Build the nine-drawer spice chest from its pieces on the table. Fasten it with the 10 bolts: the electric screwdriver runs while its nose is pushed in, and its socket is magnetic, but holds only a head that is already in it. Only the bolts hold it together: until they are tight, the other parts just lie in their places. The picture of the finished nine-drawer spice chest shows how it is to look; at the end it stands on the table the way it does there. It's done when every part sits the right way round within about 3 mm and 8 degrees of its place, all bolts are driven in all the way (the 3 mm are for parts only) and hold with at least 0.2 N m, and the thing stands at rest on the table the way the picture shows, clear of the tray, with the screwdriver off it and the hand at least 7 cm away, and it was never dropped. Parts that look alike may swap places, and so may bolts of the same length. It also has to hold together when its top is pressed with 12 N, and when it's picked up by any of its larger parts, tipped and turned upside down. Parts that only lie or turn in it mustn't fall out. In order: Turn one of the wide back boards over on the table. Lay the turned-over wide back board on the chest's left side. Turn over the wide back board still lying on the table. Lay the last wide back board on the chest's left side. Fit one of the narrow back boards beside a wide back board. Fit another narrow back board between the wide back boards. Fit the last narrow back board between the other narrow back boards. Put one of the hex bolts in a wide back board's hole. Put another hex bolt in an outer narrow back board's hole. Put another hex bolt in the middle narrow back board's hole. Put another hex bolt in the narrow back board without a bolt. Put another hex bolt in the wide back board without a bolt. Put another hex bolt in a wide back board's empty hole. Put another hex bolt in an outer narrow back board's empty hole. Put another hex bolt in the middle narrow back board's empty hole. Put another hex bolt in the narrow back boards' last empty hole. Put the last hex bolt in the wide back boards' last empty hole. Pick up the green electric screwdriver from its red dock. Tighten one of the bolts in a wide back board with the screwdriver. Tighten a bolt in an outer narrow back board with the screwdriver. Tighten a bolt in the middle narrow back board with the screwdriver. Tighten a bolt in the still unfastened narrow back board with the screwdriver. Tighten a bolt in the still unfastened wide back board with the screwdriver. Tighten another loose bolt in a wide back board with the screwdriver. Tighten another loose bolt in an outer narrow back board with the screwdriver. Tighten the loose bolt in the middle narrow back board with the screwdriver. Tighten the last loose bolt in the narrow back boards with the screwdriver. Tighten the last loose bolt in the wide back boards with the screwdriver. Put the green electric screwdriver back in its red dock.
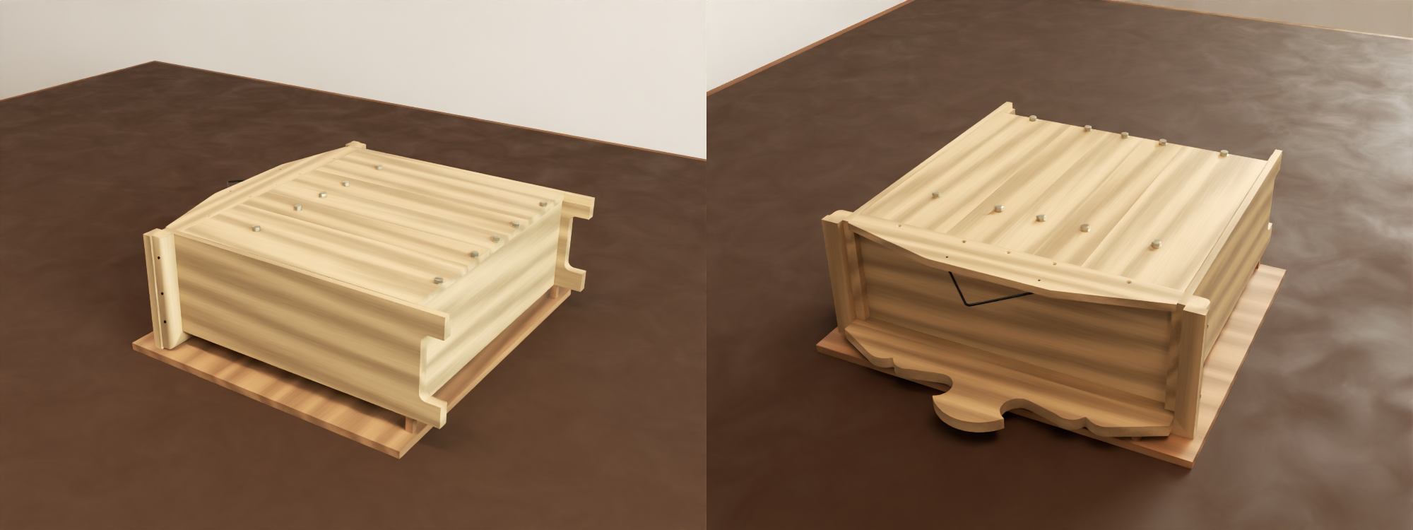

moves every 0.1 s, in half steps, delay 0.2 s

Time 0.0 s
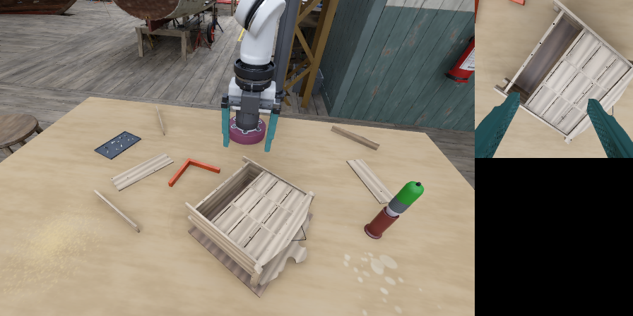C543 R509579341500600500599500486080

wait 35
R496514500
R488532503
R467546507500504500500
R443554513500510502500
R426552523500512502500
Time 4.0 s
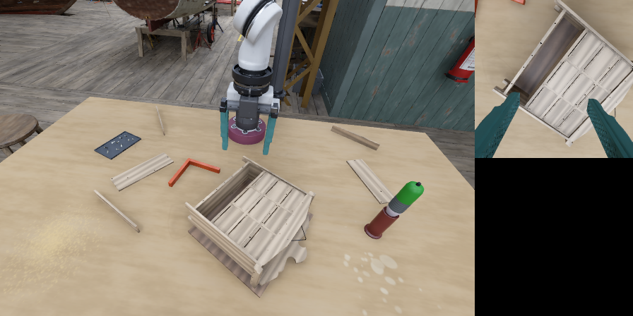C543 R508582341500600500599500486080

R413542532500514502500
R409534539500516502500
R410530543500518502500
R414530548500520502500
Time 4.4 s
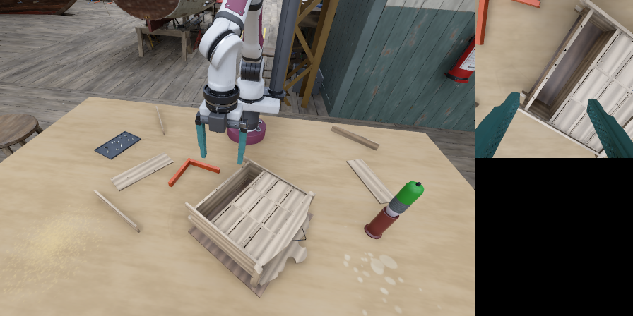C543 R492593346500600500597500477080

R421532554500520502500
R425532561500520502500
R426532565500520502500
R430532567500522502500
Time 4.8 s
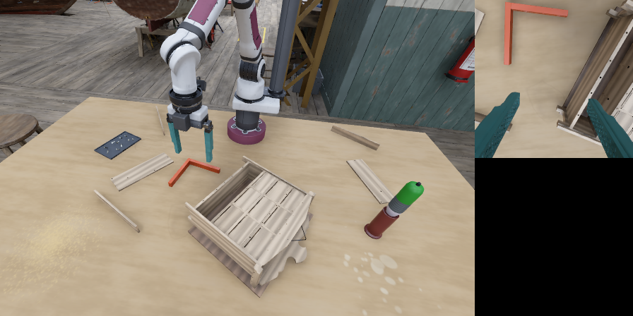C543 R473600357500600500593500464080

R434532570500522502500
R436532572500522504500
R434532572500522504500
R441536574500522502500
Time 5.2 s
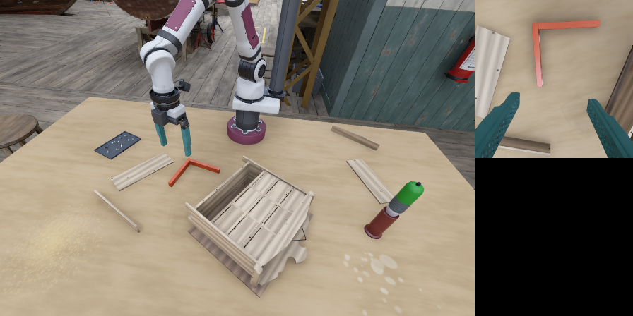C543 R456609374500600499585499447080

R449542575500522502500
R457552574500520504500
R463558572500516504500
R472568561500512502500
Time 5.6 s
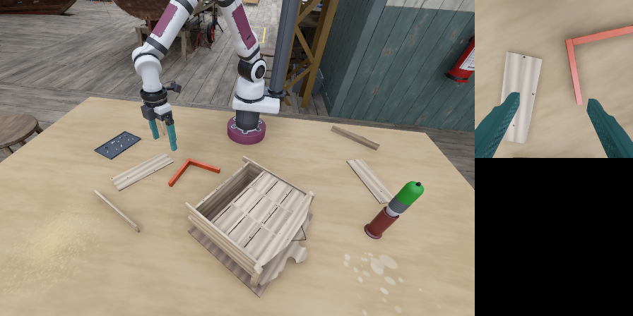C543 R444618390500600497575499434080

R480576548
R489568531502502504500
R493554515
R496532504
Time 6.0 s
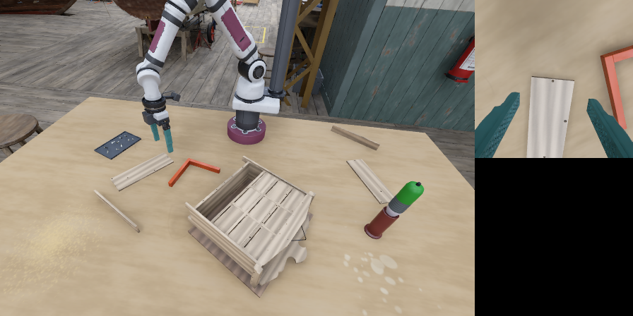C543 R439633402499600497570499429080

R498512500
R500502500500500500500
hold
hold
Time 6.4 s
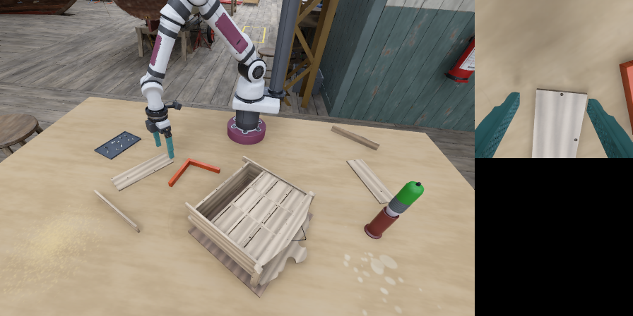C543 R438639403498600498570500429080

hold
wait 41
R504504496
R511510491500502500500
R511518493
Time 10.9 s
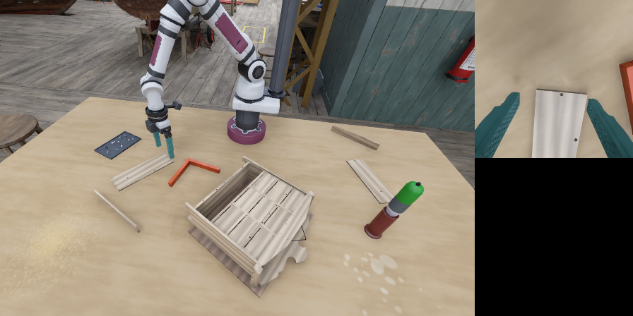C543 R438639403498600498570500428080

R506526497
R502526498
R500520498
R500512500
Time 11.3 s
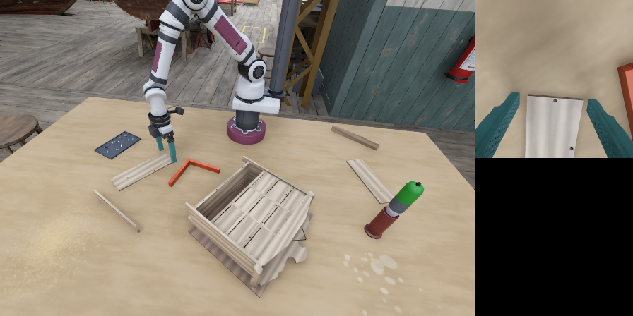C543 R440644402498600498569500428080

hold
hold
R500502500500500500460
R500502500500500500460
R500502500500500500460
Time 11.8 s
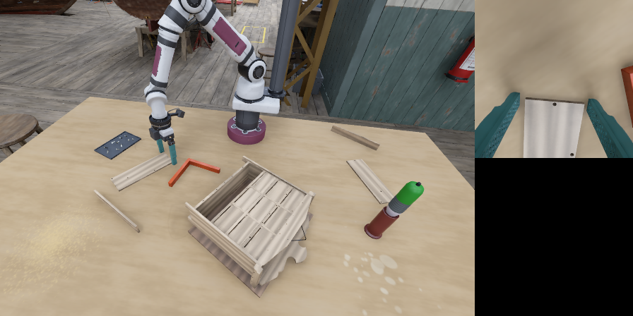C543 R440646402498600498569500428080

R498502500500500500460
R498502500500500500490
R498502500500500502490
R498502500500500502490
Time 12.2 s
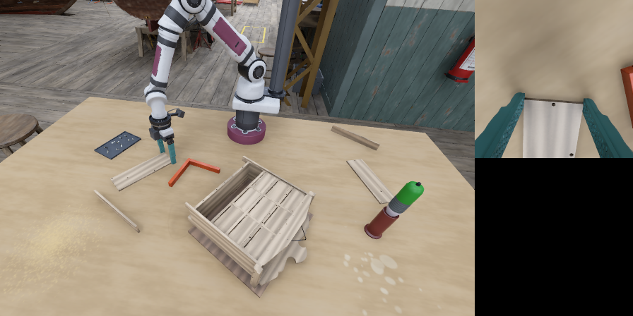C543 R440646402498600498569500428068

hold
hold
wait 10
R500486500506500495500
R500460498513502489500
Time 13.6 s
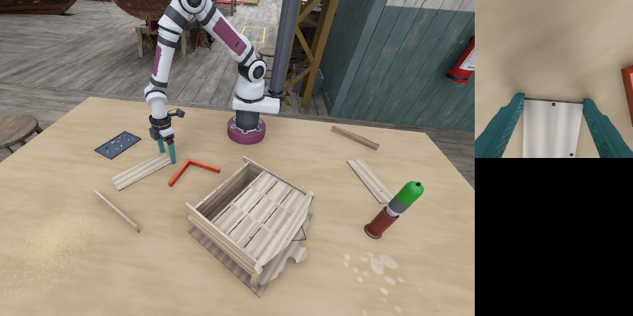C543 R440646402498600498569500428068

R497438492518512478500
R495424486525524468500
R494420482527534463500
R494422480525544462500
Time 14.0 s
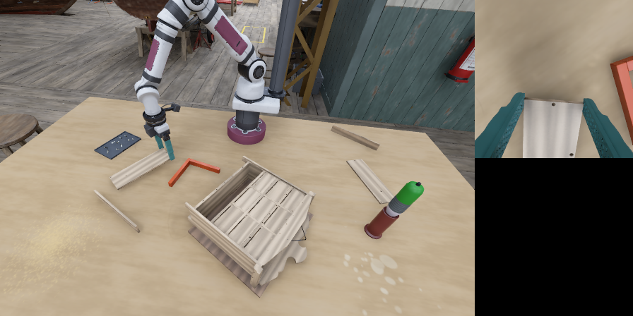C543 R439636401510599508564500423068

R492428481519552462500
R488434479515554462500
R484442477509556463500
R484448477505558463500
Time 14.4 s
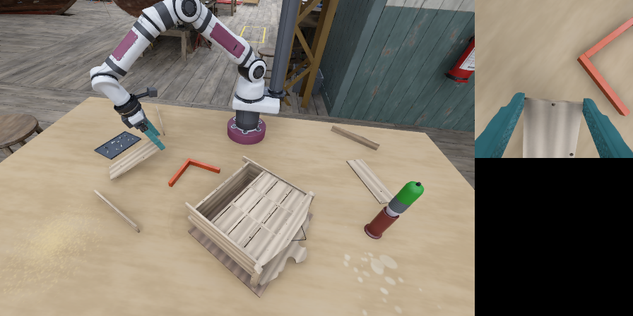C543 R438619397542590516534500406068

R484452475501560464500
R486456475497560464500
R488458475493560467500
R488460475489560467500
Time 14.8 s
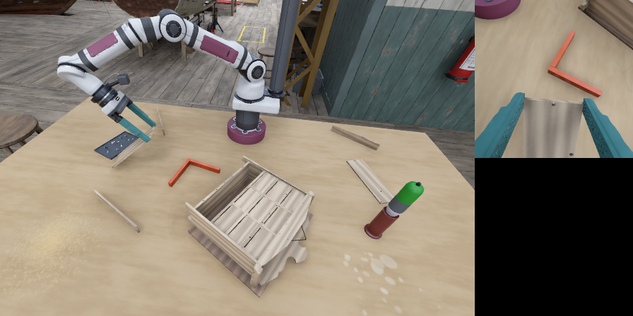C543 R434608392566574494491500400068

R486464475487560467500
R484468475483560469500
R481472474479560474500
R481476474477560474500
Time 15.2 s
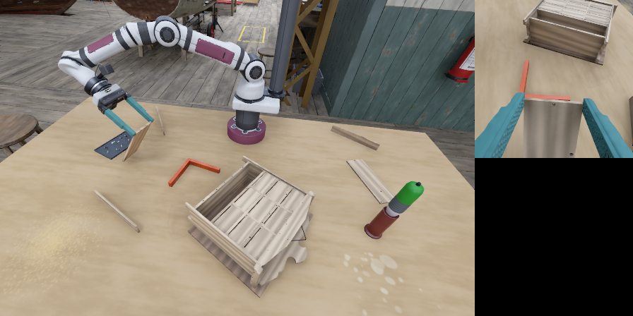C543 R432600386572555457449500414068

R483480473474560476500
R483482471470558479500
R481488474464554481500
R482494476460552482500
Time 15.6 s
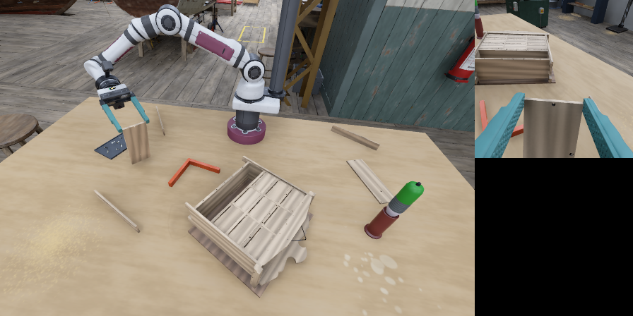C543 R428595380552530420416500445068

R486502477454544482500
R488508481446534485500
R491518489449520489500
R494524497455508492500
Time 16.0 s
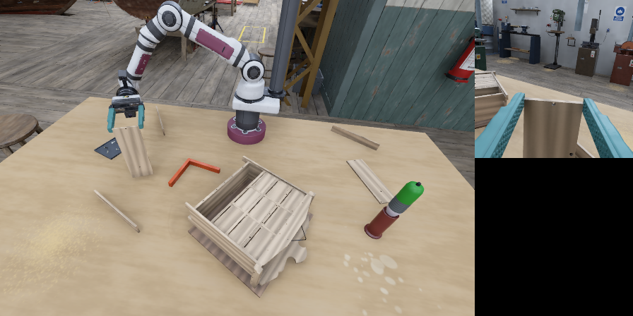C543 R425594375522495403402500478068

R498522500480502496500
R500514502516502502500
R502510504543500508500
R502508504551500507500
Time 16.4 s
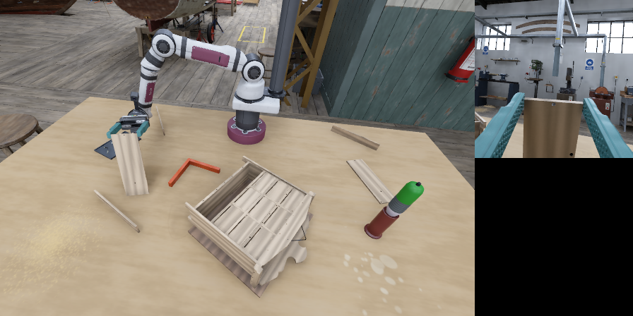C543 R424598374515471405401500484068

R501506506553500507500
R499506508553500507500
R499506508551502507500
R499504508551502509500
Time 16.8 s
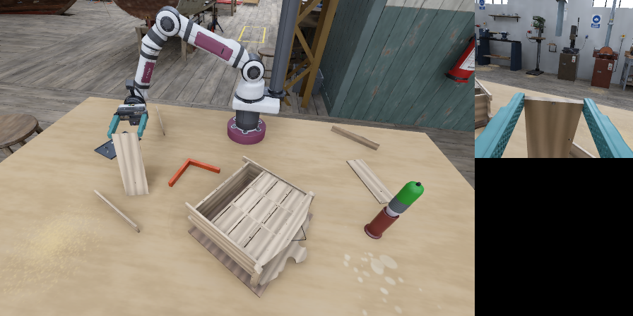C543 R424599375516505401401500484069

R501504508551500509500
R501506508553500509500
R501508510553500509500
R499508512551500507500
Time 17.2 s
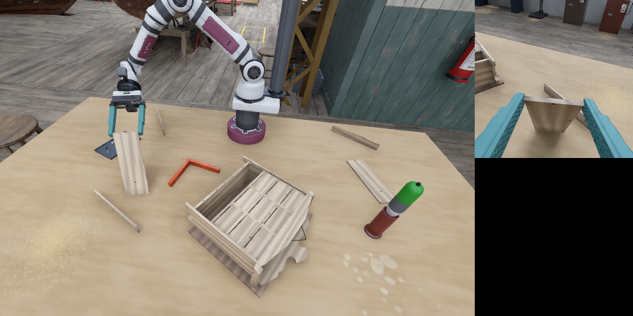C543 R424600377514548413401500484069

R499510514551500507500
R497510514551500509500
R498514518551500509500
R496518522551500509500
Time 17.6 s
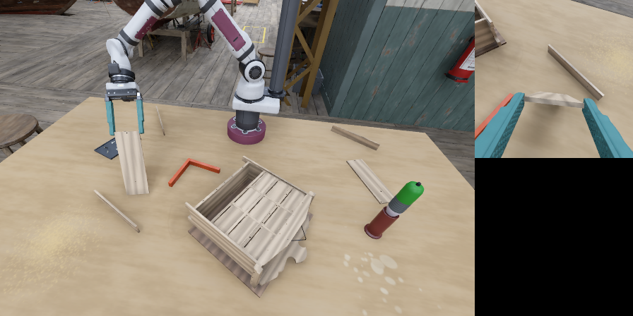C543 R423601380510578439401500484069

R497522530553500509500
R496526541553502509500
R493532549547502508500
R491540555539500504500
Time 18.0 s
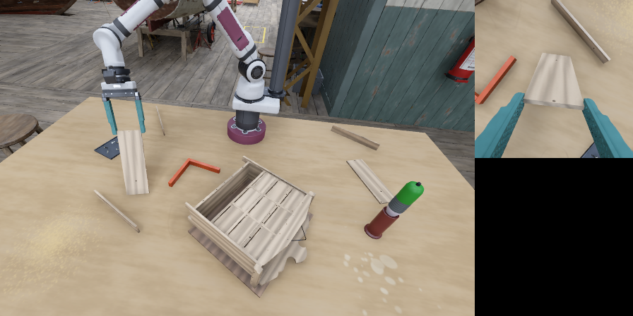C543 R422605386504596473401500484069

R493546555528500503500
R497550551518500500500
R496552545510500499500
R498554540
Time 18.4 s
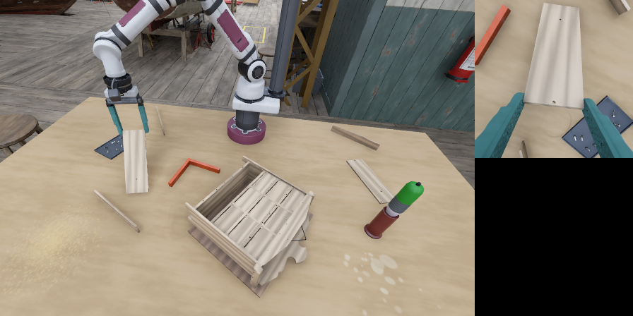C543 R420613397499600497401499485069

R497554536
R497558530
R498560524
R500562520
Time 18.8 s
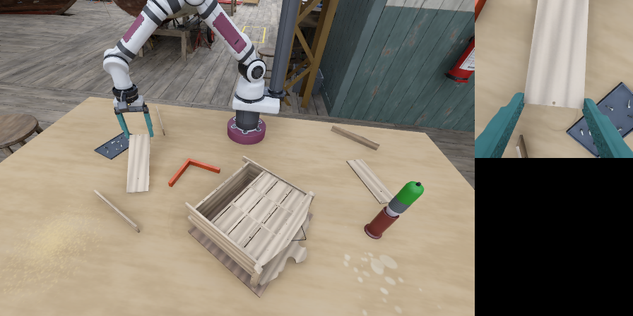C543 R419625406500600500401500485068

R500560518
R497556514
R497548508
R498538504
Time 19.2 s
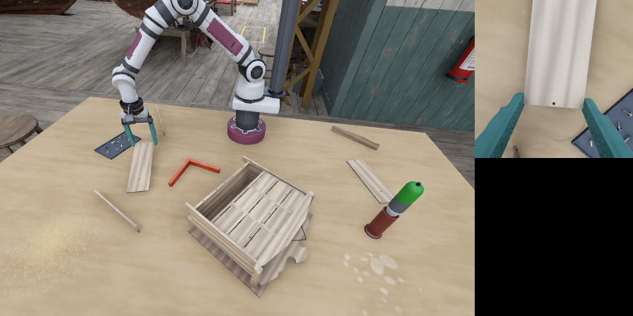C543 R419639410500600500401500485068

R498522502
hold
R500500500
hold
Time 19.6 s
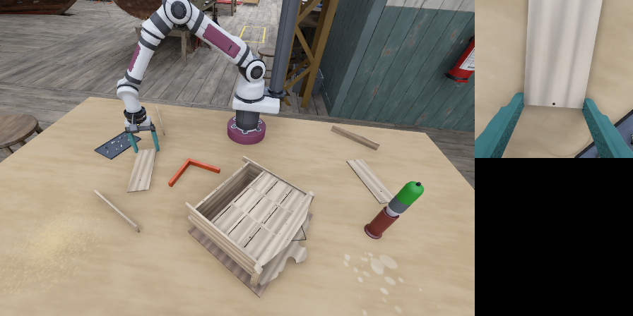C543 R418646411500600500401500485068

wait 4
R500502500500500500514
hold
hold
R500500500
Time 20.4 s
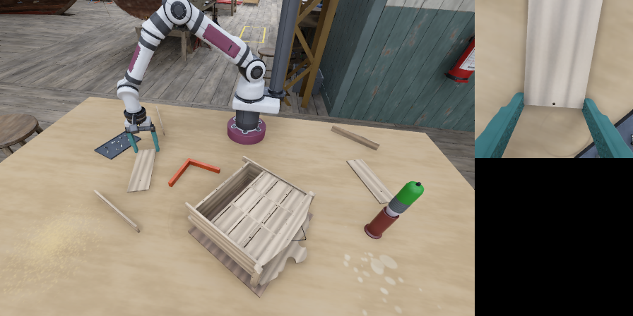C543 R418646411500600500401500485068

R502498498
R504494482
R507490463
R511488445
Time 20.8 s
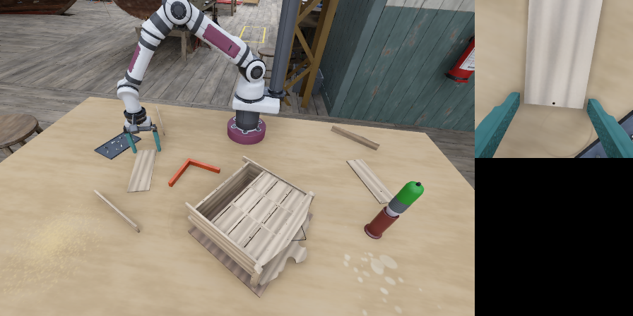C543 R419645410500600500401500485080

R516488432
R515492424
R511494423
R510496437
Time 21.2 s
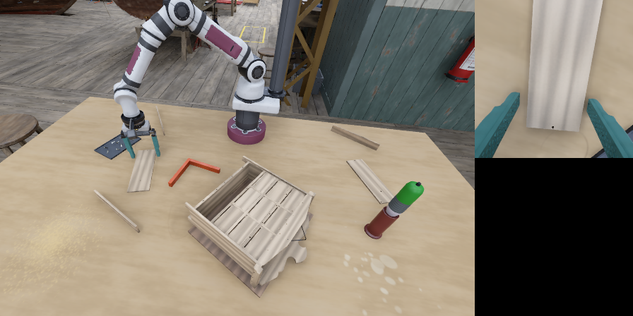C543 R421643399500600501401500485080

R506496453
R504498474
R501500492
R500500498
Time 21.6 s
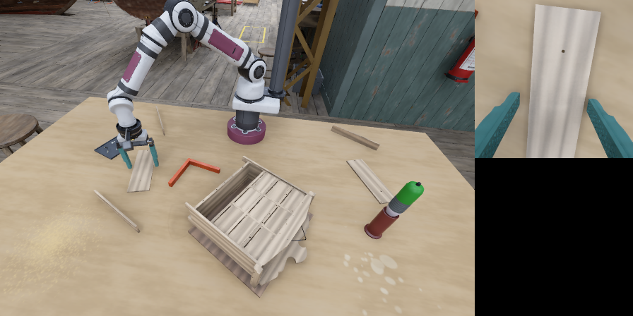C543 R423642385500600501401500485080

hold
hold
hold
hold
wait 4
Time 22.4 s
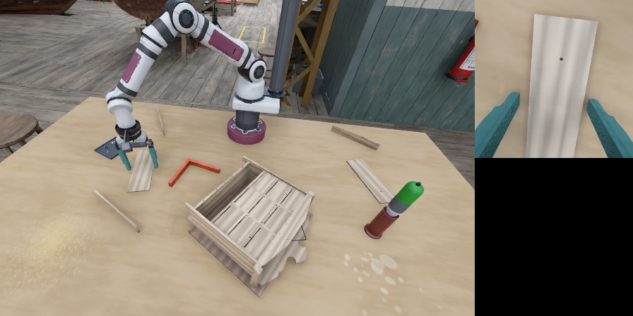C543 R423642384500600500401500485080

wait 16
R498502504
R493506511500502498500
R493510511
R497514506
R498512502
hold
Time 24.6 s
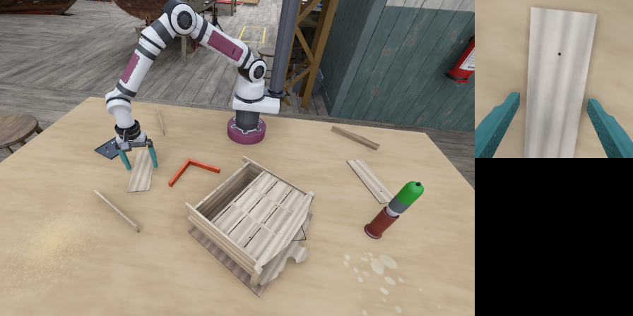C543 R422643386501600500401501486080

hold
R500500500500500502460
R500500500500500500460
R500500500500502500460
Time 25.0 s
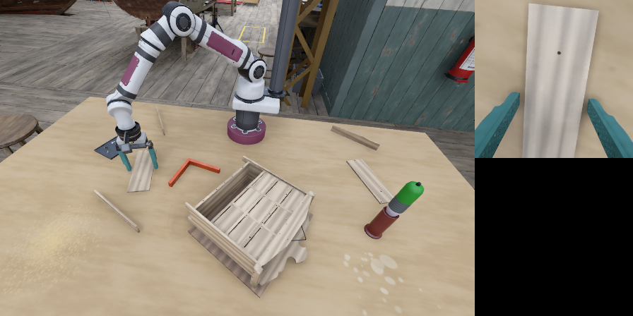C543 R422645386500600500401500486080

R500500500500502500460
R500500500500500500490
R500500500500500500490
R500500500500500500490
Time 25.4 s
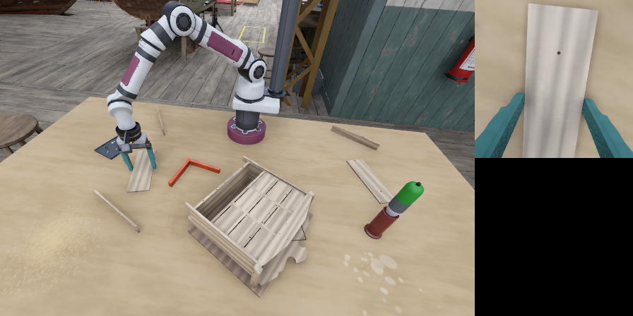C543 R422645386500600500401500486068

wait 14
R500492500
R500476498
R501454492500498500500
R508430477500494500500
R520420460500492498500
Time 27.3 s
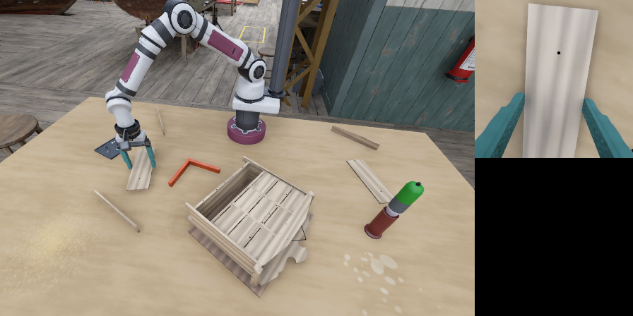C543 R422639385500600500401500486068

R533424443500486498500
R544434430500482498500
R551448423500480498500
R557458420500478498500
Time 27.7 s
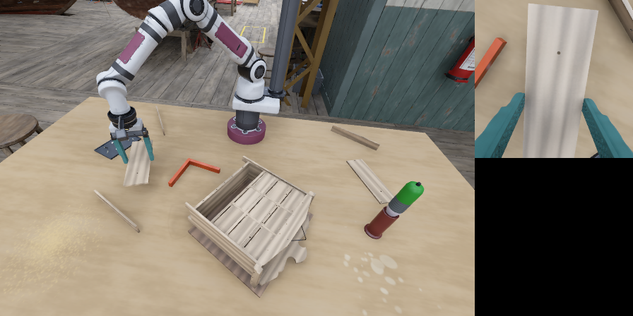C543 R428623374500600500403500476068

R561462420500478500500
R567468421500478500500
R569476425500476498500
R574484427498476498500
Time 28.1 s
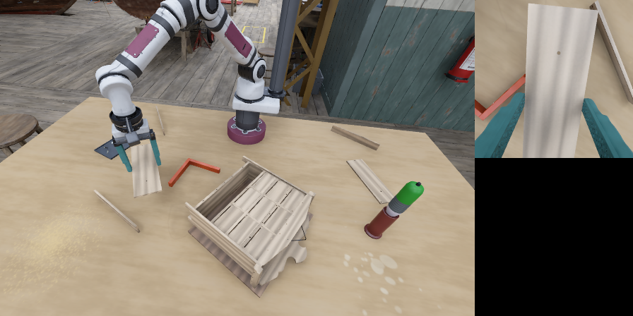C543 R440615359499600501407500463068

R578490430498478498500
R580492434500478498500
R579492438500478498500
R581492440498478498500
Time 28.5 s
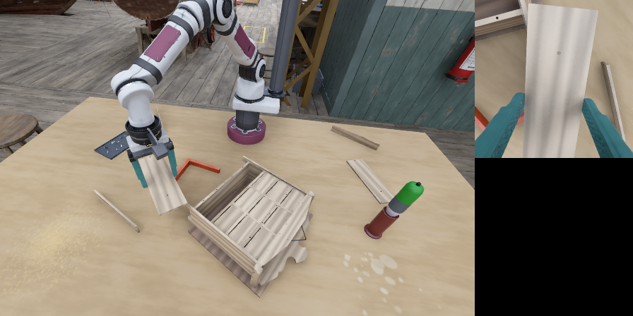C543 R458611341499600501416500445068

R587496444498478498500
R593498447498480498500
R598500455498480498500
R599502461500482498500
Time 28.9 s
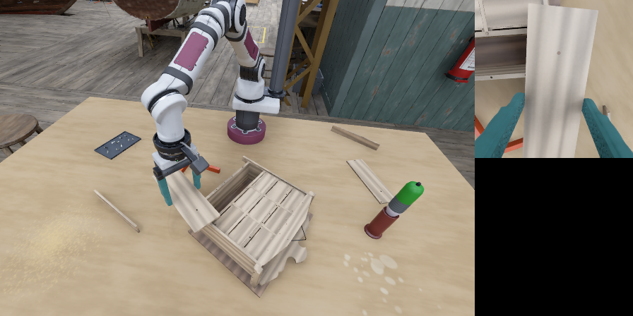C543 R474610330500600501425500434068

R593506465500486498500
R582510470500488498500
R561514482
R537514492498498498500
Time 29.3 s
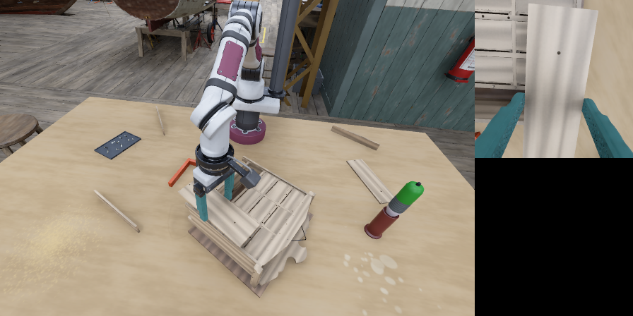C543 R497611321500600501434501425068

R518508496
hold
hold
hold
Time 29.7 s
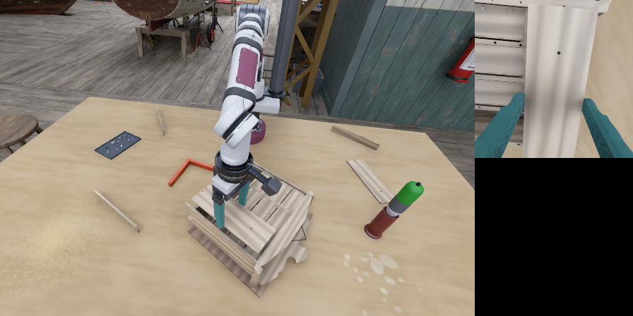C543 R502613320500600500435500424068

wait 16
R500504500
R500514502
R500522502
R500524502
R500524502500498500500
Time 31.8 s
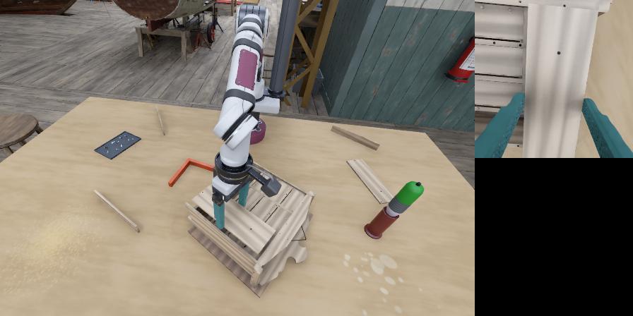C543 R501614321500600500435500424068

R500520500
R500512498500500500500
R500506496
R498502496
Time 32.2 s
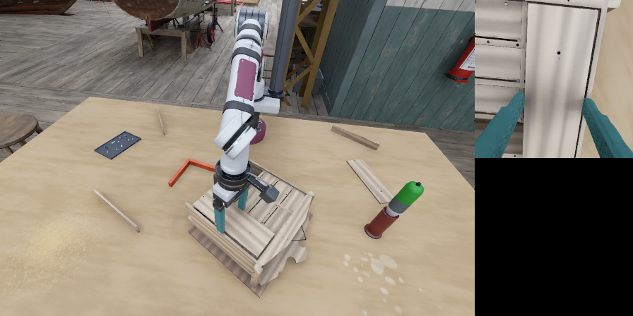C543 R502620321500600500436501423068

R498502496
R498502496
R500500496
R499500494
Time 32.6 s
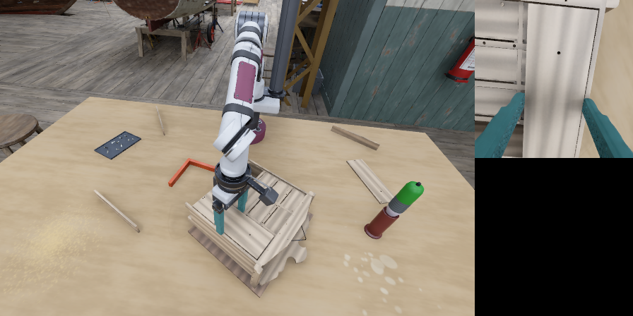C543 R501620320500600500435501424068

R502502496
R502502496500500502514
R502502496500500502510
R502502496
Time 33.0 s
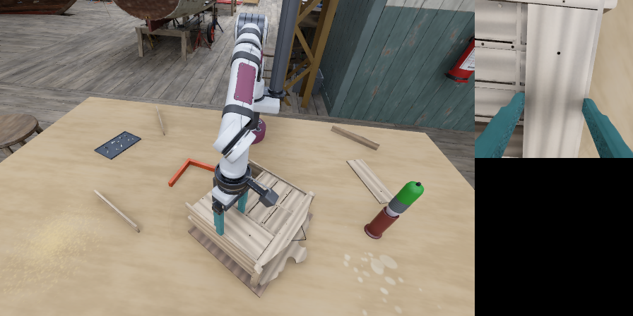C543 R501620320500600501435501424068

hold
hold
hold
hold
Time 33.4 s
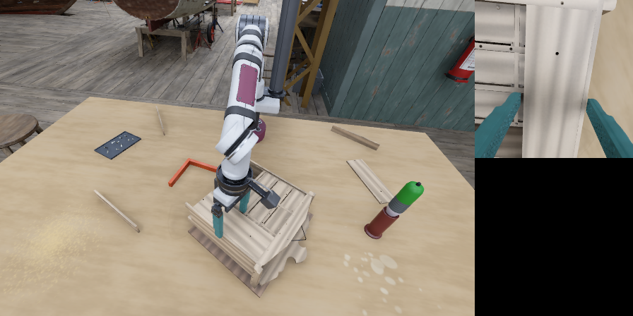C543 R502620319499600501435500424078

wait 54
R510492503500496500500
R523480508500492500500
R548476516500482500500
R572482523500468502500
R587484528500458504500
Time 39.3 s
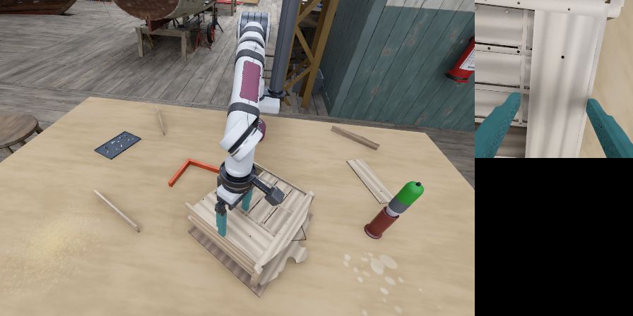C543 R505617320499600501439500421078

R593486531500454504500
R594488535500452502500
R594490537500450502500
R594494541500448502500
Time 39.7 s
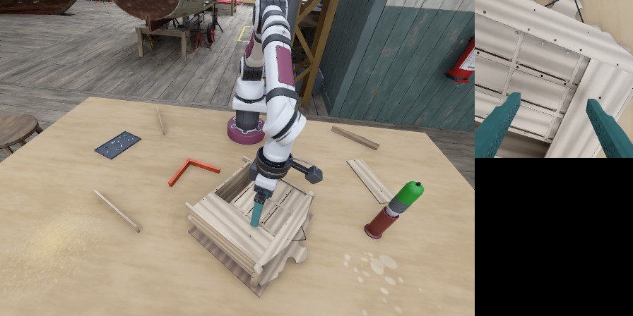C543 R522614326496600499462498407078

R595496545500448502500
R595496547500450502500
R593498546500450502500
R591500546500448502500
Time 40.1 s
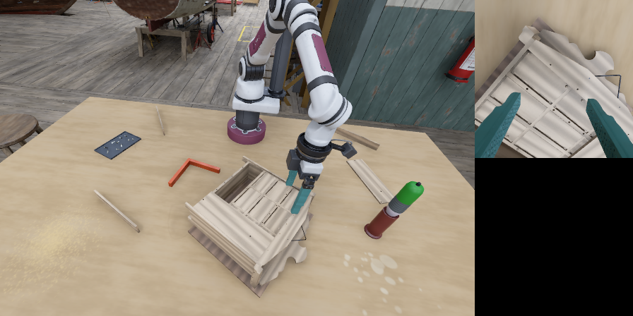C543 R545613336494600496505497400078

R589504550500448502500
R590508556500448502500
R588510562500450502500
R586508560500450500500
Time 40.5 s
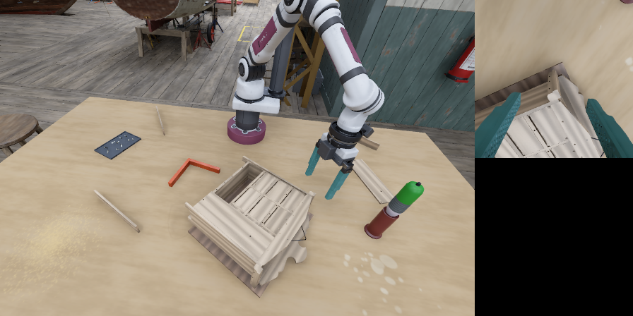C543 R565613346493599493543496410078

R586506556500448500500
R582508557500450502500
R580510561500450502500
R576514565500450500500
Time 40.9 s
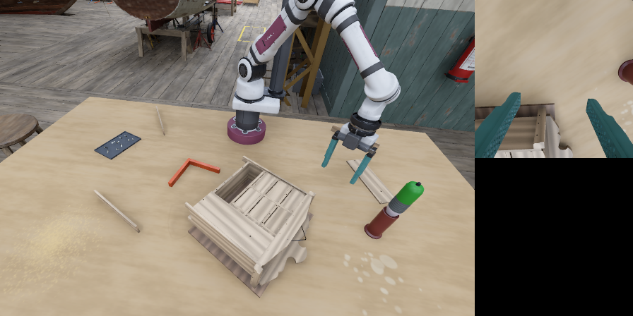C543 R584614359494599489574497432078

R575518569500450500500
R573518572500450500500
R571516574500452500500
R571520574500454500500
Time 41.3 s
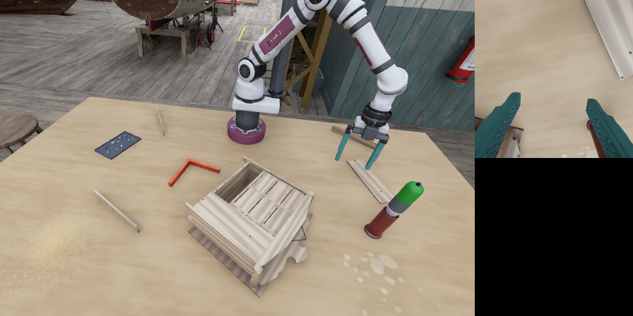C543 R600618373497599486593498464078

R571524572500456500500
R567534572500458500500
R563542574500460500500
R553550569500468500500
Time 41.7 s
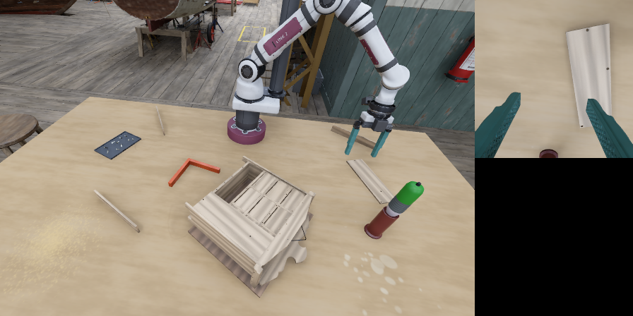C543 R615622389500599485600500498078

R544558558500480498500
R532556539502490498500
R518548522
R509530509
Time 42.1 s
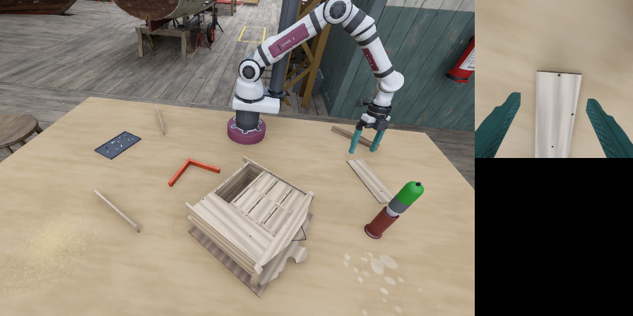C543 R626634403502599484598501518078

R504512502
hold
R500500500
hold
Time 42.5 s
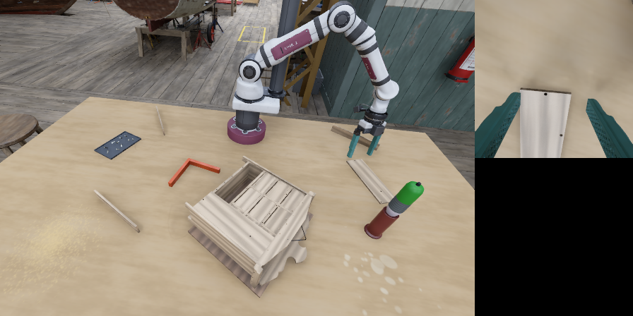C543 R628639405503599485598500518078

hold
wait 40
R494502497506500501500
R487506489514500503500
R485516491516500502500
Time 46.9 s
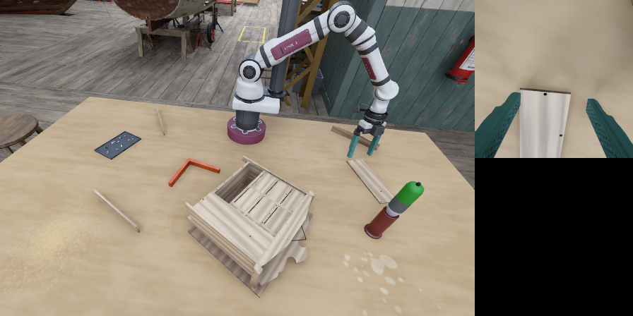C543 R628639405503599486598500519078

R490528497512502501500
R494528501508502501500
R498522500
R500514500
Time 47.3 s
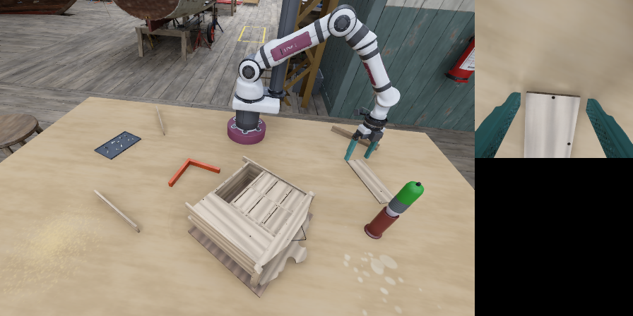C543 R625643403501600495598500518078

hold
R500502500500500500460
R500502500500500500460
R500502500500500500460
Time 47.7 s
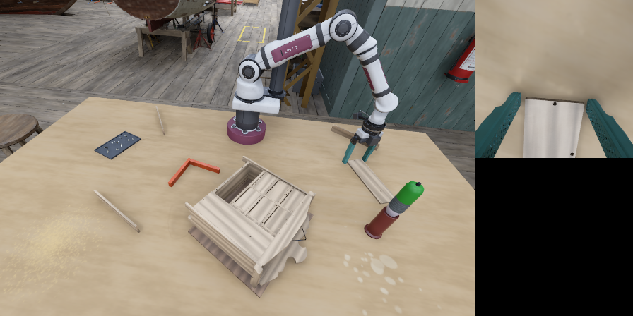C543 R625646403501600497598500518078

hold
R500502500500500500490
R500502500500500500490
R500502500498500500490
hold
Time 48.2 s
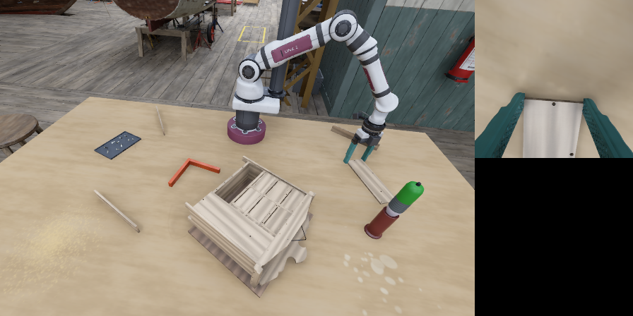C543 R625646403501600497598500518068

hold
R500504500500500500500
hold
hold
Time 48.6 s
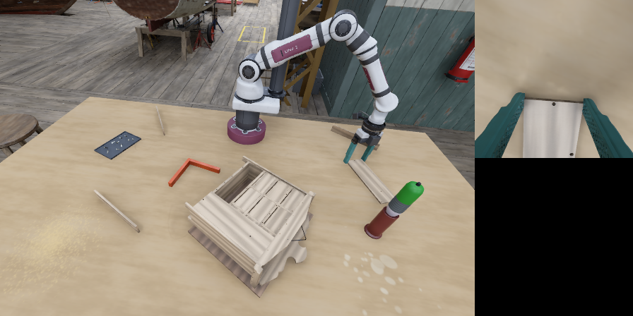C543 R625646403501600497598500518068

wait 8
R500496500502500500500
R500474500512500503500
R500446498524502504500
R500428498535508507500
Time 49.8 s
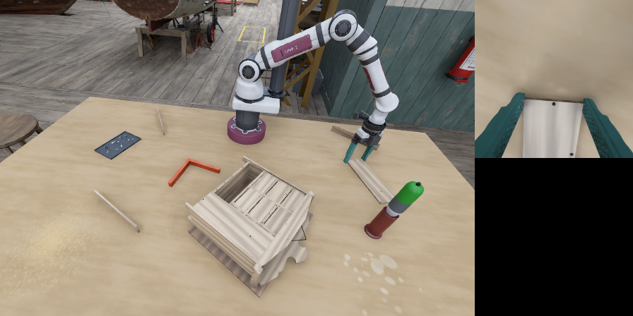C543 R625643403500600501598500518068

R502418496543512506500
R503412494551518505500
R505410493555524503500
R505412491556530501500
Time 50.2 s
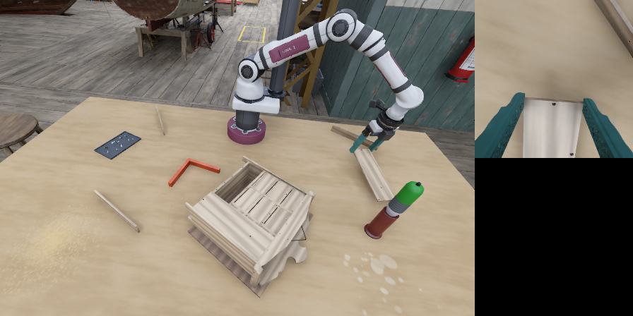C543 R625626402498595532600500508068

R507416491556534499500
R507424491556538493500
R505432491555540489500
R503440492555538487500
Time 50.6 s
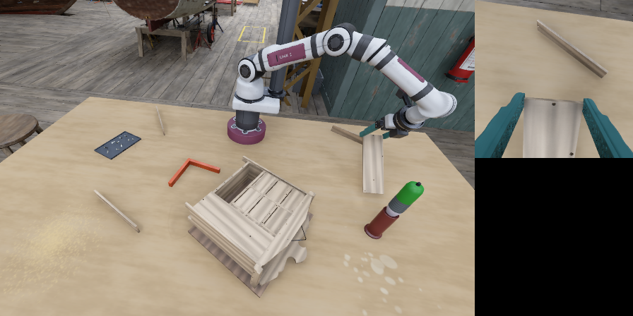C543 R626608400512574566598499483068

R505446493555538483500
R507458493552538479500
R507468491550536475500
R505480491550532471500
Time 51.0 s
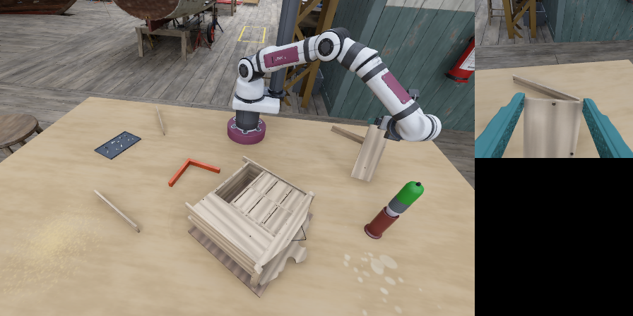C543 R628597399542540582589500455068

R503492492551526467500
R503506494551518463500
R504516498549512461500
R502524498541506468500
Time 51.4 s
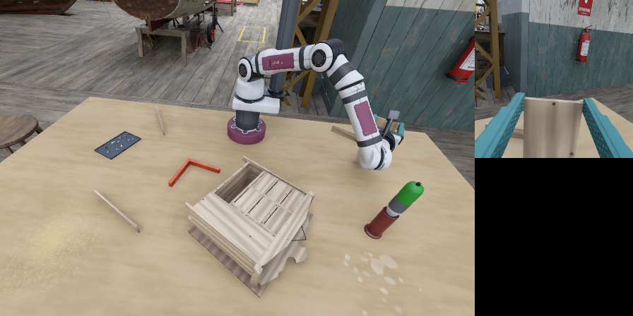C543 R629595398562495578578500438068

R500526498526502479500
R498518500498500502500
R496514504472498523500
R496510502461498534500
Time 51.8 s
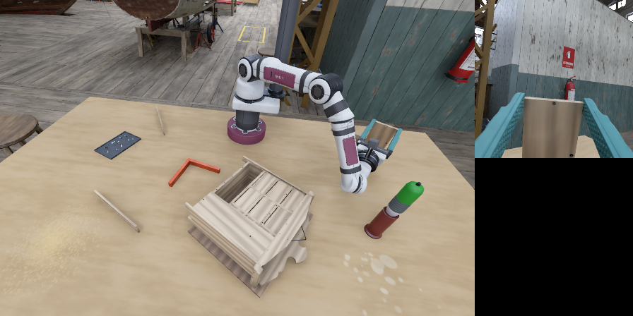C543 R629598397562471573576500435068

R496508498457500536500
R494508497457500536500
R493508495459500536500
R493506495459500536500
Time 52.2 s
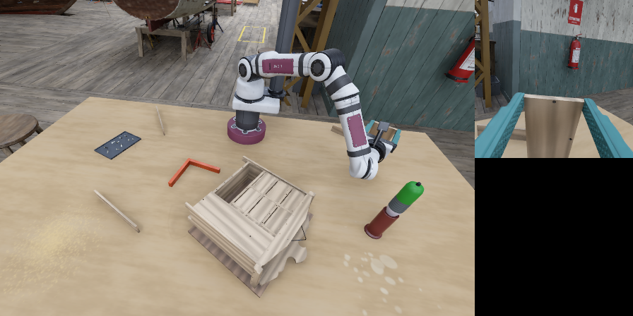C543 R628599396564510576577500436069

R493506495459500534500
R493508493459500534500
R493508493459500534500
R491508493459500534500
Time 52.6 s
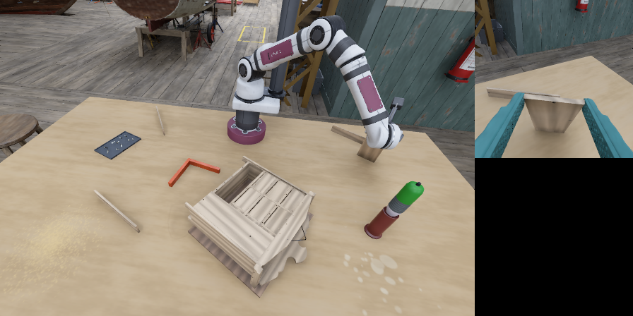C543 R626600395556549567577500436068

R491510491459500534500
R491512489461500532500
R489514487459500534500
R486516483459498534500
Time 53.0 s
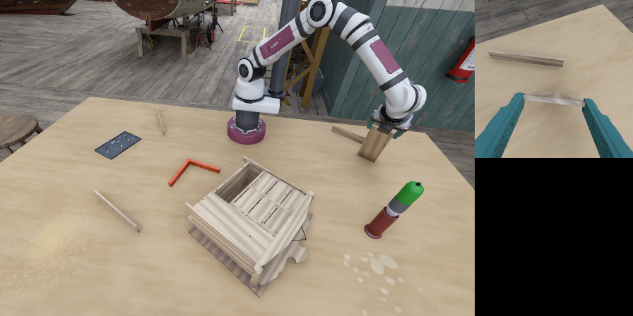C543 R624602392540578548577500436068

R484520479459498534500
R479524472459500534500
R475530466461500532500
R470540459466500527500
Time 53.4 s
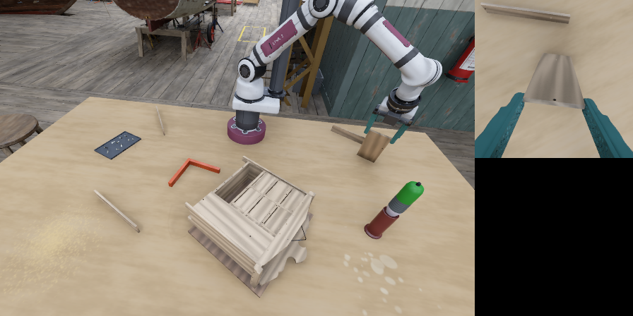C543 R620605387517596521577500436069

R466548457474500523500
R468550461483500514500
R471550465491500507500
R473552468
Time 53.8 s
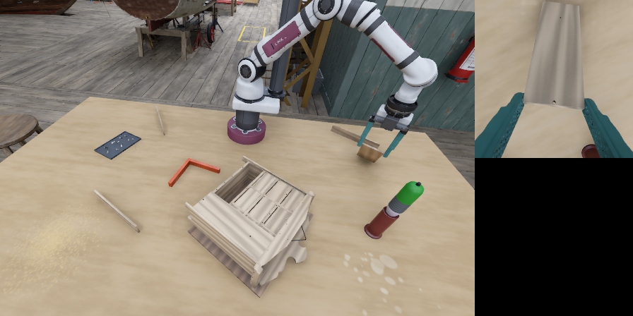C543 R614614378502600502577499436068

R475554472
R478556478
R478558480
R482560484
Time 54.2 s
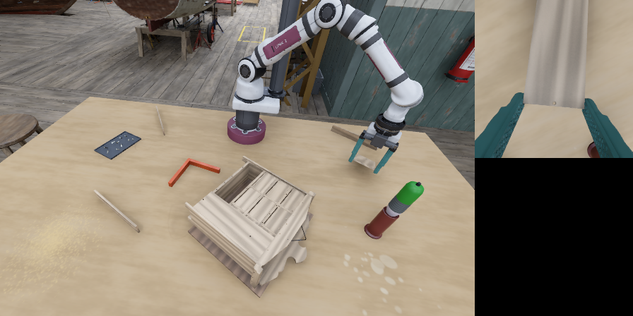C543 R608626372501600500577499436068

R487562489
R491558493
R491552495
R494542499
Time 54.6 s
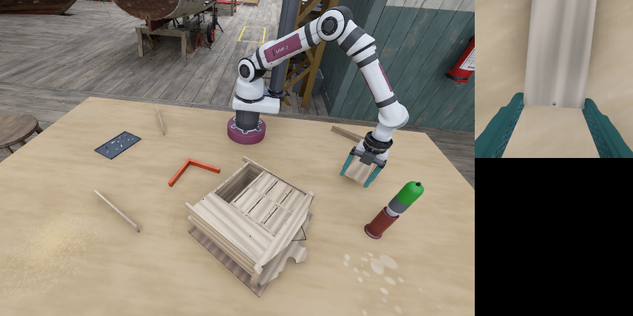C543 R606638369501600500577500436068

R496530500
R498514500
hold
hold
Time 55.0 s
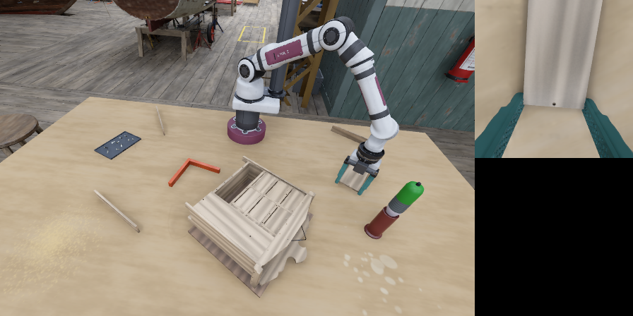C543 R604646369501600500577500436068

hold
hold
hold
hold
R500502500500500500514
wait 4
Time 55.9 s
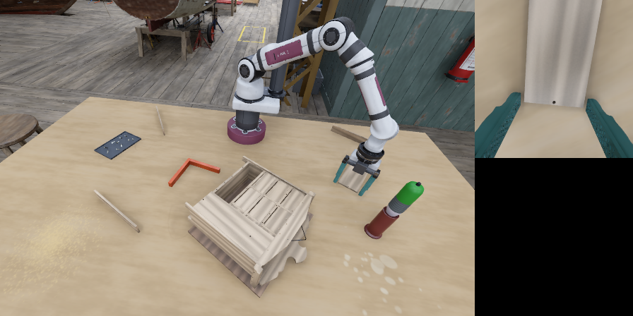C543 R604646369501600500577500436080

R509496509
R520488524
R534484539
R543486550
R549488556500500500500
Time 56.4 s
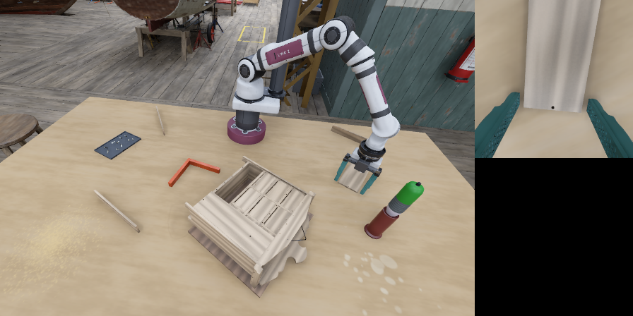C543 R607645371500600500577500436080

R552490557
R545494550
R536496539
R520498522
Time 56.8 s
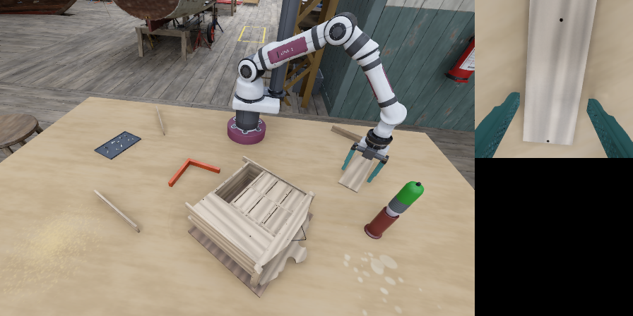C543 R618642385500600500577500436080

R507500509
R502500502
hold
hold
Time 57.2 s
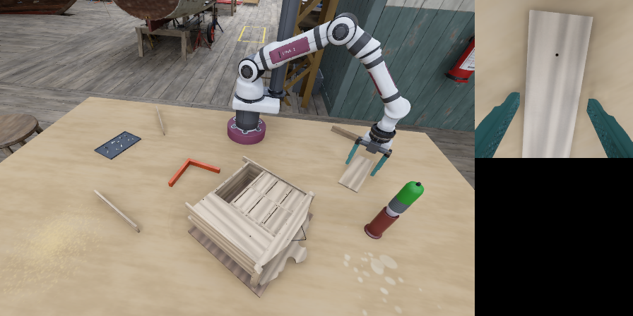C543 R622641389500600500577500436080

hold
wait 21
R496508498500502500500
R492514497
R494516497
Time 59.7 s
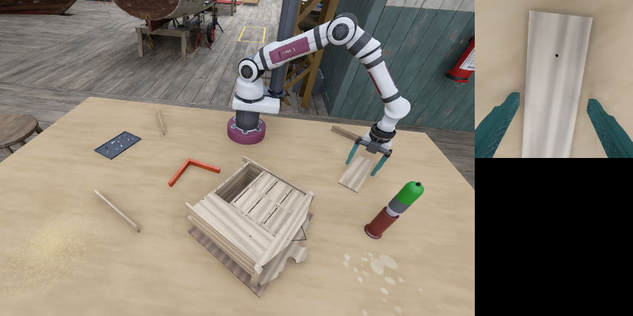C543 R622642389500600500576500436080

R498516498
hold
R500502500
R500500500500500500460
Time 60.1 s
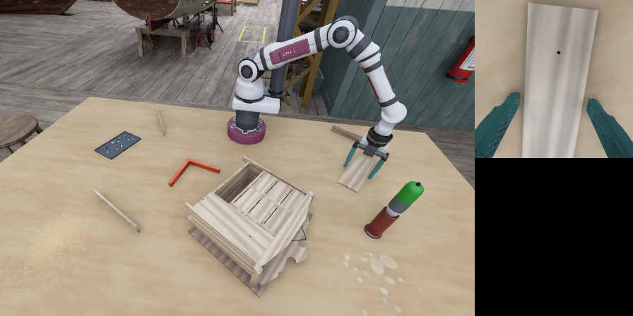C543 R621645388500600500576500435080

R500500500500500500460
R500500500500500500460
R500500500500500500460
R500500500500500500490
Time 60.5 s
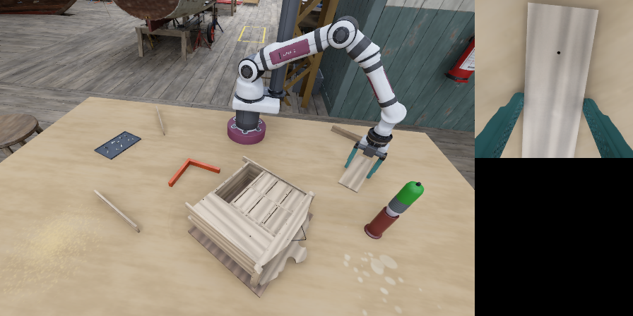C543 R621645388500600500576500435068

R500500500500500500490
R500500500500500500490
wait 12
R498490500
R498472498
R489450493500504500500
R470430483500512500500
R451424470500524502500
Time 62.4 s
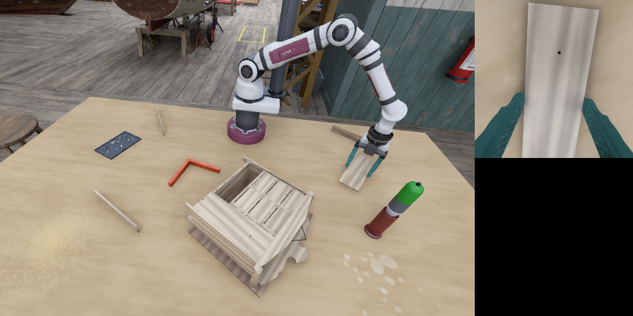C543 R620641388501600500576500435068

R438432456500534502500
R427444449500540502500
R421456449500546504500
R415464452500548504500
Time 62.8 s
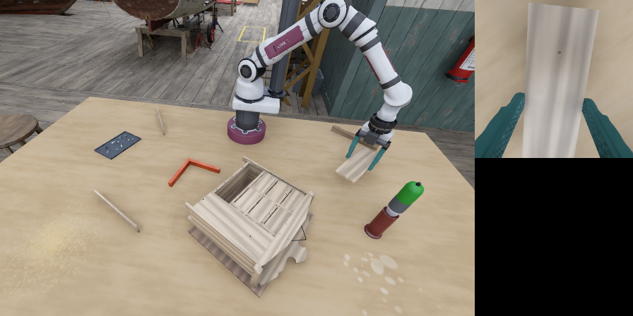C543 R609625380502600500561499421068

R411468454500550502500
R405474455500552502500
R399482455500552502500
R397490455500552502500
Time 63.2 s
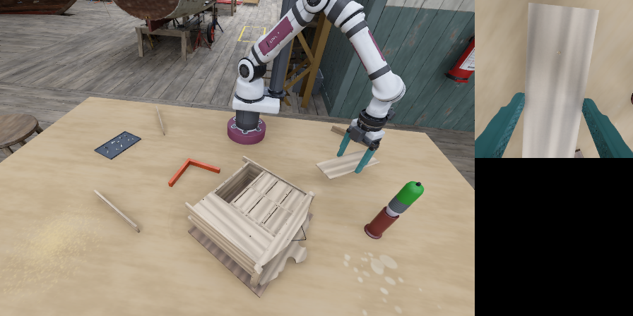C543 R593618371501600500533500406068

R400494457500552504500
R400494461498552504500
R397494467498552504500
R393496474500552502500
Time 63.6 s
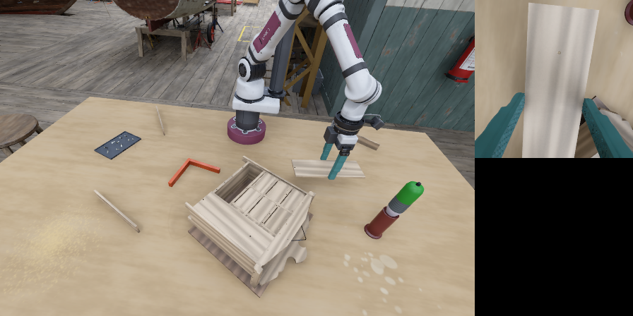C543 R571615362502600501494501400068

R393498476500550502500
R395502478500548504500
R398504479500544504500
R410508484498532504500
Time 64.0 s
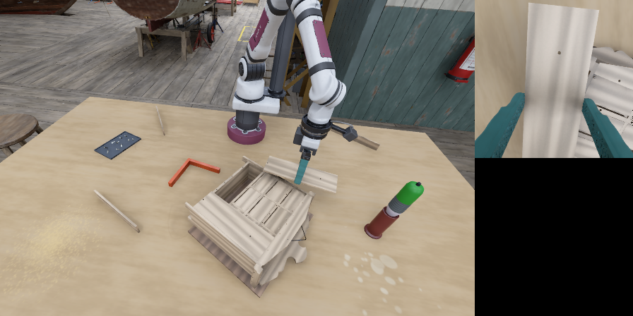C543 R545615355502600500453501412068

R437512490498518504500
R463512495500508502500
R484508498
R496502498
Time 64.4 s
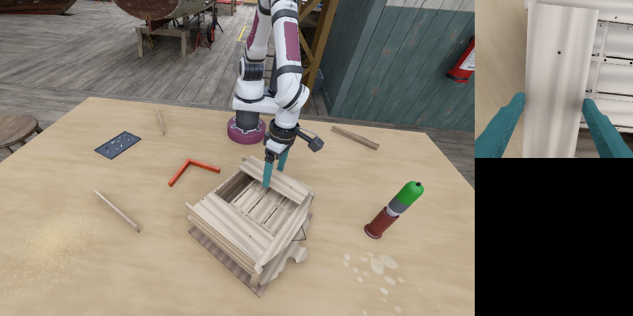C543 R530616353501600500436500423068

hold
hold
hold
hold
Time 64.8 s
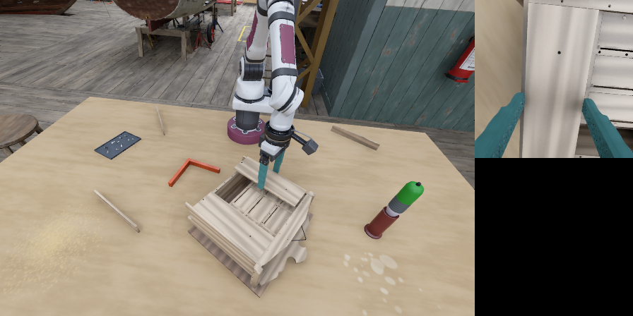C543 R528617352500600500435500424068

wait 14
R500506498
R502512498
R500512498
R500510498
R502508500
hold
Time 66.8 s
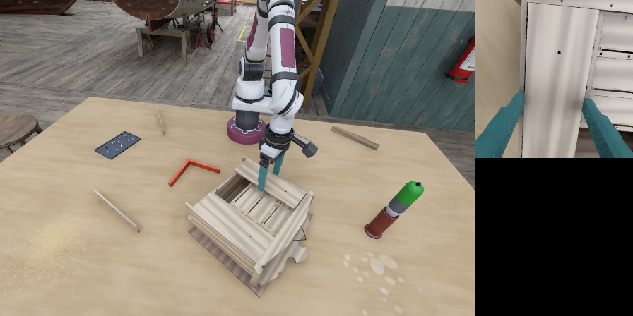C543 R528619352500600500435500424068

R502500504
hold
R502502500
hold
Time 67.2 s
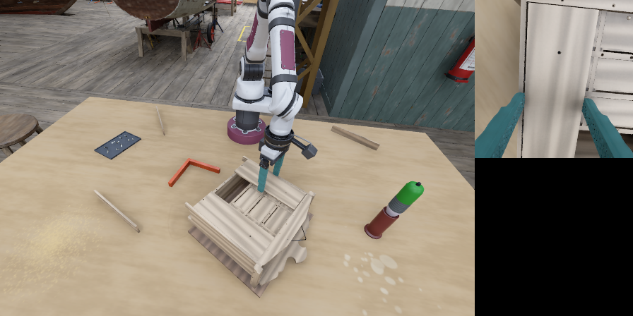C543 R528620352500600500435500424068

R502500498
R504502498500500502514
R502502498500500502510
R500502500
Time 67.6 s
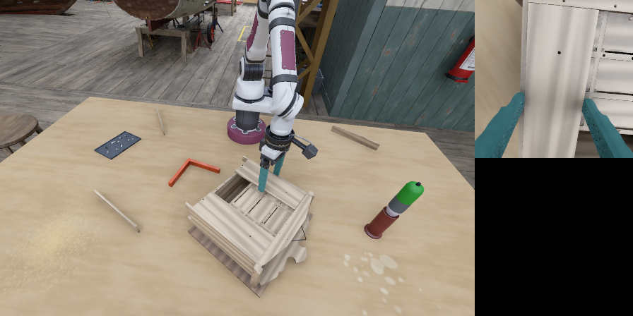C543 R529620352500600500435500424068

hold
hold
hold
hold
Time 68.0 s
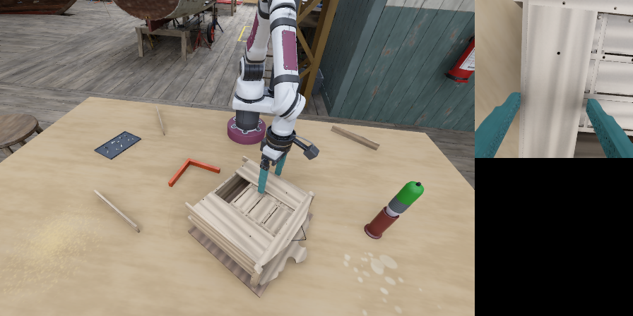C543 R529620352500600500435500424078

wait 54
R494496501500496500500
R480484502498488500500
R458476506498470500500
R431476511498444500500
R411480516496424500460
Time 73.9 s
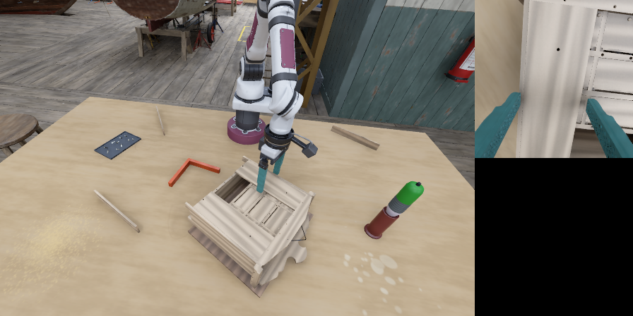C543 R527619352500600500439500421078

R404484521496416502460
R404488521496414504460
R405492519494414505460
R405494517495412507460
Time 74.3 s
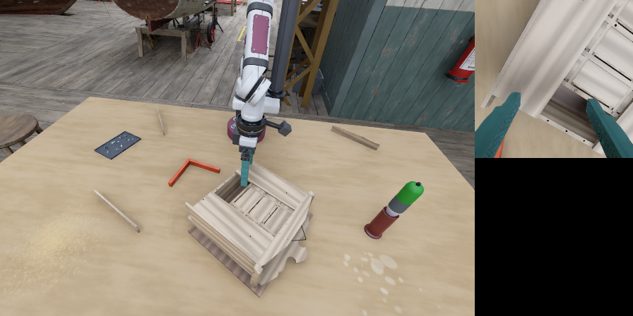C543 R507614356501600497494497400065

R403496517495412511470
R403498515497414510500
R401500511497414512500
R401500511495414514500
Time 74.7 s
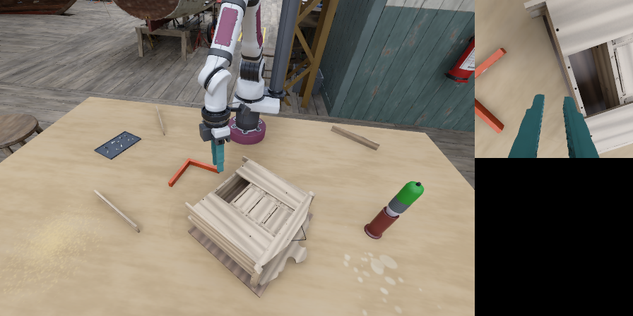C543 R486612359501600493557493418014

R401500513497412514500
R403502513499412514500
R403506513499414516500
R399508515500414518500
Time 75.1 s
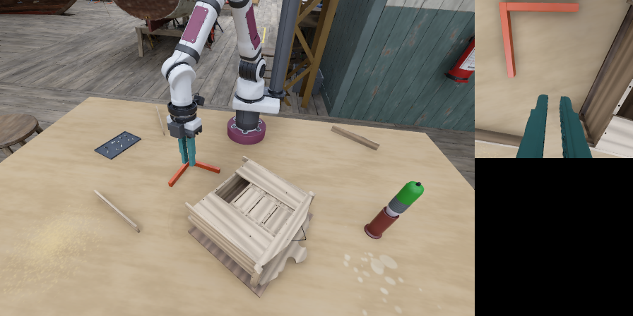C543 R464612362499599490596498471014

R395510516500414520500
R395514516502416520500
R395520520504418520500
R398524522504426518500
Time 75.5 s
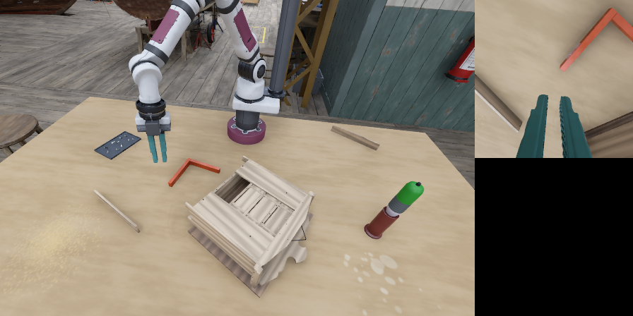C543 R443614365495599487593509535014

R401528519503438516500
R417532514503456514500
R444532507501480508500
R468526503
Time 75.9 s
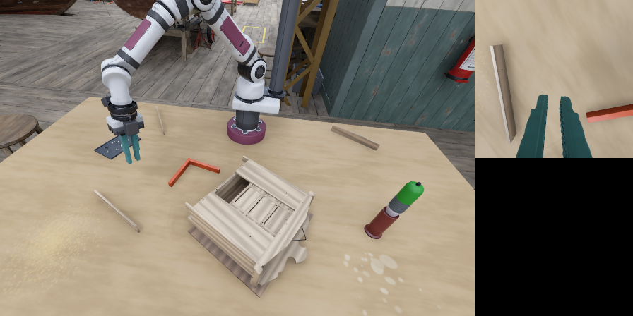C543 R424619369492599487565515574014

R486514501
hold
R500500500500500502500
hold
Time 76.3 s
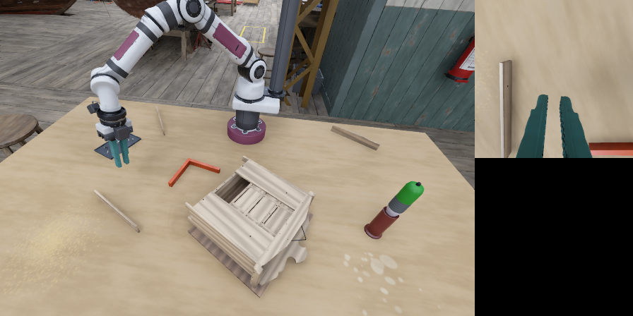C543 R416625370490599486558517580014

hold
hold
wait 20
R499496490500498500500
R500492474502496498500
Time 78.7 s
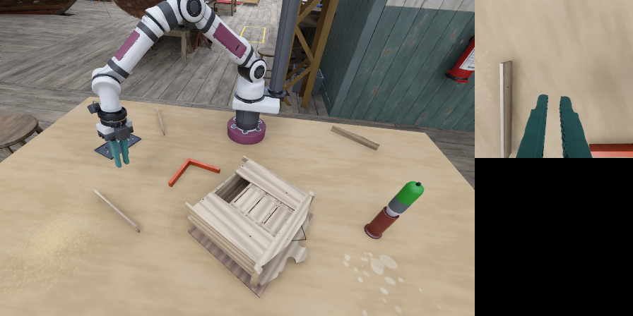C543 R416624370490599486558517580014

R502492452506496495500
R505496423509498493500
R511508405511500491500
R515520400509502493500
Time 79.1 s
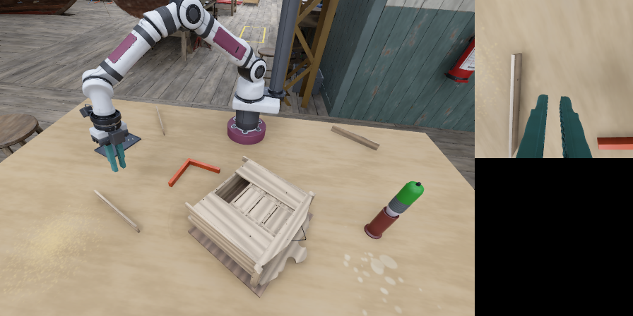C543 R416623359493599491556511582014

R516538410508502495500
R511560425504502498500
R505568449500502500500
R500560478
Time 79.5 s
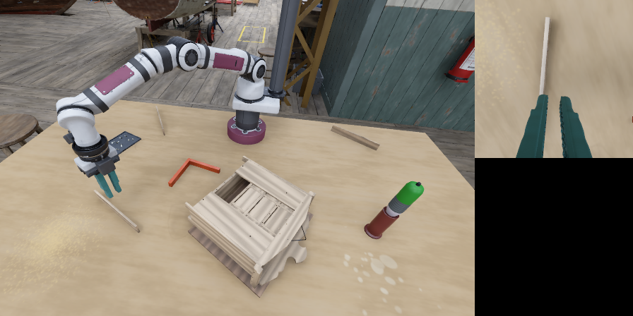C543 R419631340498600498558503581014

R497540494
R498518498
hold
R498500500500500500500
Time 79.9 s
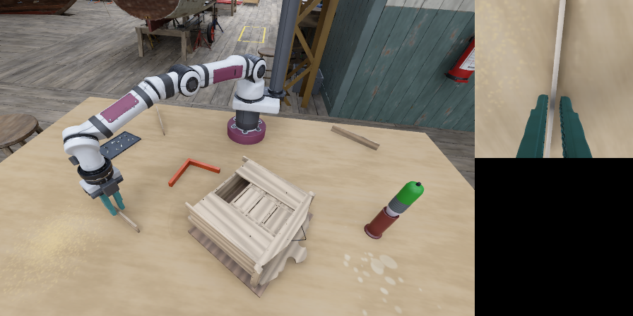C543 R420640338498600498558503581014

R498500500500500500496
hold
R500500500500500500496
R500500500500500500497
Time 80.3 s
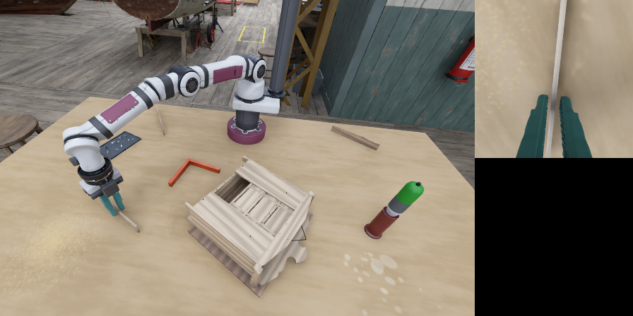C543 R419640338498600498558503581011

hold
R500500500500500500497
hold
hold
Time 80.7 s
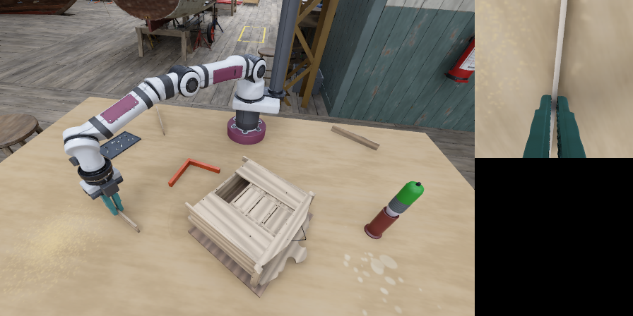C543 R419640338498600498558503581005

hold
hold
R500500500500500500505
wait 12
R502496502500496500500
R505490506502484500500
R509490511504468500500
R514494517504452500500
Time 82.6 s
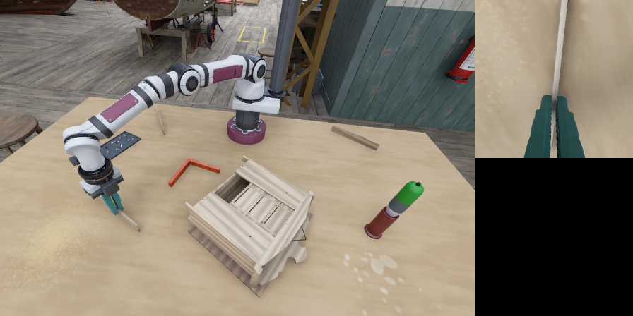C543 R420639338498600498554503584005

R516500519504450498500
R514506517504462498500
R509508513502476498514
R505504506500490500509
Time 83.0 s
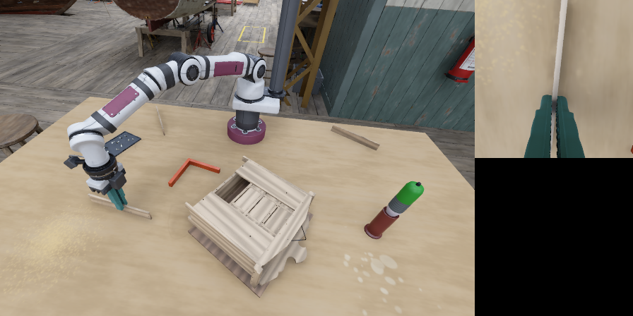C543 R423639342499600500524500597005

R502502502500498500500
hold
R500500500
hold
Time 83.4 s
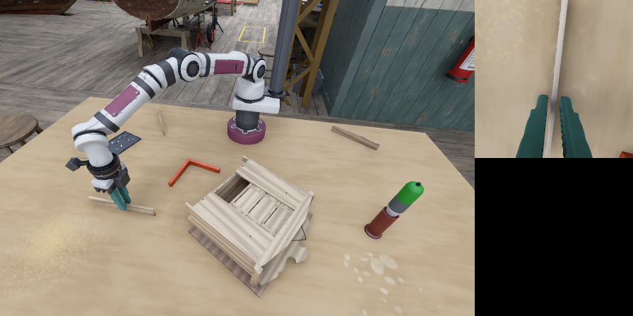C543 R423640343499600500519500598014

R500498496
R497496492
R497496488
R497498484
R497504488
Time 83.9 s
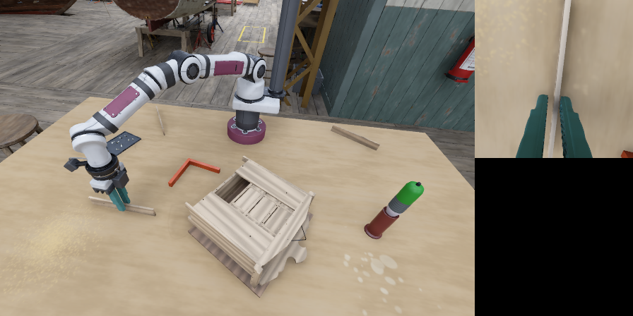C543 R423639341499600500519500598014

R497510492
R498512498500500498510
R498510502
R498512504500500500518
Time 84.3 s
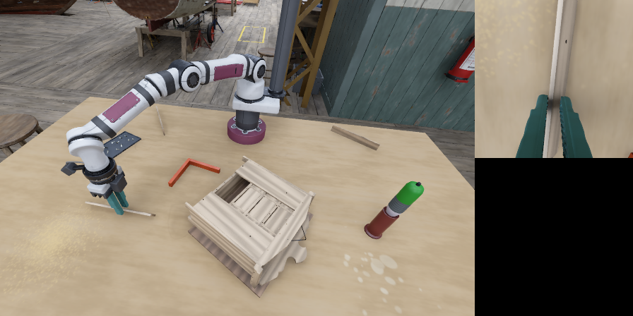C543 R423641339500600500519500598014

R500516504
R500516500500500500506
R500510496
R499504494500500500508
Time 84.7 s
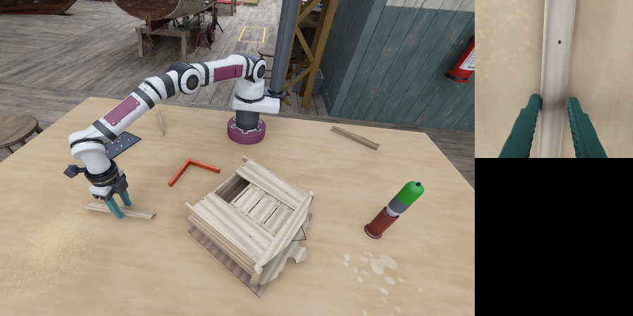C543 R422644340500600500519500598038

R501504492
R499504492
R498506496
R498506500
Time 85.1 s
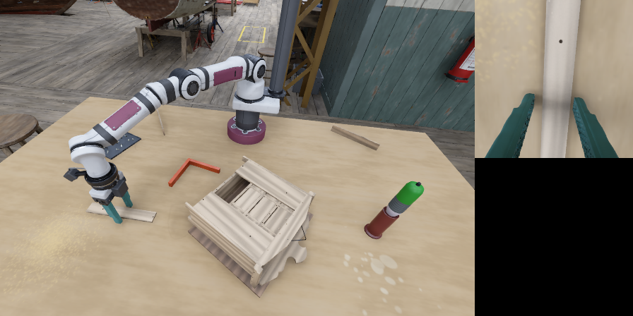C543 R423645338500600500519500598046

hold
R498500500
hold
hold
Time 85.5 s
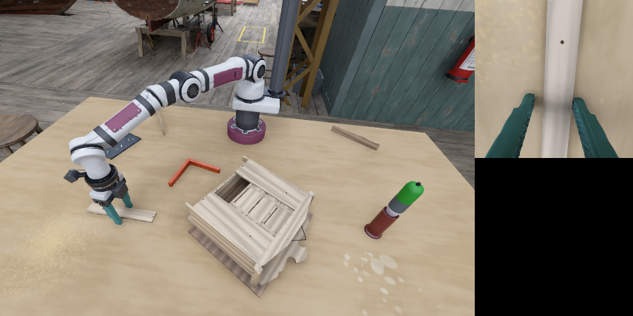C543 R422646338500600500519500598046

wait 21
R498500502
R492498505500498500500
R489496507500496502500
R489496507500494500500
R490496505
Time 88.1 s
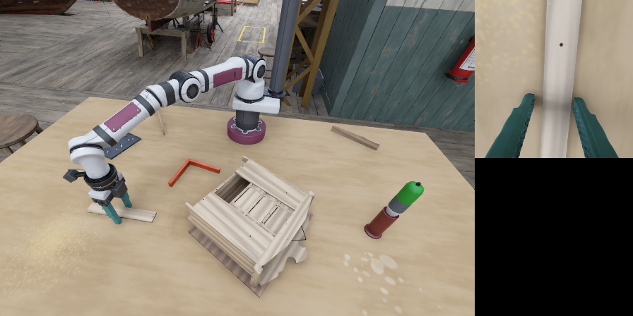C543 R421645339500600500518500598046

hold
R498500502
R500500502500500500460
R500500500500500500460
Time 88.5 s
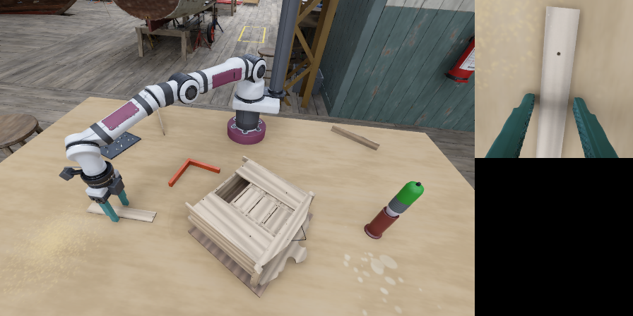C543 R419645340500600500515500599046

R500500498500500502460
R500500500500500500464
hold
hold
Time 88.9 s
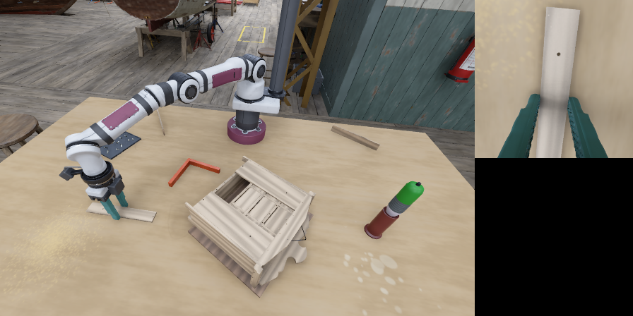C543 R419645340500600500515500599032

hold
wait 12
R500490500
R502470500
R514446497500508500500
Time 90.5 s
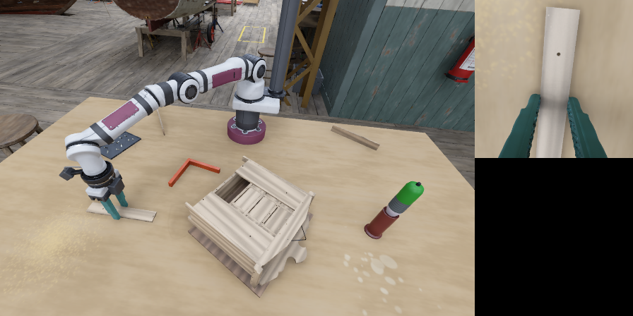C543 R419644340500600500515500599032

R529426491500524500500
R545422486500544500500
R559430482502566500500
R565442482502578498500
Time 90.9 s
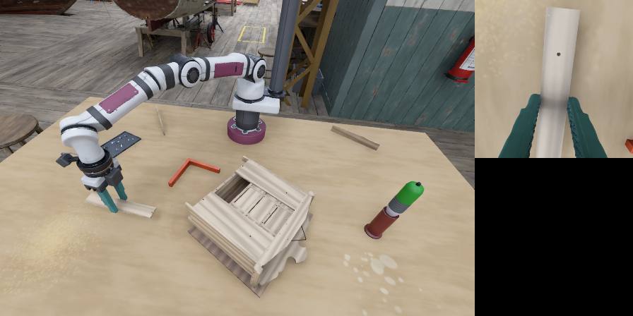C543 R425630338499600499533501594032

R567454484502584498500
R569466486502586498500
R571474485500586498500
R571480487500586498500
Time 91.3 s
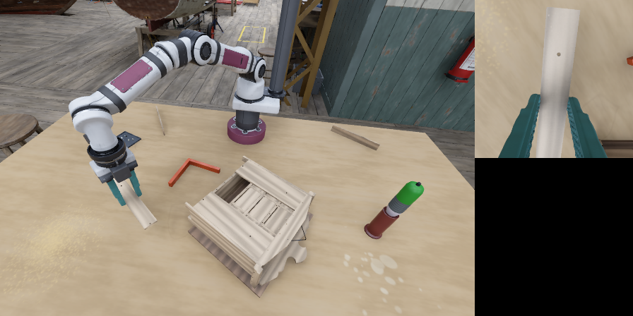C543 R437620335499600500577501564032

R567482490502586498500
R565482490502586498500
R564484492500584500500
R564488492500584500500
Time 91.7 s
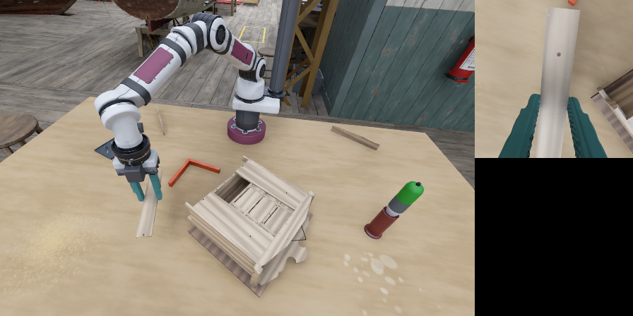C543 R454615332499600501600501495032

R566488492500584498500
R568490494500584498500
R568492496500584498500
R568494496500586498500
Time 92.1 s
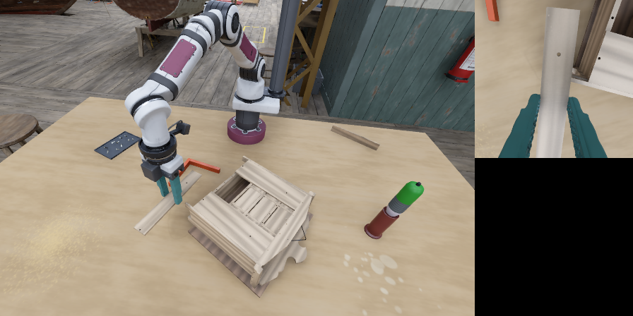C543 R468612330499600500577501436032

R566494498500586500500
R564496498500584500500
R566496500500584498500
R568500502500584498500
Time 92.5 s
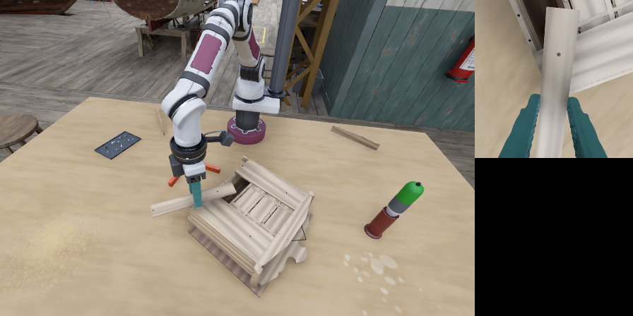C543 R482611330499600500523501403032

R570504501500584498500
R575510503500582498500
R575512503498578500500
R565516504500560500500
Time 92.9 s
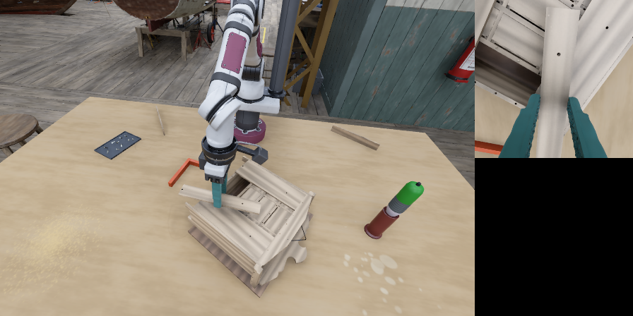C543 R498612330499600500460500408032

R549524503500532498500
R530522501500512498500
R512510501
hold
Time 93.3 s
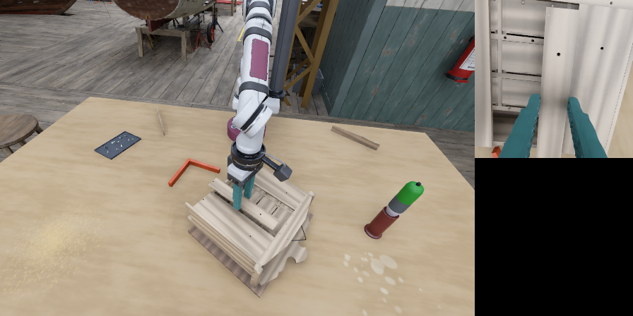C543 R510616331499600500435500424032

hold
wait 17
R502502500
R502508496
R501512494
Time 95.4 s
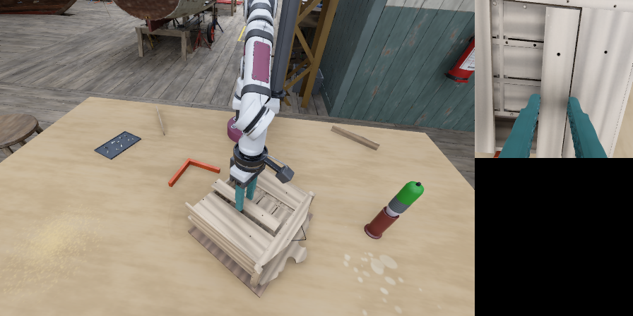C543 R510617331500600500435500424032

R502514496
R500512498
hold
R500500496
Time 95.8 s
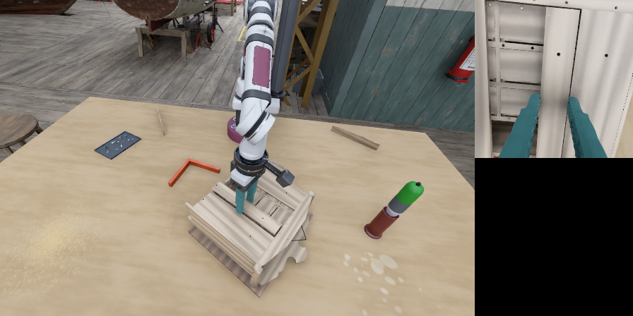C543 R510619330500600500435500424032

R500500496
R498502496
hold
R502500498
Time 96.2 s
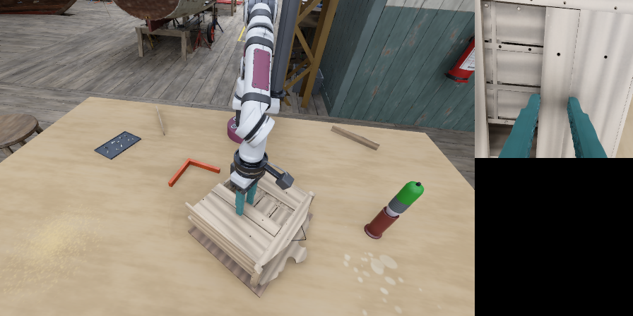C543 R510620329500600500435500424032

hold
R502502498500500500514
R500502498500500500510
hold
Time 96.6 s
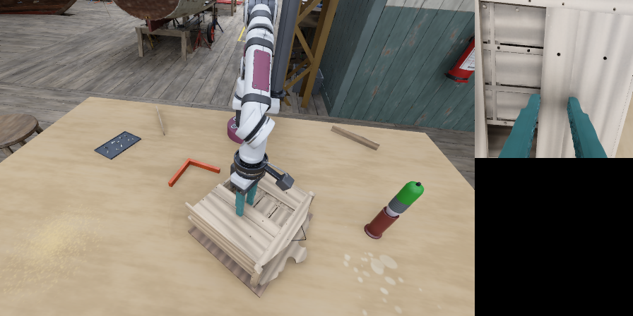C543 R510620329500600500435500424032

hold
hold
hold
hold
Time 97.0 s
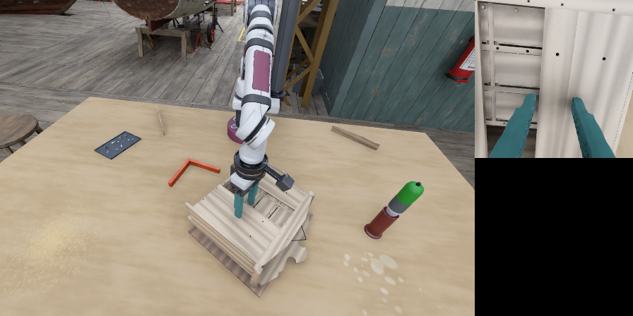C543 R510620329500600500435500424042

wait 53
R500500500
R486492505
R469484513502502500500
R444482525502506500500
R423482537502508502472
R412486544504508502500
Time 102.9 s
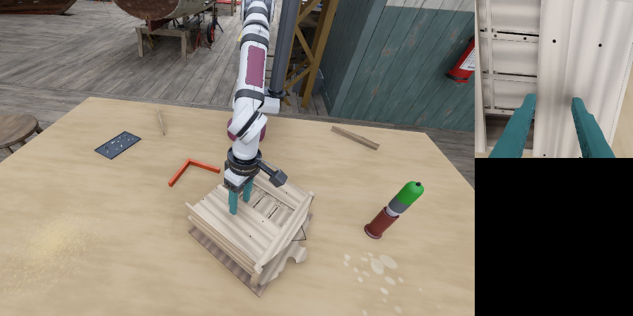C543 R503617332500600501434501425042

R408492549506508499500
R407496555506510499500
R407498559506510501500
R409496559504510502500
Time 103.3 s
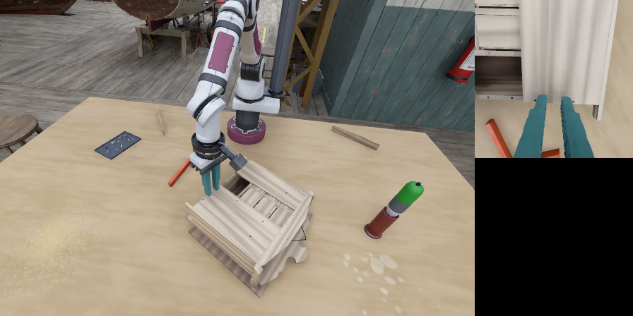C543 R486615341501600503430503429014

R411494561504510500500
R413494562506510499500
R416496566506510499500
R416498570504510500500
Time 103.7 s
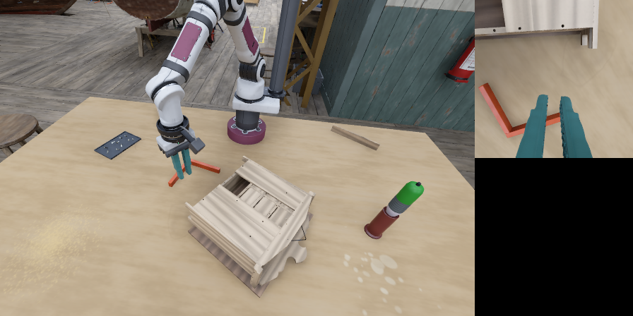C543 R464614356503600506424506436014

R417500574504510500500
R421502576506510499500
R423504576504510498500
R423504580504508498500
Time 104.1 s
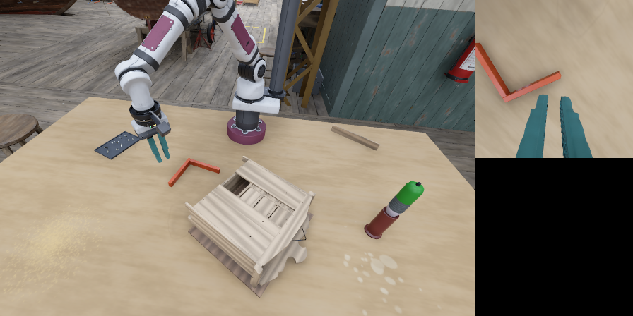C543 R446614372505600508419509442014

R423504583504508498500
R427504583504510500500
R433504583504510500500
R434506585502510498500
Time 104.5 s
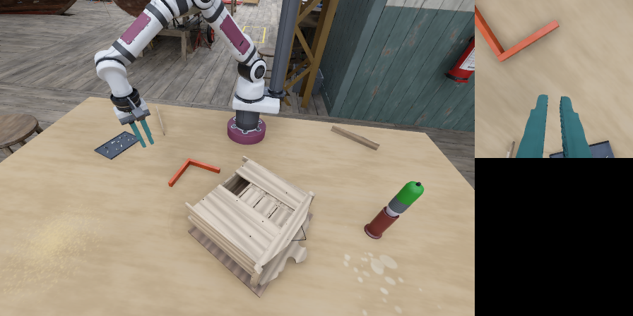C543 R430615389508599508415512448014

R432508589502510496500
R436506590502508498500
R444506588502508498500
R446510587502510498500
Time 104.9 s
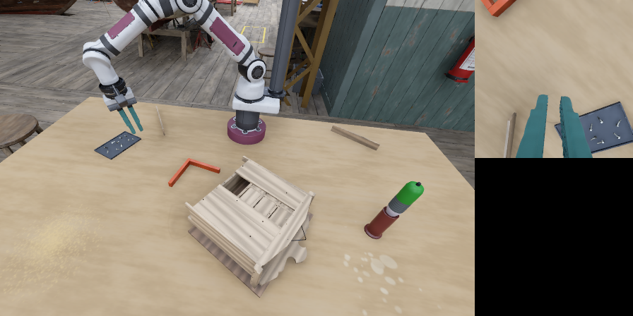C543 R416616408512599508412515454014

R446514587502510498500
R450520589502506498500
R456526586502504500500
R466528567502504500500
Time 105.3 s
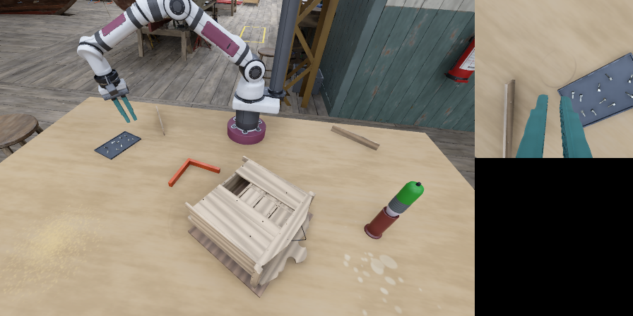C543 R406618425516599507410517460014

R478528540
R488520519
hold
R500500500500500502500
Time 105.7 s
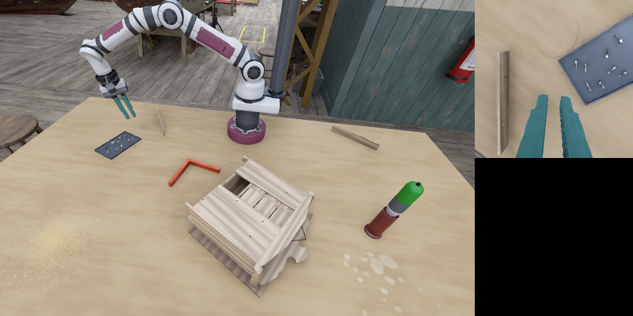C543 R399624438517598507409518462014

hold
R500500500
hold
hold
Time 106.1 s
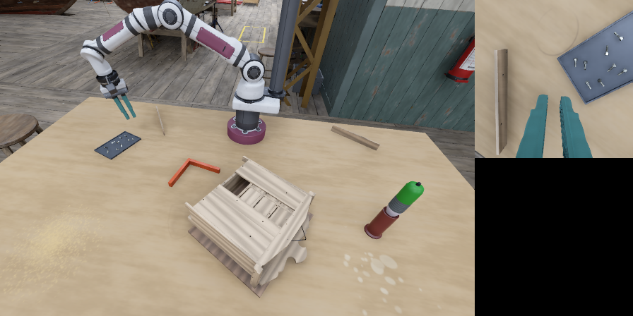C543 R399624438516598507409517462014

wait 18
R502498504
R513494513498498502500
R527490528496498504500
R541492548495498509500
R554502563493500513500
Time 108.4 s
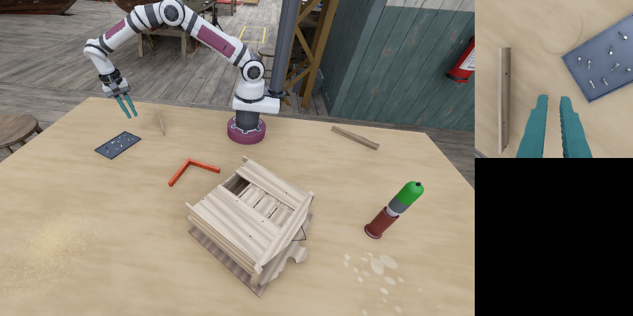C543 R402623441514599506409515461014

R561512569493502515500
R559526569495502514500
R547546556497502510500
R534558539501504506500
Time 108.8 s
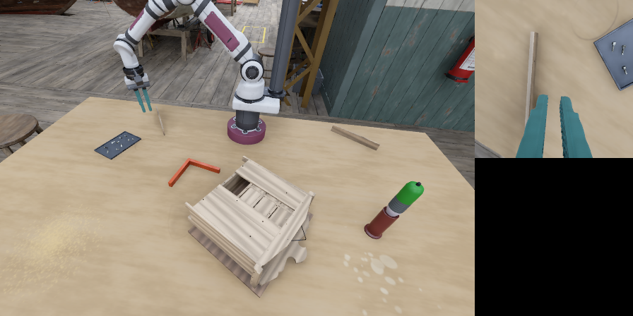C543 R414626455502600500408502461014

R516556523
R503544508
R494522499
R489506495
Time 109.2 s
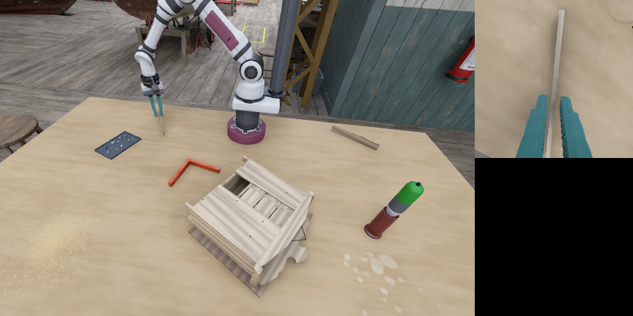C543 R419638461500600500407500462014

R487502493
R487502493
R492506497
R496510498498500500510
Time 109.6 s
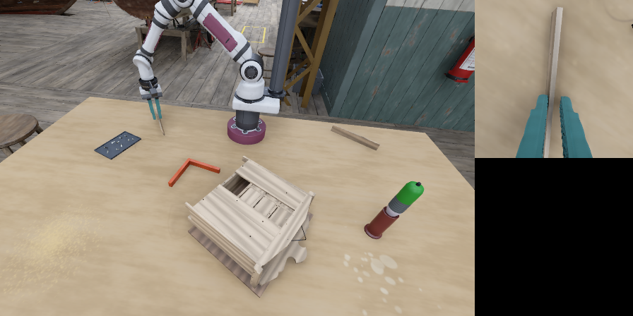C543 R416639459500600500407500462014

R500512500
R504512502500500500518
R502514502
R500516502500500500506
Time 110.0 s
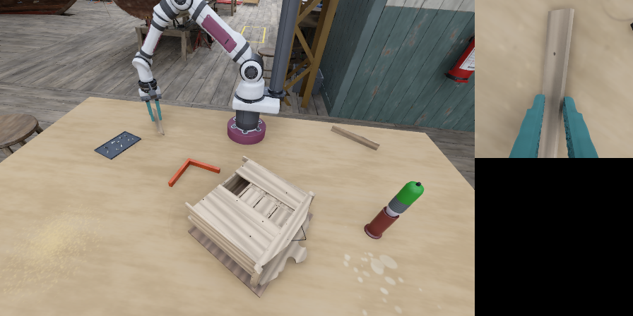C543 R416641459500600500407500462028

R498514500
R496508498500500500508
R494504499
R492504497
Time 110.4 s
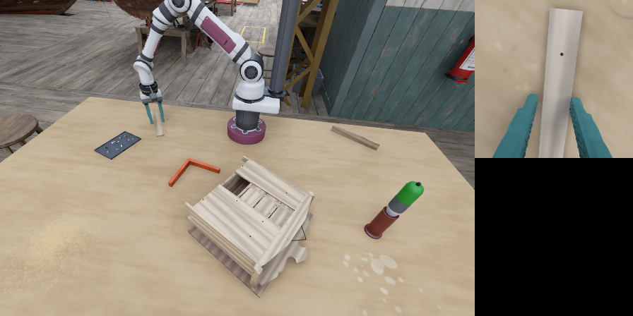C543 R416644459500600500407500462045

R496506498
R498508500
hold
hold
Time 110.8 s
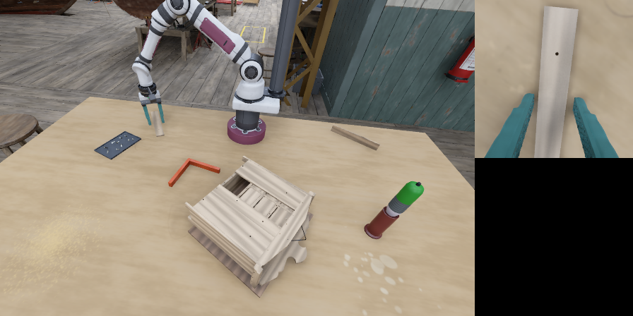C543 R415645459500600500407500462046

R500502500
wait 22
R500500500
R500496502
R502494502
hold
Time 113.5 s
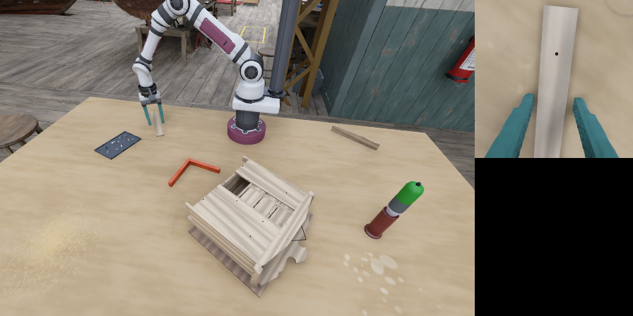C543 R414645459500600500407500462046

hold
R500500500500500500460
R500500500500500500460
R500500500500500500460
R500500500500500500467
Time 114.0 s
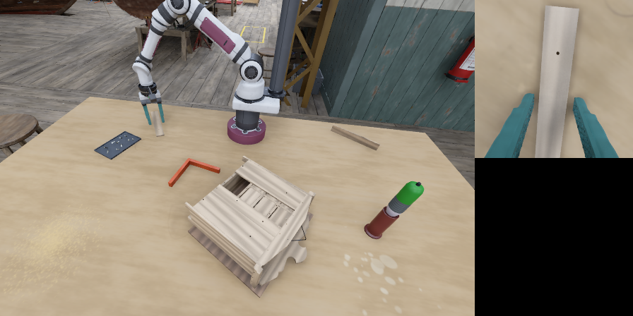C543 R415645459500600500407500462046

hold
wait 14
R500494498
R500478496
R507458491
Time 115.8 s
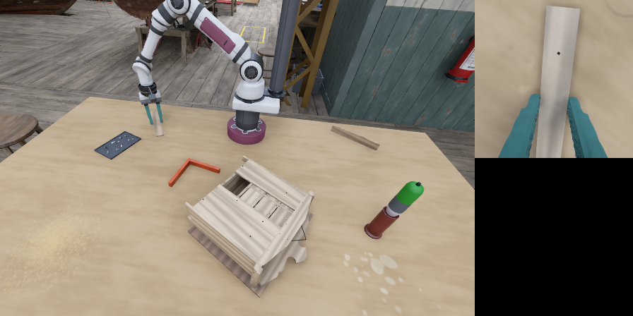C543 R415644459500600500407500462032

R520442476500498500500
R534436461500496500500
R551442445500494498500
R560454434500492498500
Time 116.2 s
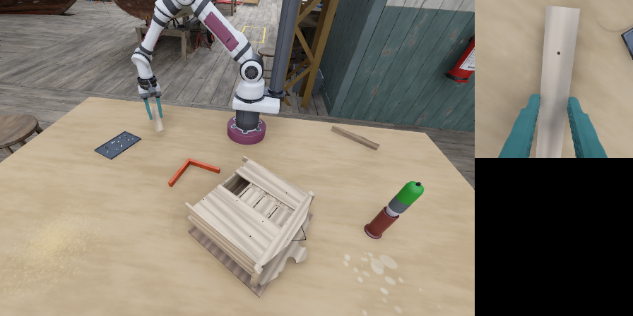C543 R419633454499600500408499461032

R566462428498490498500
R567466425498490496500
R569468425498490496500
R569472425498490496500
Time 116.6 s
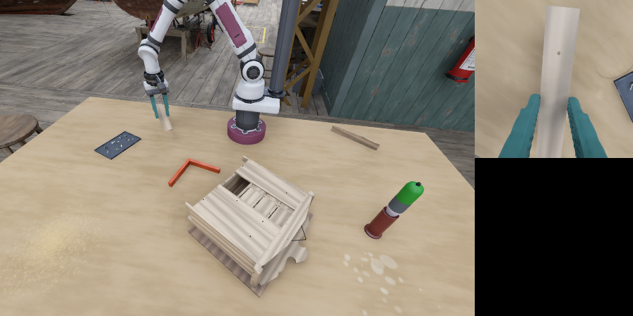C543 R432624439498600501411499455032

R567474423498490496500
R569476421498490496500
R571480423498490498500
R573482425498490498500
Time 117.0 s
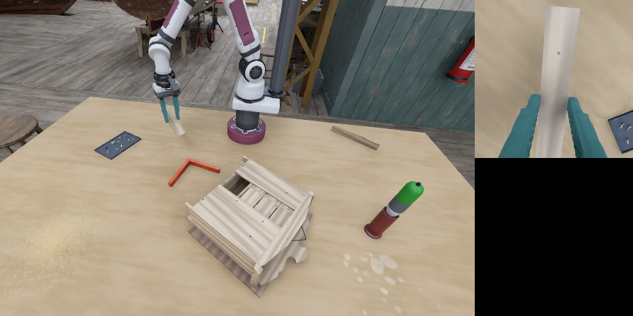C543 R445618425499600501414500449032

R573484425496490496500
R573488423496490496500
R573492421498490496500
R573494419498490496500
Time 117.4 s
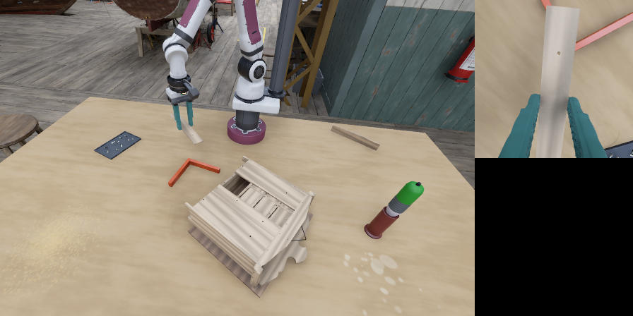C543 R463614406498600501419499441032

R573492419498490496500
R573492419496490496500
R573492421496490496500
R571492423498490496500
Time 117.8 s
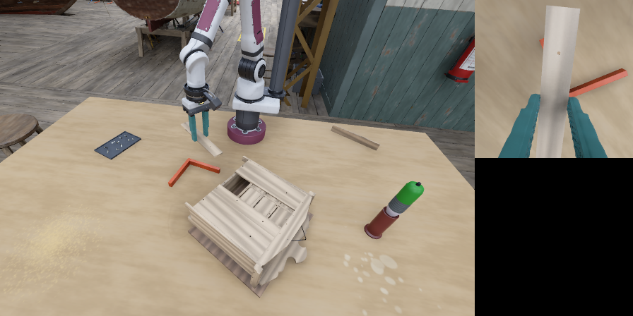C543 R477612391498600501423499436032

R571498423498490496500
R573504423498490496500
R573502417498490496500
R572502413498490496500
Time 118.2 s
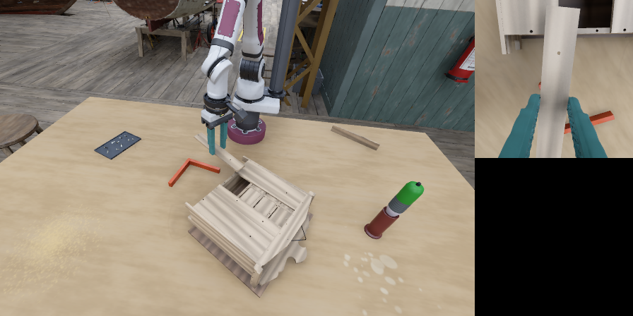C543 R492612374499600501428500430032

R574504415498492496500
R573506419496492496500
R571510425496494498500
R562512436498496498500
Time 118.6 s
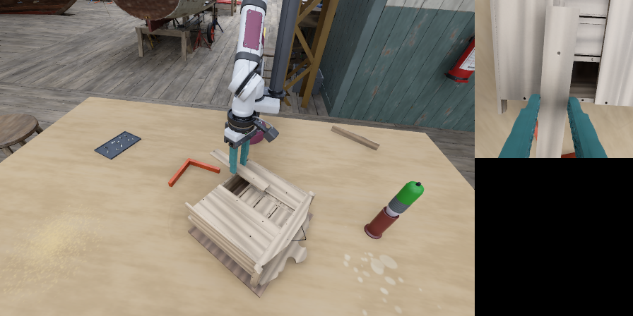C543 R508612356499600501433500426032

R546514454
R527516471498498498500
R513510485
hold
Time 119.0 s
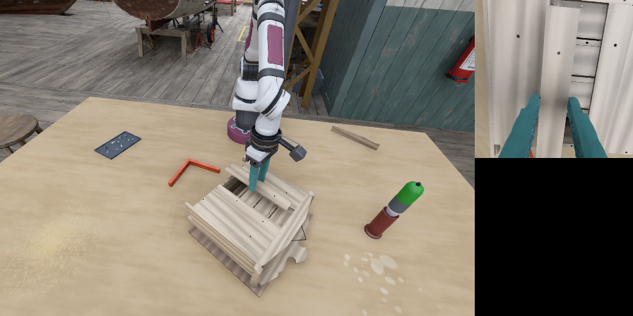C543 R520615343500600500435500424032

hold
hold
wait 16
R500506500
R498516498
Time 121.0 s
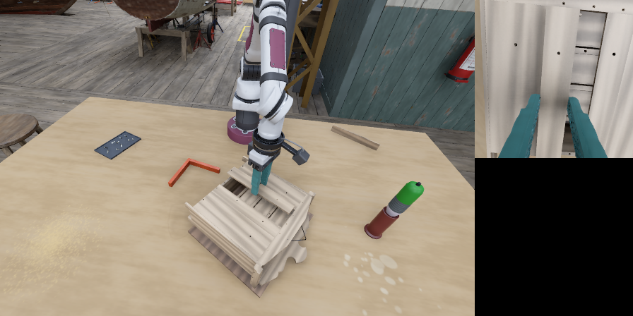C543 R520616343500600500436500424032

R496522498
R498518500
R502510500
hold
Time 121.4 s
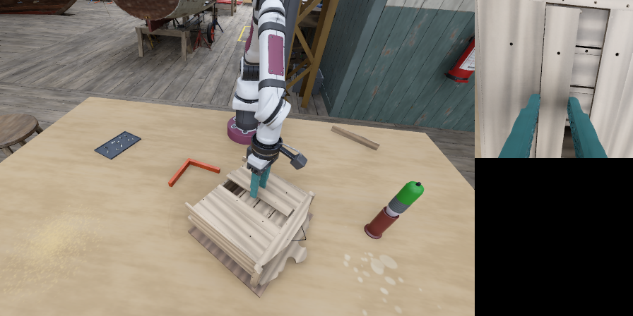C543 R520620342500600500436500424032

R502500502
R504500502
hold
hold
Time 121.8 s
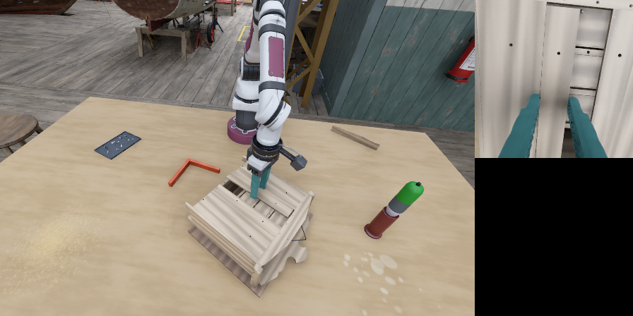C543 R520620343500600500435500424032

R502502500
R504500498
R504500498500500500514
R502500500500500500510
hold
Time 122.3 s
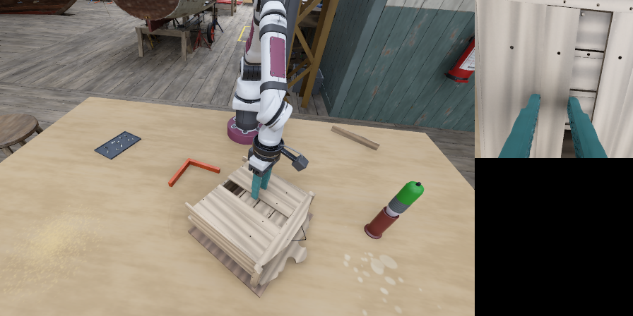C543 R521620342500600500435500424032

hold
hold
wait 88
R507494505500496500500
R518484516500488498500
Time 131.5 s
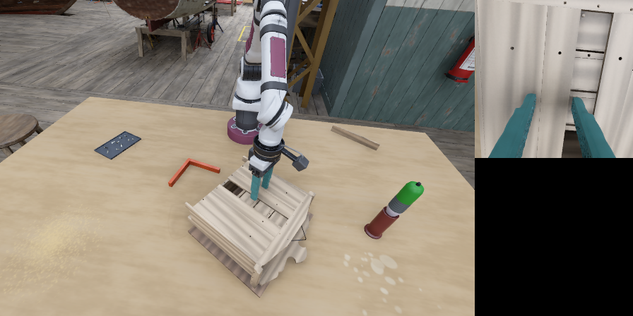C543 R521620342500600500435500424042

R537478533500470498500
R561480553500444496500
R576484563499426494472
R580486565499416494500
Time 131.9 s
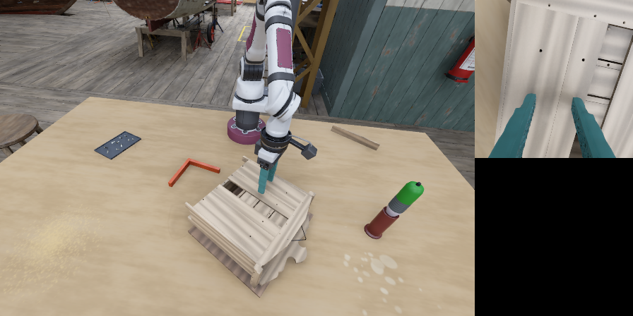C543 R529616349501600499455500410042

R581488567499412494500
R583492569501412494500
R583494569501412494500
R581494569499412492500
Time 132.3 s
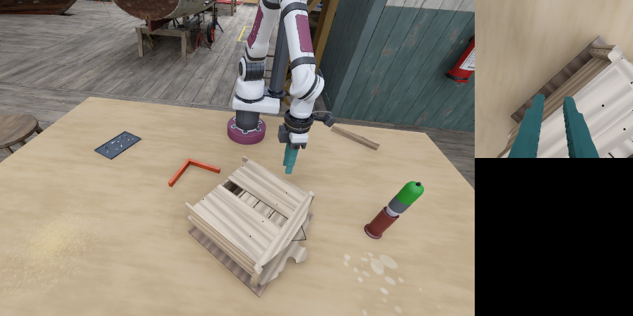C543 R544614362504600499511499401016

R579496571499412490500
R579498573499412492500
R579500575499412492500
R582504577499412492500
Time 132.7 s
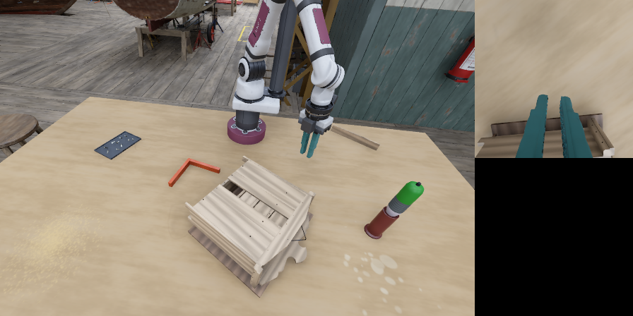C543 R564613379508600502576495435014

R582506577499414490500
R577506575499414490500
R579506573499414490500
R583506571499416490500
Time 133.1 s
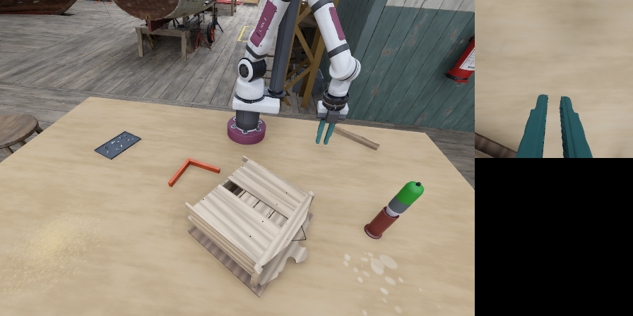C543 R580614393510599505599491487014

R583510571501420490500
R581516571501424490500
R579524569499432490500
R576532565499444490500
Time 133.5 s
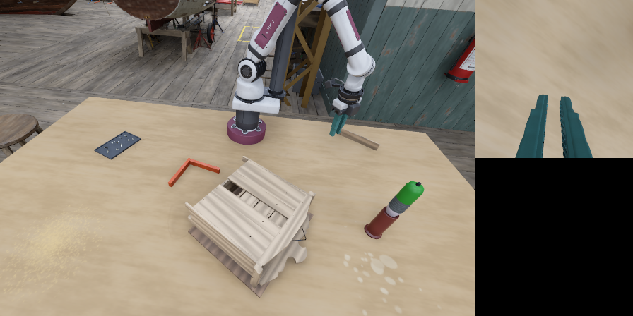C543 R599616411510599511584486553014

R561534553501462492500
R539534532501482494500
R520528516
hold
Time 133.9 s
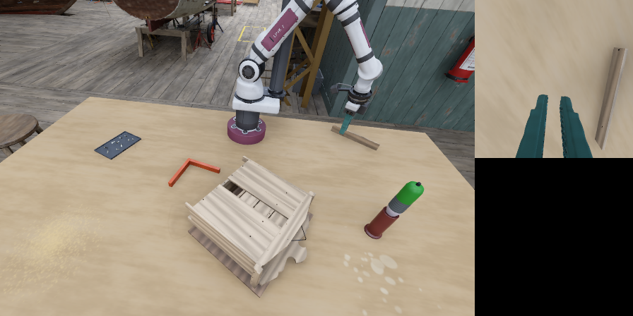C543 R612623421510599513564484575014

R502502502
hold
hold
hold
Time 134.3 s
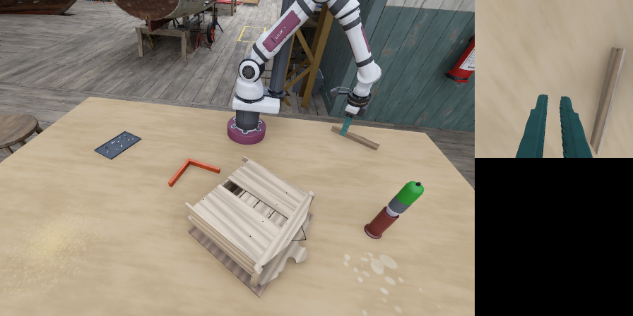C543 R613625423511598513564483575014

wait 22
R511494505498500502500
R525488512499498506500
R549490528495498509500
R568496544491500511500
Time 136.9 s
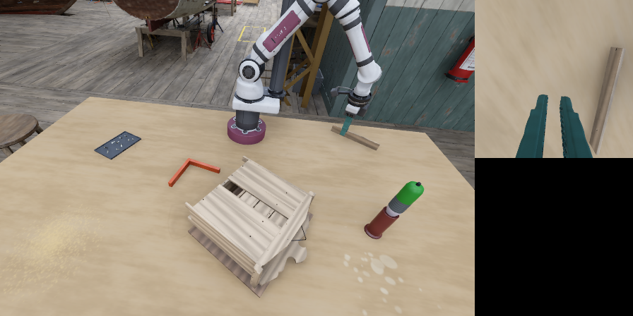C543 R614625423511599513564483575014

R577508549489502511500
R575522547487504507500
R564542538488504503500
R549560530492504501500
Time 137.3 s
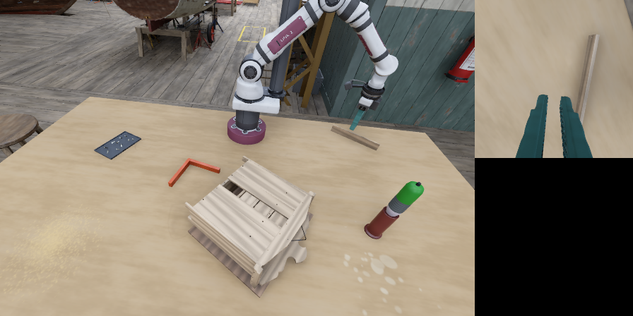C543 R627624431502600507565494576014

R528560517
R511548509
R505528506
R507510507
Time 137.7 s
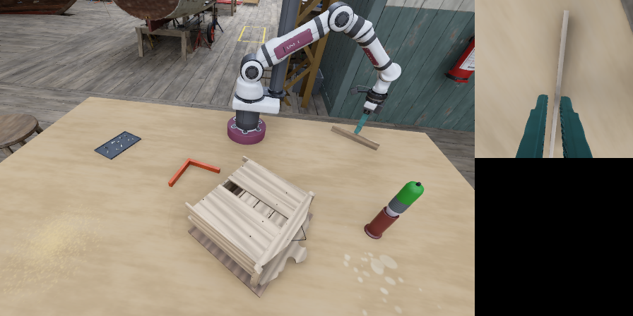C543 R638636438499600500567501574014

R509502509
R511504509
R509508507
R503510506500500500510
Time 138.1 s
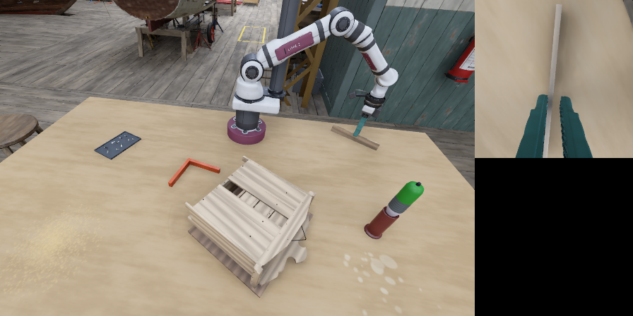C543 R640639440500600500567500574014

R500510502
R498514498500500500517
R498518498
R498518500500500500506
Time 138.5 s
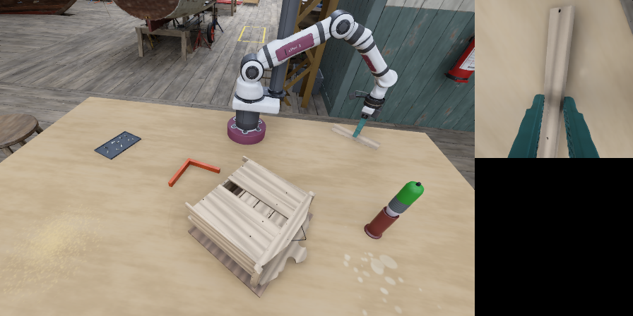C543 R640641441500600500567500574024

R500514502
R502508502500500500508
R504504504
R507502507
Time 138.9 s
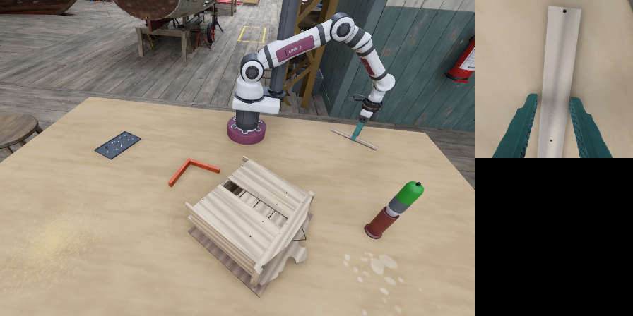C543 R640644441500600500567500574038

R505504506
R502508502
hold
hold
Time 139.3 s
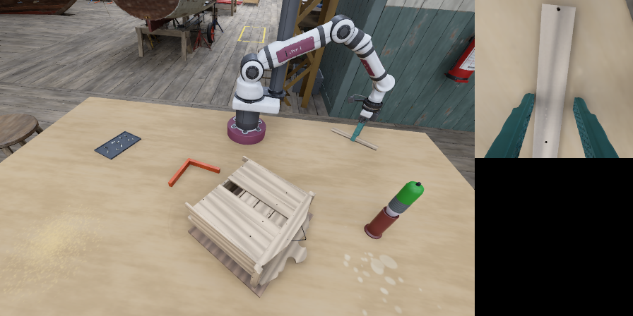C543 R641645442499600500567500574046

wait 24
R498500498
R494496497
R494494497
hold
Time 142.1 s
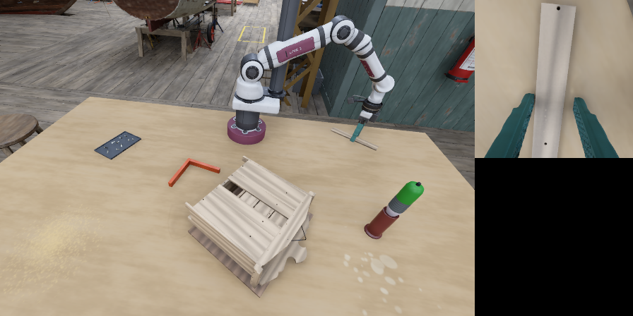C543 R641646441500600500567500575046

hold
R500500500500500500460
R500500500500500500460
R500500500500500500460
hold
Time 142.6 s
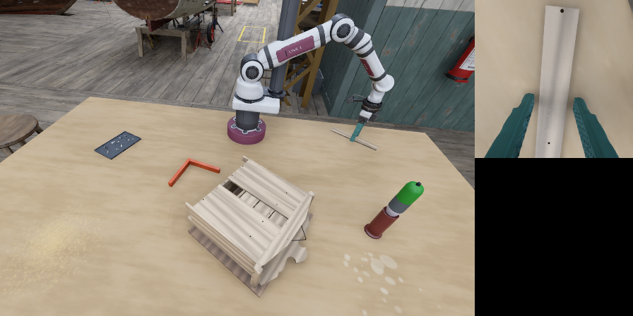C543 R640645441500600500567500574046

R500500500500500500467
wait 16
R500496500
R500480498
R497458490
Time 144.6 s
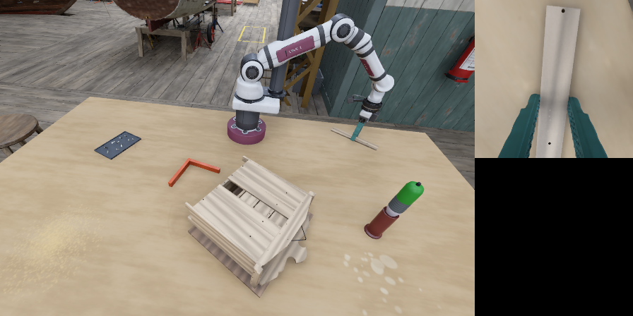C543 R640645441500600500567500574032

R487436471
R473428452
R462436437
R453448426
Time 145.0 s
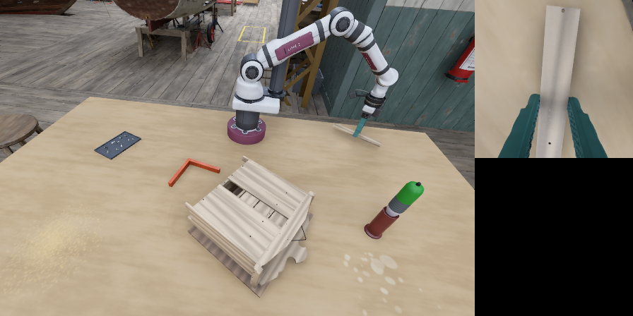C543 R638634437501600500567499574032

R446460419
R444468417
R440470415
R438474415
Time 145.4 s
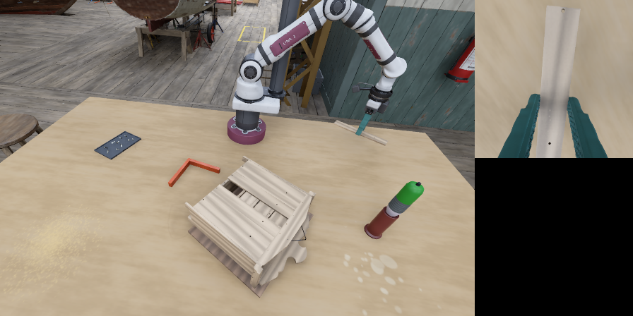C543 R628623420501600501567499574032

R434480418498498502500
R430484420
R430484420
R432486420
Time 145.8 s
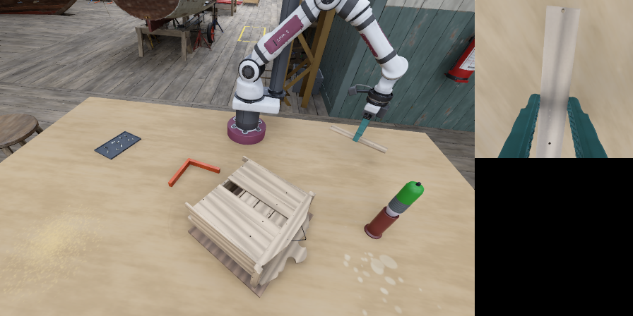C543 R616619404501600501566499575032

R430490420
R426492423
R423492427
R419490431
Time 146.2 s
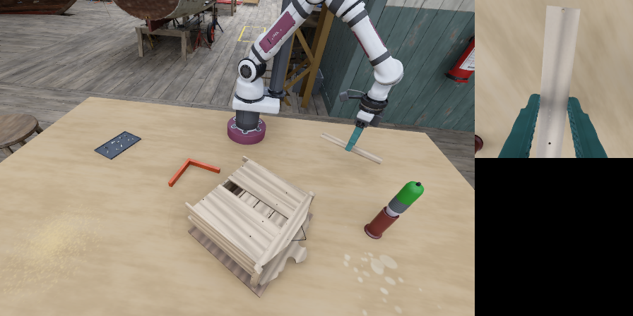C543 R599615385501600501566499575032

R417490433
R415492434498498502500
R414492438
R414492442
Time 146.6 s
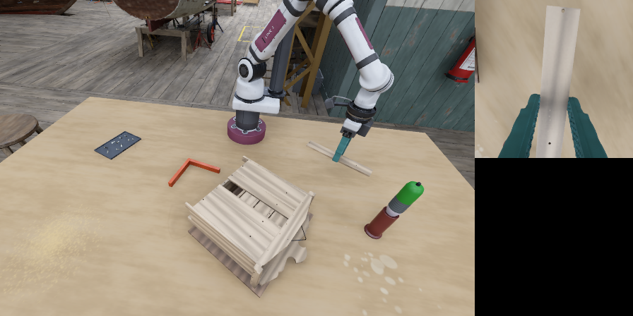C543 R581613370501600501566499575032

R416494442
R416496440
R410500442
R407502446
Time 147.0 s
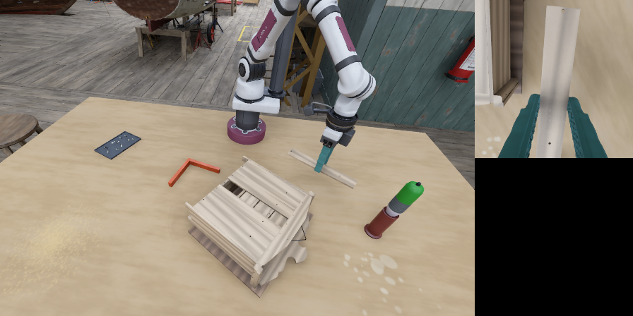C543 R563612357501600501565499576032

R407504450498498504500
R407506452
R408508456
R406508461
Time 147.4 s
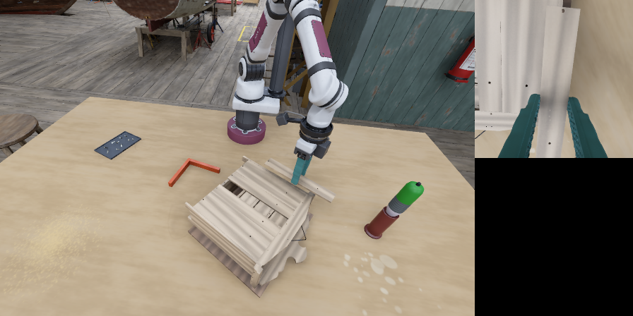C543 R545612347501600501565499576032

R406510465
R413514468
R433516476
R458516486
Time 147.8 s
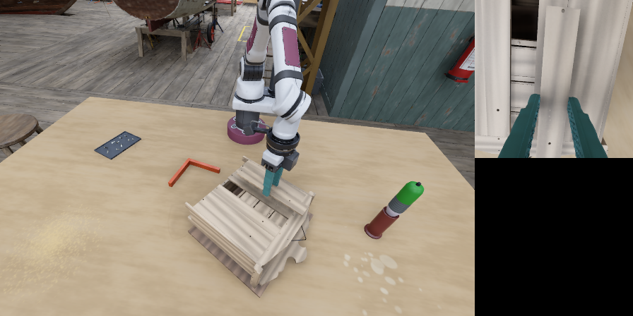C543 R523614338500600501565499576032

R479512494
R494504499
hold
hold
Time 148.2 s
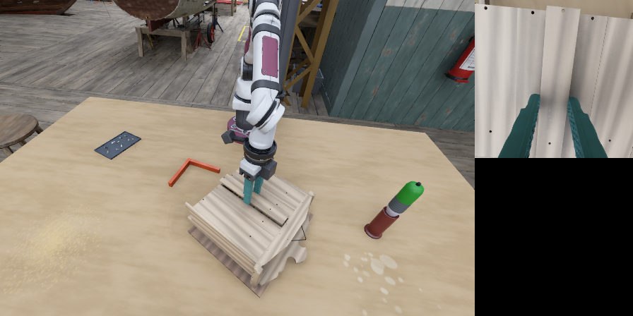C543 R515617335499600500565500576032

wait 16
R500500500498500502500
R498502498491500507500
R498506498483500512500
R500512500489500509500
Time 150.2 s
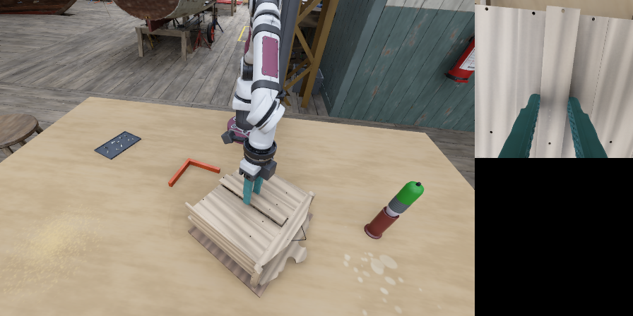C543 R515617335499600500565501576032

R502516500494500505500
R502512502
R502502502
R504502504
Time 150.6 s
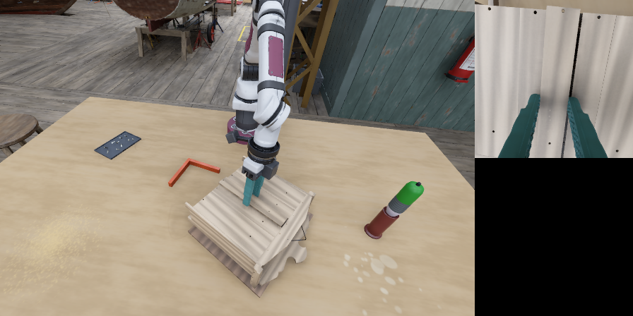C543 R515619335492599491564512576032

R506504503504500498500
R504506502513500491500
R504506500517500486500
R504506498509500491500
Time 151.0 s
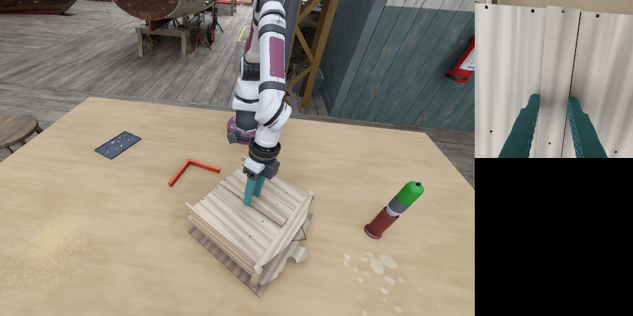C543 R515619335493599492564511576032

R504504498502500498514
R504502498500500500510
hold
hold
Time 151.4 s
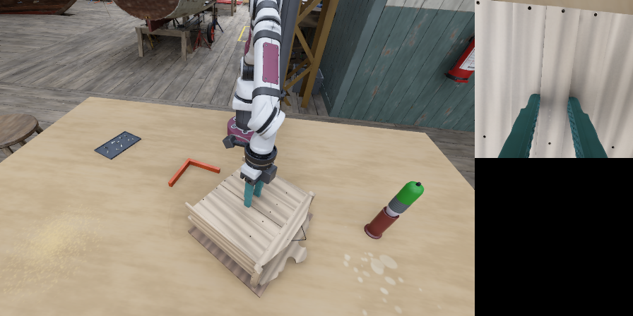C543 R516620335499600500565500576032

hold
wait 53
R491496507500504500500
R475488516500510500500
R453484533500526502500
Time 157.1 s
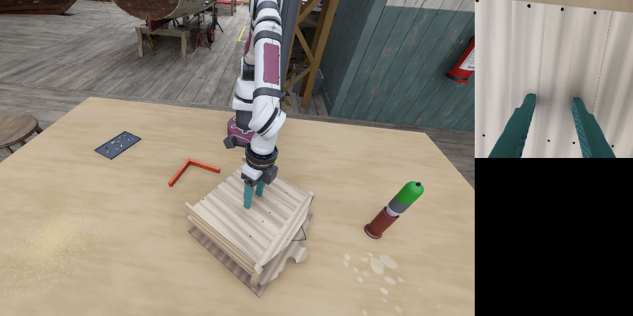C543 R516620335499600500565500576042

R428482549500542502471
R415482556500552500500
R411482555500560500500
R409486557502562502500
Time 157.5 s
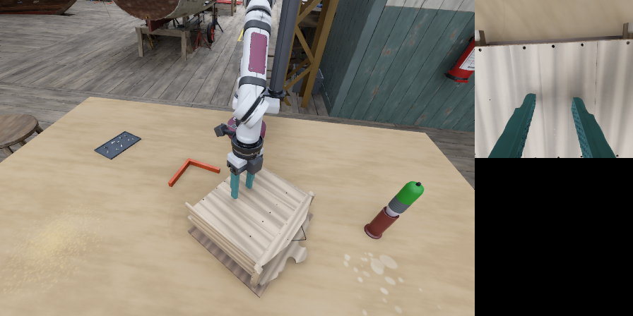C543 R504616343499600500581501559031

R409492559502562502500
R409496559502564502500
R411498557502564502500
R411500559502564502500
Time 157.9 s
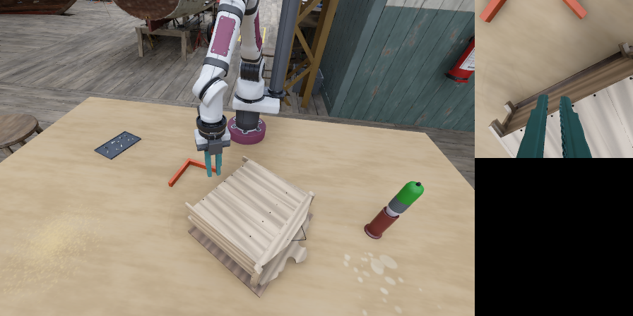C543 R484614356500600500599500516013

R411502563502564502500
R409500563502564502500
R407500559502564502500
R407500557502564504500
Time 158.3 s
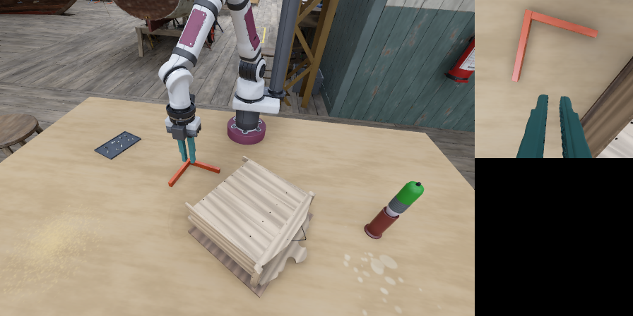C543 R464614369501600500595499468013

R409498555502564504500
R409496557502564502500
R407498557502562502500
R407500559502562502500
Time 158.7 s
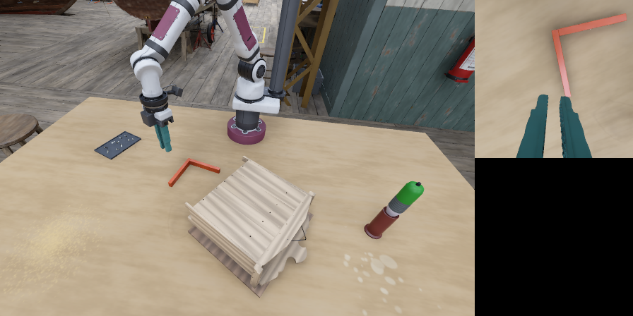C543 R444614382501600500569499428013

R409500561502562502500
R409500559502562504500
R407504555502560504500
R407504557500558502500
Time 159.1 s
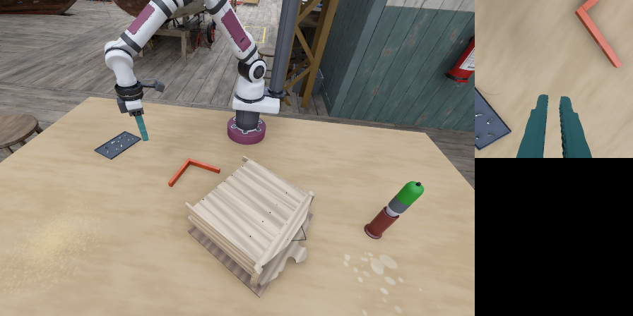C543 R424614395501600500529500404013

R407504561500558502500
R409506561500556502500
R411506559500554504500
R413508556502548504500
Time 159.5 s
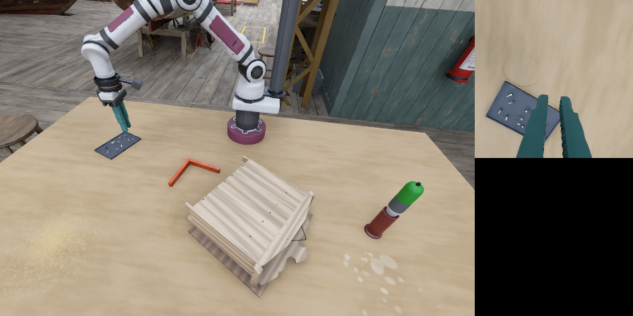C543 R405614407501600500485500401013

R417512554502538502500
R432516543500526502500
R452518529
R473512515
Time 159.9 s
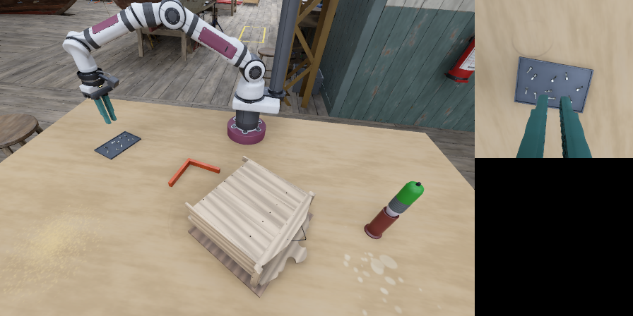C543 R387617419502600500454501411013

R488504505
hold
hold
hold
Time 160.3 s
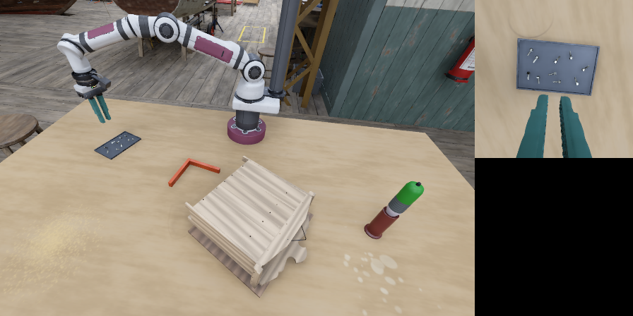C543 R382619422501600500452500413013

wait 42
R494502503500502500523
R481506510500502502500
R467514515502500504500
R461528518505500506500
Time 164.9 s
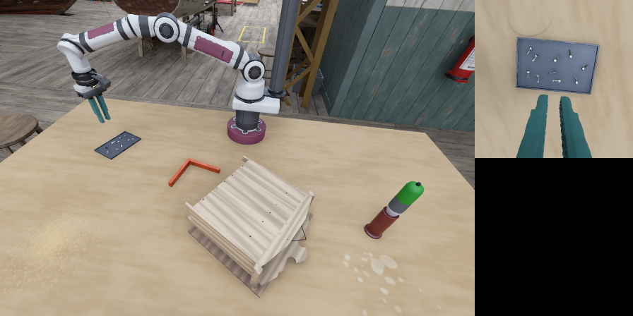C543 R382619422500600500451500413013

R463542515503500508500
R475552512503500506500
R487558507
R492560505
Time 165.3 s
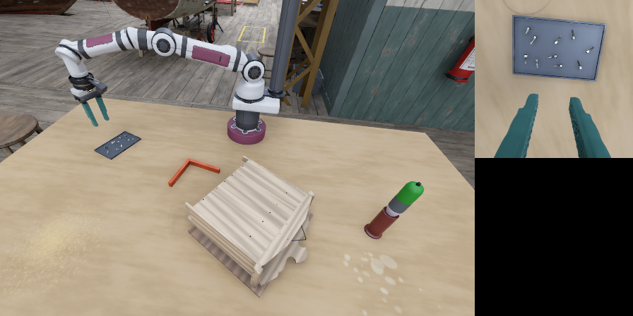C543 R374626426497600502451500413036

R494558503
R496550500
R498542498
R500532498
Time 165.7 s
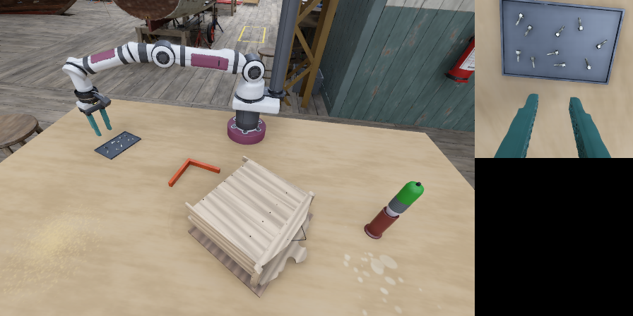C543 R373639427496600503451501413036

R502522498
R506512495
R513504491
R519500488498500498500
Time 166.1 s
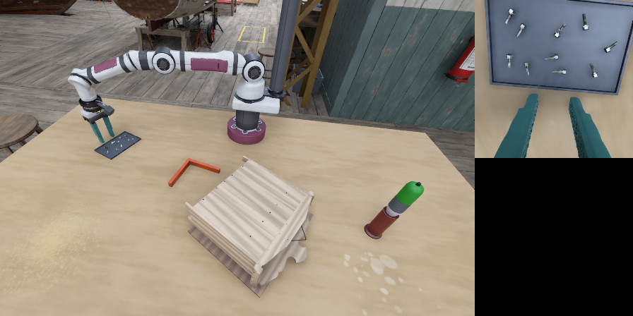C543 R373645426496600503451501413036

R523498488
R531498483498500496500
R534500481
R536500479497500494500
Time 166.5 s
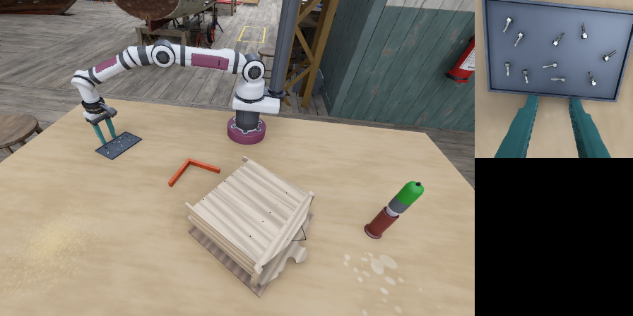C543 R377645424496600502451500413036

R538500478
R537498483497500494500
R535498483
R531500485497500494500
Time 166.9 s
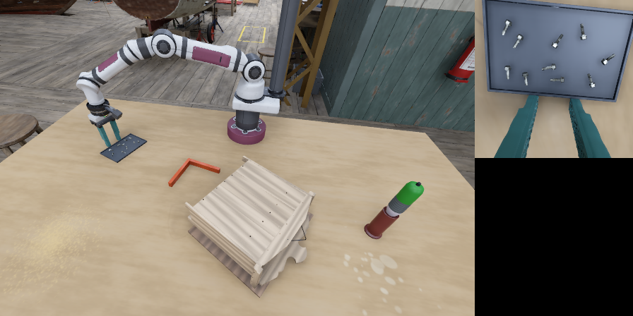C543 R383645421497600502451500413036

R523502488
R512498495
R502492498498500496477
R500482500
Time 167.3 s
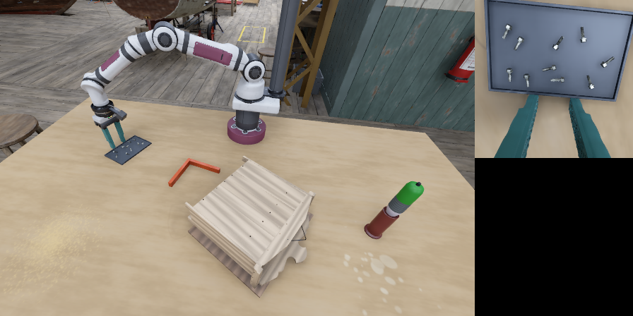C543 R387645419498600501451500413036

R502472500500500498500
R510464497
R519456492
R529442487
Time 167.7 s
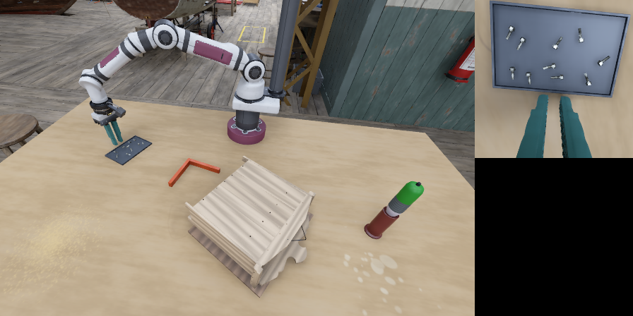C543 R387641418499600500451500413013

R533434485
R531436485
R527444485
R519458488
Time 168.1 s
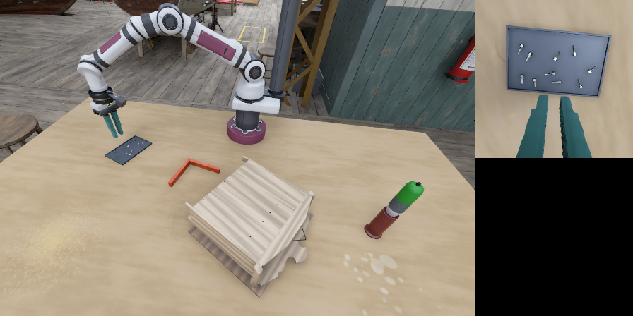C543 R394628416499600500451499413013

R513472493
hold
R502496498
hold
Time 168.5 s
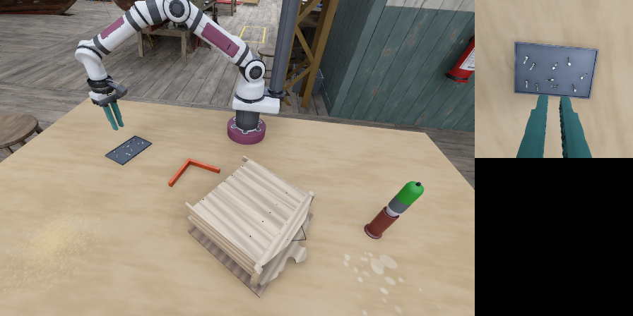C543 R397619413499600500451500413013

hold
hold
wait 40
R500500500500496500500
R497498494500484500500
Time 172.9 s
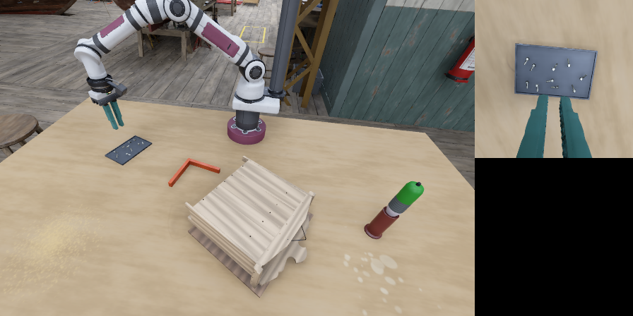C543 R398619413500600500451500413013

R497496490500468498500
R495496488498446498500
R495498488496430500500
R495500488496420502500
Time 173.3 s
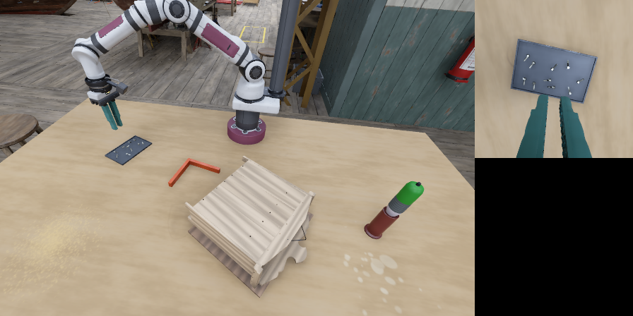C543 R397618411501600499474500403013

R493502489496416502500
R493506489496416502500
R493508489496418502500
R493510489496416502500
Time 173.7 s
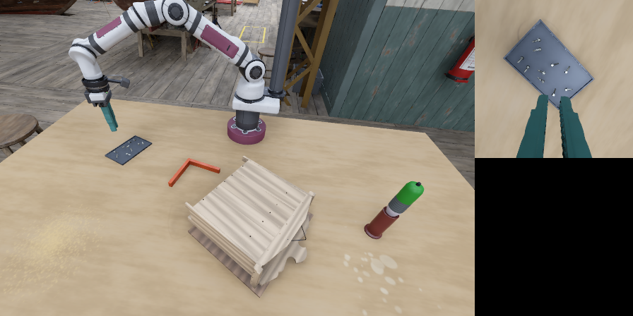C543 R395619409501600497536497407013

R493512491496416504500
R493516489496416504500
R493520489496418504500
R493528489495418507500
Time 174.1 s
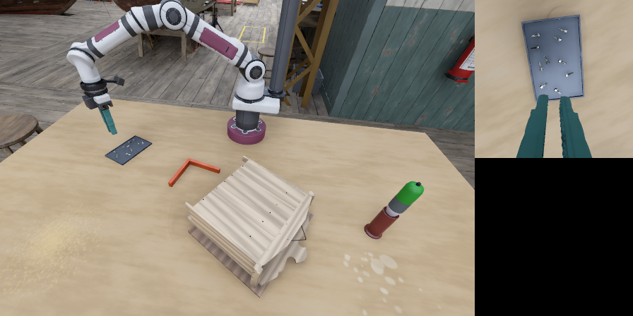C543 R394621406501600495580496440013

R493538487495418507500
R493556489497430506500
R493570491496448504500
R497564492498472502500
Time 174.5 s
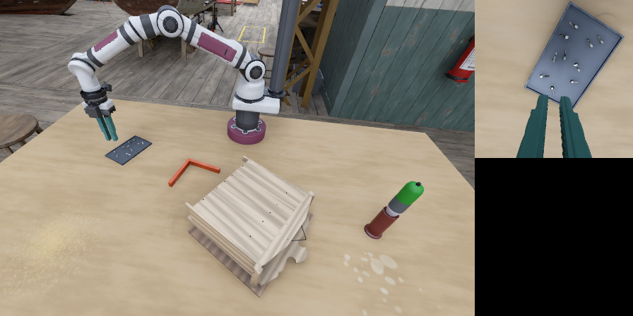C543 R393629404502600493600498498013

R500548496
R500524498
R500506498
hold
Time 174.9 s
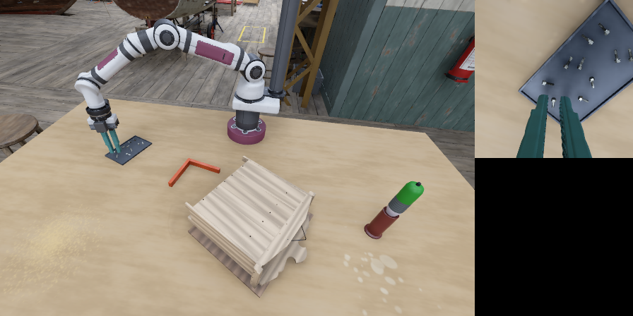C543 R392641402502600492599499516013

R500500500
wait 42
R502508500
R502516500
R502518500
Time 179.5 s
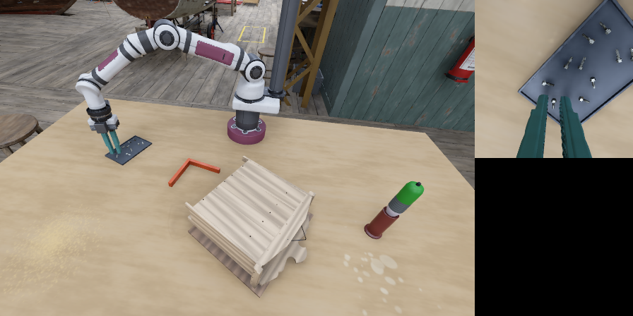C543 R392641402501600492599500515013

R500514500
R498508500
hold
R500502500500498502495
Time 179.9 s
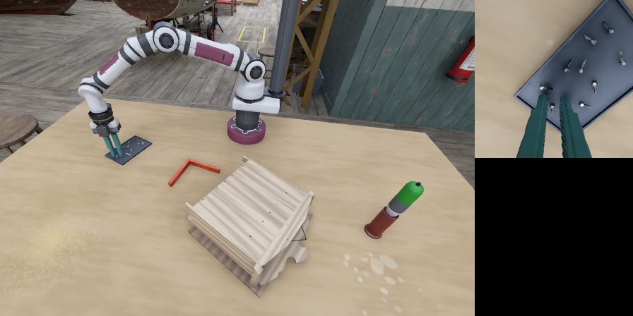C543 R392645402502600492599500515013

hold
R500502500500500500494
hold
R500502498498500500497
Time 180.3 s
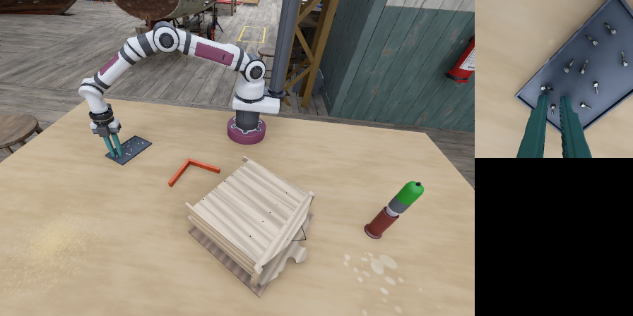C543 R392645402501600492599501516013

hold
R500502500500500500500
hold
hold
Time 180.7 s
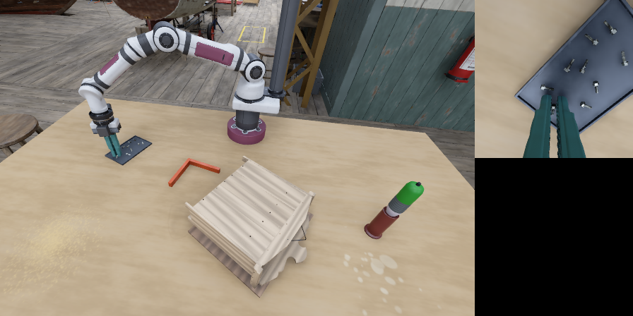C543 R392645402501600492599500516006

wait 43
R502494500
R506474497
R517452488498504498500
R534436473495512494500
R550434459491524491500
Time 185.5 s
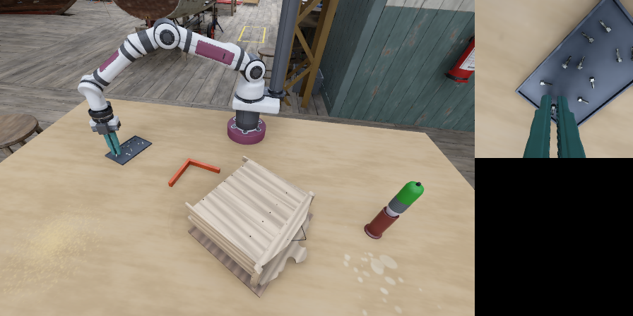C543 R393641401501600491599501516006

R566440450489534485500
R577450441486540479500
R581458438486544477500
R584464436487548473500
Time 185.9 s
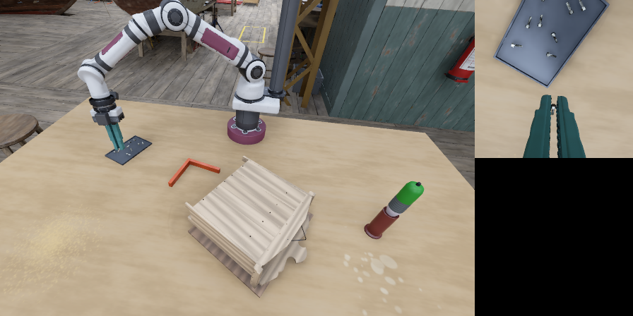C543 R407626390507598482599492491006

R586470436489548469500
R586474434491548467500
R586476434493548465500
R590476431494548462500
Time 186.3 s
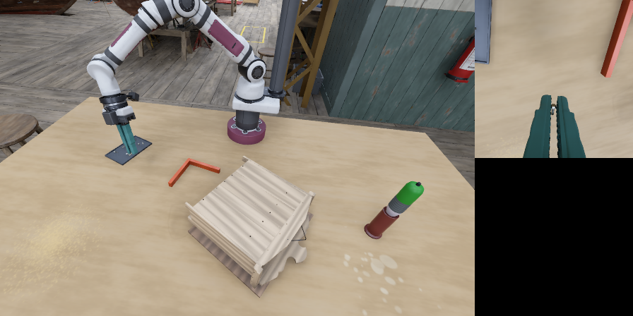C543 R426619376517594470586471459006

R592480431498548460500
R594482431500548460500
R594480431502546458500
R592480431504546455500
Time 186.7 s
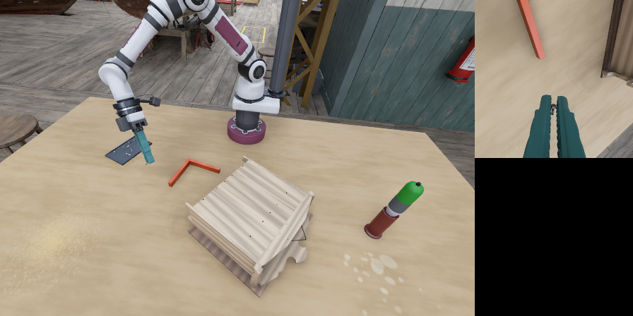C543 R443616363528588461560453435006

R590482431508546455500
R588486433510544455500
R582492436512542455500
R580496436514540455500
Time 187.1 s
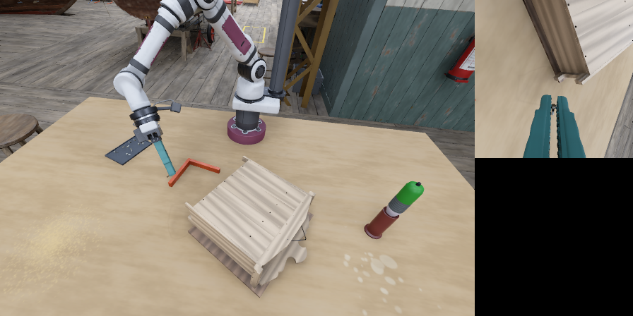C543 R465612347541579453511445417006

R584496434516540454500
R586496432518540454500
R586496432518538454500
R586498434520534456500
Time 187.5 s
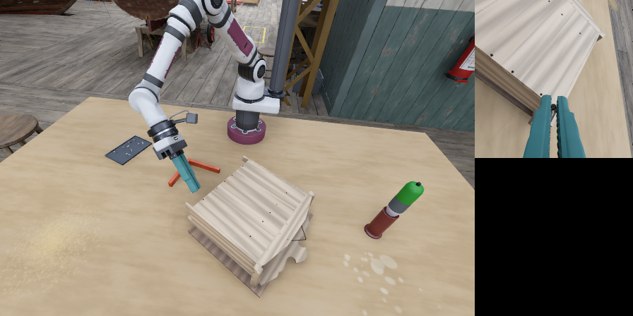C543 R481611334549571450474457414006

R588498433520532456500
R588500435520530460500
R585506438517526466500
R569514445512518475500
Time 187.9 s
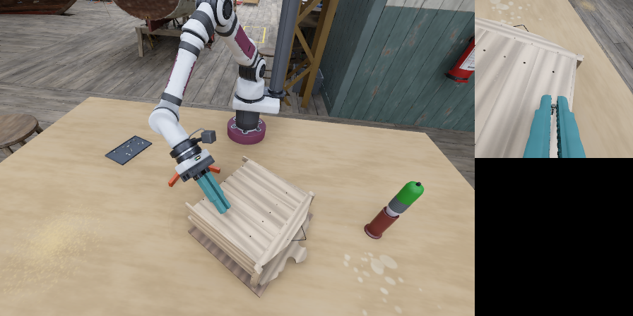C543 R503611318558561447440488421006

R549518461507510487500
R528514475502504496500
R511508489
hold
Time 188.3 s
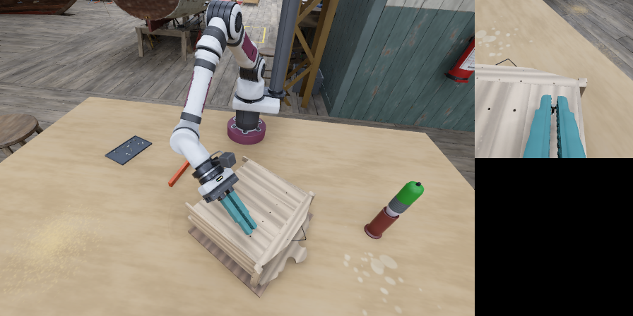C543 R514614309561558446433500426006

hold
hold
hold
hold
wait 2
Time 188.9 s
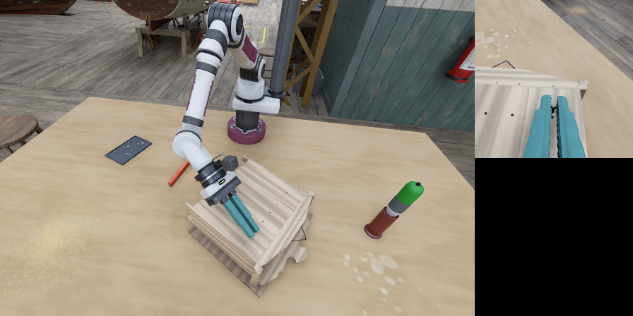C543 R514615309561558445433500426006

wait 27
R498506500
R498510500
R500510500
R500508502
hold
R500504500
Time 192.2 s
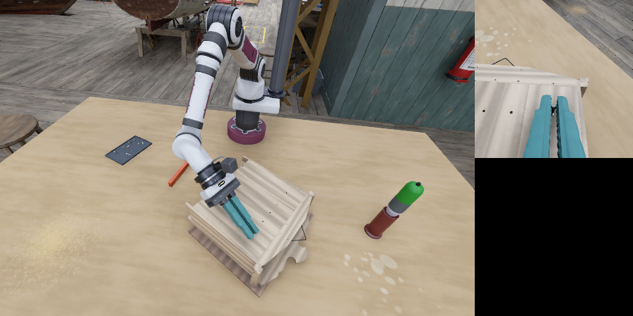C543 R514616309561558445433500426006

R502504500
hold
R500504498
R499502494
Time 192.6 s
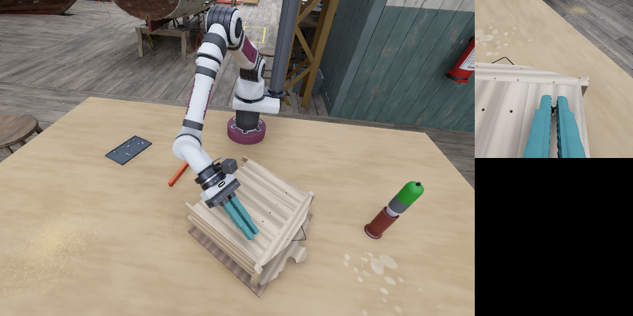C543 R514617309561557445433500426006

R500502496496500498500
R502502500491500493500
R502502500487500485500
R500502500480500478500
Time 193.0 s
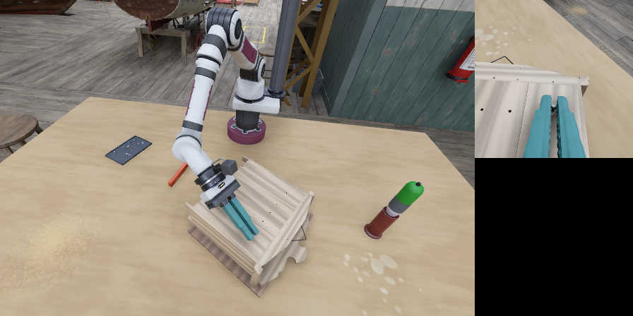C543 R514617309561556444433499426006

R498502500477500474500
R496502502478500476500
R498502502487500485500
R498500500
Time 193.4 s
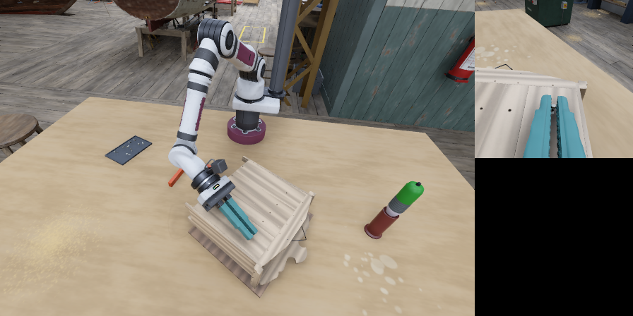C543 R514617309568539438433499426006

hold
R500500500
hold
hold
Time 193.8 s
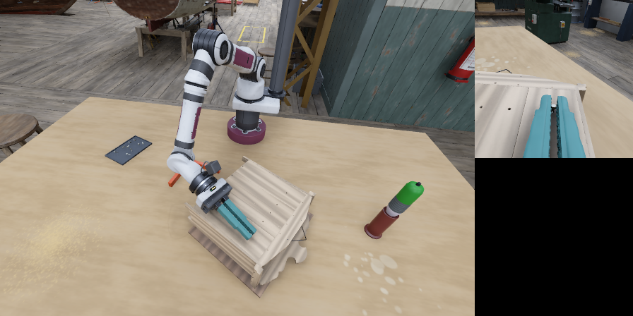C543 R514618309571530436433499426006

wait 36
R500500500498500498507
hold
hold
hold
R496496500500500502500
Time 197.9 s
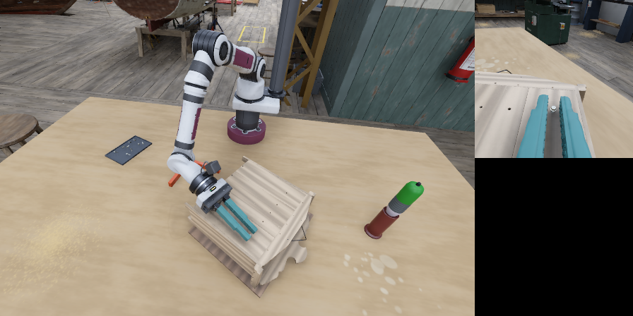C543 R514618309571529436433499426013

R486482505498498504500
R467468515491494515500
R441466532483486532500
R420472544474478545500
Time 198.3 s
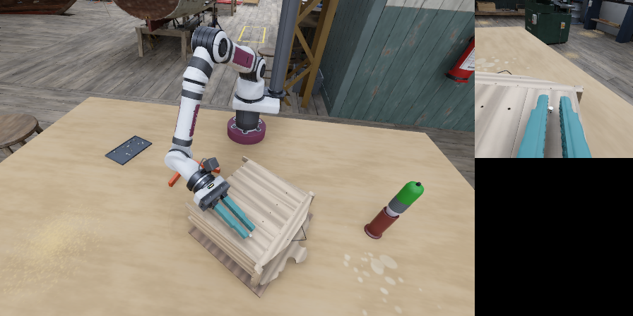C543 R511615310571530436434496425013

R412482552471474551500
R411490557471470555500
R407496555471466557500
R405498555471464559500
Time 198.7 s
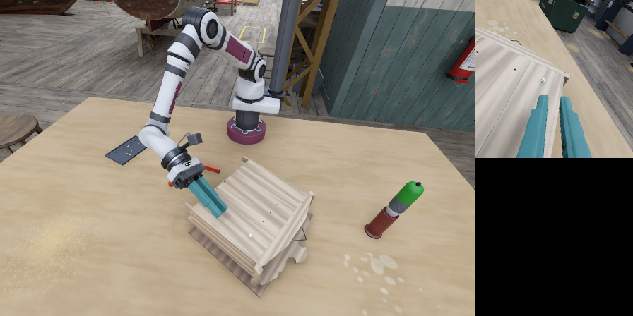C543 R491609322568544441458457420013

R407498559473464559500
R411500561475462557500
R413504562477458556500
R414506566479456556500
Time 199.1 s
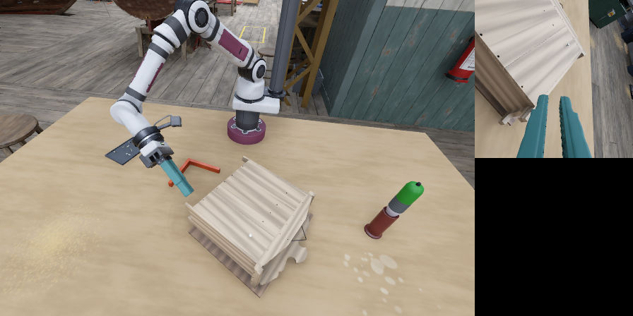C543 R471609334560560447504432427013

R414508572483456554500
R415510576487454553500
R415512578489452551500
R415514582491452549500
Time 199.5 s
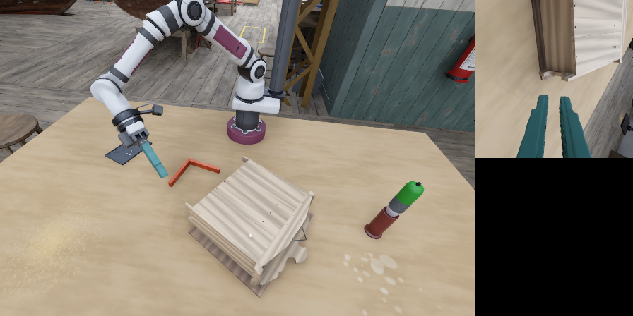C543 R454610348550573454548432444013

R418516586493450549500
R422516586496448547500
R426518585500448544500
R428522587502448542500
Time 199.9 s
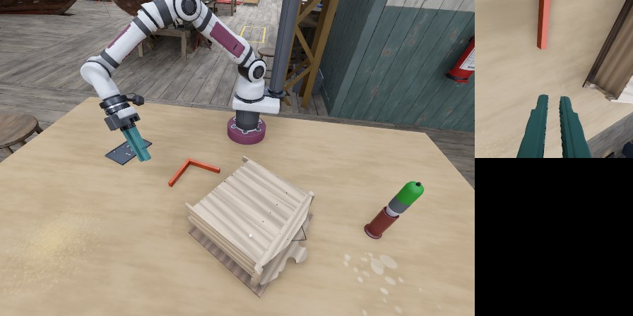C543 R436612365536586464584453474013

R430524585506448538500
R430526585509448535500
R432530587509448533500
R438536588511452529500
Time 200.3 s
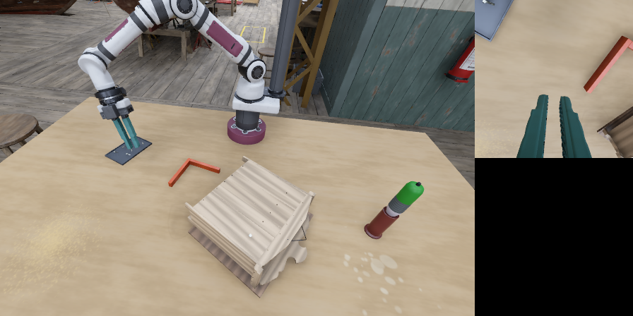C543 R421617384522595476598480510013

R442542588512456525500
R446552583512462521500
R454566571509474515500
R467570551507486509500
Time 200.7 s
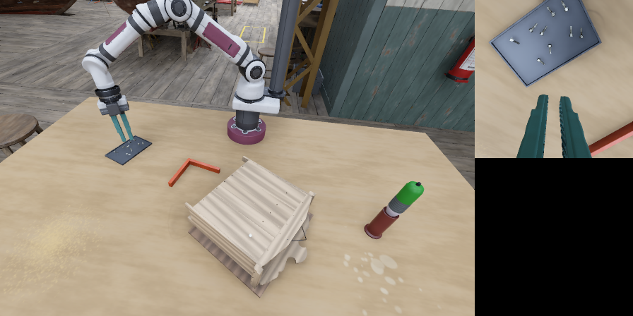C543 R406627405508599489589498545013

R481560528
R491544511502498504500
R498522502
R500506500
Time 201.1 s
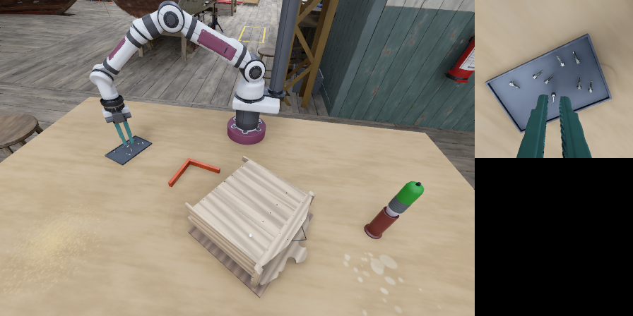C543 R401639412505600492586500551013

R500500500500500500500
R500500500
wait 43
R502508498
R502518496
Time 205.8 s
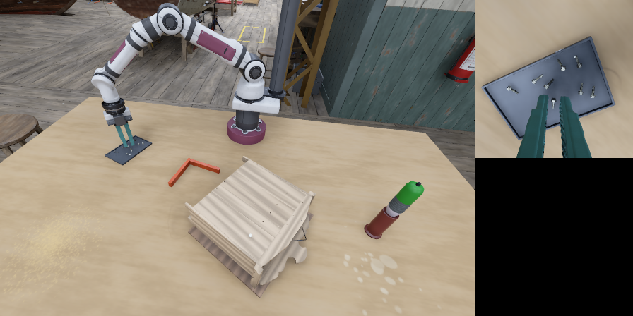C543 R401641412504600493586500551013

R502520498
R500516500
R500510500
hold
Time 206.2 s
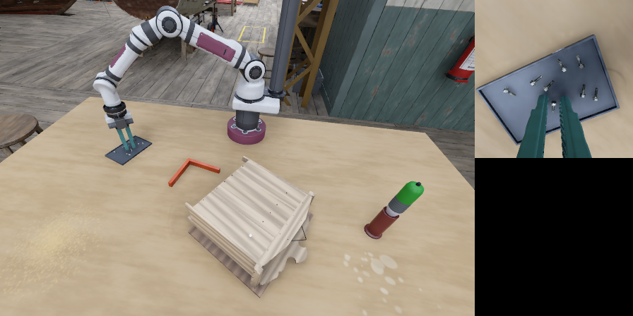C543 R402644412504600493586500551013

hold
R500500500500500500495
hold
R500500500500500500497
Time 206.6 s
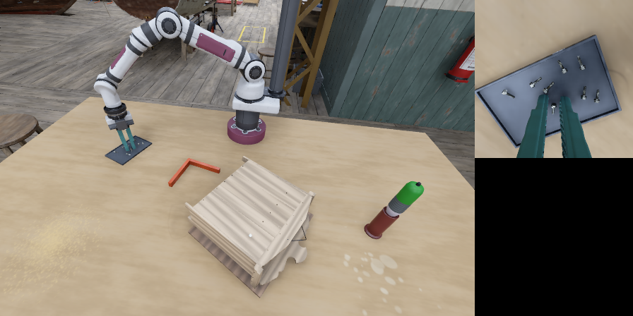C543 R402645412504600493586500551013

R500500500500500500497
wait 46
R500498500
R502482498
R507464493
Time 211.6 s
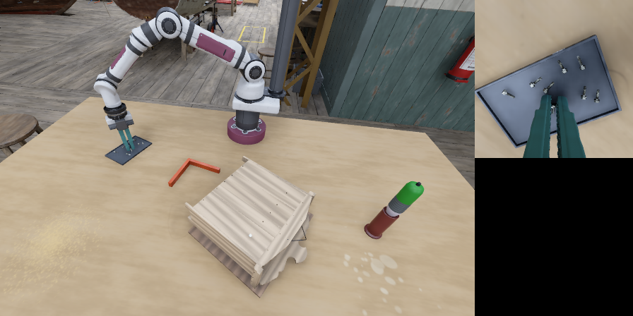C543 R402645412504600493586500551006

R514444479498508498500
R523430464495518494500
R537430444493530489500
R546438429491538485500
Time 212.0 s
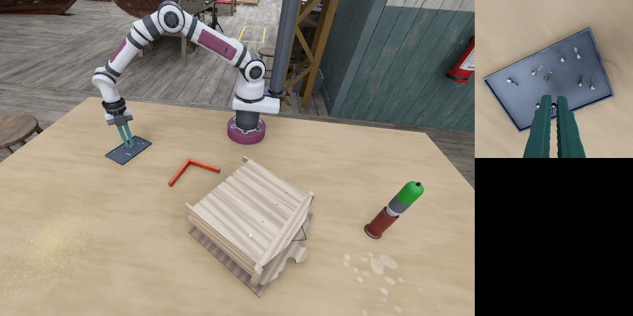C543 R403637409504600492587500549006

R551448423490546481500
R557456422490550477500
R563462422490552475500
R567468423491554473500
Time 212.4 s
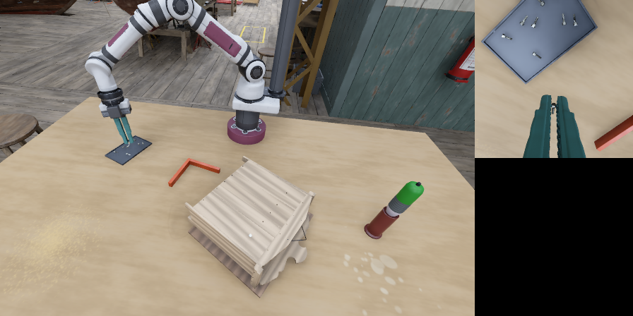C543 R414622393511598483598492519006

R571474425495554468500
R575478427497554466500
R578480428499554466500
R576480429501552464500
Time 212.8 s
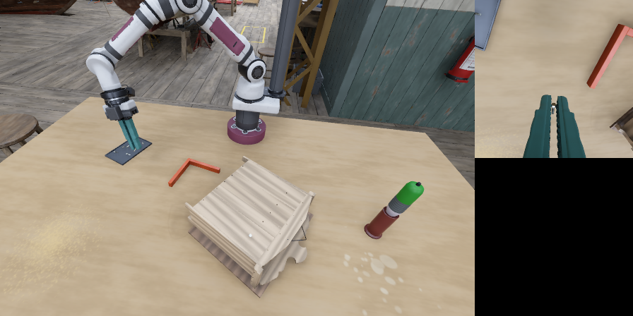C543 R429616377521594472594472480006

R578482428502550462500
R582482430504550459500
R582488434508550459500
R584494436510550459500
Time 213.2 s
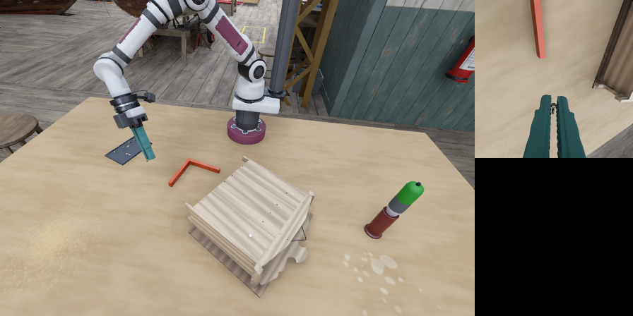C543 R446612362532587463569452446006

R589492437512548457500
R591490439514546457500
R593488439516544456500
R593488439518544454500
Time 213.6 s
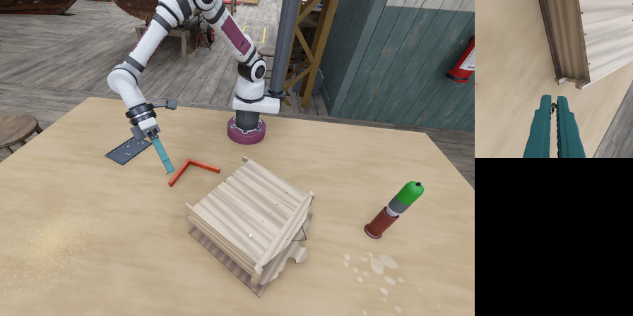C543 R464610348543579457528443423006

R591492439520542454500
R593496441522540456500
R593500447524538456500
R594502451524538456500
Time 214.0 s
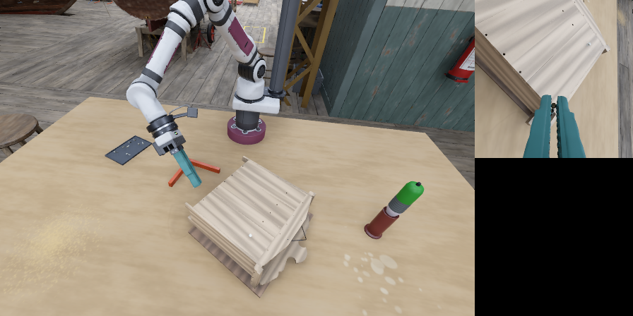C543 R485608335553571453484454413006

R594504455524536460500
R595508461525532462500
R589512466523526466500
R582516470517520472500
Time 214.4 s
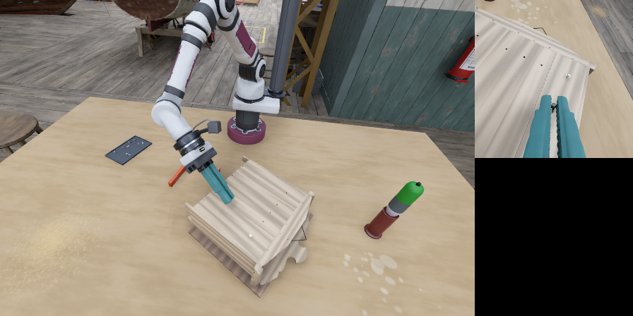C543 R503609326560563451453478415006

R560520478508512483500
R539522486
R518516494500502498500
R506506499
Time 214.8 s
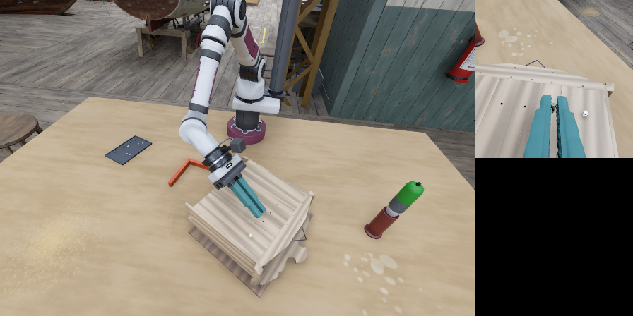C543 R521613319564558449438500421006

hold
hold
hold
hold
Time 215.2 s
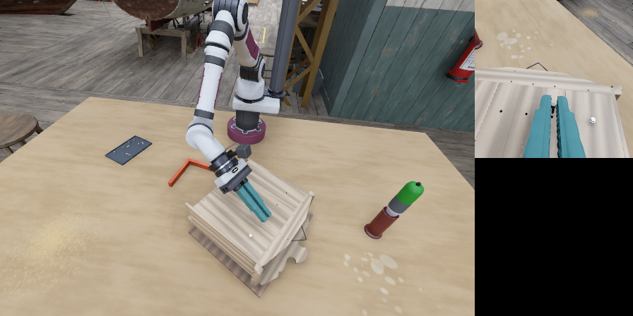C543 R523614319564557449438500422006

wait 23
R500502500
R500510500502500500500
R500514500
R500512500
R500508500
R500504500
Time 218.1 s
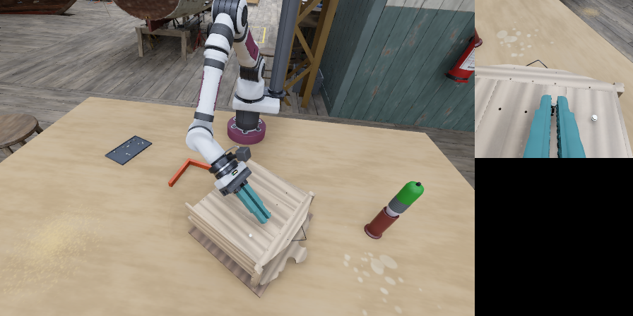C543 R523617319564558449438501422006

R500504500
R502504500
hold
R502502496
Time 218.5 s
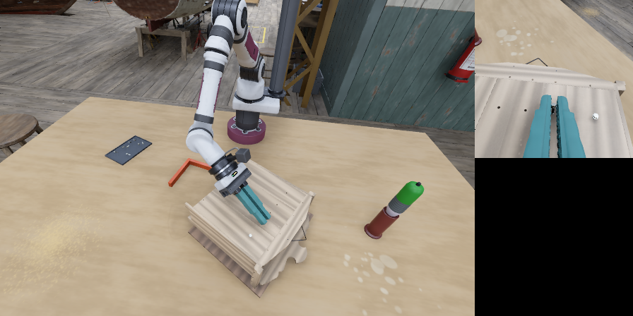C543 R523617319564557449438501422006

hold
R502502496496500496500
R502502498491500491500
R500502500484500481500
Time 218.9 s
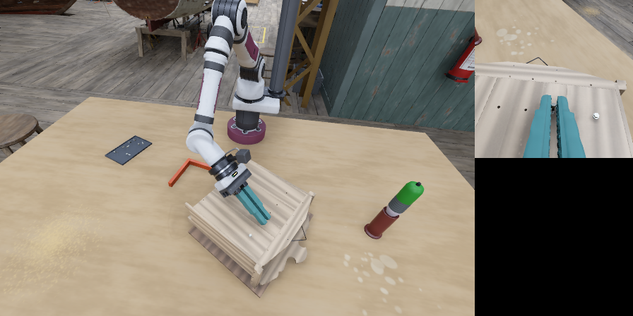C543 R523617319565557449438501422006

R498502500480500476500
R498502500477500472500
R496502500482500476500
R498500500491500487500
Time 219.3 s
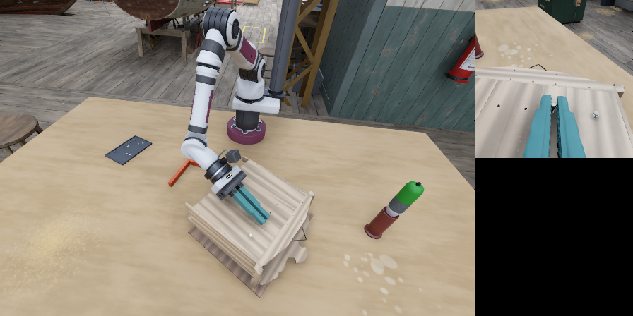C543 R522618319573538443438500421006

hold
hold
hold
hold
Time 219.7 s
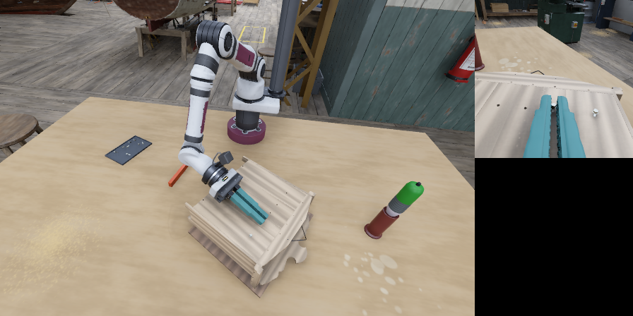C543 R522618319575531441438501421006

hold
hold
R500500500498502500500
hold
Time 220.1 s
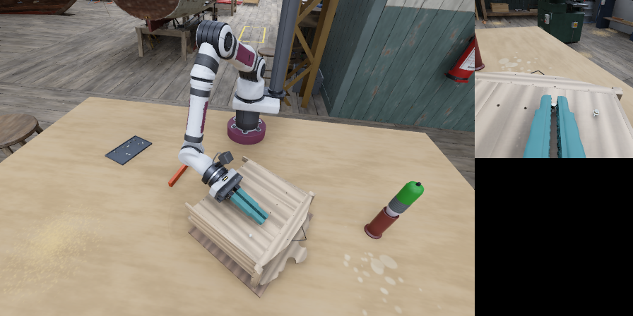C543 R522618319575531441438501421006

R500500500500500500500
hold
hold
hold
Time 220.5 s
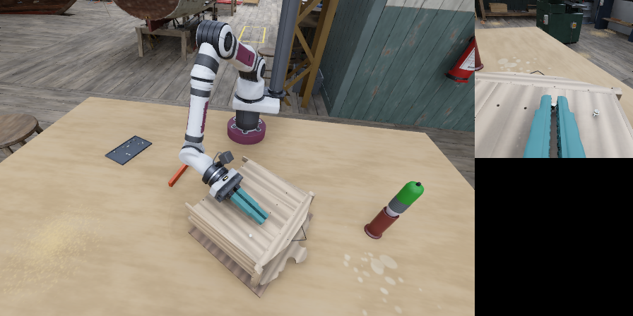C543 R522618319575531441438500422006

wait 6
R500502500500500498507
hold
hold
hold
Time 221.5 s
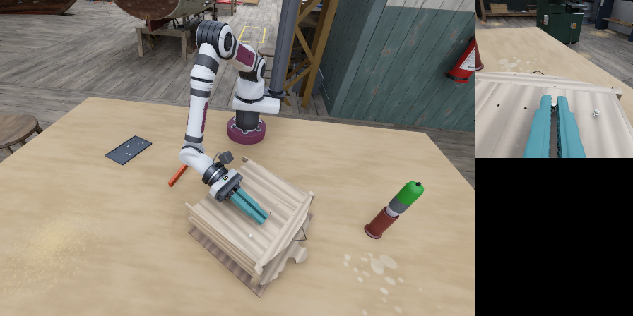C543 R522618319575530441438501422006

hold
R490486503496498504500
R478472506493496509500
R451466515480486522500
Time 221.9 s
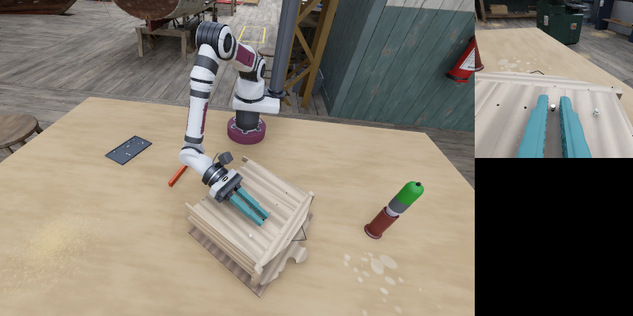C543 R522618319575530441438500422013

R420468524464476540500
R406474531455468552500
R407484539451462559500
R407492541451460559500
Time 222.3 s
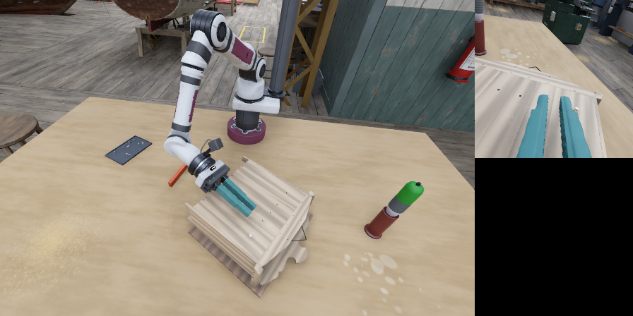C543 R508611323575535444451471417013

R406498543453458559500
R406498547453456559500
R408498551455454558500
R408502551457452558500
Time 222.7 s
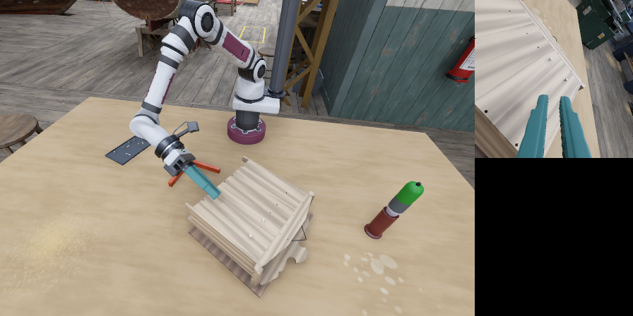C543 R487609332572549451498430428013

R406504551459450558500
R405508555463446560500
R405510557465444557500
R409512559469442555500
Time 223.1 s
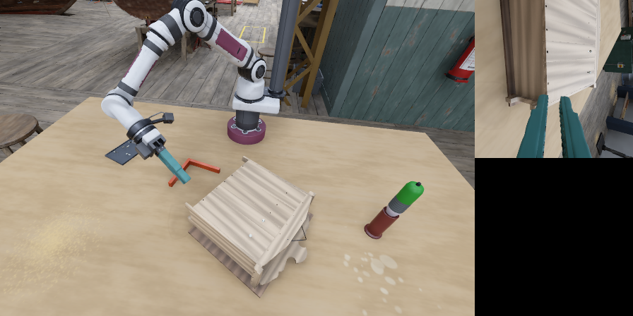C543 R470609342566562457546422458013

R412518565473440555500
R412518565477440554500
R411516563481438552500
R412514565484436548500
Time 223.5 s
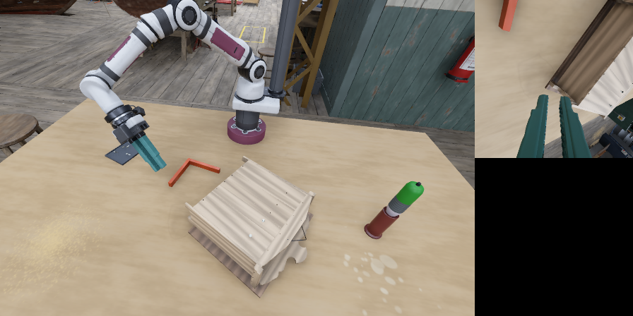C543 R447612357551579467585449510013

R414514570488436545500
R417518576494436543500
R421524578498436540500
R425530579499438536500
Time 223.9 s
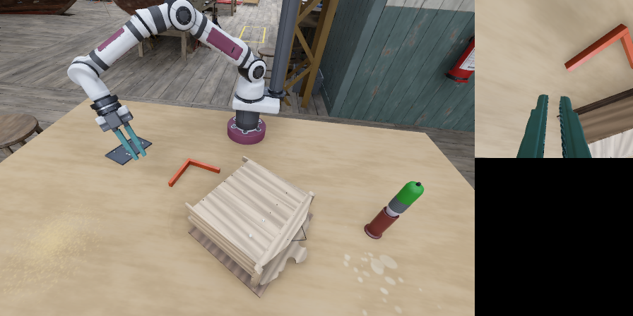C543 R428615372535591477581483556013

R421534582503440534500
R425540577507444529500
R434548572508450525500
R444558564508462519500
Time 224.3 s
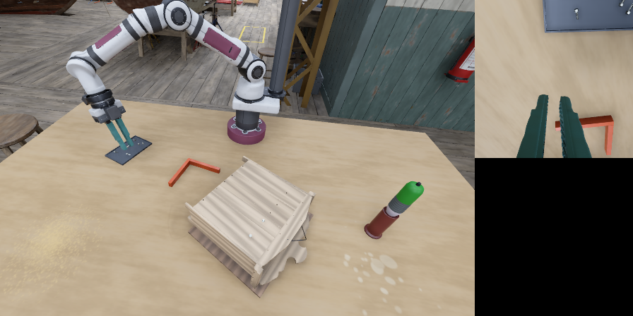C543 R412621390518598490550500587013

R451566555505476512500
R467564537505488506500
R486554517502496504500
R495532507
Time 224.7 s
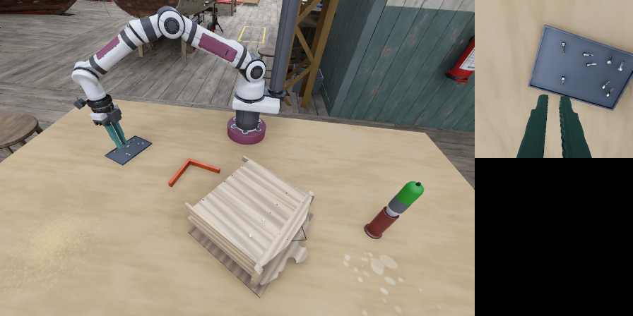C543 R401633402510599497528500596013

R498512502
hold
hold
hold
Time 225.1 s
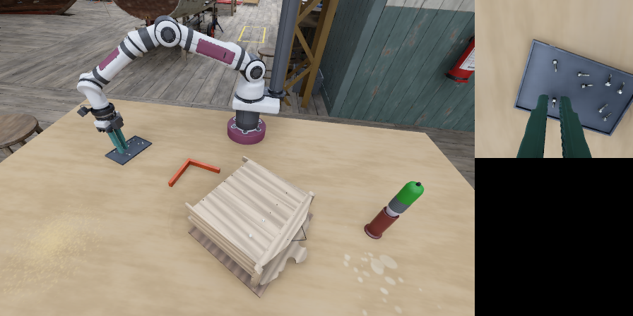C543 R399640404508600498526500596013

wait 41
R502510502500502500500
R504522502500506500500
R502522502
R500518502
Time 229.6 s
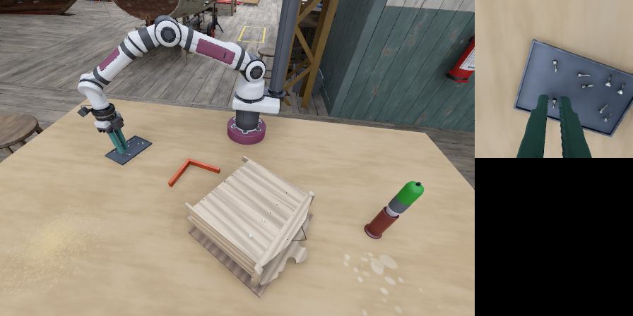C543 R400642404508600498528500596013

R500510500
hold
R500502500500500500495
hold
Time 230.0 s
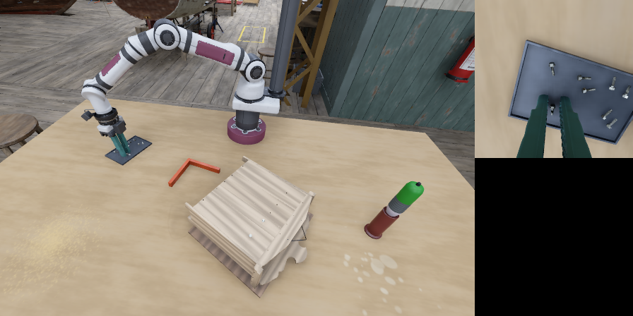C543 R400645404508600498529500596013

R500502500500500500495
R500502500500500500497
hold
hold
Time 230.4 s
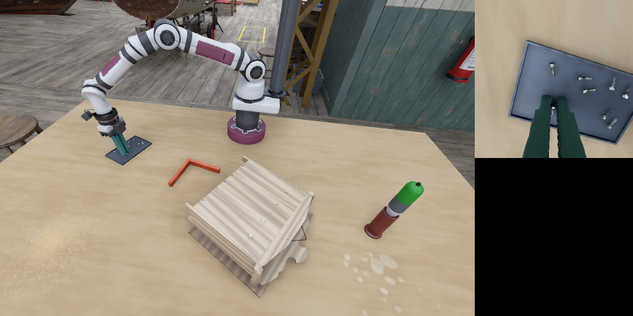C543 R400645404508600498529500596007

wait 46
R502496500
R504478500
R511458491500504500500
R527442471498516496500
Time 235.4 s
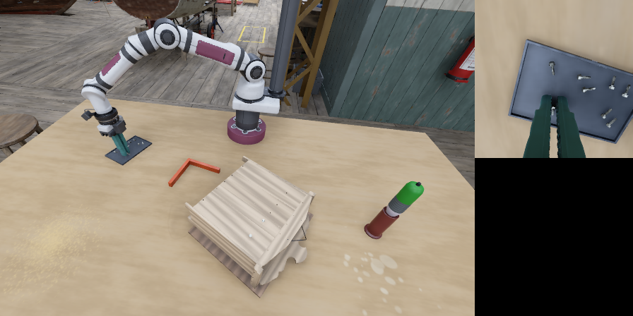C543 R400643404508600498529500596006

R542432454493530491500
R556436436493544485500
R567444425492556481500
R573452423494564476500
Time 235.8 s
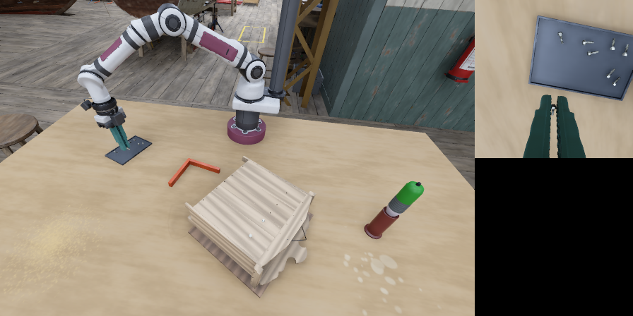C543 R407631397511599493544502590006

R575458423495568472500
R579466422497570468500
R581470424499570466500
R582474428505570463500
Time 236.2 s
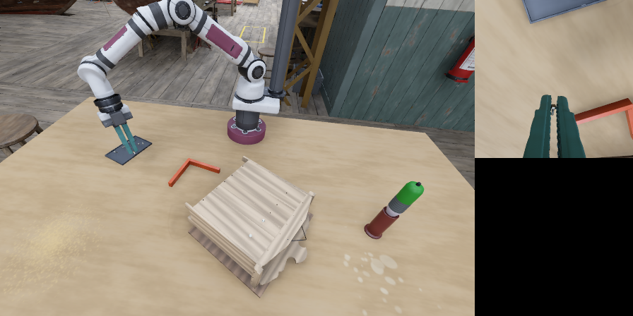C543 R425620378523595480584491553006

R584478432508568459500
R588480433510568457500
R592482433512568457500
R596486435516566454500
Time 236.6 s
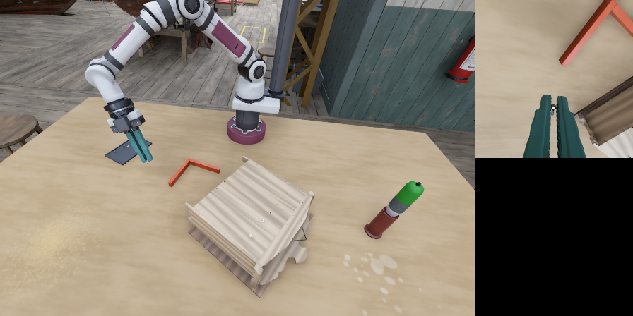C543 R440616365534590471594468510006

R597488439520564452500
R595492441524564452500
R595492443526562451500
R595490447529560449500
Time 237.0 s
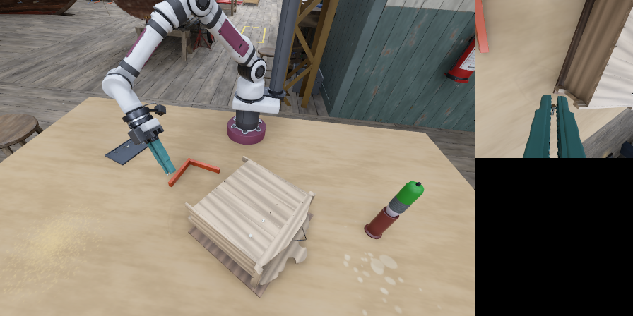C543 R464613350547580462566440455006

R598488453531560449500
R600490454533558449500
R602494454535556448500
R602498454540554450500
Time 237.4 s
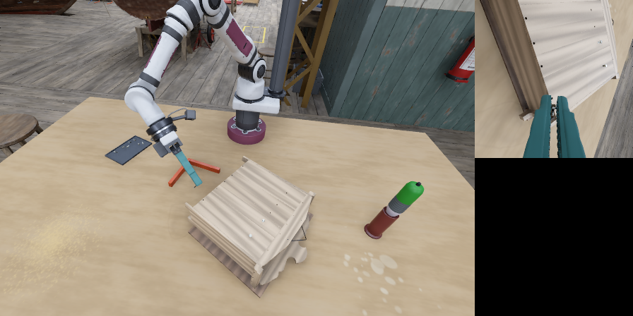C543 R485611339556571457514441421006

R603500458540550450500
R605502464540548452500
R605504468540544454500
R600506471534538461500
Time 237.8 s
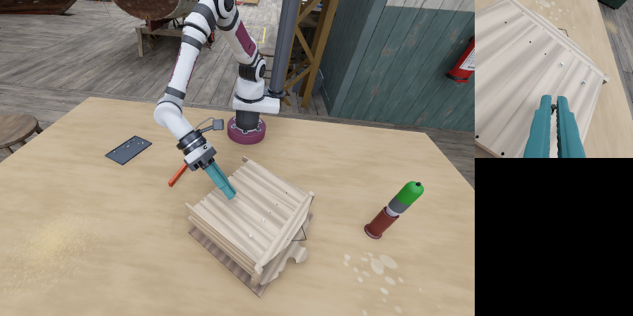C543 R508611330563563454464471411006

R586510474527530469500
R563514484516518482500
R539514490505506491500
R518508496
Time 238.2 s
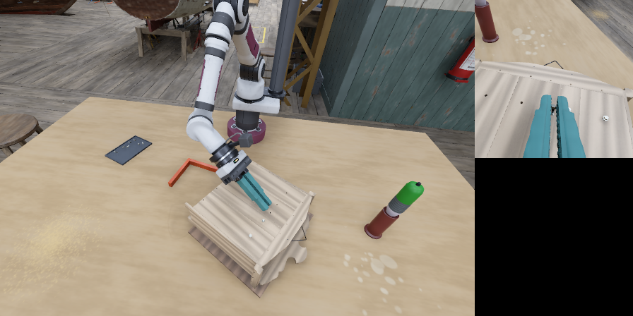C543 R526613325566558453442499419006

hold
hold
hold
hold
hold
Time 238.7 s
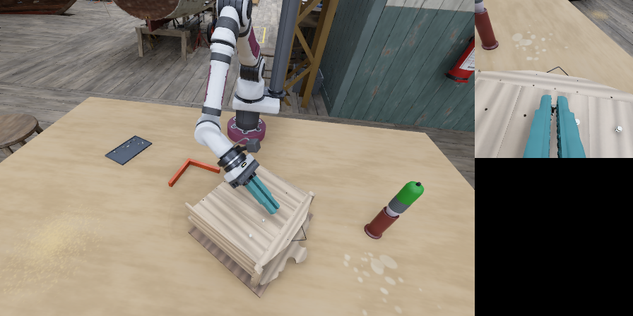C543 R529614324567557452442500419006

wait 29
R500506502496500504500
R499510506491498509500
R498510504493496507500
R498508500
R500506500
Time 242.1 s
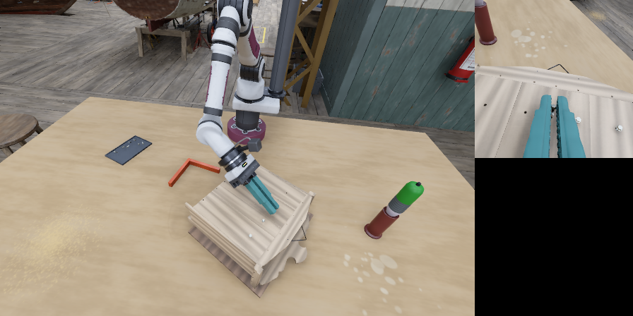C543 R528616325565558451443494418006

R500504500
R502504502
hold
R502504502500500500500
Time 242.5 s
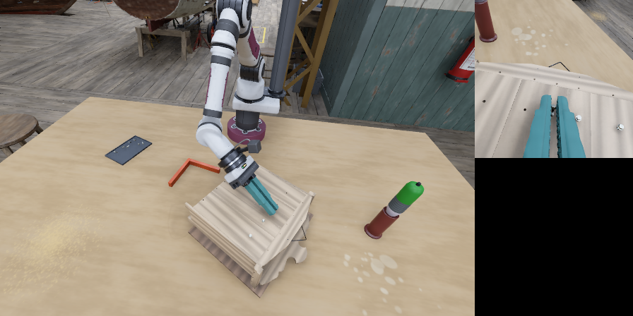C543 R528617325565558451443494418006

R500502498
R502502498498500498500
R502500500495500494500
R502500502489500485500
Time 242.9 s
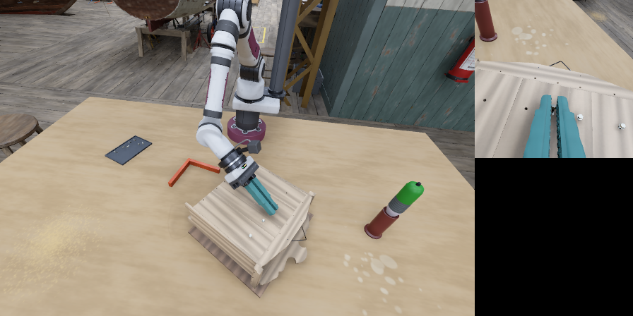C543 R528617325565558451443494418006

R498500502484500477500
R496502500481500474500
R496502500479500472500
R498500500486500481500
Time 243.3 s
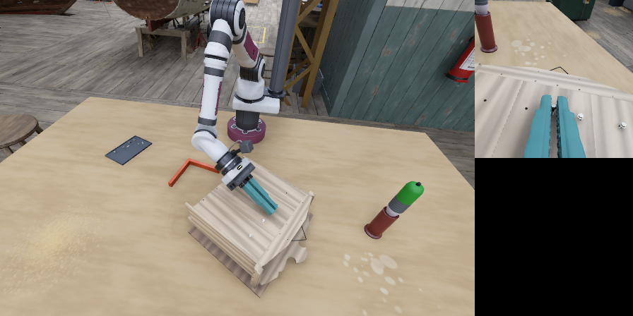C543 R528617325572544446442494418006

R498500500495500492500
R500500500
hold
hold
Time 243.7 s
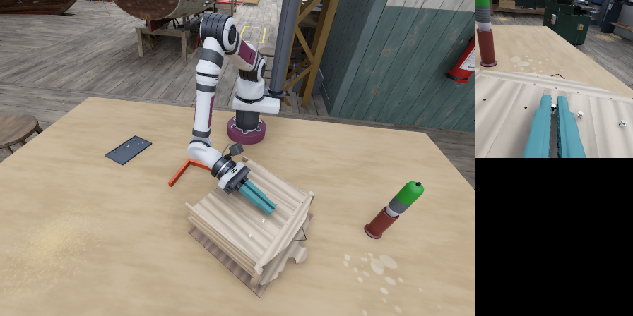C543 R527617326576531443442494419006

hold
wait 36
R500502500500500500507
hold
hold
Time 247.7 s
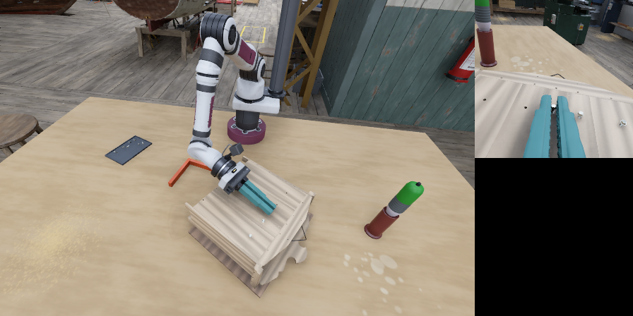C543 R527617326576531443442494419006

hold
R498496502
R487486509502500500500
R470478521506498499500
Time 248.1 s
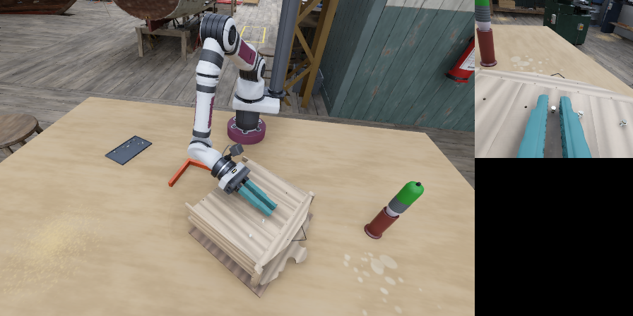C543 R527617326576531443442494419013

R445478535514498499500
R426484549522500498503
R413488554526500500500
R409490555530500501500
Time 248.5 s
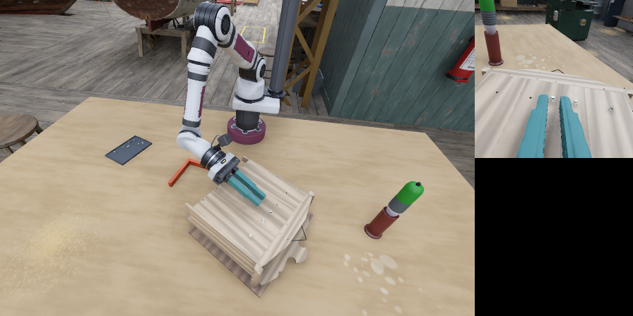C543 R516613333576536446442502419013

R409494559532502503496
R411498561533506505500
R409504561535508507500
R405506561537510509500
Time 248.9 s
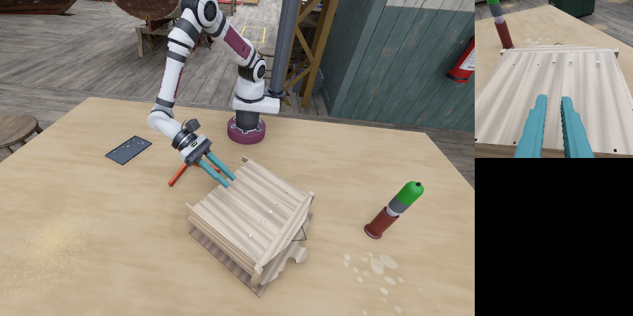C543 R499611345575547453440517422016

R403506561537512511500
R403508563535514513500
R403510561535518513500
R401510559538520515500
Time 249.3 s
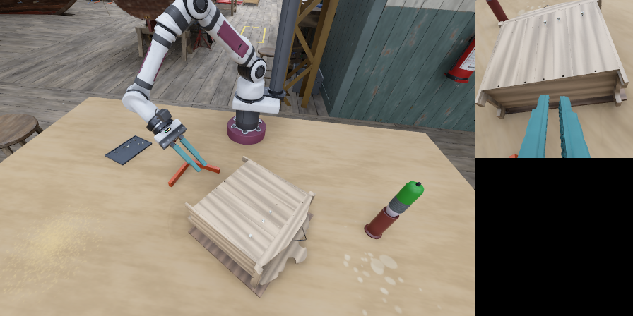C543 R478612358568563461432533434012

R401512557538522517500
R403514557536524519500
R403514557536526521500
R401514559536530521500
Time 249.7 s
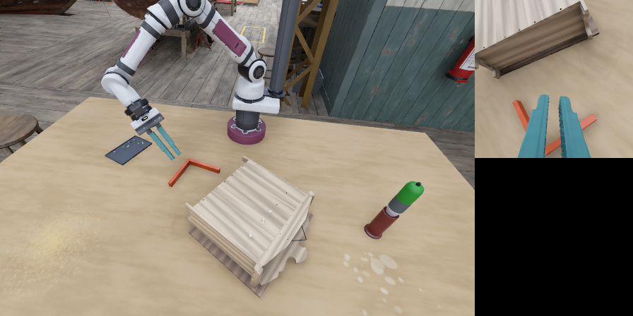C543 R454615373553580472418540459012

R401520559534532523500
R403524559532532523500
R403524561530532523500
R403522561530534525500
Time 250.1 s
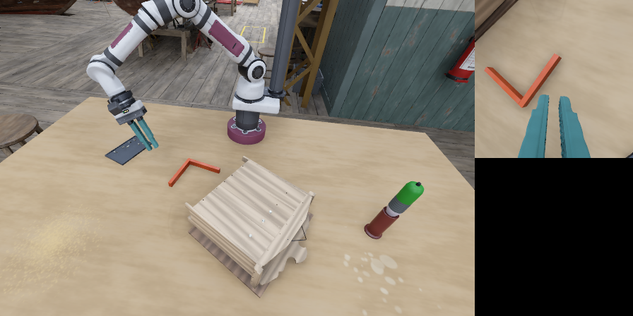C543 R433619386534592483406533489012

R405526559528534525500
R405532559527532526500
R407534559524532524500
R409536559522528522500
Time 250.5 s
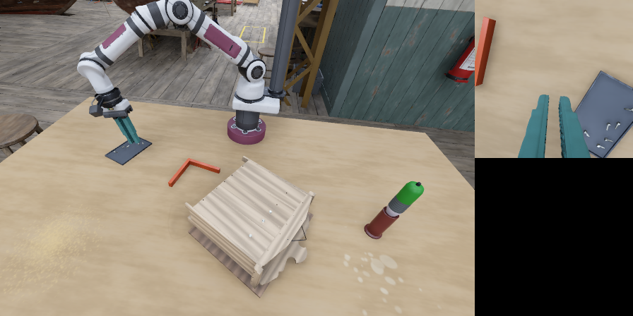C543 R415623398518598495403518516012

R418550552516520519500
R434562542509514513500
R458558526
R481546512503502506500
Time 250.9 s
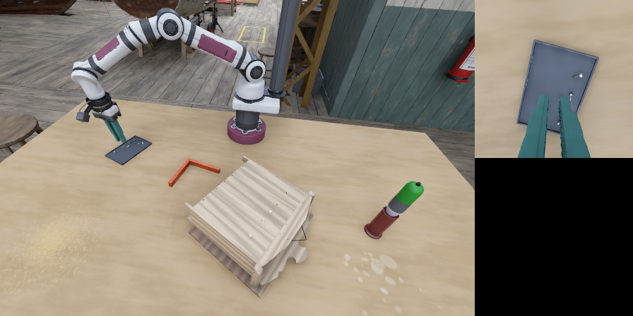C543 R396635410505600507407502536012

R494526503
hold
hold
hold
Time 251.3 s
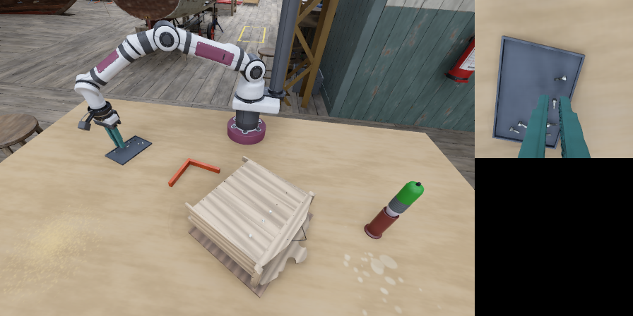C543 R393641412503600508407500537012

hold
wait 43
R498504502500496500500
R498512502500492498500
R500518502500492498500
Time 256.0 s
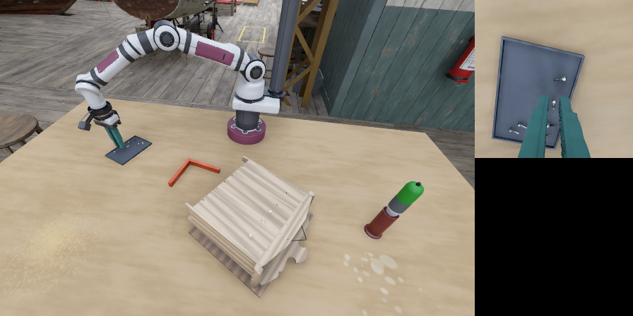C543 R393641412503600508407499536012

R500518500
R500514500
hold
hold
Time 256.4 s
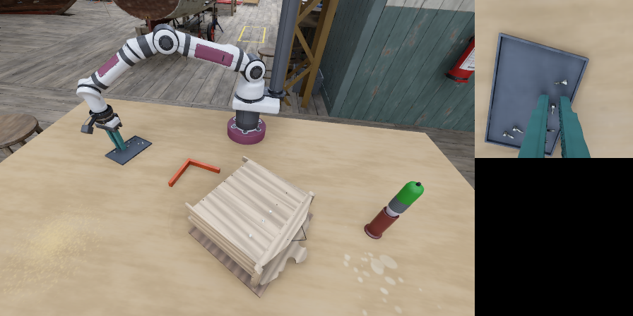C543 R393645412503600508405501532012

R500502500500500502495
hold
hold
R500502500500500500497
hold
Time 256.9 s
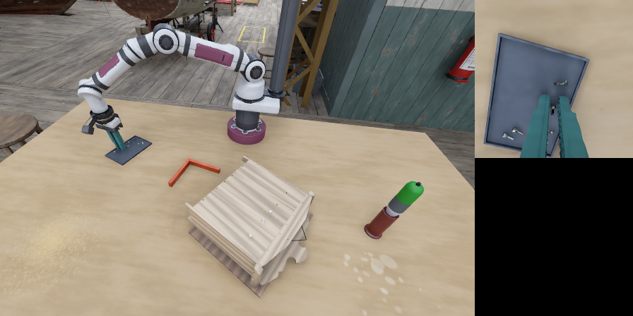C543 R393645412502600508405500532006

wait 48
R500492500
R502474500
R511452493498498498500
R530432481495492494500
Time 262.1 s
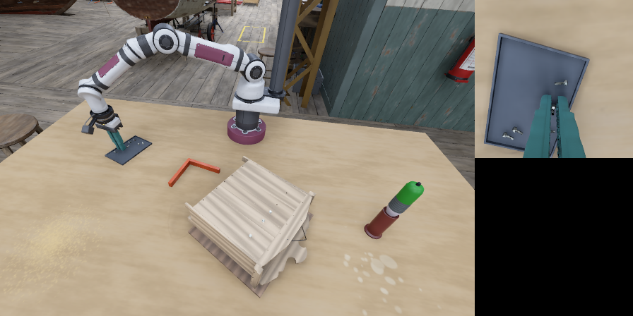C543 R393644412502600508405500532006

R550424471493486493500
R567430464491478489500
R580442456487470485500
R588452452484466483500
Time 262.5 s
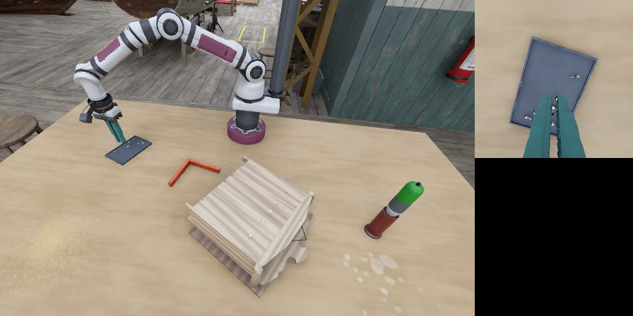C543 R401629408505600504403504524006

R593458447482466482500
R597464445482466482500
R601470444480464482500
R597476447480464482500
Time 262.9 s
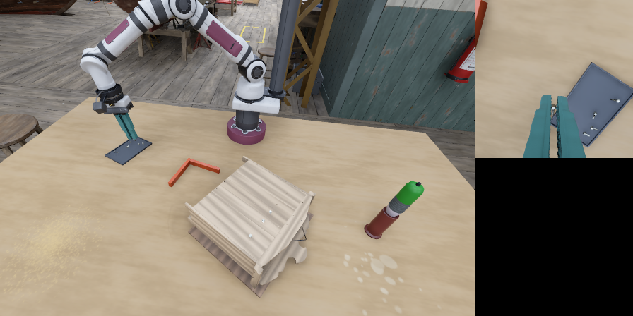C543 R420619397516599495401516498006

R593480447480464482500
R593480447478464480500
R593480447478464480500
R591486445478464482500
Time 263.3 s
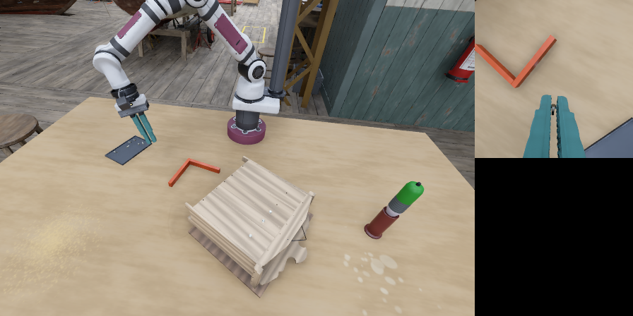C543 R441614385529595488408524469006

R593488443476466484500
R595488443476468484500
R597488443476468482500
R599486443476468482500
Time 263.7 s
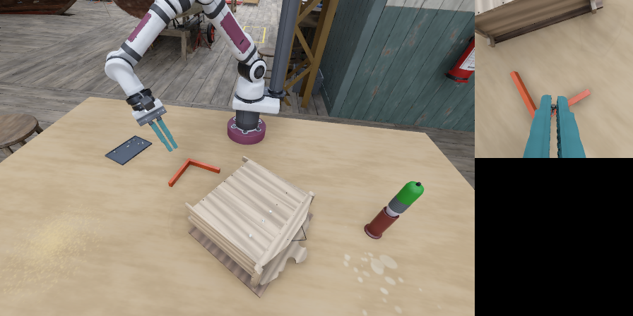C543 R461611373544588482423527442006

R601486444476470484500
R599490447476472484500
R598494449476472484500
R598494451476474484500
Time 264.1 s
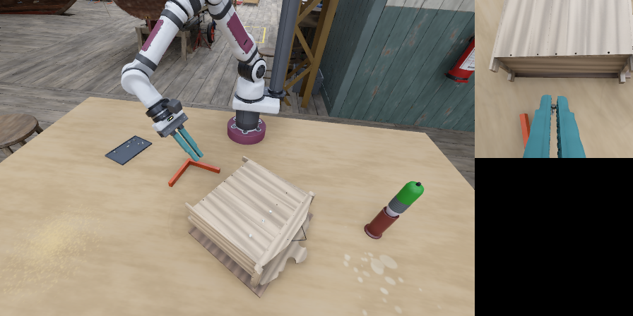C543 R483608361558579481442523422006

R596492449476476484500
R593494447477478486500
R593500447477478486500
R593506447477480486500
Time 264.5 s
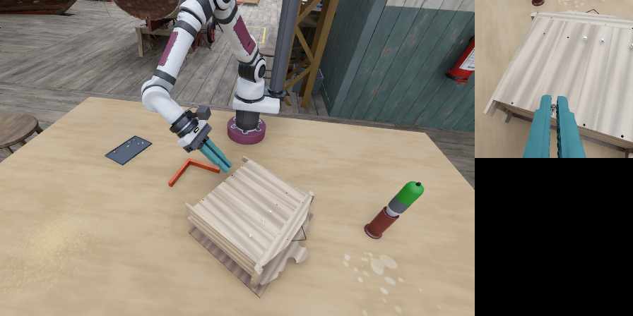C543 R504607349569569481461514409006

R593514447479484488500
R589520447483488490500
R574524455489492493500
R549526469494496497500
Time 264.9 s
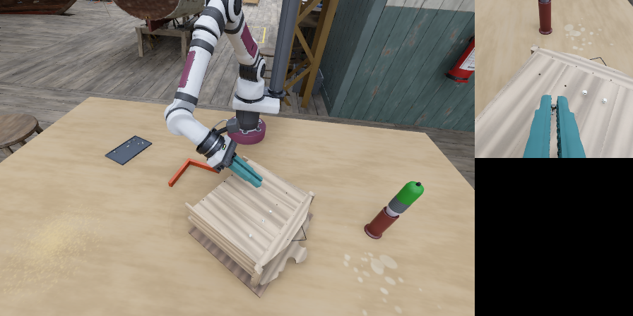C543 R524609338578560482475503403006

R527522483
R511512493498502498500
hold
hold
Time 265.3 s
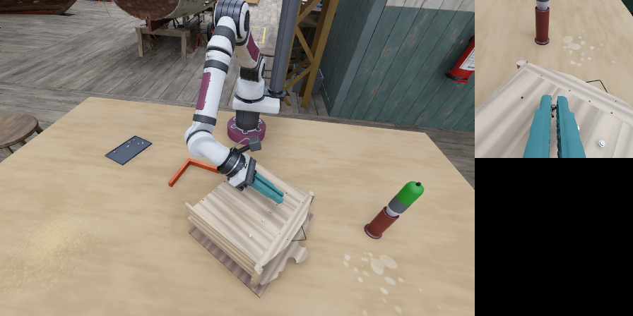C543 R534614332580558483479500402006

hold
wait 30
R500502500
R498506502504502500500
R498510502
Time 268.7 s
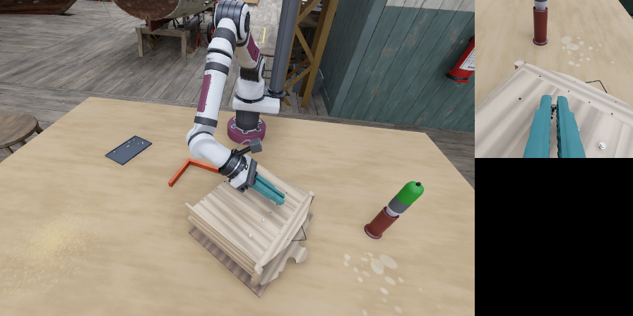C543 R534614332580557482478500402006

R500510502502500500500
R500506500
R498504498
R500504500
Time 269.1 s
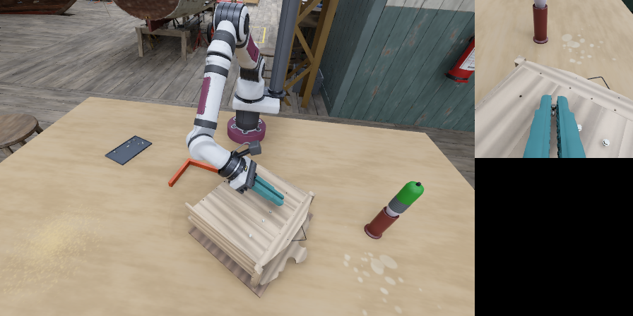C543 R534616332580557482477502403006

R502504500
hold
R502502496
R502502496500500498500
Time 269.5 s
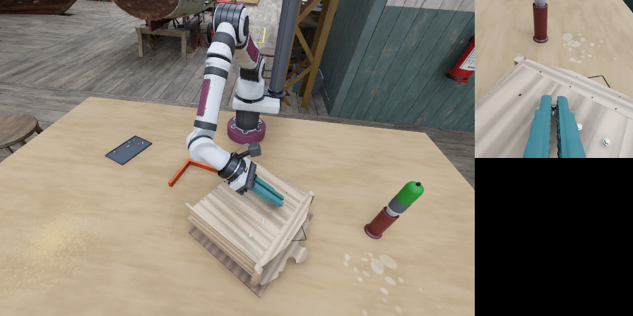C543 R534617332580557482477502403006

R502502500497500494500
R502502500497500488500
R500502500496500476500
R496500498493500469500
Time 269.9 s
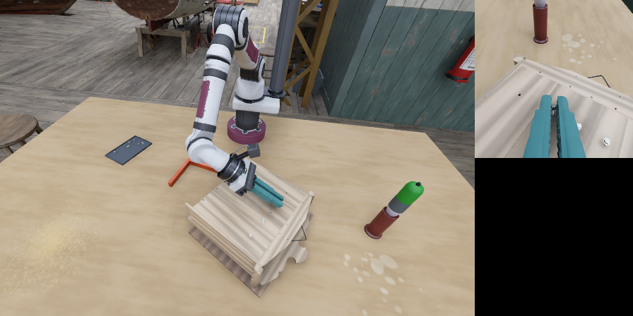C543 R534617332582555482477502403006

R496500498491502465500
R496500500493502471500
hold
R500500500498500496500
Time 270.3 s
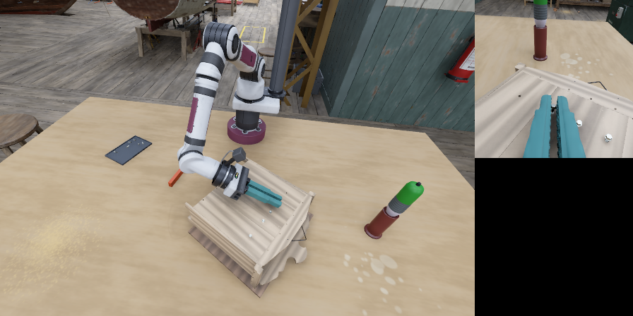C543 R533617332592534479477502403006

R500500500
hold
hold
hold
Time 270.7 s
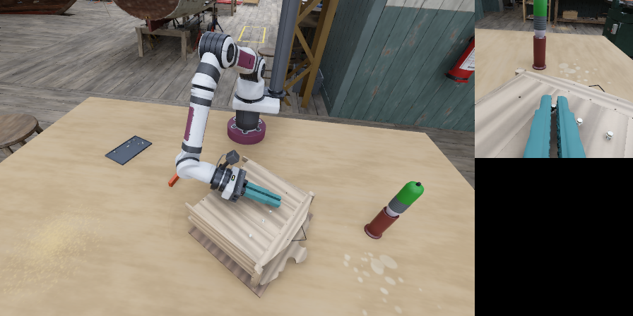C543 R533617332593530479478502403006

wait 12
R500502500500500500507
hold
hold
hold
R496496502
R486482503502500500500
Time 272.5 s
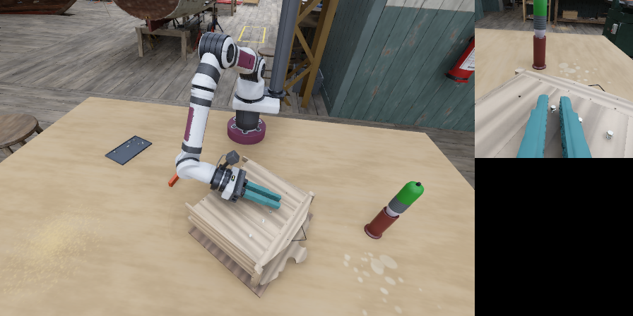C543 R533618332593530479478502403013

R470470503506502501500
R442470507513504509500
R417476516521506514500
R404484523528508516500
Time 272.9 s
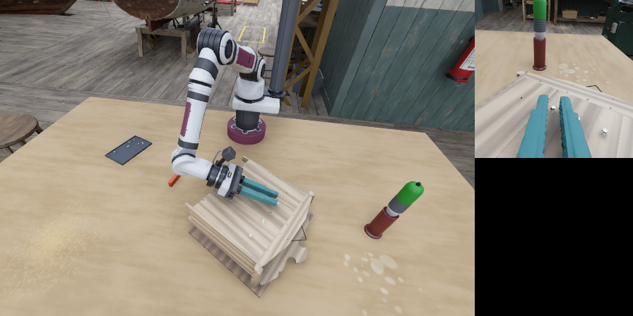C543 R529614333593531479477504403013

R398488528530510517500
R399492532530514519500
R401496533530516521500
R403502535530516523500
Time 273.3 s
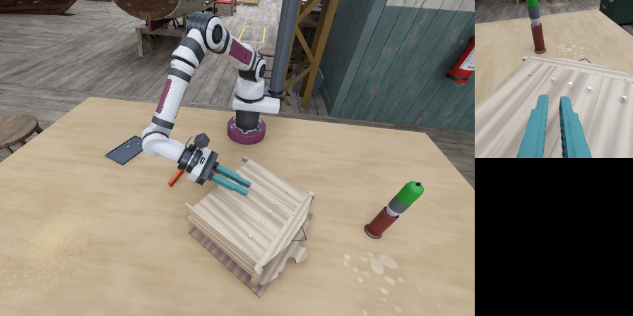C543 R509610337587545480469518407013

R403504537530518523500
R403502541530520521500
R404500545530522521500
R404502547530522523500
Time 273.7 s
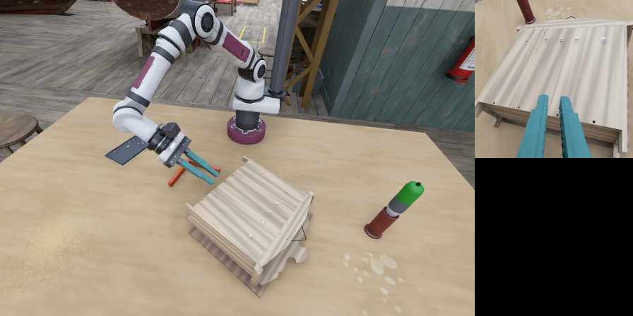C543 R485609346574565481451533419013

R404504551528524523500
R405512555526526524500
R405518557526526524500
R407516561526526524500
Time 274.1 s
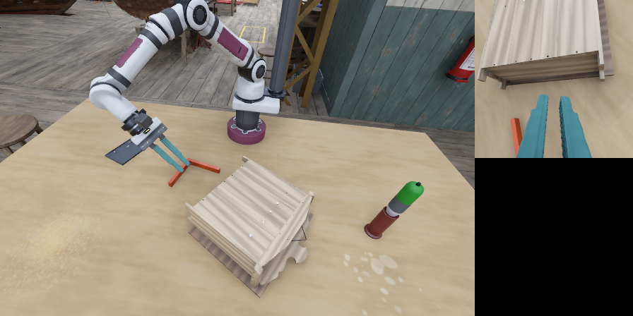C543 R464610357559579484432539438013

R411512563524528524500
R409512563524530524500
R409516563524530524500
R412520565522530524500
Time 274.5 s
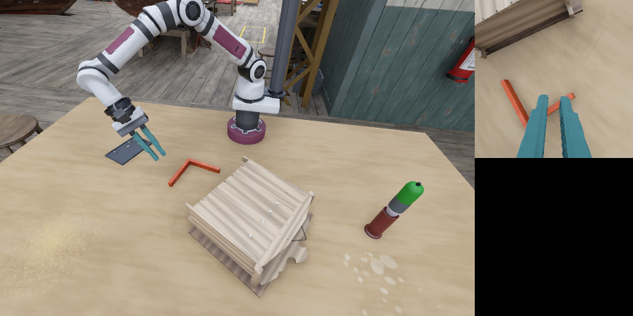C543 R444612371542590489415535462013

R414522566520528524500
R416524568518528524500
R418526570518530524500
R421530574518528524500
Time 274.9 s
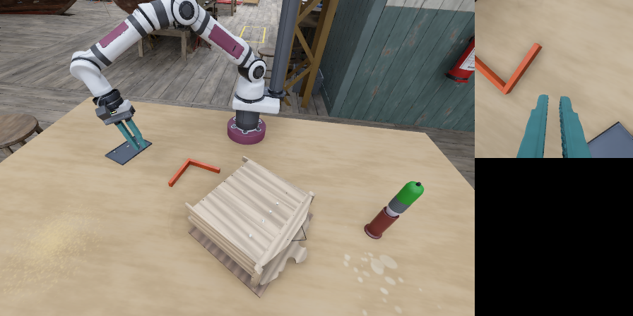C543 R425617385525597496404524487013

R423534576516526523500
R428540573514524521500
R436548568512520519500
R449560557507514513500
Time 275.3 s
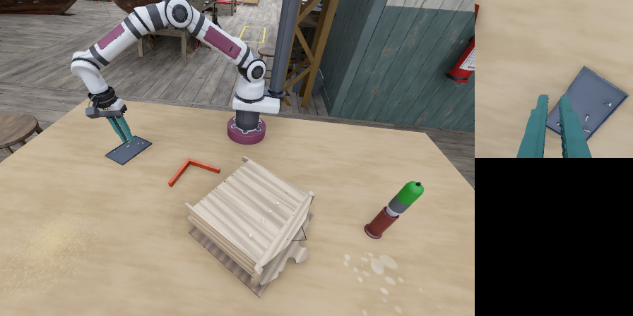C543 R410622399511599503401511507013

R462568546505508510500
R479562528503504506500
R489548513
R496526504
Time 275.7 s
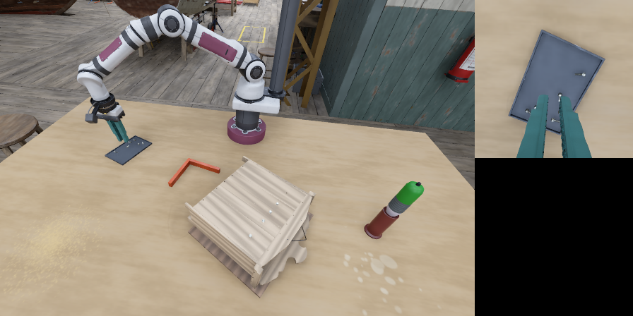C543 R398636412503600508402501519013

hold
hold
hold
hold
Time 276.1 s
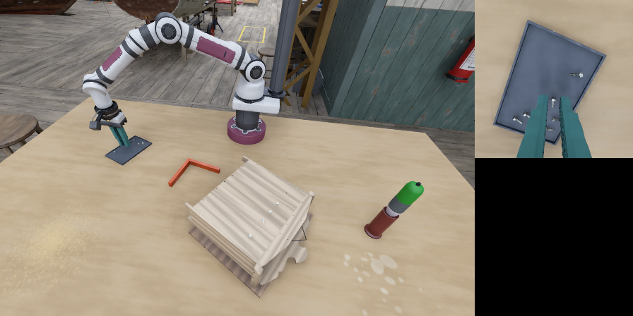C543 R397641413502600508402500520013

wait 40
R500504500500496500500
R500510500500488500500
R500514500500488500500
R502516500
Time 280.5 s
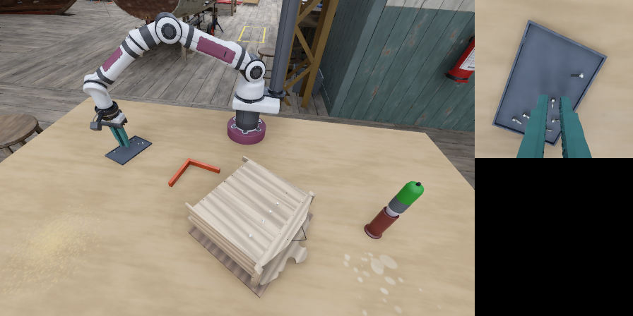C543 R397642413501600508401500517013

R502514500
hold
hold
R500500500500500500495
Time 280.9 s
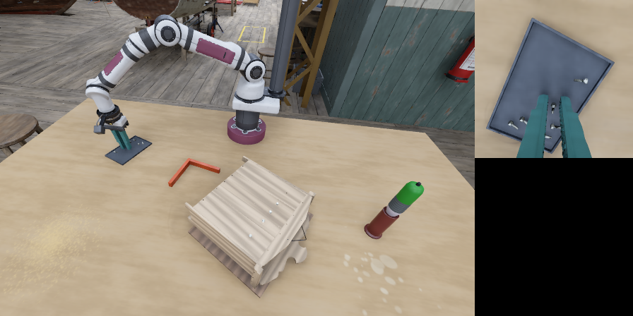C543 R397645413501600508401500513013

hold
R500500500500500500496
R500500500500500500497
hold
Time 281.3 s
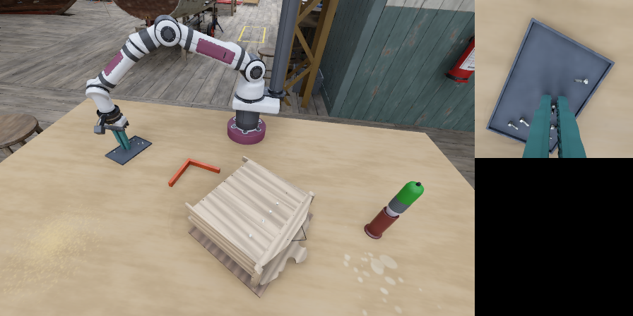C543 R397645413501600508401500513007

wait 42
R500496498
R502480498
R506458495500498500500
R523438488498494496500
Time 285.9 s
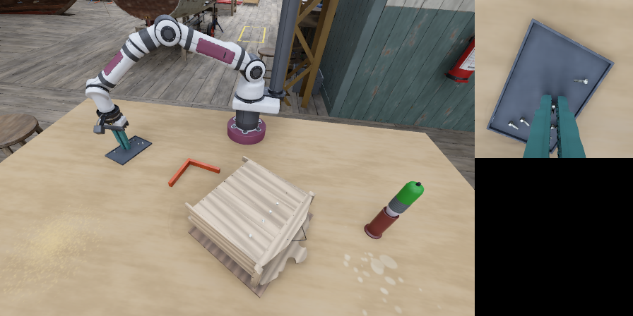C543 R398643413501600508401500513006

R542426478495490492500
R563432466493482489500
R578442459489474485500
R588452456486470483500
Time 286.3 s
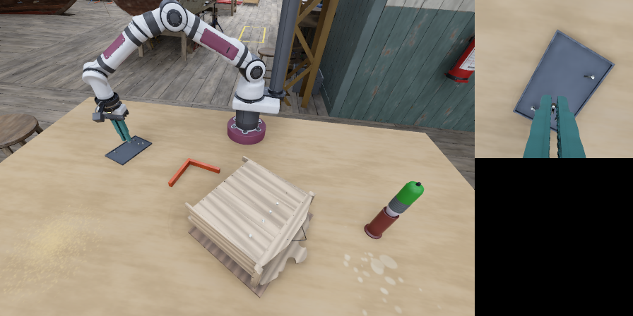C543 R406628408504600505400504505006

R592460451486470481500
R594466453484468479500
R596472455484466479500
R600476450482466480500
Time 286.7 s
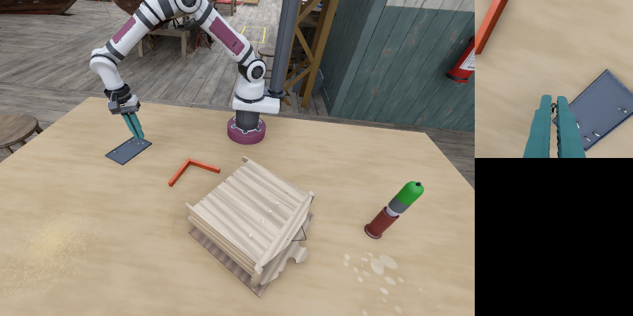C543 R423620400514599498402513484006

R600478448482466480500
R600480448482466478500
R600482450482468478500
R600482452480468480500
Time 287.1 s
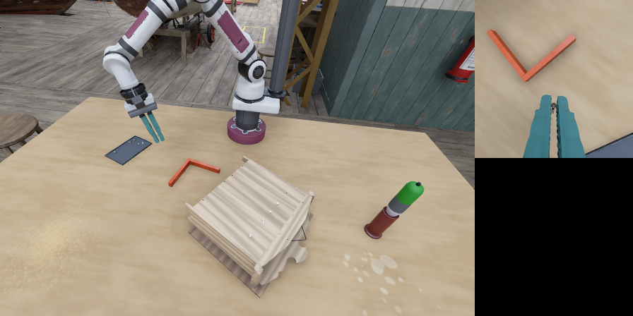C543 R444615389528596491412522457006

R602482452480468480500
R602484450480468480500
R602488450478468480500
R600490452478470480500
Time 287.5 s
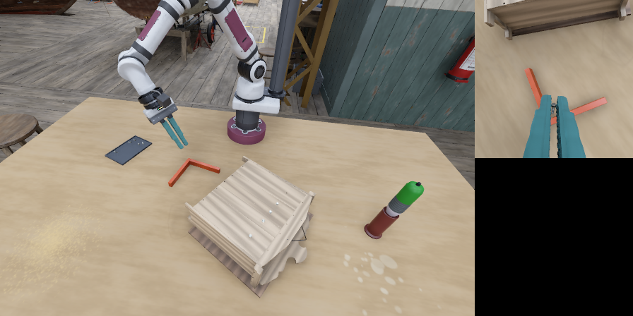C543 R469611377545588487431525432006

R600490450478472480500
R600492450480474480500
R596496455480474482500
R598498455478474482500
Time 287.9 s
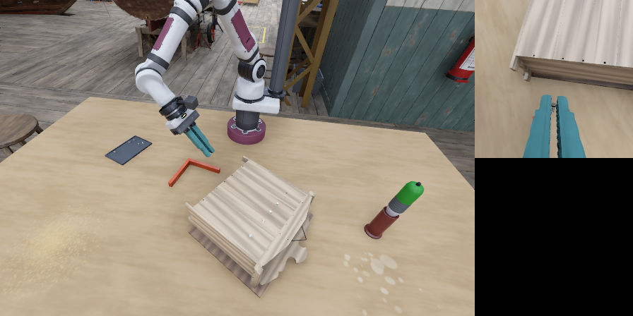C543 R491609366559579486451522415006

R602498454478476482500
R600498452478478482500
R598500453480480482500
R596502453480482484500
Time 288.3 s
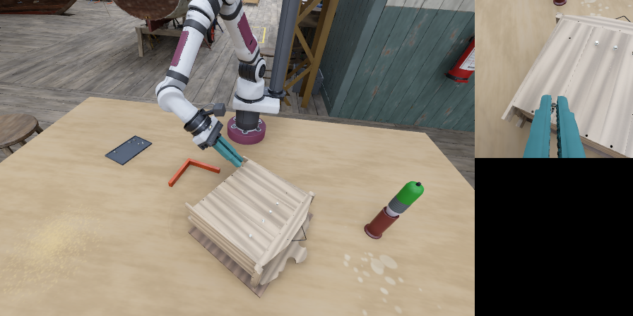C543 R512609356571569488471513405006

R596506453481484486500
R590510455485488487500
R581516460487490489500
R559522470
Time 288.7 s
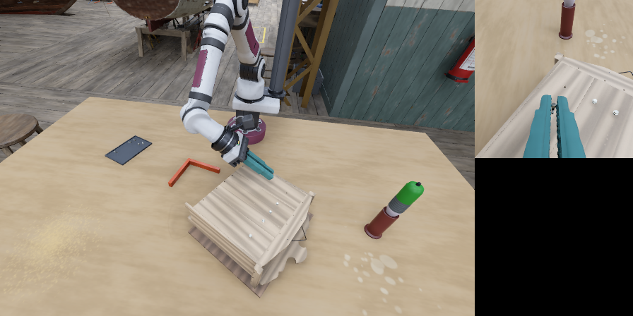C543 R531610347578561489483504402006

R536524481496500496500
R517516488
R506506495
hold
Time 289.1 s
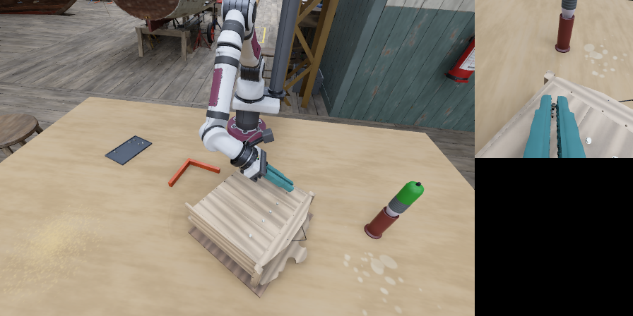C543 R542614342581558490487501401006

hold
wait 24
R500502500
R498508502498498500500
R496512504496498500500
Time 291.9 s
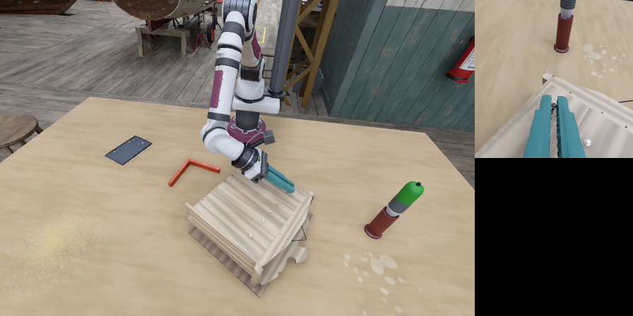C543 R542614342581557489486500401006

R496512502
R498510500
hold
R500502500
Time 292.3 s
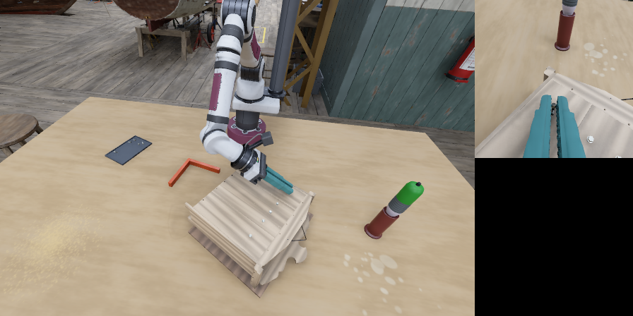C543 R542617342581557489487498401006

R502502502
R502504502498500502500
R502500498
R502498498500500498500
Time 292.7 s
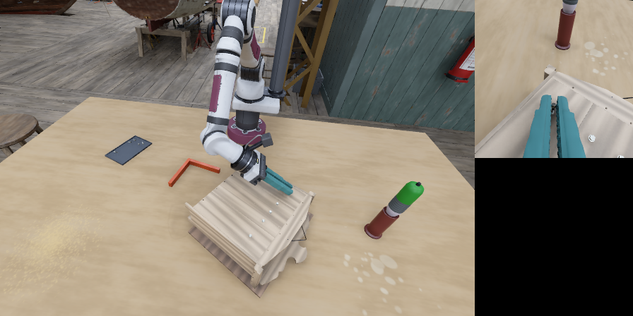C543 R542617342581558488487498401006

R502498500499500494500
R500500502499500488500
R498500500498500478500
R498502500497500468500
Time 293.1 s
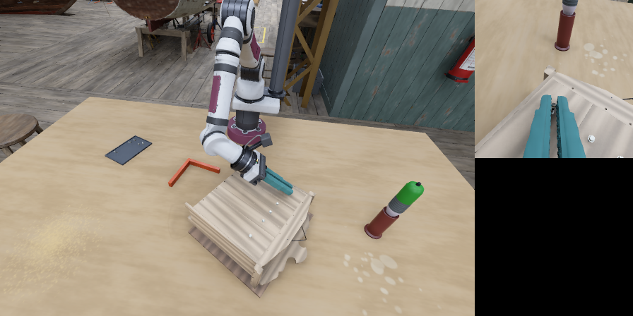C543 R542617342583554488487498401006

R496502500495500466500
R498500500495500472500
R498500500499500484500
R500500500
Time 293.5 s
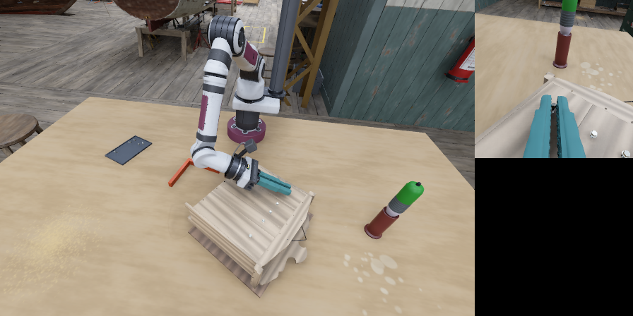C543 R541617342593533487487498401006

hold
hold
hold
hold
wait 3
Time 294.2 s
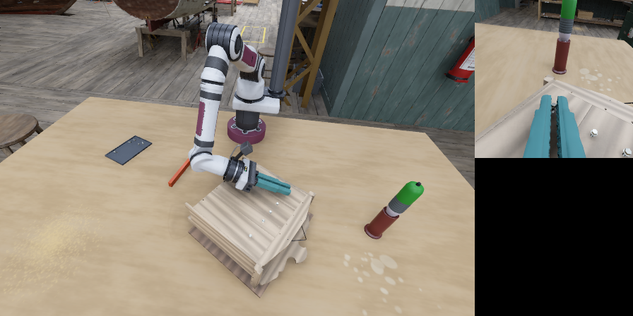C543 R541617342594531487487498401006

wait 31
R500502500
R500502500500500500507
R500502500
hold
hold
hold
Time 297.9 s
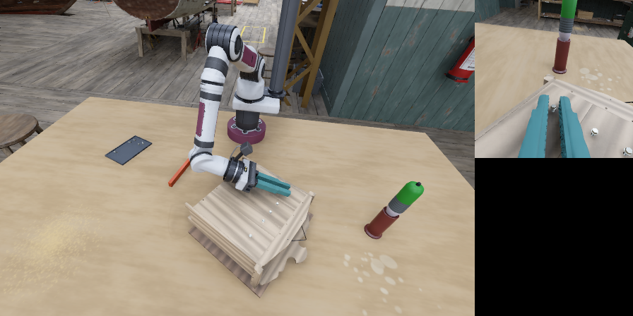C543 R541618342594531487487498401013

R492490503
R480474506498500502500
R457468508499500508500
R429470511501502516500
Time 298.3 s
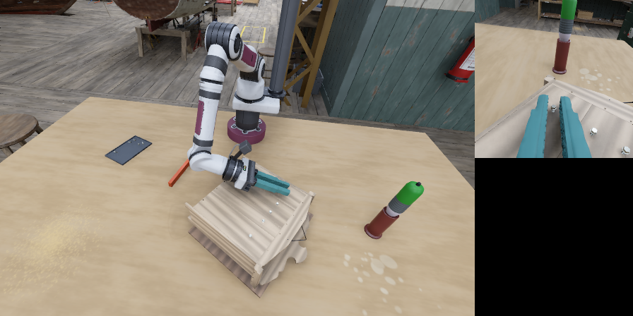C543 R539615343594532487487497401013

R407478517502502522500
R398488524502500526500
R394492528503502528500
R393494534505502530500
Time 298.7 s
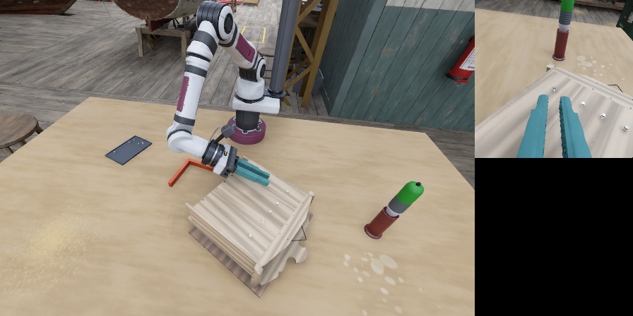C543 R520610347588546486486496401013

R395494536505502530500
R397496536505502530500
R397500538505504530500
R397506540507504529500
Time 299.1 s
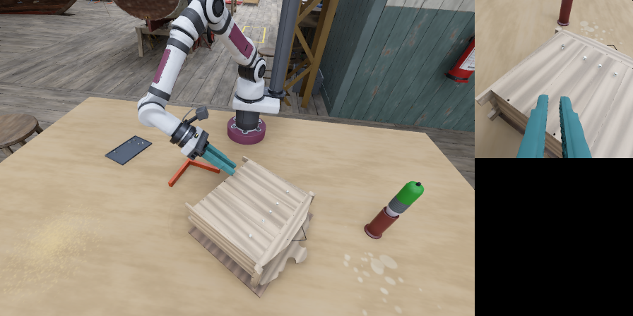C543 R497609354575564485484495401013

R399510542507504529500
R402510545507504529500
R404508549507504531500
R405506553509504531500
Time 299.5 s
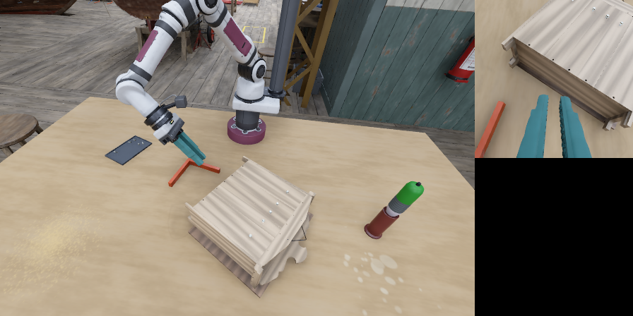C543 R477610362562577485481496402013

R405508557509504529500
R405512557509506529500
R405514561509506529500
R407516563509506527500
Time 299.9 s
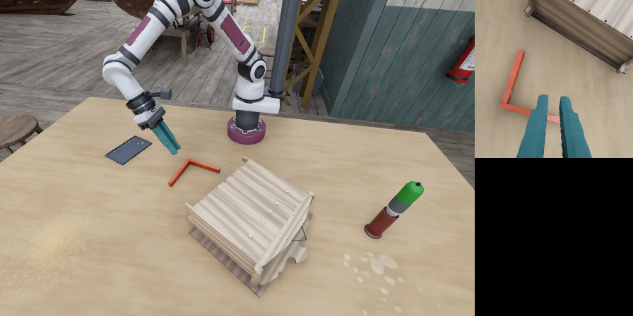C543 R454612376540591487478496403013

R408520565509506527500
R408524565511504529500
R412524568511504527500
R419526574511506527500
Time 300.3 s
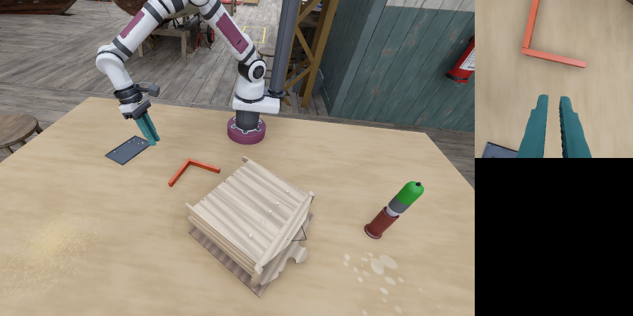C543 R434616390522597492474497403013

R423528578510506525500
R423528580510504523500
R427534579510504523500
R433542577508504521500
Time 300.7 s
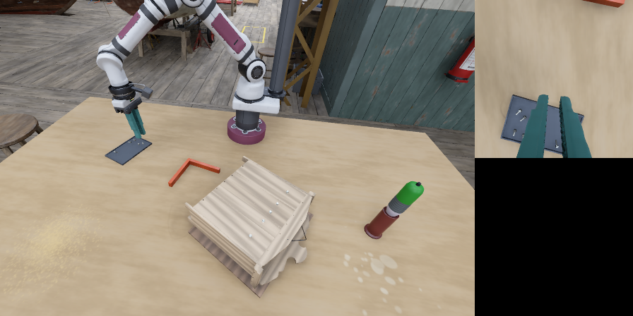C543 R417621407504600497471499404013

R440554570507502515500
R451566559505502512500
R468566543
R482554524502500504500
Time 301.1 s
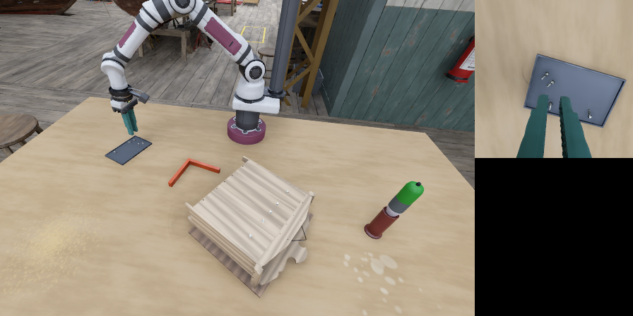C543 R404633422494600502468500405013

R493536511
R498516504
hold
hold
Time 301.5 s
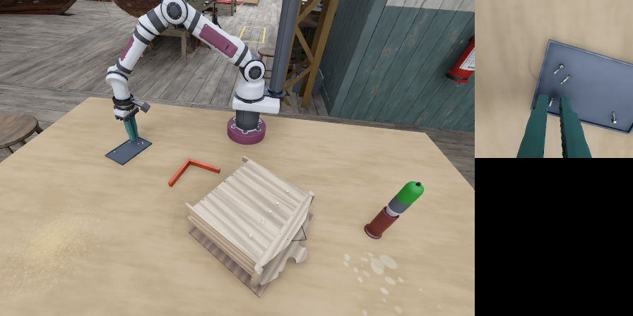C543 R402641425492600503468500405013

hold
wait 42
R500500500500502500503
R502502500500512500500
R504504502500522500500
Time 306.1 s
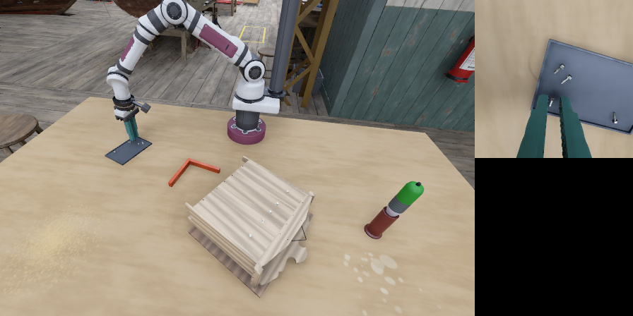C543 R402641425492600503468500405014

R504510502500526500495
R500514502500524500500
R498516502500514500500
R498514500
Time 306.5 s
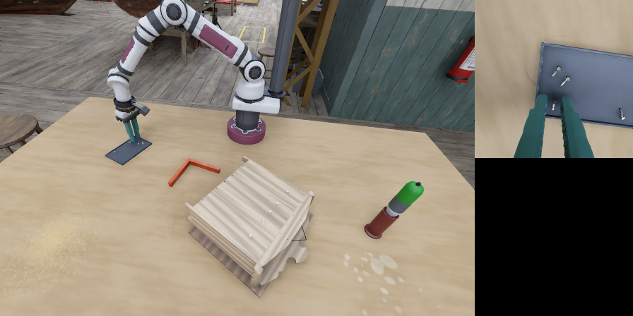C543 R402643425493600504452500412011

R498508500
hold
R500502500500500500496
hold
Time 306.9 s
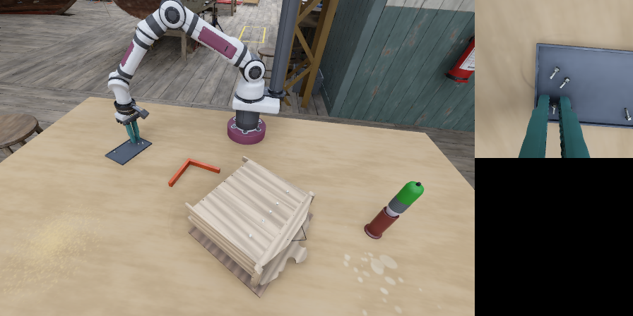C543 R402645425493600504450500413011

R500502500500500500497
hold
hold
hold
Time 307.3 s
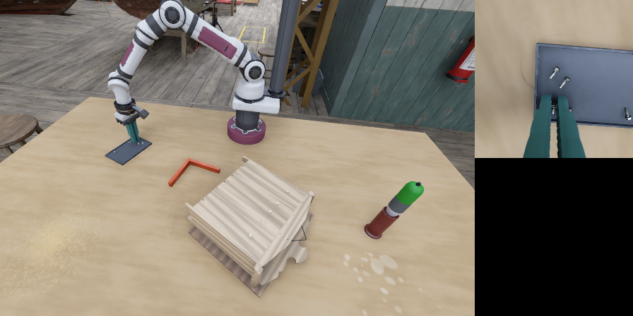C543 R402645425493600504450500413006

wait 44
R502498500
R502482500
R504462496
R512442477498500496500
R522432456495502492500
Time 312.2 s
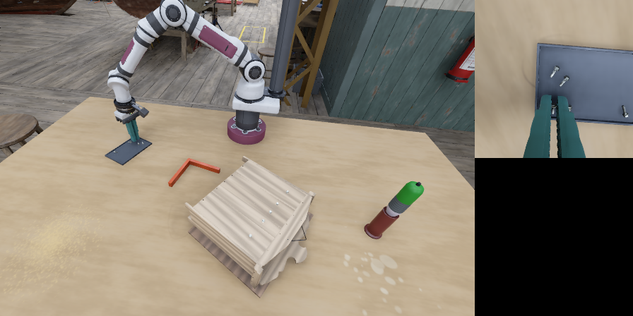C543 R402641425492600504450500413006

R532434437491504489500
R543440424486504483500
R551450419484504479500
R556460416484504477500
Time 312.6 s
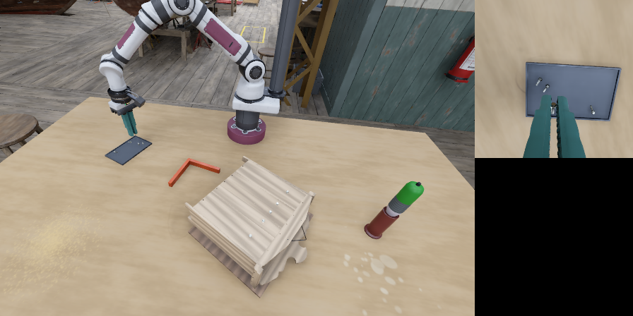C543 R409626412500600498448498415006

R558468414484504477500
R562472414482504478500
R564476414482504476500
R566482413481504474500
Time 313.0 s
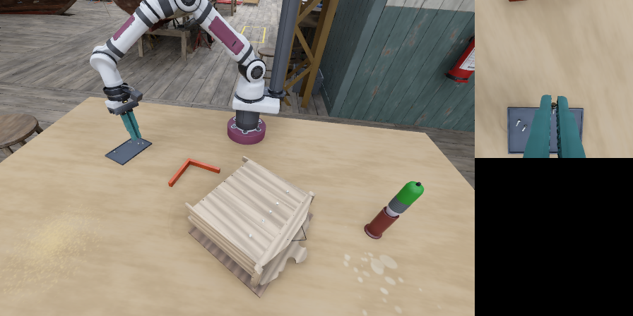C543 R422619394515598487445497417006

R568484415481504474500
R570484415481502474500
R572484415481502474500
R574486415481502474500
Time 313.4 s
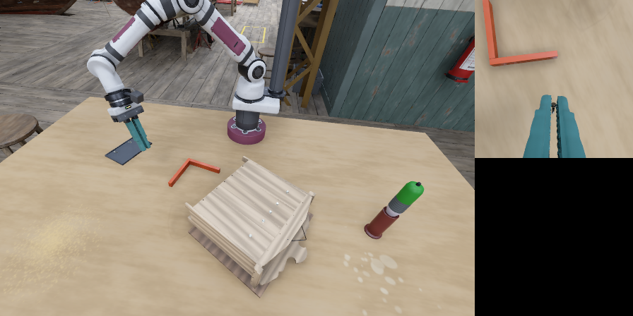C543 R436615376532591474442497418006

R575488417481502474500
R577490418481502474500
R581492424481502474500
R584492430481502474500
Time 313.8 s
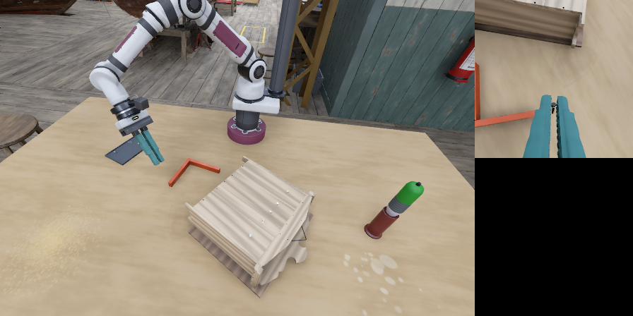C543 R453613357547580463441498419006

R586494432482502476500
R586498434484502475500
R581502438486502479500
R571506445488502483500
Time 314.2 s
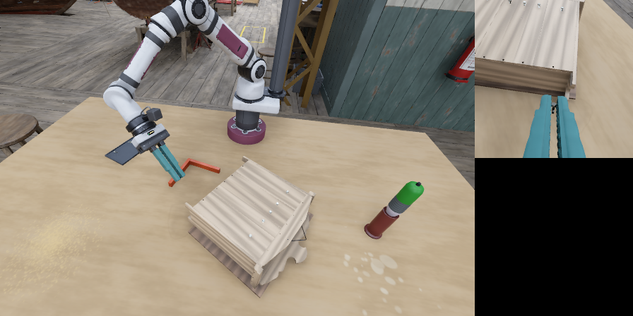C543 R472612342560565454440500420006

R553510461493502489500
R536512477
R517508490498500498500
hold
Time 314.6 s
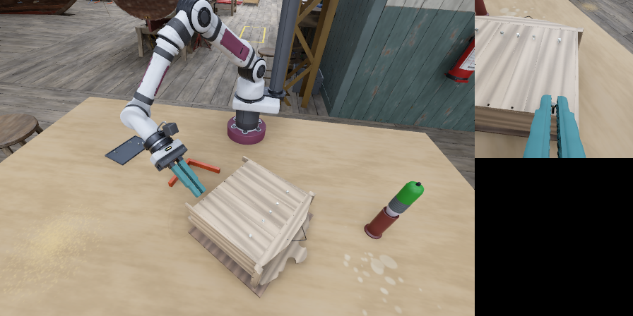C543 R484614334565558451439501421006

R500500500
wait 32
R500506502
R501516506502500500500
R501516506
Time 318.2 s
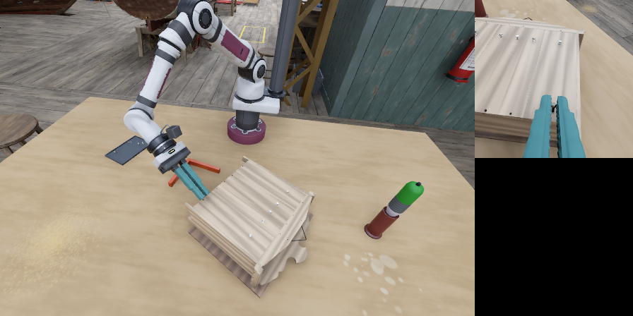C543 R484614333565557450439500421006

R500512502
R500508500
R498504500
R500502500
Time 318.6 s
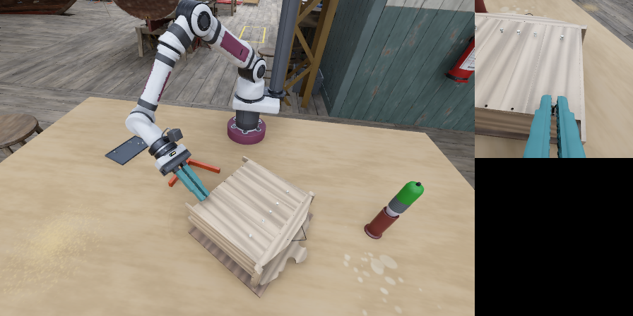C543 R484617334565558451439501421006

R504502500
R502502498
R500502496
R500502498498500498500
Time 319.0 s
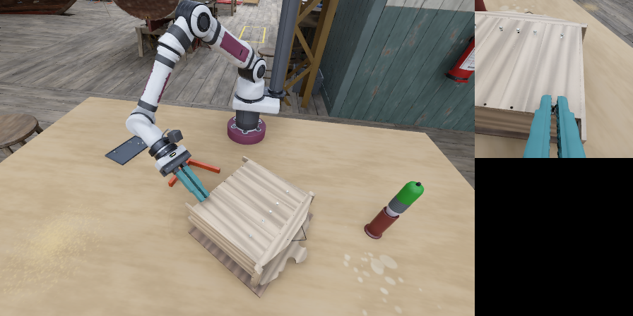C543 R484617334565558451439501421006

R502502498495502494500
R500502500491500489500
R500500500484500479500
R498500500479500474500
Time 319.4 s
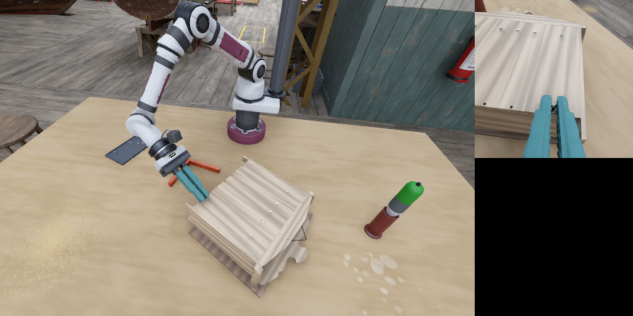C543 R484618334567555449439501421006

R496500500477500472500
R498500500484500477500
R498500500
R500500500498502498500
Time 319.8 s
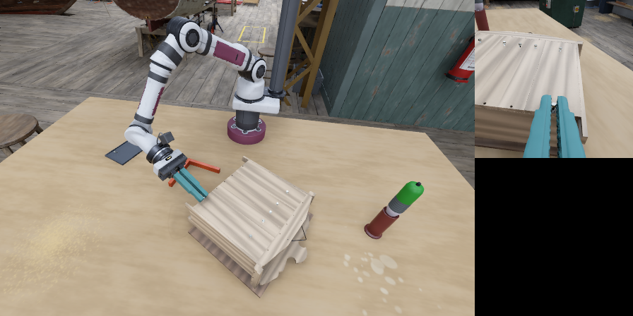C543 R483618335575533443440501420006

hold
hold
hold
hold
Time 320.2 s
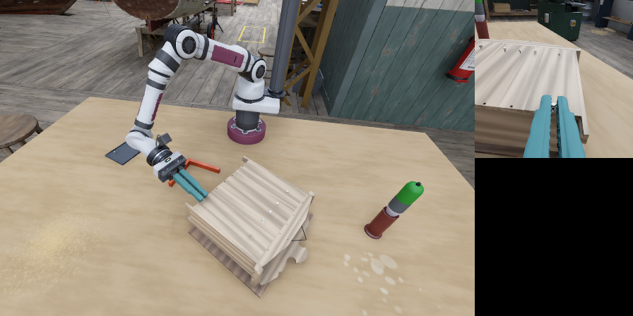C543 R483618335576531442439501421006

hold
hold
hold
hold
hold
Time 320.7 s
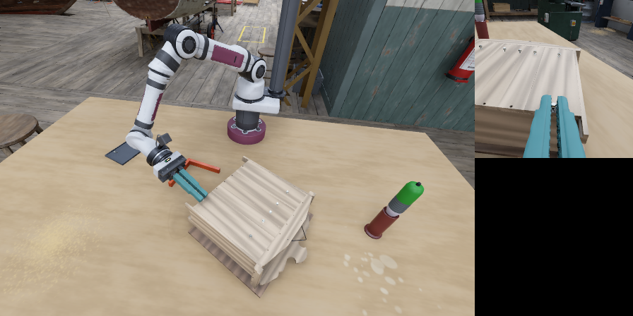C543 R483618335576531442439501421006

hold
hold
R498500500498500496500
R498502500497500494507
R500502500498500498500
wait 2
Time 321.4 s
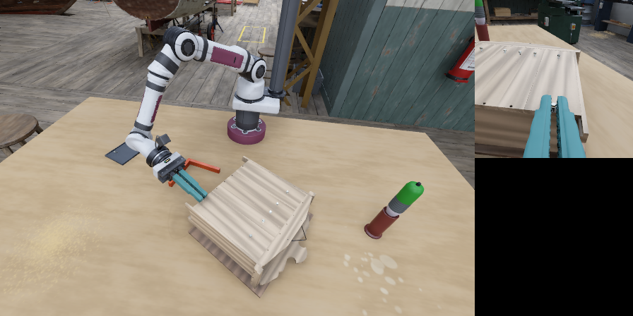C543 R483618335576528442439502421012

R496498504
R489492515502498504500
R475488530507496509500
R453492551512494519500
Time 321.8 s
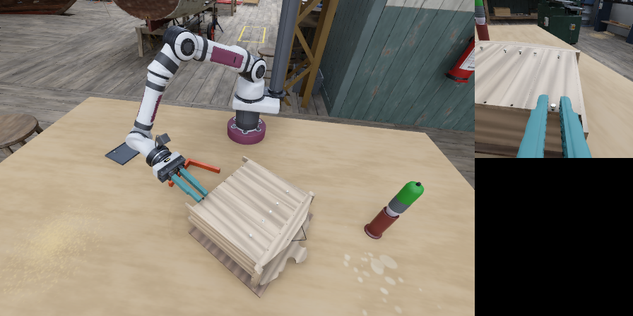C543 R482617336576529442439501420013

R436496566517492527500
R426500573519490530500
R425504575521490534500
R425506579521490536500
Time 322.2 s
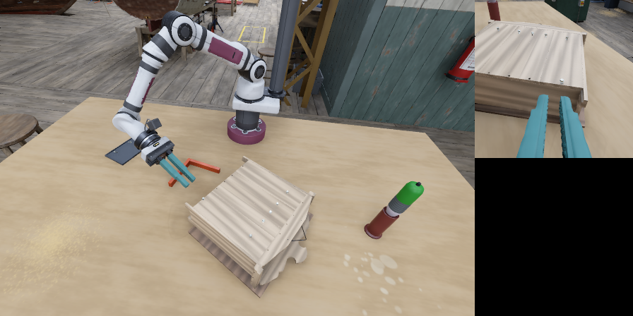C543 R471616348573546449443499418013

R425508581521492536500
R421514584521492536500
R421516584521492536500
R421514582524492538500
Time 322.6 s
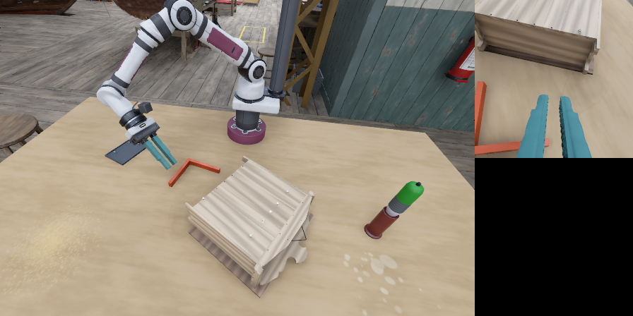C543 R452618367558573463448498414013

R421512582524492538500
R419514578521492536500
R417516576519494536500
R419518576519494536500
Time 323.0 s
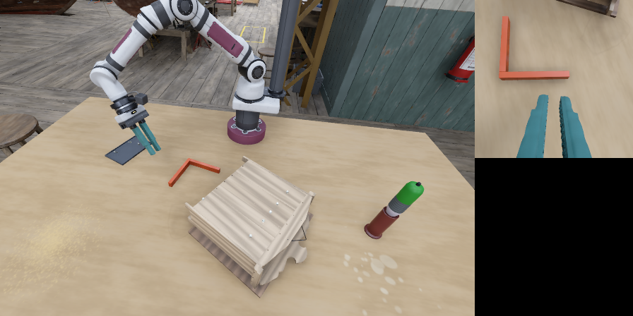C543 R438620383540588476453498412013

R423518576519494536500
R421520576519492534500
R421524578517492533500
R425532575517494531500
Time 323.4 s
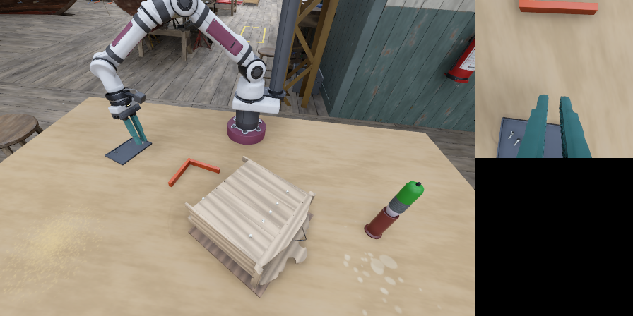C543 R418624401514599492458498409013

R432542571515496529500
R438552564512496523500
R451554553507496515500
R469548533
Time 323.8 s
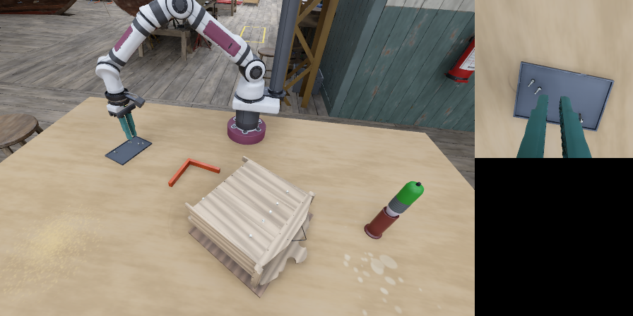C543 R405632415497600501462499408013

R483538514502500504500
R492520505
hold
hold
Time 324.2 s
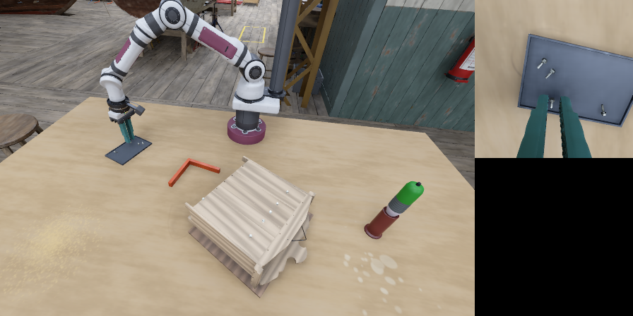C543 R399641421492600503463500407013

hold
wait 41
R500502500
R500508500
R500516502
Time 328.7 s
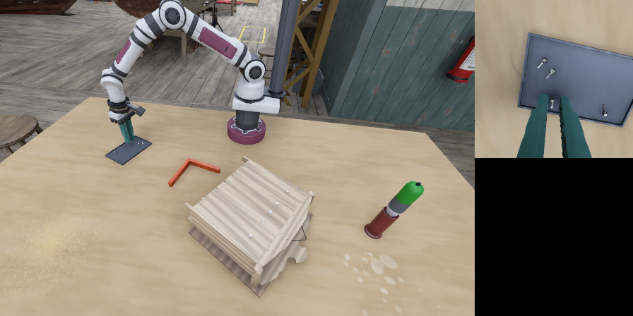C543 R399641421492600503463500407013

R500518502
R500514502
hold
R502502500500500500495
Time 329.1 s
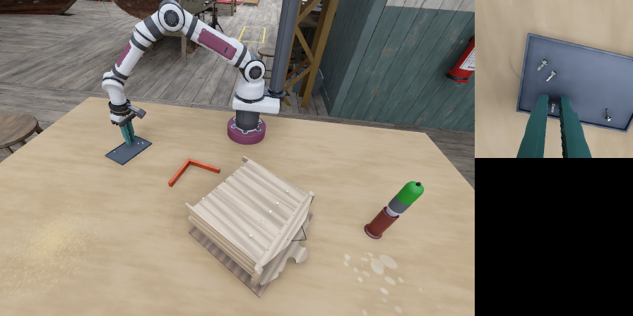C543 R399644422492600503463500407013

hold
R500502500500500500495
R500502500500500500497
hold
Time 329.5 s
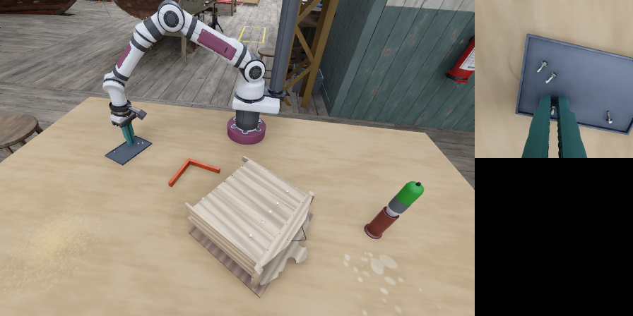C543 R399645421492600503463500407007

hold
hold
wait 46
R500490498
R502472496
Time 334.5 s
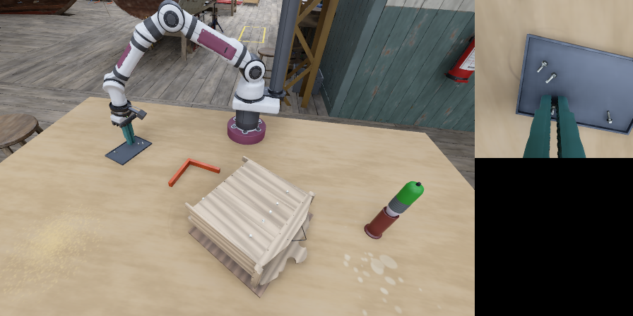C543 R399645422492600503463500407006

R511450485500500498500
R523434466497500494500
R535432448493502489500
R546438437488504483500
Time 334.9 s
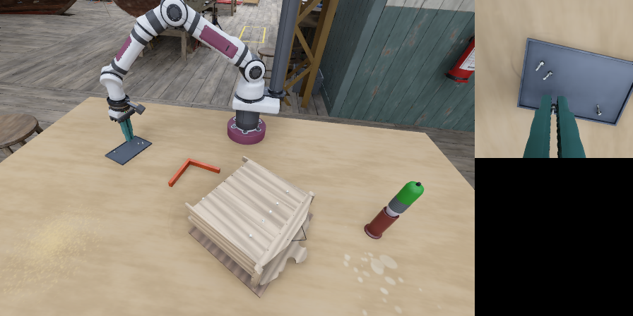C543 R401635418493600502463500407006

R556448431486506481500
R564456428486506479500
R571462425486504475500
R577466422483504473500
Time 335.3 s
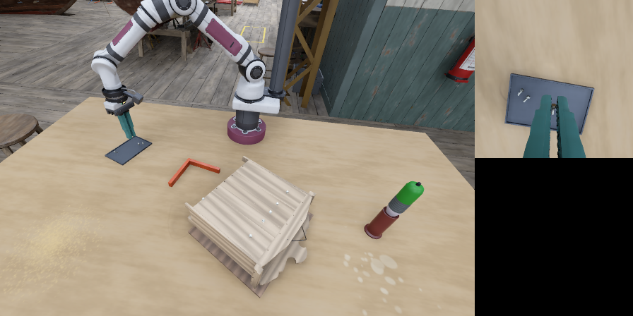C543 R413623403506600494459496409006

R579472422483506473500
R579478424483506473500
R581482426483504471500
R582484428485504471500
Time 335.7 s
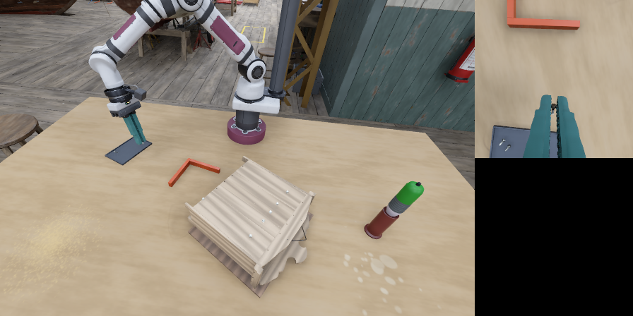C543 R430617386523596482455494411006

R584484432485506471500
R586486434485506471500
R586488436485504471500
R587490438485504471500
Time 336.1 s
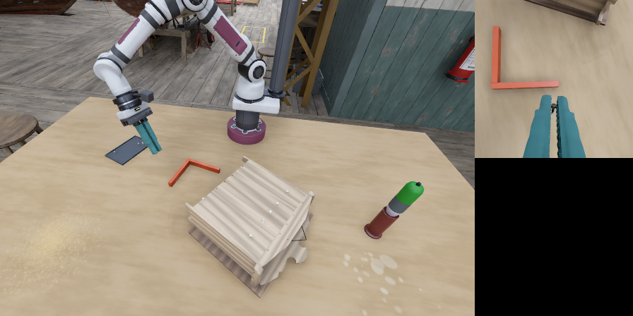C543 R446614373538588473451495413006

R587494440485506473500
R589498441485506473500
R589498445485504473500
R590494449487504473500
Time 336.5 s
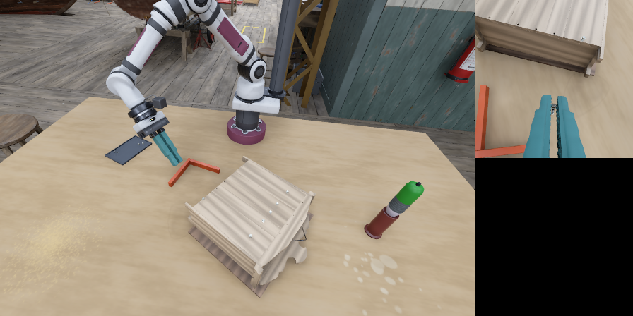C543 R467612358555574462446497416006

R588496454490506475500
R584502456490504479500
R571508463493502485500
R550512475
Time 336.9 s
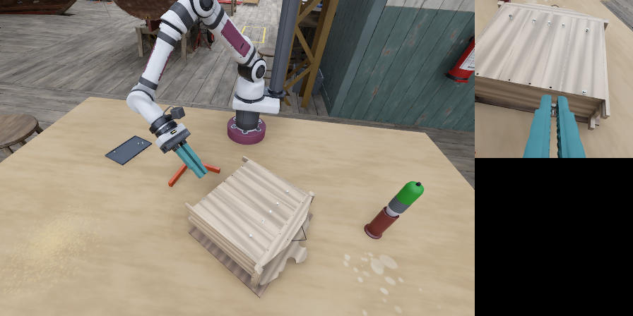C543 R487612347566561455444500417006

R529510487
R510504495500502498500
hold
R500500500
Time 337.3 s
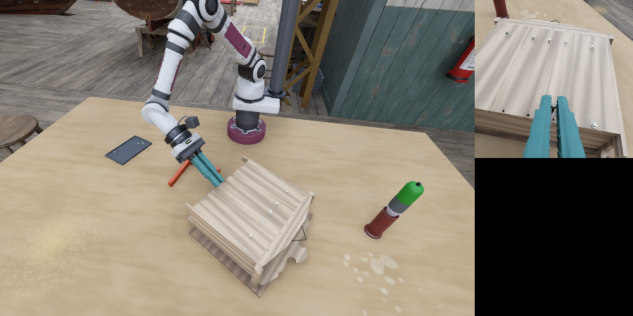C543 R494614344567558454443500418006

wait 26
R498506500498500500500
R494514503498498502500
R492514503
R494510501
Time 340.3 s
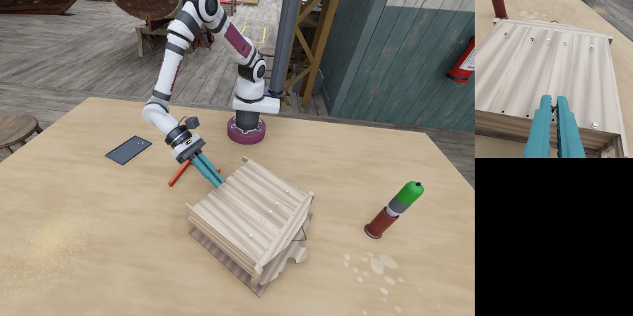C543 R493615344567557453443500418006

R498506500
R500504500
R502502500
R504502502
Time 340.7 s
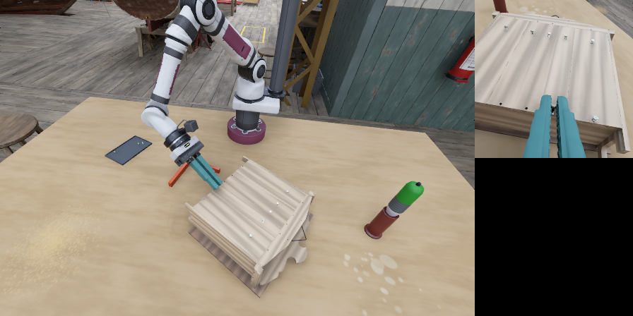C543 R492617344567558454443499418006

R504502500
R500500496
R500500496498500496500
R502502500495500494500
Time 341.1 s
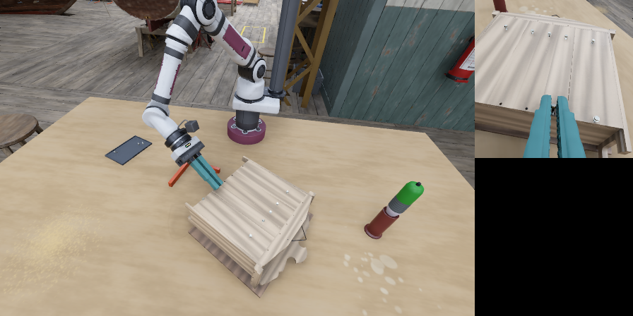C543 R493617344567558453443499418006

R500502500491500487500
R498500500484500477500
R496500500479500472500
R496500502479500470500
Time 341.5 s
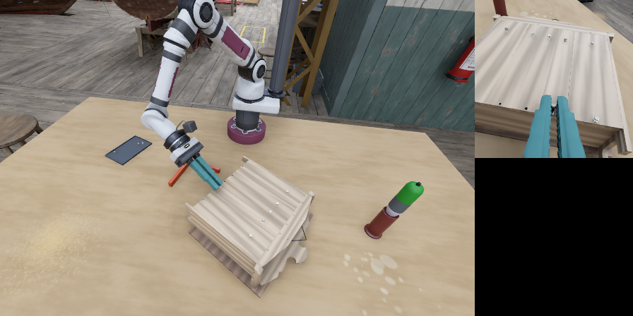C543 R492617344570552452444499417006

R498500502486502479500
hold
hold
hold
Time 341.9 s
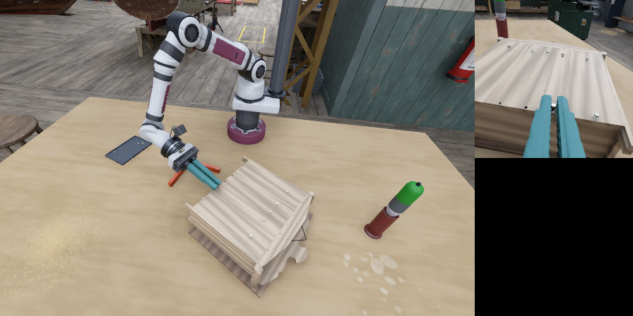C543 R492617345578531446443499418006

hold
hold
hold
hold
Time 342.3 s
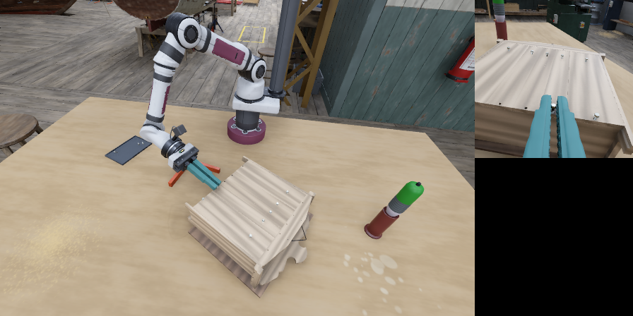C543 R492617345578531445443499418006

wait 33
R500500500498500496500
R500502500495500494507
hold
R500500500
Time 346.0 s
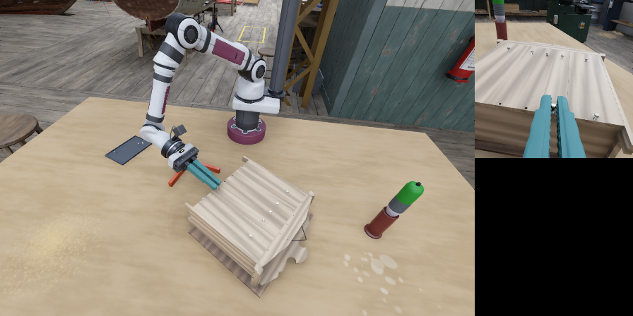C543 R492617345578529445443499418006

hold
R498498502
R487494509504498502500
R474490523511496507500
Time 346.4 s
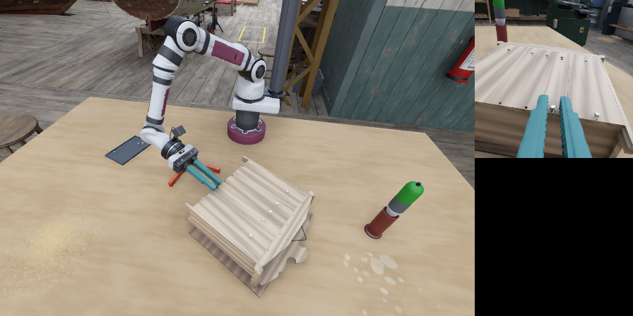C543 R492618345579528445443499418013

R456494544519494514500
R440500562528492521500
R428504571533490527500
R421508576535492531500
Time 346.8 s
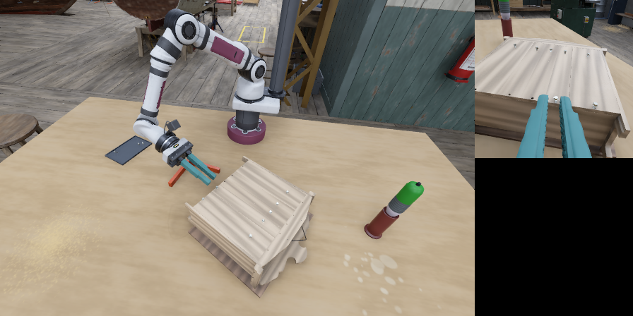C543 R484616352578539451445504416013

R419510578535494533500
R417512578535496535500
R415512576534498537500
R415512576532500537500
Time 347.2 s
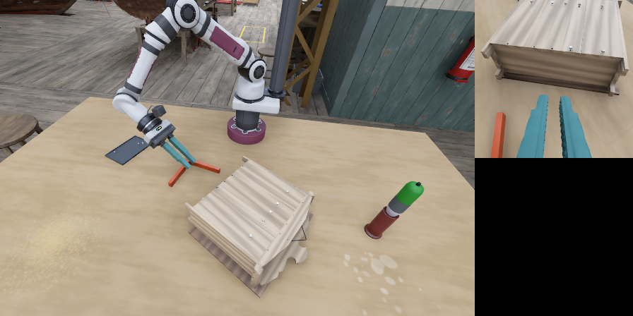C543 R467618369567566468447513416013

R415512578530502539500
R413512580528502540500
R417514578526502540500
R419518576524504540500
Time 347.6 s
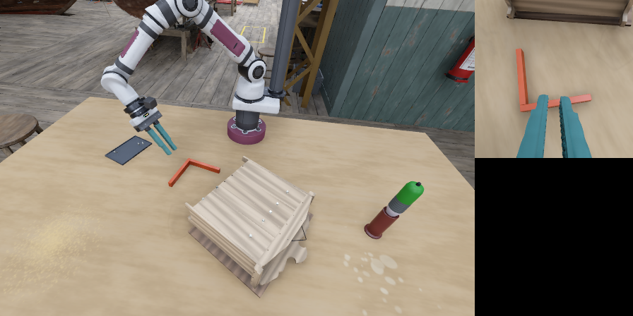C543 R448620386545588484442515420013

R421522574520504540500
R422526572518504541500
R424532569515504537500
R426538567513504533500
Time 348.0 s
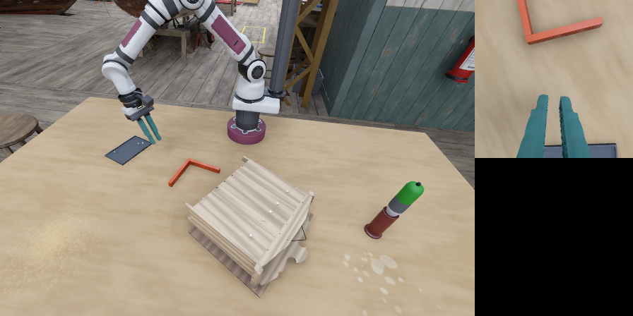C543 R431624402518598497436510424013

R433546560511504527500
R445554551506502520500
R465552531503500512500
R483542514
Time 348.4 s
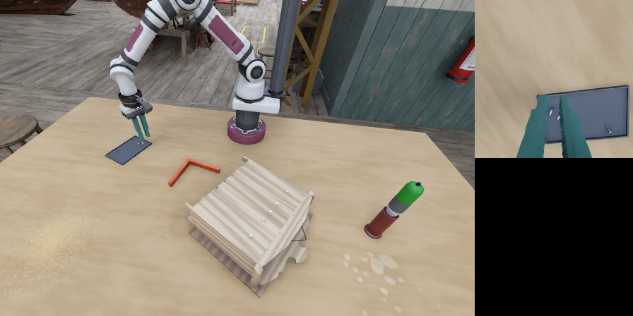C543 R416633416497600505432502427013

R494524503
R498510500
R500502500
hold
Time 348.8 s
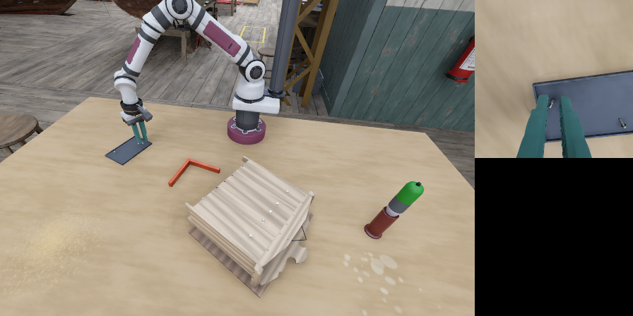C543 R412641419494600506432500427013

hold
hold
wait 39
R500506500500498500500
R502514502500492500500
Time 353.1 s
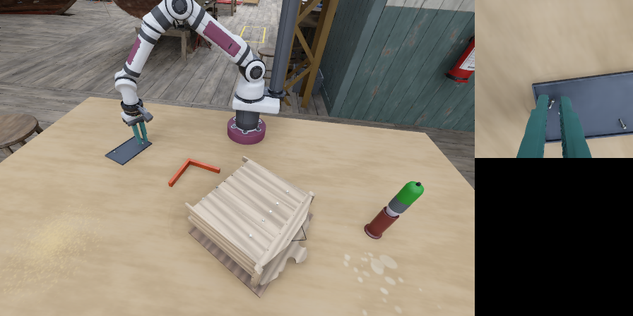C543 R412641419494600506432500427013

R502518502500492500500
R502516502
R502512500
hold
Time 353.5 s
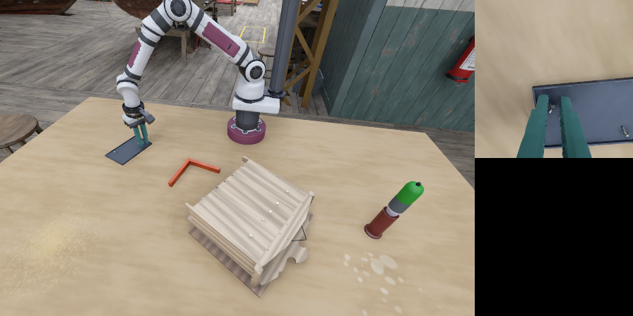C543 R412644419494600506435500424013

R500502500500500500495
hold
R500502500500500500495
R500502500500500500497
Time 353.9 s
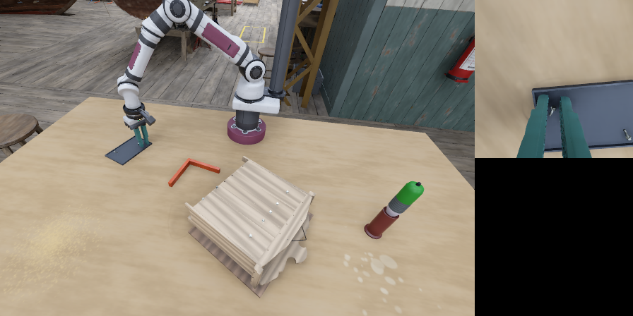C543 R412645419494600506435500424007

hold
hold
hold
hold
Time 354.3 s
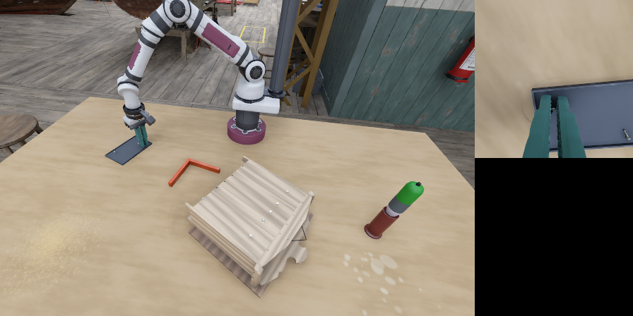C543 R412645419493600505435500424006

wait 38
R500500502
R502486502
R502468500
R513448491500498496500
R528432479497496492500
R547430465495494486500
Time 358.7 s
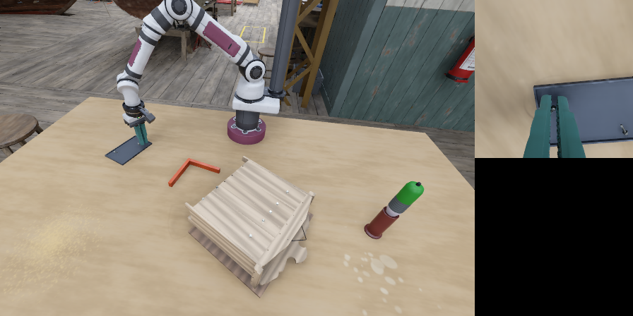C543 R413641419493600505435500424006

R564436454492492481500
R571448445490490477500
R575458441487488473500
R580464434485486471500
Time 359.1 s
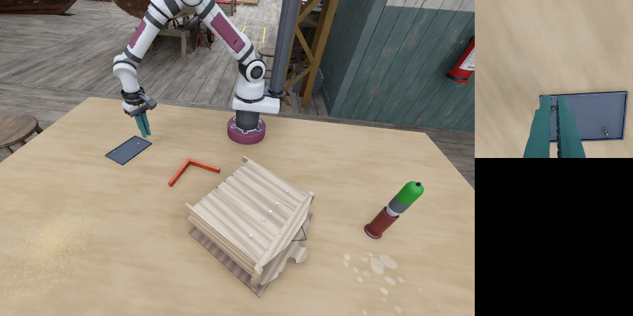C543 R424625411503600501440503420006

R584468430485486471500
R586472430483486469500
R588478430479486470500
R588482430477486470500
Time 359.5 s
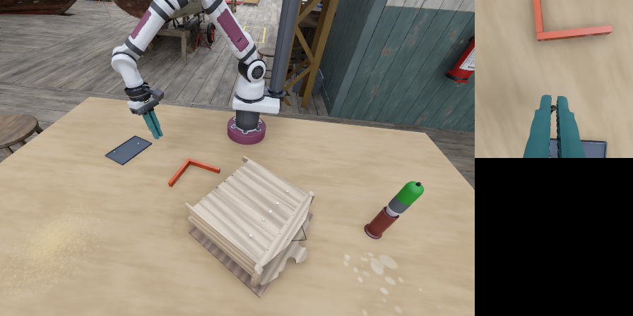C543 R442618397523597493449506414006

R586484432477486470500
R586484430475486470500
R588484430475488472500
R588486432473488472500
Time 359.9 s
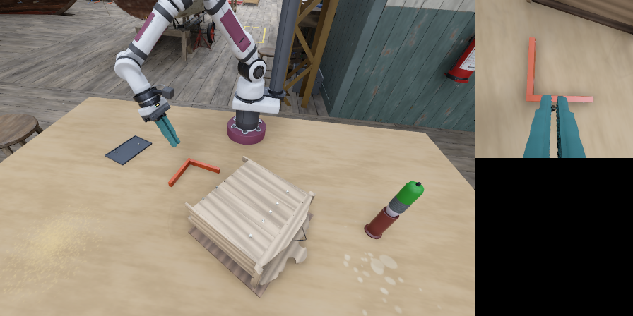C543 R461614381544588482460501408006

R586490434471490473500
R584494434472490475500
R582498434474492476500
R578500436476494480500
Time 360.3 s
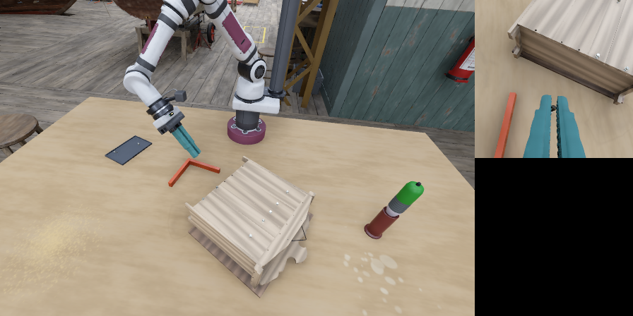C543 R477612368560575472467492406006

R571502441478496482500
R554508453485498487500
R535514469491500495500
R519510484
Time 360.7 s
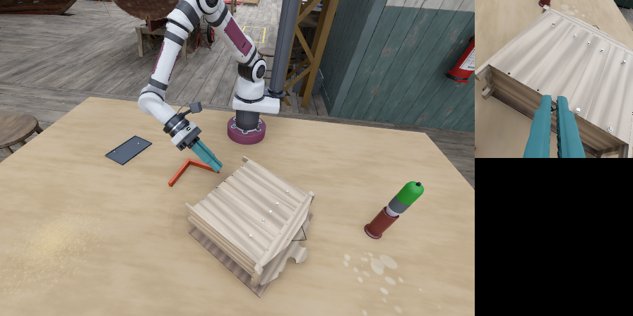C543 R494612355572560465470481406006

hold
R500502500
hold
R500500500
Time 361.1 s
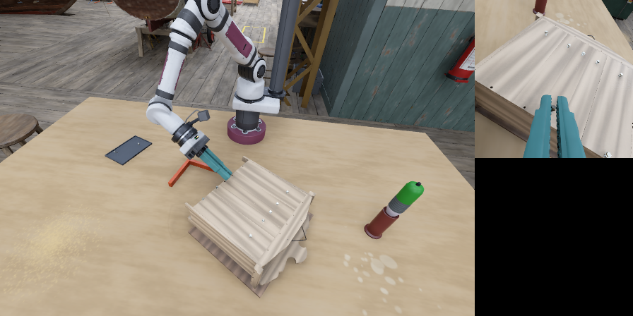C543 R499614350573557463470478407006

hold
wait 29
R498504500
R496510504496498500500
R497512506
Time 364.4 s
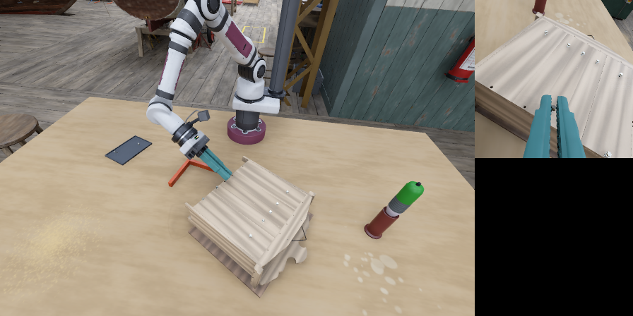C543 R499614350573557463470478407006

R496510502
R498508500
hold
R502504500
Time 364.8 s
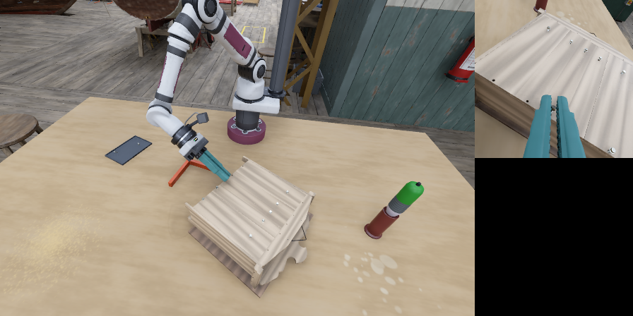C543 R498616351573557462471476407006

R502504502500500502500
R504504502
R502502498
R502502498500500498500
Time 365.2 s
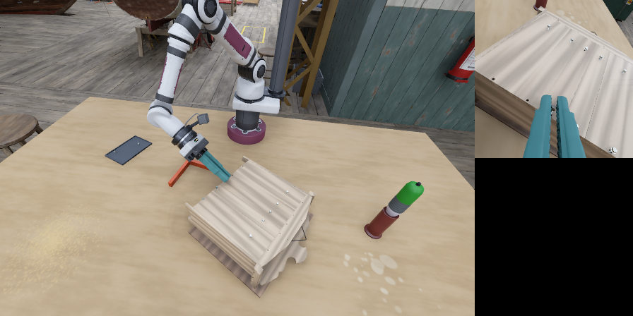C543 R499617351573557462471476408006

R502502500497500494500
R502500500495500488500
R498500500490500479500
R496500500487500469500
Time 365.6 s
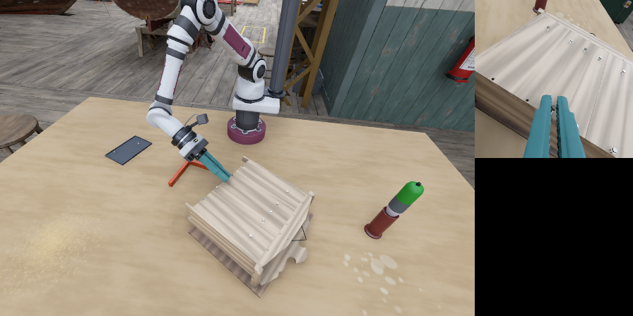C543 R498617351575553461470475408006

R494500501487500467500
R494500503489500473500
hold
R500500500498500496500
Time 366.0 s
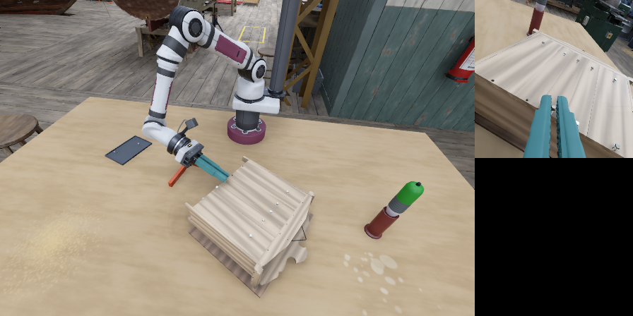C543 R497617352585532457464474410006

hold
hold
hold
hold
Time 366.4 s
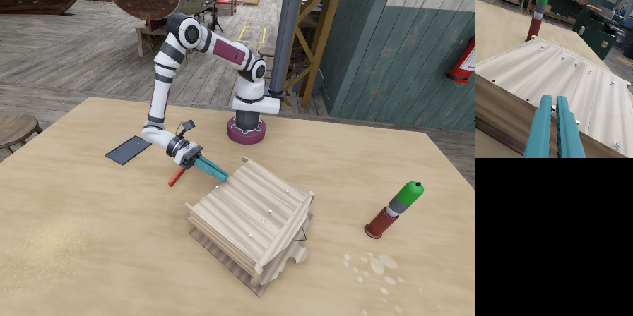C543 R497617352585530457464474410006

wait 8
R500500500498500496500
R498500500497500494507
hold
R500500500
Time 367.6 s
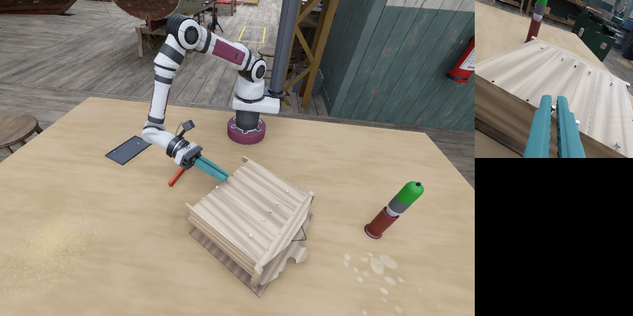C543 R497617351586528457463474411006

hold
R498500502
R487494509504500502500
R472490521513498505500
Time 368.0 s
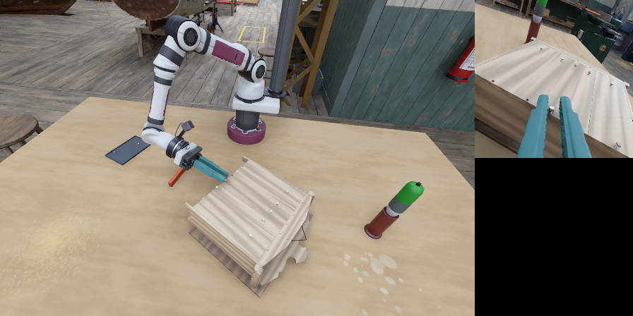C543 R497617352586527457463474411013

R447492539525498514500
R427498555536498521500
R418504564542500524500
R416508566545504526500
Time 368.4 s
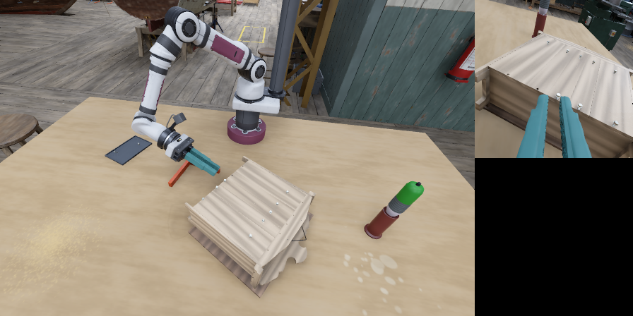C543 R486615360583542463466487407013

R414512566545508530500
R412514568545510534500
R412516570542514536500
R410516571540516536500
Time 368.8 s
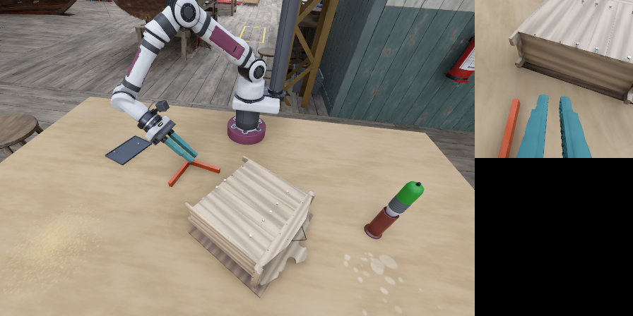C543 R470617373572565475462507408013

R408516571538520537500
R408518571534522539500
R410520569532522541500
R408520565528522542500
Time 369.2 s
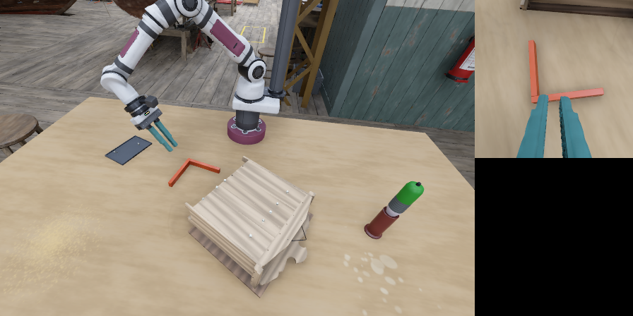C543 R448621390546588490443520420013

R407522563524524542500
R406524565520524540500
R407528563516522539500
R409534561513520537500
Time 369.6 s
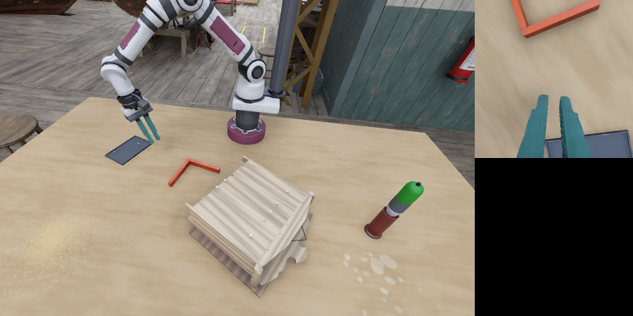C543 R428626405517598501425514436013

R417548554509516529500
R430558545506510522500
R456554528
R481544514503502506500
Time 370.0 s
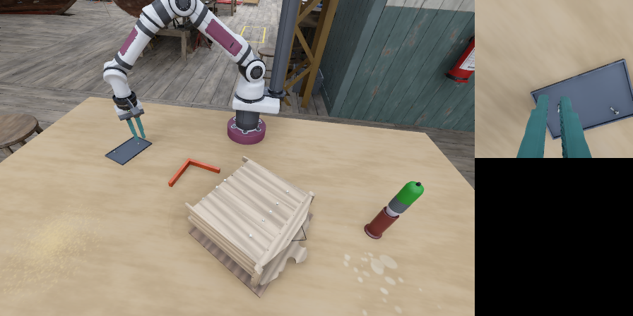C543 R412634415499600506416503445013

R495524507
R498508502
hold
hold
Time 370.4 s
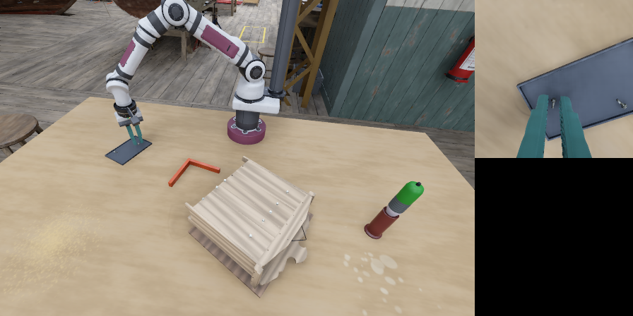C543 R408641418496600508415501447013

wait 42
R502508500498500500500
R502514500
R502516500
R500514500
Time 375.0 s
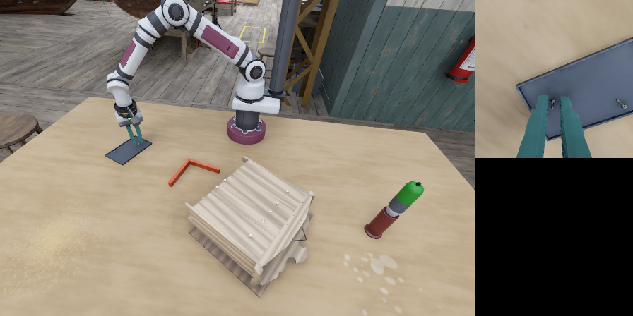C543 R408643418495600507415500447013

R500508500
hold
R500502500500500500495
hold
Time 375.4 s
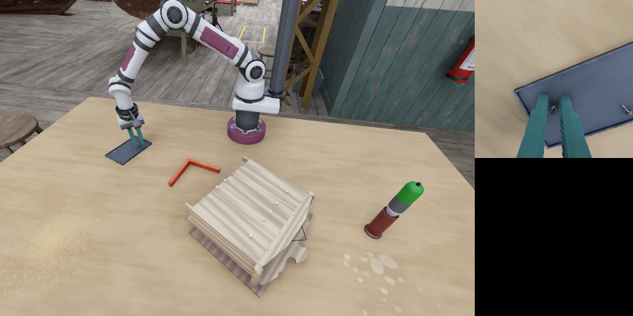C543 R408645418495600507415500447013

R500502500500500500495
R500502500500500500496
hold
hold
R500502500500500500497
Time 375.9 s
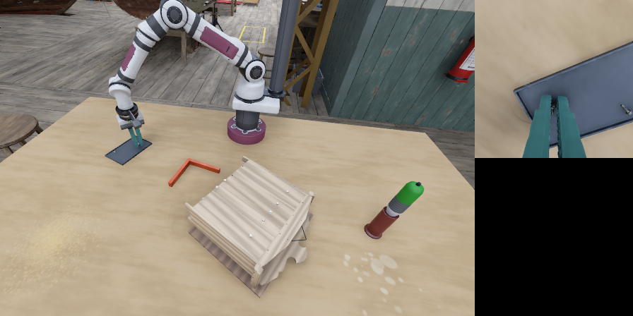C543 R408645418496600507415500447006

hold
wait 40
R500496500
R502478498
R505456491
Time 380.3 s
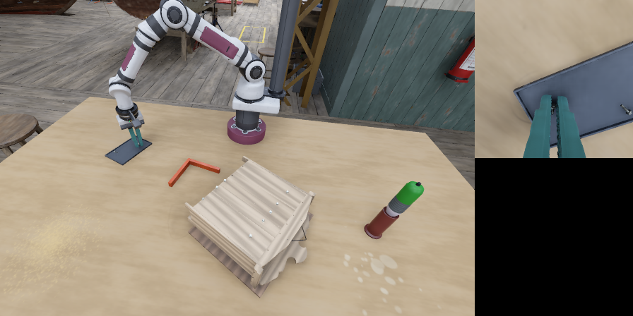C543 R408644418496600507415500447006

R520436476500496496500
R534426459497494490500
R549430445494490482500
R562442438492486477500
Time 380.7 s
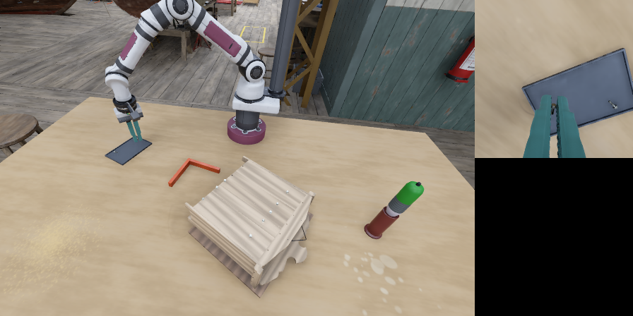C543 R411634414497600506416501445006

R570454435487484473500
R574462435487484473500
R578472434485482471500
R582478434483482469500
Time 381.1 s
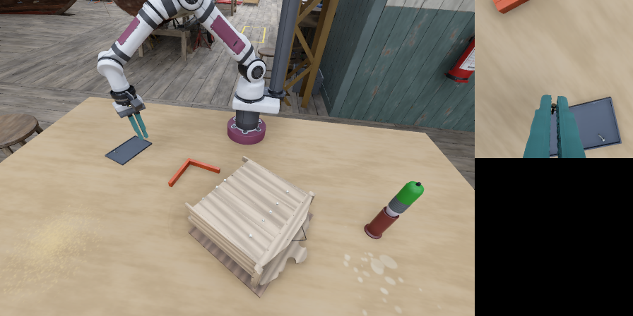C543 R427621399515599499425511435006

R588478433481482470500
R590478435481482472500
R593482439479482472500
R595484441479482470500
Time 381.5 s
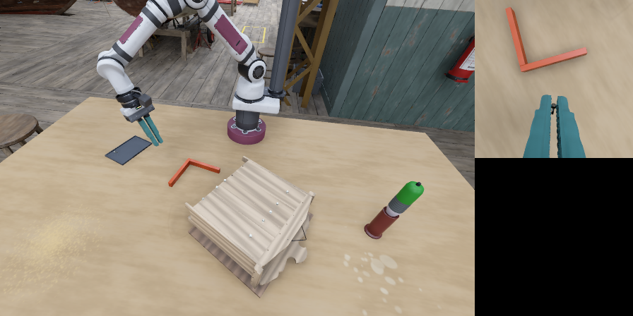C543 R445616385535593491438516424006

R595486445477484470500
R595488447475484470500
R600490448475486472500
R602490450475488472500
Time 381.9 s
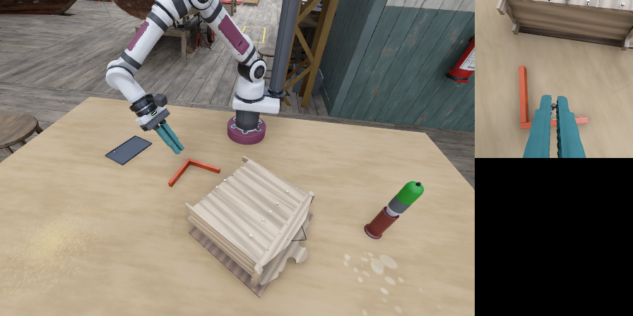C543 R466613373555582483452514414006

R602492454473488474500
R603496458473488474500
R599502463476492478500
R587508468480494482500
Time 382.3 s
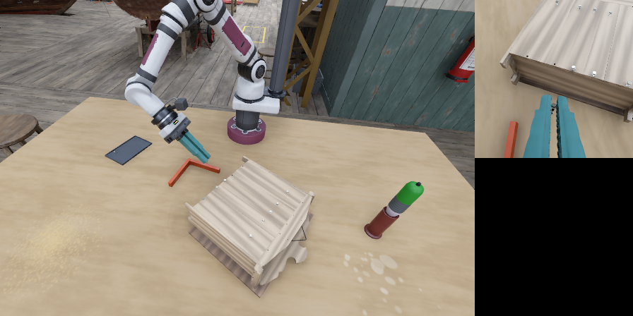C543 R489612363571566475462506408006

R566514478489496489500
R543514488495500494500
R520508494
R504504498498500498500
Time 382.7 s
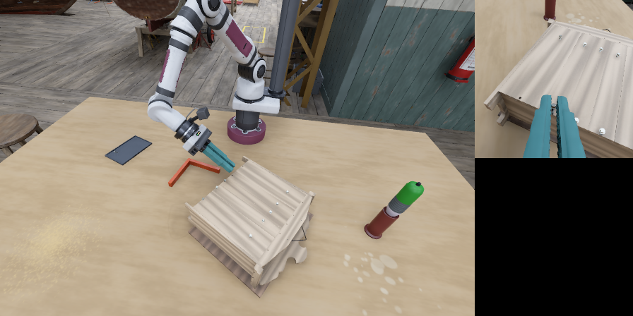C543 R504614358577558472466501406006

hold
hold
hold
hold
hold
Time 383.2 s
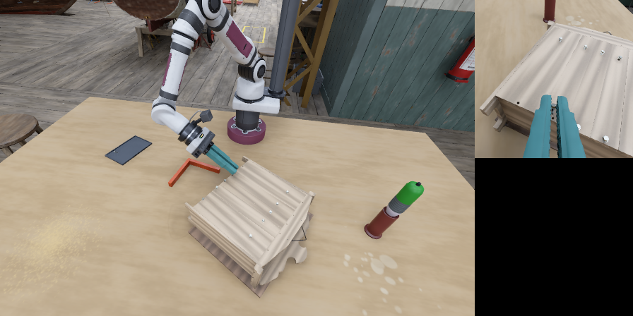C543 R504615357577557472466500406006

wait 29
R498504500
R496508500
R496510500
R498508500
R498506500
R498506500
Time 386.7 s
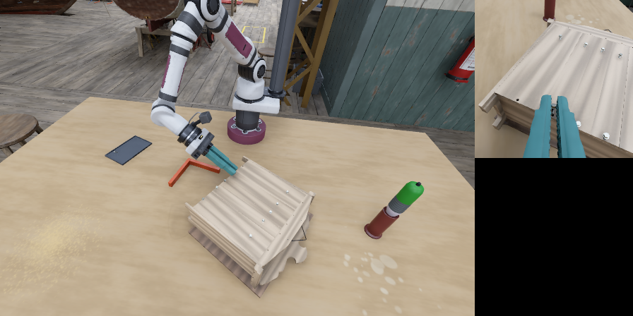C543 R503616357577557472466500406006

R502504500
hold
R504504498
R502504496
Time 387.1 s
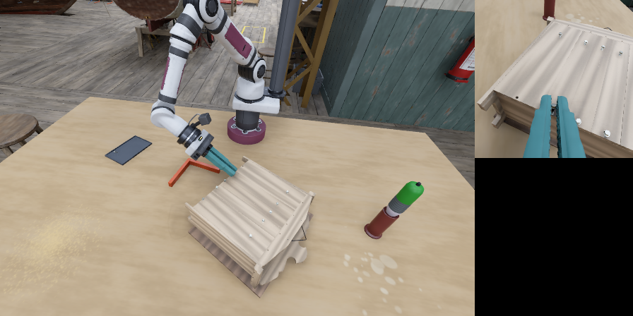C543 R503617357577557471465500406006

R502502498498500498500
R504500502495500492500
R500500500492500483500
R498500498489500473500
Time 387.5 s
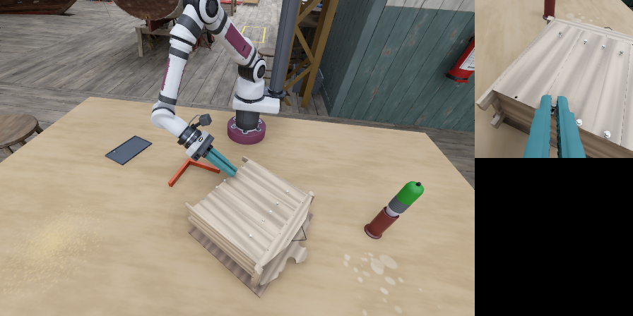C543 R503617357578556471466500406006

R496500498487500467500
R496500500489502467500
R496502500492502479500
hold
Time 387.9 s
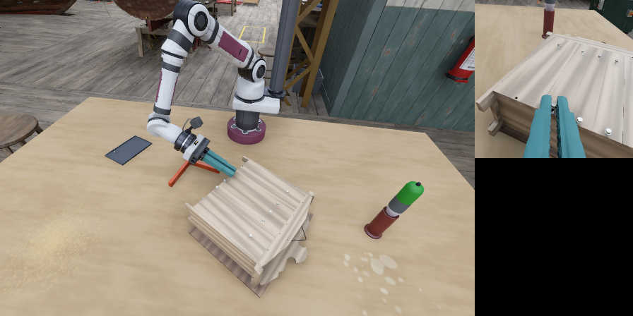C543 R503617357588536468466499406006

R500500498
hold
hold
hold
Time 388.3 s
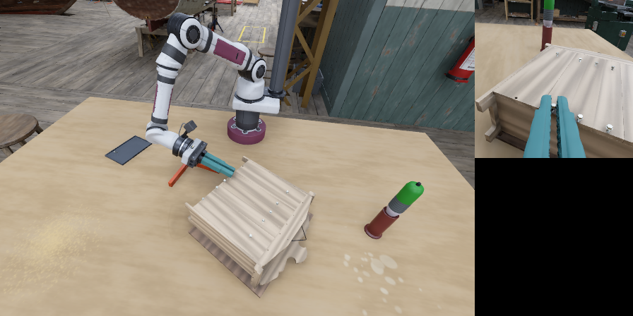C543 R502618357589530467465499406006

hold
hold
hold
hold
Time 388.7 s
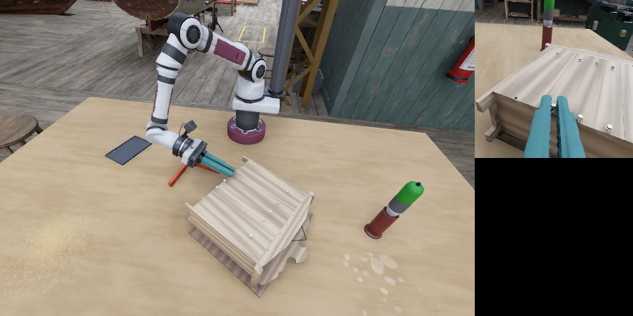C543 R502618357589530467465499406006

hold
hold
hold
hold
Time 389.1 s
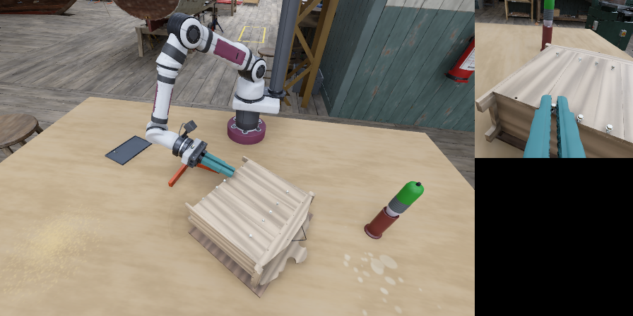C543 R502618357589530467465499406006

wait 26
R500500498500500498500
R500500498500500496500
R500500498498500496507
hold
hold
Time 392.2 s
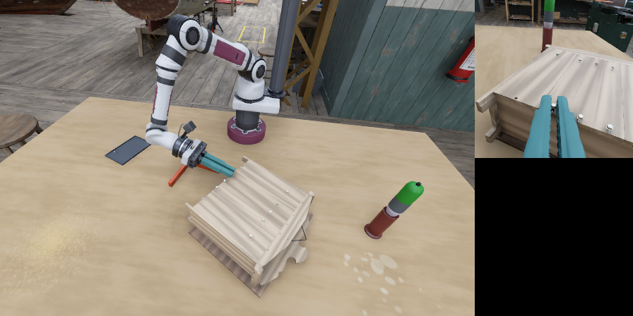C543 R502618357590528467466499406009

hold
R494498505496500502500
R479492510489496507500
R460486520478488518500
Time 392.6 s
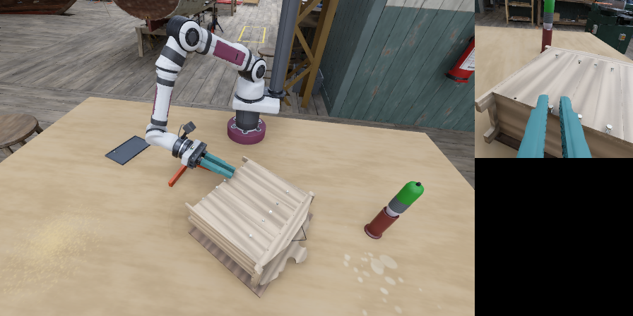C543 R502618357590528466466498406013

R440488528459478534500
R427496535446468543500
R419502538440462548500
R417506538440458550500
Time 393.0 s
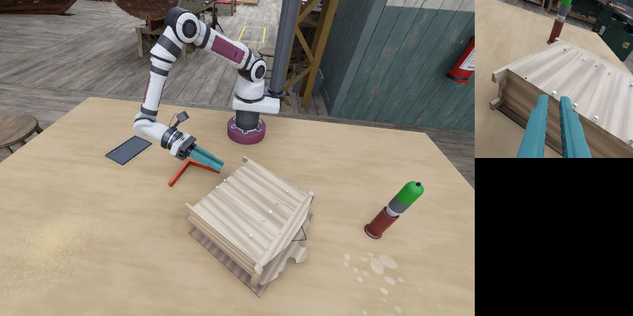C543 R489615363587539470484465408013

R419508538442456550500
R417506536444454549500
R417506536446450549500
R415508538450446549500
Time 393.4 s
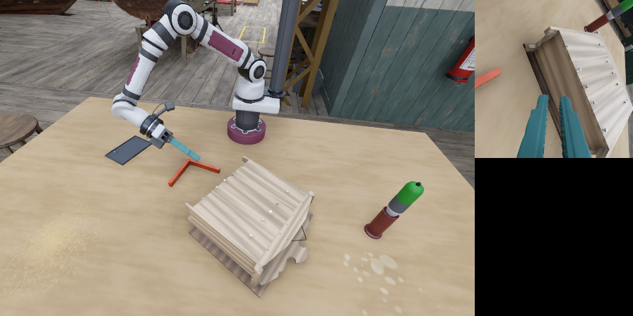C543 R474616370580555475524433430013

R415510538454442548500
R413512538456440548500
R411512536458438548500
R409512537462434548500
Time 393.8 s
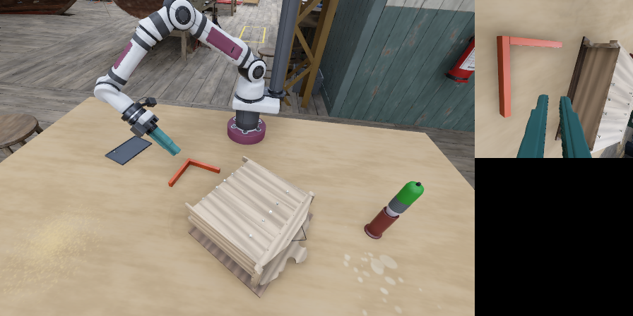C543 R453618380563575482573434483013

R407514537468432547500
R405518537472430547500
R403520541476428546500
R404522543482426544500
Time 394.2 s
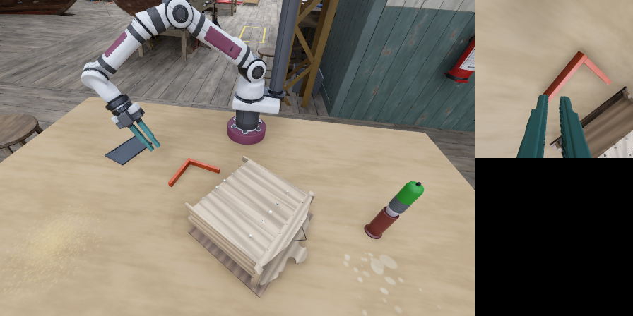C543 R435620387546588487586460532013

R401524541488424543500
R401528541492424543500
R400532546498426538500
R404540545501436534500
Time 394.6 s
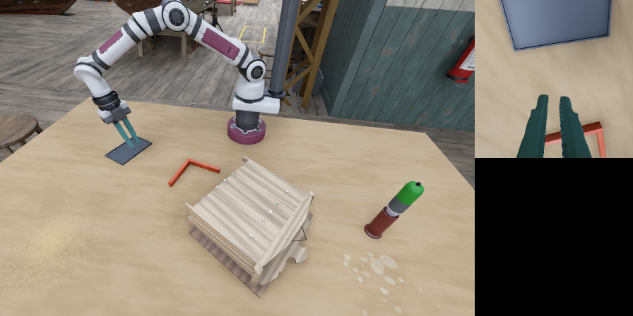C543 R412626397519598494556494583013

R413552538503450528500
R430558529504466520500
R457552516503484510500
R480538506
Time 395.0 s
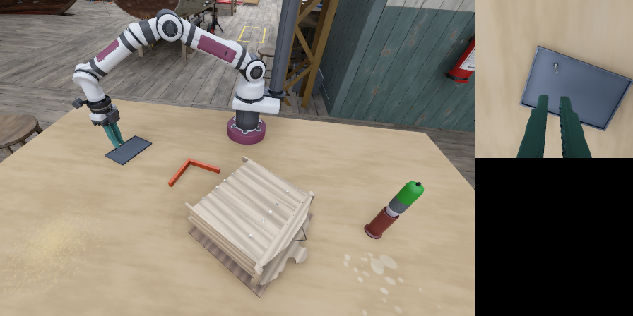C543 R395635405503600499523500597013

R492520501
R498506500
hold
hold
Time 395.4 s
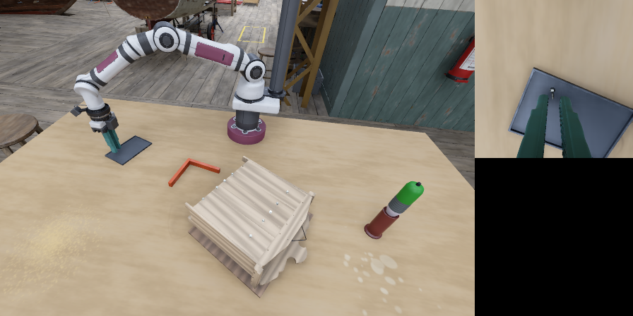C543 R391642406500600500519500598013

hold
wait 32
R496504500500502500500
R490508499500506502500
R490512497500506502500
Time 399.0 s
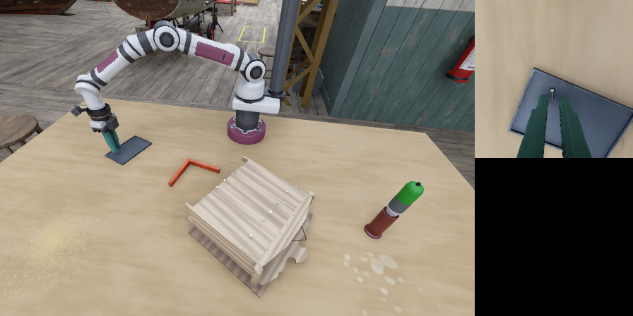C543 R391642406500600500520500598013

R496516498500504500500
R498512500
R500506500
hold
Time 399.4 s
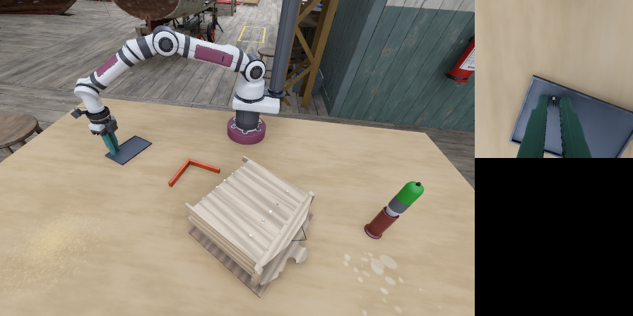C543 R390645406500600500523500597013

hold
R500500500500500500497
hold
R500500500500500500497
R500500500500500500497
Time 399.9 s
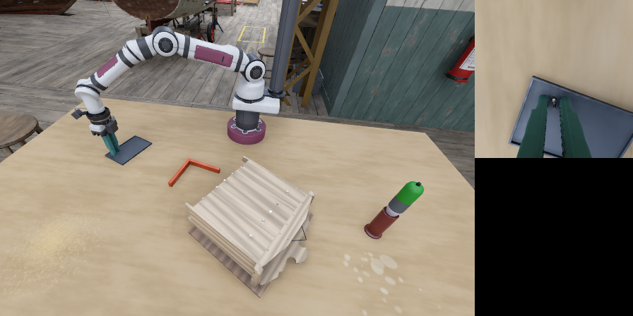C543 R390645406500600500523500597013

hold
hold
R500500500500500500497
hold
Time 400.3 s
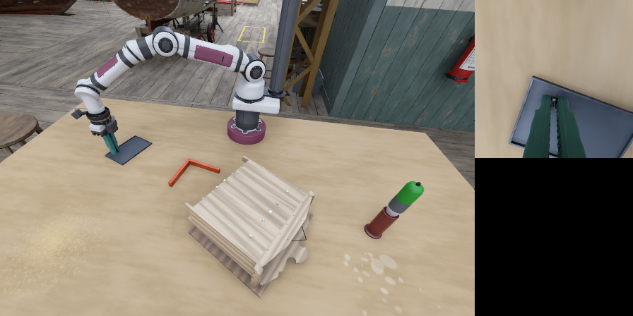C543 R390645406500600500523500597006

hold
hold
R500500500500500500506
hold
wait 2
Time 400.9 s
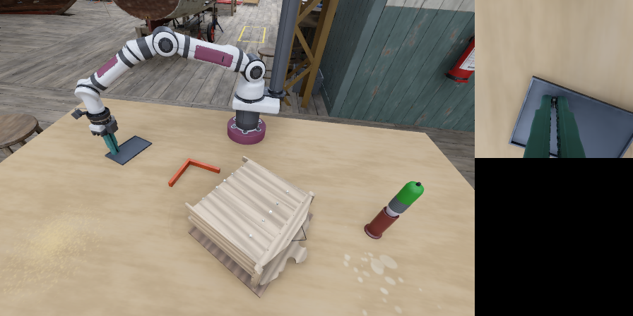C543 R390645406500600500523500597006

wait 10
R500498500
R500494500500504500500
R500492498500512500500
R502492498500520500500
R502496498500526500500
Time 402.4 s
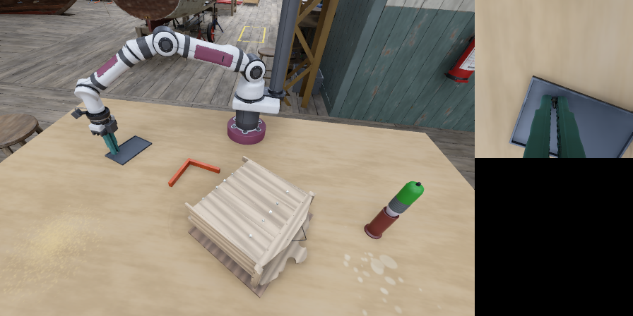C543 R390644406499600500524500597006

R504502496500530500500
R504506496500524500500
R502506498500512500514
R500506500500504500507
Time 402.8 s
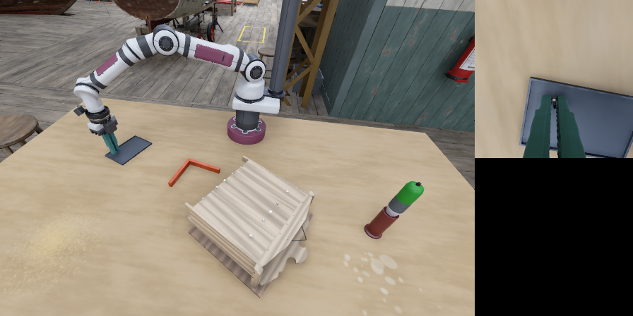C543 R390644405500600500544500590006

R498502500500502500500
R498500500500500500496
R500500500
hold
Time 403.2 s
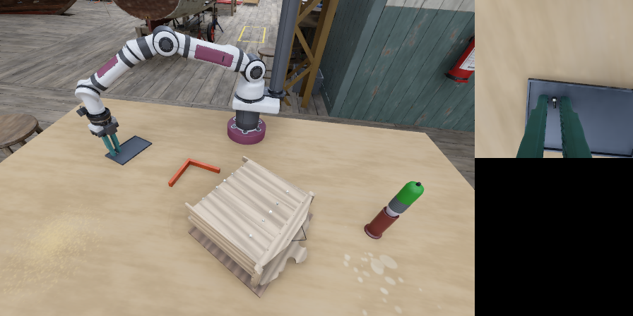C543 R390645405500600501547500588013

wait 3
R500500500500500500503
hold
hold
R500500500500500500496
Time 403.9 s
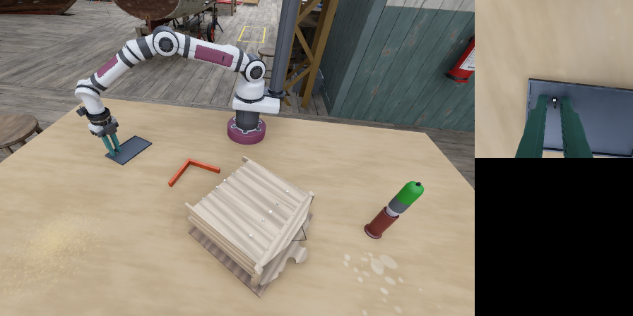C543 R390645405500600501547500588018

hold
R500500500500500500496
hold
hold
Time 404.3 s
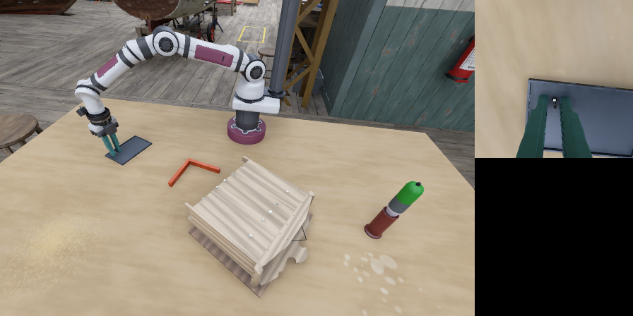C543 R390645405500600501547500588013

hold
R500498500
R500492502
R498484502498500498523
R492482505495500492500
R485484507493500487500
R488490505495500488500
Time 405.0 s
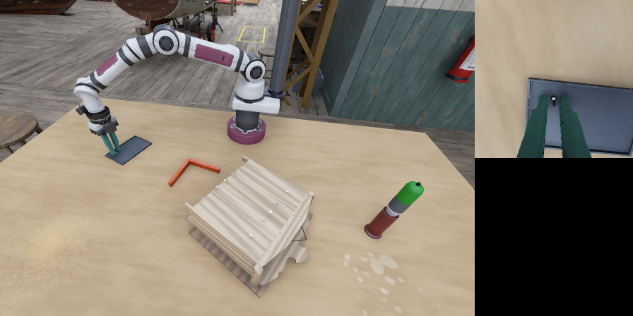C543 R390642405501600499547500588023

R496498502497500494500
hold
hold
hold
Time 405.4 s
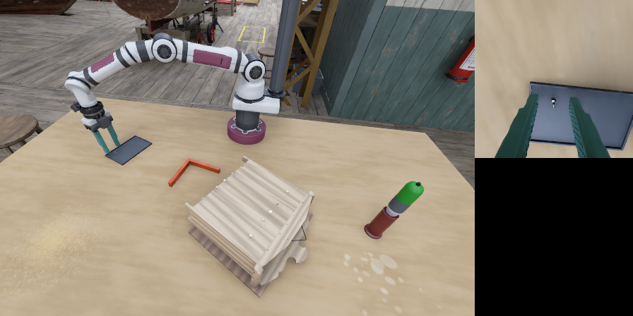C543 R388641406508600496547500588036

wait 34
R500500500500500500492
hold
R500498500500500500492
R500498500500500500492
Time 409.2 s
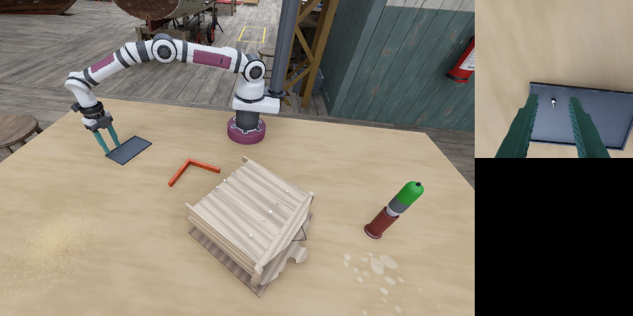C543 R388641406508600496547500588032

R500500500500500500492
R500502500500500500493
hold
R500500500500494500500
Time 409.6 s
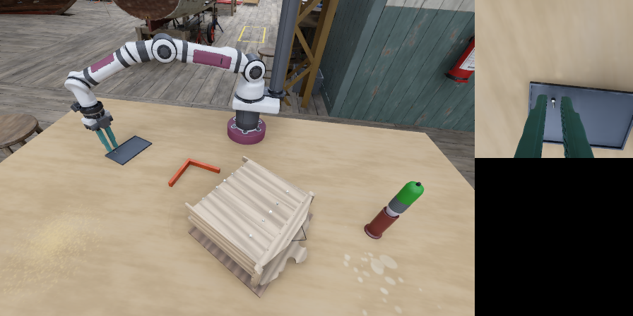C543 R388641406508600496547500588013

R502502498500486500500
R502508498500482500500
R500514500500484500500
R500516500500490500500
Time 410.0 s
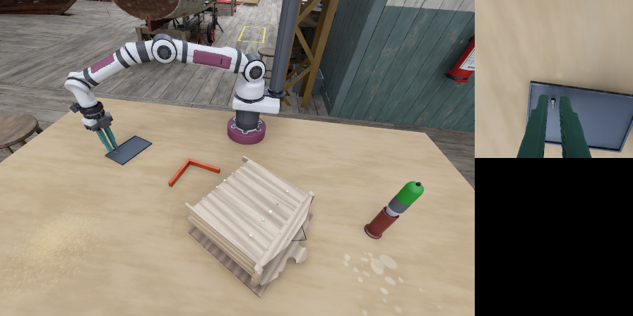C543 R388641406508600497543500590013

R500516500
R500510498500498500500
hold
R500500500
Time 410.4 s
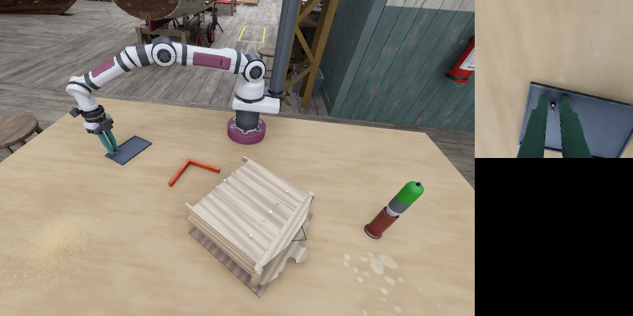C543 R388645406508600497535500594013

R500500502500500500495
R500500500
R500500500500500500495
R500500500500500500492
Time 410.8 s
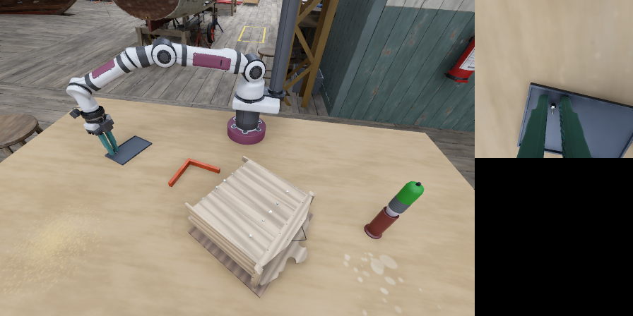C543 R388645406508600497535500594013

hold
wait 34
R502490498
R504474496
R515454493498508498500
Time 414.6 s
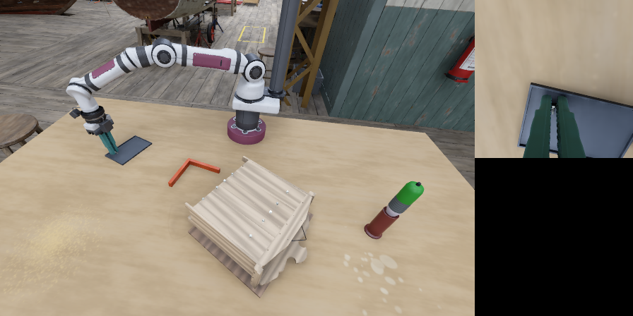C543 R388644406508600497535500594006

R535436489497520494500
R558430480497534486500
R578436473496548478500
R590448470498558474500
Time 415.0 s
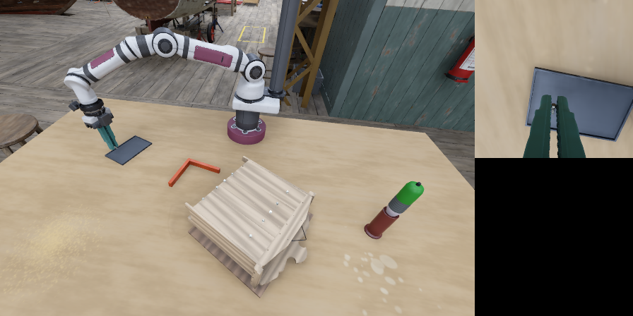C543 R394633404510599495544500590006

R596458471501564470500
R600462471505568465500
R600468471508570461500
R601472468512572459500
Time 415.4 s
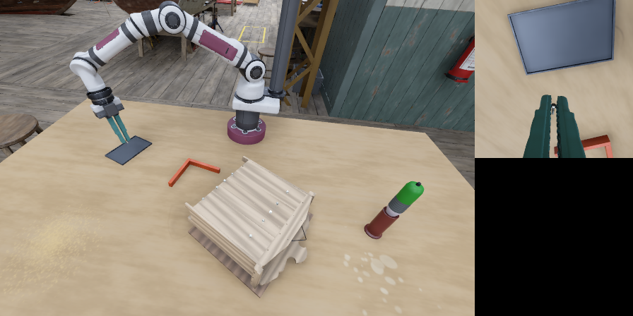C543 R413622397524596486578490562006

R601474468516570458500
R600476471520568456500
R598478469524568456500
R595482467530566455500
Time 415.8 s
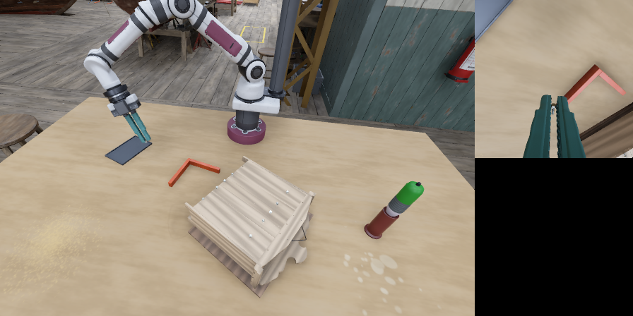C543 R432617391538590478592465518006

R595488467532564455500
R600490469534564457500
R601492468538562456500
R600492471540560454500
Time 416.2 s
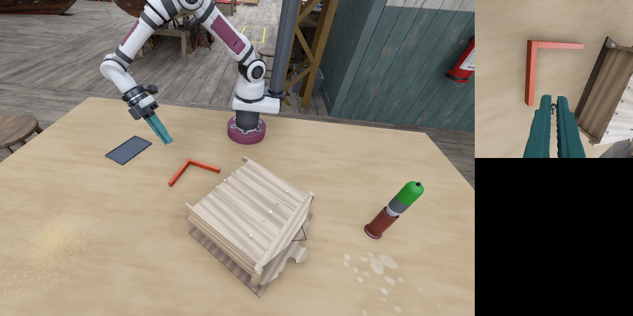C543 R453613384553580473572441465006

R594490471542558456500
R592490469546556458500
R595494465548554457500
R597500467548552457500
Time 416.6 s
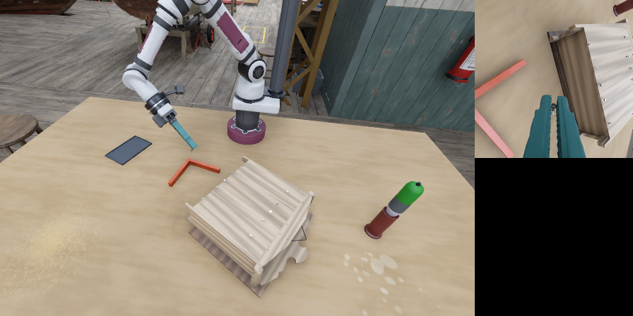C543 R477611377564570468520445419006

R598504471548552457500
R594504473545546464500
R590504476539538470500
R575508481528526479500
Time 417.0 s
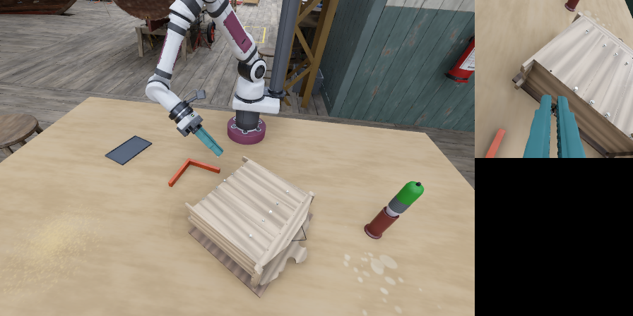C543 R495612371571562466478474406006

R551512487513512489500
R528510493
hold
hold
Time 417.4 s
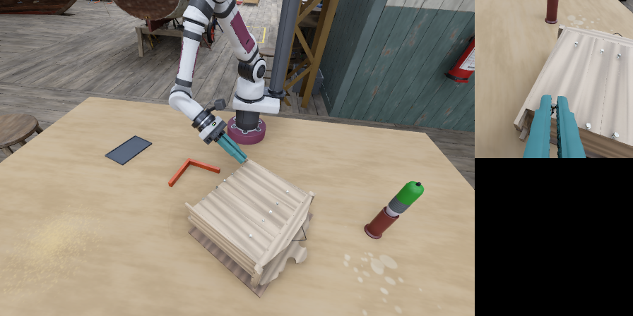C543 R511614367573558465457499410006

R500500500
hold
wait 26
R498504500502502498500
R494512503504502498500
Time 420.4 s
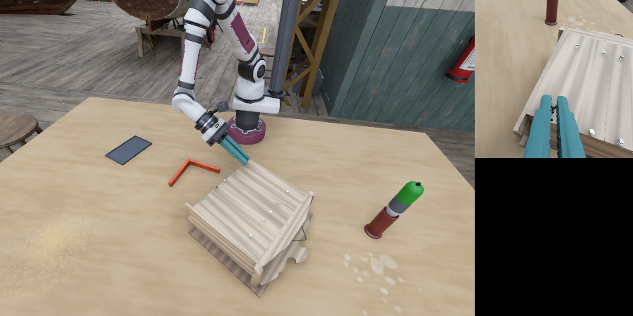C543 R513614367574558465457499410006

R494516503
R496512500
R498508500
R498504500
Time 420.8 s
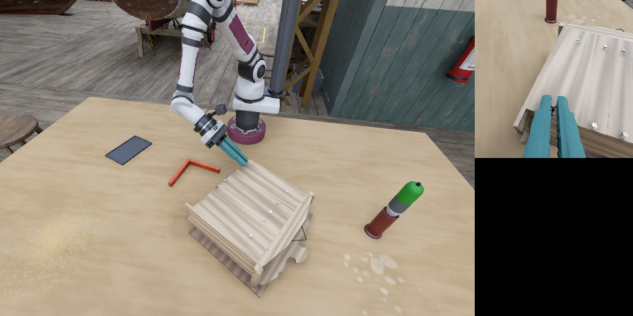C543 R512617367574558465456501410006

R500504502
hold
R502502502
R502502498
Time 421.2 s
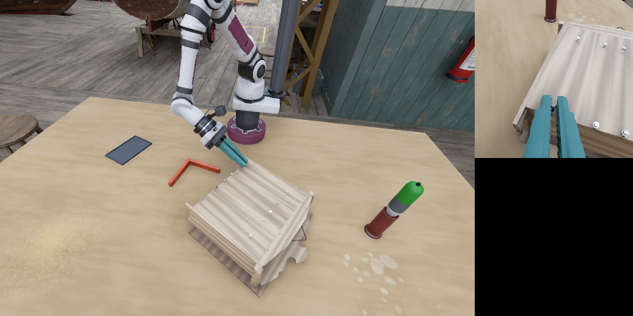C543 R512617367574557465456501410006

R502502498500500500500
R502502500498500496500
R500502500493500489500
R498500500490500477500
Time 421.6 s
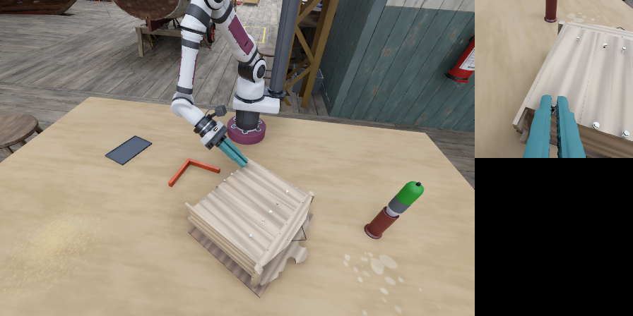C543 R512617367575556464456501410006

R496500500485500471500
R494502501485500469500
R496502500488500475500
R498500500
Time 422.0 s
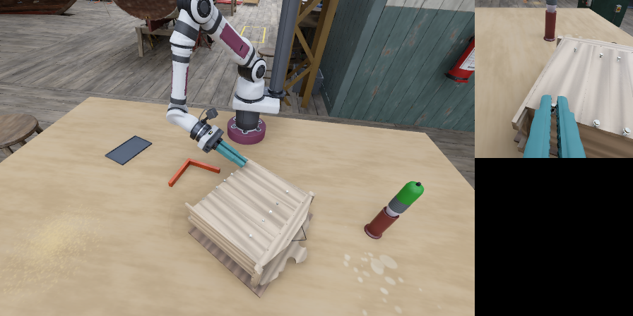C543 R511617367584536460457501410006

hold
R500500500500502500500
hold
hold
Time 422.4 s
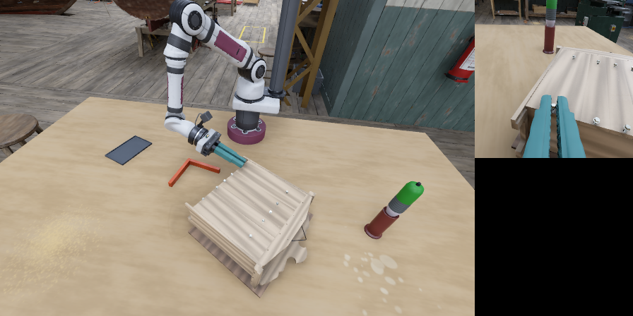C543 R510618367586531459456501410006

hold
hold
hold
hold
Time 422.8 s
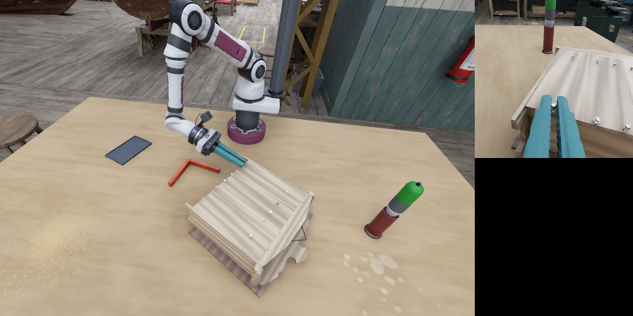C543 R510618367586531458456501410006

hold
hold
hold
hold
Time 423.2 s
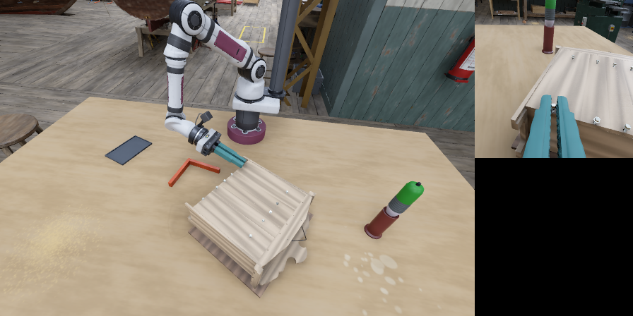C543 R510618367586531459456501410006

hold
hold
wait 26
R500500500500498496500
R498500500497498494507
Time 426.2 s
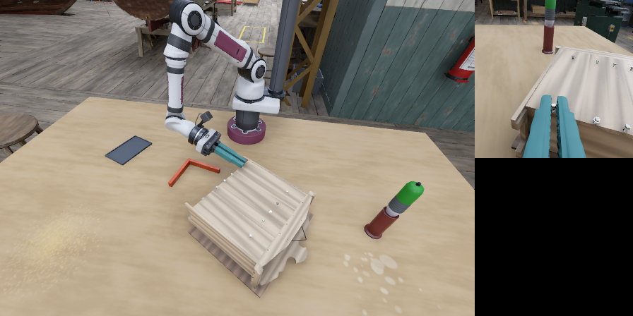C543 R510618367586531459456501410006

hold
hold
hold
hold
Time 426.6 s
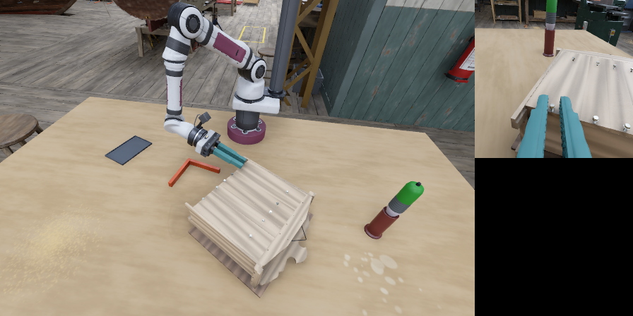C543 R510618367587528459457501410013

R502484498
R505466493
R520458474502496500500
R536456450502488502540
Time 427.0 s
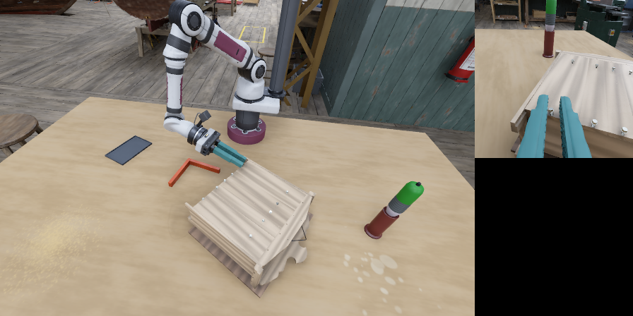C543 R511614367587529459457501410013

R550466437500484504540
R558478432500482502540
R562486430500480502529
R566490428500480502500
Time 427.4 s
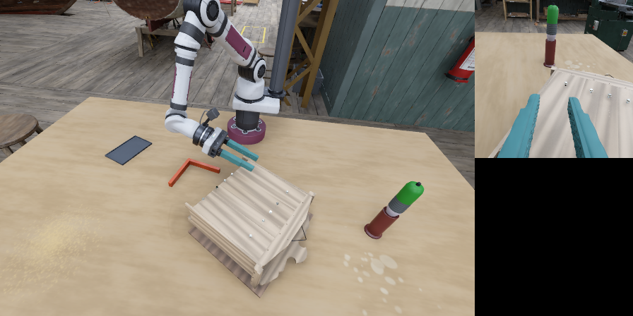C543 R519607356589531468466501406040

R574494431498480500500
R580496434498482498500
R587498442498482498500
R594500449498482498500
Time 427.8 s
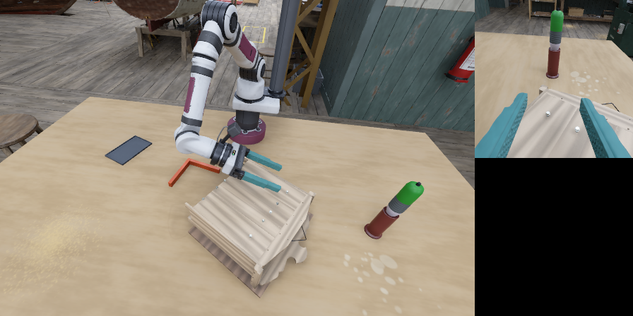C543 R535605340593533484482501402062

R598506457498484496500
R601510466497484494500
R600512475497484494500
R600514479499484494500
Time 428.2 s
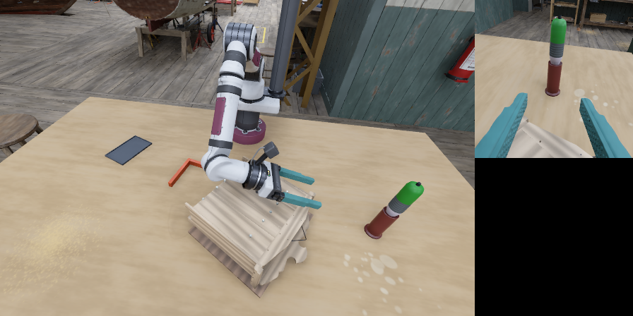C543 R556606330595531498497501400062

R599514481500486496500
R599512485500488496500
R598516491500492496500
R594520495500496496500
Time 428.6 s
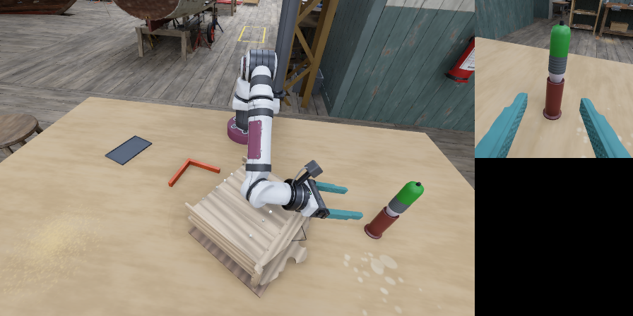C543 R580608325595527512512501401062

R578518501
R557516503
R530510501
hold
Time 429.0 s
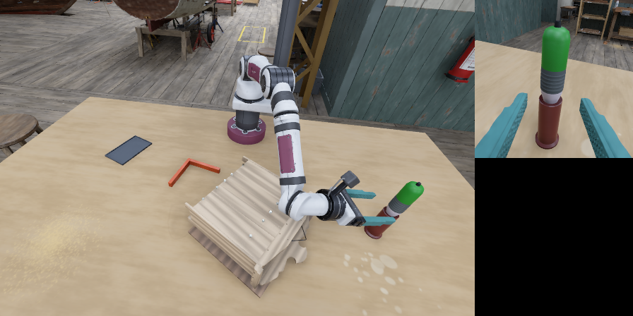C543 R596612325595526515515500401062

R500502500498500500500
hold
hold
hold
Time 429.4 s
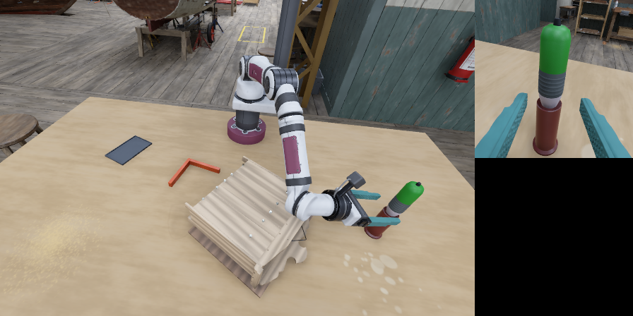C543 R599612325596526514515500401062

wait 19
R508502501
R525504508502500500500
R539504512
R549502513
R551500511
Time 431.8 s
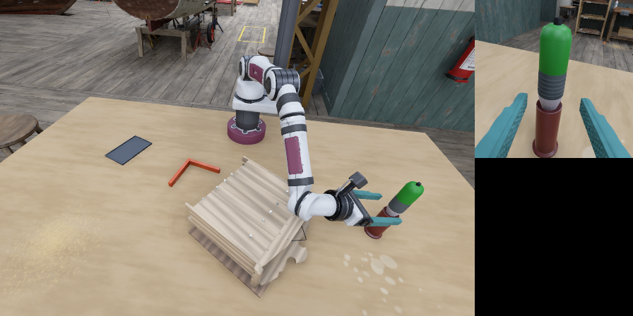C543 R601613326596526514515500401062

R543500506
R528500503
hold
R502498502
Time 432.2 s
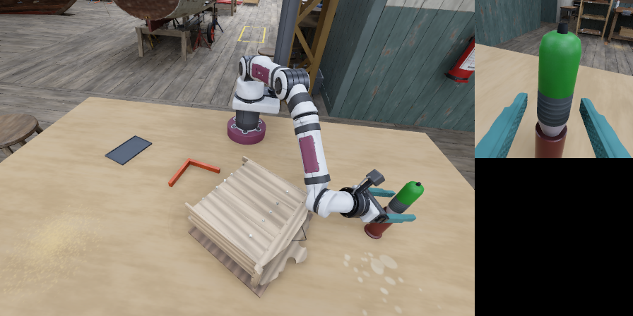C543 R612613328596526515515500401062

hold
R500500500500500500460
R500500500500500500460
R500500500500500500460
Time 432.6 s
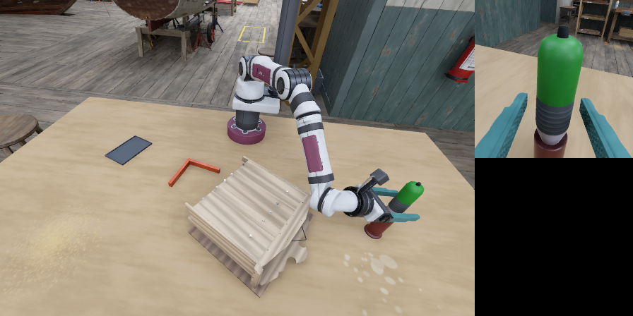C543 R613613329596526514515500401062

hold
R500500500500500500460
R500500500500500500490
R500502500500500500490
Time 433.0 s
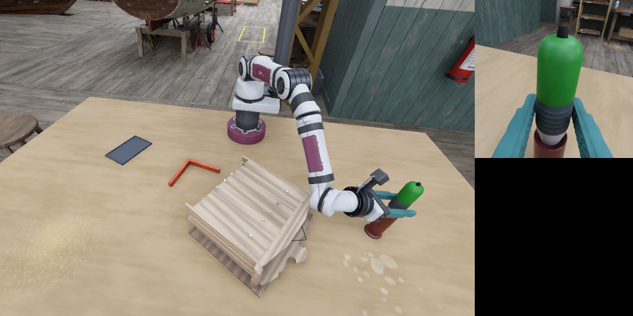C543 R613613329596526514515500401036

R500502500500500500490
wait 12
R500498500
R500478500
R498452500
R498420498
R500398496
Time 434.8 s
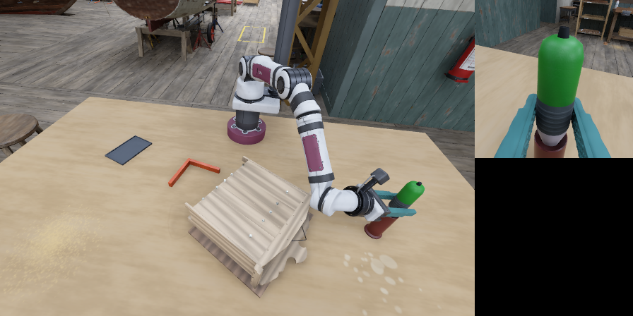C543 R613611329596526514515500401036

R495394494
R484404496500502498500
R447430493500508500500
R413458494500514502500
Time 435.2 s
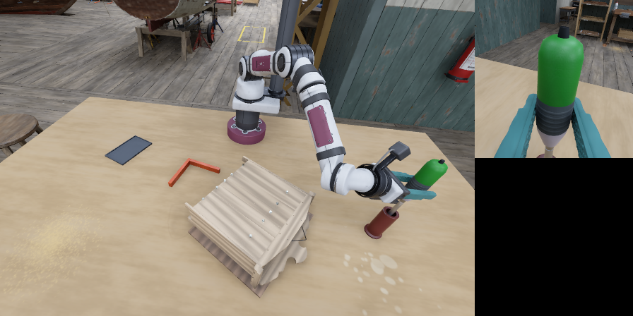C543 R612589328596526514514500401036

R397474498500518502500
R394484500500520502500
R396490504500520502500
R396492508500520502500
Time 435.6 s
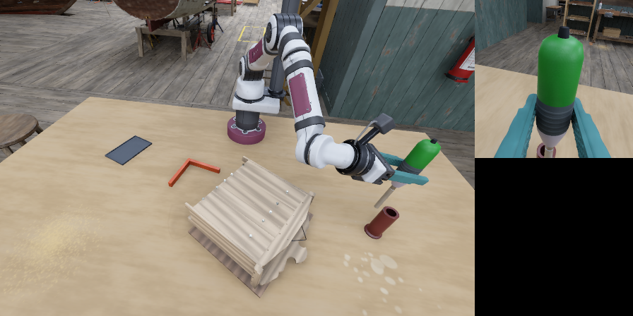C543 R593580327596527501501500400036

R395496514500522504500
R396500522500522502500
R398502530500522502500
R401500535502522502500
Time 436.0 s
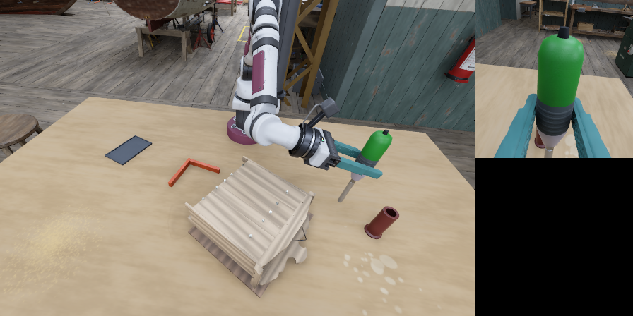C543 R570579329595528484484500401036

R402500543502524500500
R404500547502524500500
R408500551500524500500
R411500555500524500500
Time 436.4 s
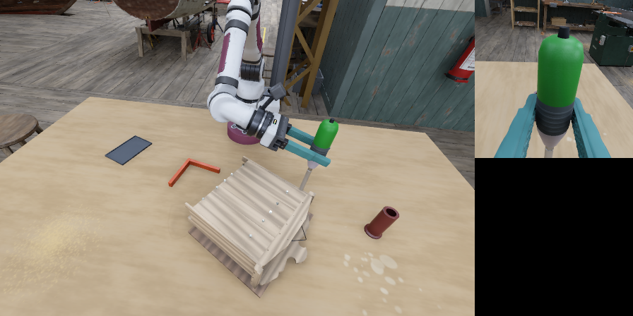C543 R548578338590528467465500406036

R415504558500524498500
R419506560500524498500
R429510561500520498500
R439514560500518498500
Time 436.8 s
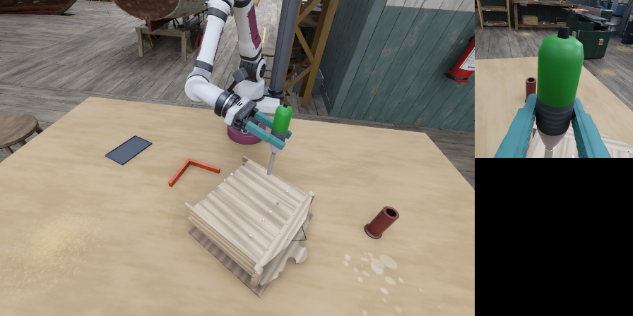C543 R530578349583527451450500414036

R456518548500512500500
R473516533500504500500
R488510517
hold
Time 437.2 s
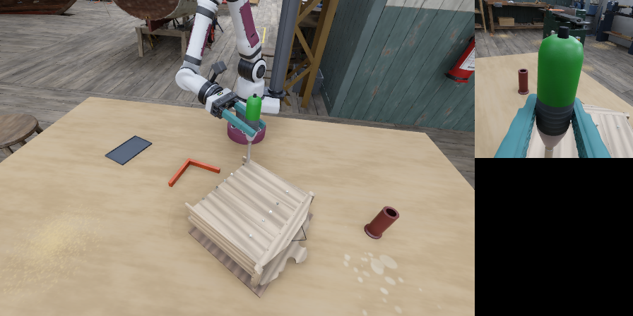C543 R516582362576526440438500422036

hold
hold
hold
hold
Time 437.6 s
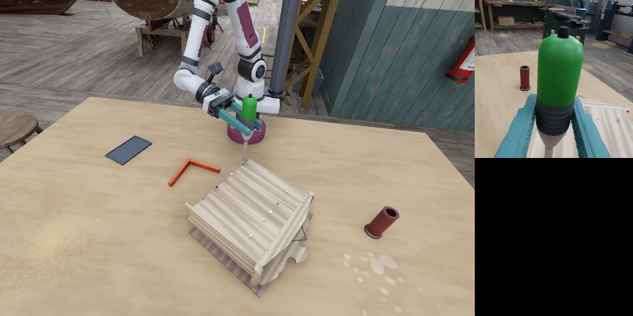C543 R515583364576526440438500421036

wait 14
R500500500
R498510500
R496518502
R496518502
R498512500
R498508498
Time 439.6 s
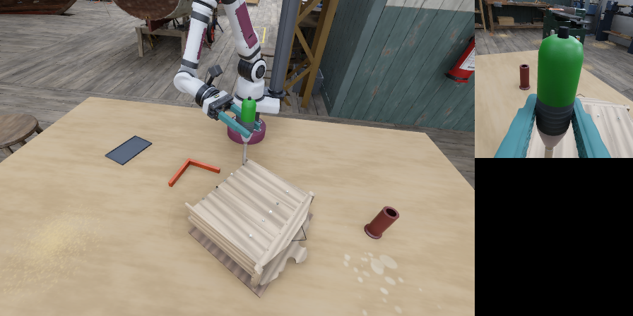C543 R515585364576525440438500421036

R498504496
R502502498
R504502504
R501502508
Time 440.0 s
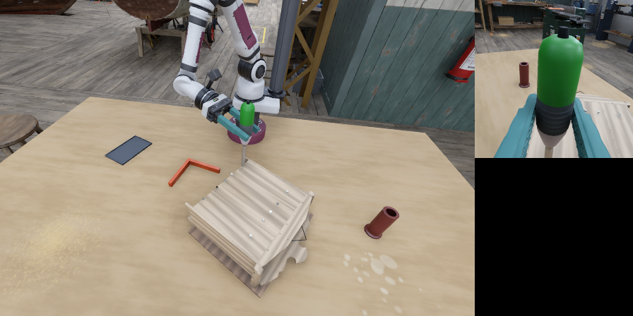C543 R514587363576526440438500421036

R497504508
R496504502
R496502496
R498500496
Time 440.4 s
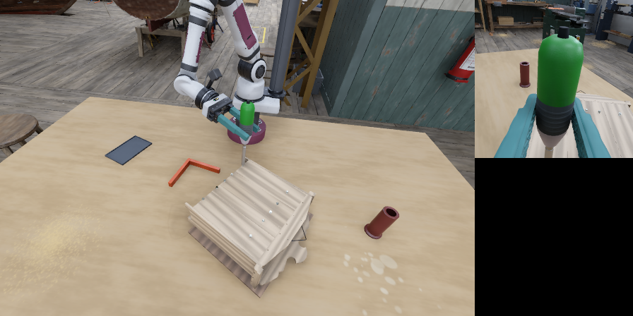C543 R514587365576525440438500422036

R502502496
hold
R502502500
R502504500
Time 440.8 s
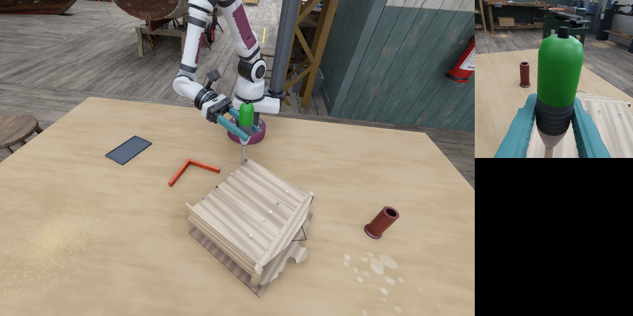C543 R514587364576526440438501421036

hold
R502504498
R500504498
R500504500
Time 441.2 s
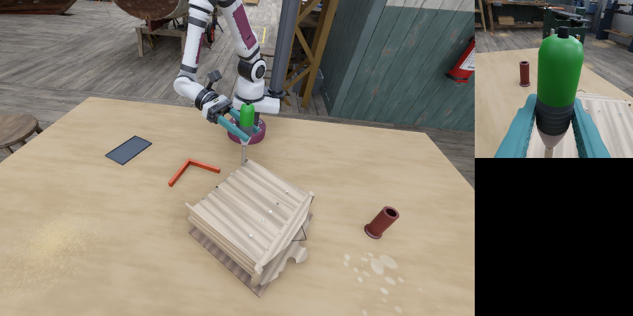C543 R514588364576526440438501422036

R500504502
R500504500
hold
R500504500
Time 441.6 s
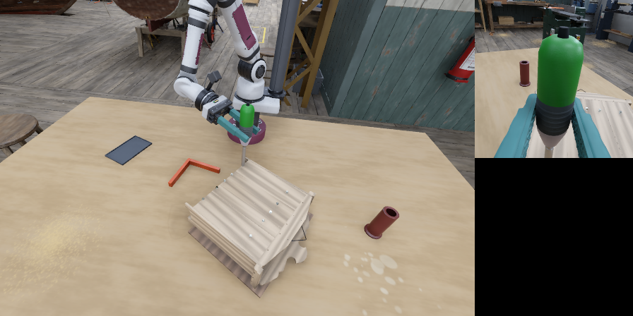C543 R514588364576525440438501422036

hold
R500504500
hold
R500504500
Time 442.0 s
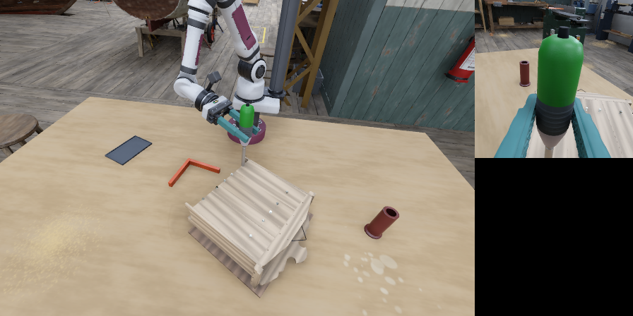C543 R514588364576525440438501422036

hold
hold
hold
hold
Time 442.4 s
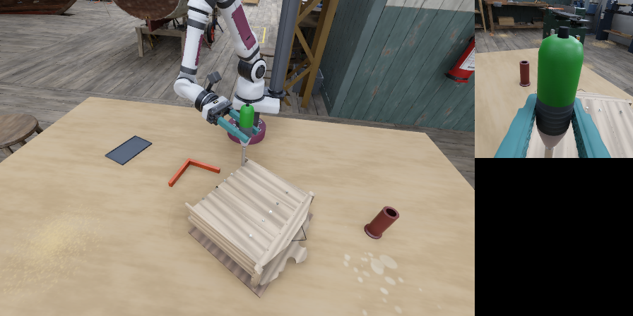C543 R514588364576525440438501422036

hold
hold
hold
R500504500
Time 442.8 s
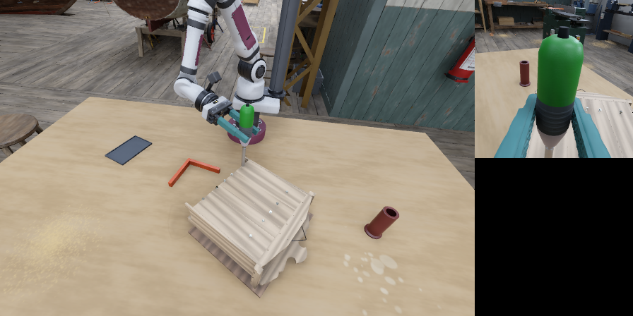C543 R514589364576525440438501422036

hold
R502506500
hold
hold
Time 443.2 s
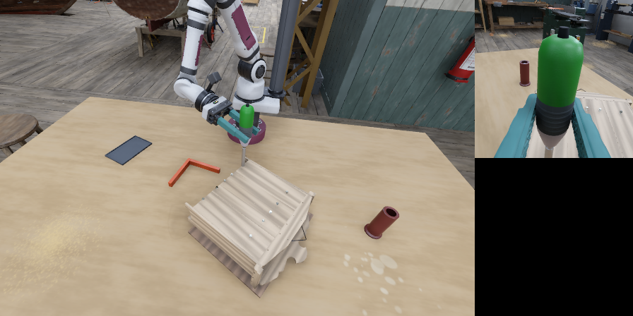C543 R514589364576525440438501422036

hold
hold
R500504500
hold
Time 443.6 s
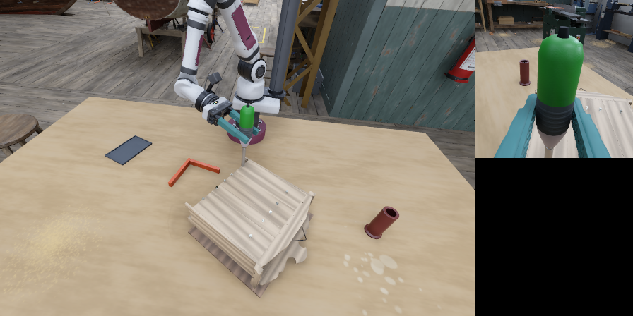C543 R514589364576526440438500422036

R502504500
R502504500
hold
hold
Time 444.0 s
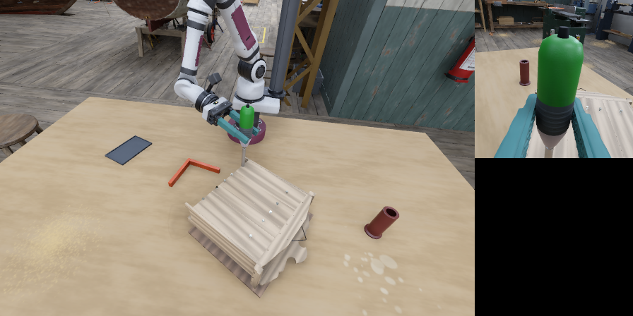C543 R514589364576526440438500422036

R500504500
hold
R500504500
hold
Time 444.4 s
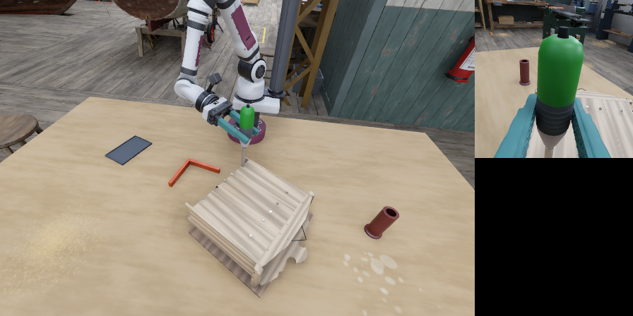C543 R514589364576525440438500422036

hold
hold
hold
hold
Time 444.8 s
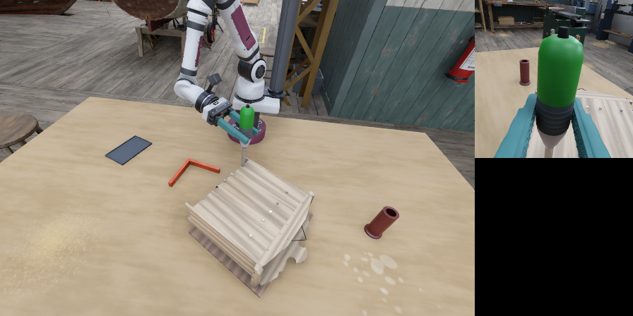C543 R514590364576525440438500421036

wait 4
R500498500
R500484500
R495474494
R486474483
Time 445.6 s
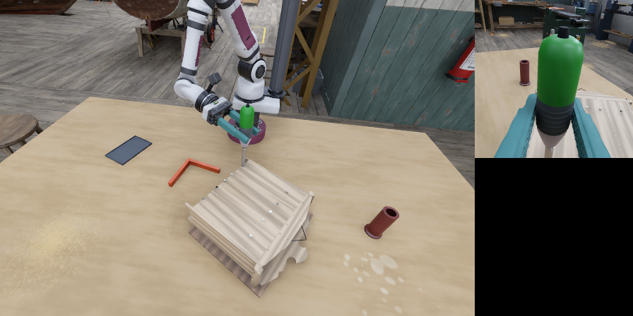C543 R514588364576526440438500421036

R477480472
R468488463
R468496463
R477506474
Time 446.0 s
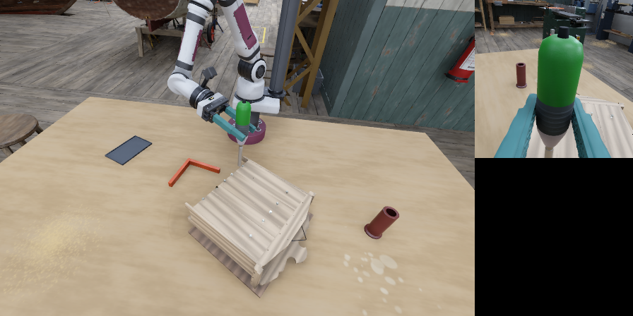C543 R510584358576526441439500421036

R489510485
R495510494
R498508498
R498508496
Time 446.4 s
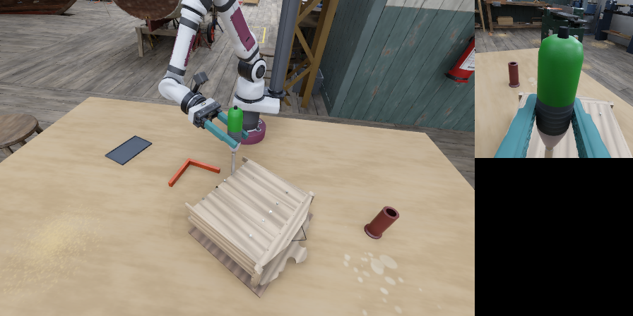C543 R507586355576526440438500421036

R500504496
R504502500
R504502504
R501502506
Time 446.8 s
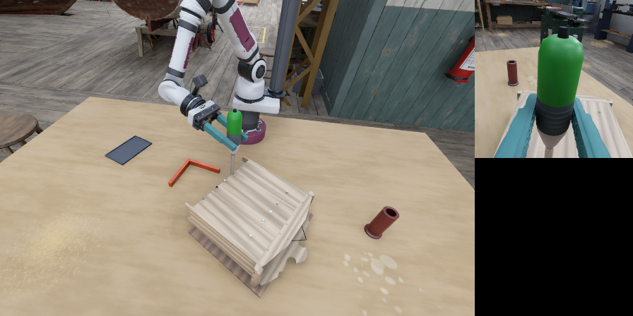C543 R507587354576526440438500422036

R496502504500500500500
R494504501
R496504498
R502500496
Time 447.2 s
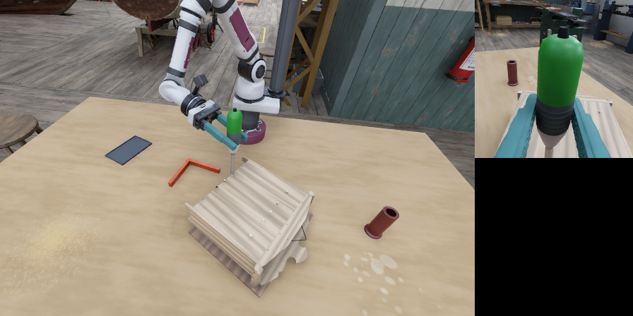C543 R506587355576526440438500422036

R504500498
R502502500
R500502502
R500504502
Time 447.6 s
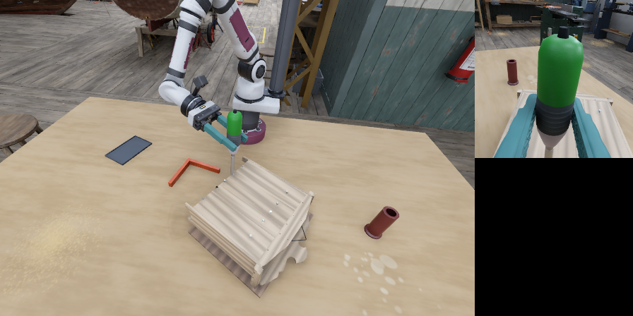C543 R506587354576526440438500422036

R502506500
hold
R502504500
hold
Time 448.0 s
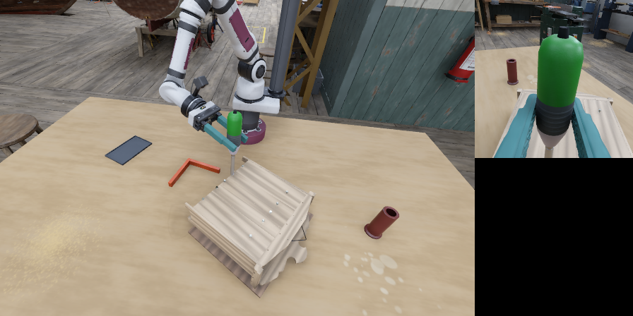C543 R506588354576526440438500422036

R500506500
hold
R500504502
hold
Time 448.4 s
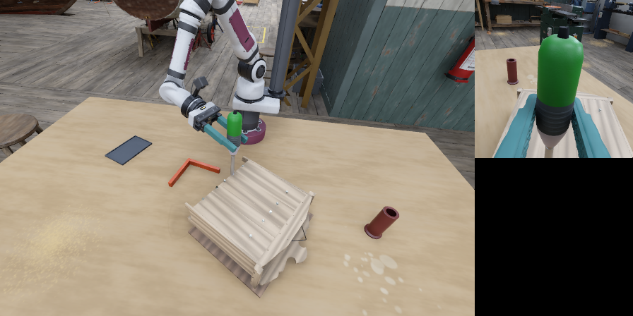C543 R506588354576526440438500422036

hold
hold
hold
hold
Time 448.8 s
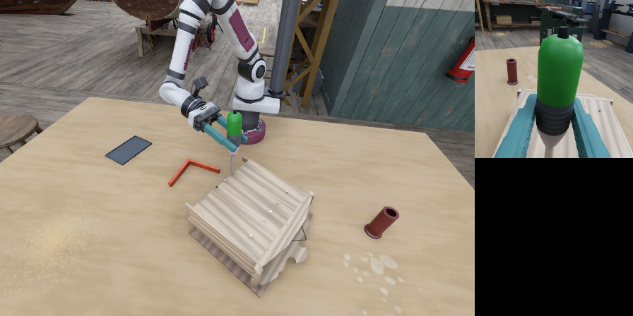C543 R506588354576526440438500422036

hold
hold
hold
hold
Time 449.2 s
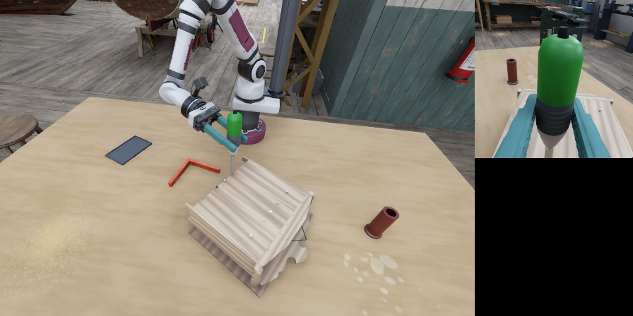C543 R506588354576526440438500422036

hold
hold
R500504502
R500504500
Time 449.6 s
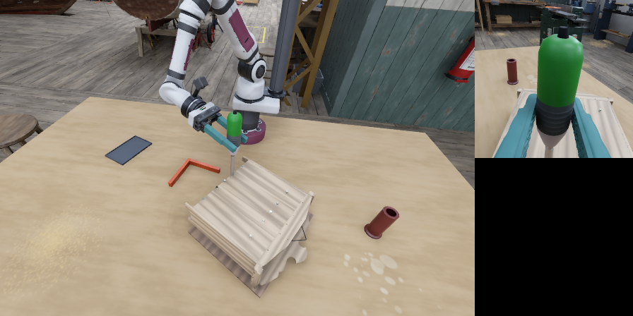C543 R506588354576526440438500422036

R500506500
hold
hold
hold
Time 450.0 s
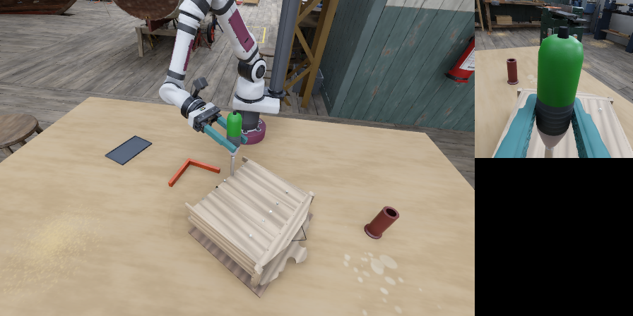C543 R506589354576526440438500422036

hold
hold
R502506502
hold
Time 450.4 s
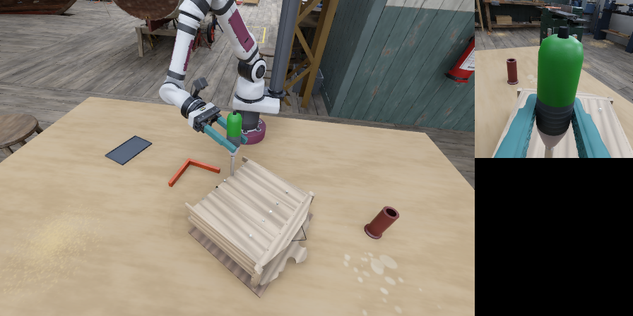C543 R506589354576526440438500422036

R500504500
hold
hold
hold
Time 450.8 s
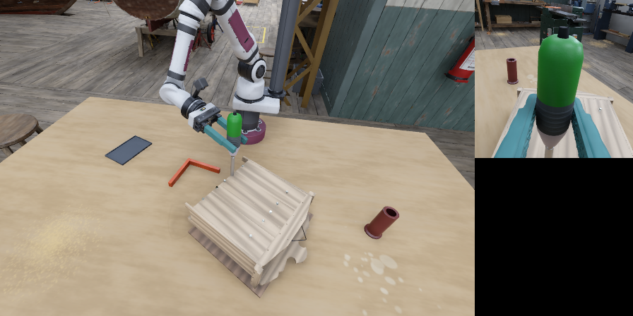C543 R506589354576526440438500422036

hold
R500504500
hold
R502504500
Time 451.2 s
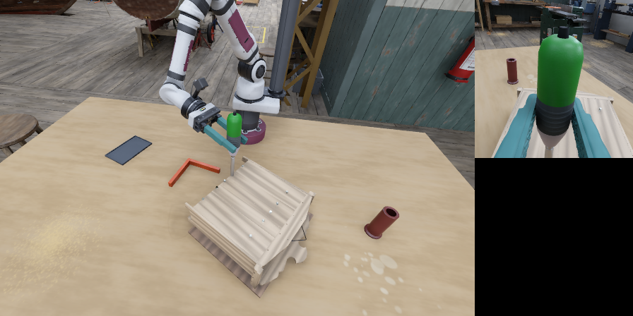C543 R506589354576526440438500422036

R500506502
hold
hold
R502504500
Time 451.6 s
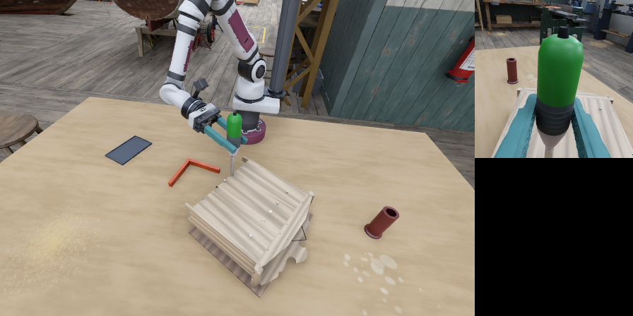C543 R506589355576525440438500422036

hold
hold
hold
hold
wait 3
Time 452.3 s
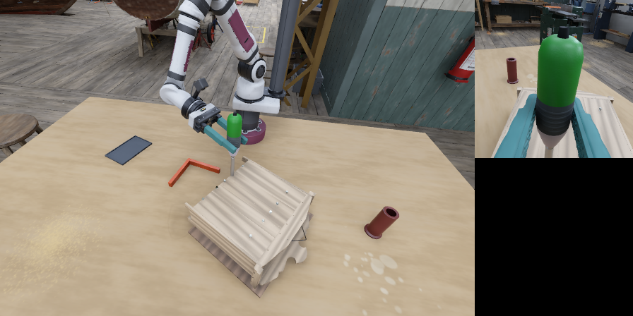C543 R506589354576526440438500422036

hold
hold
hold
hold
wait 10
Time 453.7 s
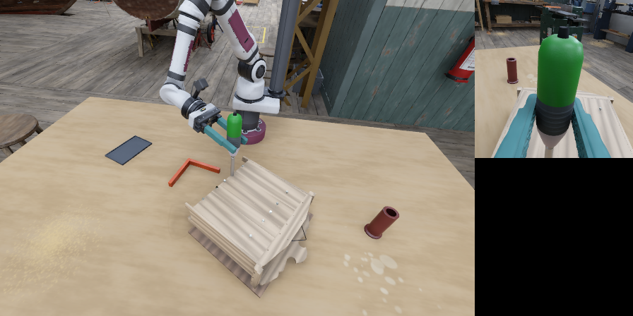C543 R506589354576526440438500422036

hold
hold
hold
hold
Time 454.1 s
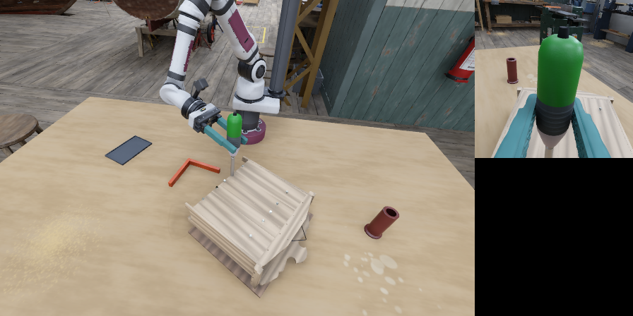C543 R506589354576526440438500422036

hold
hold
hold
hold
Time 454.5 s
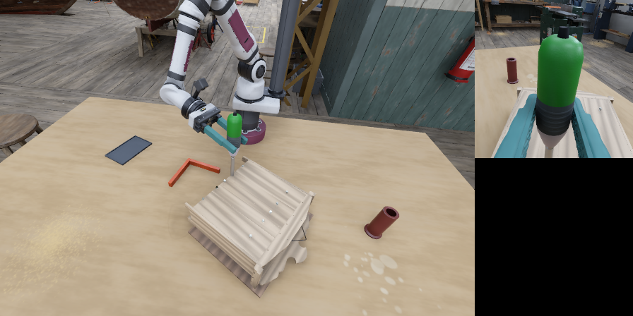C543 R506589354576526440438500422036

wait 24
R500502502
R502490502
R500476498
R487470485
R475472470
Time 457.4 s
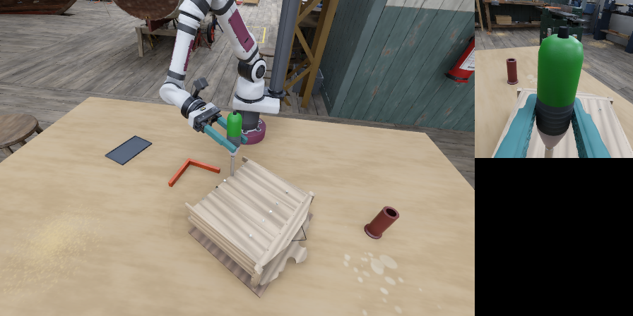C543 R506588355576526440438499422036

R475490468
R480508476
R489512487
R495508494
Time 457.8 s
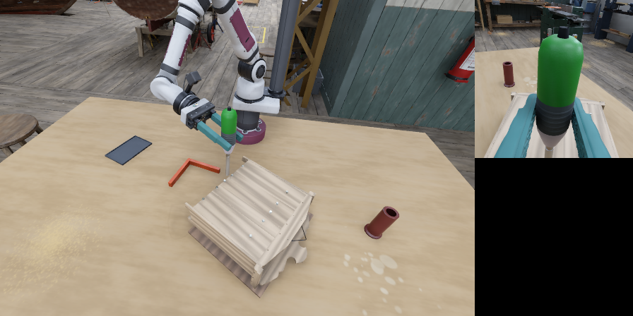C543 R502584350576526441439500421036

R500506498
R500506498
R502504500
R504502504
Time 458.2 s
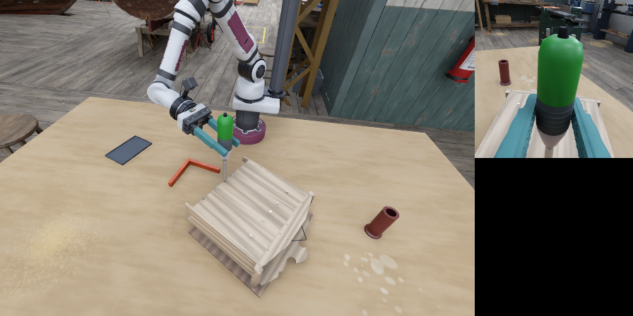C543 R501586348576526440438500422036

R503502506
R497504506
R494504503
R496504498
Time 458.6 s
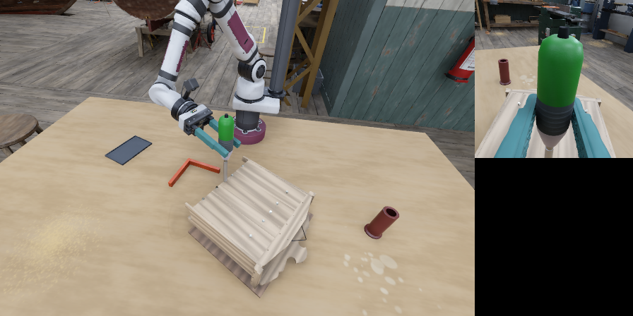C543 R501587348576526440438499422036

hold
R502504500
hold
R502504500
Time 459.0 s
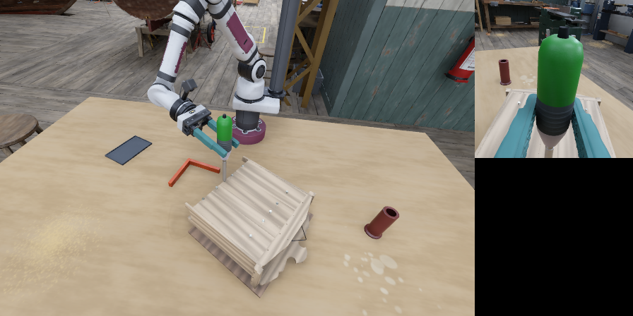C543 R501587348576525440438500422036

hold
R500506502
hold
hold
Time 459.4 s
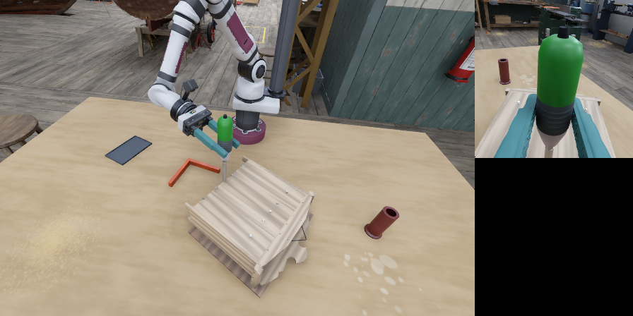C543 R501588348576526440438500422036

R500504500
R500504498
hold
R500504500
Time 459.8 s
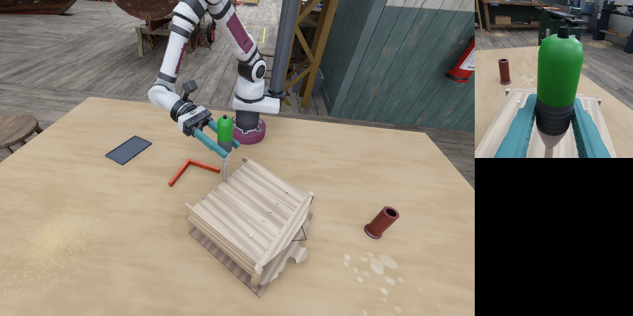C543 R501588348576525440438500422036

hold
R502506500
hold
hold
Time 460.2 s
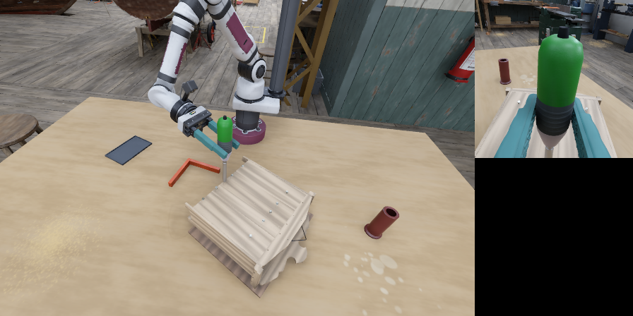C543 R501588348576526440438500422036

hold
hold
hold
hold
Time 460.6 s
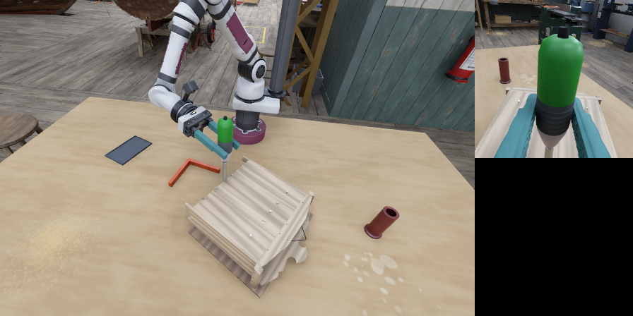C543 R501588348576526440438500422036

hold
hold
hold
hold
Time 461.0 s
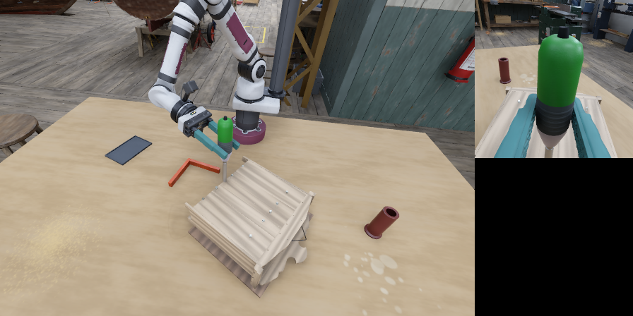C543 R501588348576526440438500422036

hold
R500504502
hold
hold
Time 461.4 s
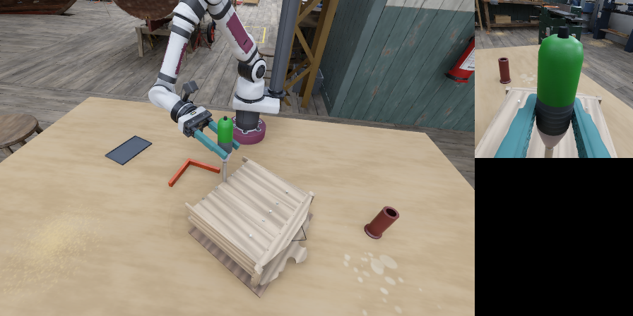C543 R501588348576526440438500422036

hold
hold
R500504500
hold
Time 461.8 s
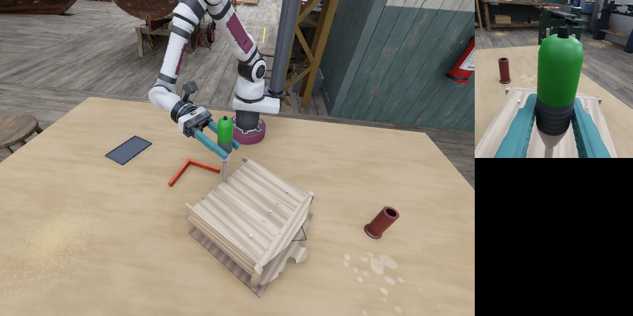C543 R501588348576526440438500422036

hold
R502504500
hold
R500504500
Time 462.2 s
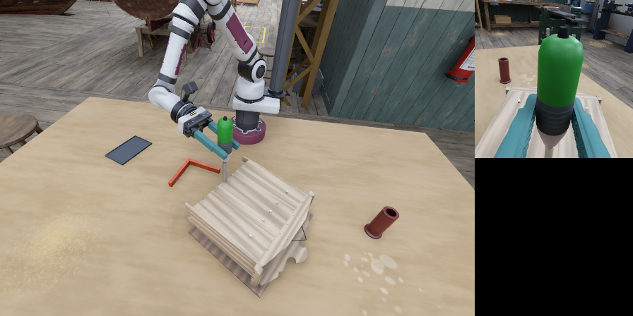C543 R501589348576526440438500422036

hold
R500506500
hold
hold
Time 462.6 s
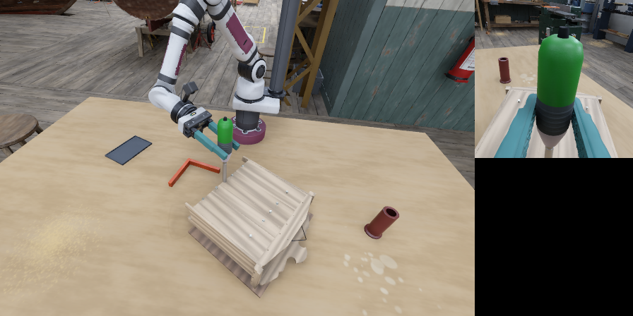C543 R501589348576526440438500422036

hold
R502506500
hold
R502506502
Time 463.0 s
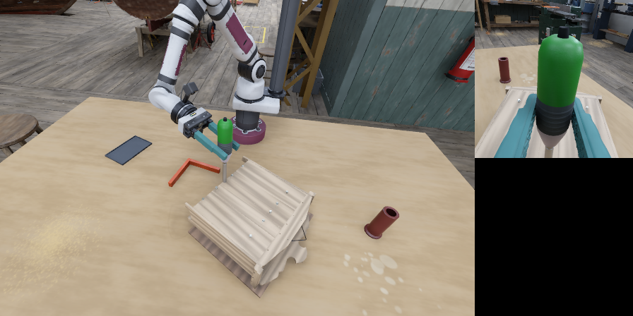C543 R501589348576526440438500422036

hold
hold
hold
hold
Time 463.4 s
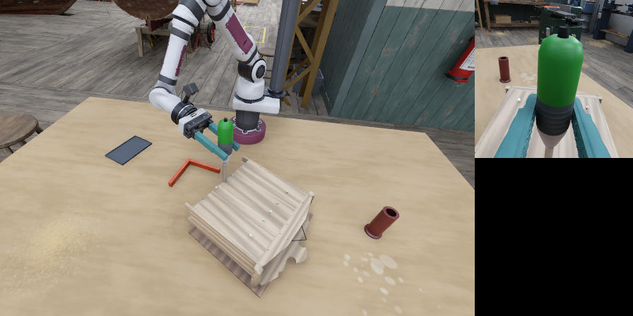C543 R501590348576526440438499422036

hold
hold
hold
hold
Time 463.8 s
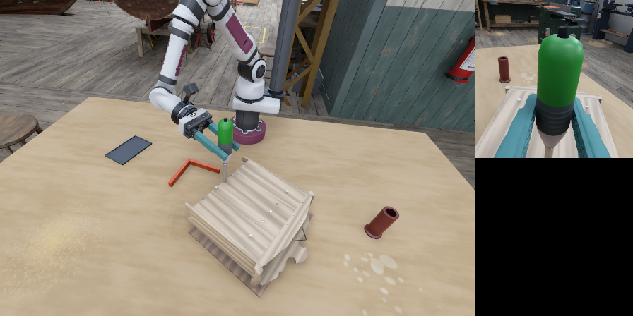C543 R501590348576526440438499422036

R500502500
R502488500
R500476498
R488472483
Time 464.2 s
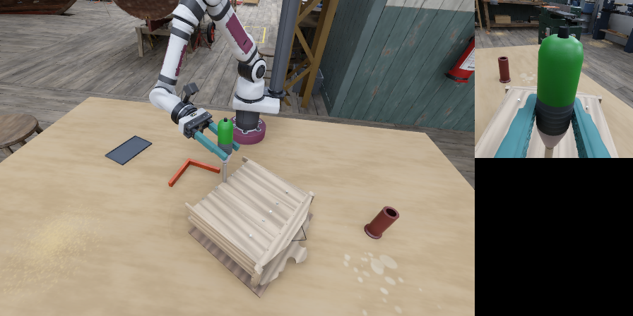C543 R501589348576526440438500422036

R477476470
R477492470
R482504478
R489508487
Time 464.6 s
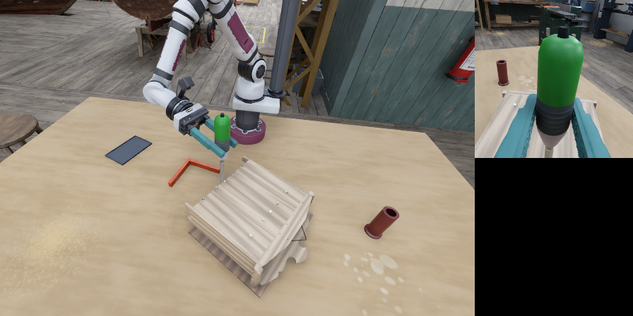C543 R498584344576526441438500421036

R496508496
R498506498
R498504496
R502502498
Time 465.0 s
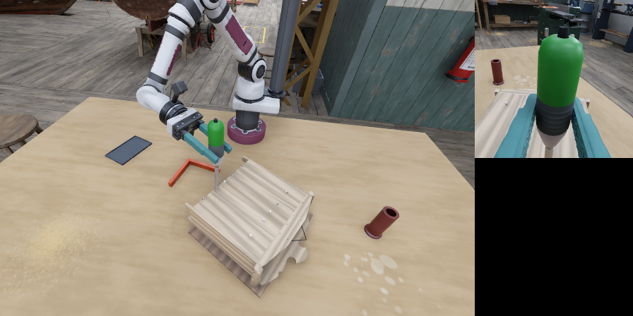C543 R496586342576526440438500422036

R504500504
R501502508
R497502506
R494504501
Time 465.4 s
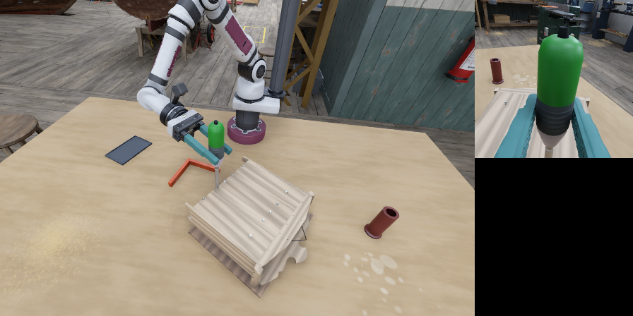C543 R496587341576526440438500422036

R494504497
R498504496
R502504498
R502504500
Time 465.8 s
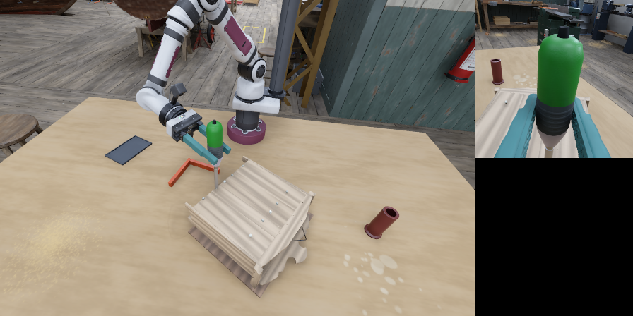C543 R495587342576526440438500422036

R502504502
R502506502
hold
R500504500
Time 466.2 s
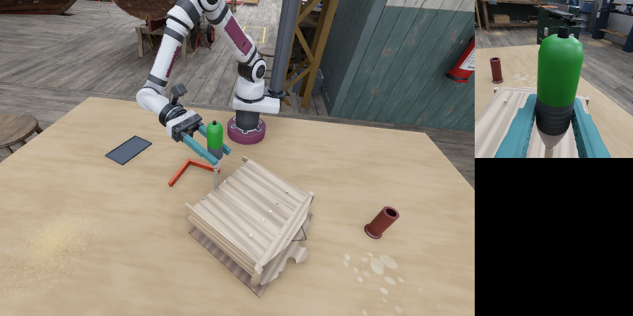C543 R496588342576526440438499422036

R500504500
hold
R500504500
hold
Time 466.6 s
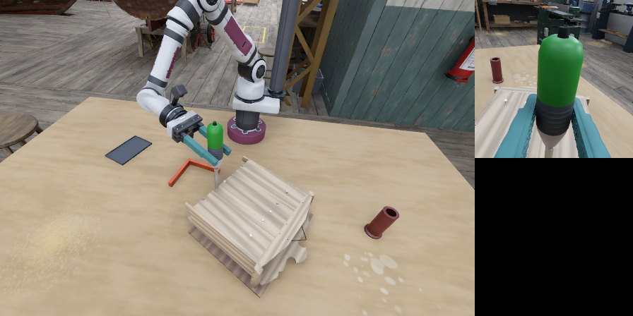C543 R496588342576526440438500422036

R502506500
hold
hold
hold
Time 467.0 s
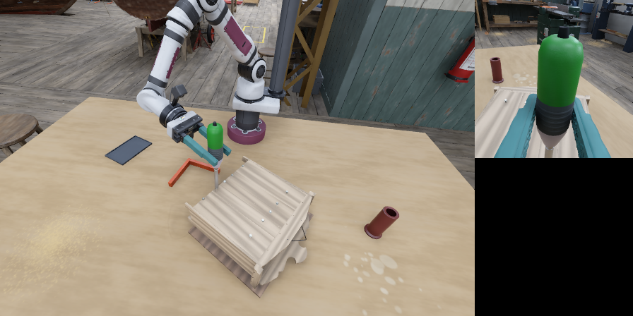C543 R496588342576526440438500422036

hold
hold
hold
hold
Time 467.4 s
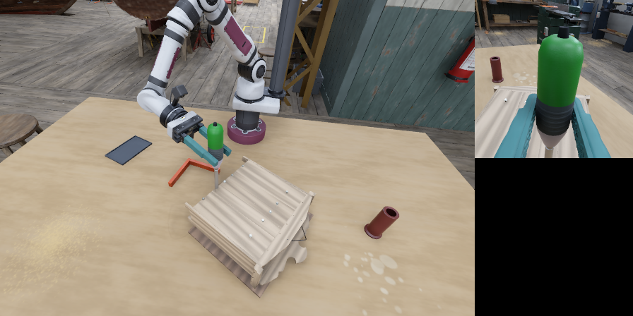C543 R496588342576526440438500422036

hold
hold
hold
hold
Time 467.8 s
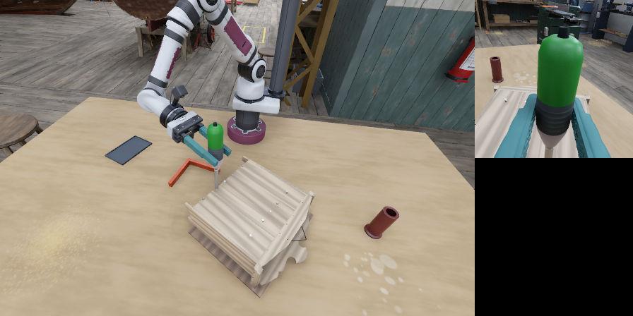C543 R496588342576526440438500422036

R500504500
hold
hold
R500504500
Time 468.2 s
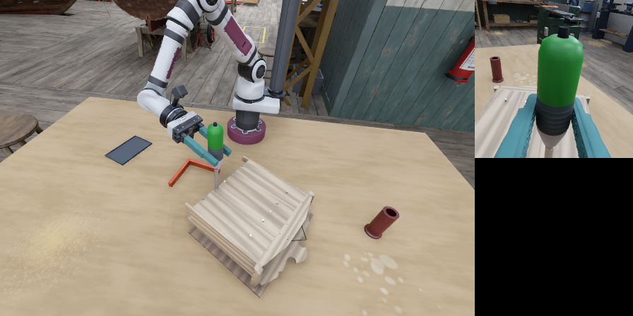C543 R496588342576526440438500422036

hold
hold
R500504500
hold
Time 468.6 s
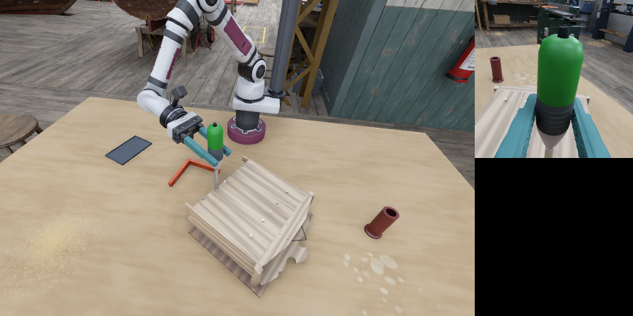C543 R496589342576526440438500422036

R500504500
hold
R500506500
hold
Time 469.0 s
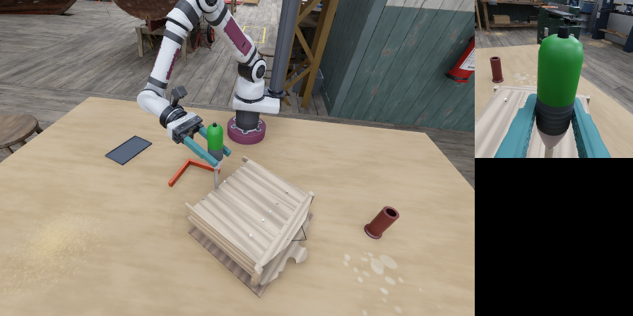C543 R496589342576526440438500422036

R500506500
hold
hold
hold
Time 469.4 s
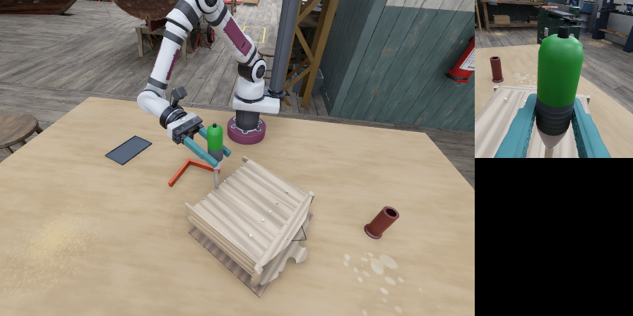C543 R496589342576526440438500422036

R502504500
hold
hold
R500504500
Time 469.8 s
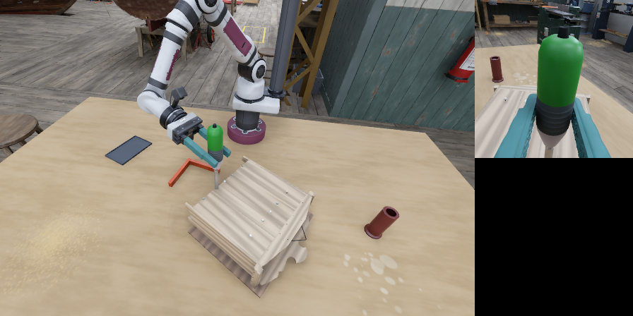C543 R496589342576526440438500422036

hold
hold
hold
hold
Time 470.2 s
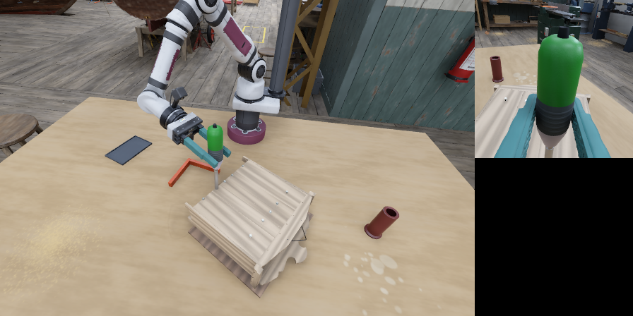C543 R496589342576526440438500422036

hold
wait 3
R500492500
R500478498
R493472489
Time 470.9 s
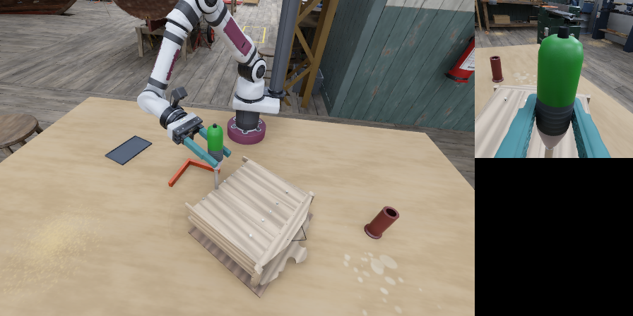C543 R496589342576526440438500422036

R482474478
R473484468
R468494461
R473504466
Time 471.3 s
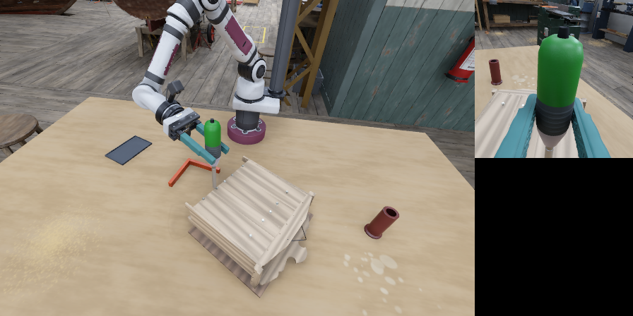C543 R494584339576526440438500421036

R480510478
R489510489
R496508496
R496506498
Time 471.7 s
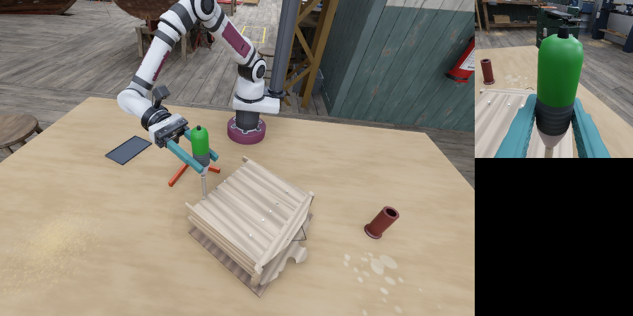C543 R488585332576526440438500421036

R496506496
R500504498
R504502502
R502502504
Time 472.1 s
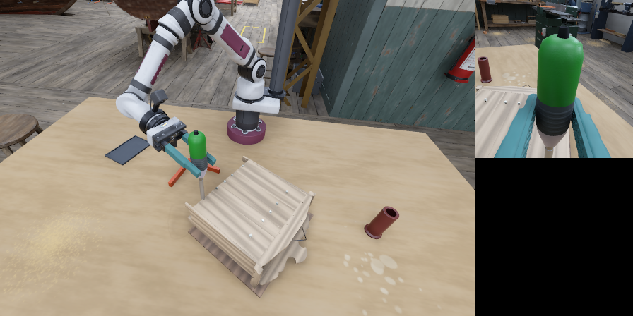C543 R487587331576526440438500422036

R498502504
R494504503
R494502499
R498502498
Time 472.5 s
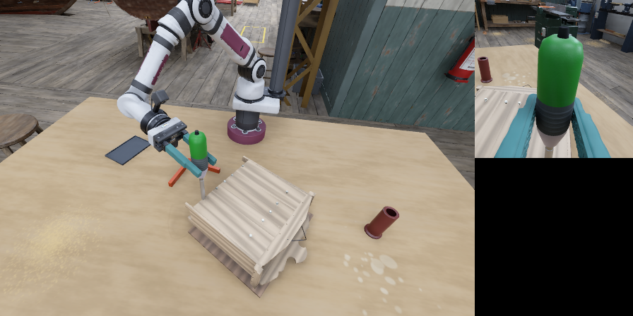C543 R487587332576526440438500422036

R502502498
R504504498
R502504500
hold
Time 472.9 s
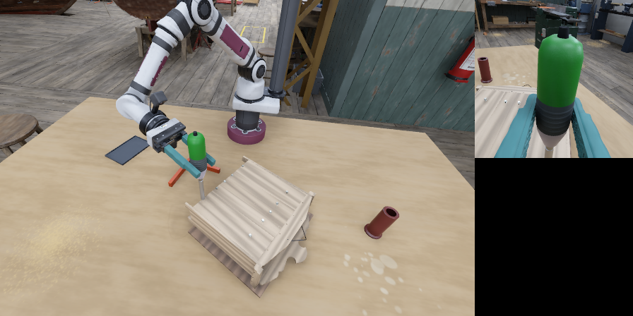C543 R487588332576526440438500422036

hold
R500504500
hold
R500504500
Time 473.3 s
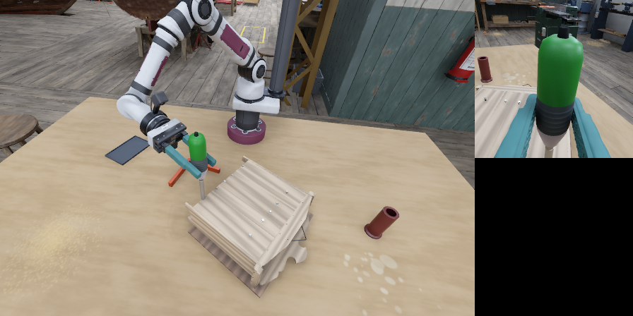C543 R487588332576526440438500422036

R502504500
R502506500
hold
R500504500
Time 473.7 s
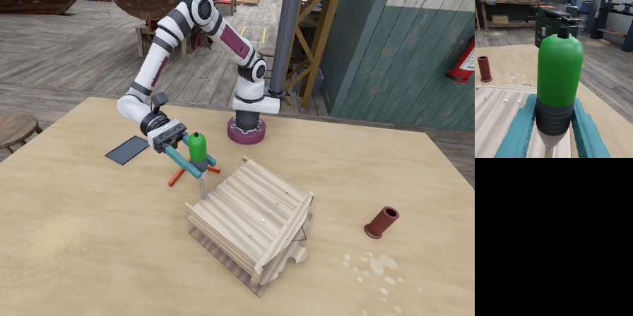C543 R487588332576526440438500422036

R500504500
hold
hold
hold
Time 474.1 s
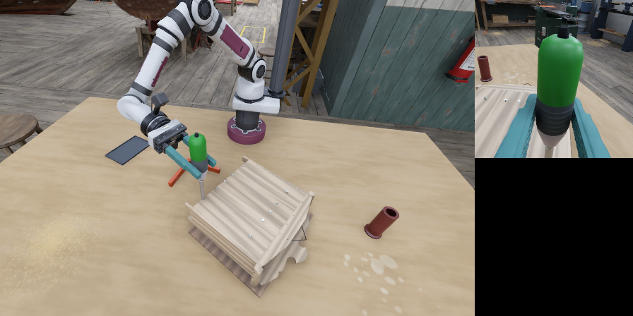C543 R487588332576526440438500422036

hold
hold
hold
hold
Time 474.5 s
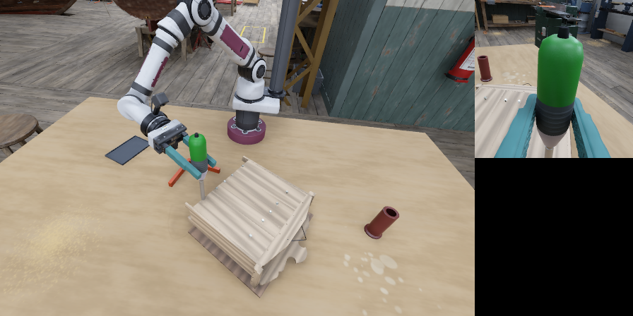C543 R487588332576526440438500422036

hold
hold
hold
R502504500
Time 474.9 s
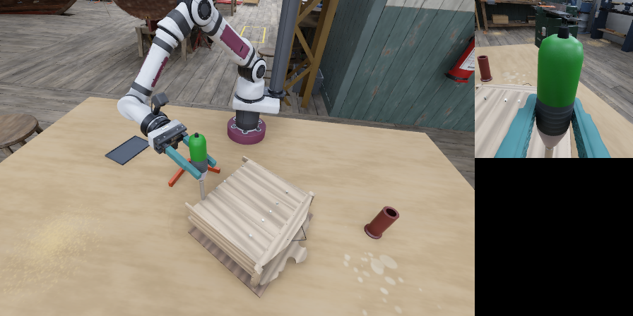C543 R487588332576526440438500422036

R500504500
R500504500
R500506500
hold
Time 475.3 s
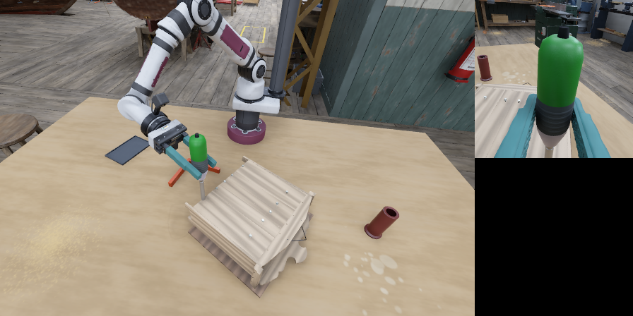C543 R487589332576526440438500422036

hold
hold
hold
hold
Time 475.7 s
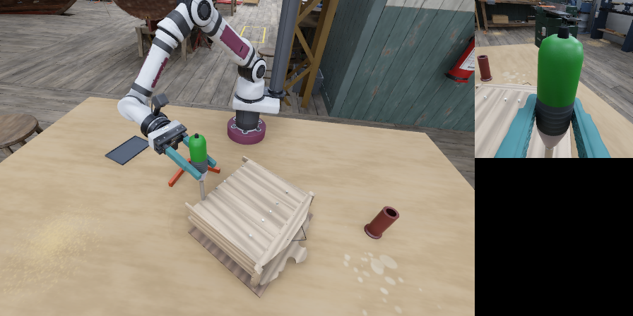C543 R487589332576526440438500422036

hold
R500504500
hold
R500504502
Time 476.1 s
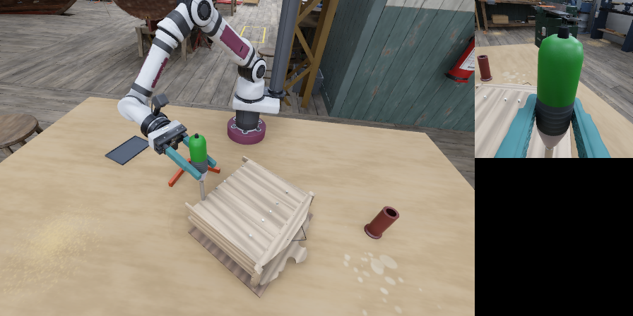C543 R487589332576526440438500422036

hold
R500506500
hold
hold
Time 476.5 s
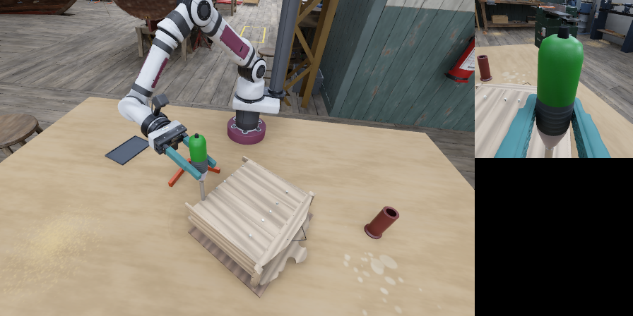C543 R487589332576525440438500422036

hold
hold
hold
hold
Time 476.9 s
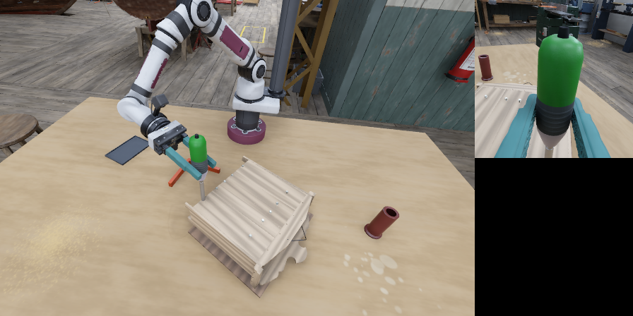C543 R487589332576526441439500421036

hold
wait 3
R500498500
R498484502
R507474493
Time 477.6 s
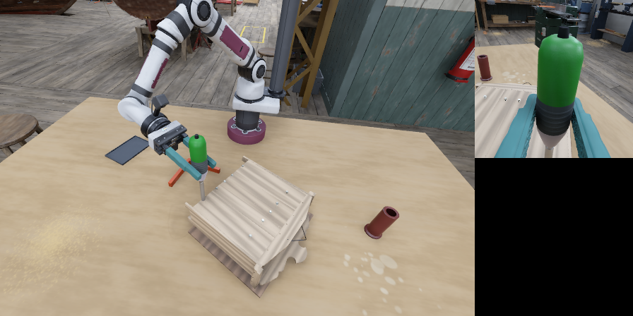C543 R487589332576526440438500422036

R526470477
R545474464
R562480452
R573484445
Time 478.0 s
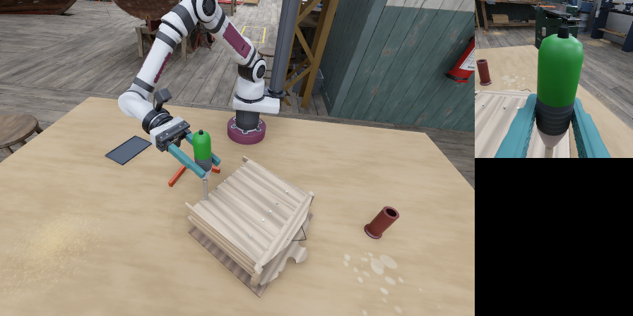C543 R493584327576526440438500421036

R577490441
R573496441
R567504444
R556510453
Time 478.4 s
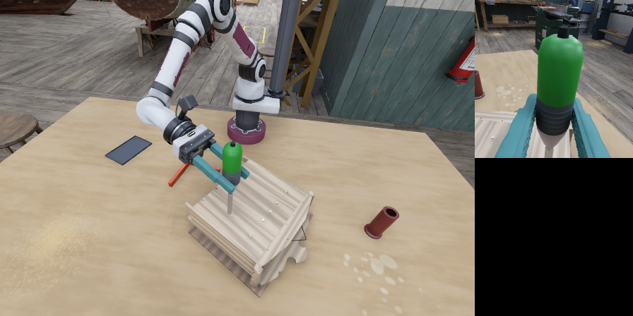C543 R507582316576526441438500421036

R537514466
R518516482
R505512493
R500508498
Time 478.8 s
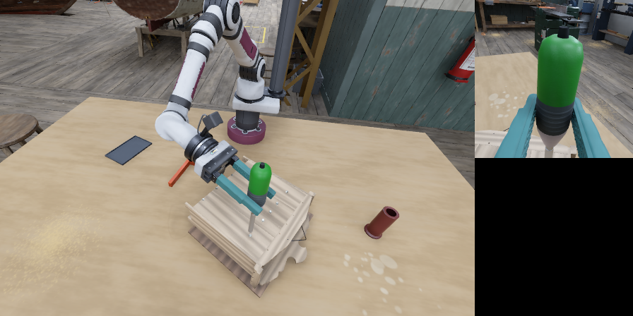C543 R518585307576526440438500421036

R498508496
hold
R502502502
R502502504
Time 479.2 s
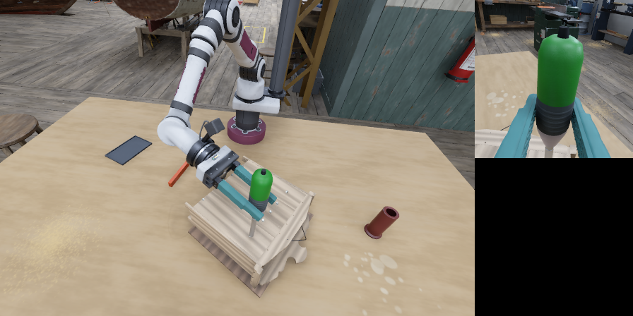C543 R518587306576526440438500421036

R501502506
R496502504
R494502501
R496502496
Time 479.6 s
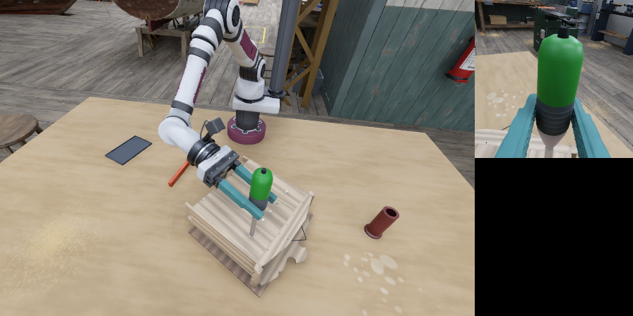C543 R518587307576526440438499422036

R500502496
R504504498
hold
R502504502
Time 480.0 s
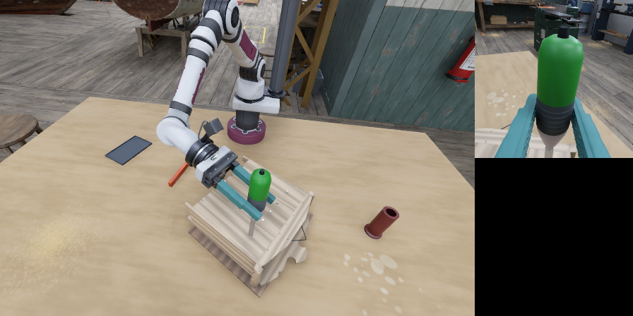C543 R518587306576526440438500422036

R500506502
R500506500
hold
R500506500
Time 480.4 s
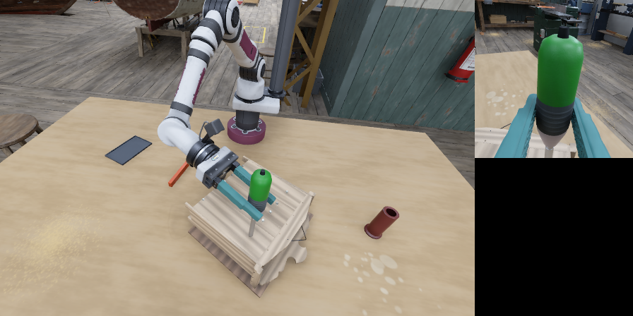C543 R518588307576526440438499422036

hold
R500504500
R500506500
hold
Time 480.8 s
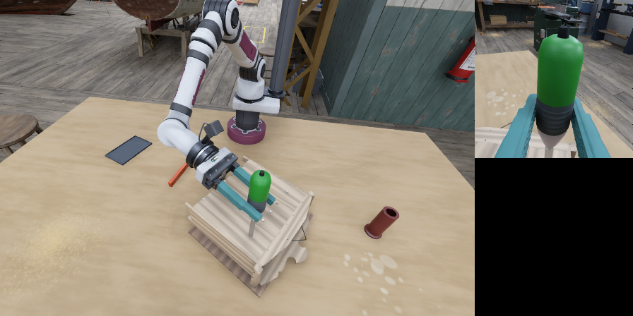C543 R517588307576526440438500422036

hold
hold
hold
hold
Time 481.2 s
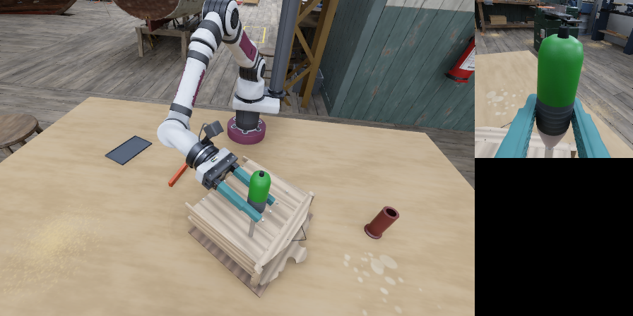C543 R517588307576526440438500422036

hold
hold
hold
hold
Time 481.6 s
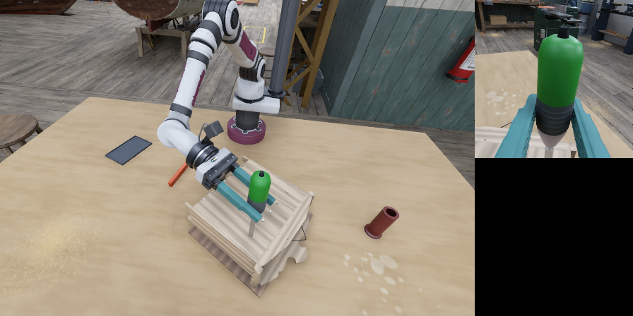C543 R517588307576526440438500422036

hold
hold
R500504500
hold
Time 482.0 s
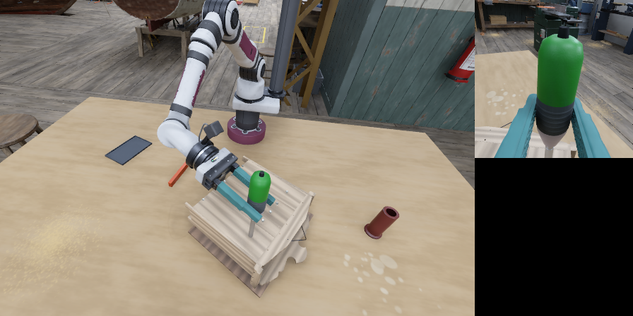C543 R517588307576526440438500422036

R500506500
hold
hold
R500506500
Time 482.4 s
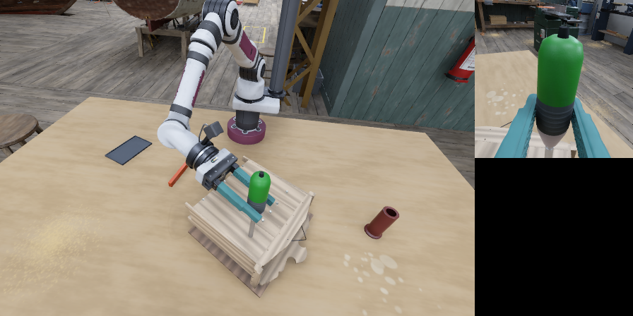C543 R517589307576526440438500422036

hold
hold
hold
R502506500
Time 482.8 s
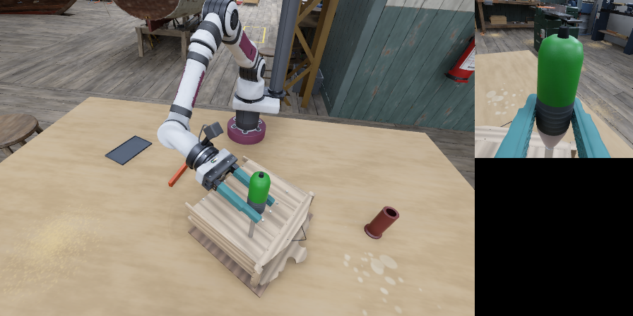C543 R517589307576526440438500422036

hold
hold
hold
hold
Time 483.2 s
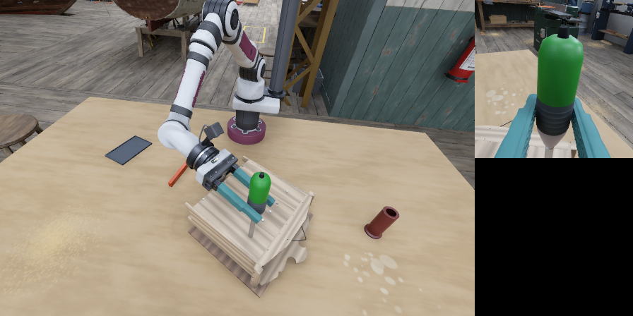C543 R518589307576526440438500422036

hold
hold
hold
R500506500
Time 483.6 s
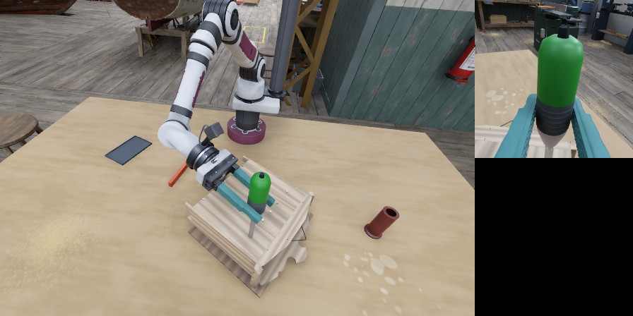C543 R518589307576526440438500422036

hold
hold
hold
hold
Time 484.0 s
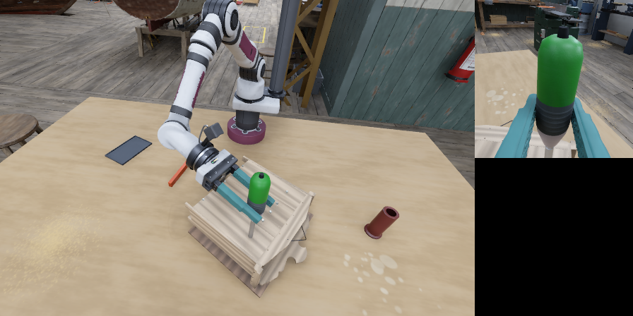C543 R517589307576526440438500421036

hold
hold
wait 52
R500500500
R502488500
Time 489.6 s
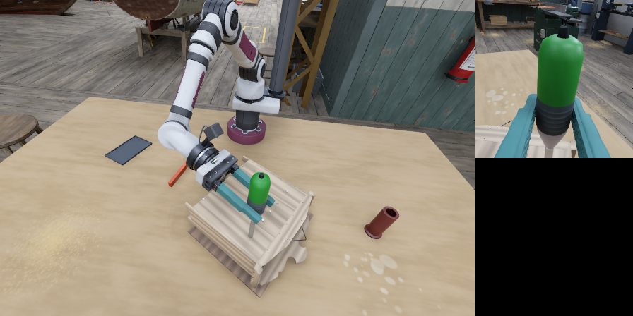C543 R517589307576526440438500422036

R504476504
R513468515
R523474528
R532488539
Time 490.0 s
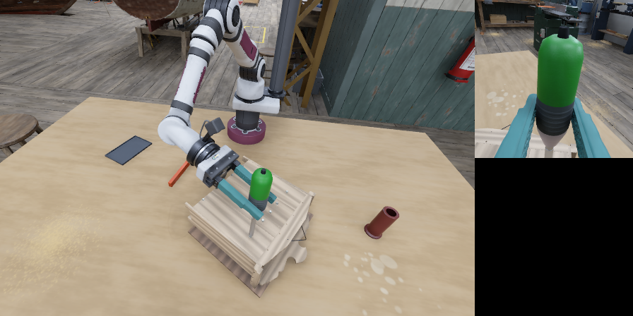C543 R519585308575526440438500422036

R534500541
R525506530
R514510519
R507510507
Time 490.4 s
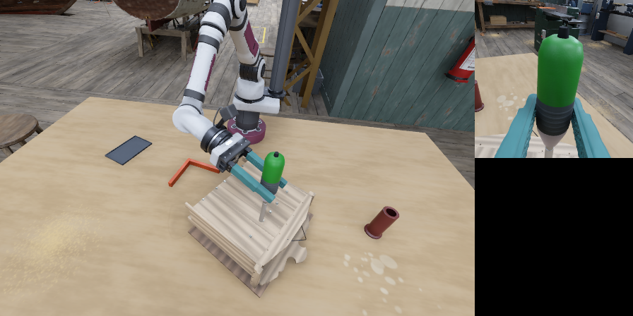C543 R525584315575526439437500422036

R502508500
R500506496
R502504496
R504502500
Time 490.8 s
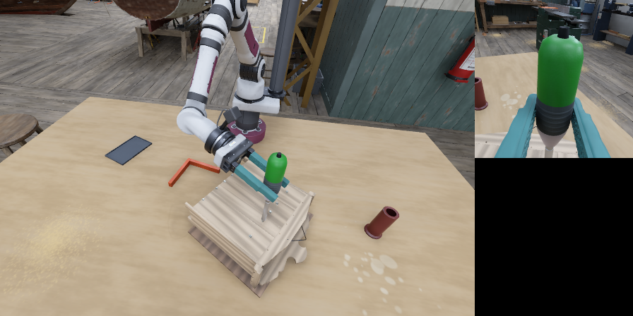C543 R526587316576526440438500422036

R502502504
R501504506
R498504504
R496502500
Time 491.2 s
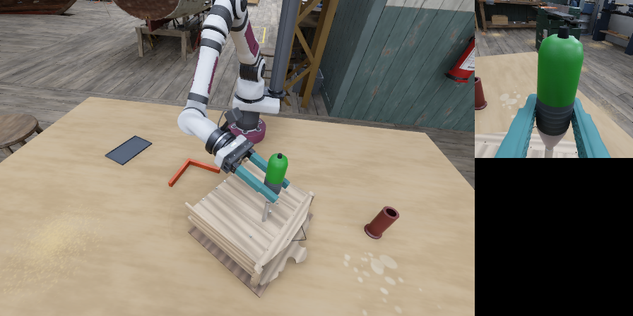C543 R526587317576526440438499422036

R496502498
R500504498
R502502496
R502502500
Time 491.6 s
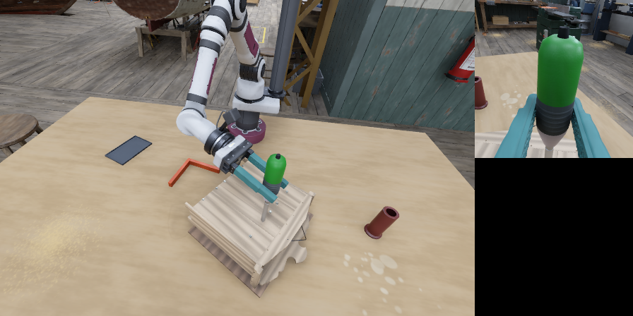C543 R526587316576526440438500422036

R500504502
hold
R500506500
R500506500
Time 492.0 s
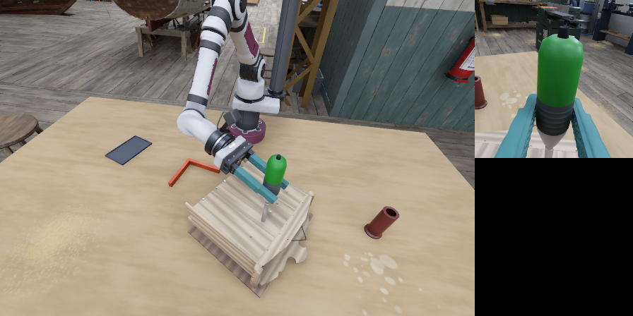C543 R526588316576526440438500422036

R500506500
hold
hold
hold
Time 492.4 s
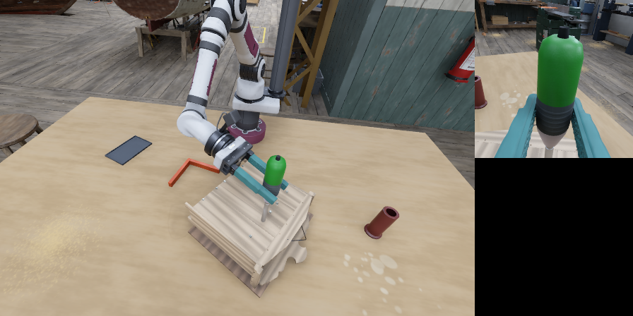C543 R526588316576526440438500422036

R500506502
hold
hold
hold
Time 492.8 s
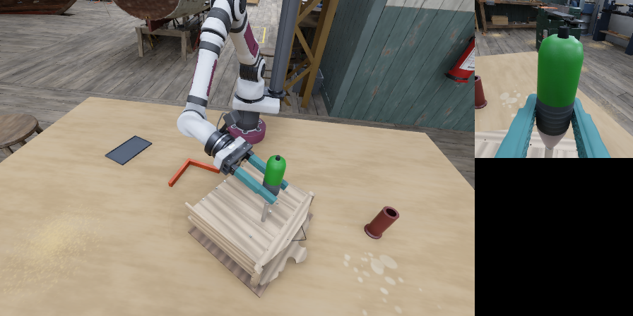C543 R526588317576525440438499422036

hold
hold
hold
hold
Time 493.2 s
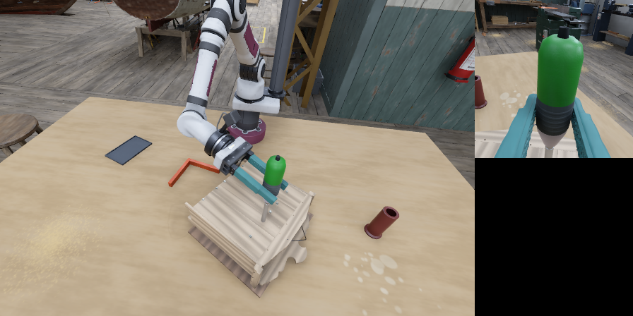C543 R526588317576525440438499422036

hold
hold
hold
hold
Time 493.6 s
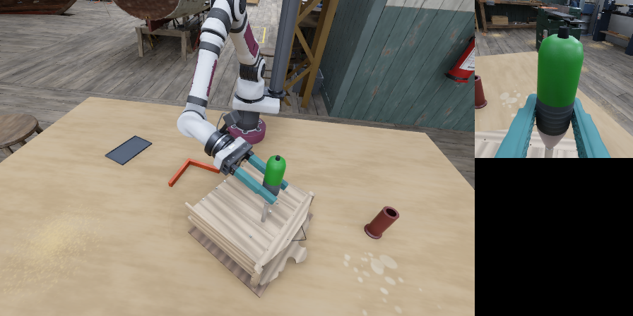C543 R526588317576525440438499422036

hold
R498504500
hold
R500506500
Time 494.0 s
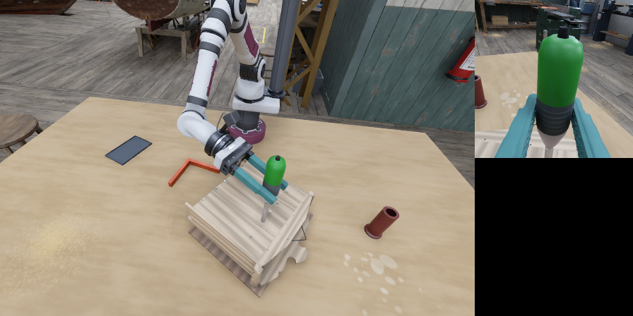C543 R526588317576525440438499422036

hold
hold
hold
R500506500
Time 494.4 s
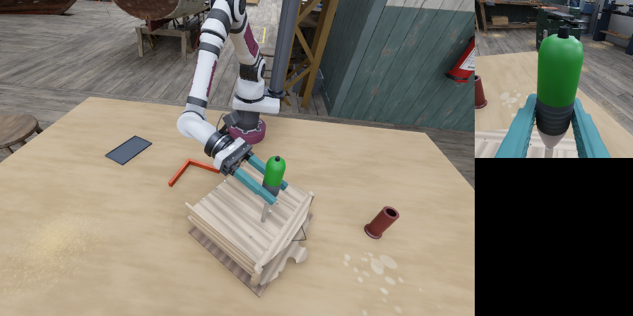C543 R526589316576525440438500422036

hold
hold
hold
hold
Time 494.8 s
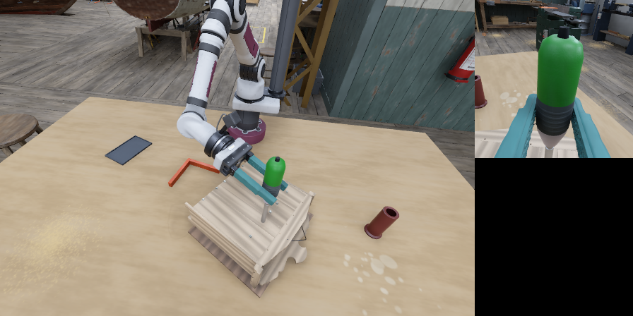C543 R526589316576526440438500422036

hold
R502506502
hold
R500504500
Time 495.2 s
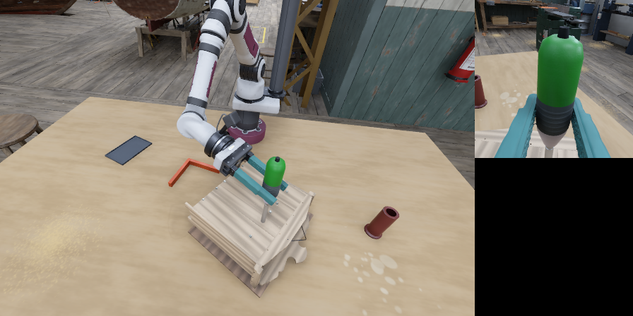C543 R526589316576526440438500422036

hold
R500506500
hold
hold
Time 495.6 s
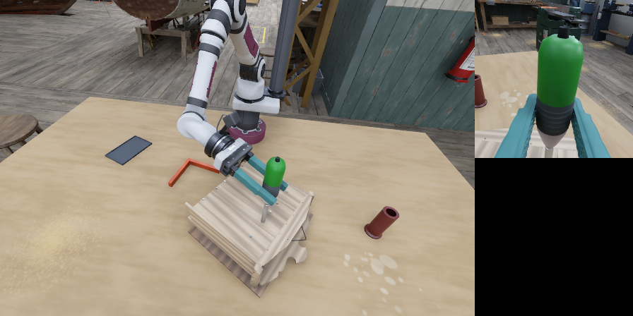C543 R526589316576526440438500422036

hold
hold
hold
hold
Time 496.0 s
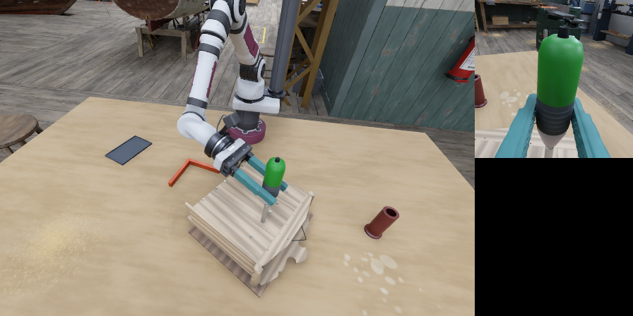C543 R526589316576526440438500422036

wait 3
R500492502
R502480504
R511474515
R523474528
R525488530
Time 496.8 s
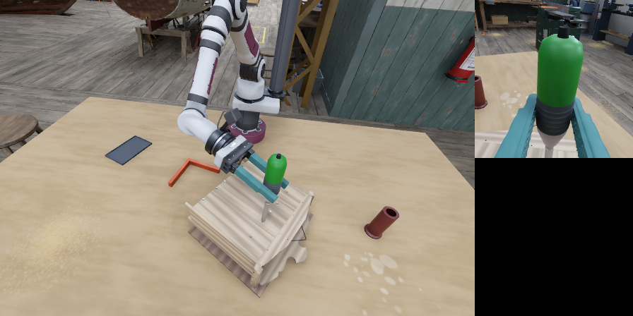C543 R527586318575526440438500422036

R522502524
R513508513500498498500
R504508504
R500506498
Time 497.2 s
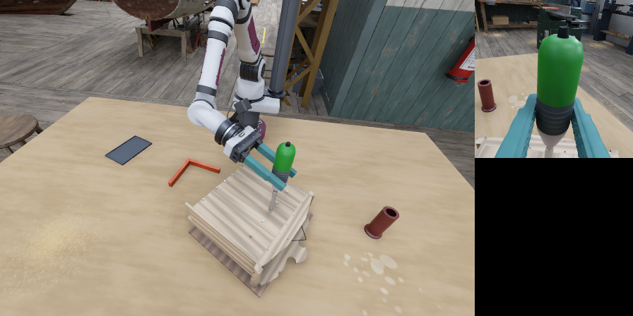C543 R531586323576526440438500422036

R500504496
R502502498
R504502502
R501502506
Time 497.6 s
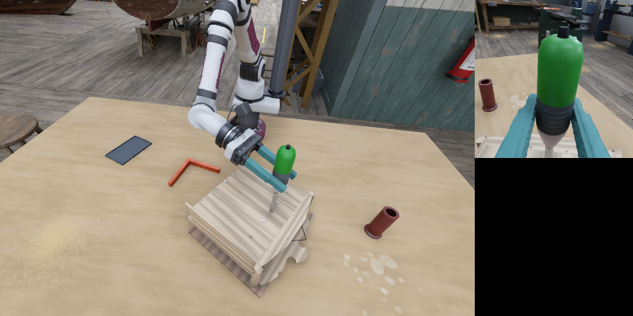C543 R531587322576525440438500421036

R497502506
R496502502
R496504498
R498504496
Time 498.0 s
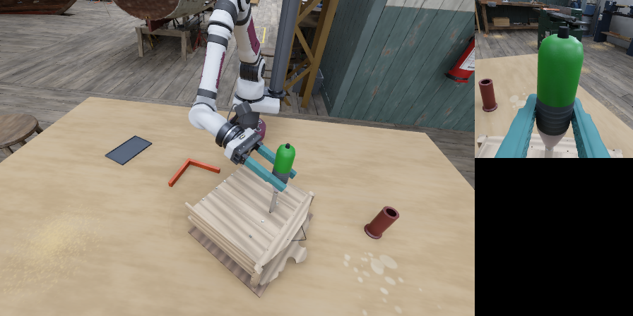C543 R531587323576525440438500421036

R502502496
hold
R502502500
R502504502
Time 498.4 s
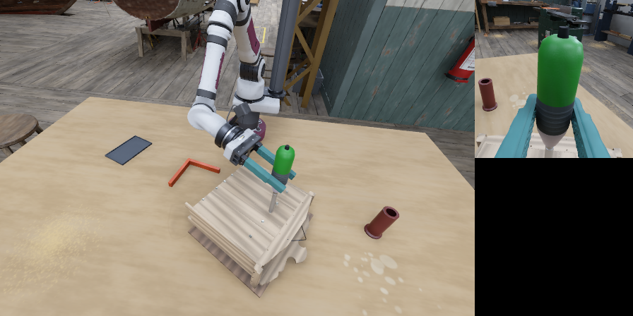C543 R531587323576526440438500421036

R502506502
R502506500
R502506500
hold
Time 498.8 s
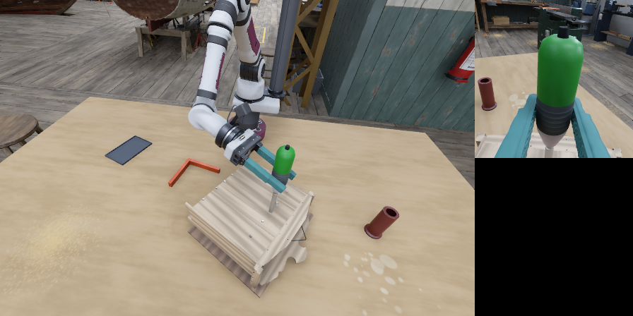C543 R531588323576526440438500422036

R500506502
hold
hold
hold
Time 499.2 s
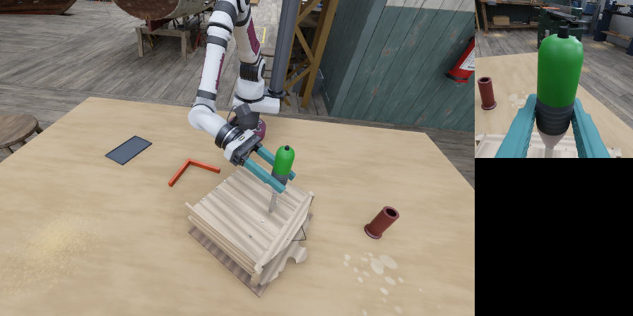C543 R531588323576525440438500422036

R502504500
hold
hold
hold
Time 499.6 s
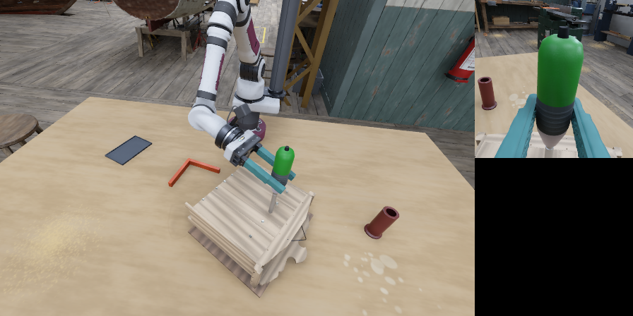C543 R531588323576526440438500422036

hold
hold
hold
hold
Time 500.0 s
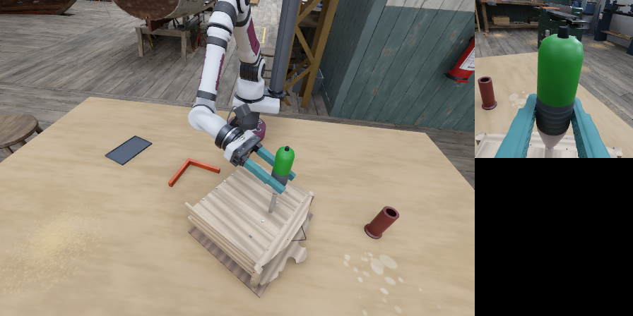C543 R531588323576526440438500422036

hold
R500504500
hold
R502506500
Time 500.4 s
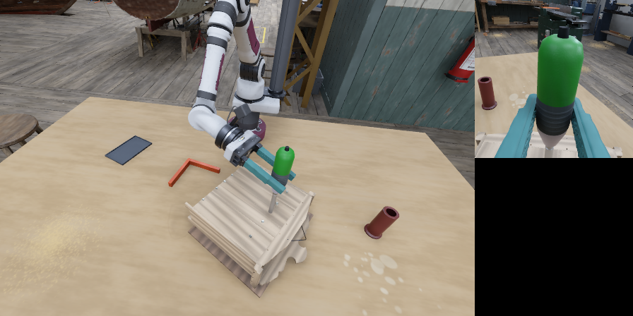C543 R531588323576526440438500422036

hold
hold
hold
R502506500
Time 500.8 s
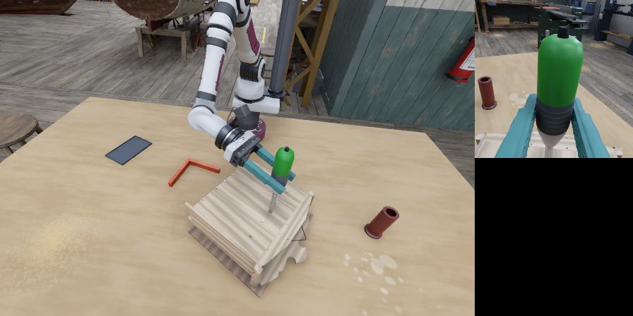C543 R531588323576526440438500422036

hold
R502506500
hold
hold
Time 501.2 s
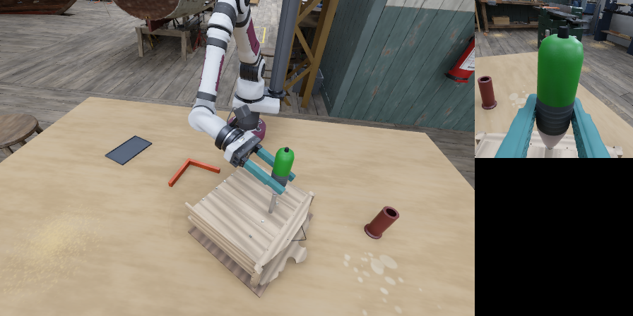C543 R531589323576526440438500422036

hold
hold
hold
hold
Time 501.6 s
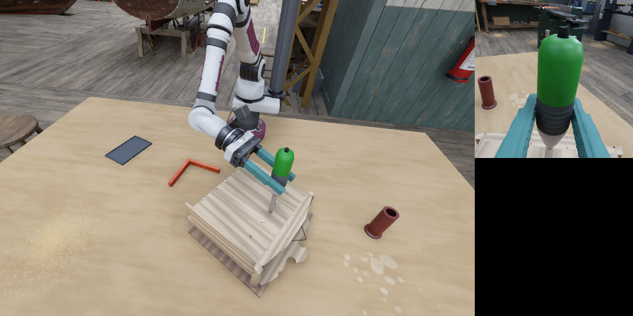C543 R531589323576526440438500422036

hold
R502506500
hold
hold
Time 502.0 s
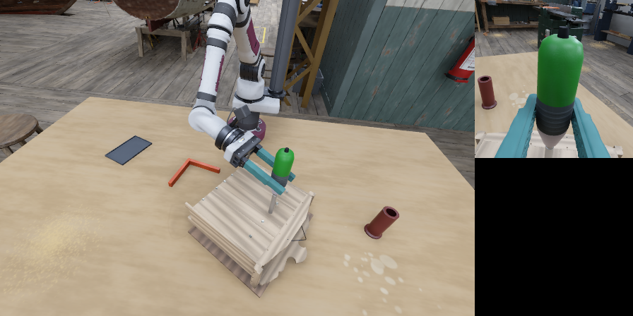C543 R531589323576526440438500422036

hold
hold
hold
hold
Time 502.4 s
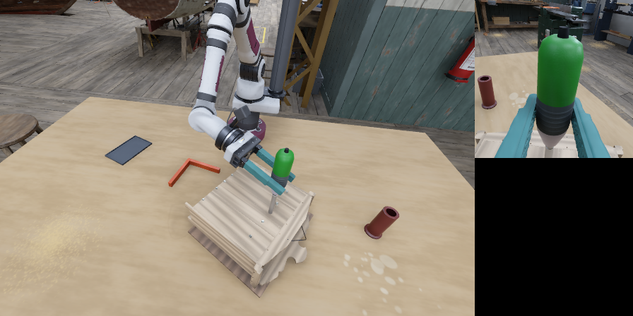C543 R531589323576526440438500422036

R502506500
hold
hold
hold
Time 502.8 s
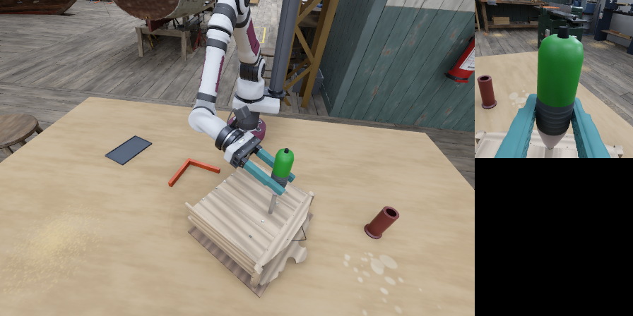C543 R531589323576526440438500422036

hold
hold
hold
hold
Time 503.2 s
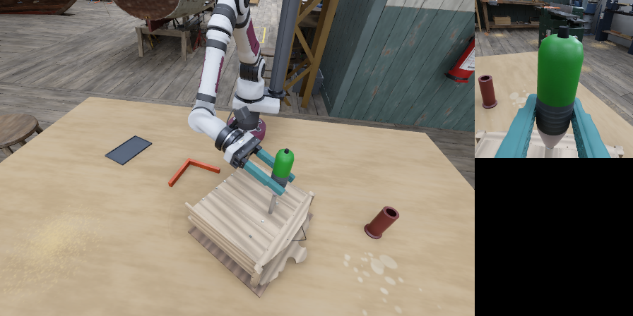C543 R531589323576526440438500421036

hold
hold
hold
R502504502
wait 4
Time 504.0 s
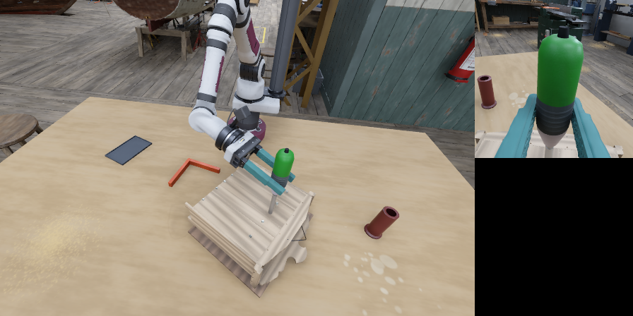C543 R531589323576525440438499422036

hold
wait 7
R502502500
R502490500
R502476504
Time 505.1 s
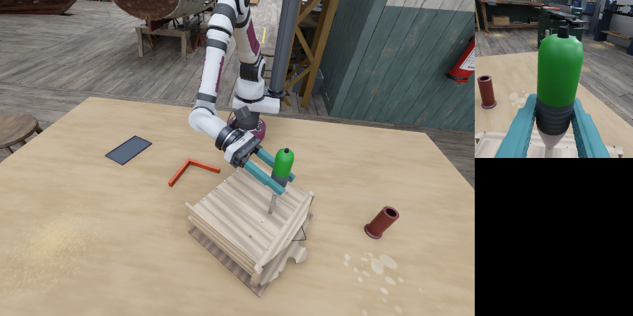C543 R531589323576526440438500422036

R512470517
R523474528
R525488528
R518504520
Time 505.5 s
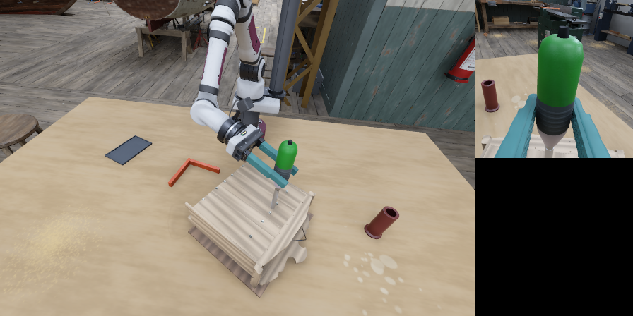C543 R534584326576526440438500422036

R511510511
R504510504
R500508498
R500504496
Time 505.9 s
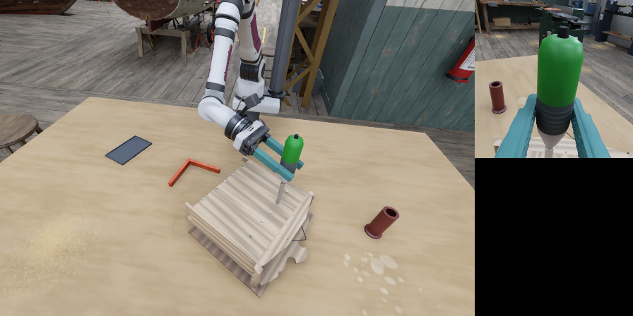C543 R536586329576525440438500421036

R502502500
R504502504
R503502506
R498502504
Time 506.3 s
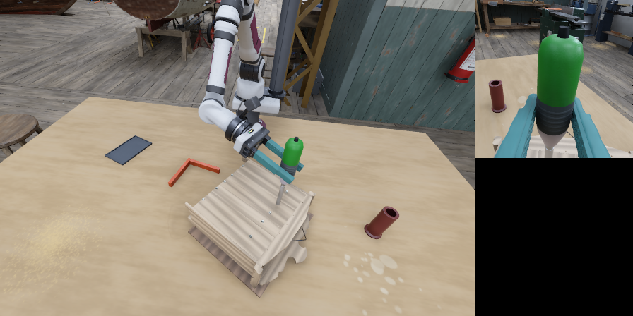C543 R537587329576525440438500421036

R494502501
R494502499
R498504498
R504504498
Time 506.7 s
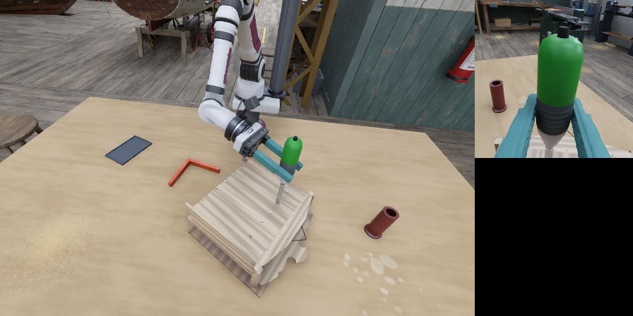C543 R536587329576525440438500421036

hold
R502504502
hold
R500506502
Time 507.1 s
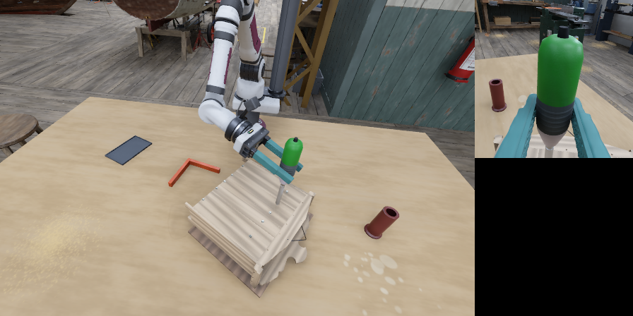C543 R536587329576526440438500422036

R500506500
hold
R500504500
hold
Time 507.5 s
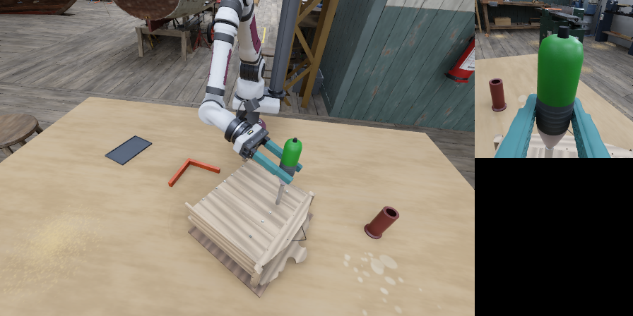C543 R536588329576525440438500421036

R502506500
hold
hold
R500504500
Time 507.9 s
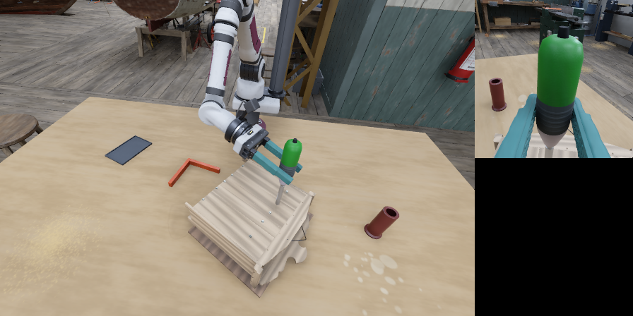C543 R536588329576525440438500421036

hold
hold
hold
hold
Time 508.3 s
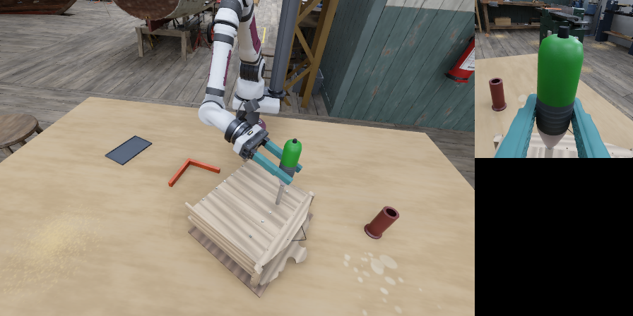C543 R536588329576525440438500421036

hold
hold
hold
hold
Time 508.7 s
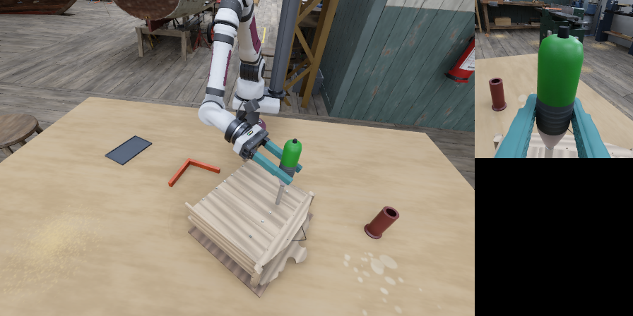C543 R536588329576525440438500421036

hold
hold
R500504500
hold
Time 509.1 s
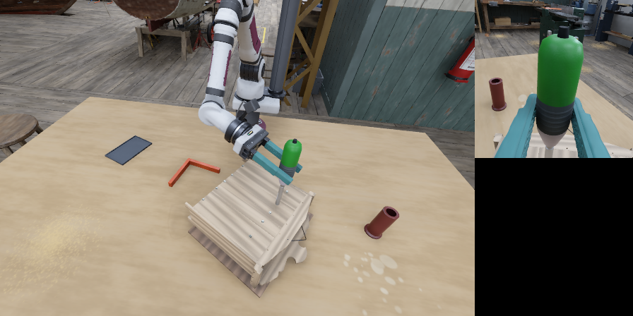C543 R536588329576525440438500421036

R502504500
hold
R502504500
R502504500
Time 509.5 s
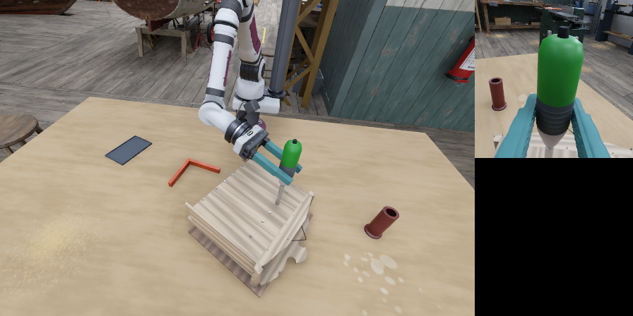C543 R536589329576526440438500421036

R502504500
R502504500
R502504500
R502506500
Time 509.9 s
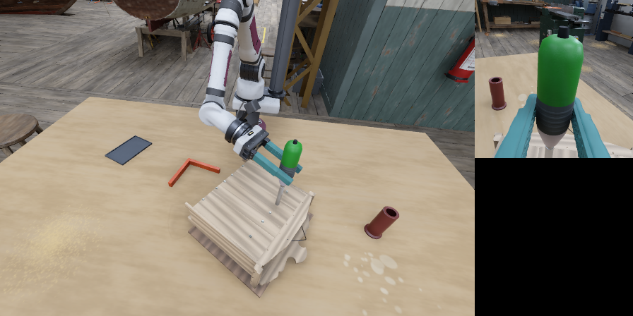C543 R536589329576526440438500421036

hold
hold
hold
hold
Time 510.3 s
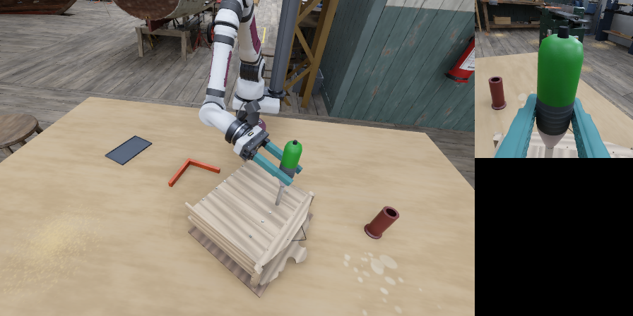C543 R536589329576526440438500421036

hold
R500504500
R500506500
hold
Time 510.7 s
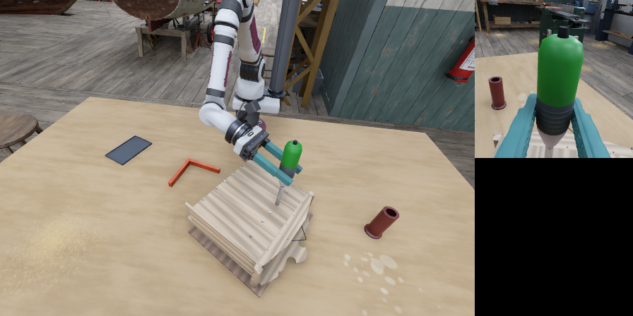C543 R536589329576526440438500421036

hold
hold
hold
hold
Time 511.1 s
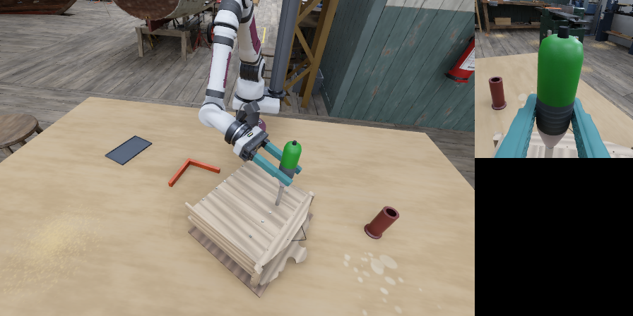C543 R536589329576525440438500421036

hold
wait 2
R502498500
R500484500
R503476506
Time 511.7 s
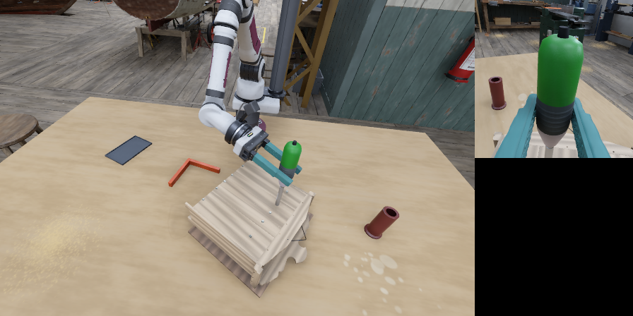C543 R536589329576525440438500421036

R511472515
R523478526
R532488539
R534496543
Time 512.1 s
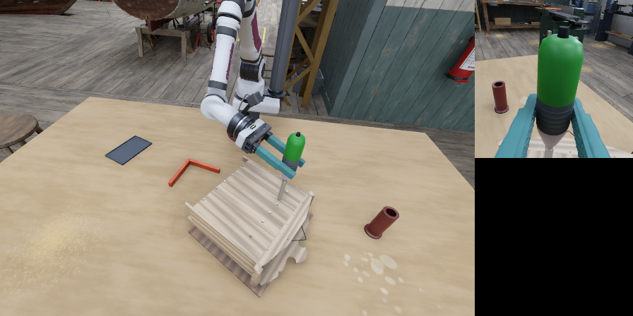C543 R539584333576526440438500422036

R527504532
R516510517
R507512505
R502508500
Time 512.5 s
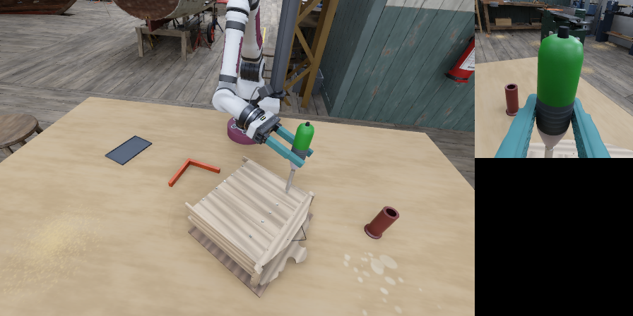C543 R545585339576525440438500422036

R500506496
R500506496
R502502500
R505502506
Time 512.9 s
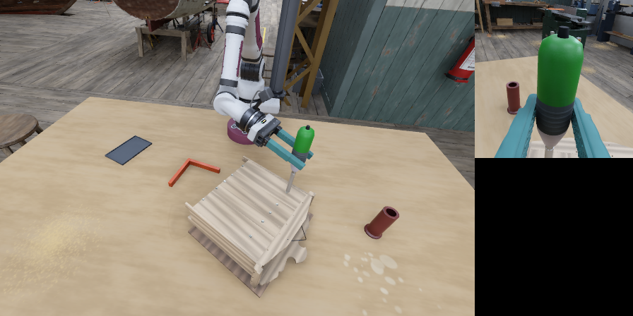C543 R545587339576525440438500421036

R501502508
R497502506502500500500
R496502500
R496502496
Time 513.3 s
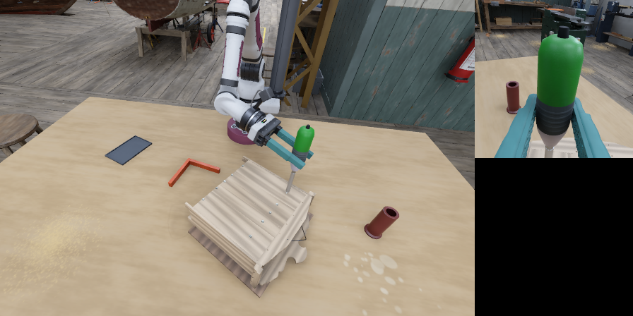C543 R545587340576525440438499422036

R500502498
hold
R502504500
R500502500
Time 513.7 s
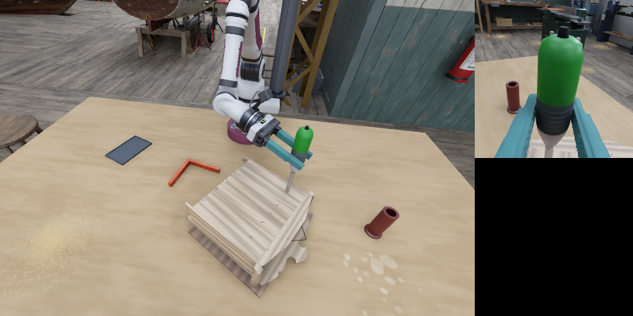C543 R545587339576526440438500422036

R500502502
R500504500
R502506500
hold
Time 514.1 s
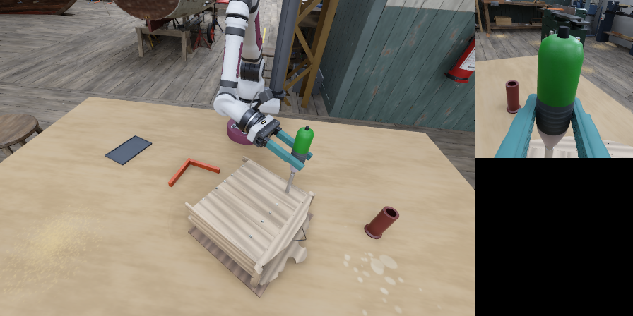C543 R545588339576525440438499422036

R500504500
R500504500
R500506500
hold
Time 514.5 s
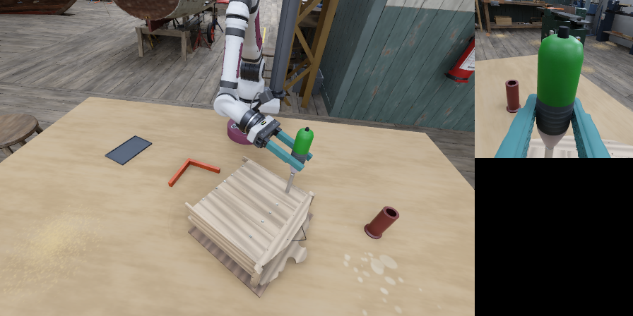C543 R545588339576526440438500422036

hold
R502504500
hold
hold
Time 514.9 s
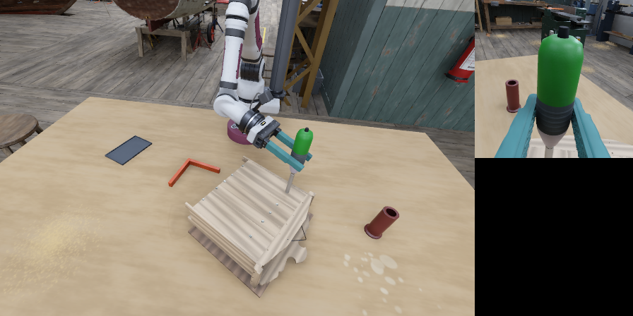C543 R545588339576526440438500422036

hold
hold
hold
hold
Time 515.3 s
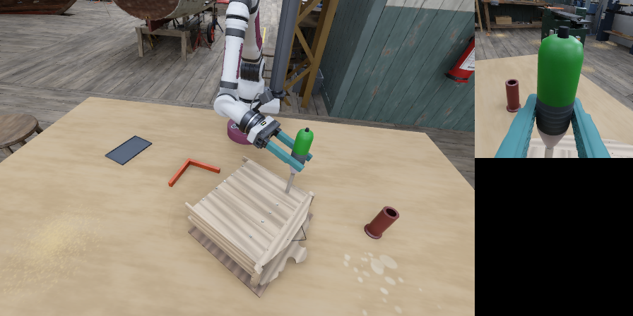C543 R545588339576526440438500422036

hold
hold
hold
R502504500
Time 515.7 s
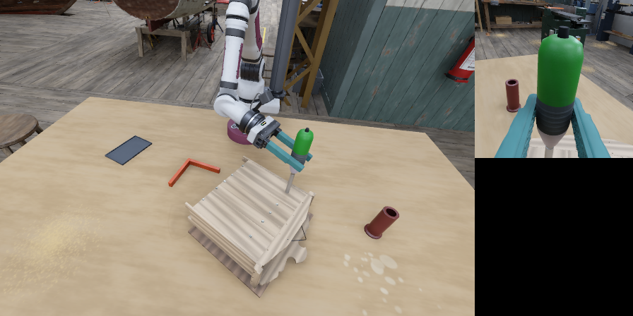C543 R545588339576526440438500422036

hold
R500504500
hold
R500504500
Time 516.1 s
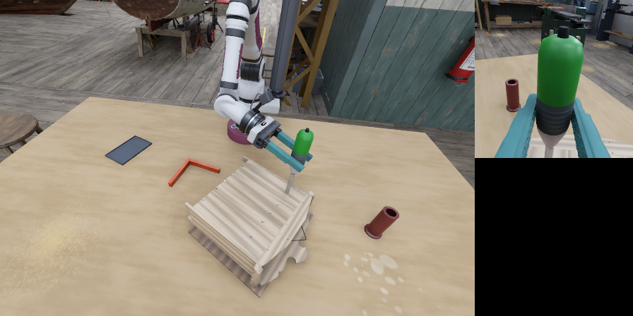C543 R545589339576526440438499422036

hold
R502506500
hold
hold
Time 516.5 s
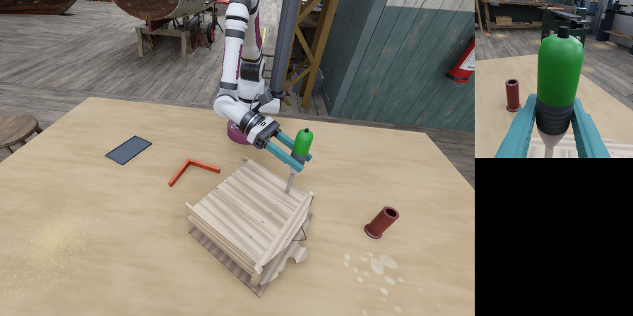C543 R545589339576526440438500422036

hold
R500504500
hold
hold
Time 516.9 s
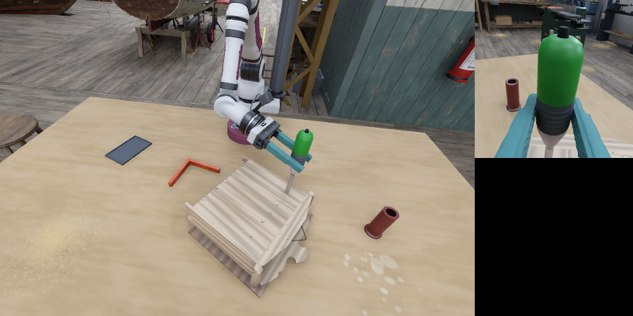C543 R545589339576526440438500422036

R500506500
hold
hold
hold
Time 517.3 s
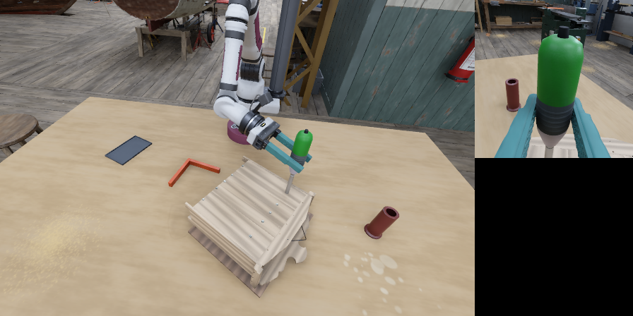C543 R545589339576525440438500422036

hold
hold
hold
hold
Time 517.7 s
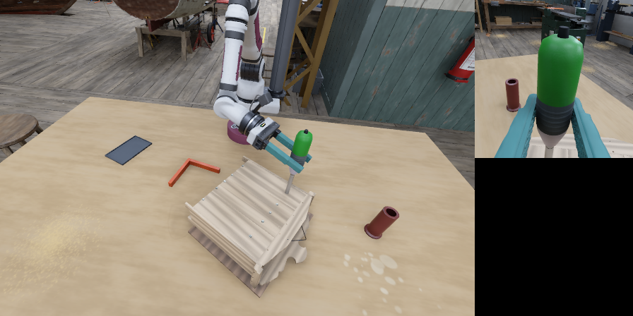C543 R545589339576526440438500421036

hold
hold
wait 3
R500498502
R500484502
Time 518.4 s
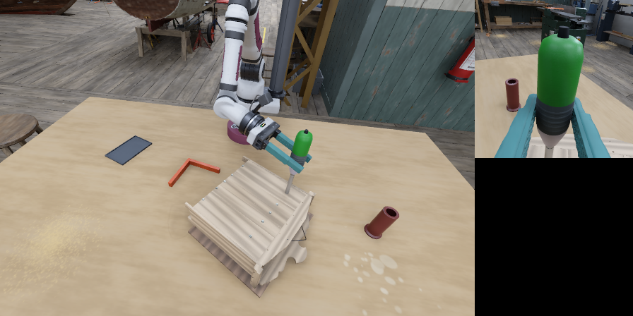C543 R545589339576525440438500422036

R506476501500498500500
R514470497500496500500
R535474493498490498500
R565480490497478494500
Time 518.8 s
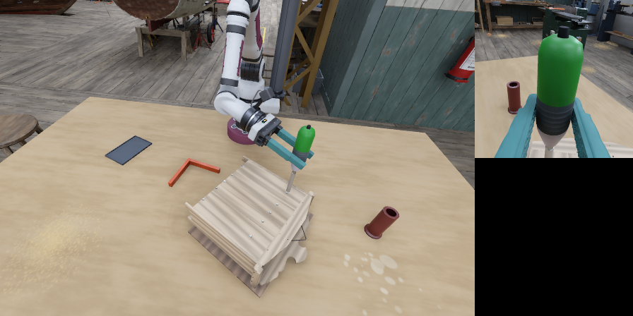C543 R546585339577526441439500421036

R589484488497468494500
R599486487497462494500
R601488487497462494500
R599490489498462496500
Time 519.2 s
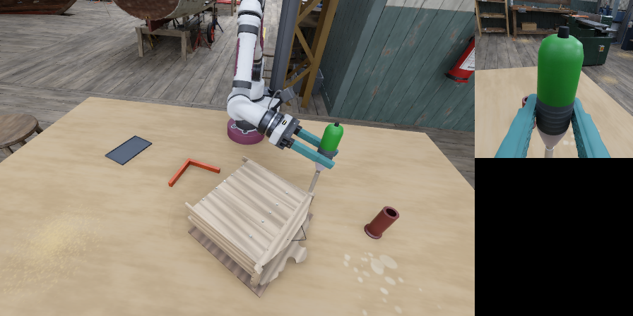C543 R564582336589523459458500409036

R600496491498462498500
R596502491498464500500
R593504487500464502500
R591504483500466502500
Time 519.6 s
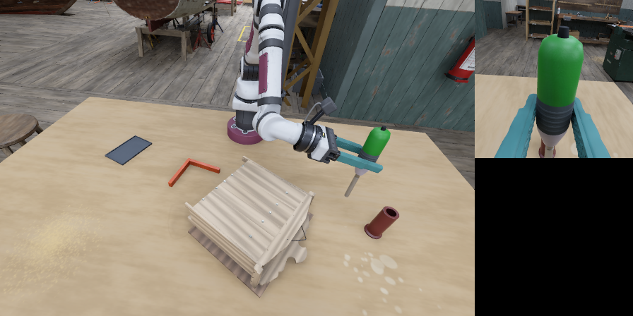C543 R586581334597522487487500401036

R589508482498470502500
R583510484498476504500
R569512488500484502500
R549514489500494500500
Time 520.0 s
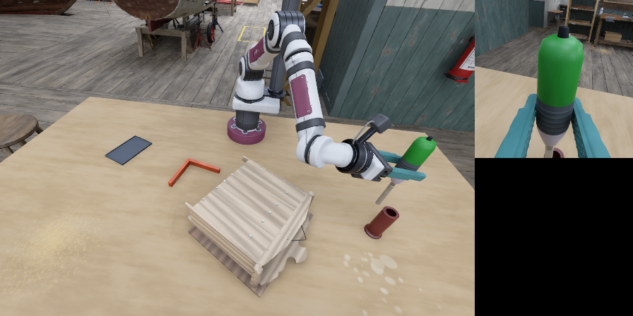C543 R606583330596526511511500401036

R528512493
R510506497500500500500
hold
hold
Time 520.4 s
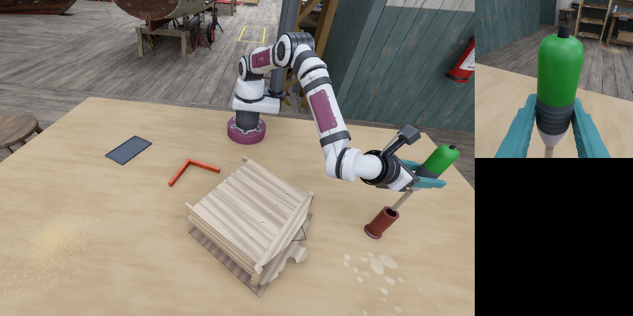C543 R613586329596526514515500401036

hold
hold
R500498500
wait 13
R500500500
R500516500
R500534498
R498552498
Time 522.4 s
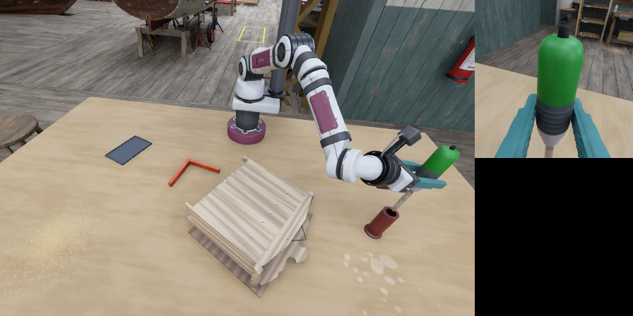C543 R613586329596526514515500401036

R498564498
R498564498
R498558498
R498544498
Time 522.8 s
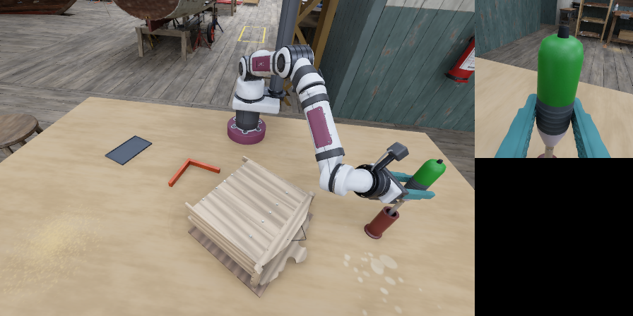C543 R613598328596526514515500401036

R498532500
R498522502
R500514502
R502508500
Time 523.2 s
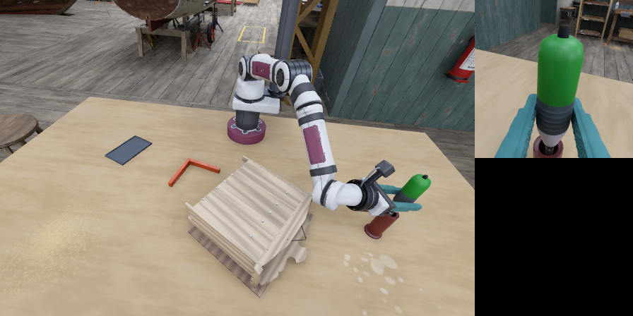C543 R612608328596526514515500401036

R502506498
R500506500
R500506502
R500506500
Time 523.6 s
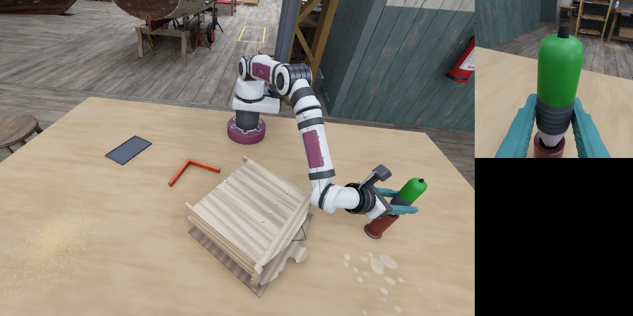C543 R613610328596526514515500401036

R500508500
R502508500
R502508502
hold
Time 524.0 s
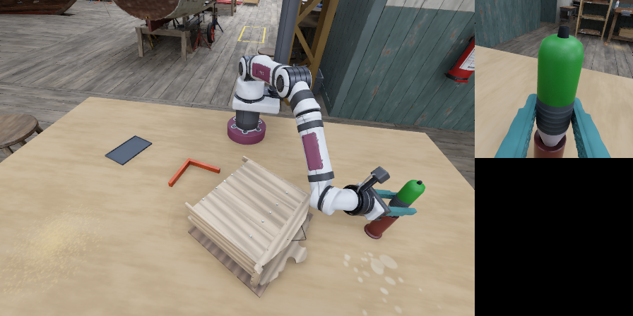C543 R613612329596526514515500401036

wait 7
R498500500500500500526
hold
hold
hold
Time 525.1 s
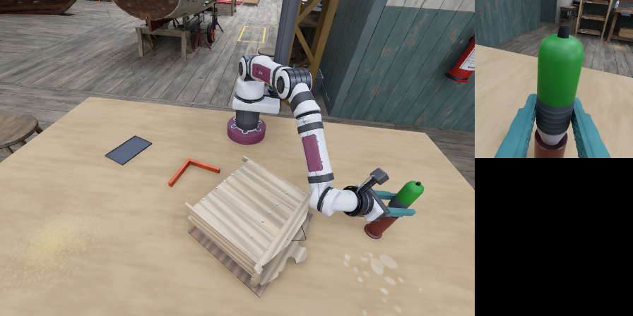C543 R613613329596526514515500401036

hold
hold
R496500498
R480500496
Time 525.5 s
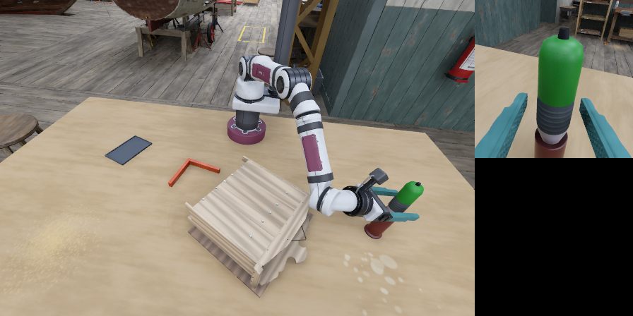C543 R613613329596526514515500401062

R461496494
R445482491
R439464490
R443444493
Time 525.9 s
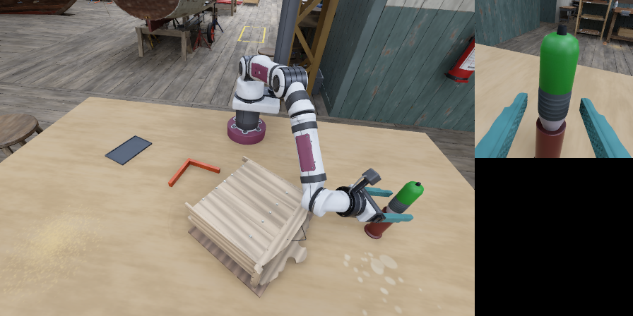C543 R605611327596526514514500401062

R451430497
R462426498
R472432497
R480444496
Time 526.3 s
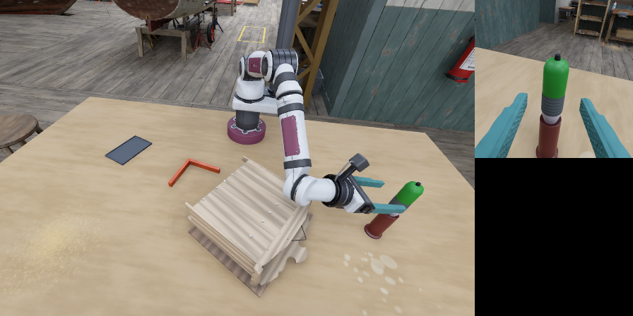C543 R594597326596526514514500401062

R490460497
R496480498
hold
hold
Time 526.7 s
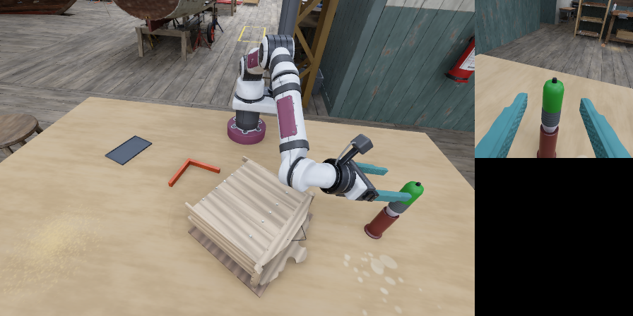C543 R591588325596526514514500401062

hold
hold
hold
hold
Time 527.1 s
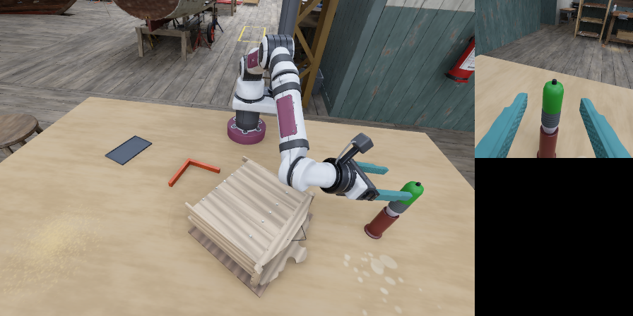C543 R591588325596526514515500401062

hold
hold
hold
hold
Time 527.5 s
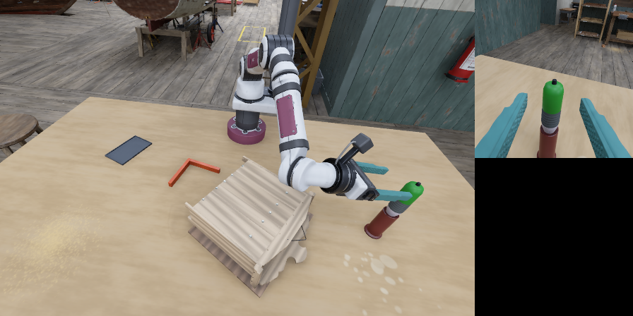C543 R591588325596526514515500401062

done
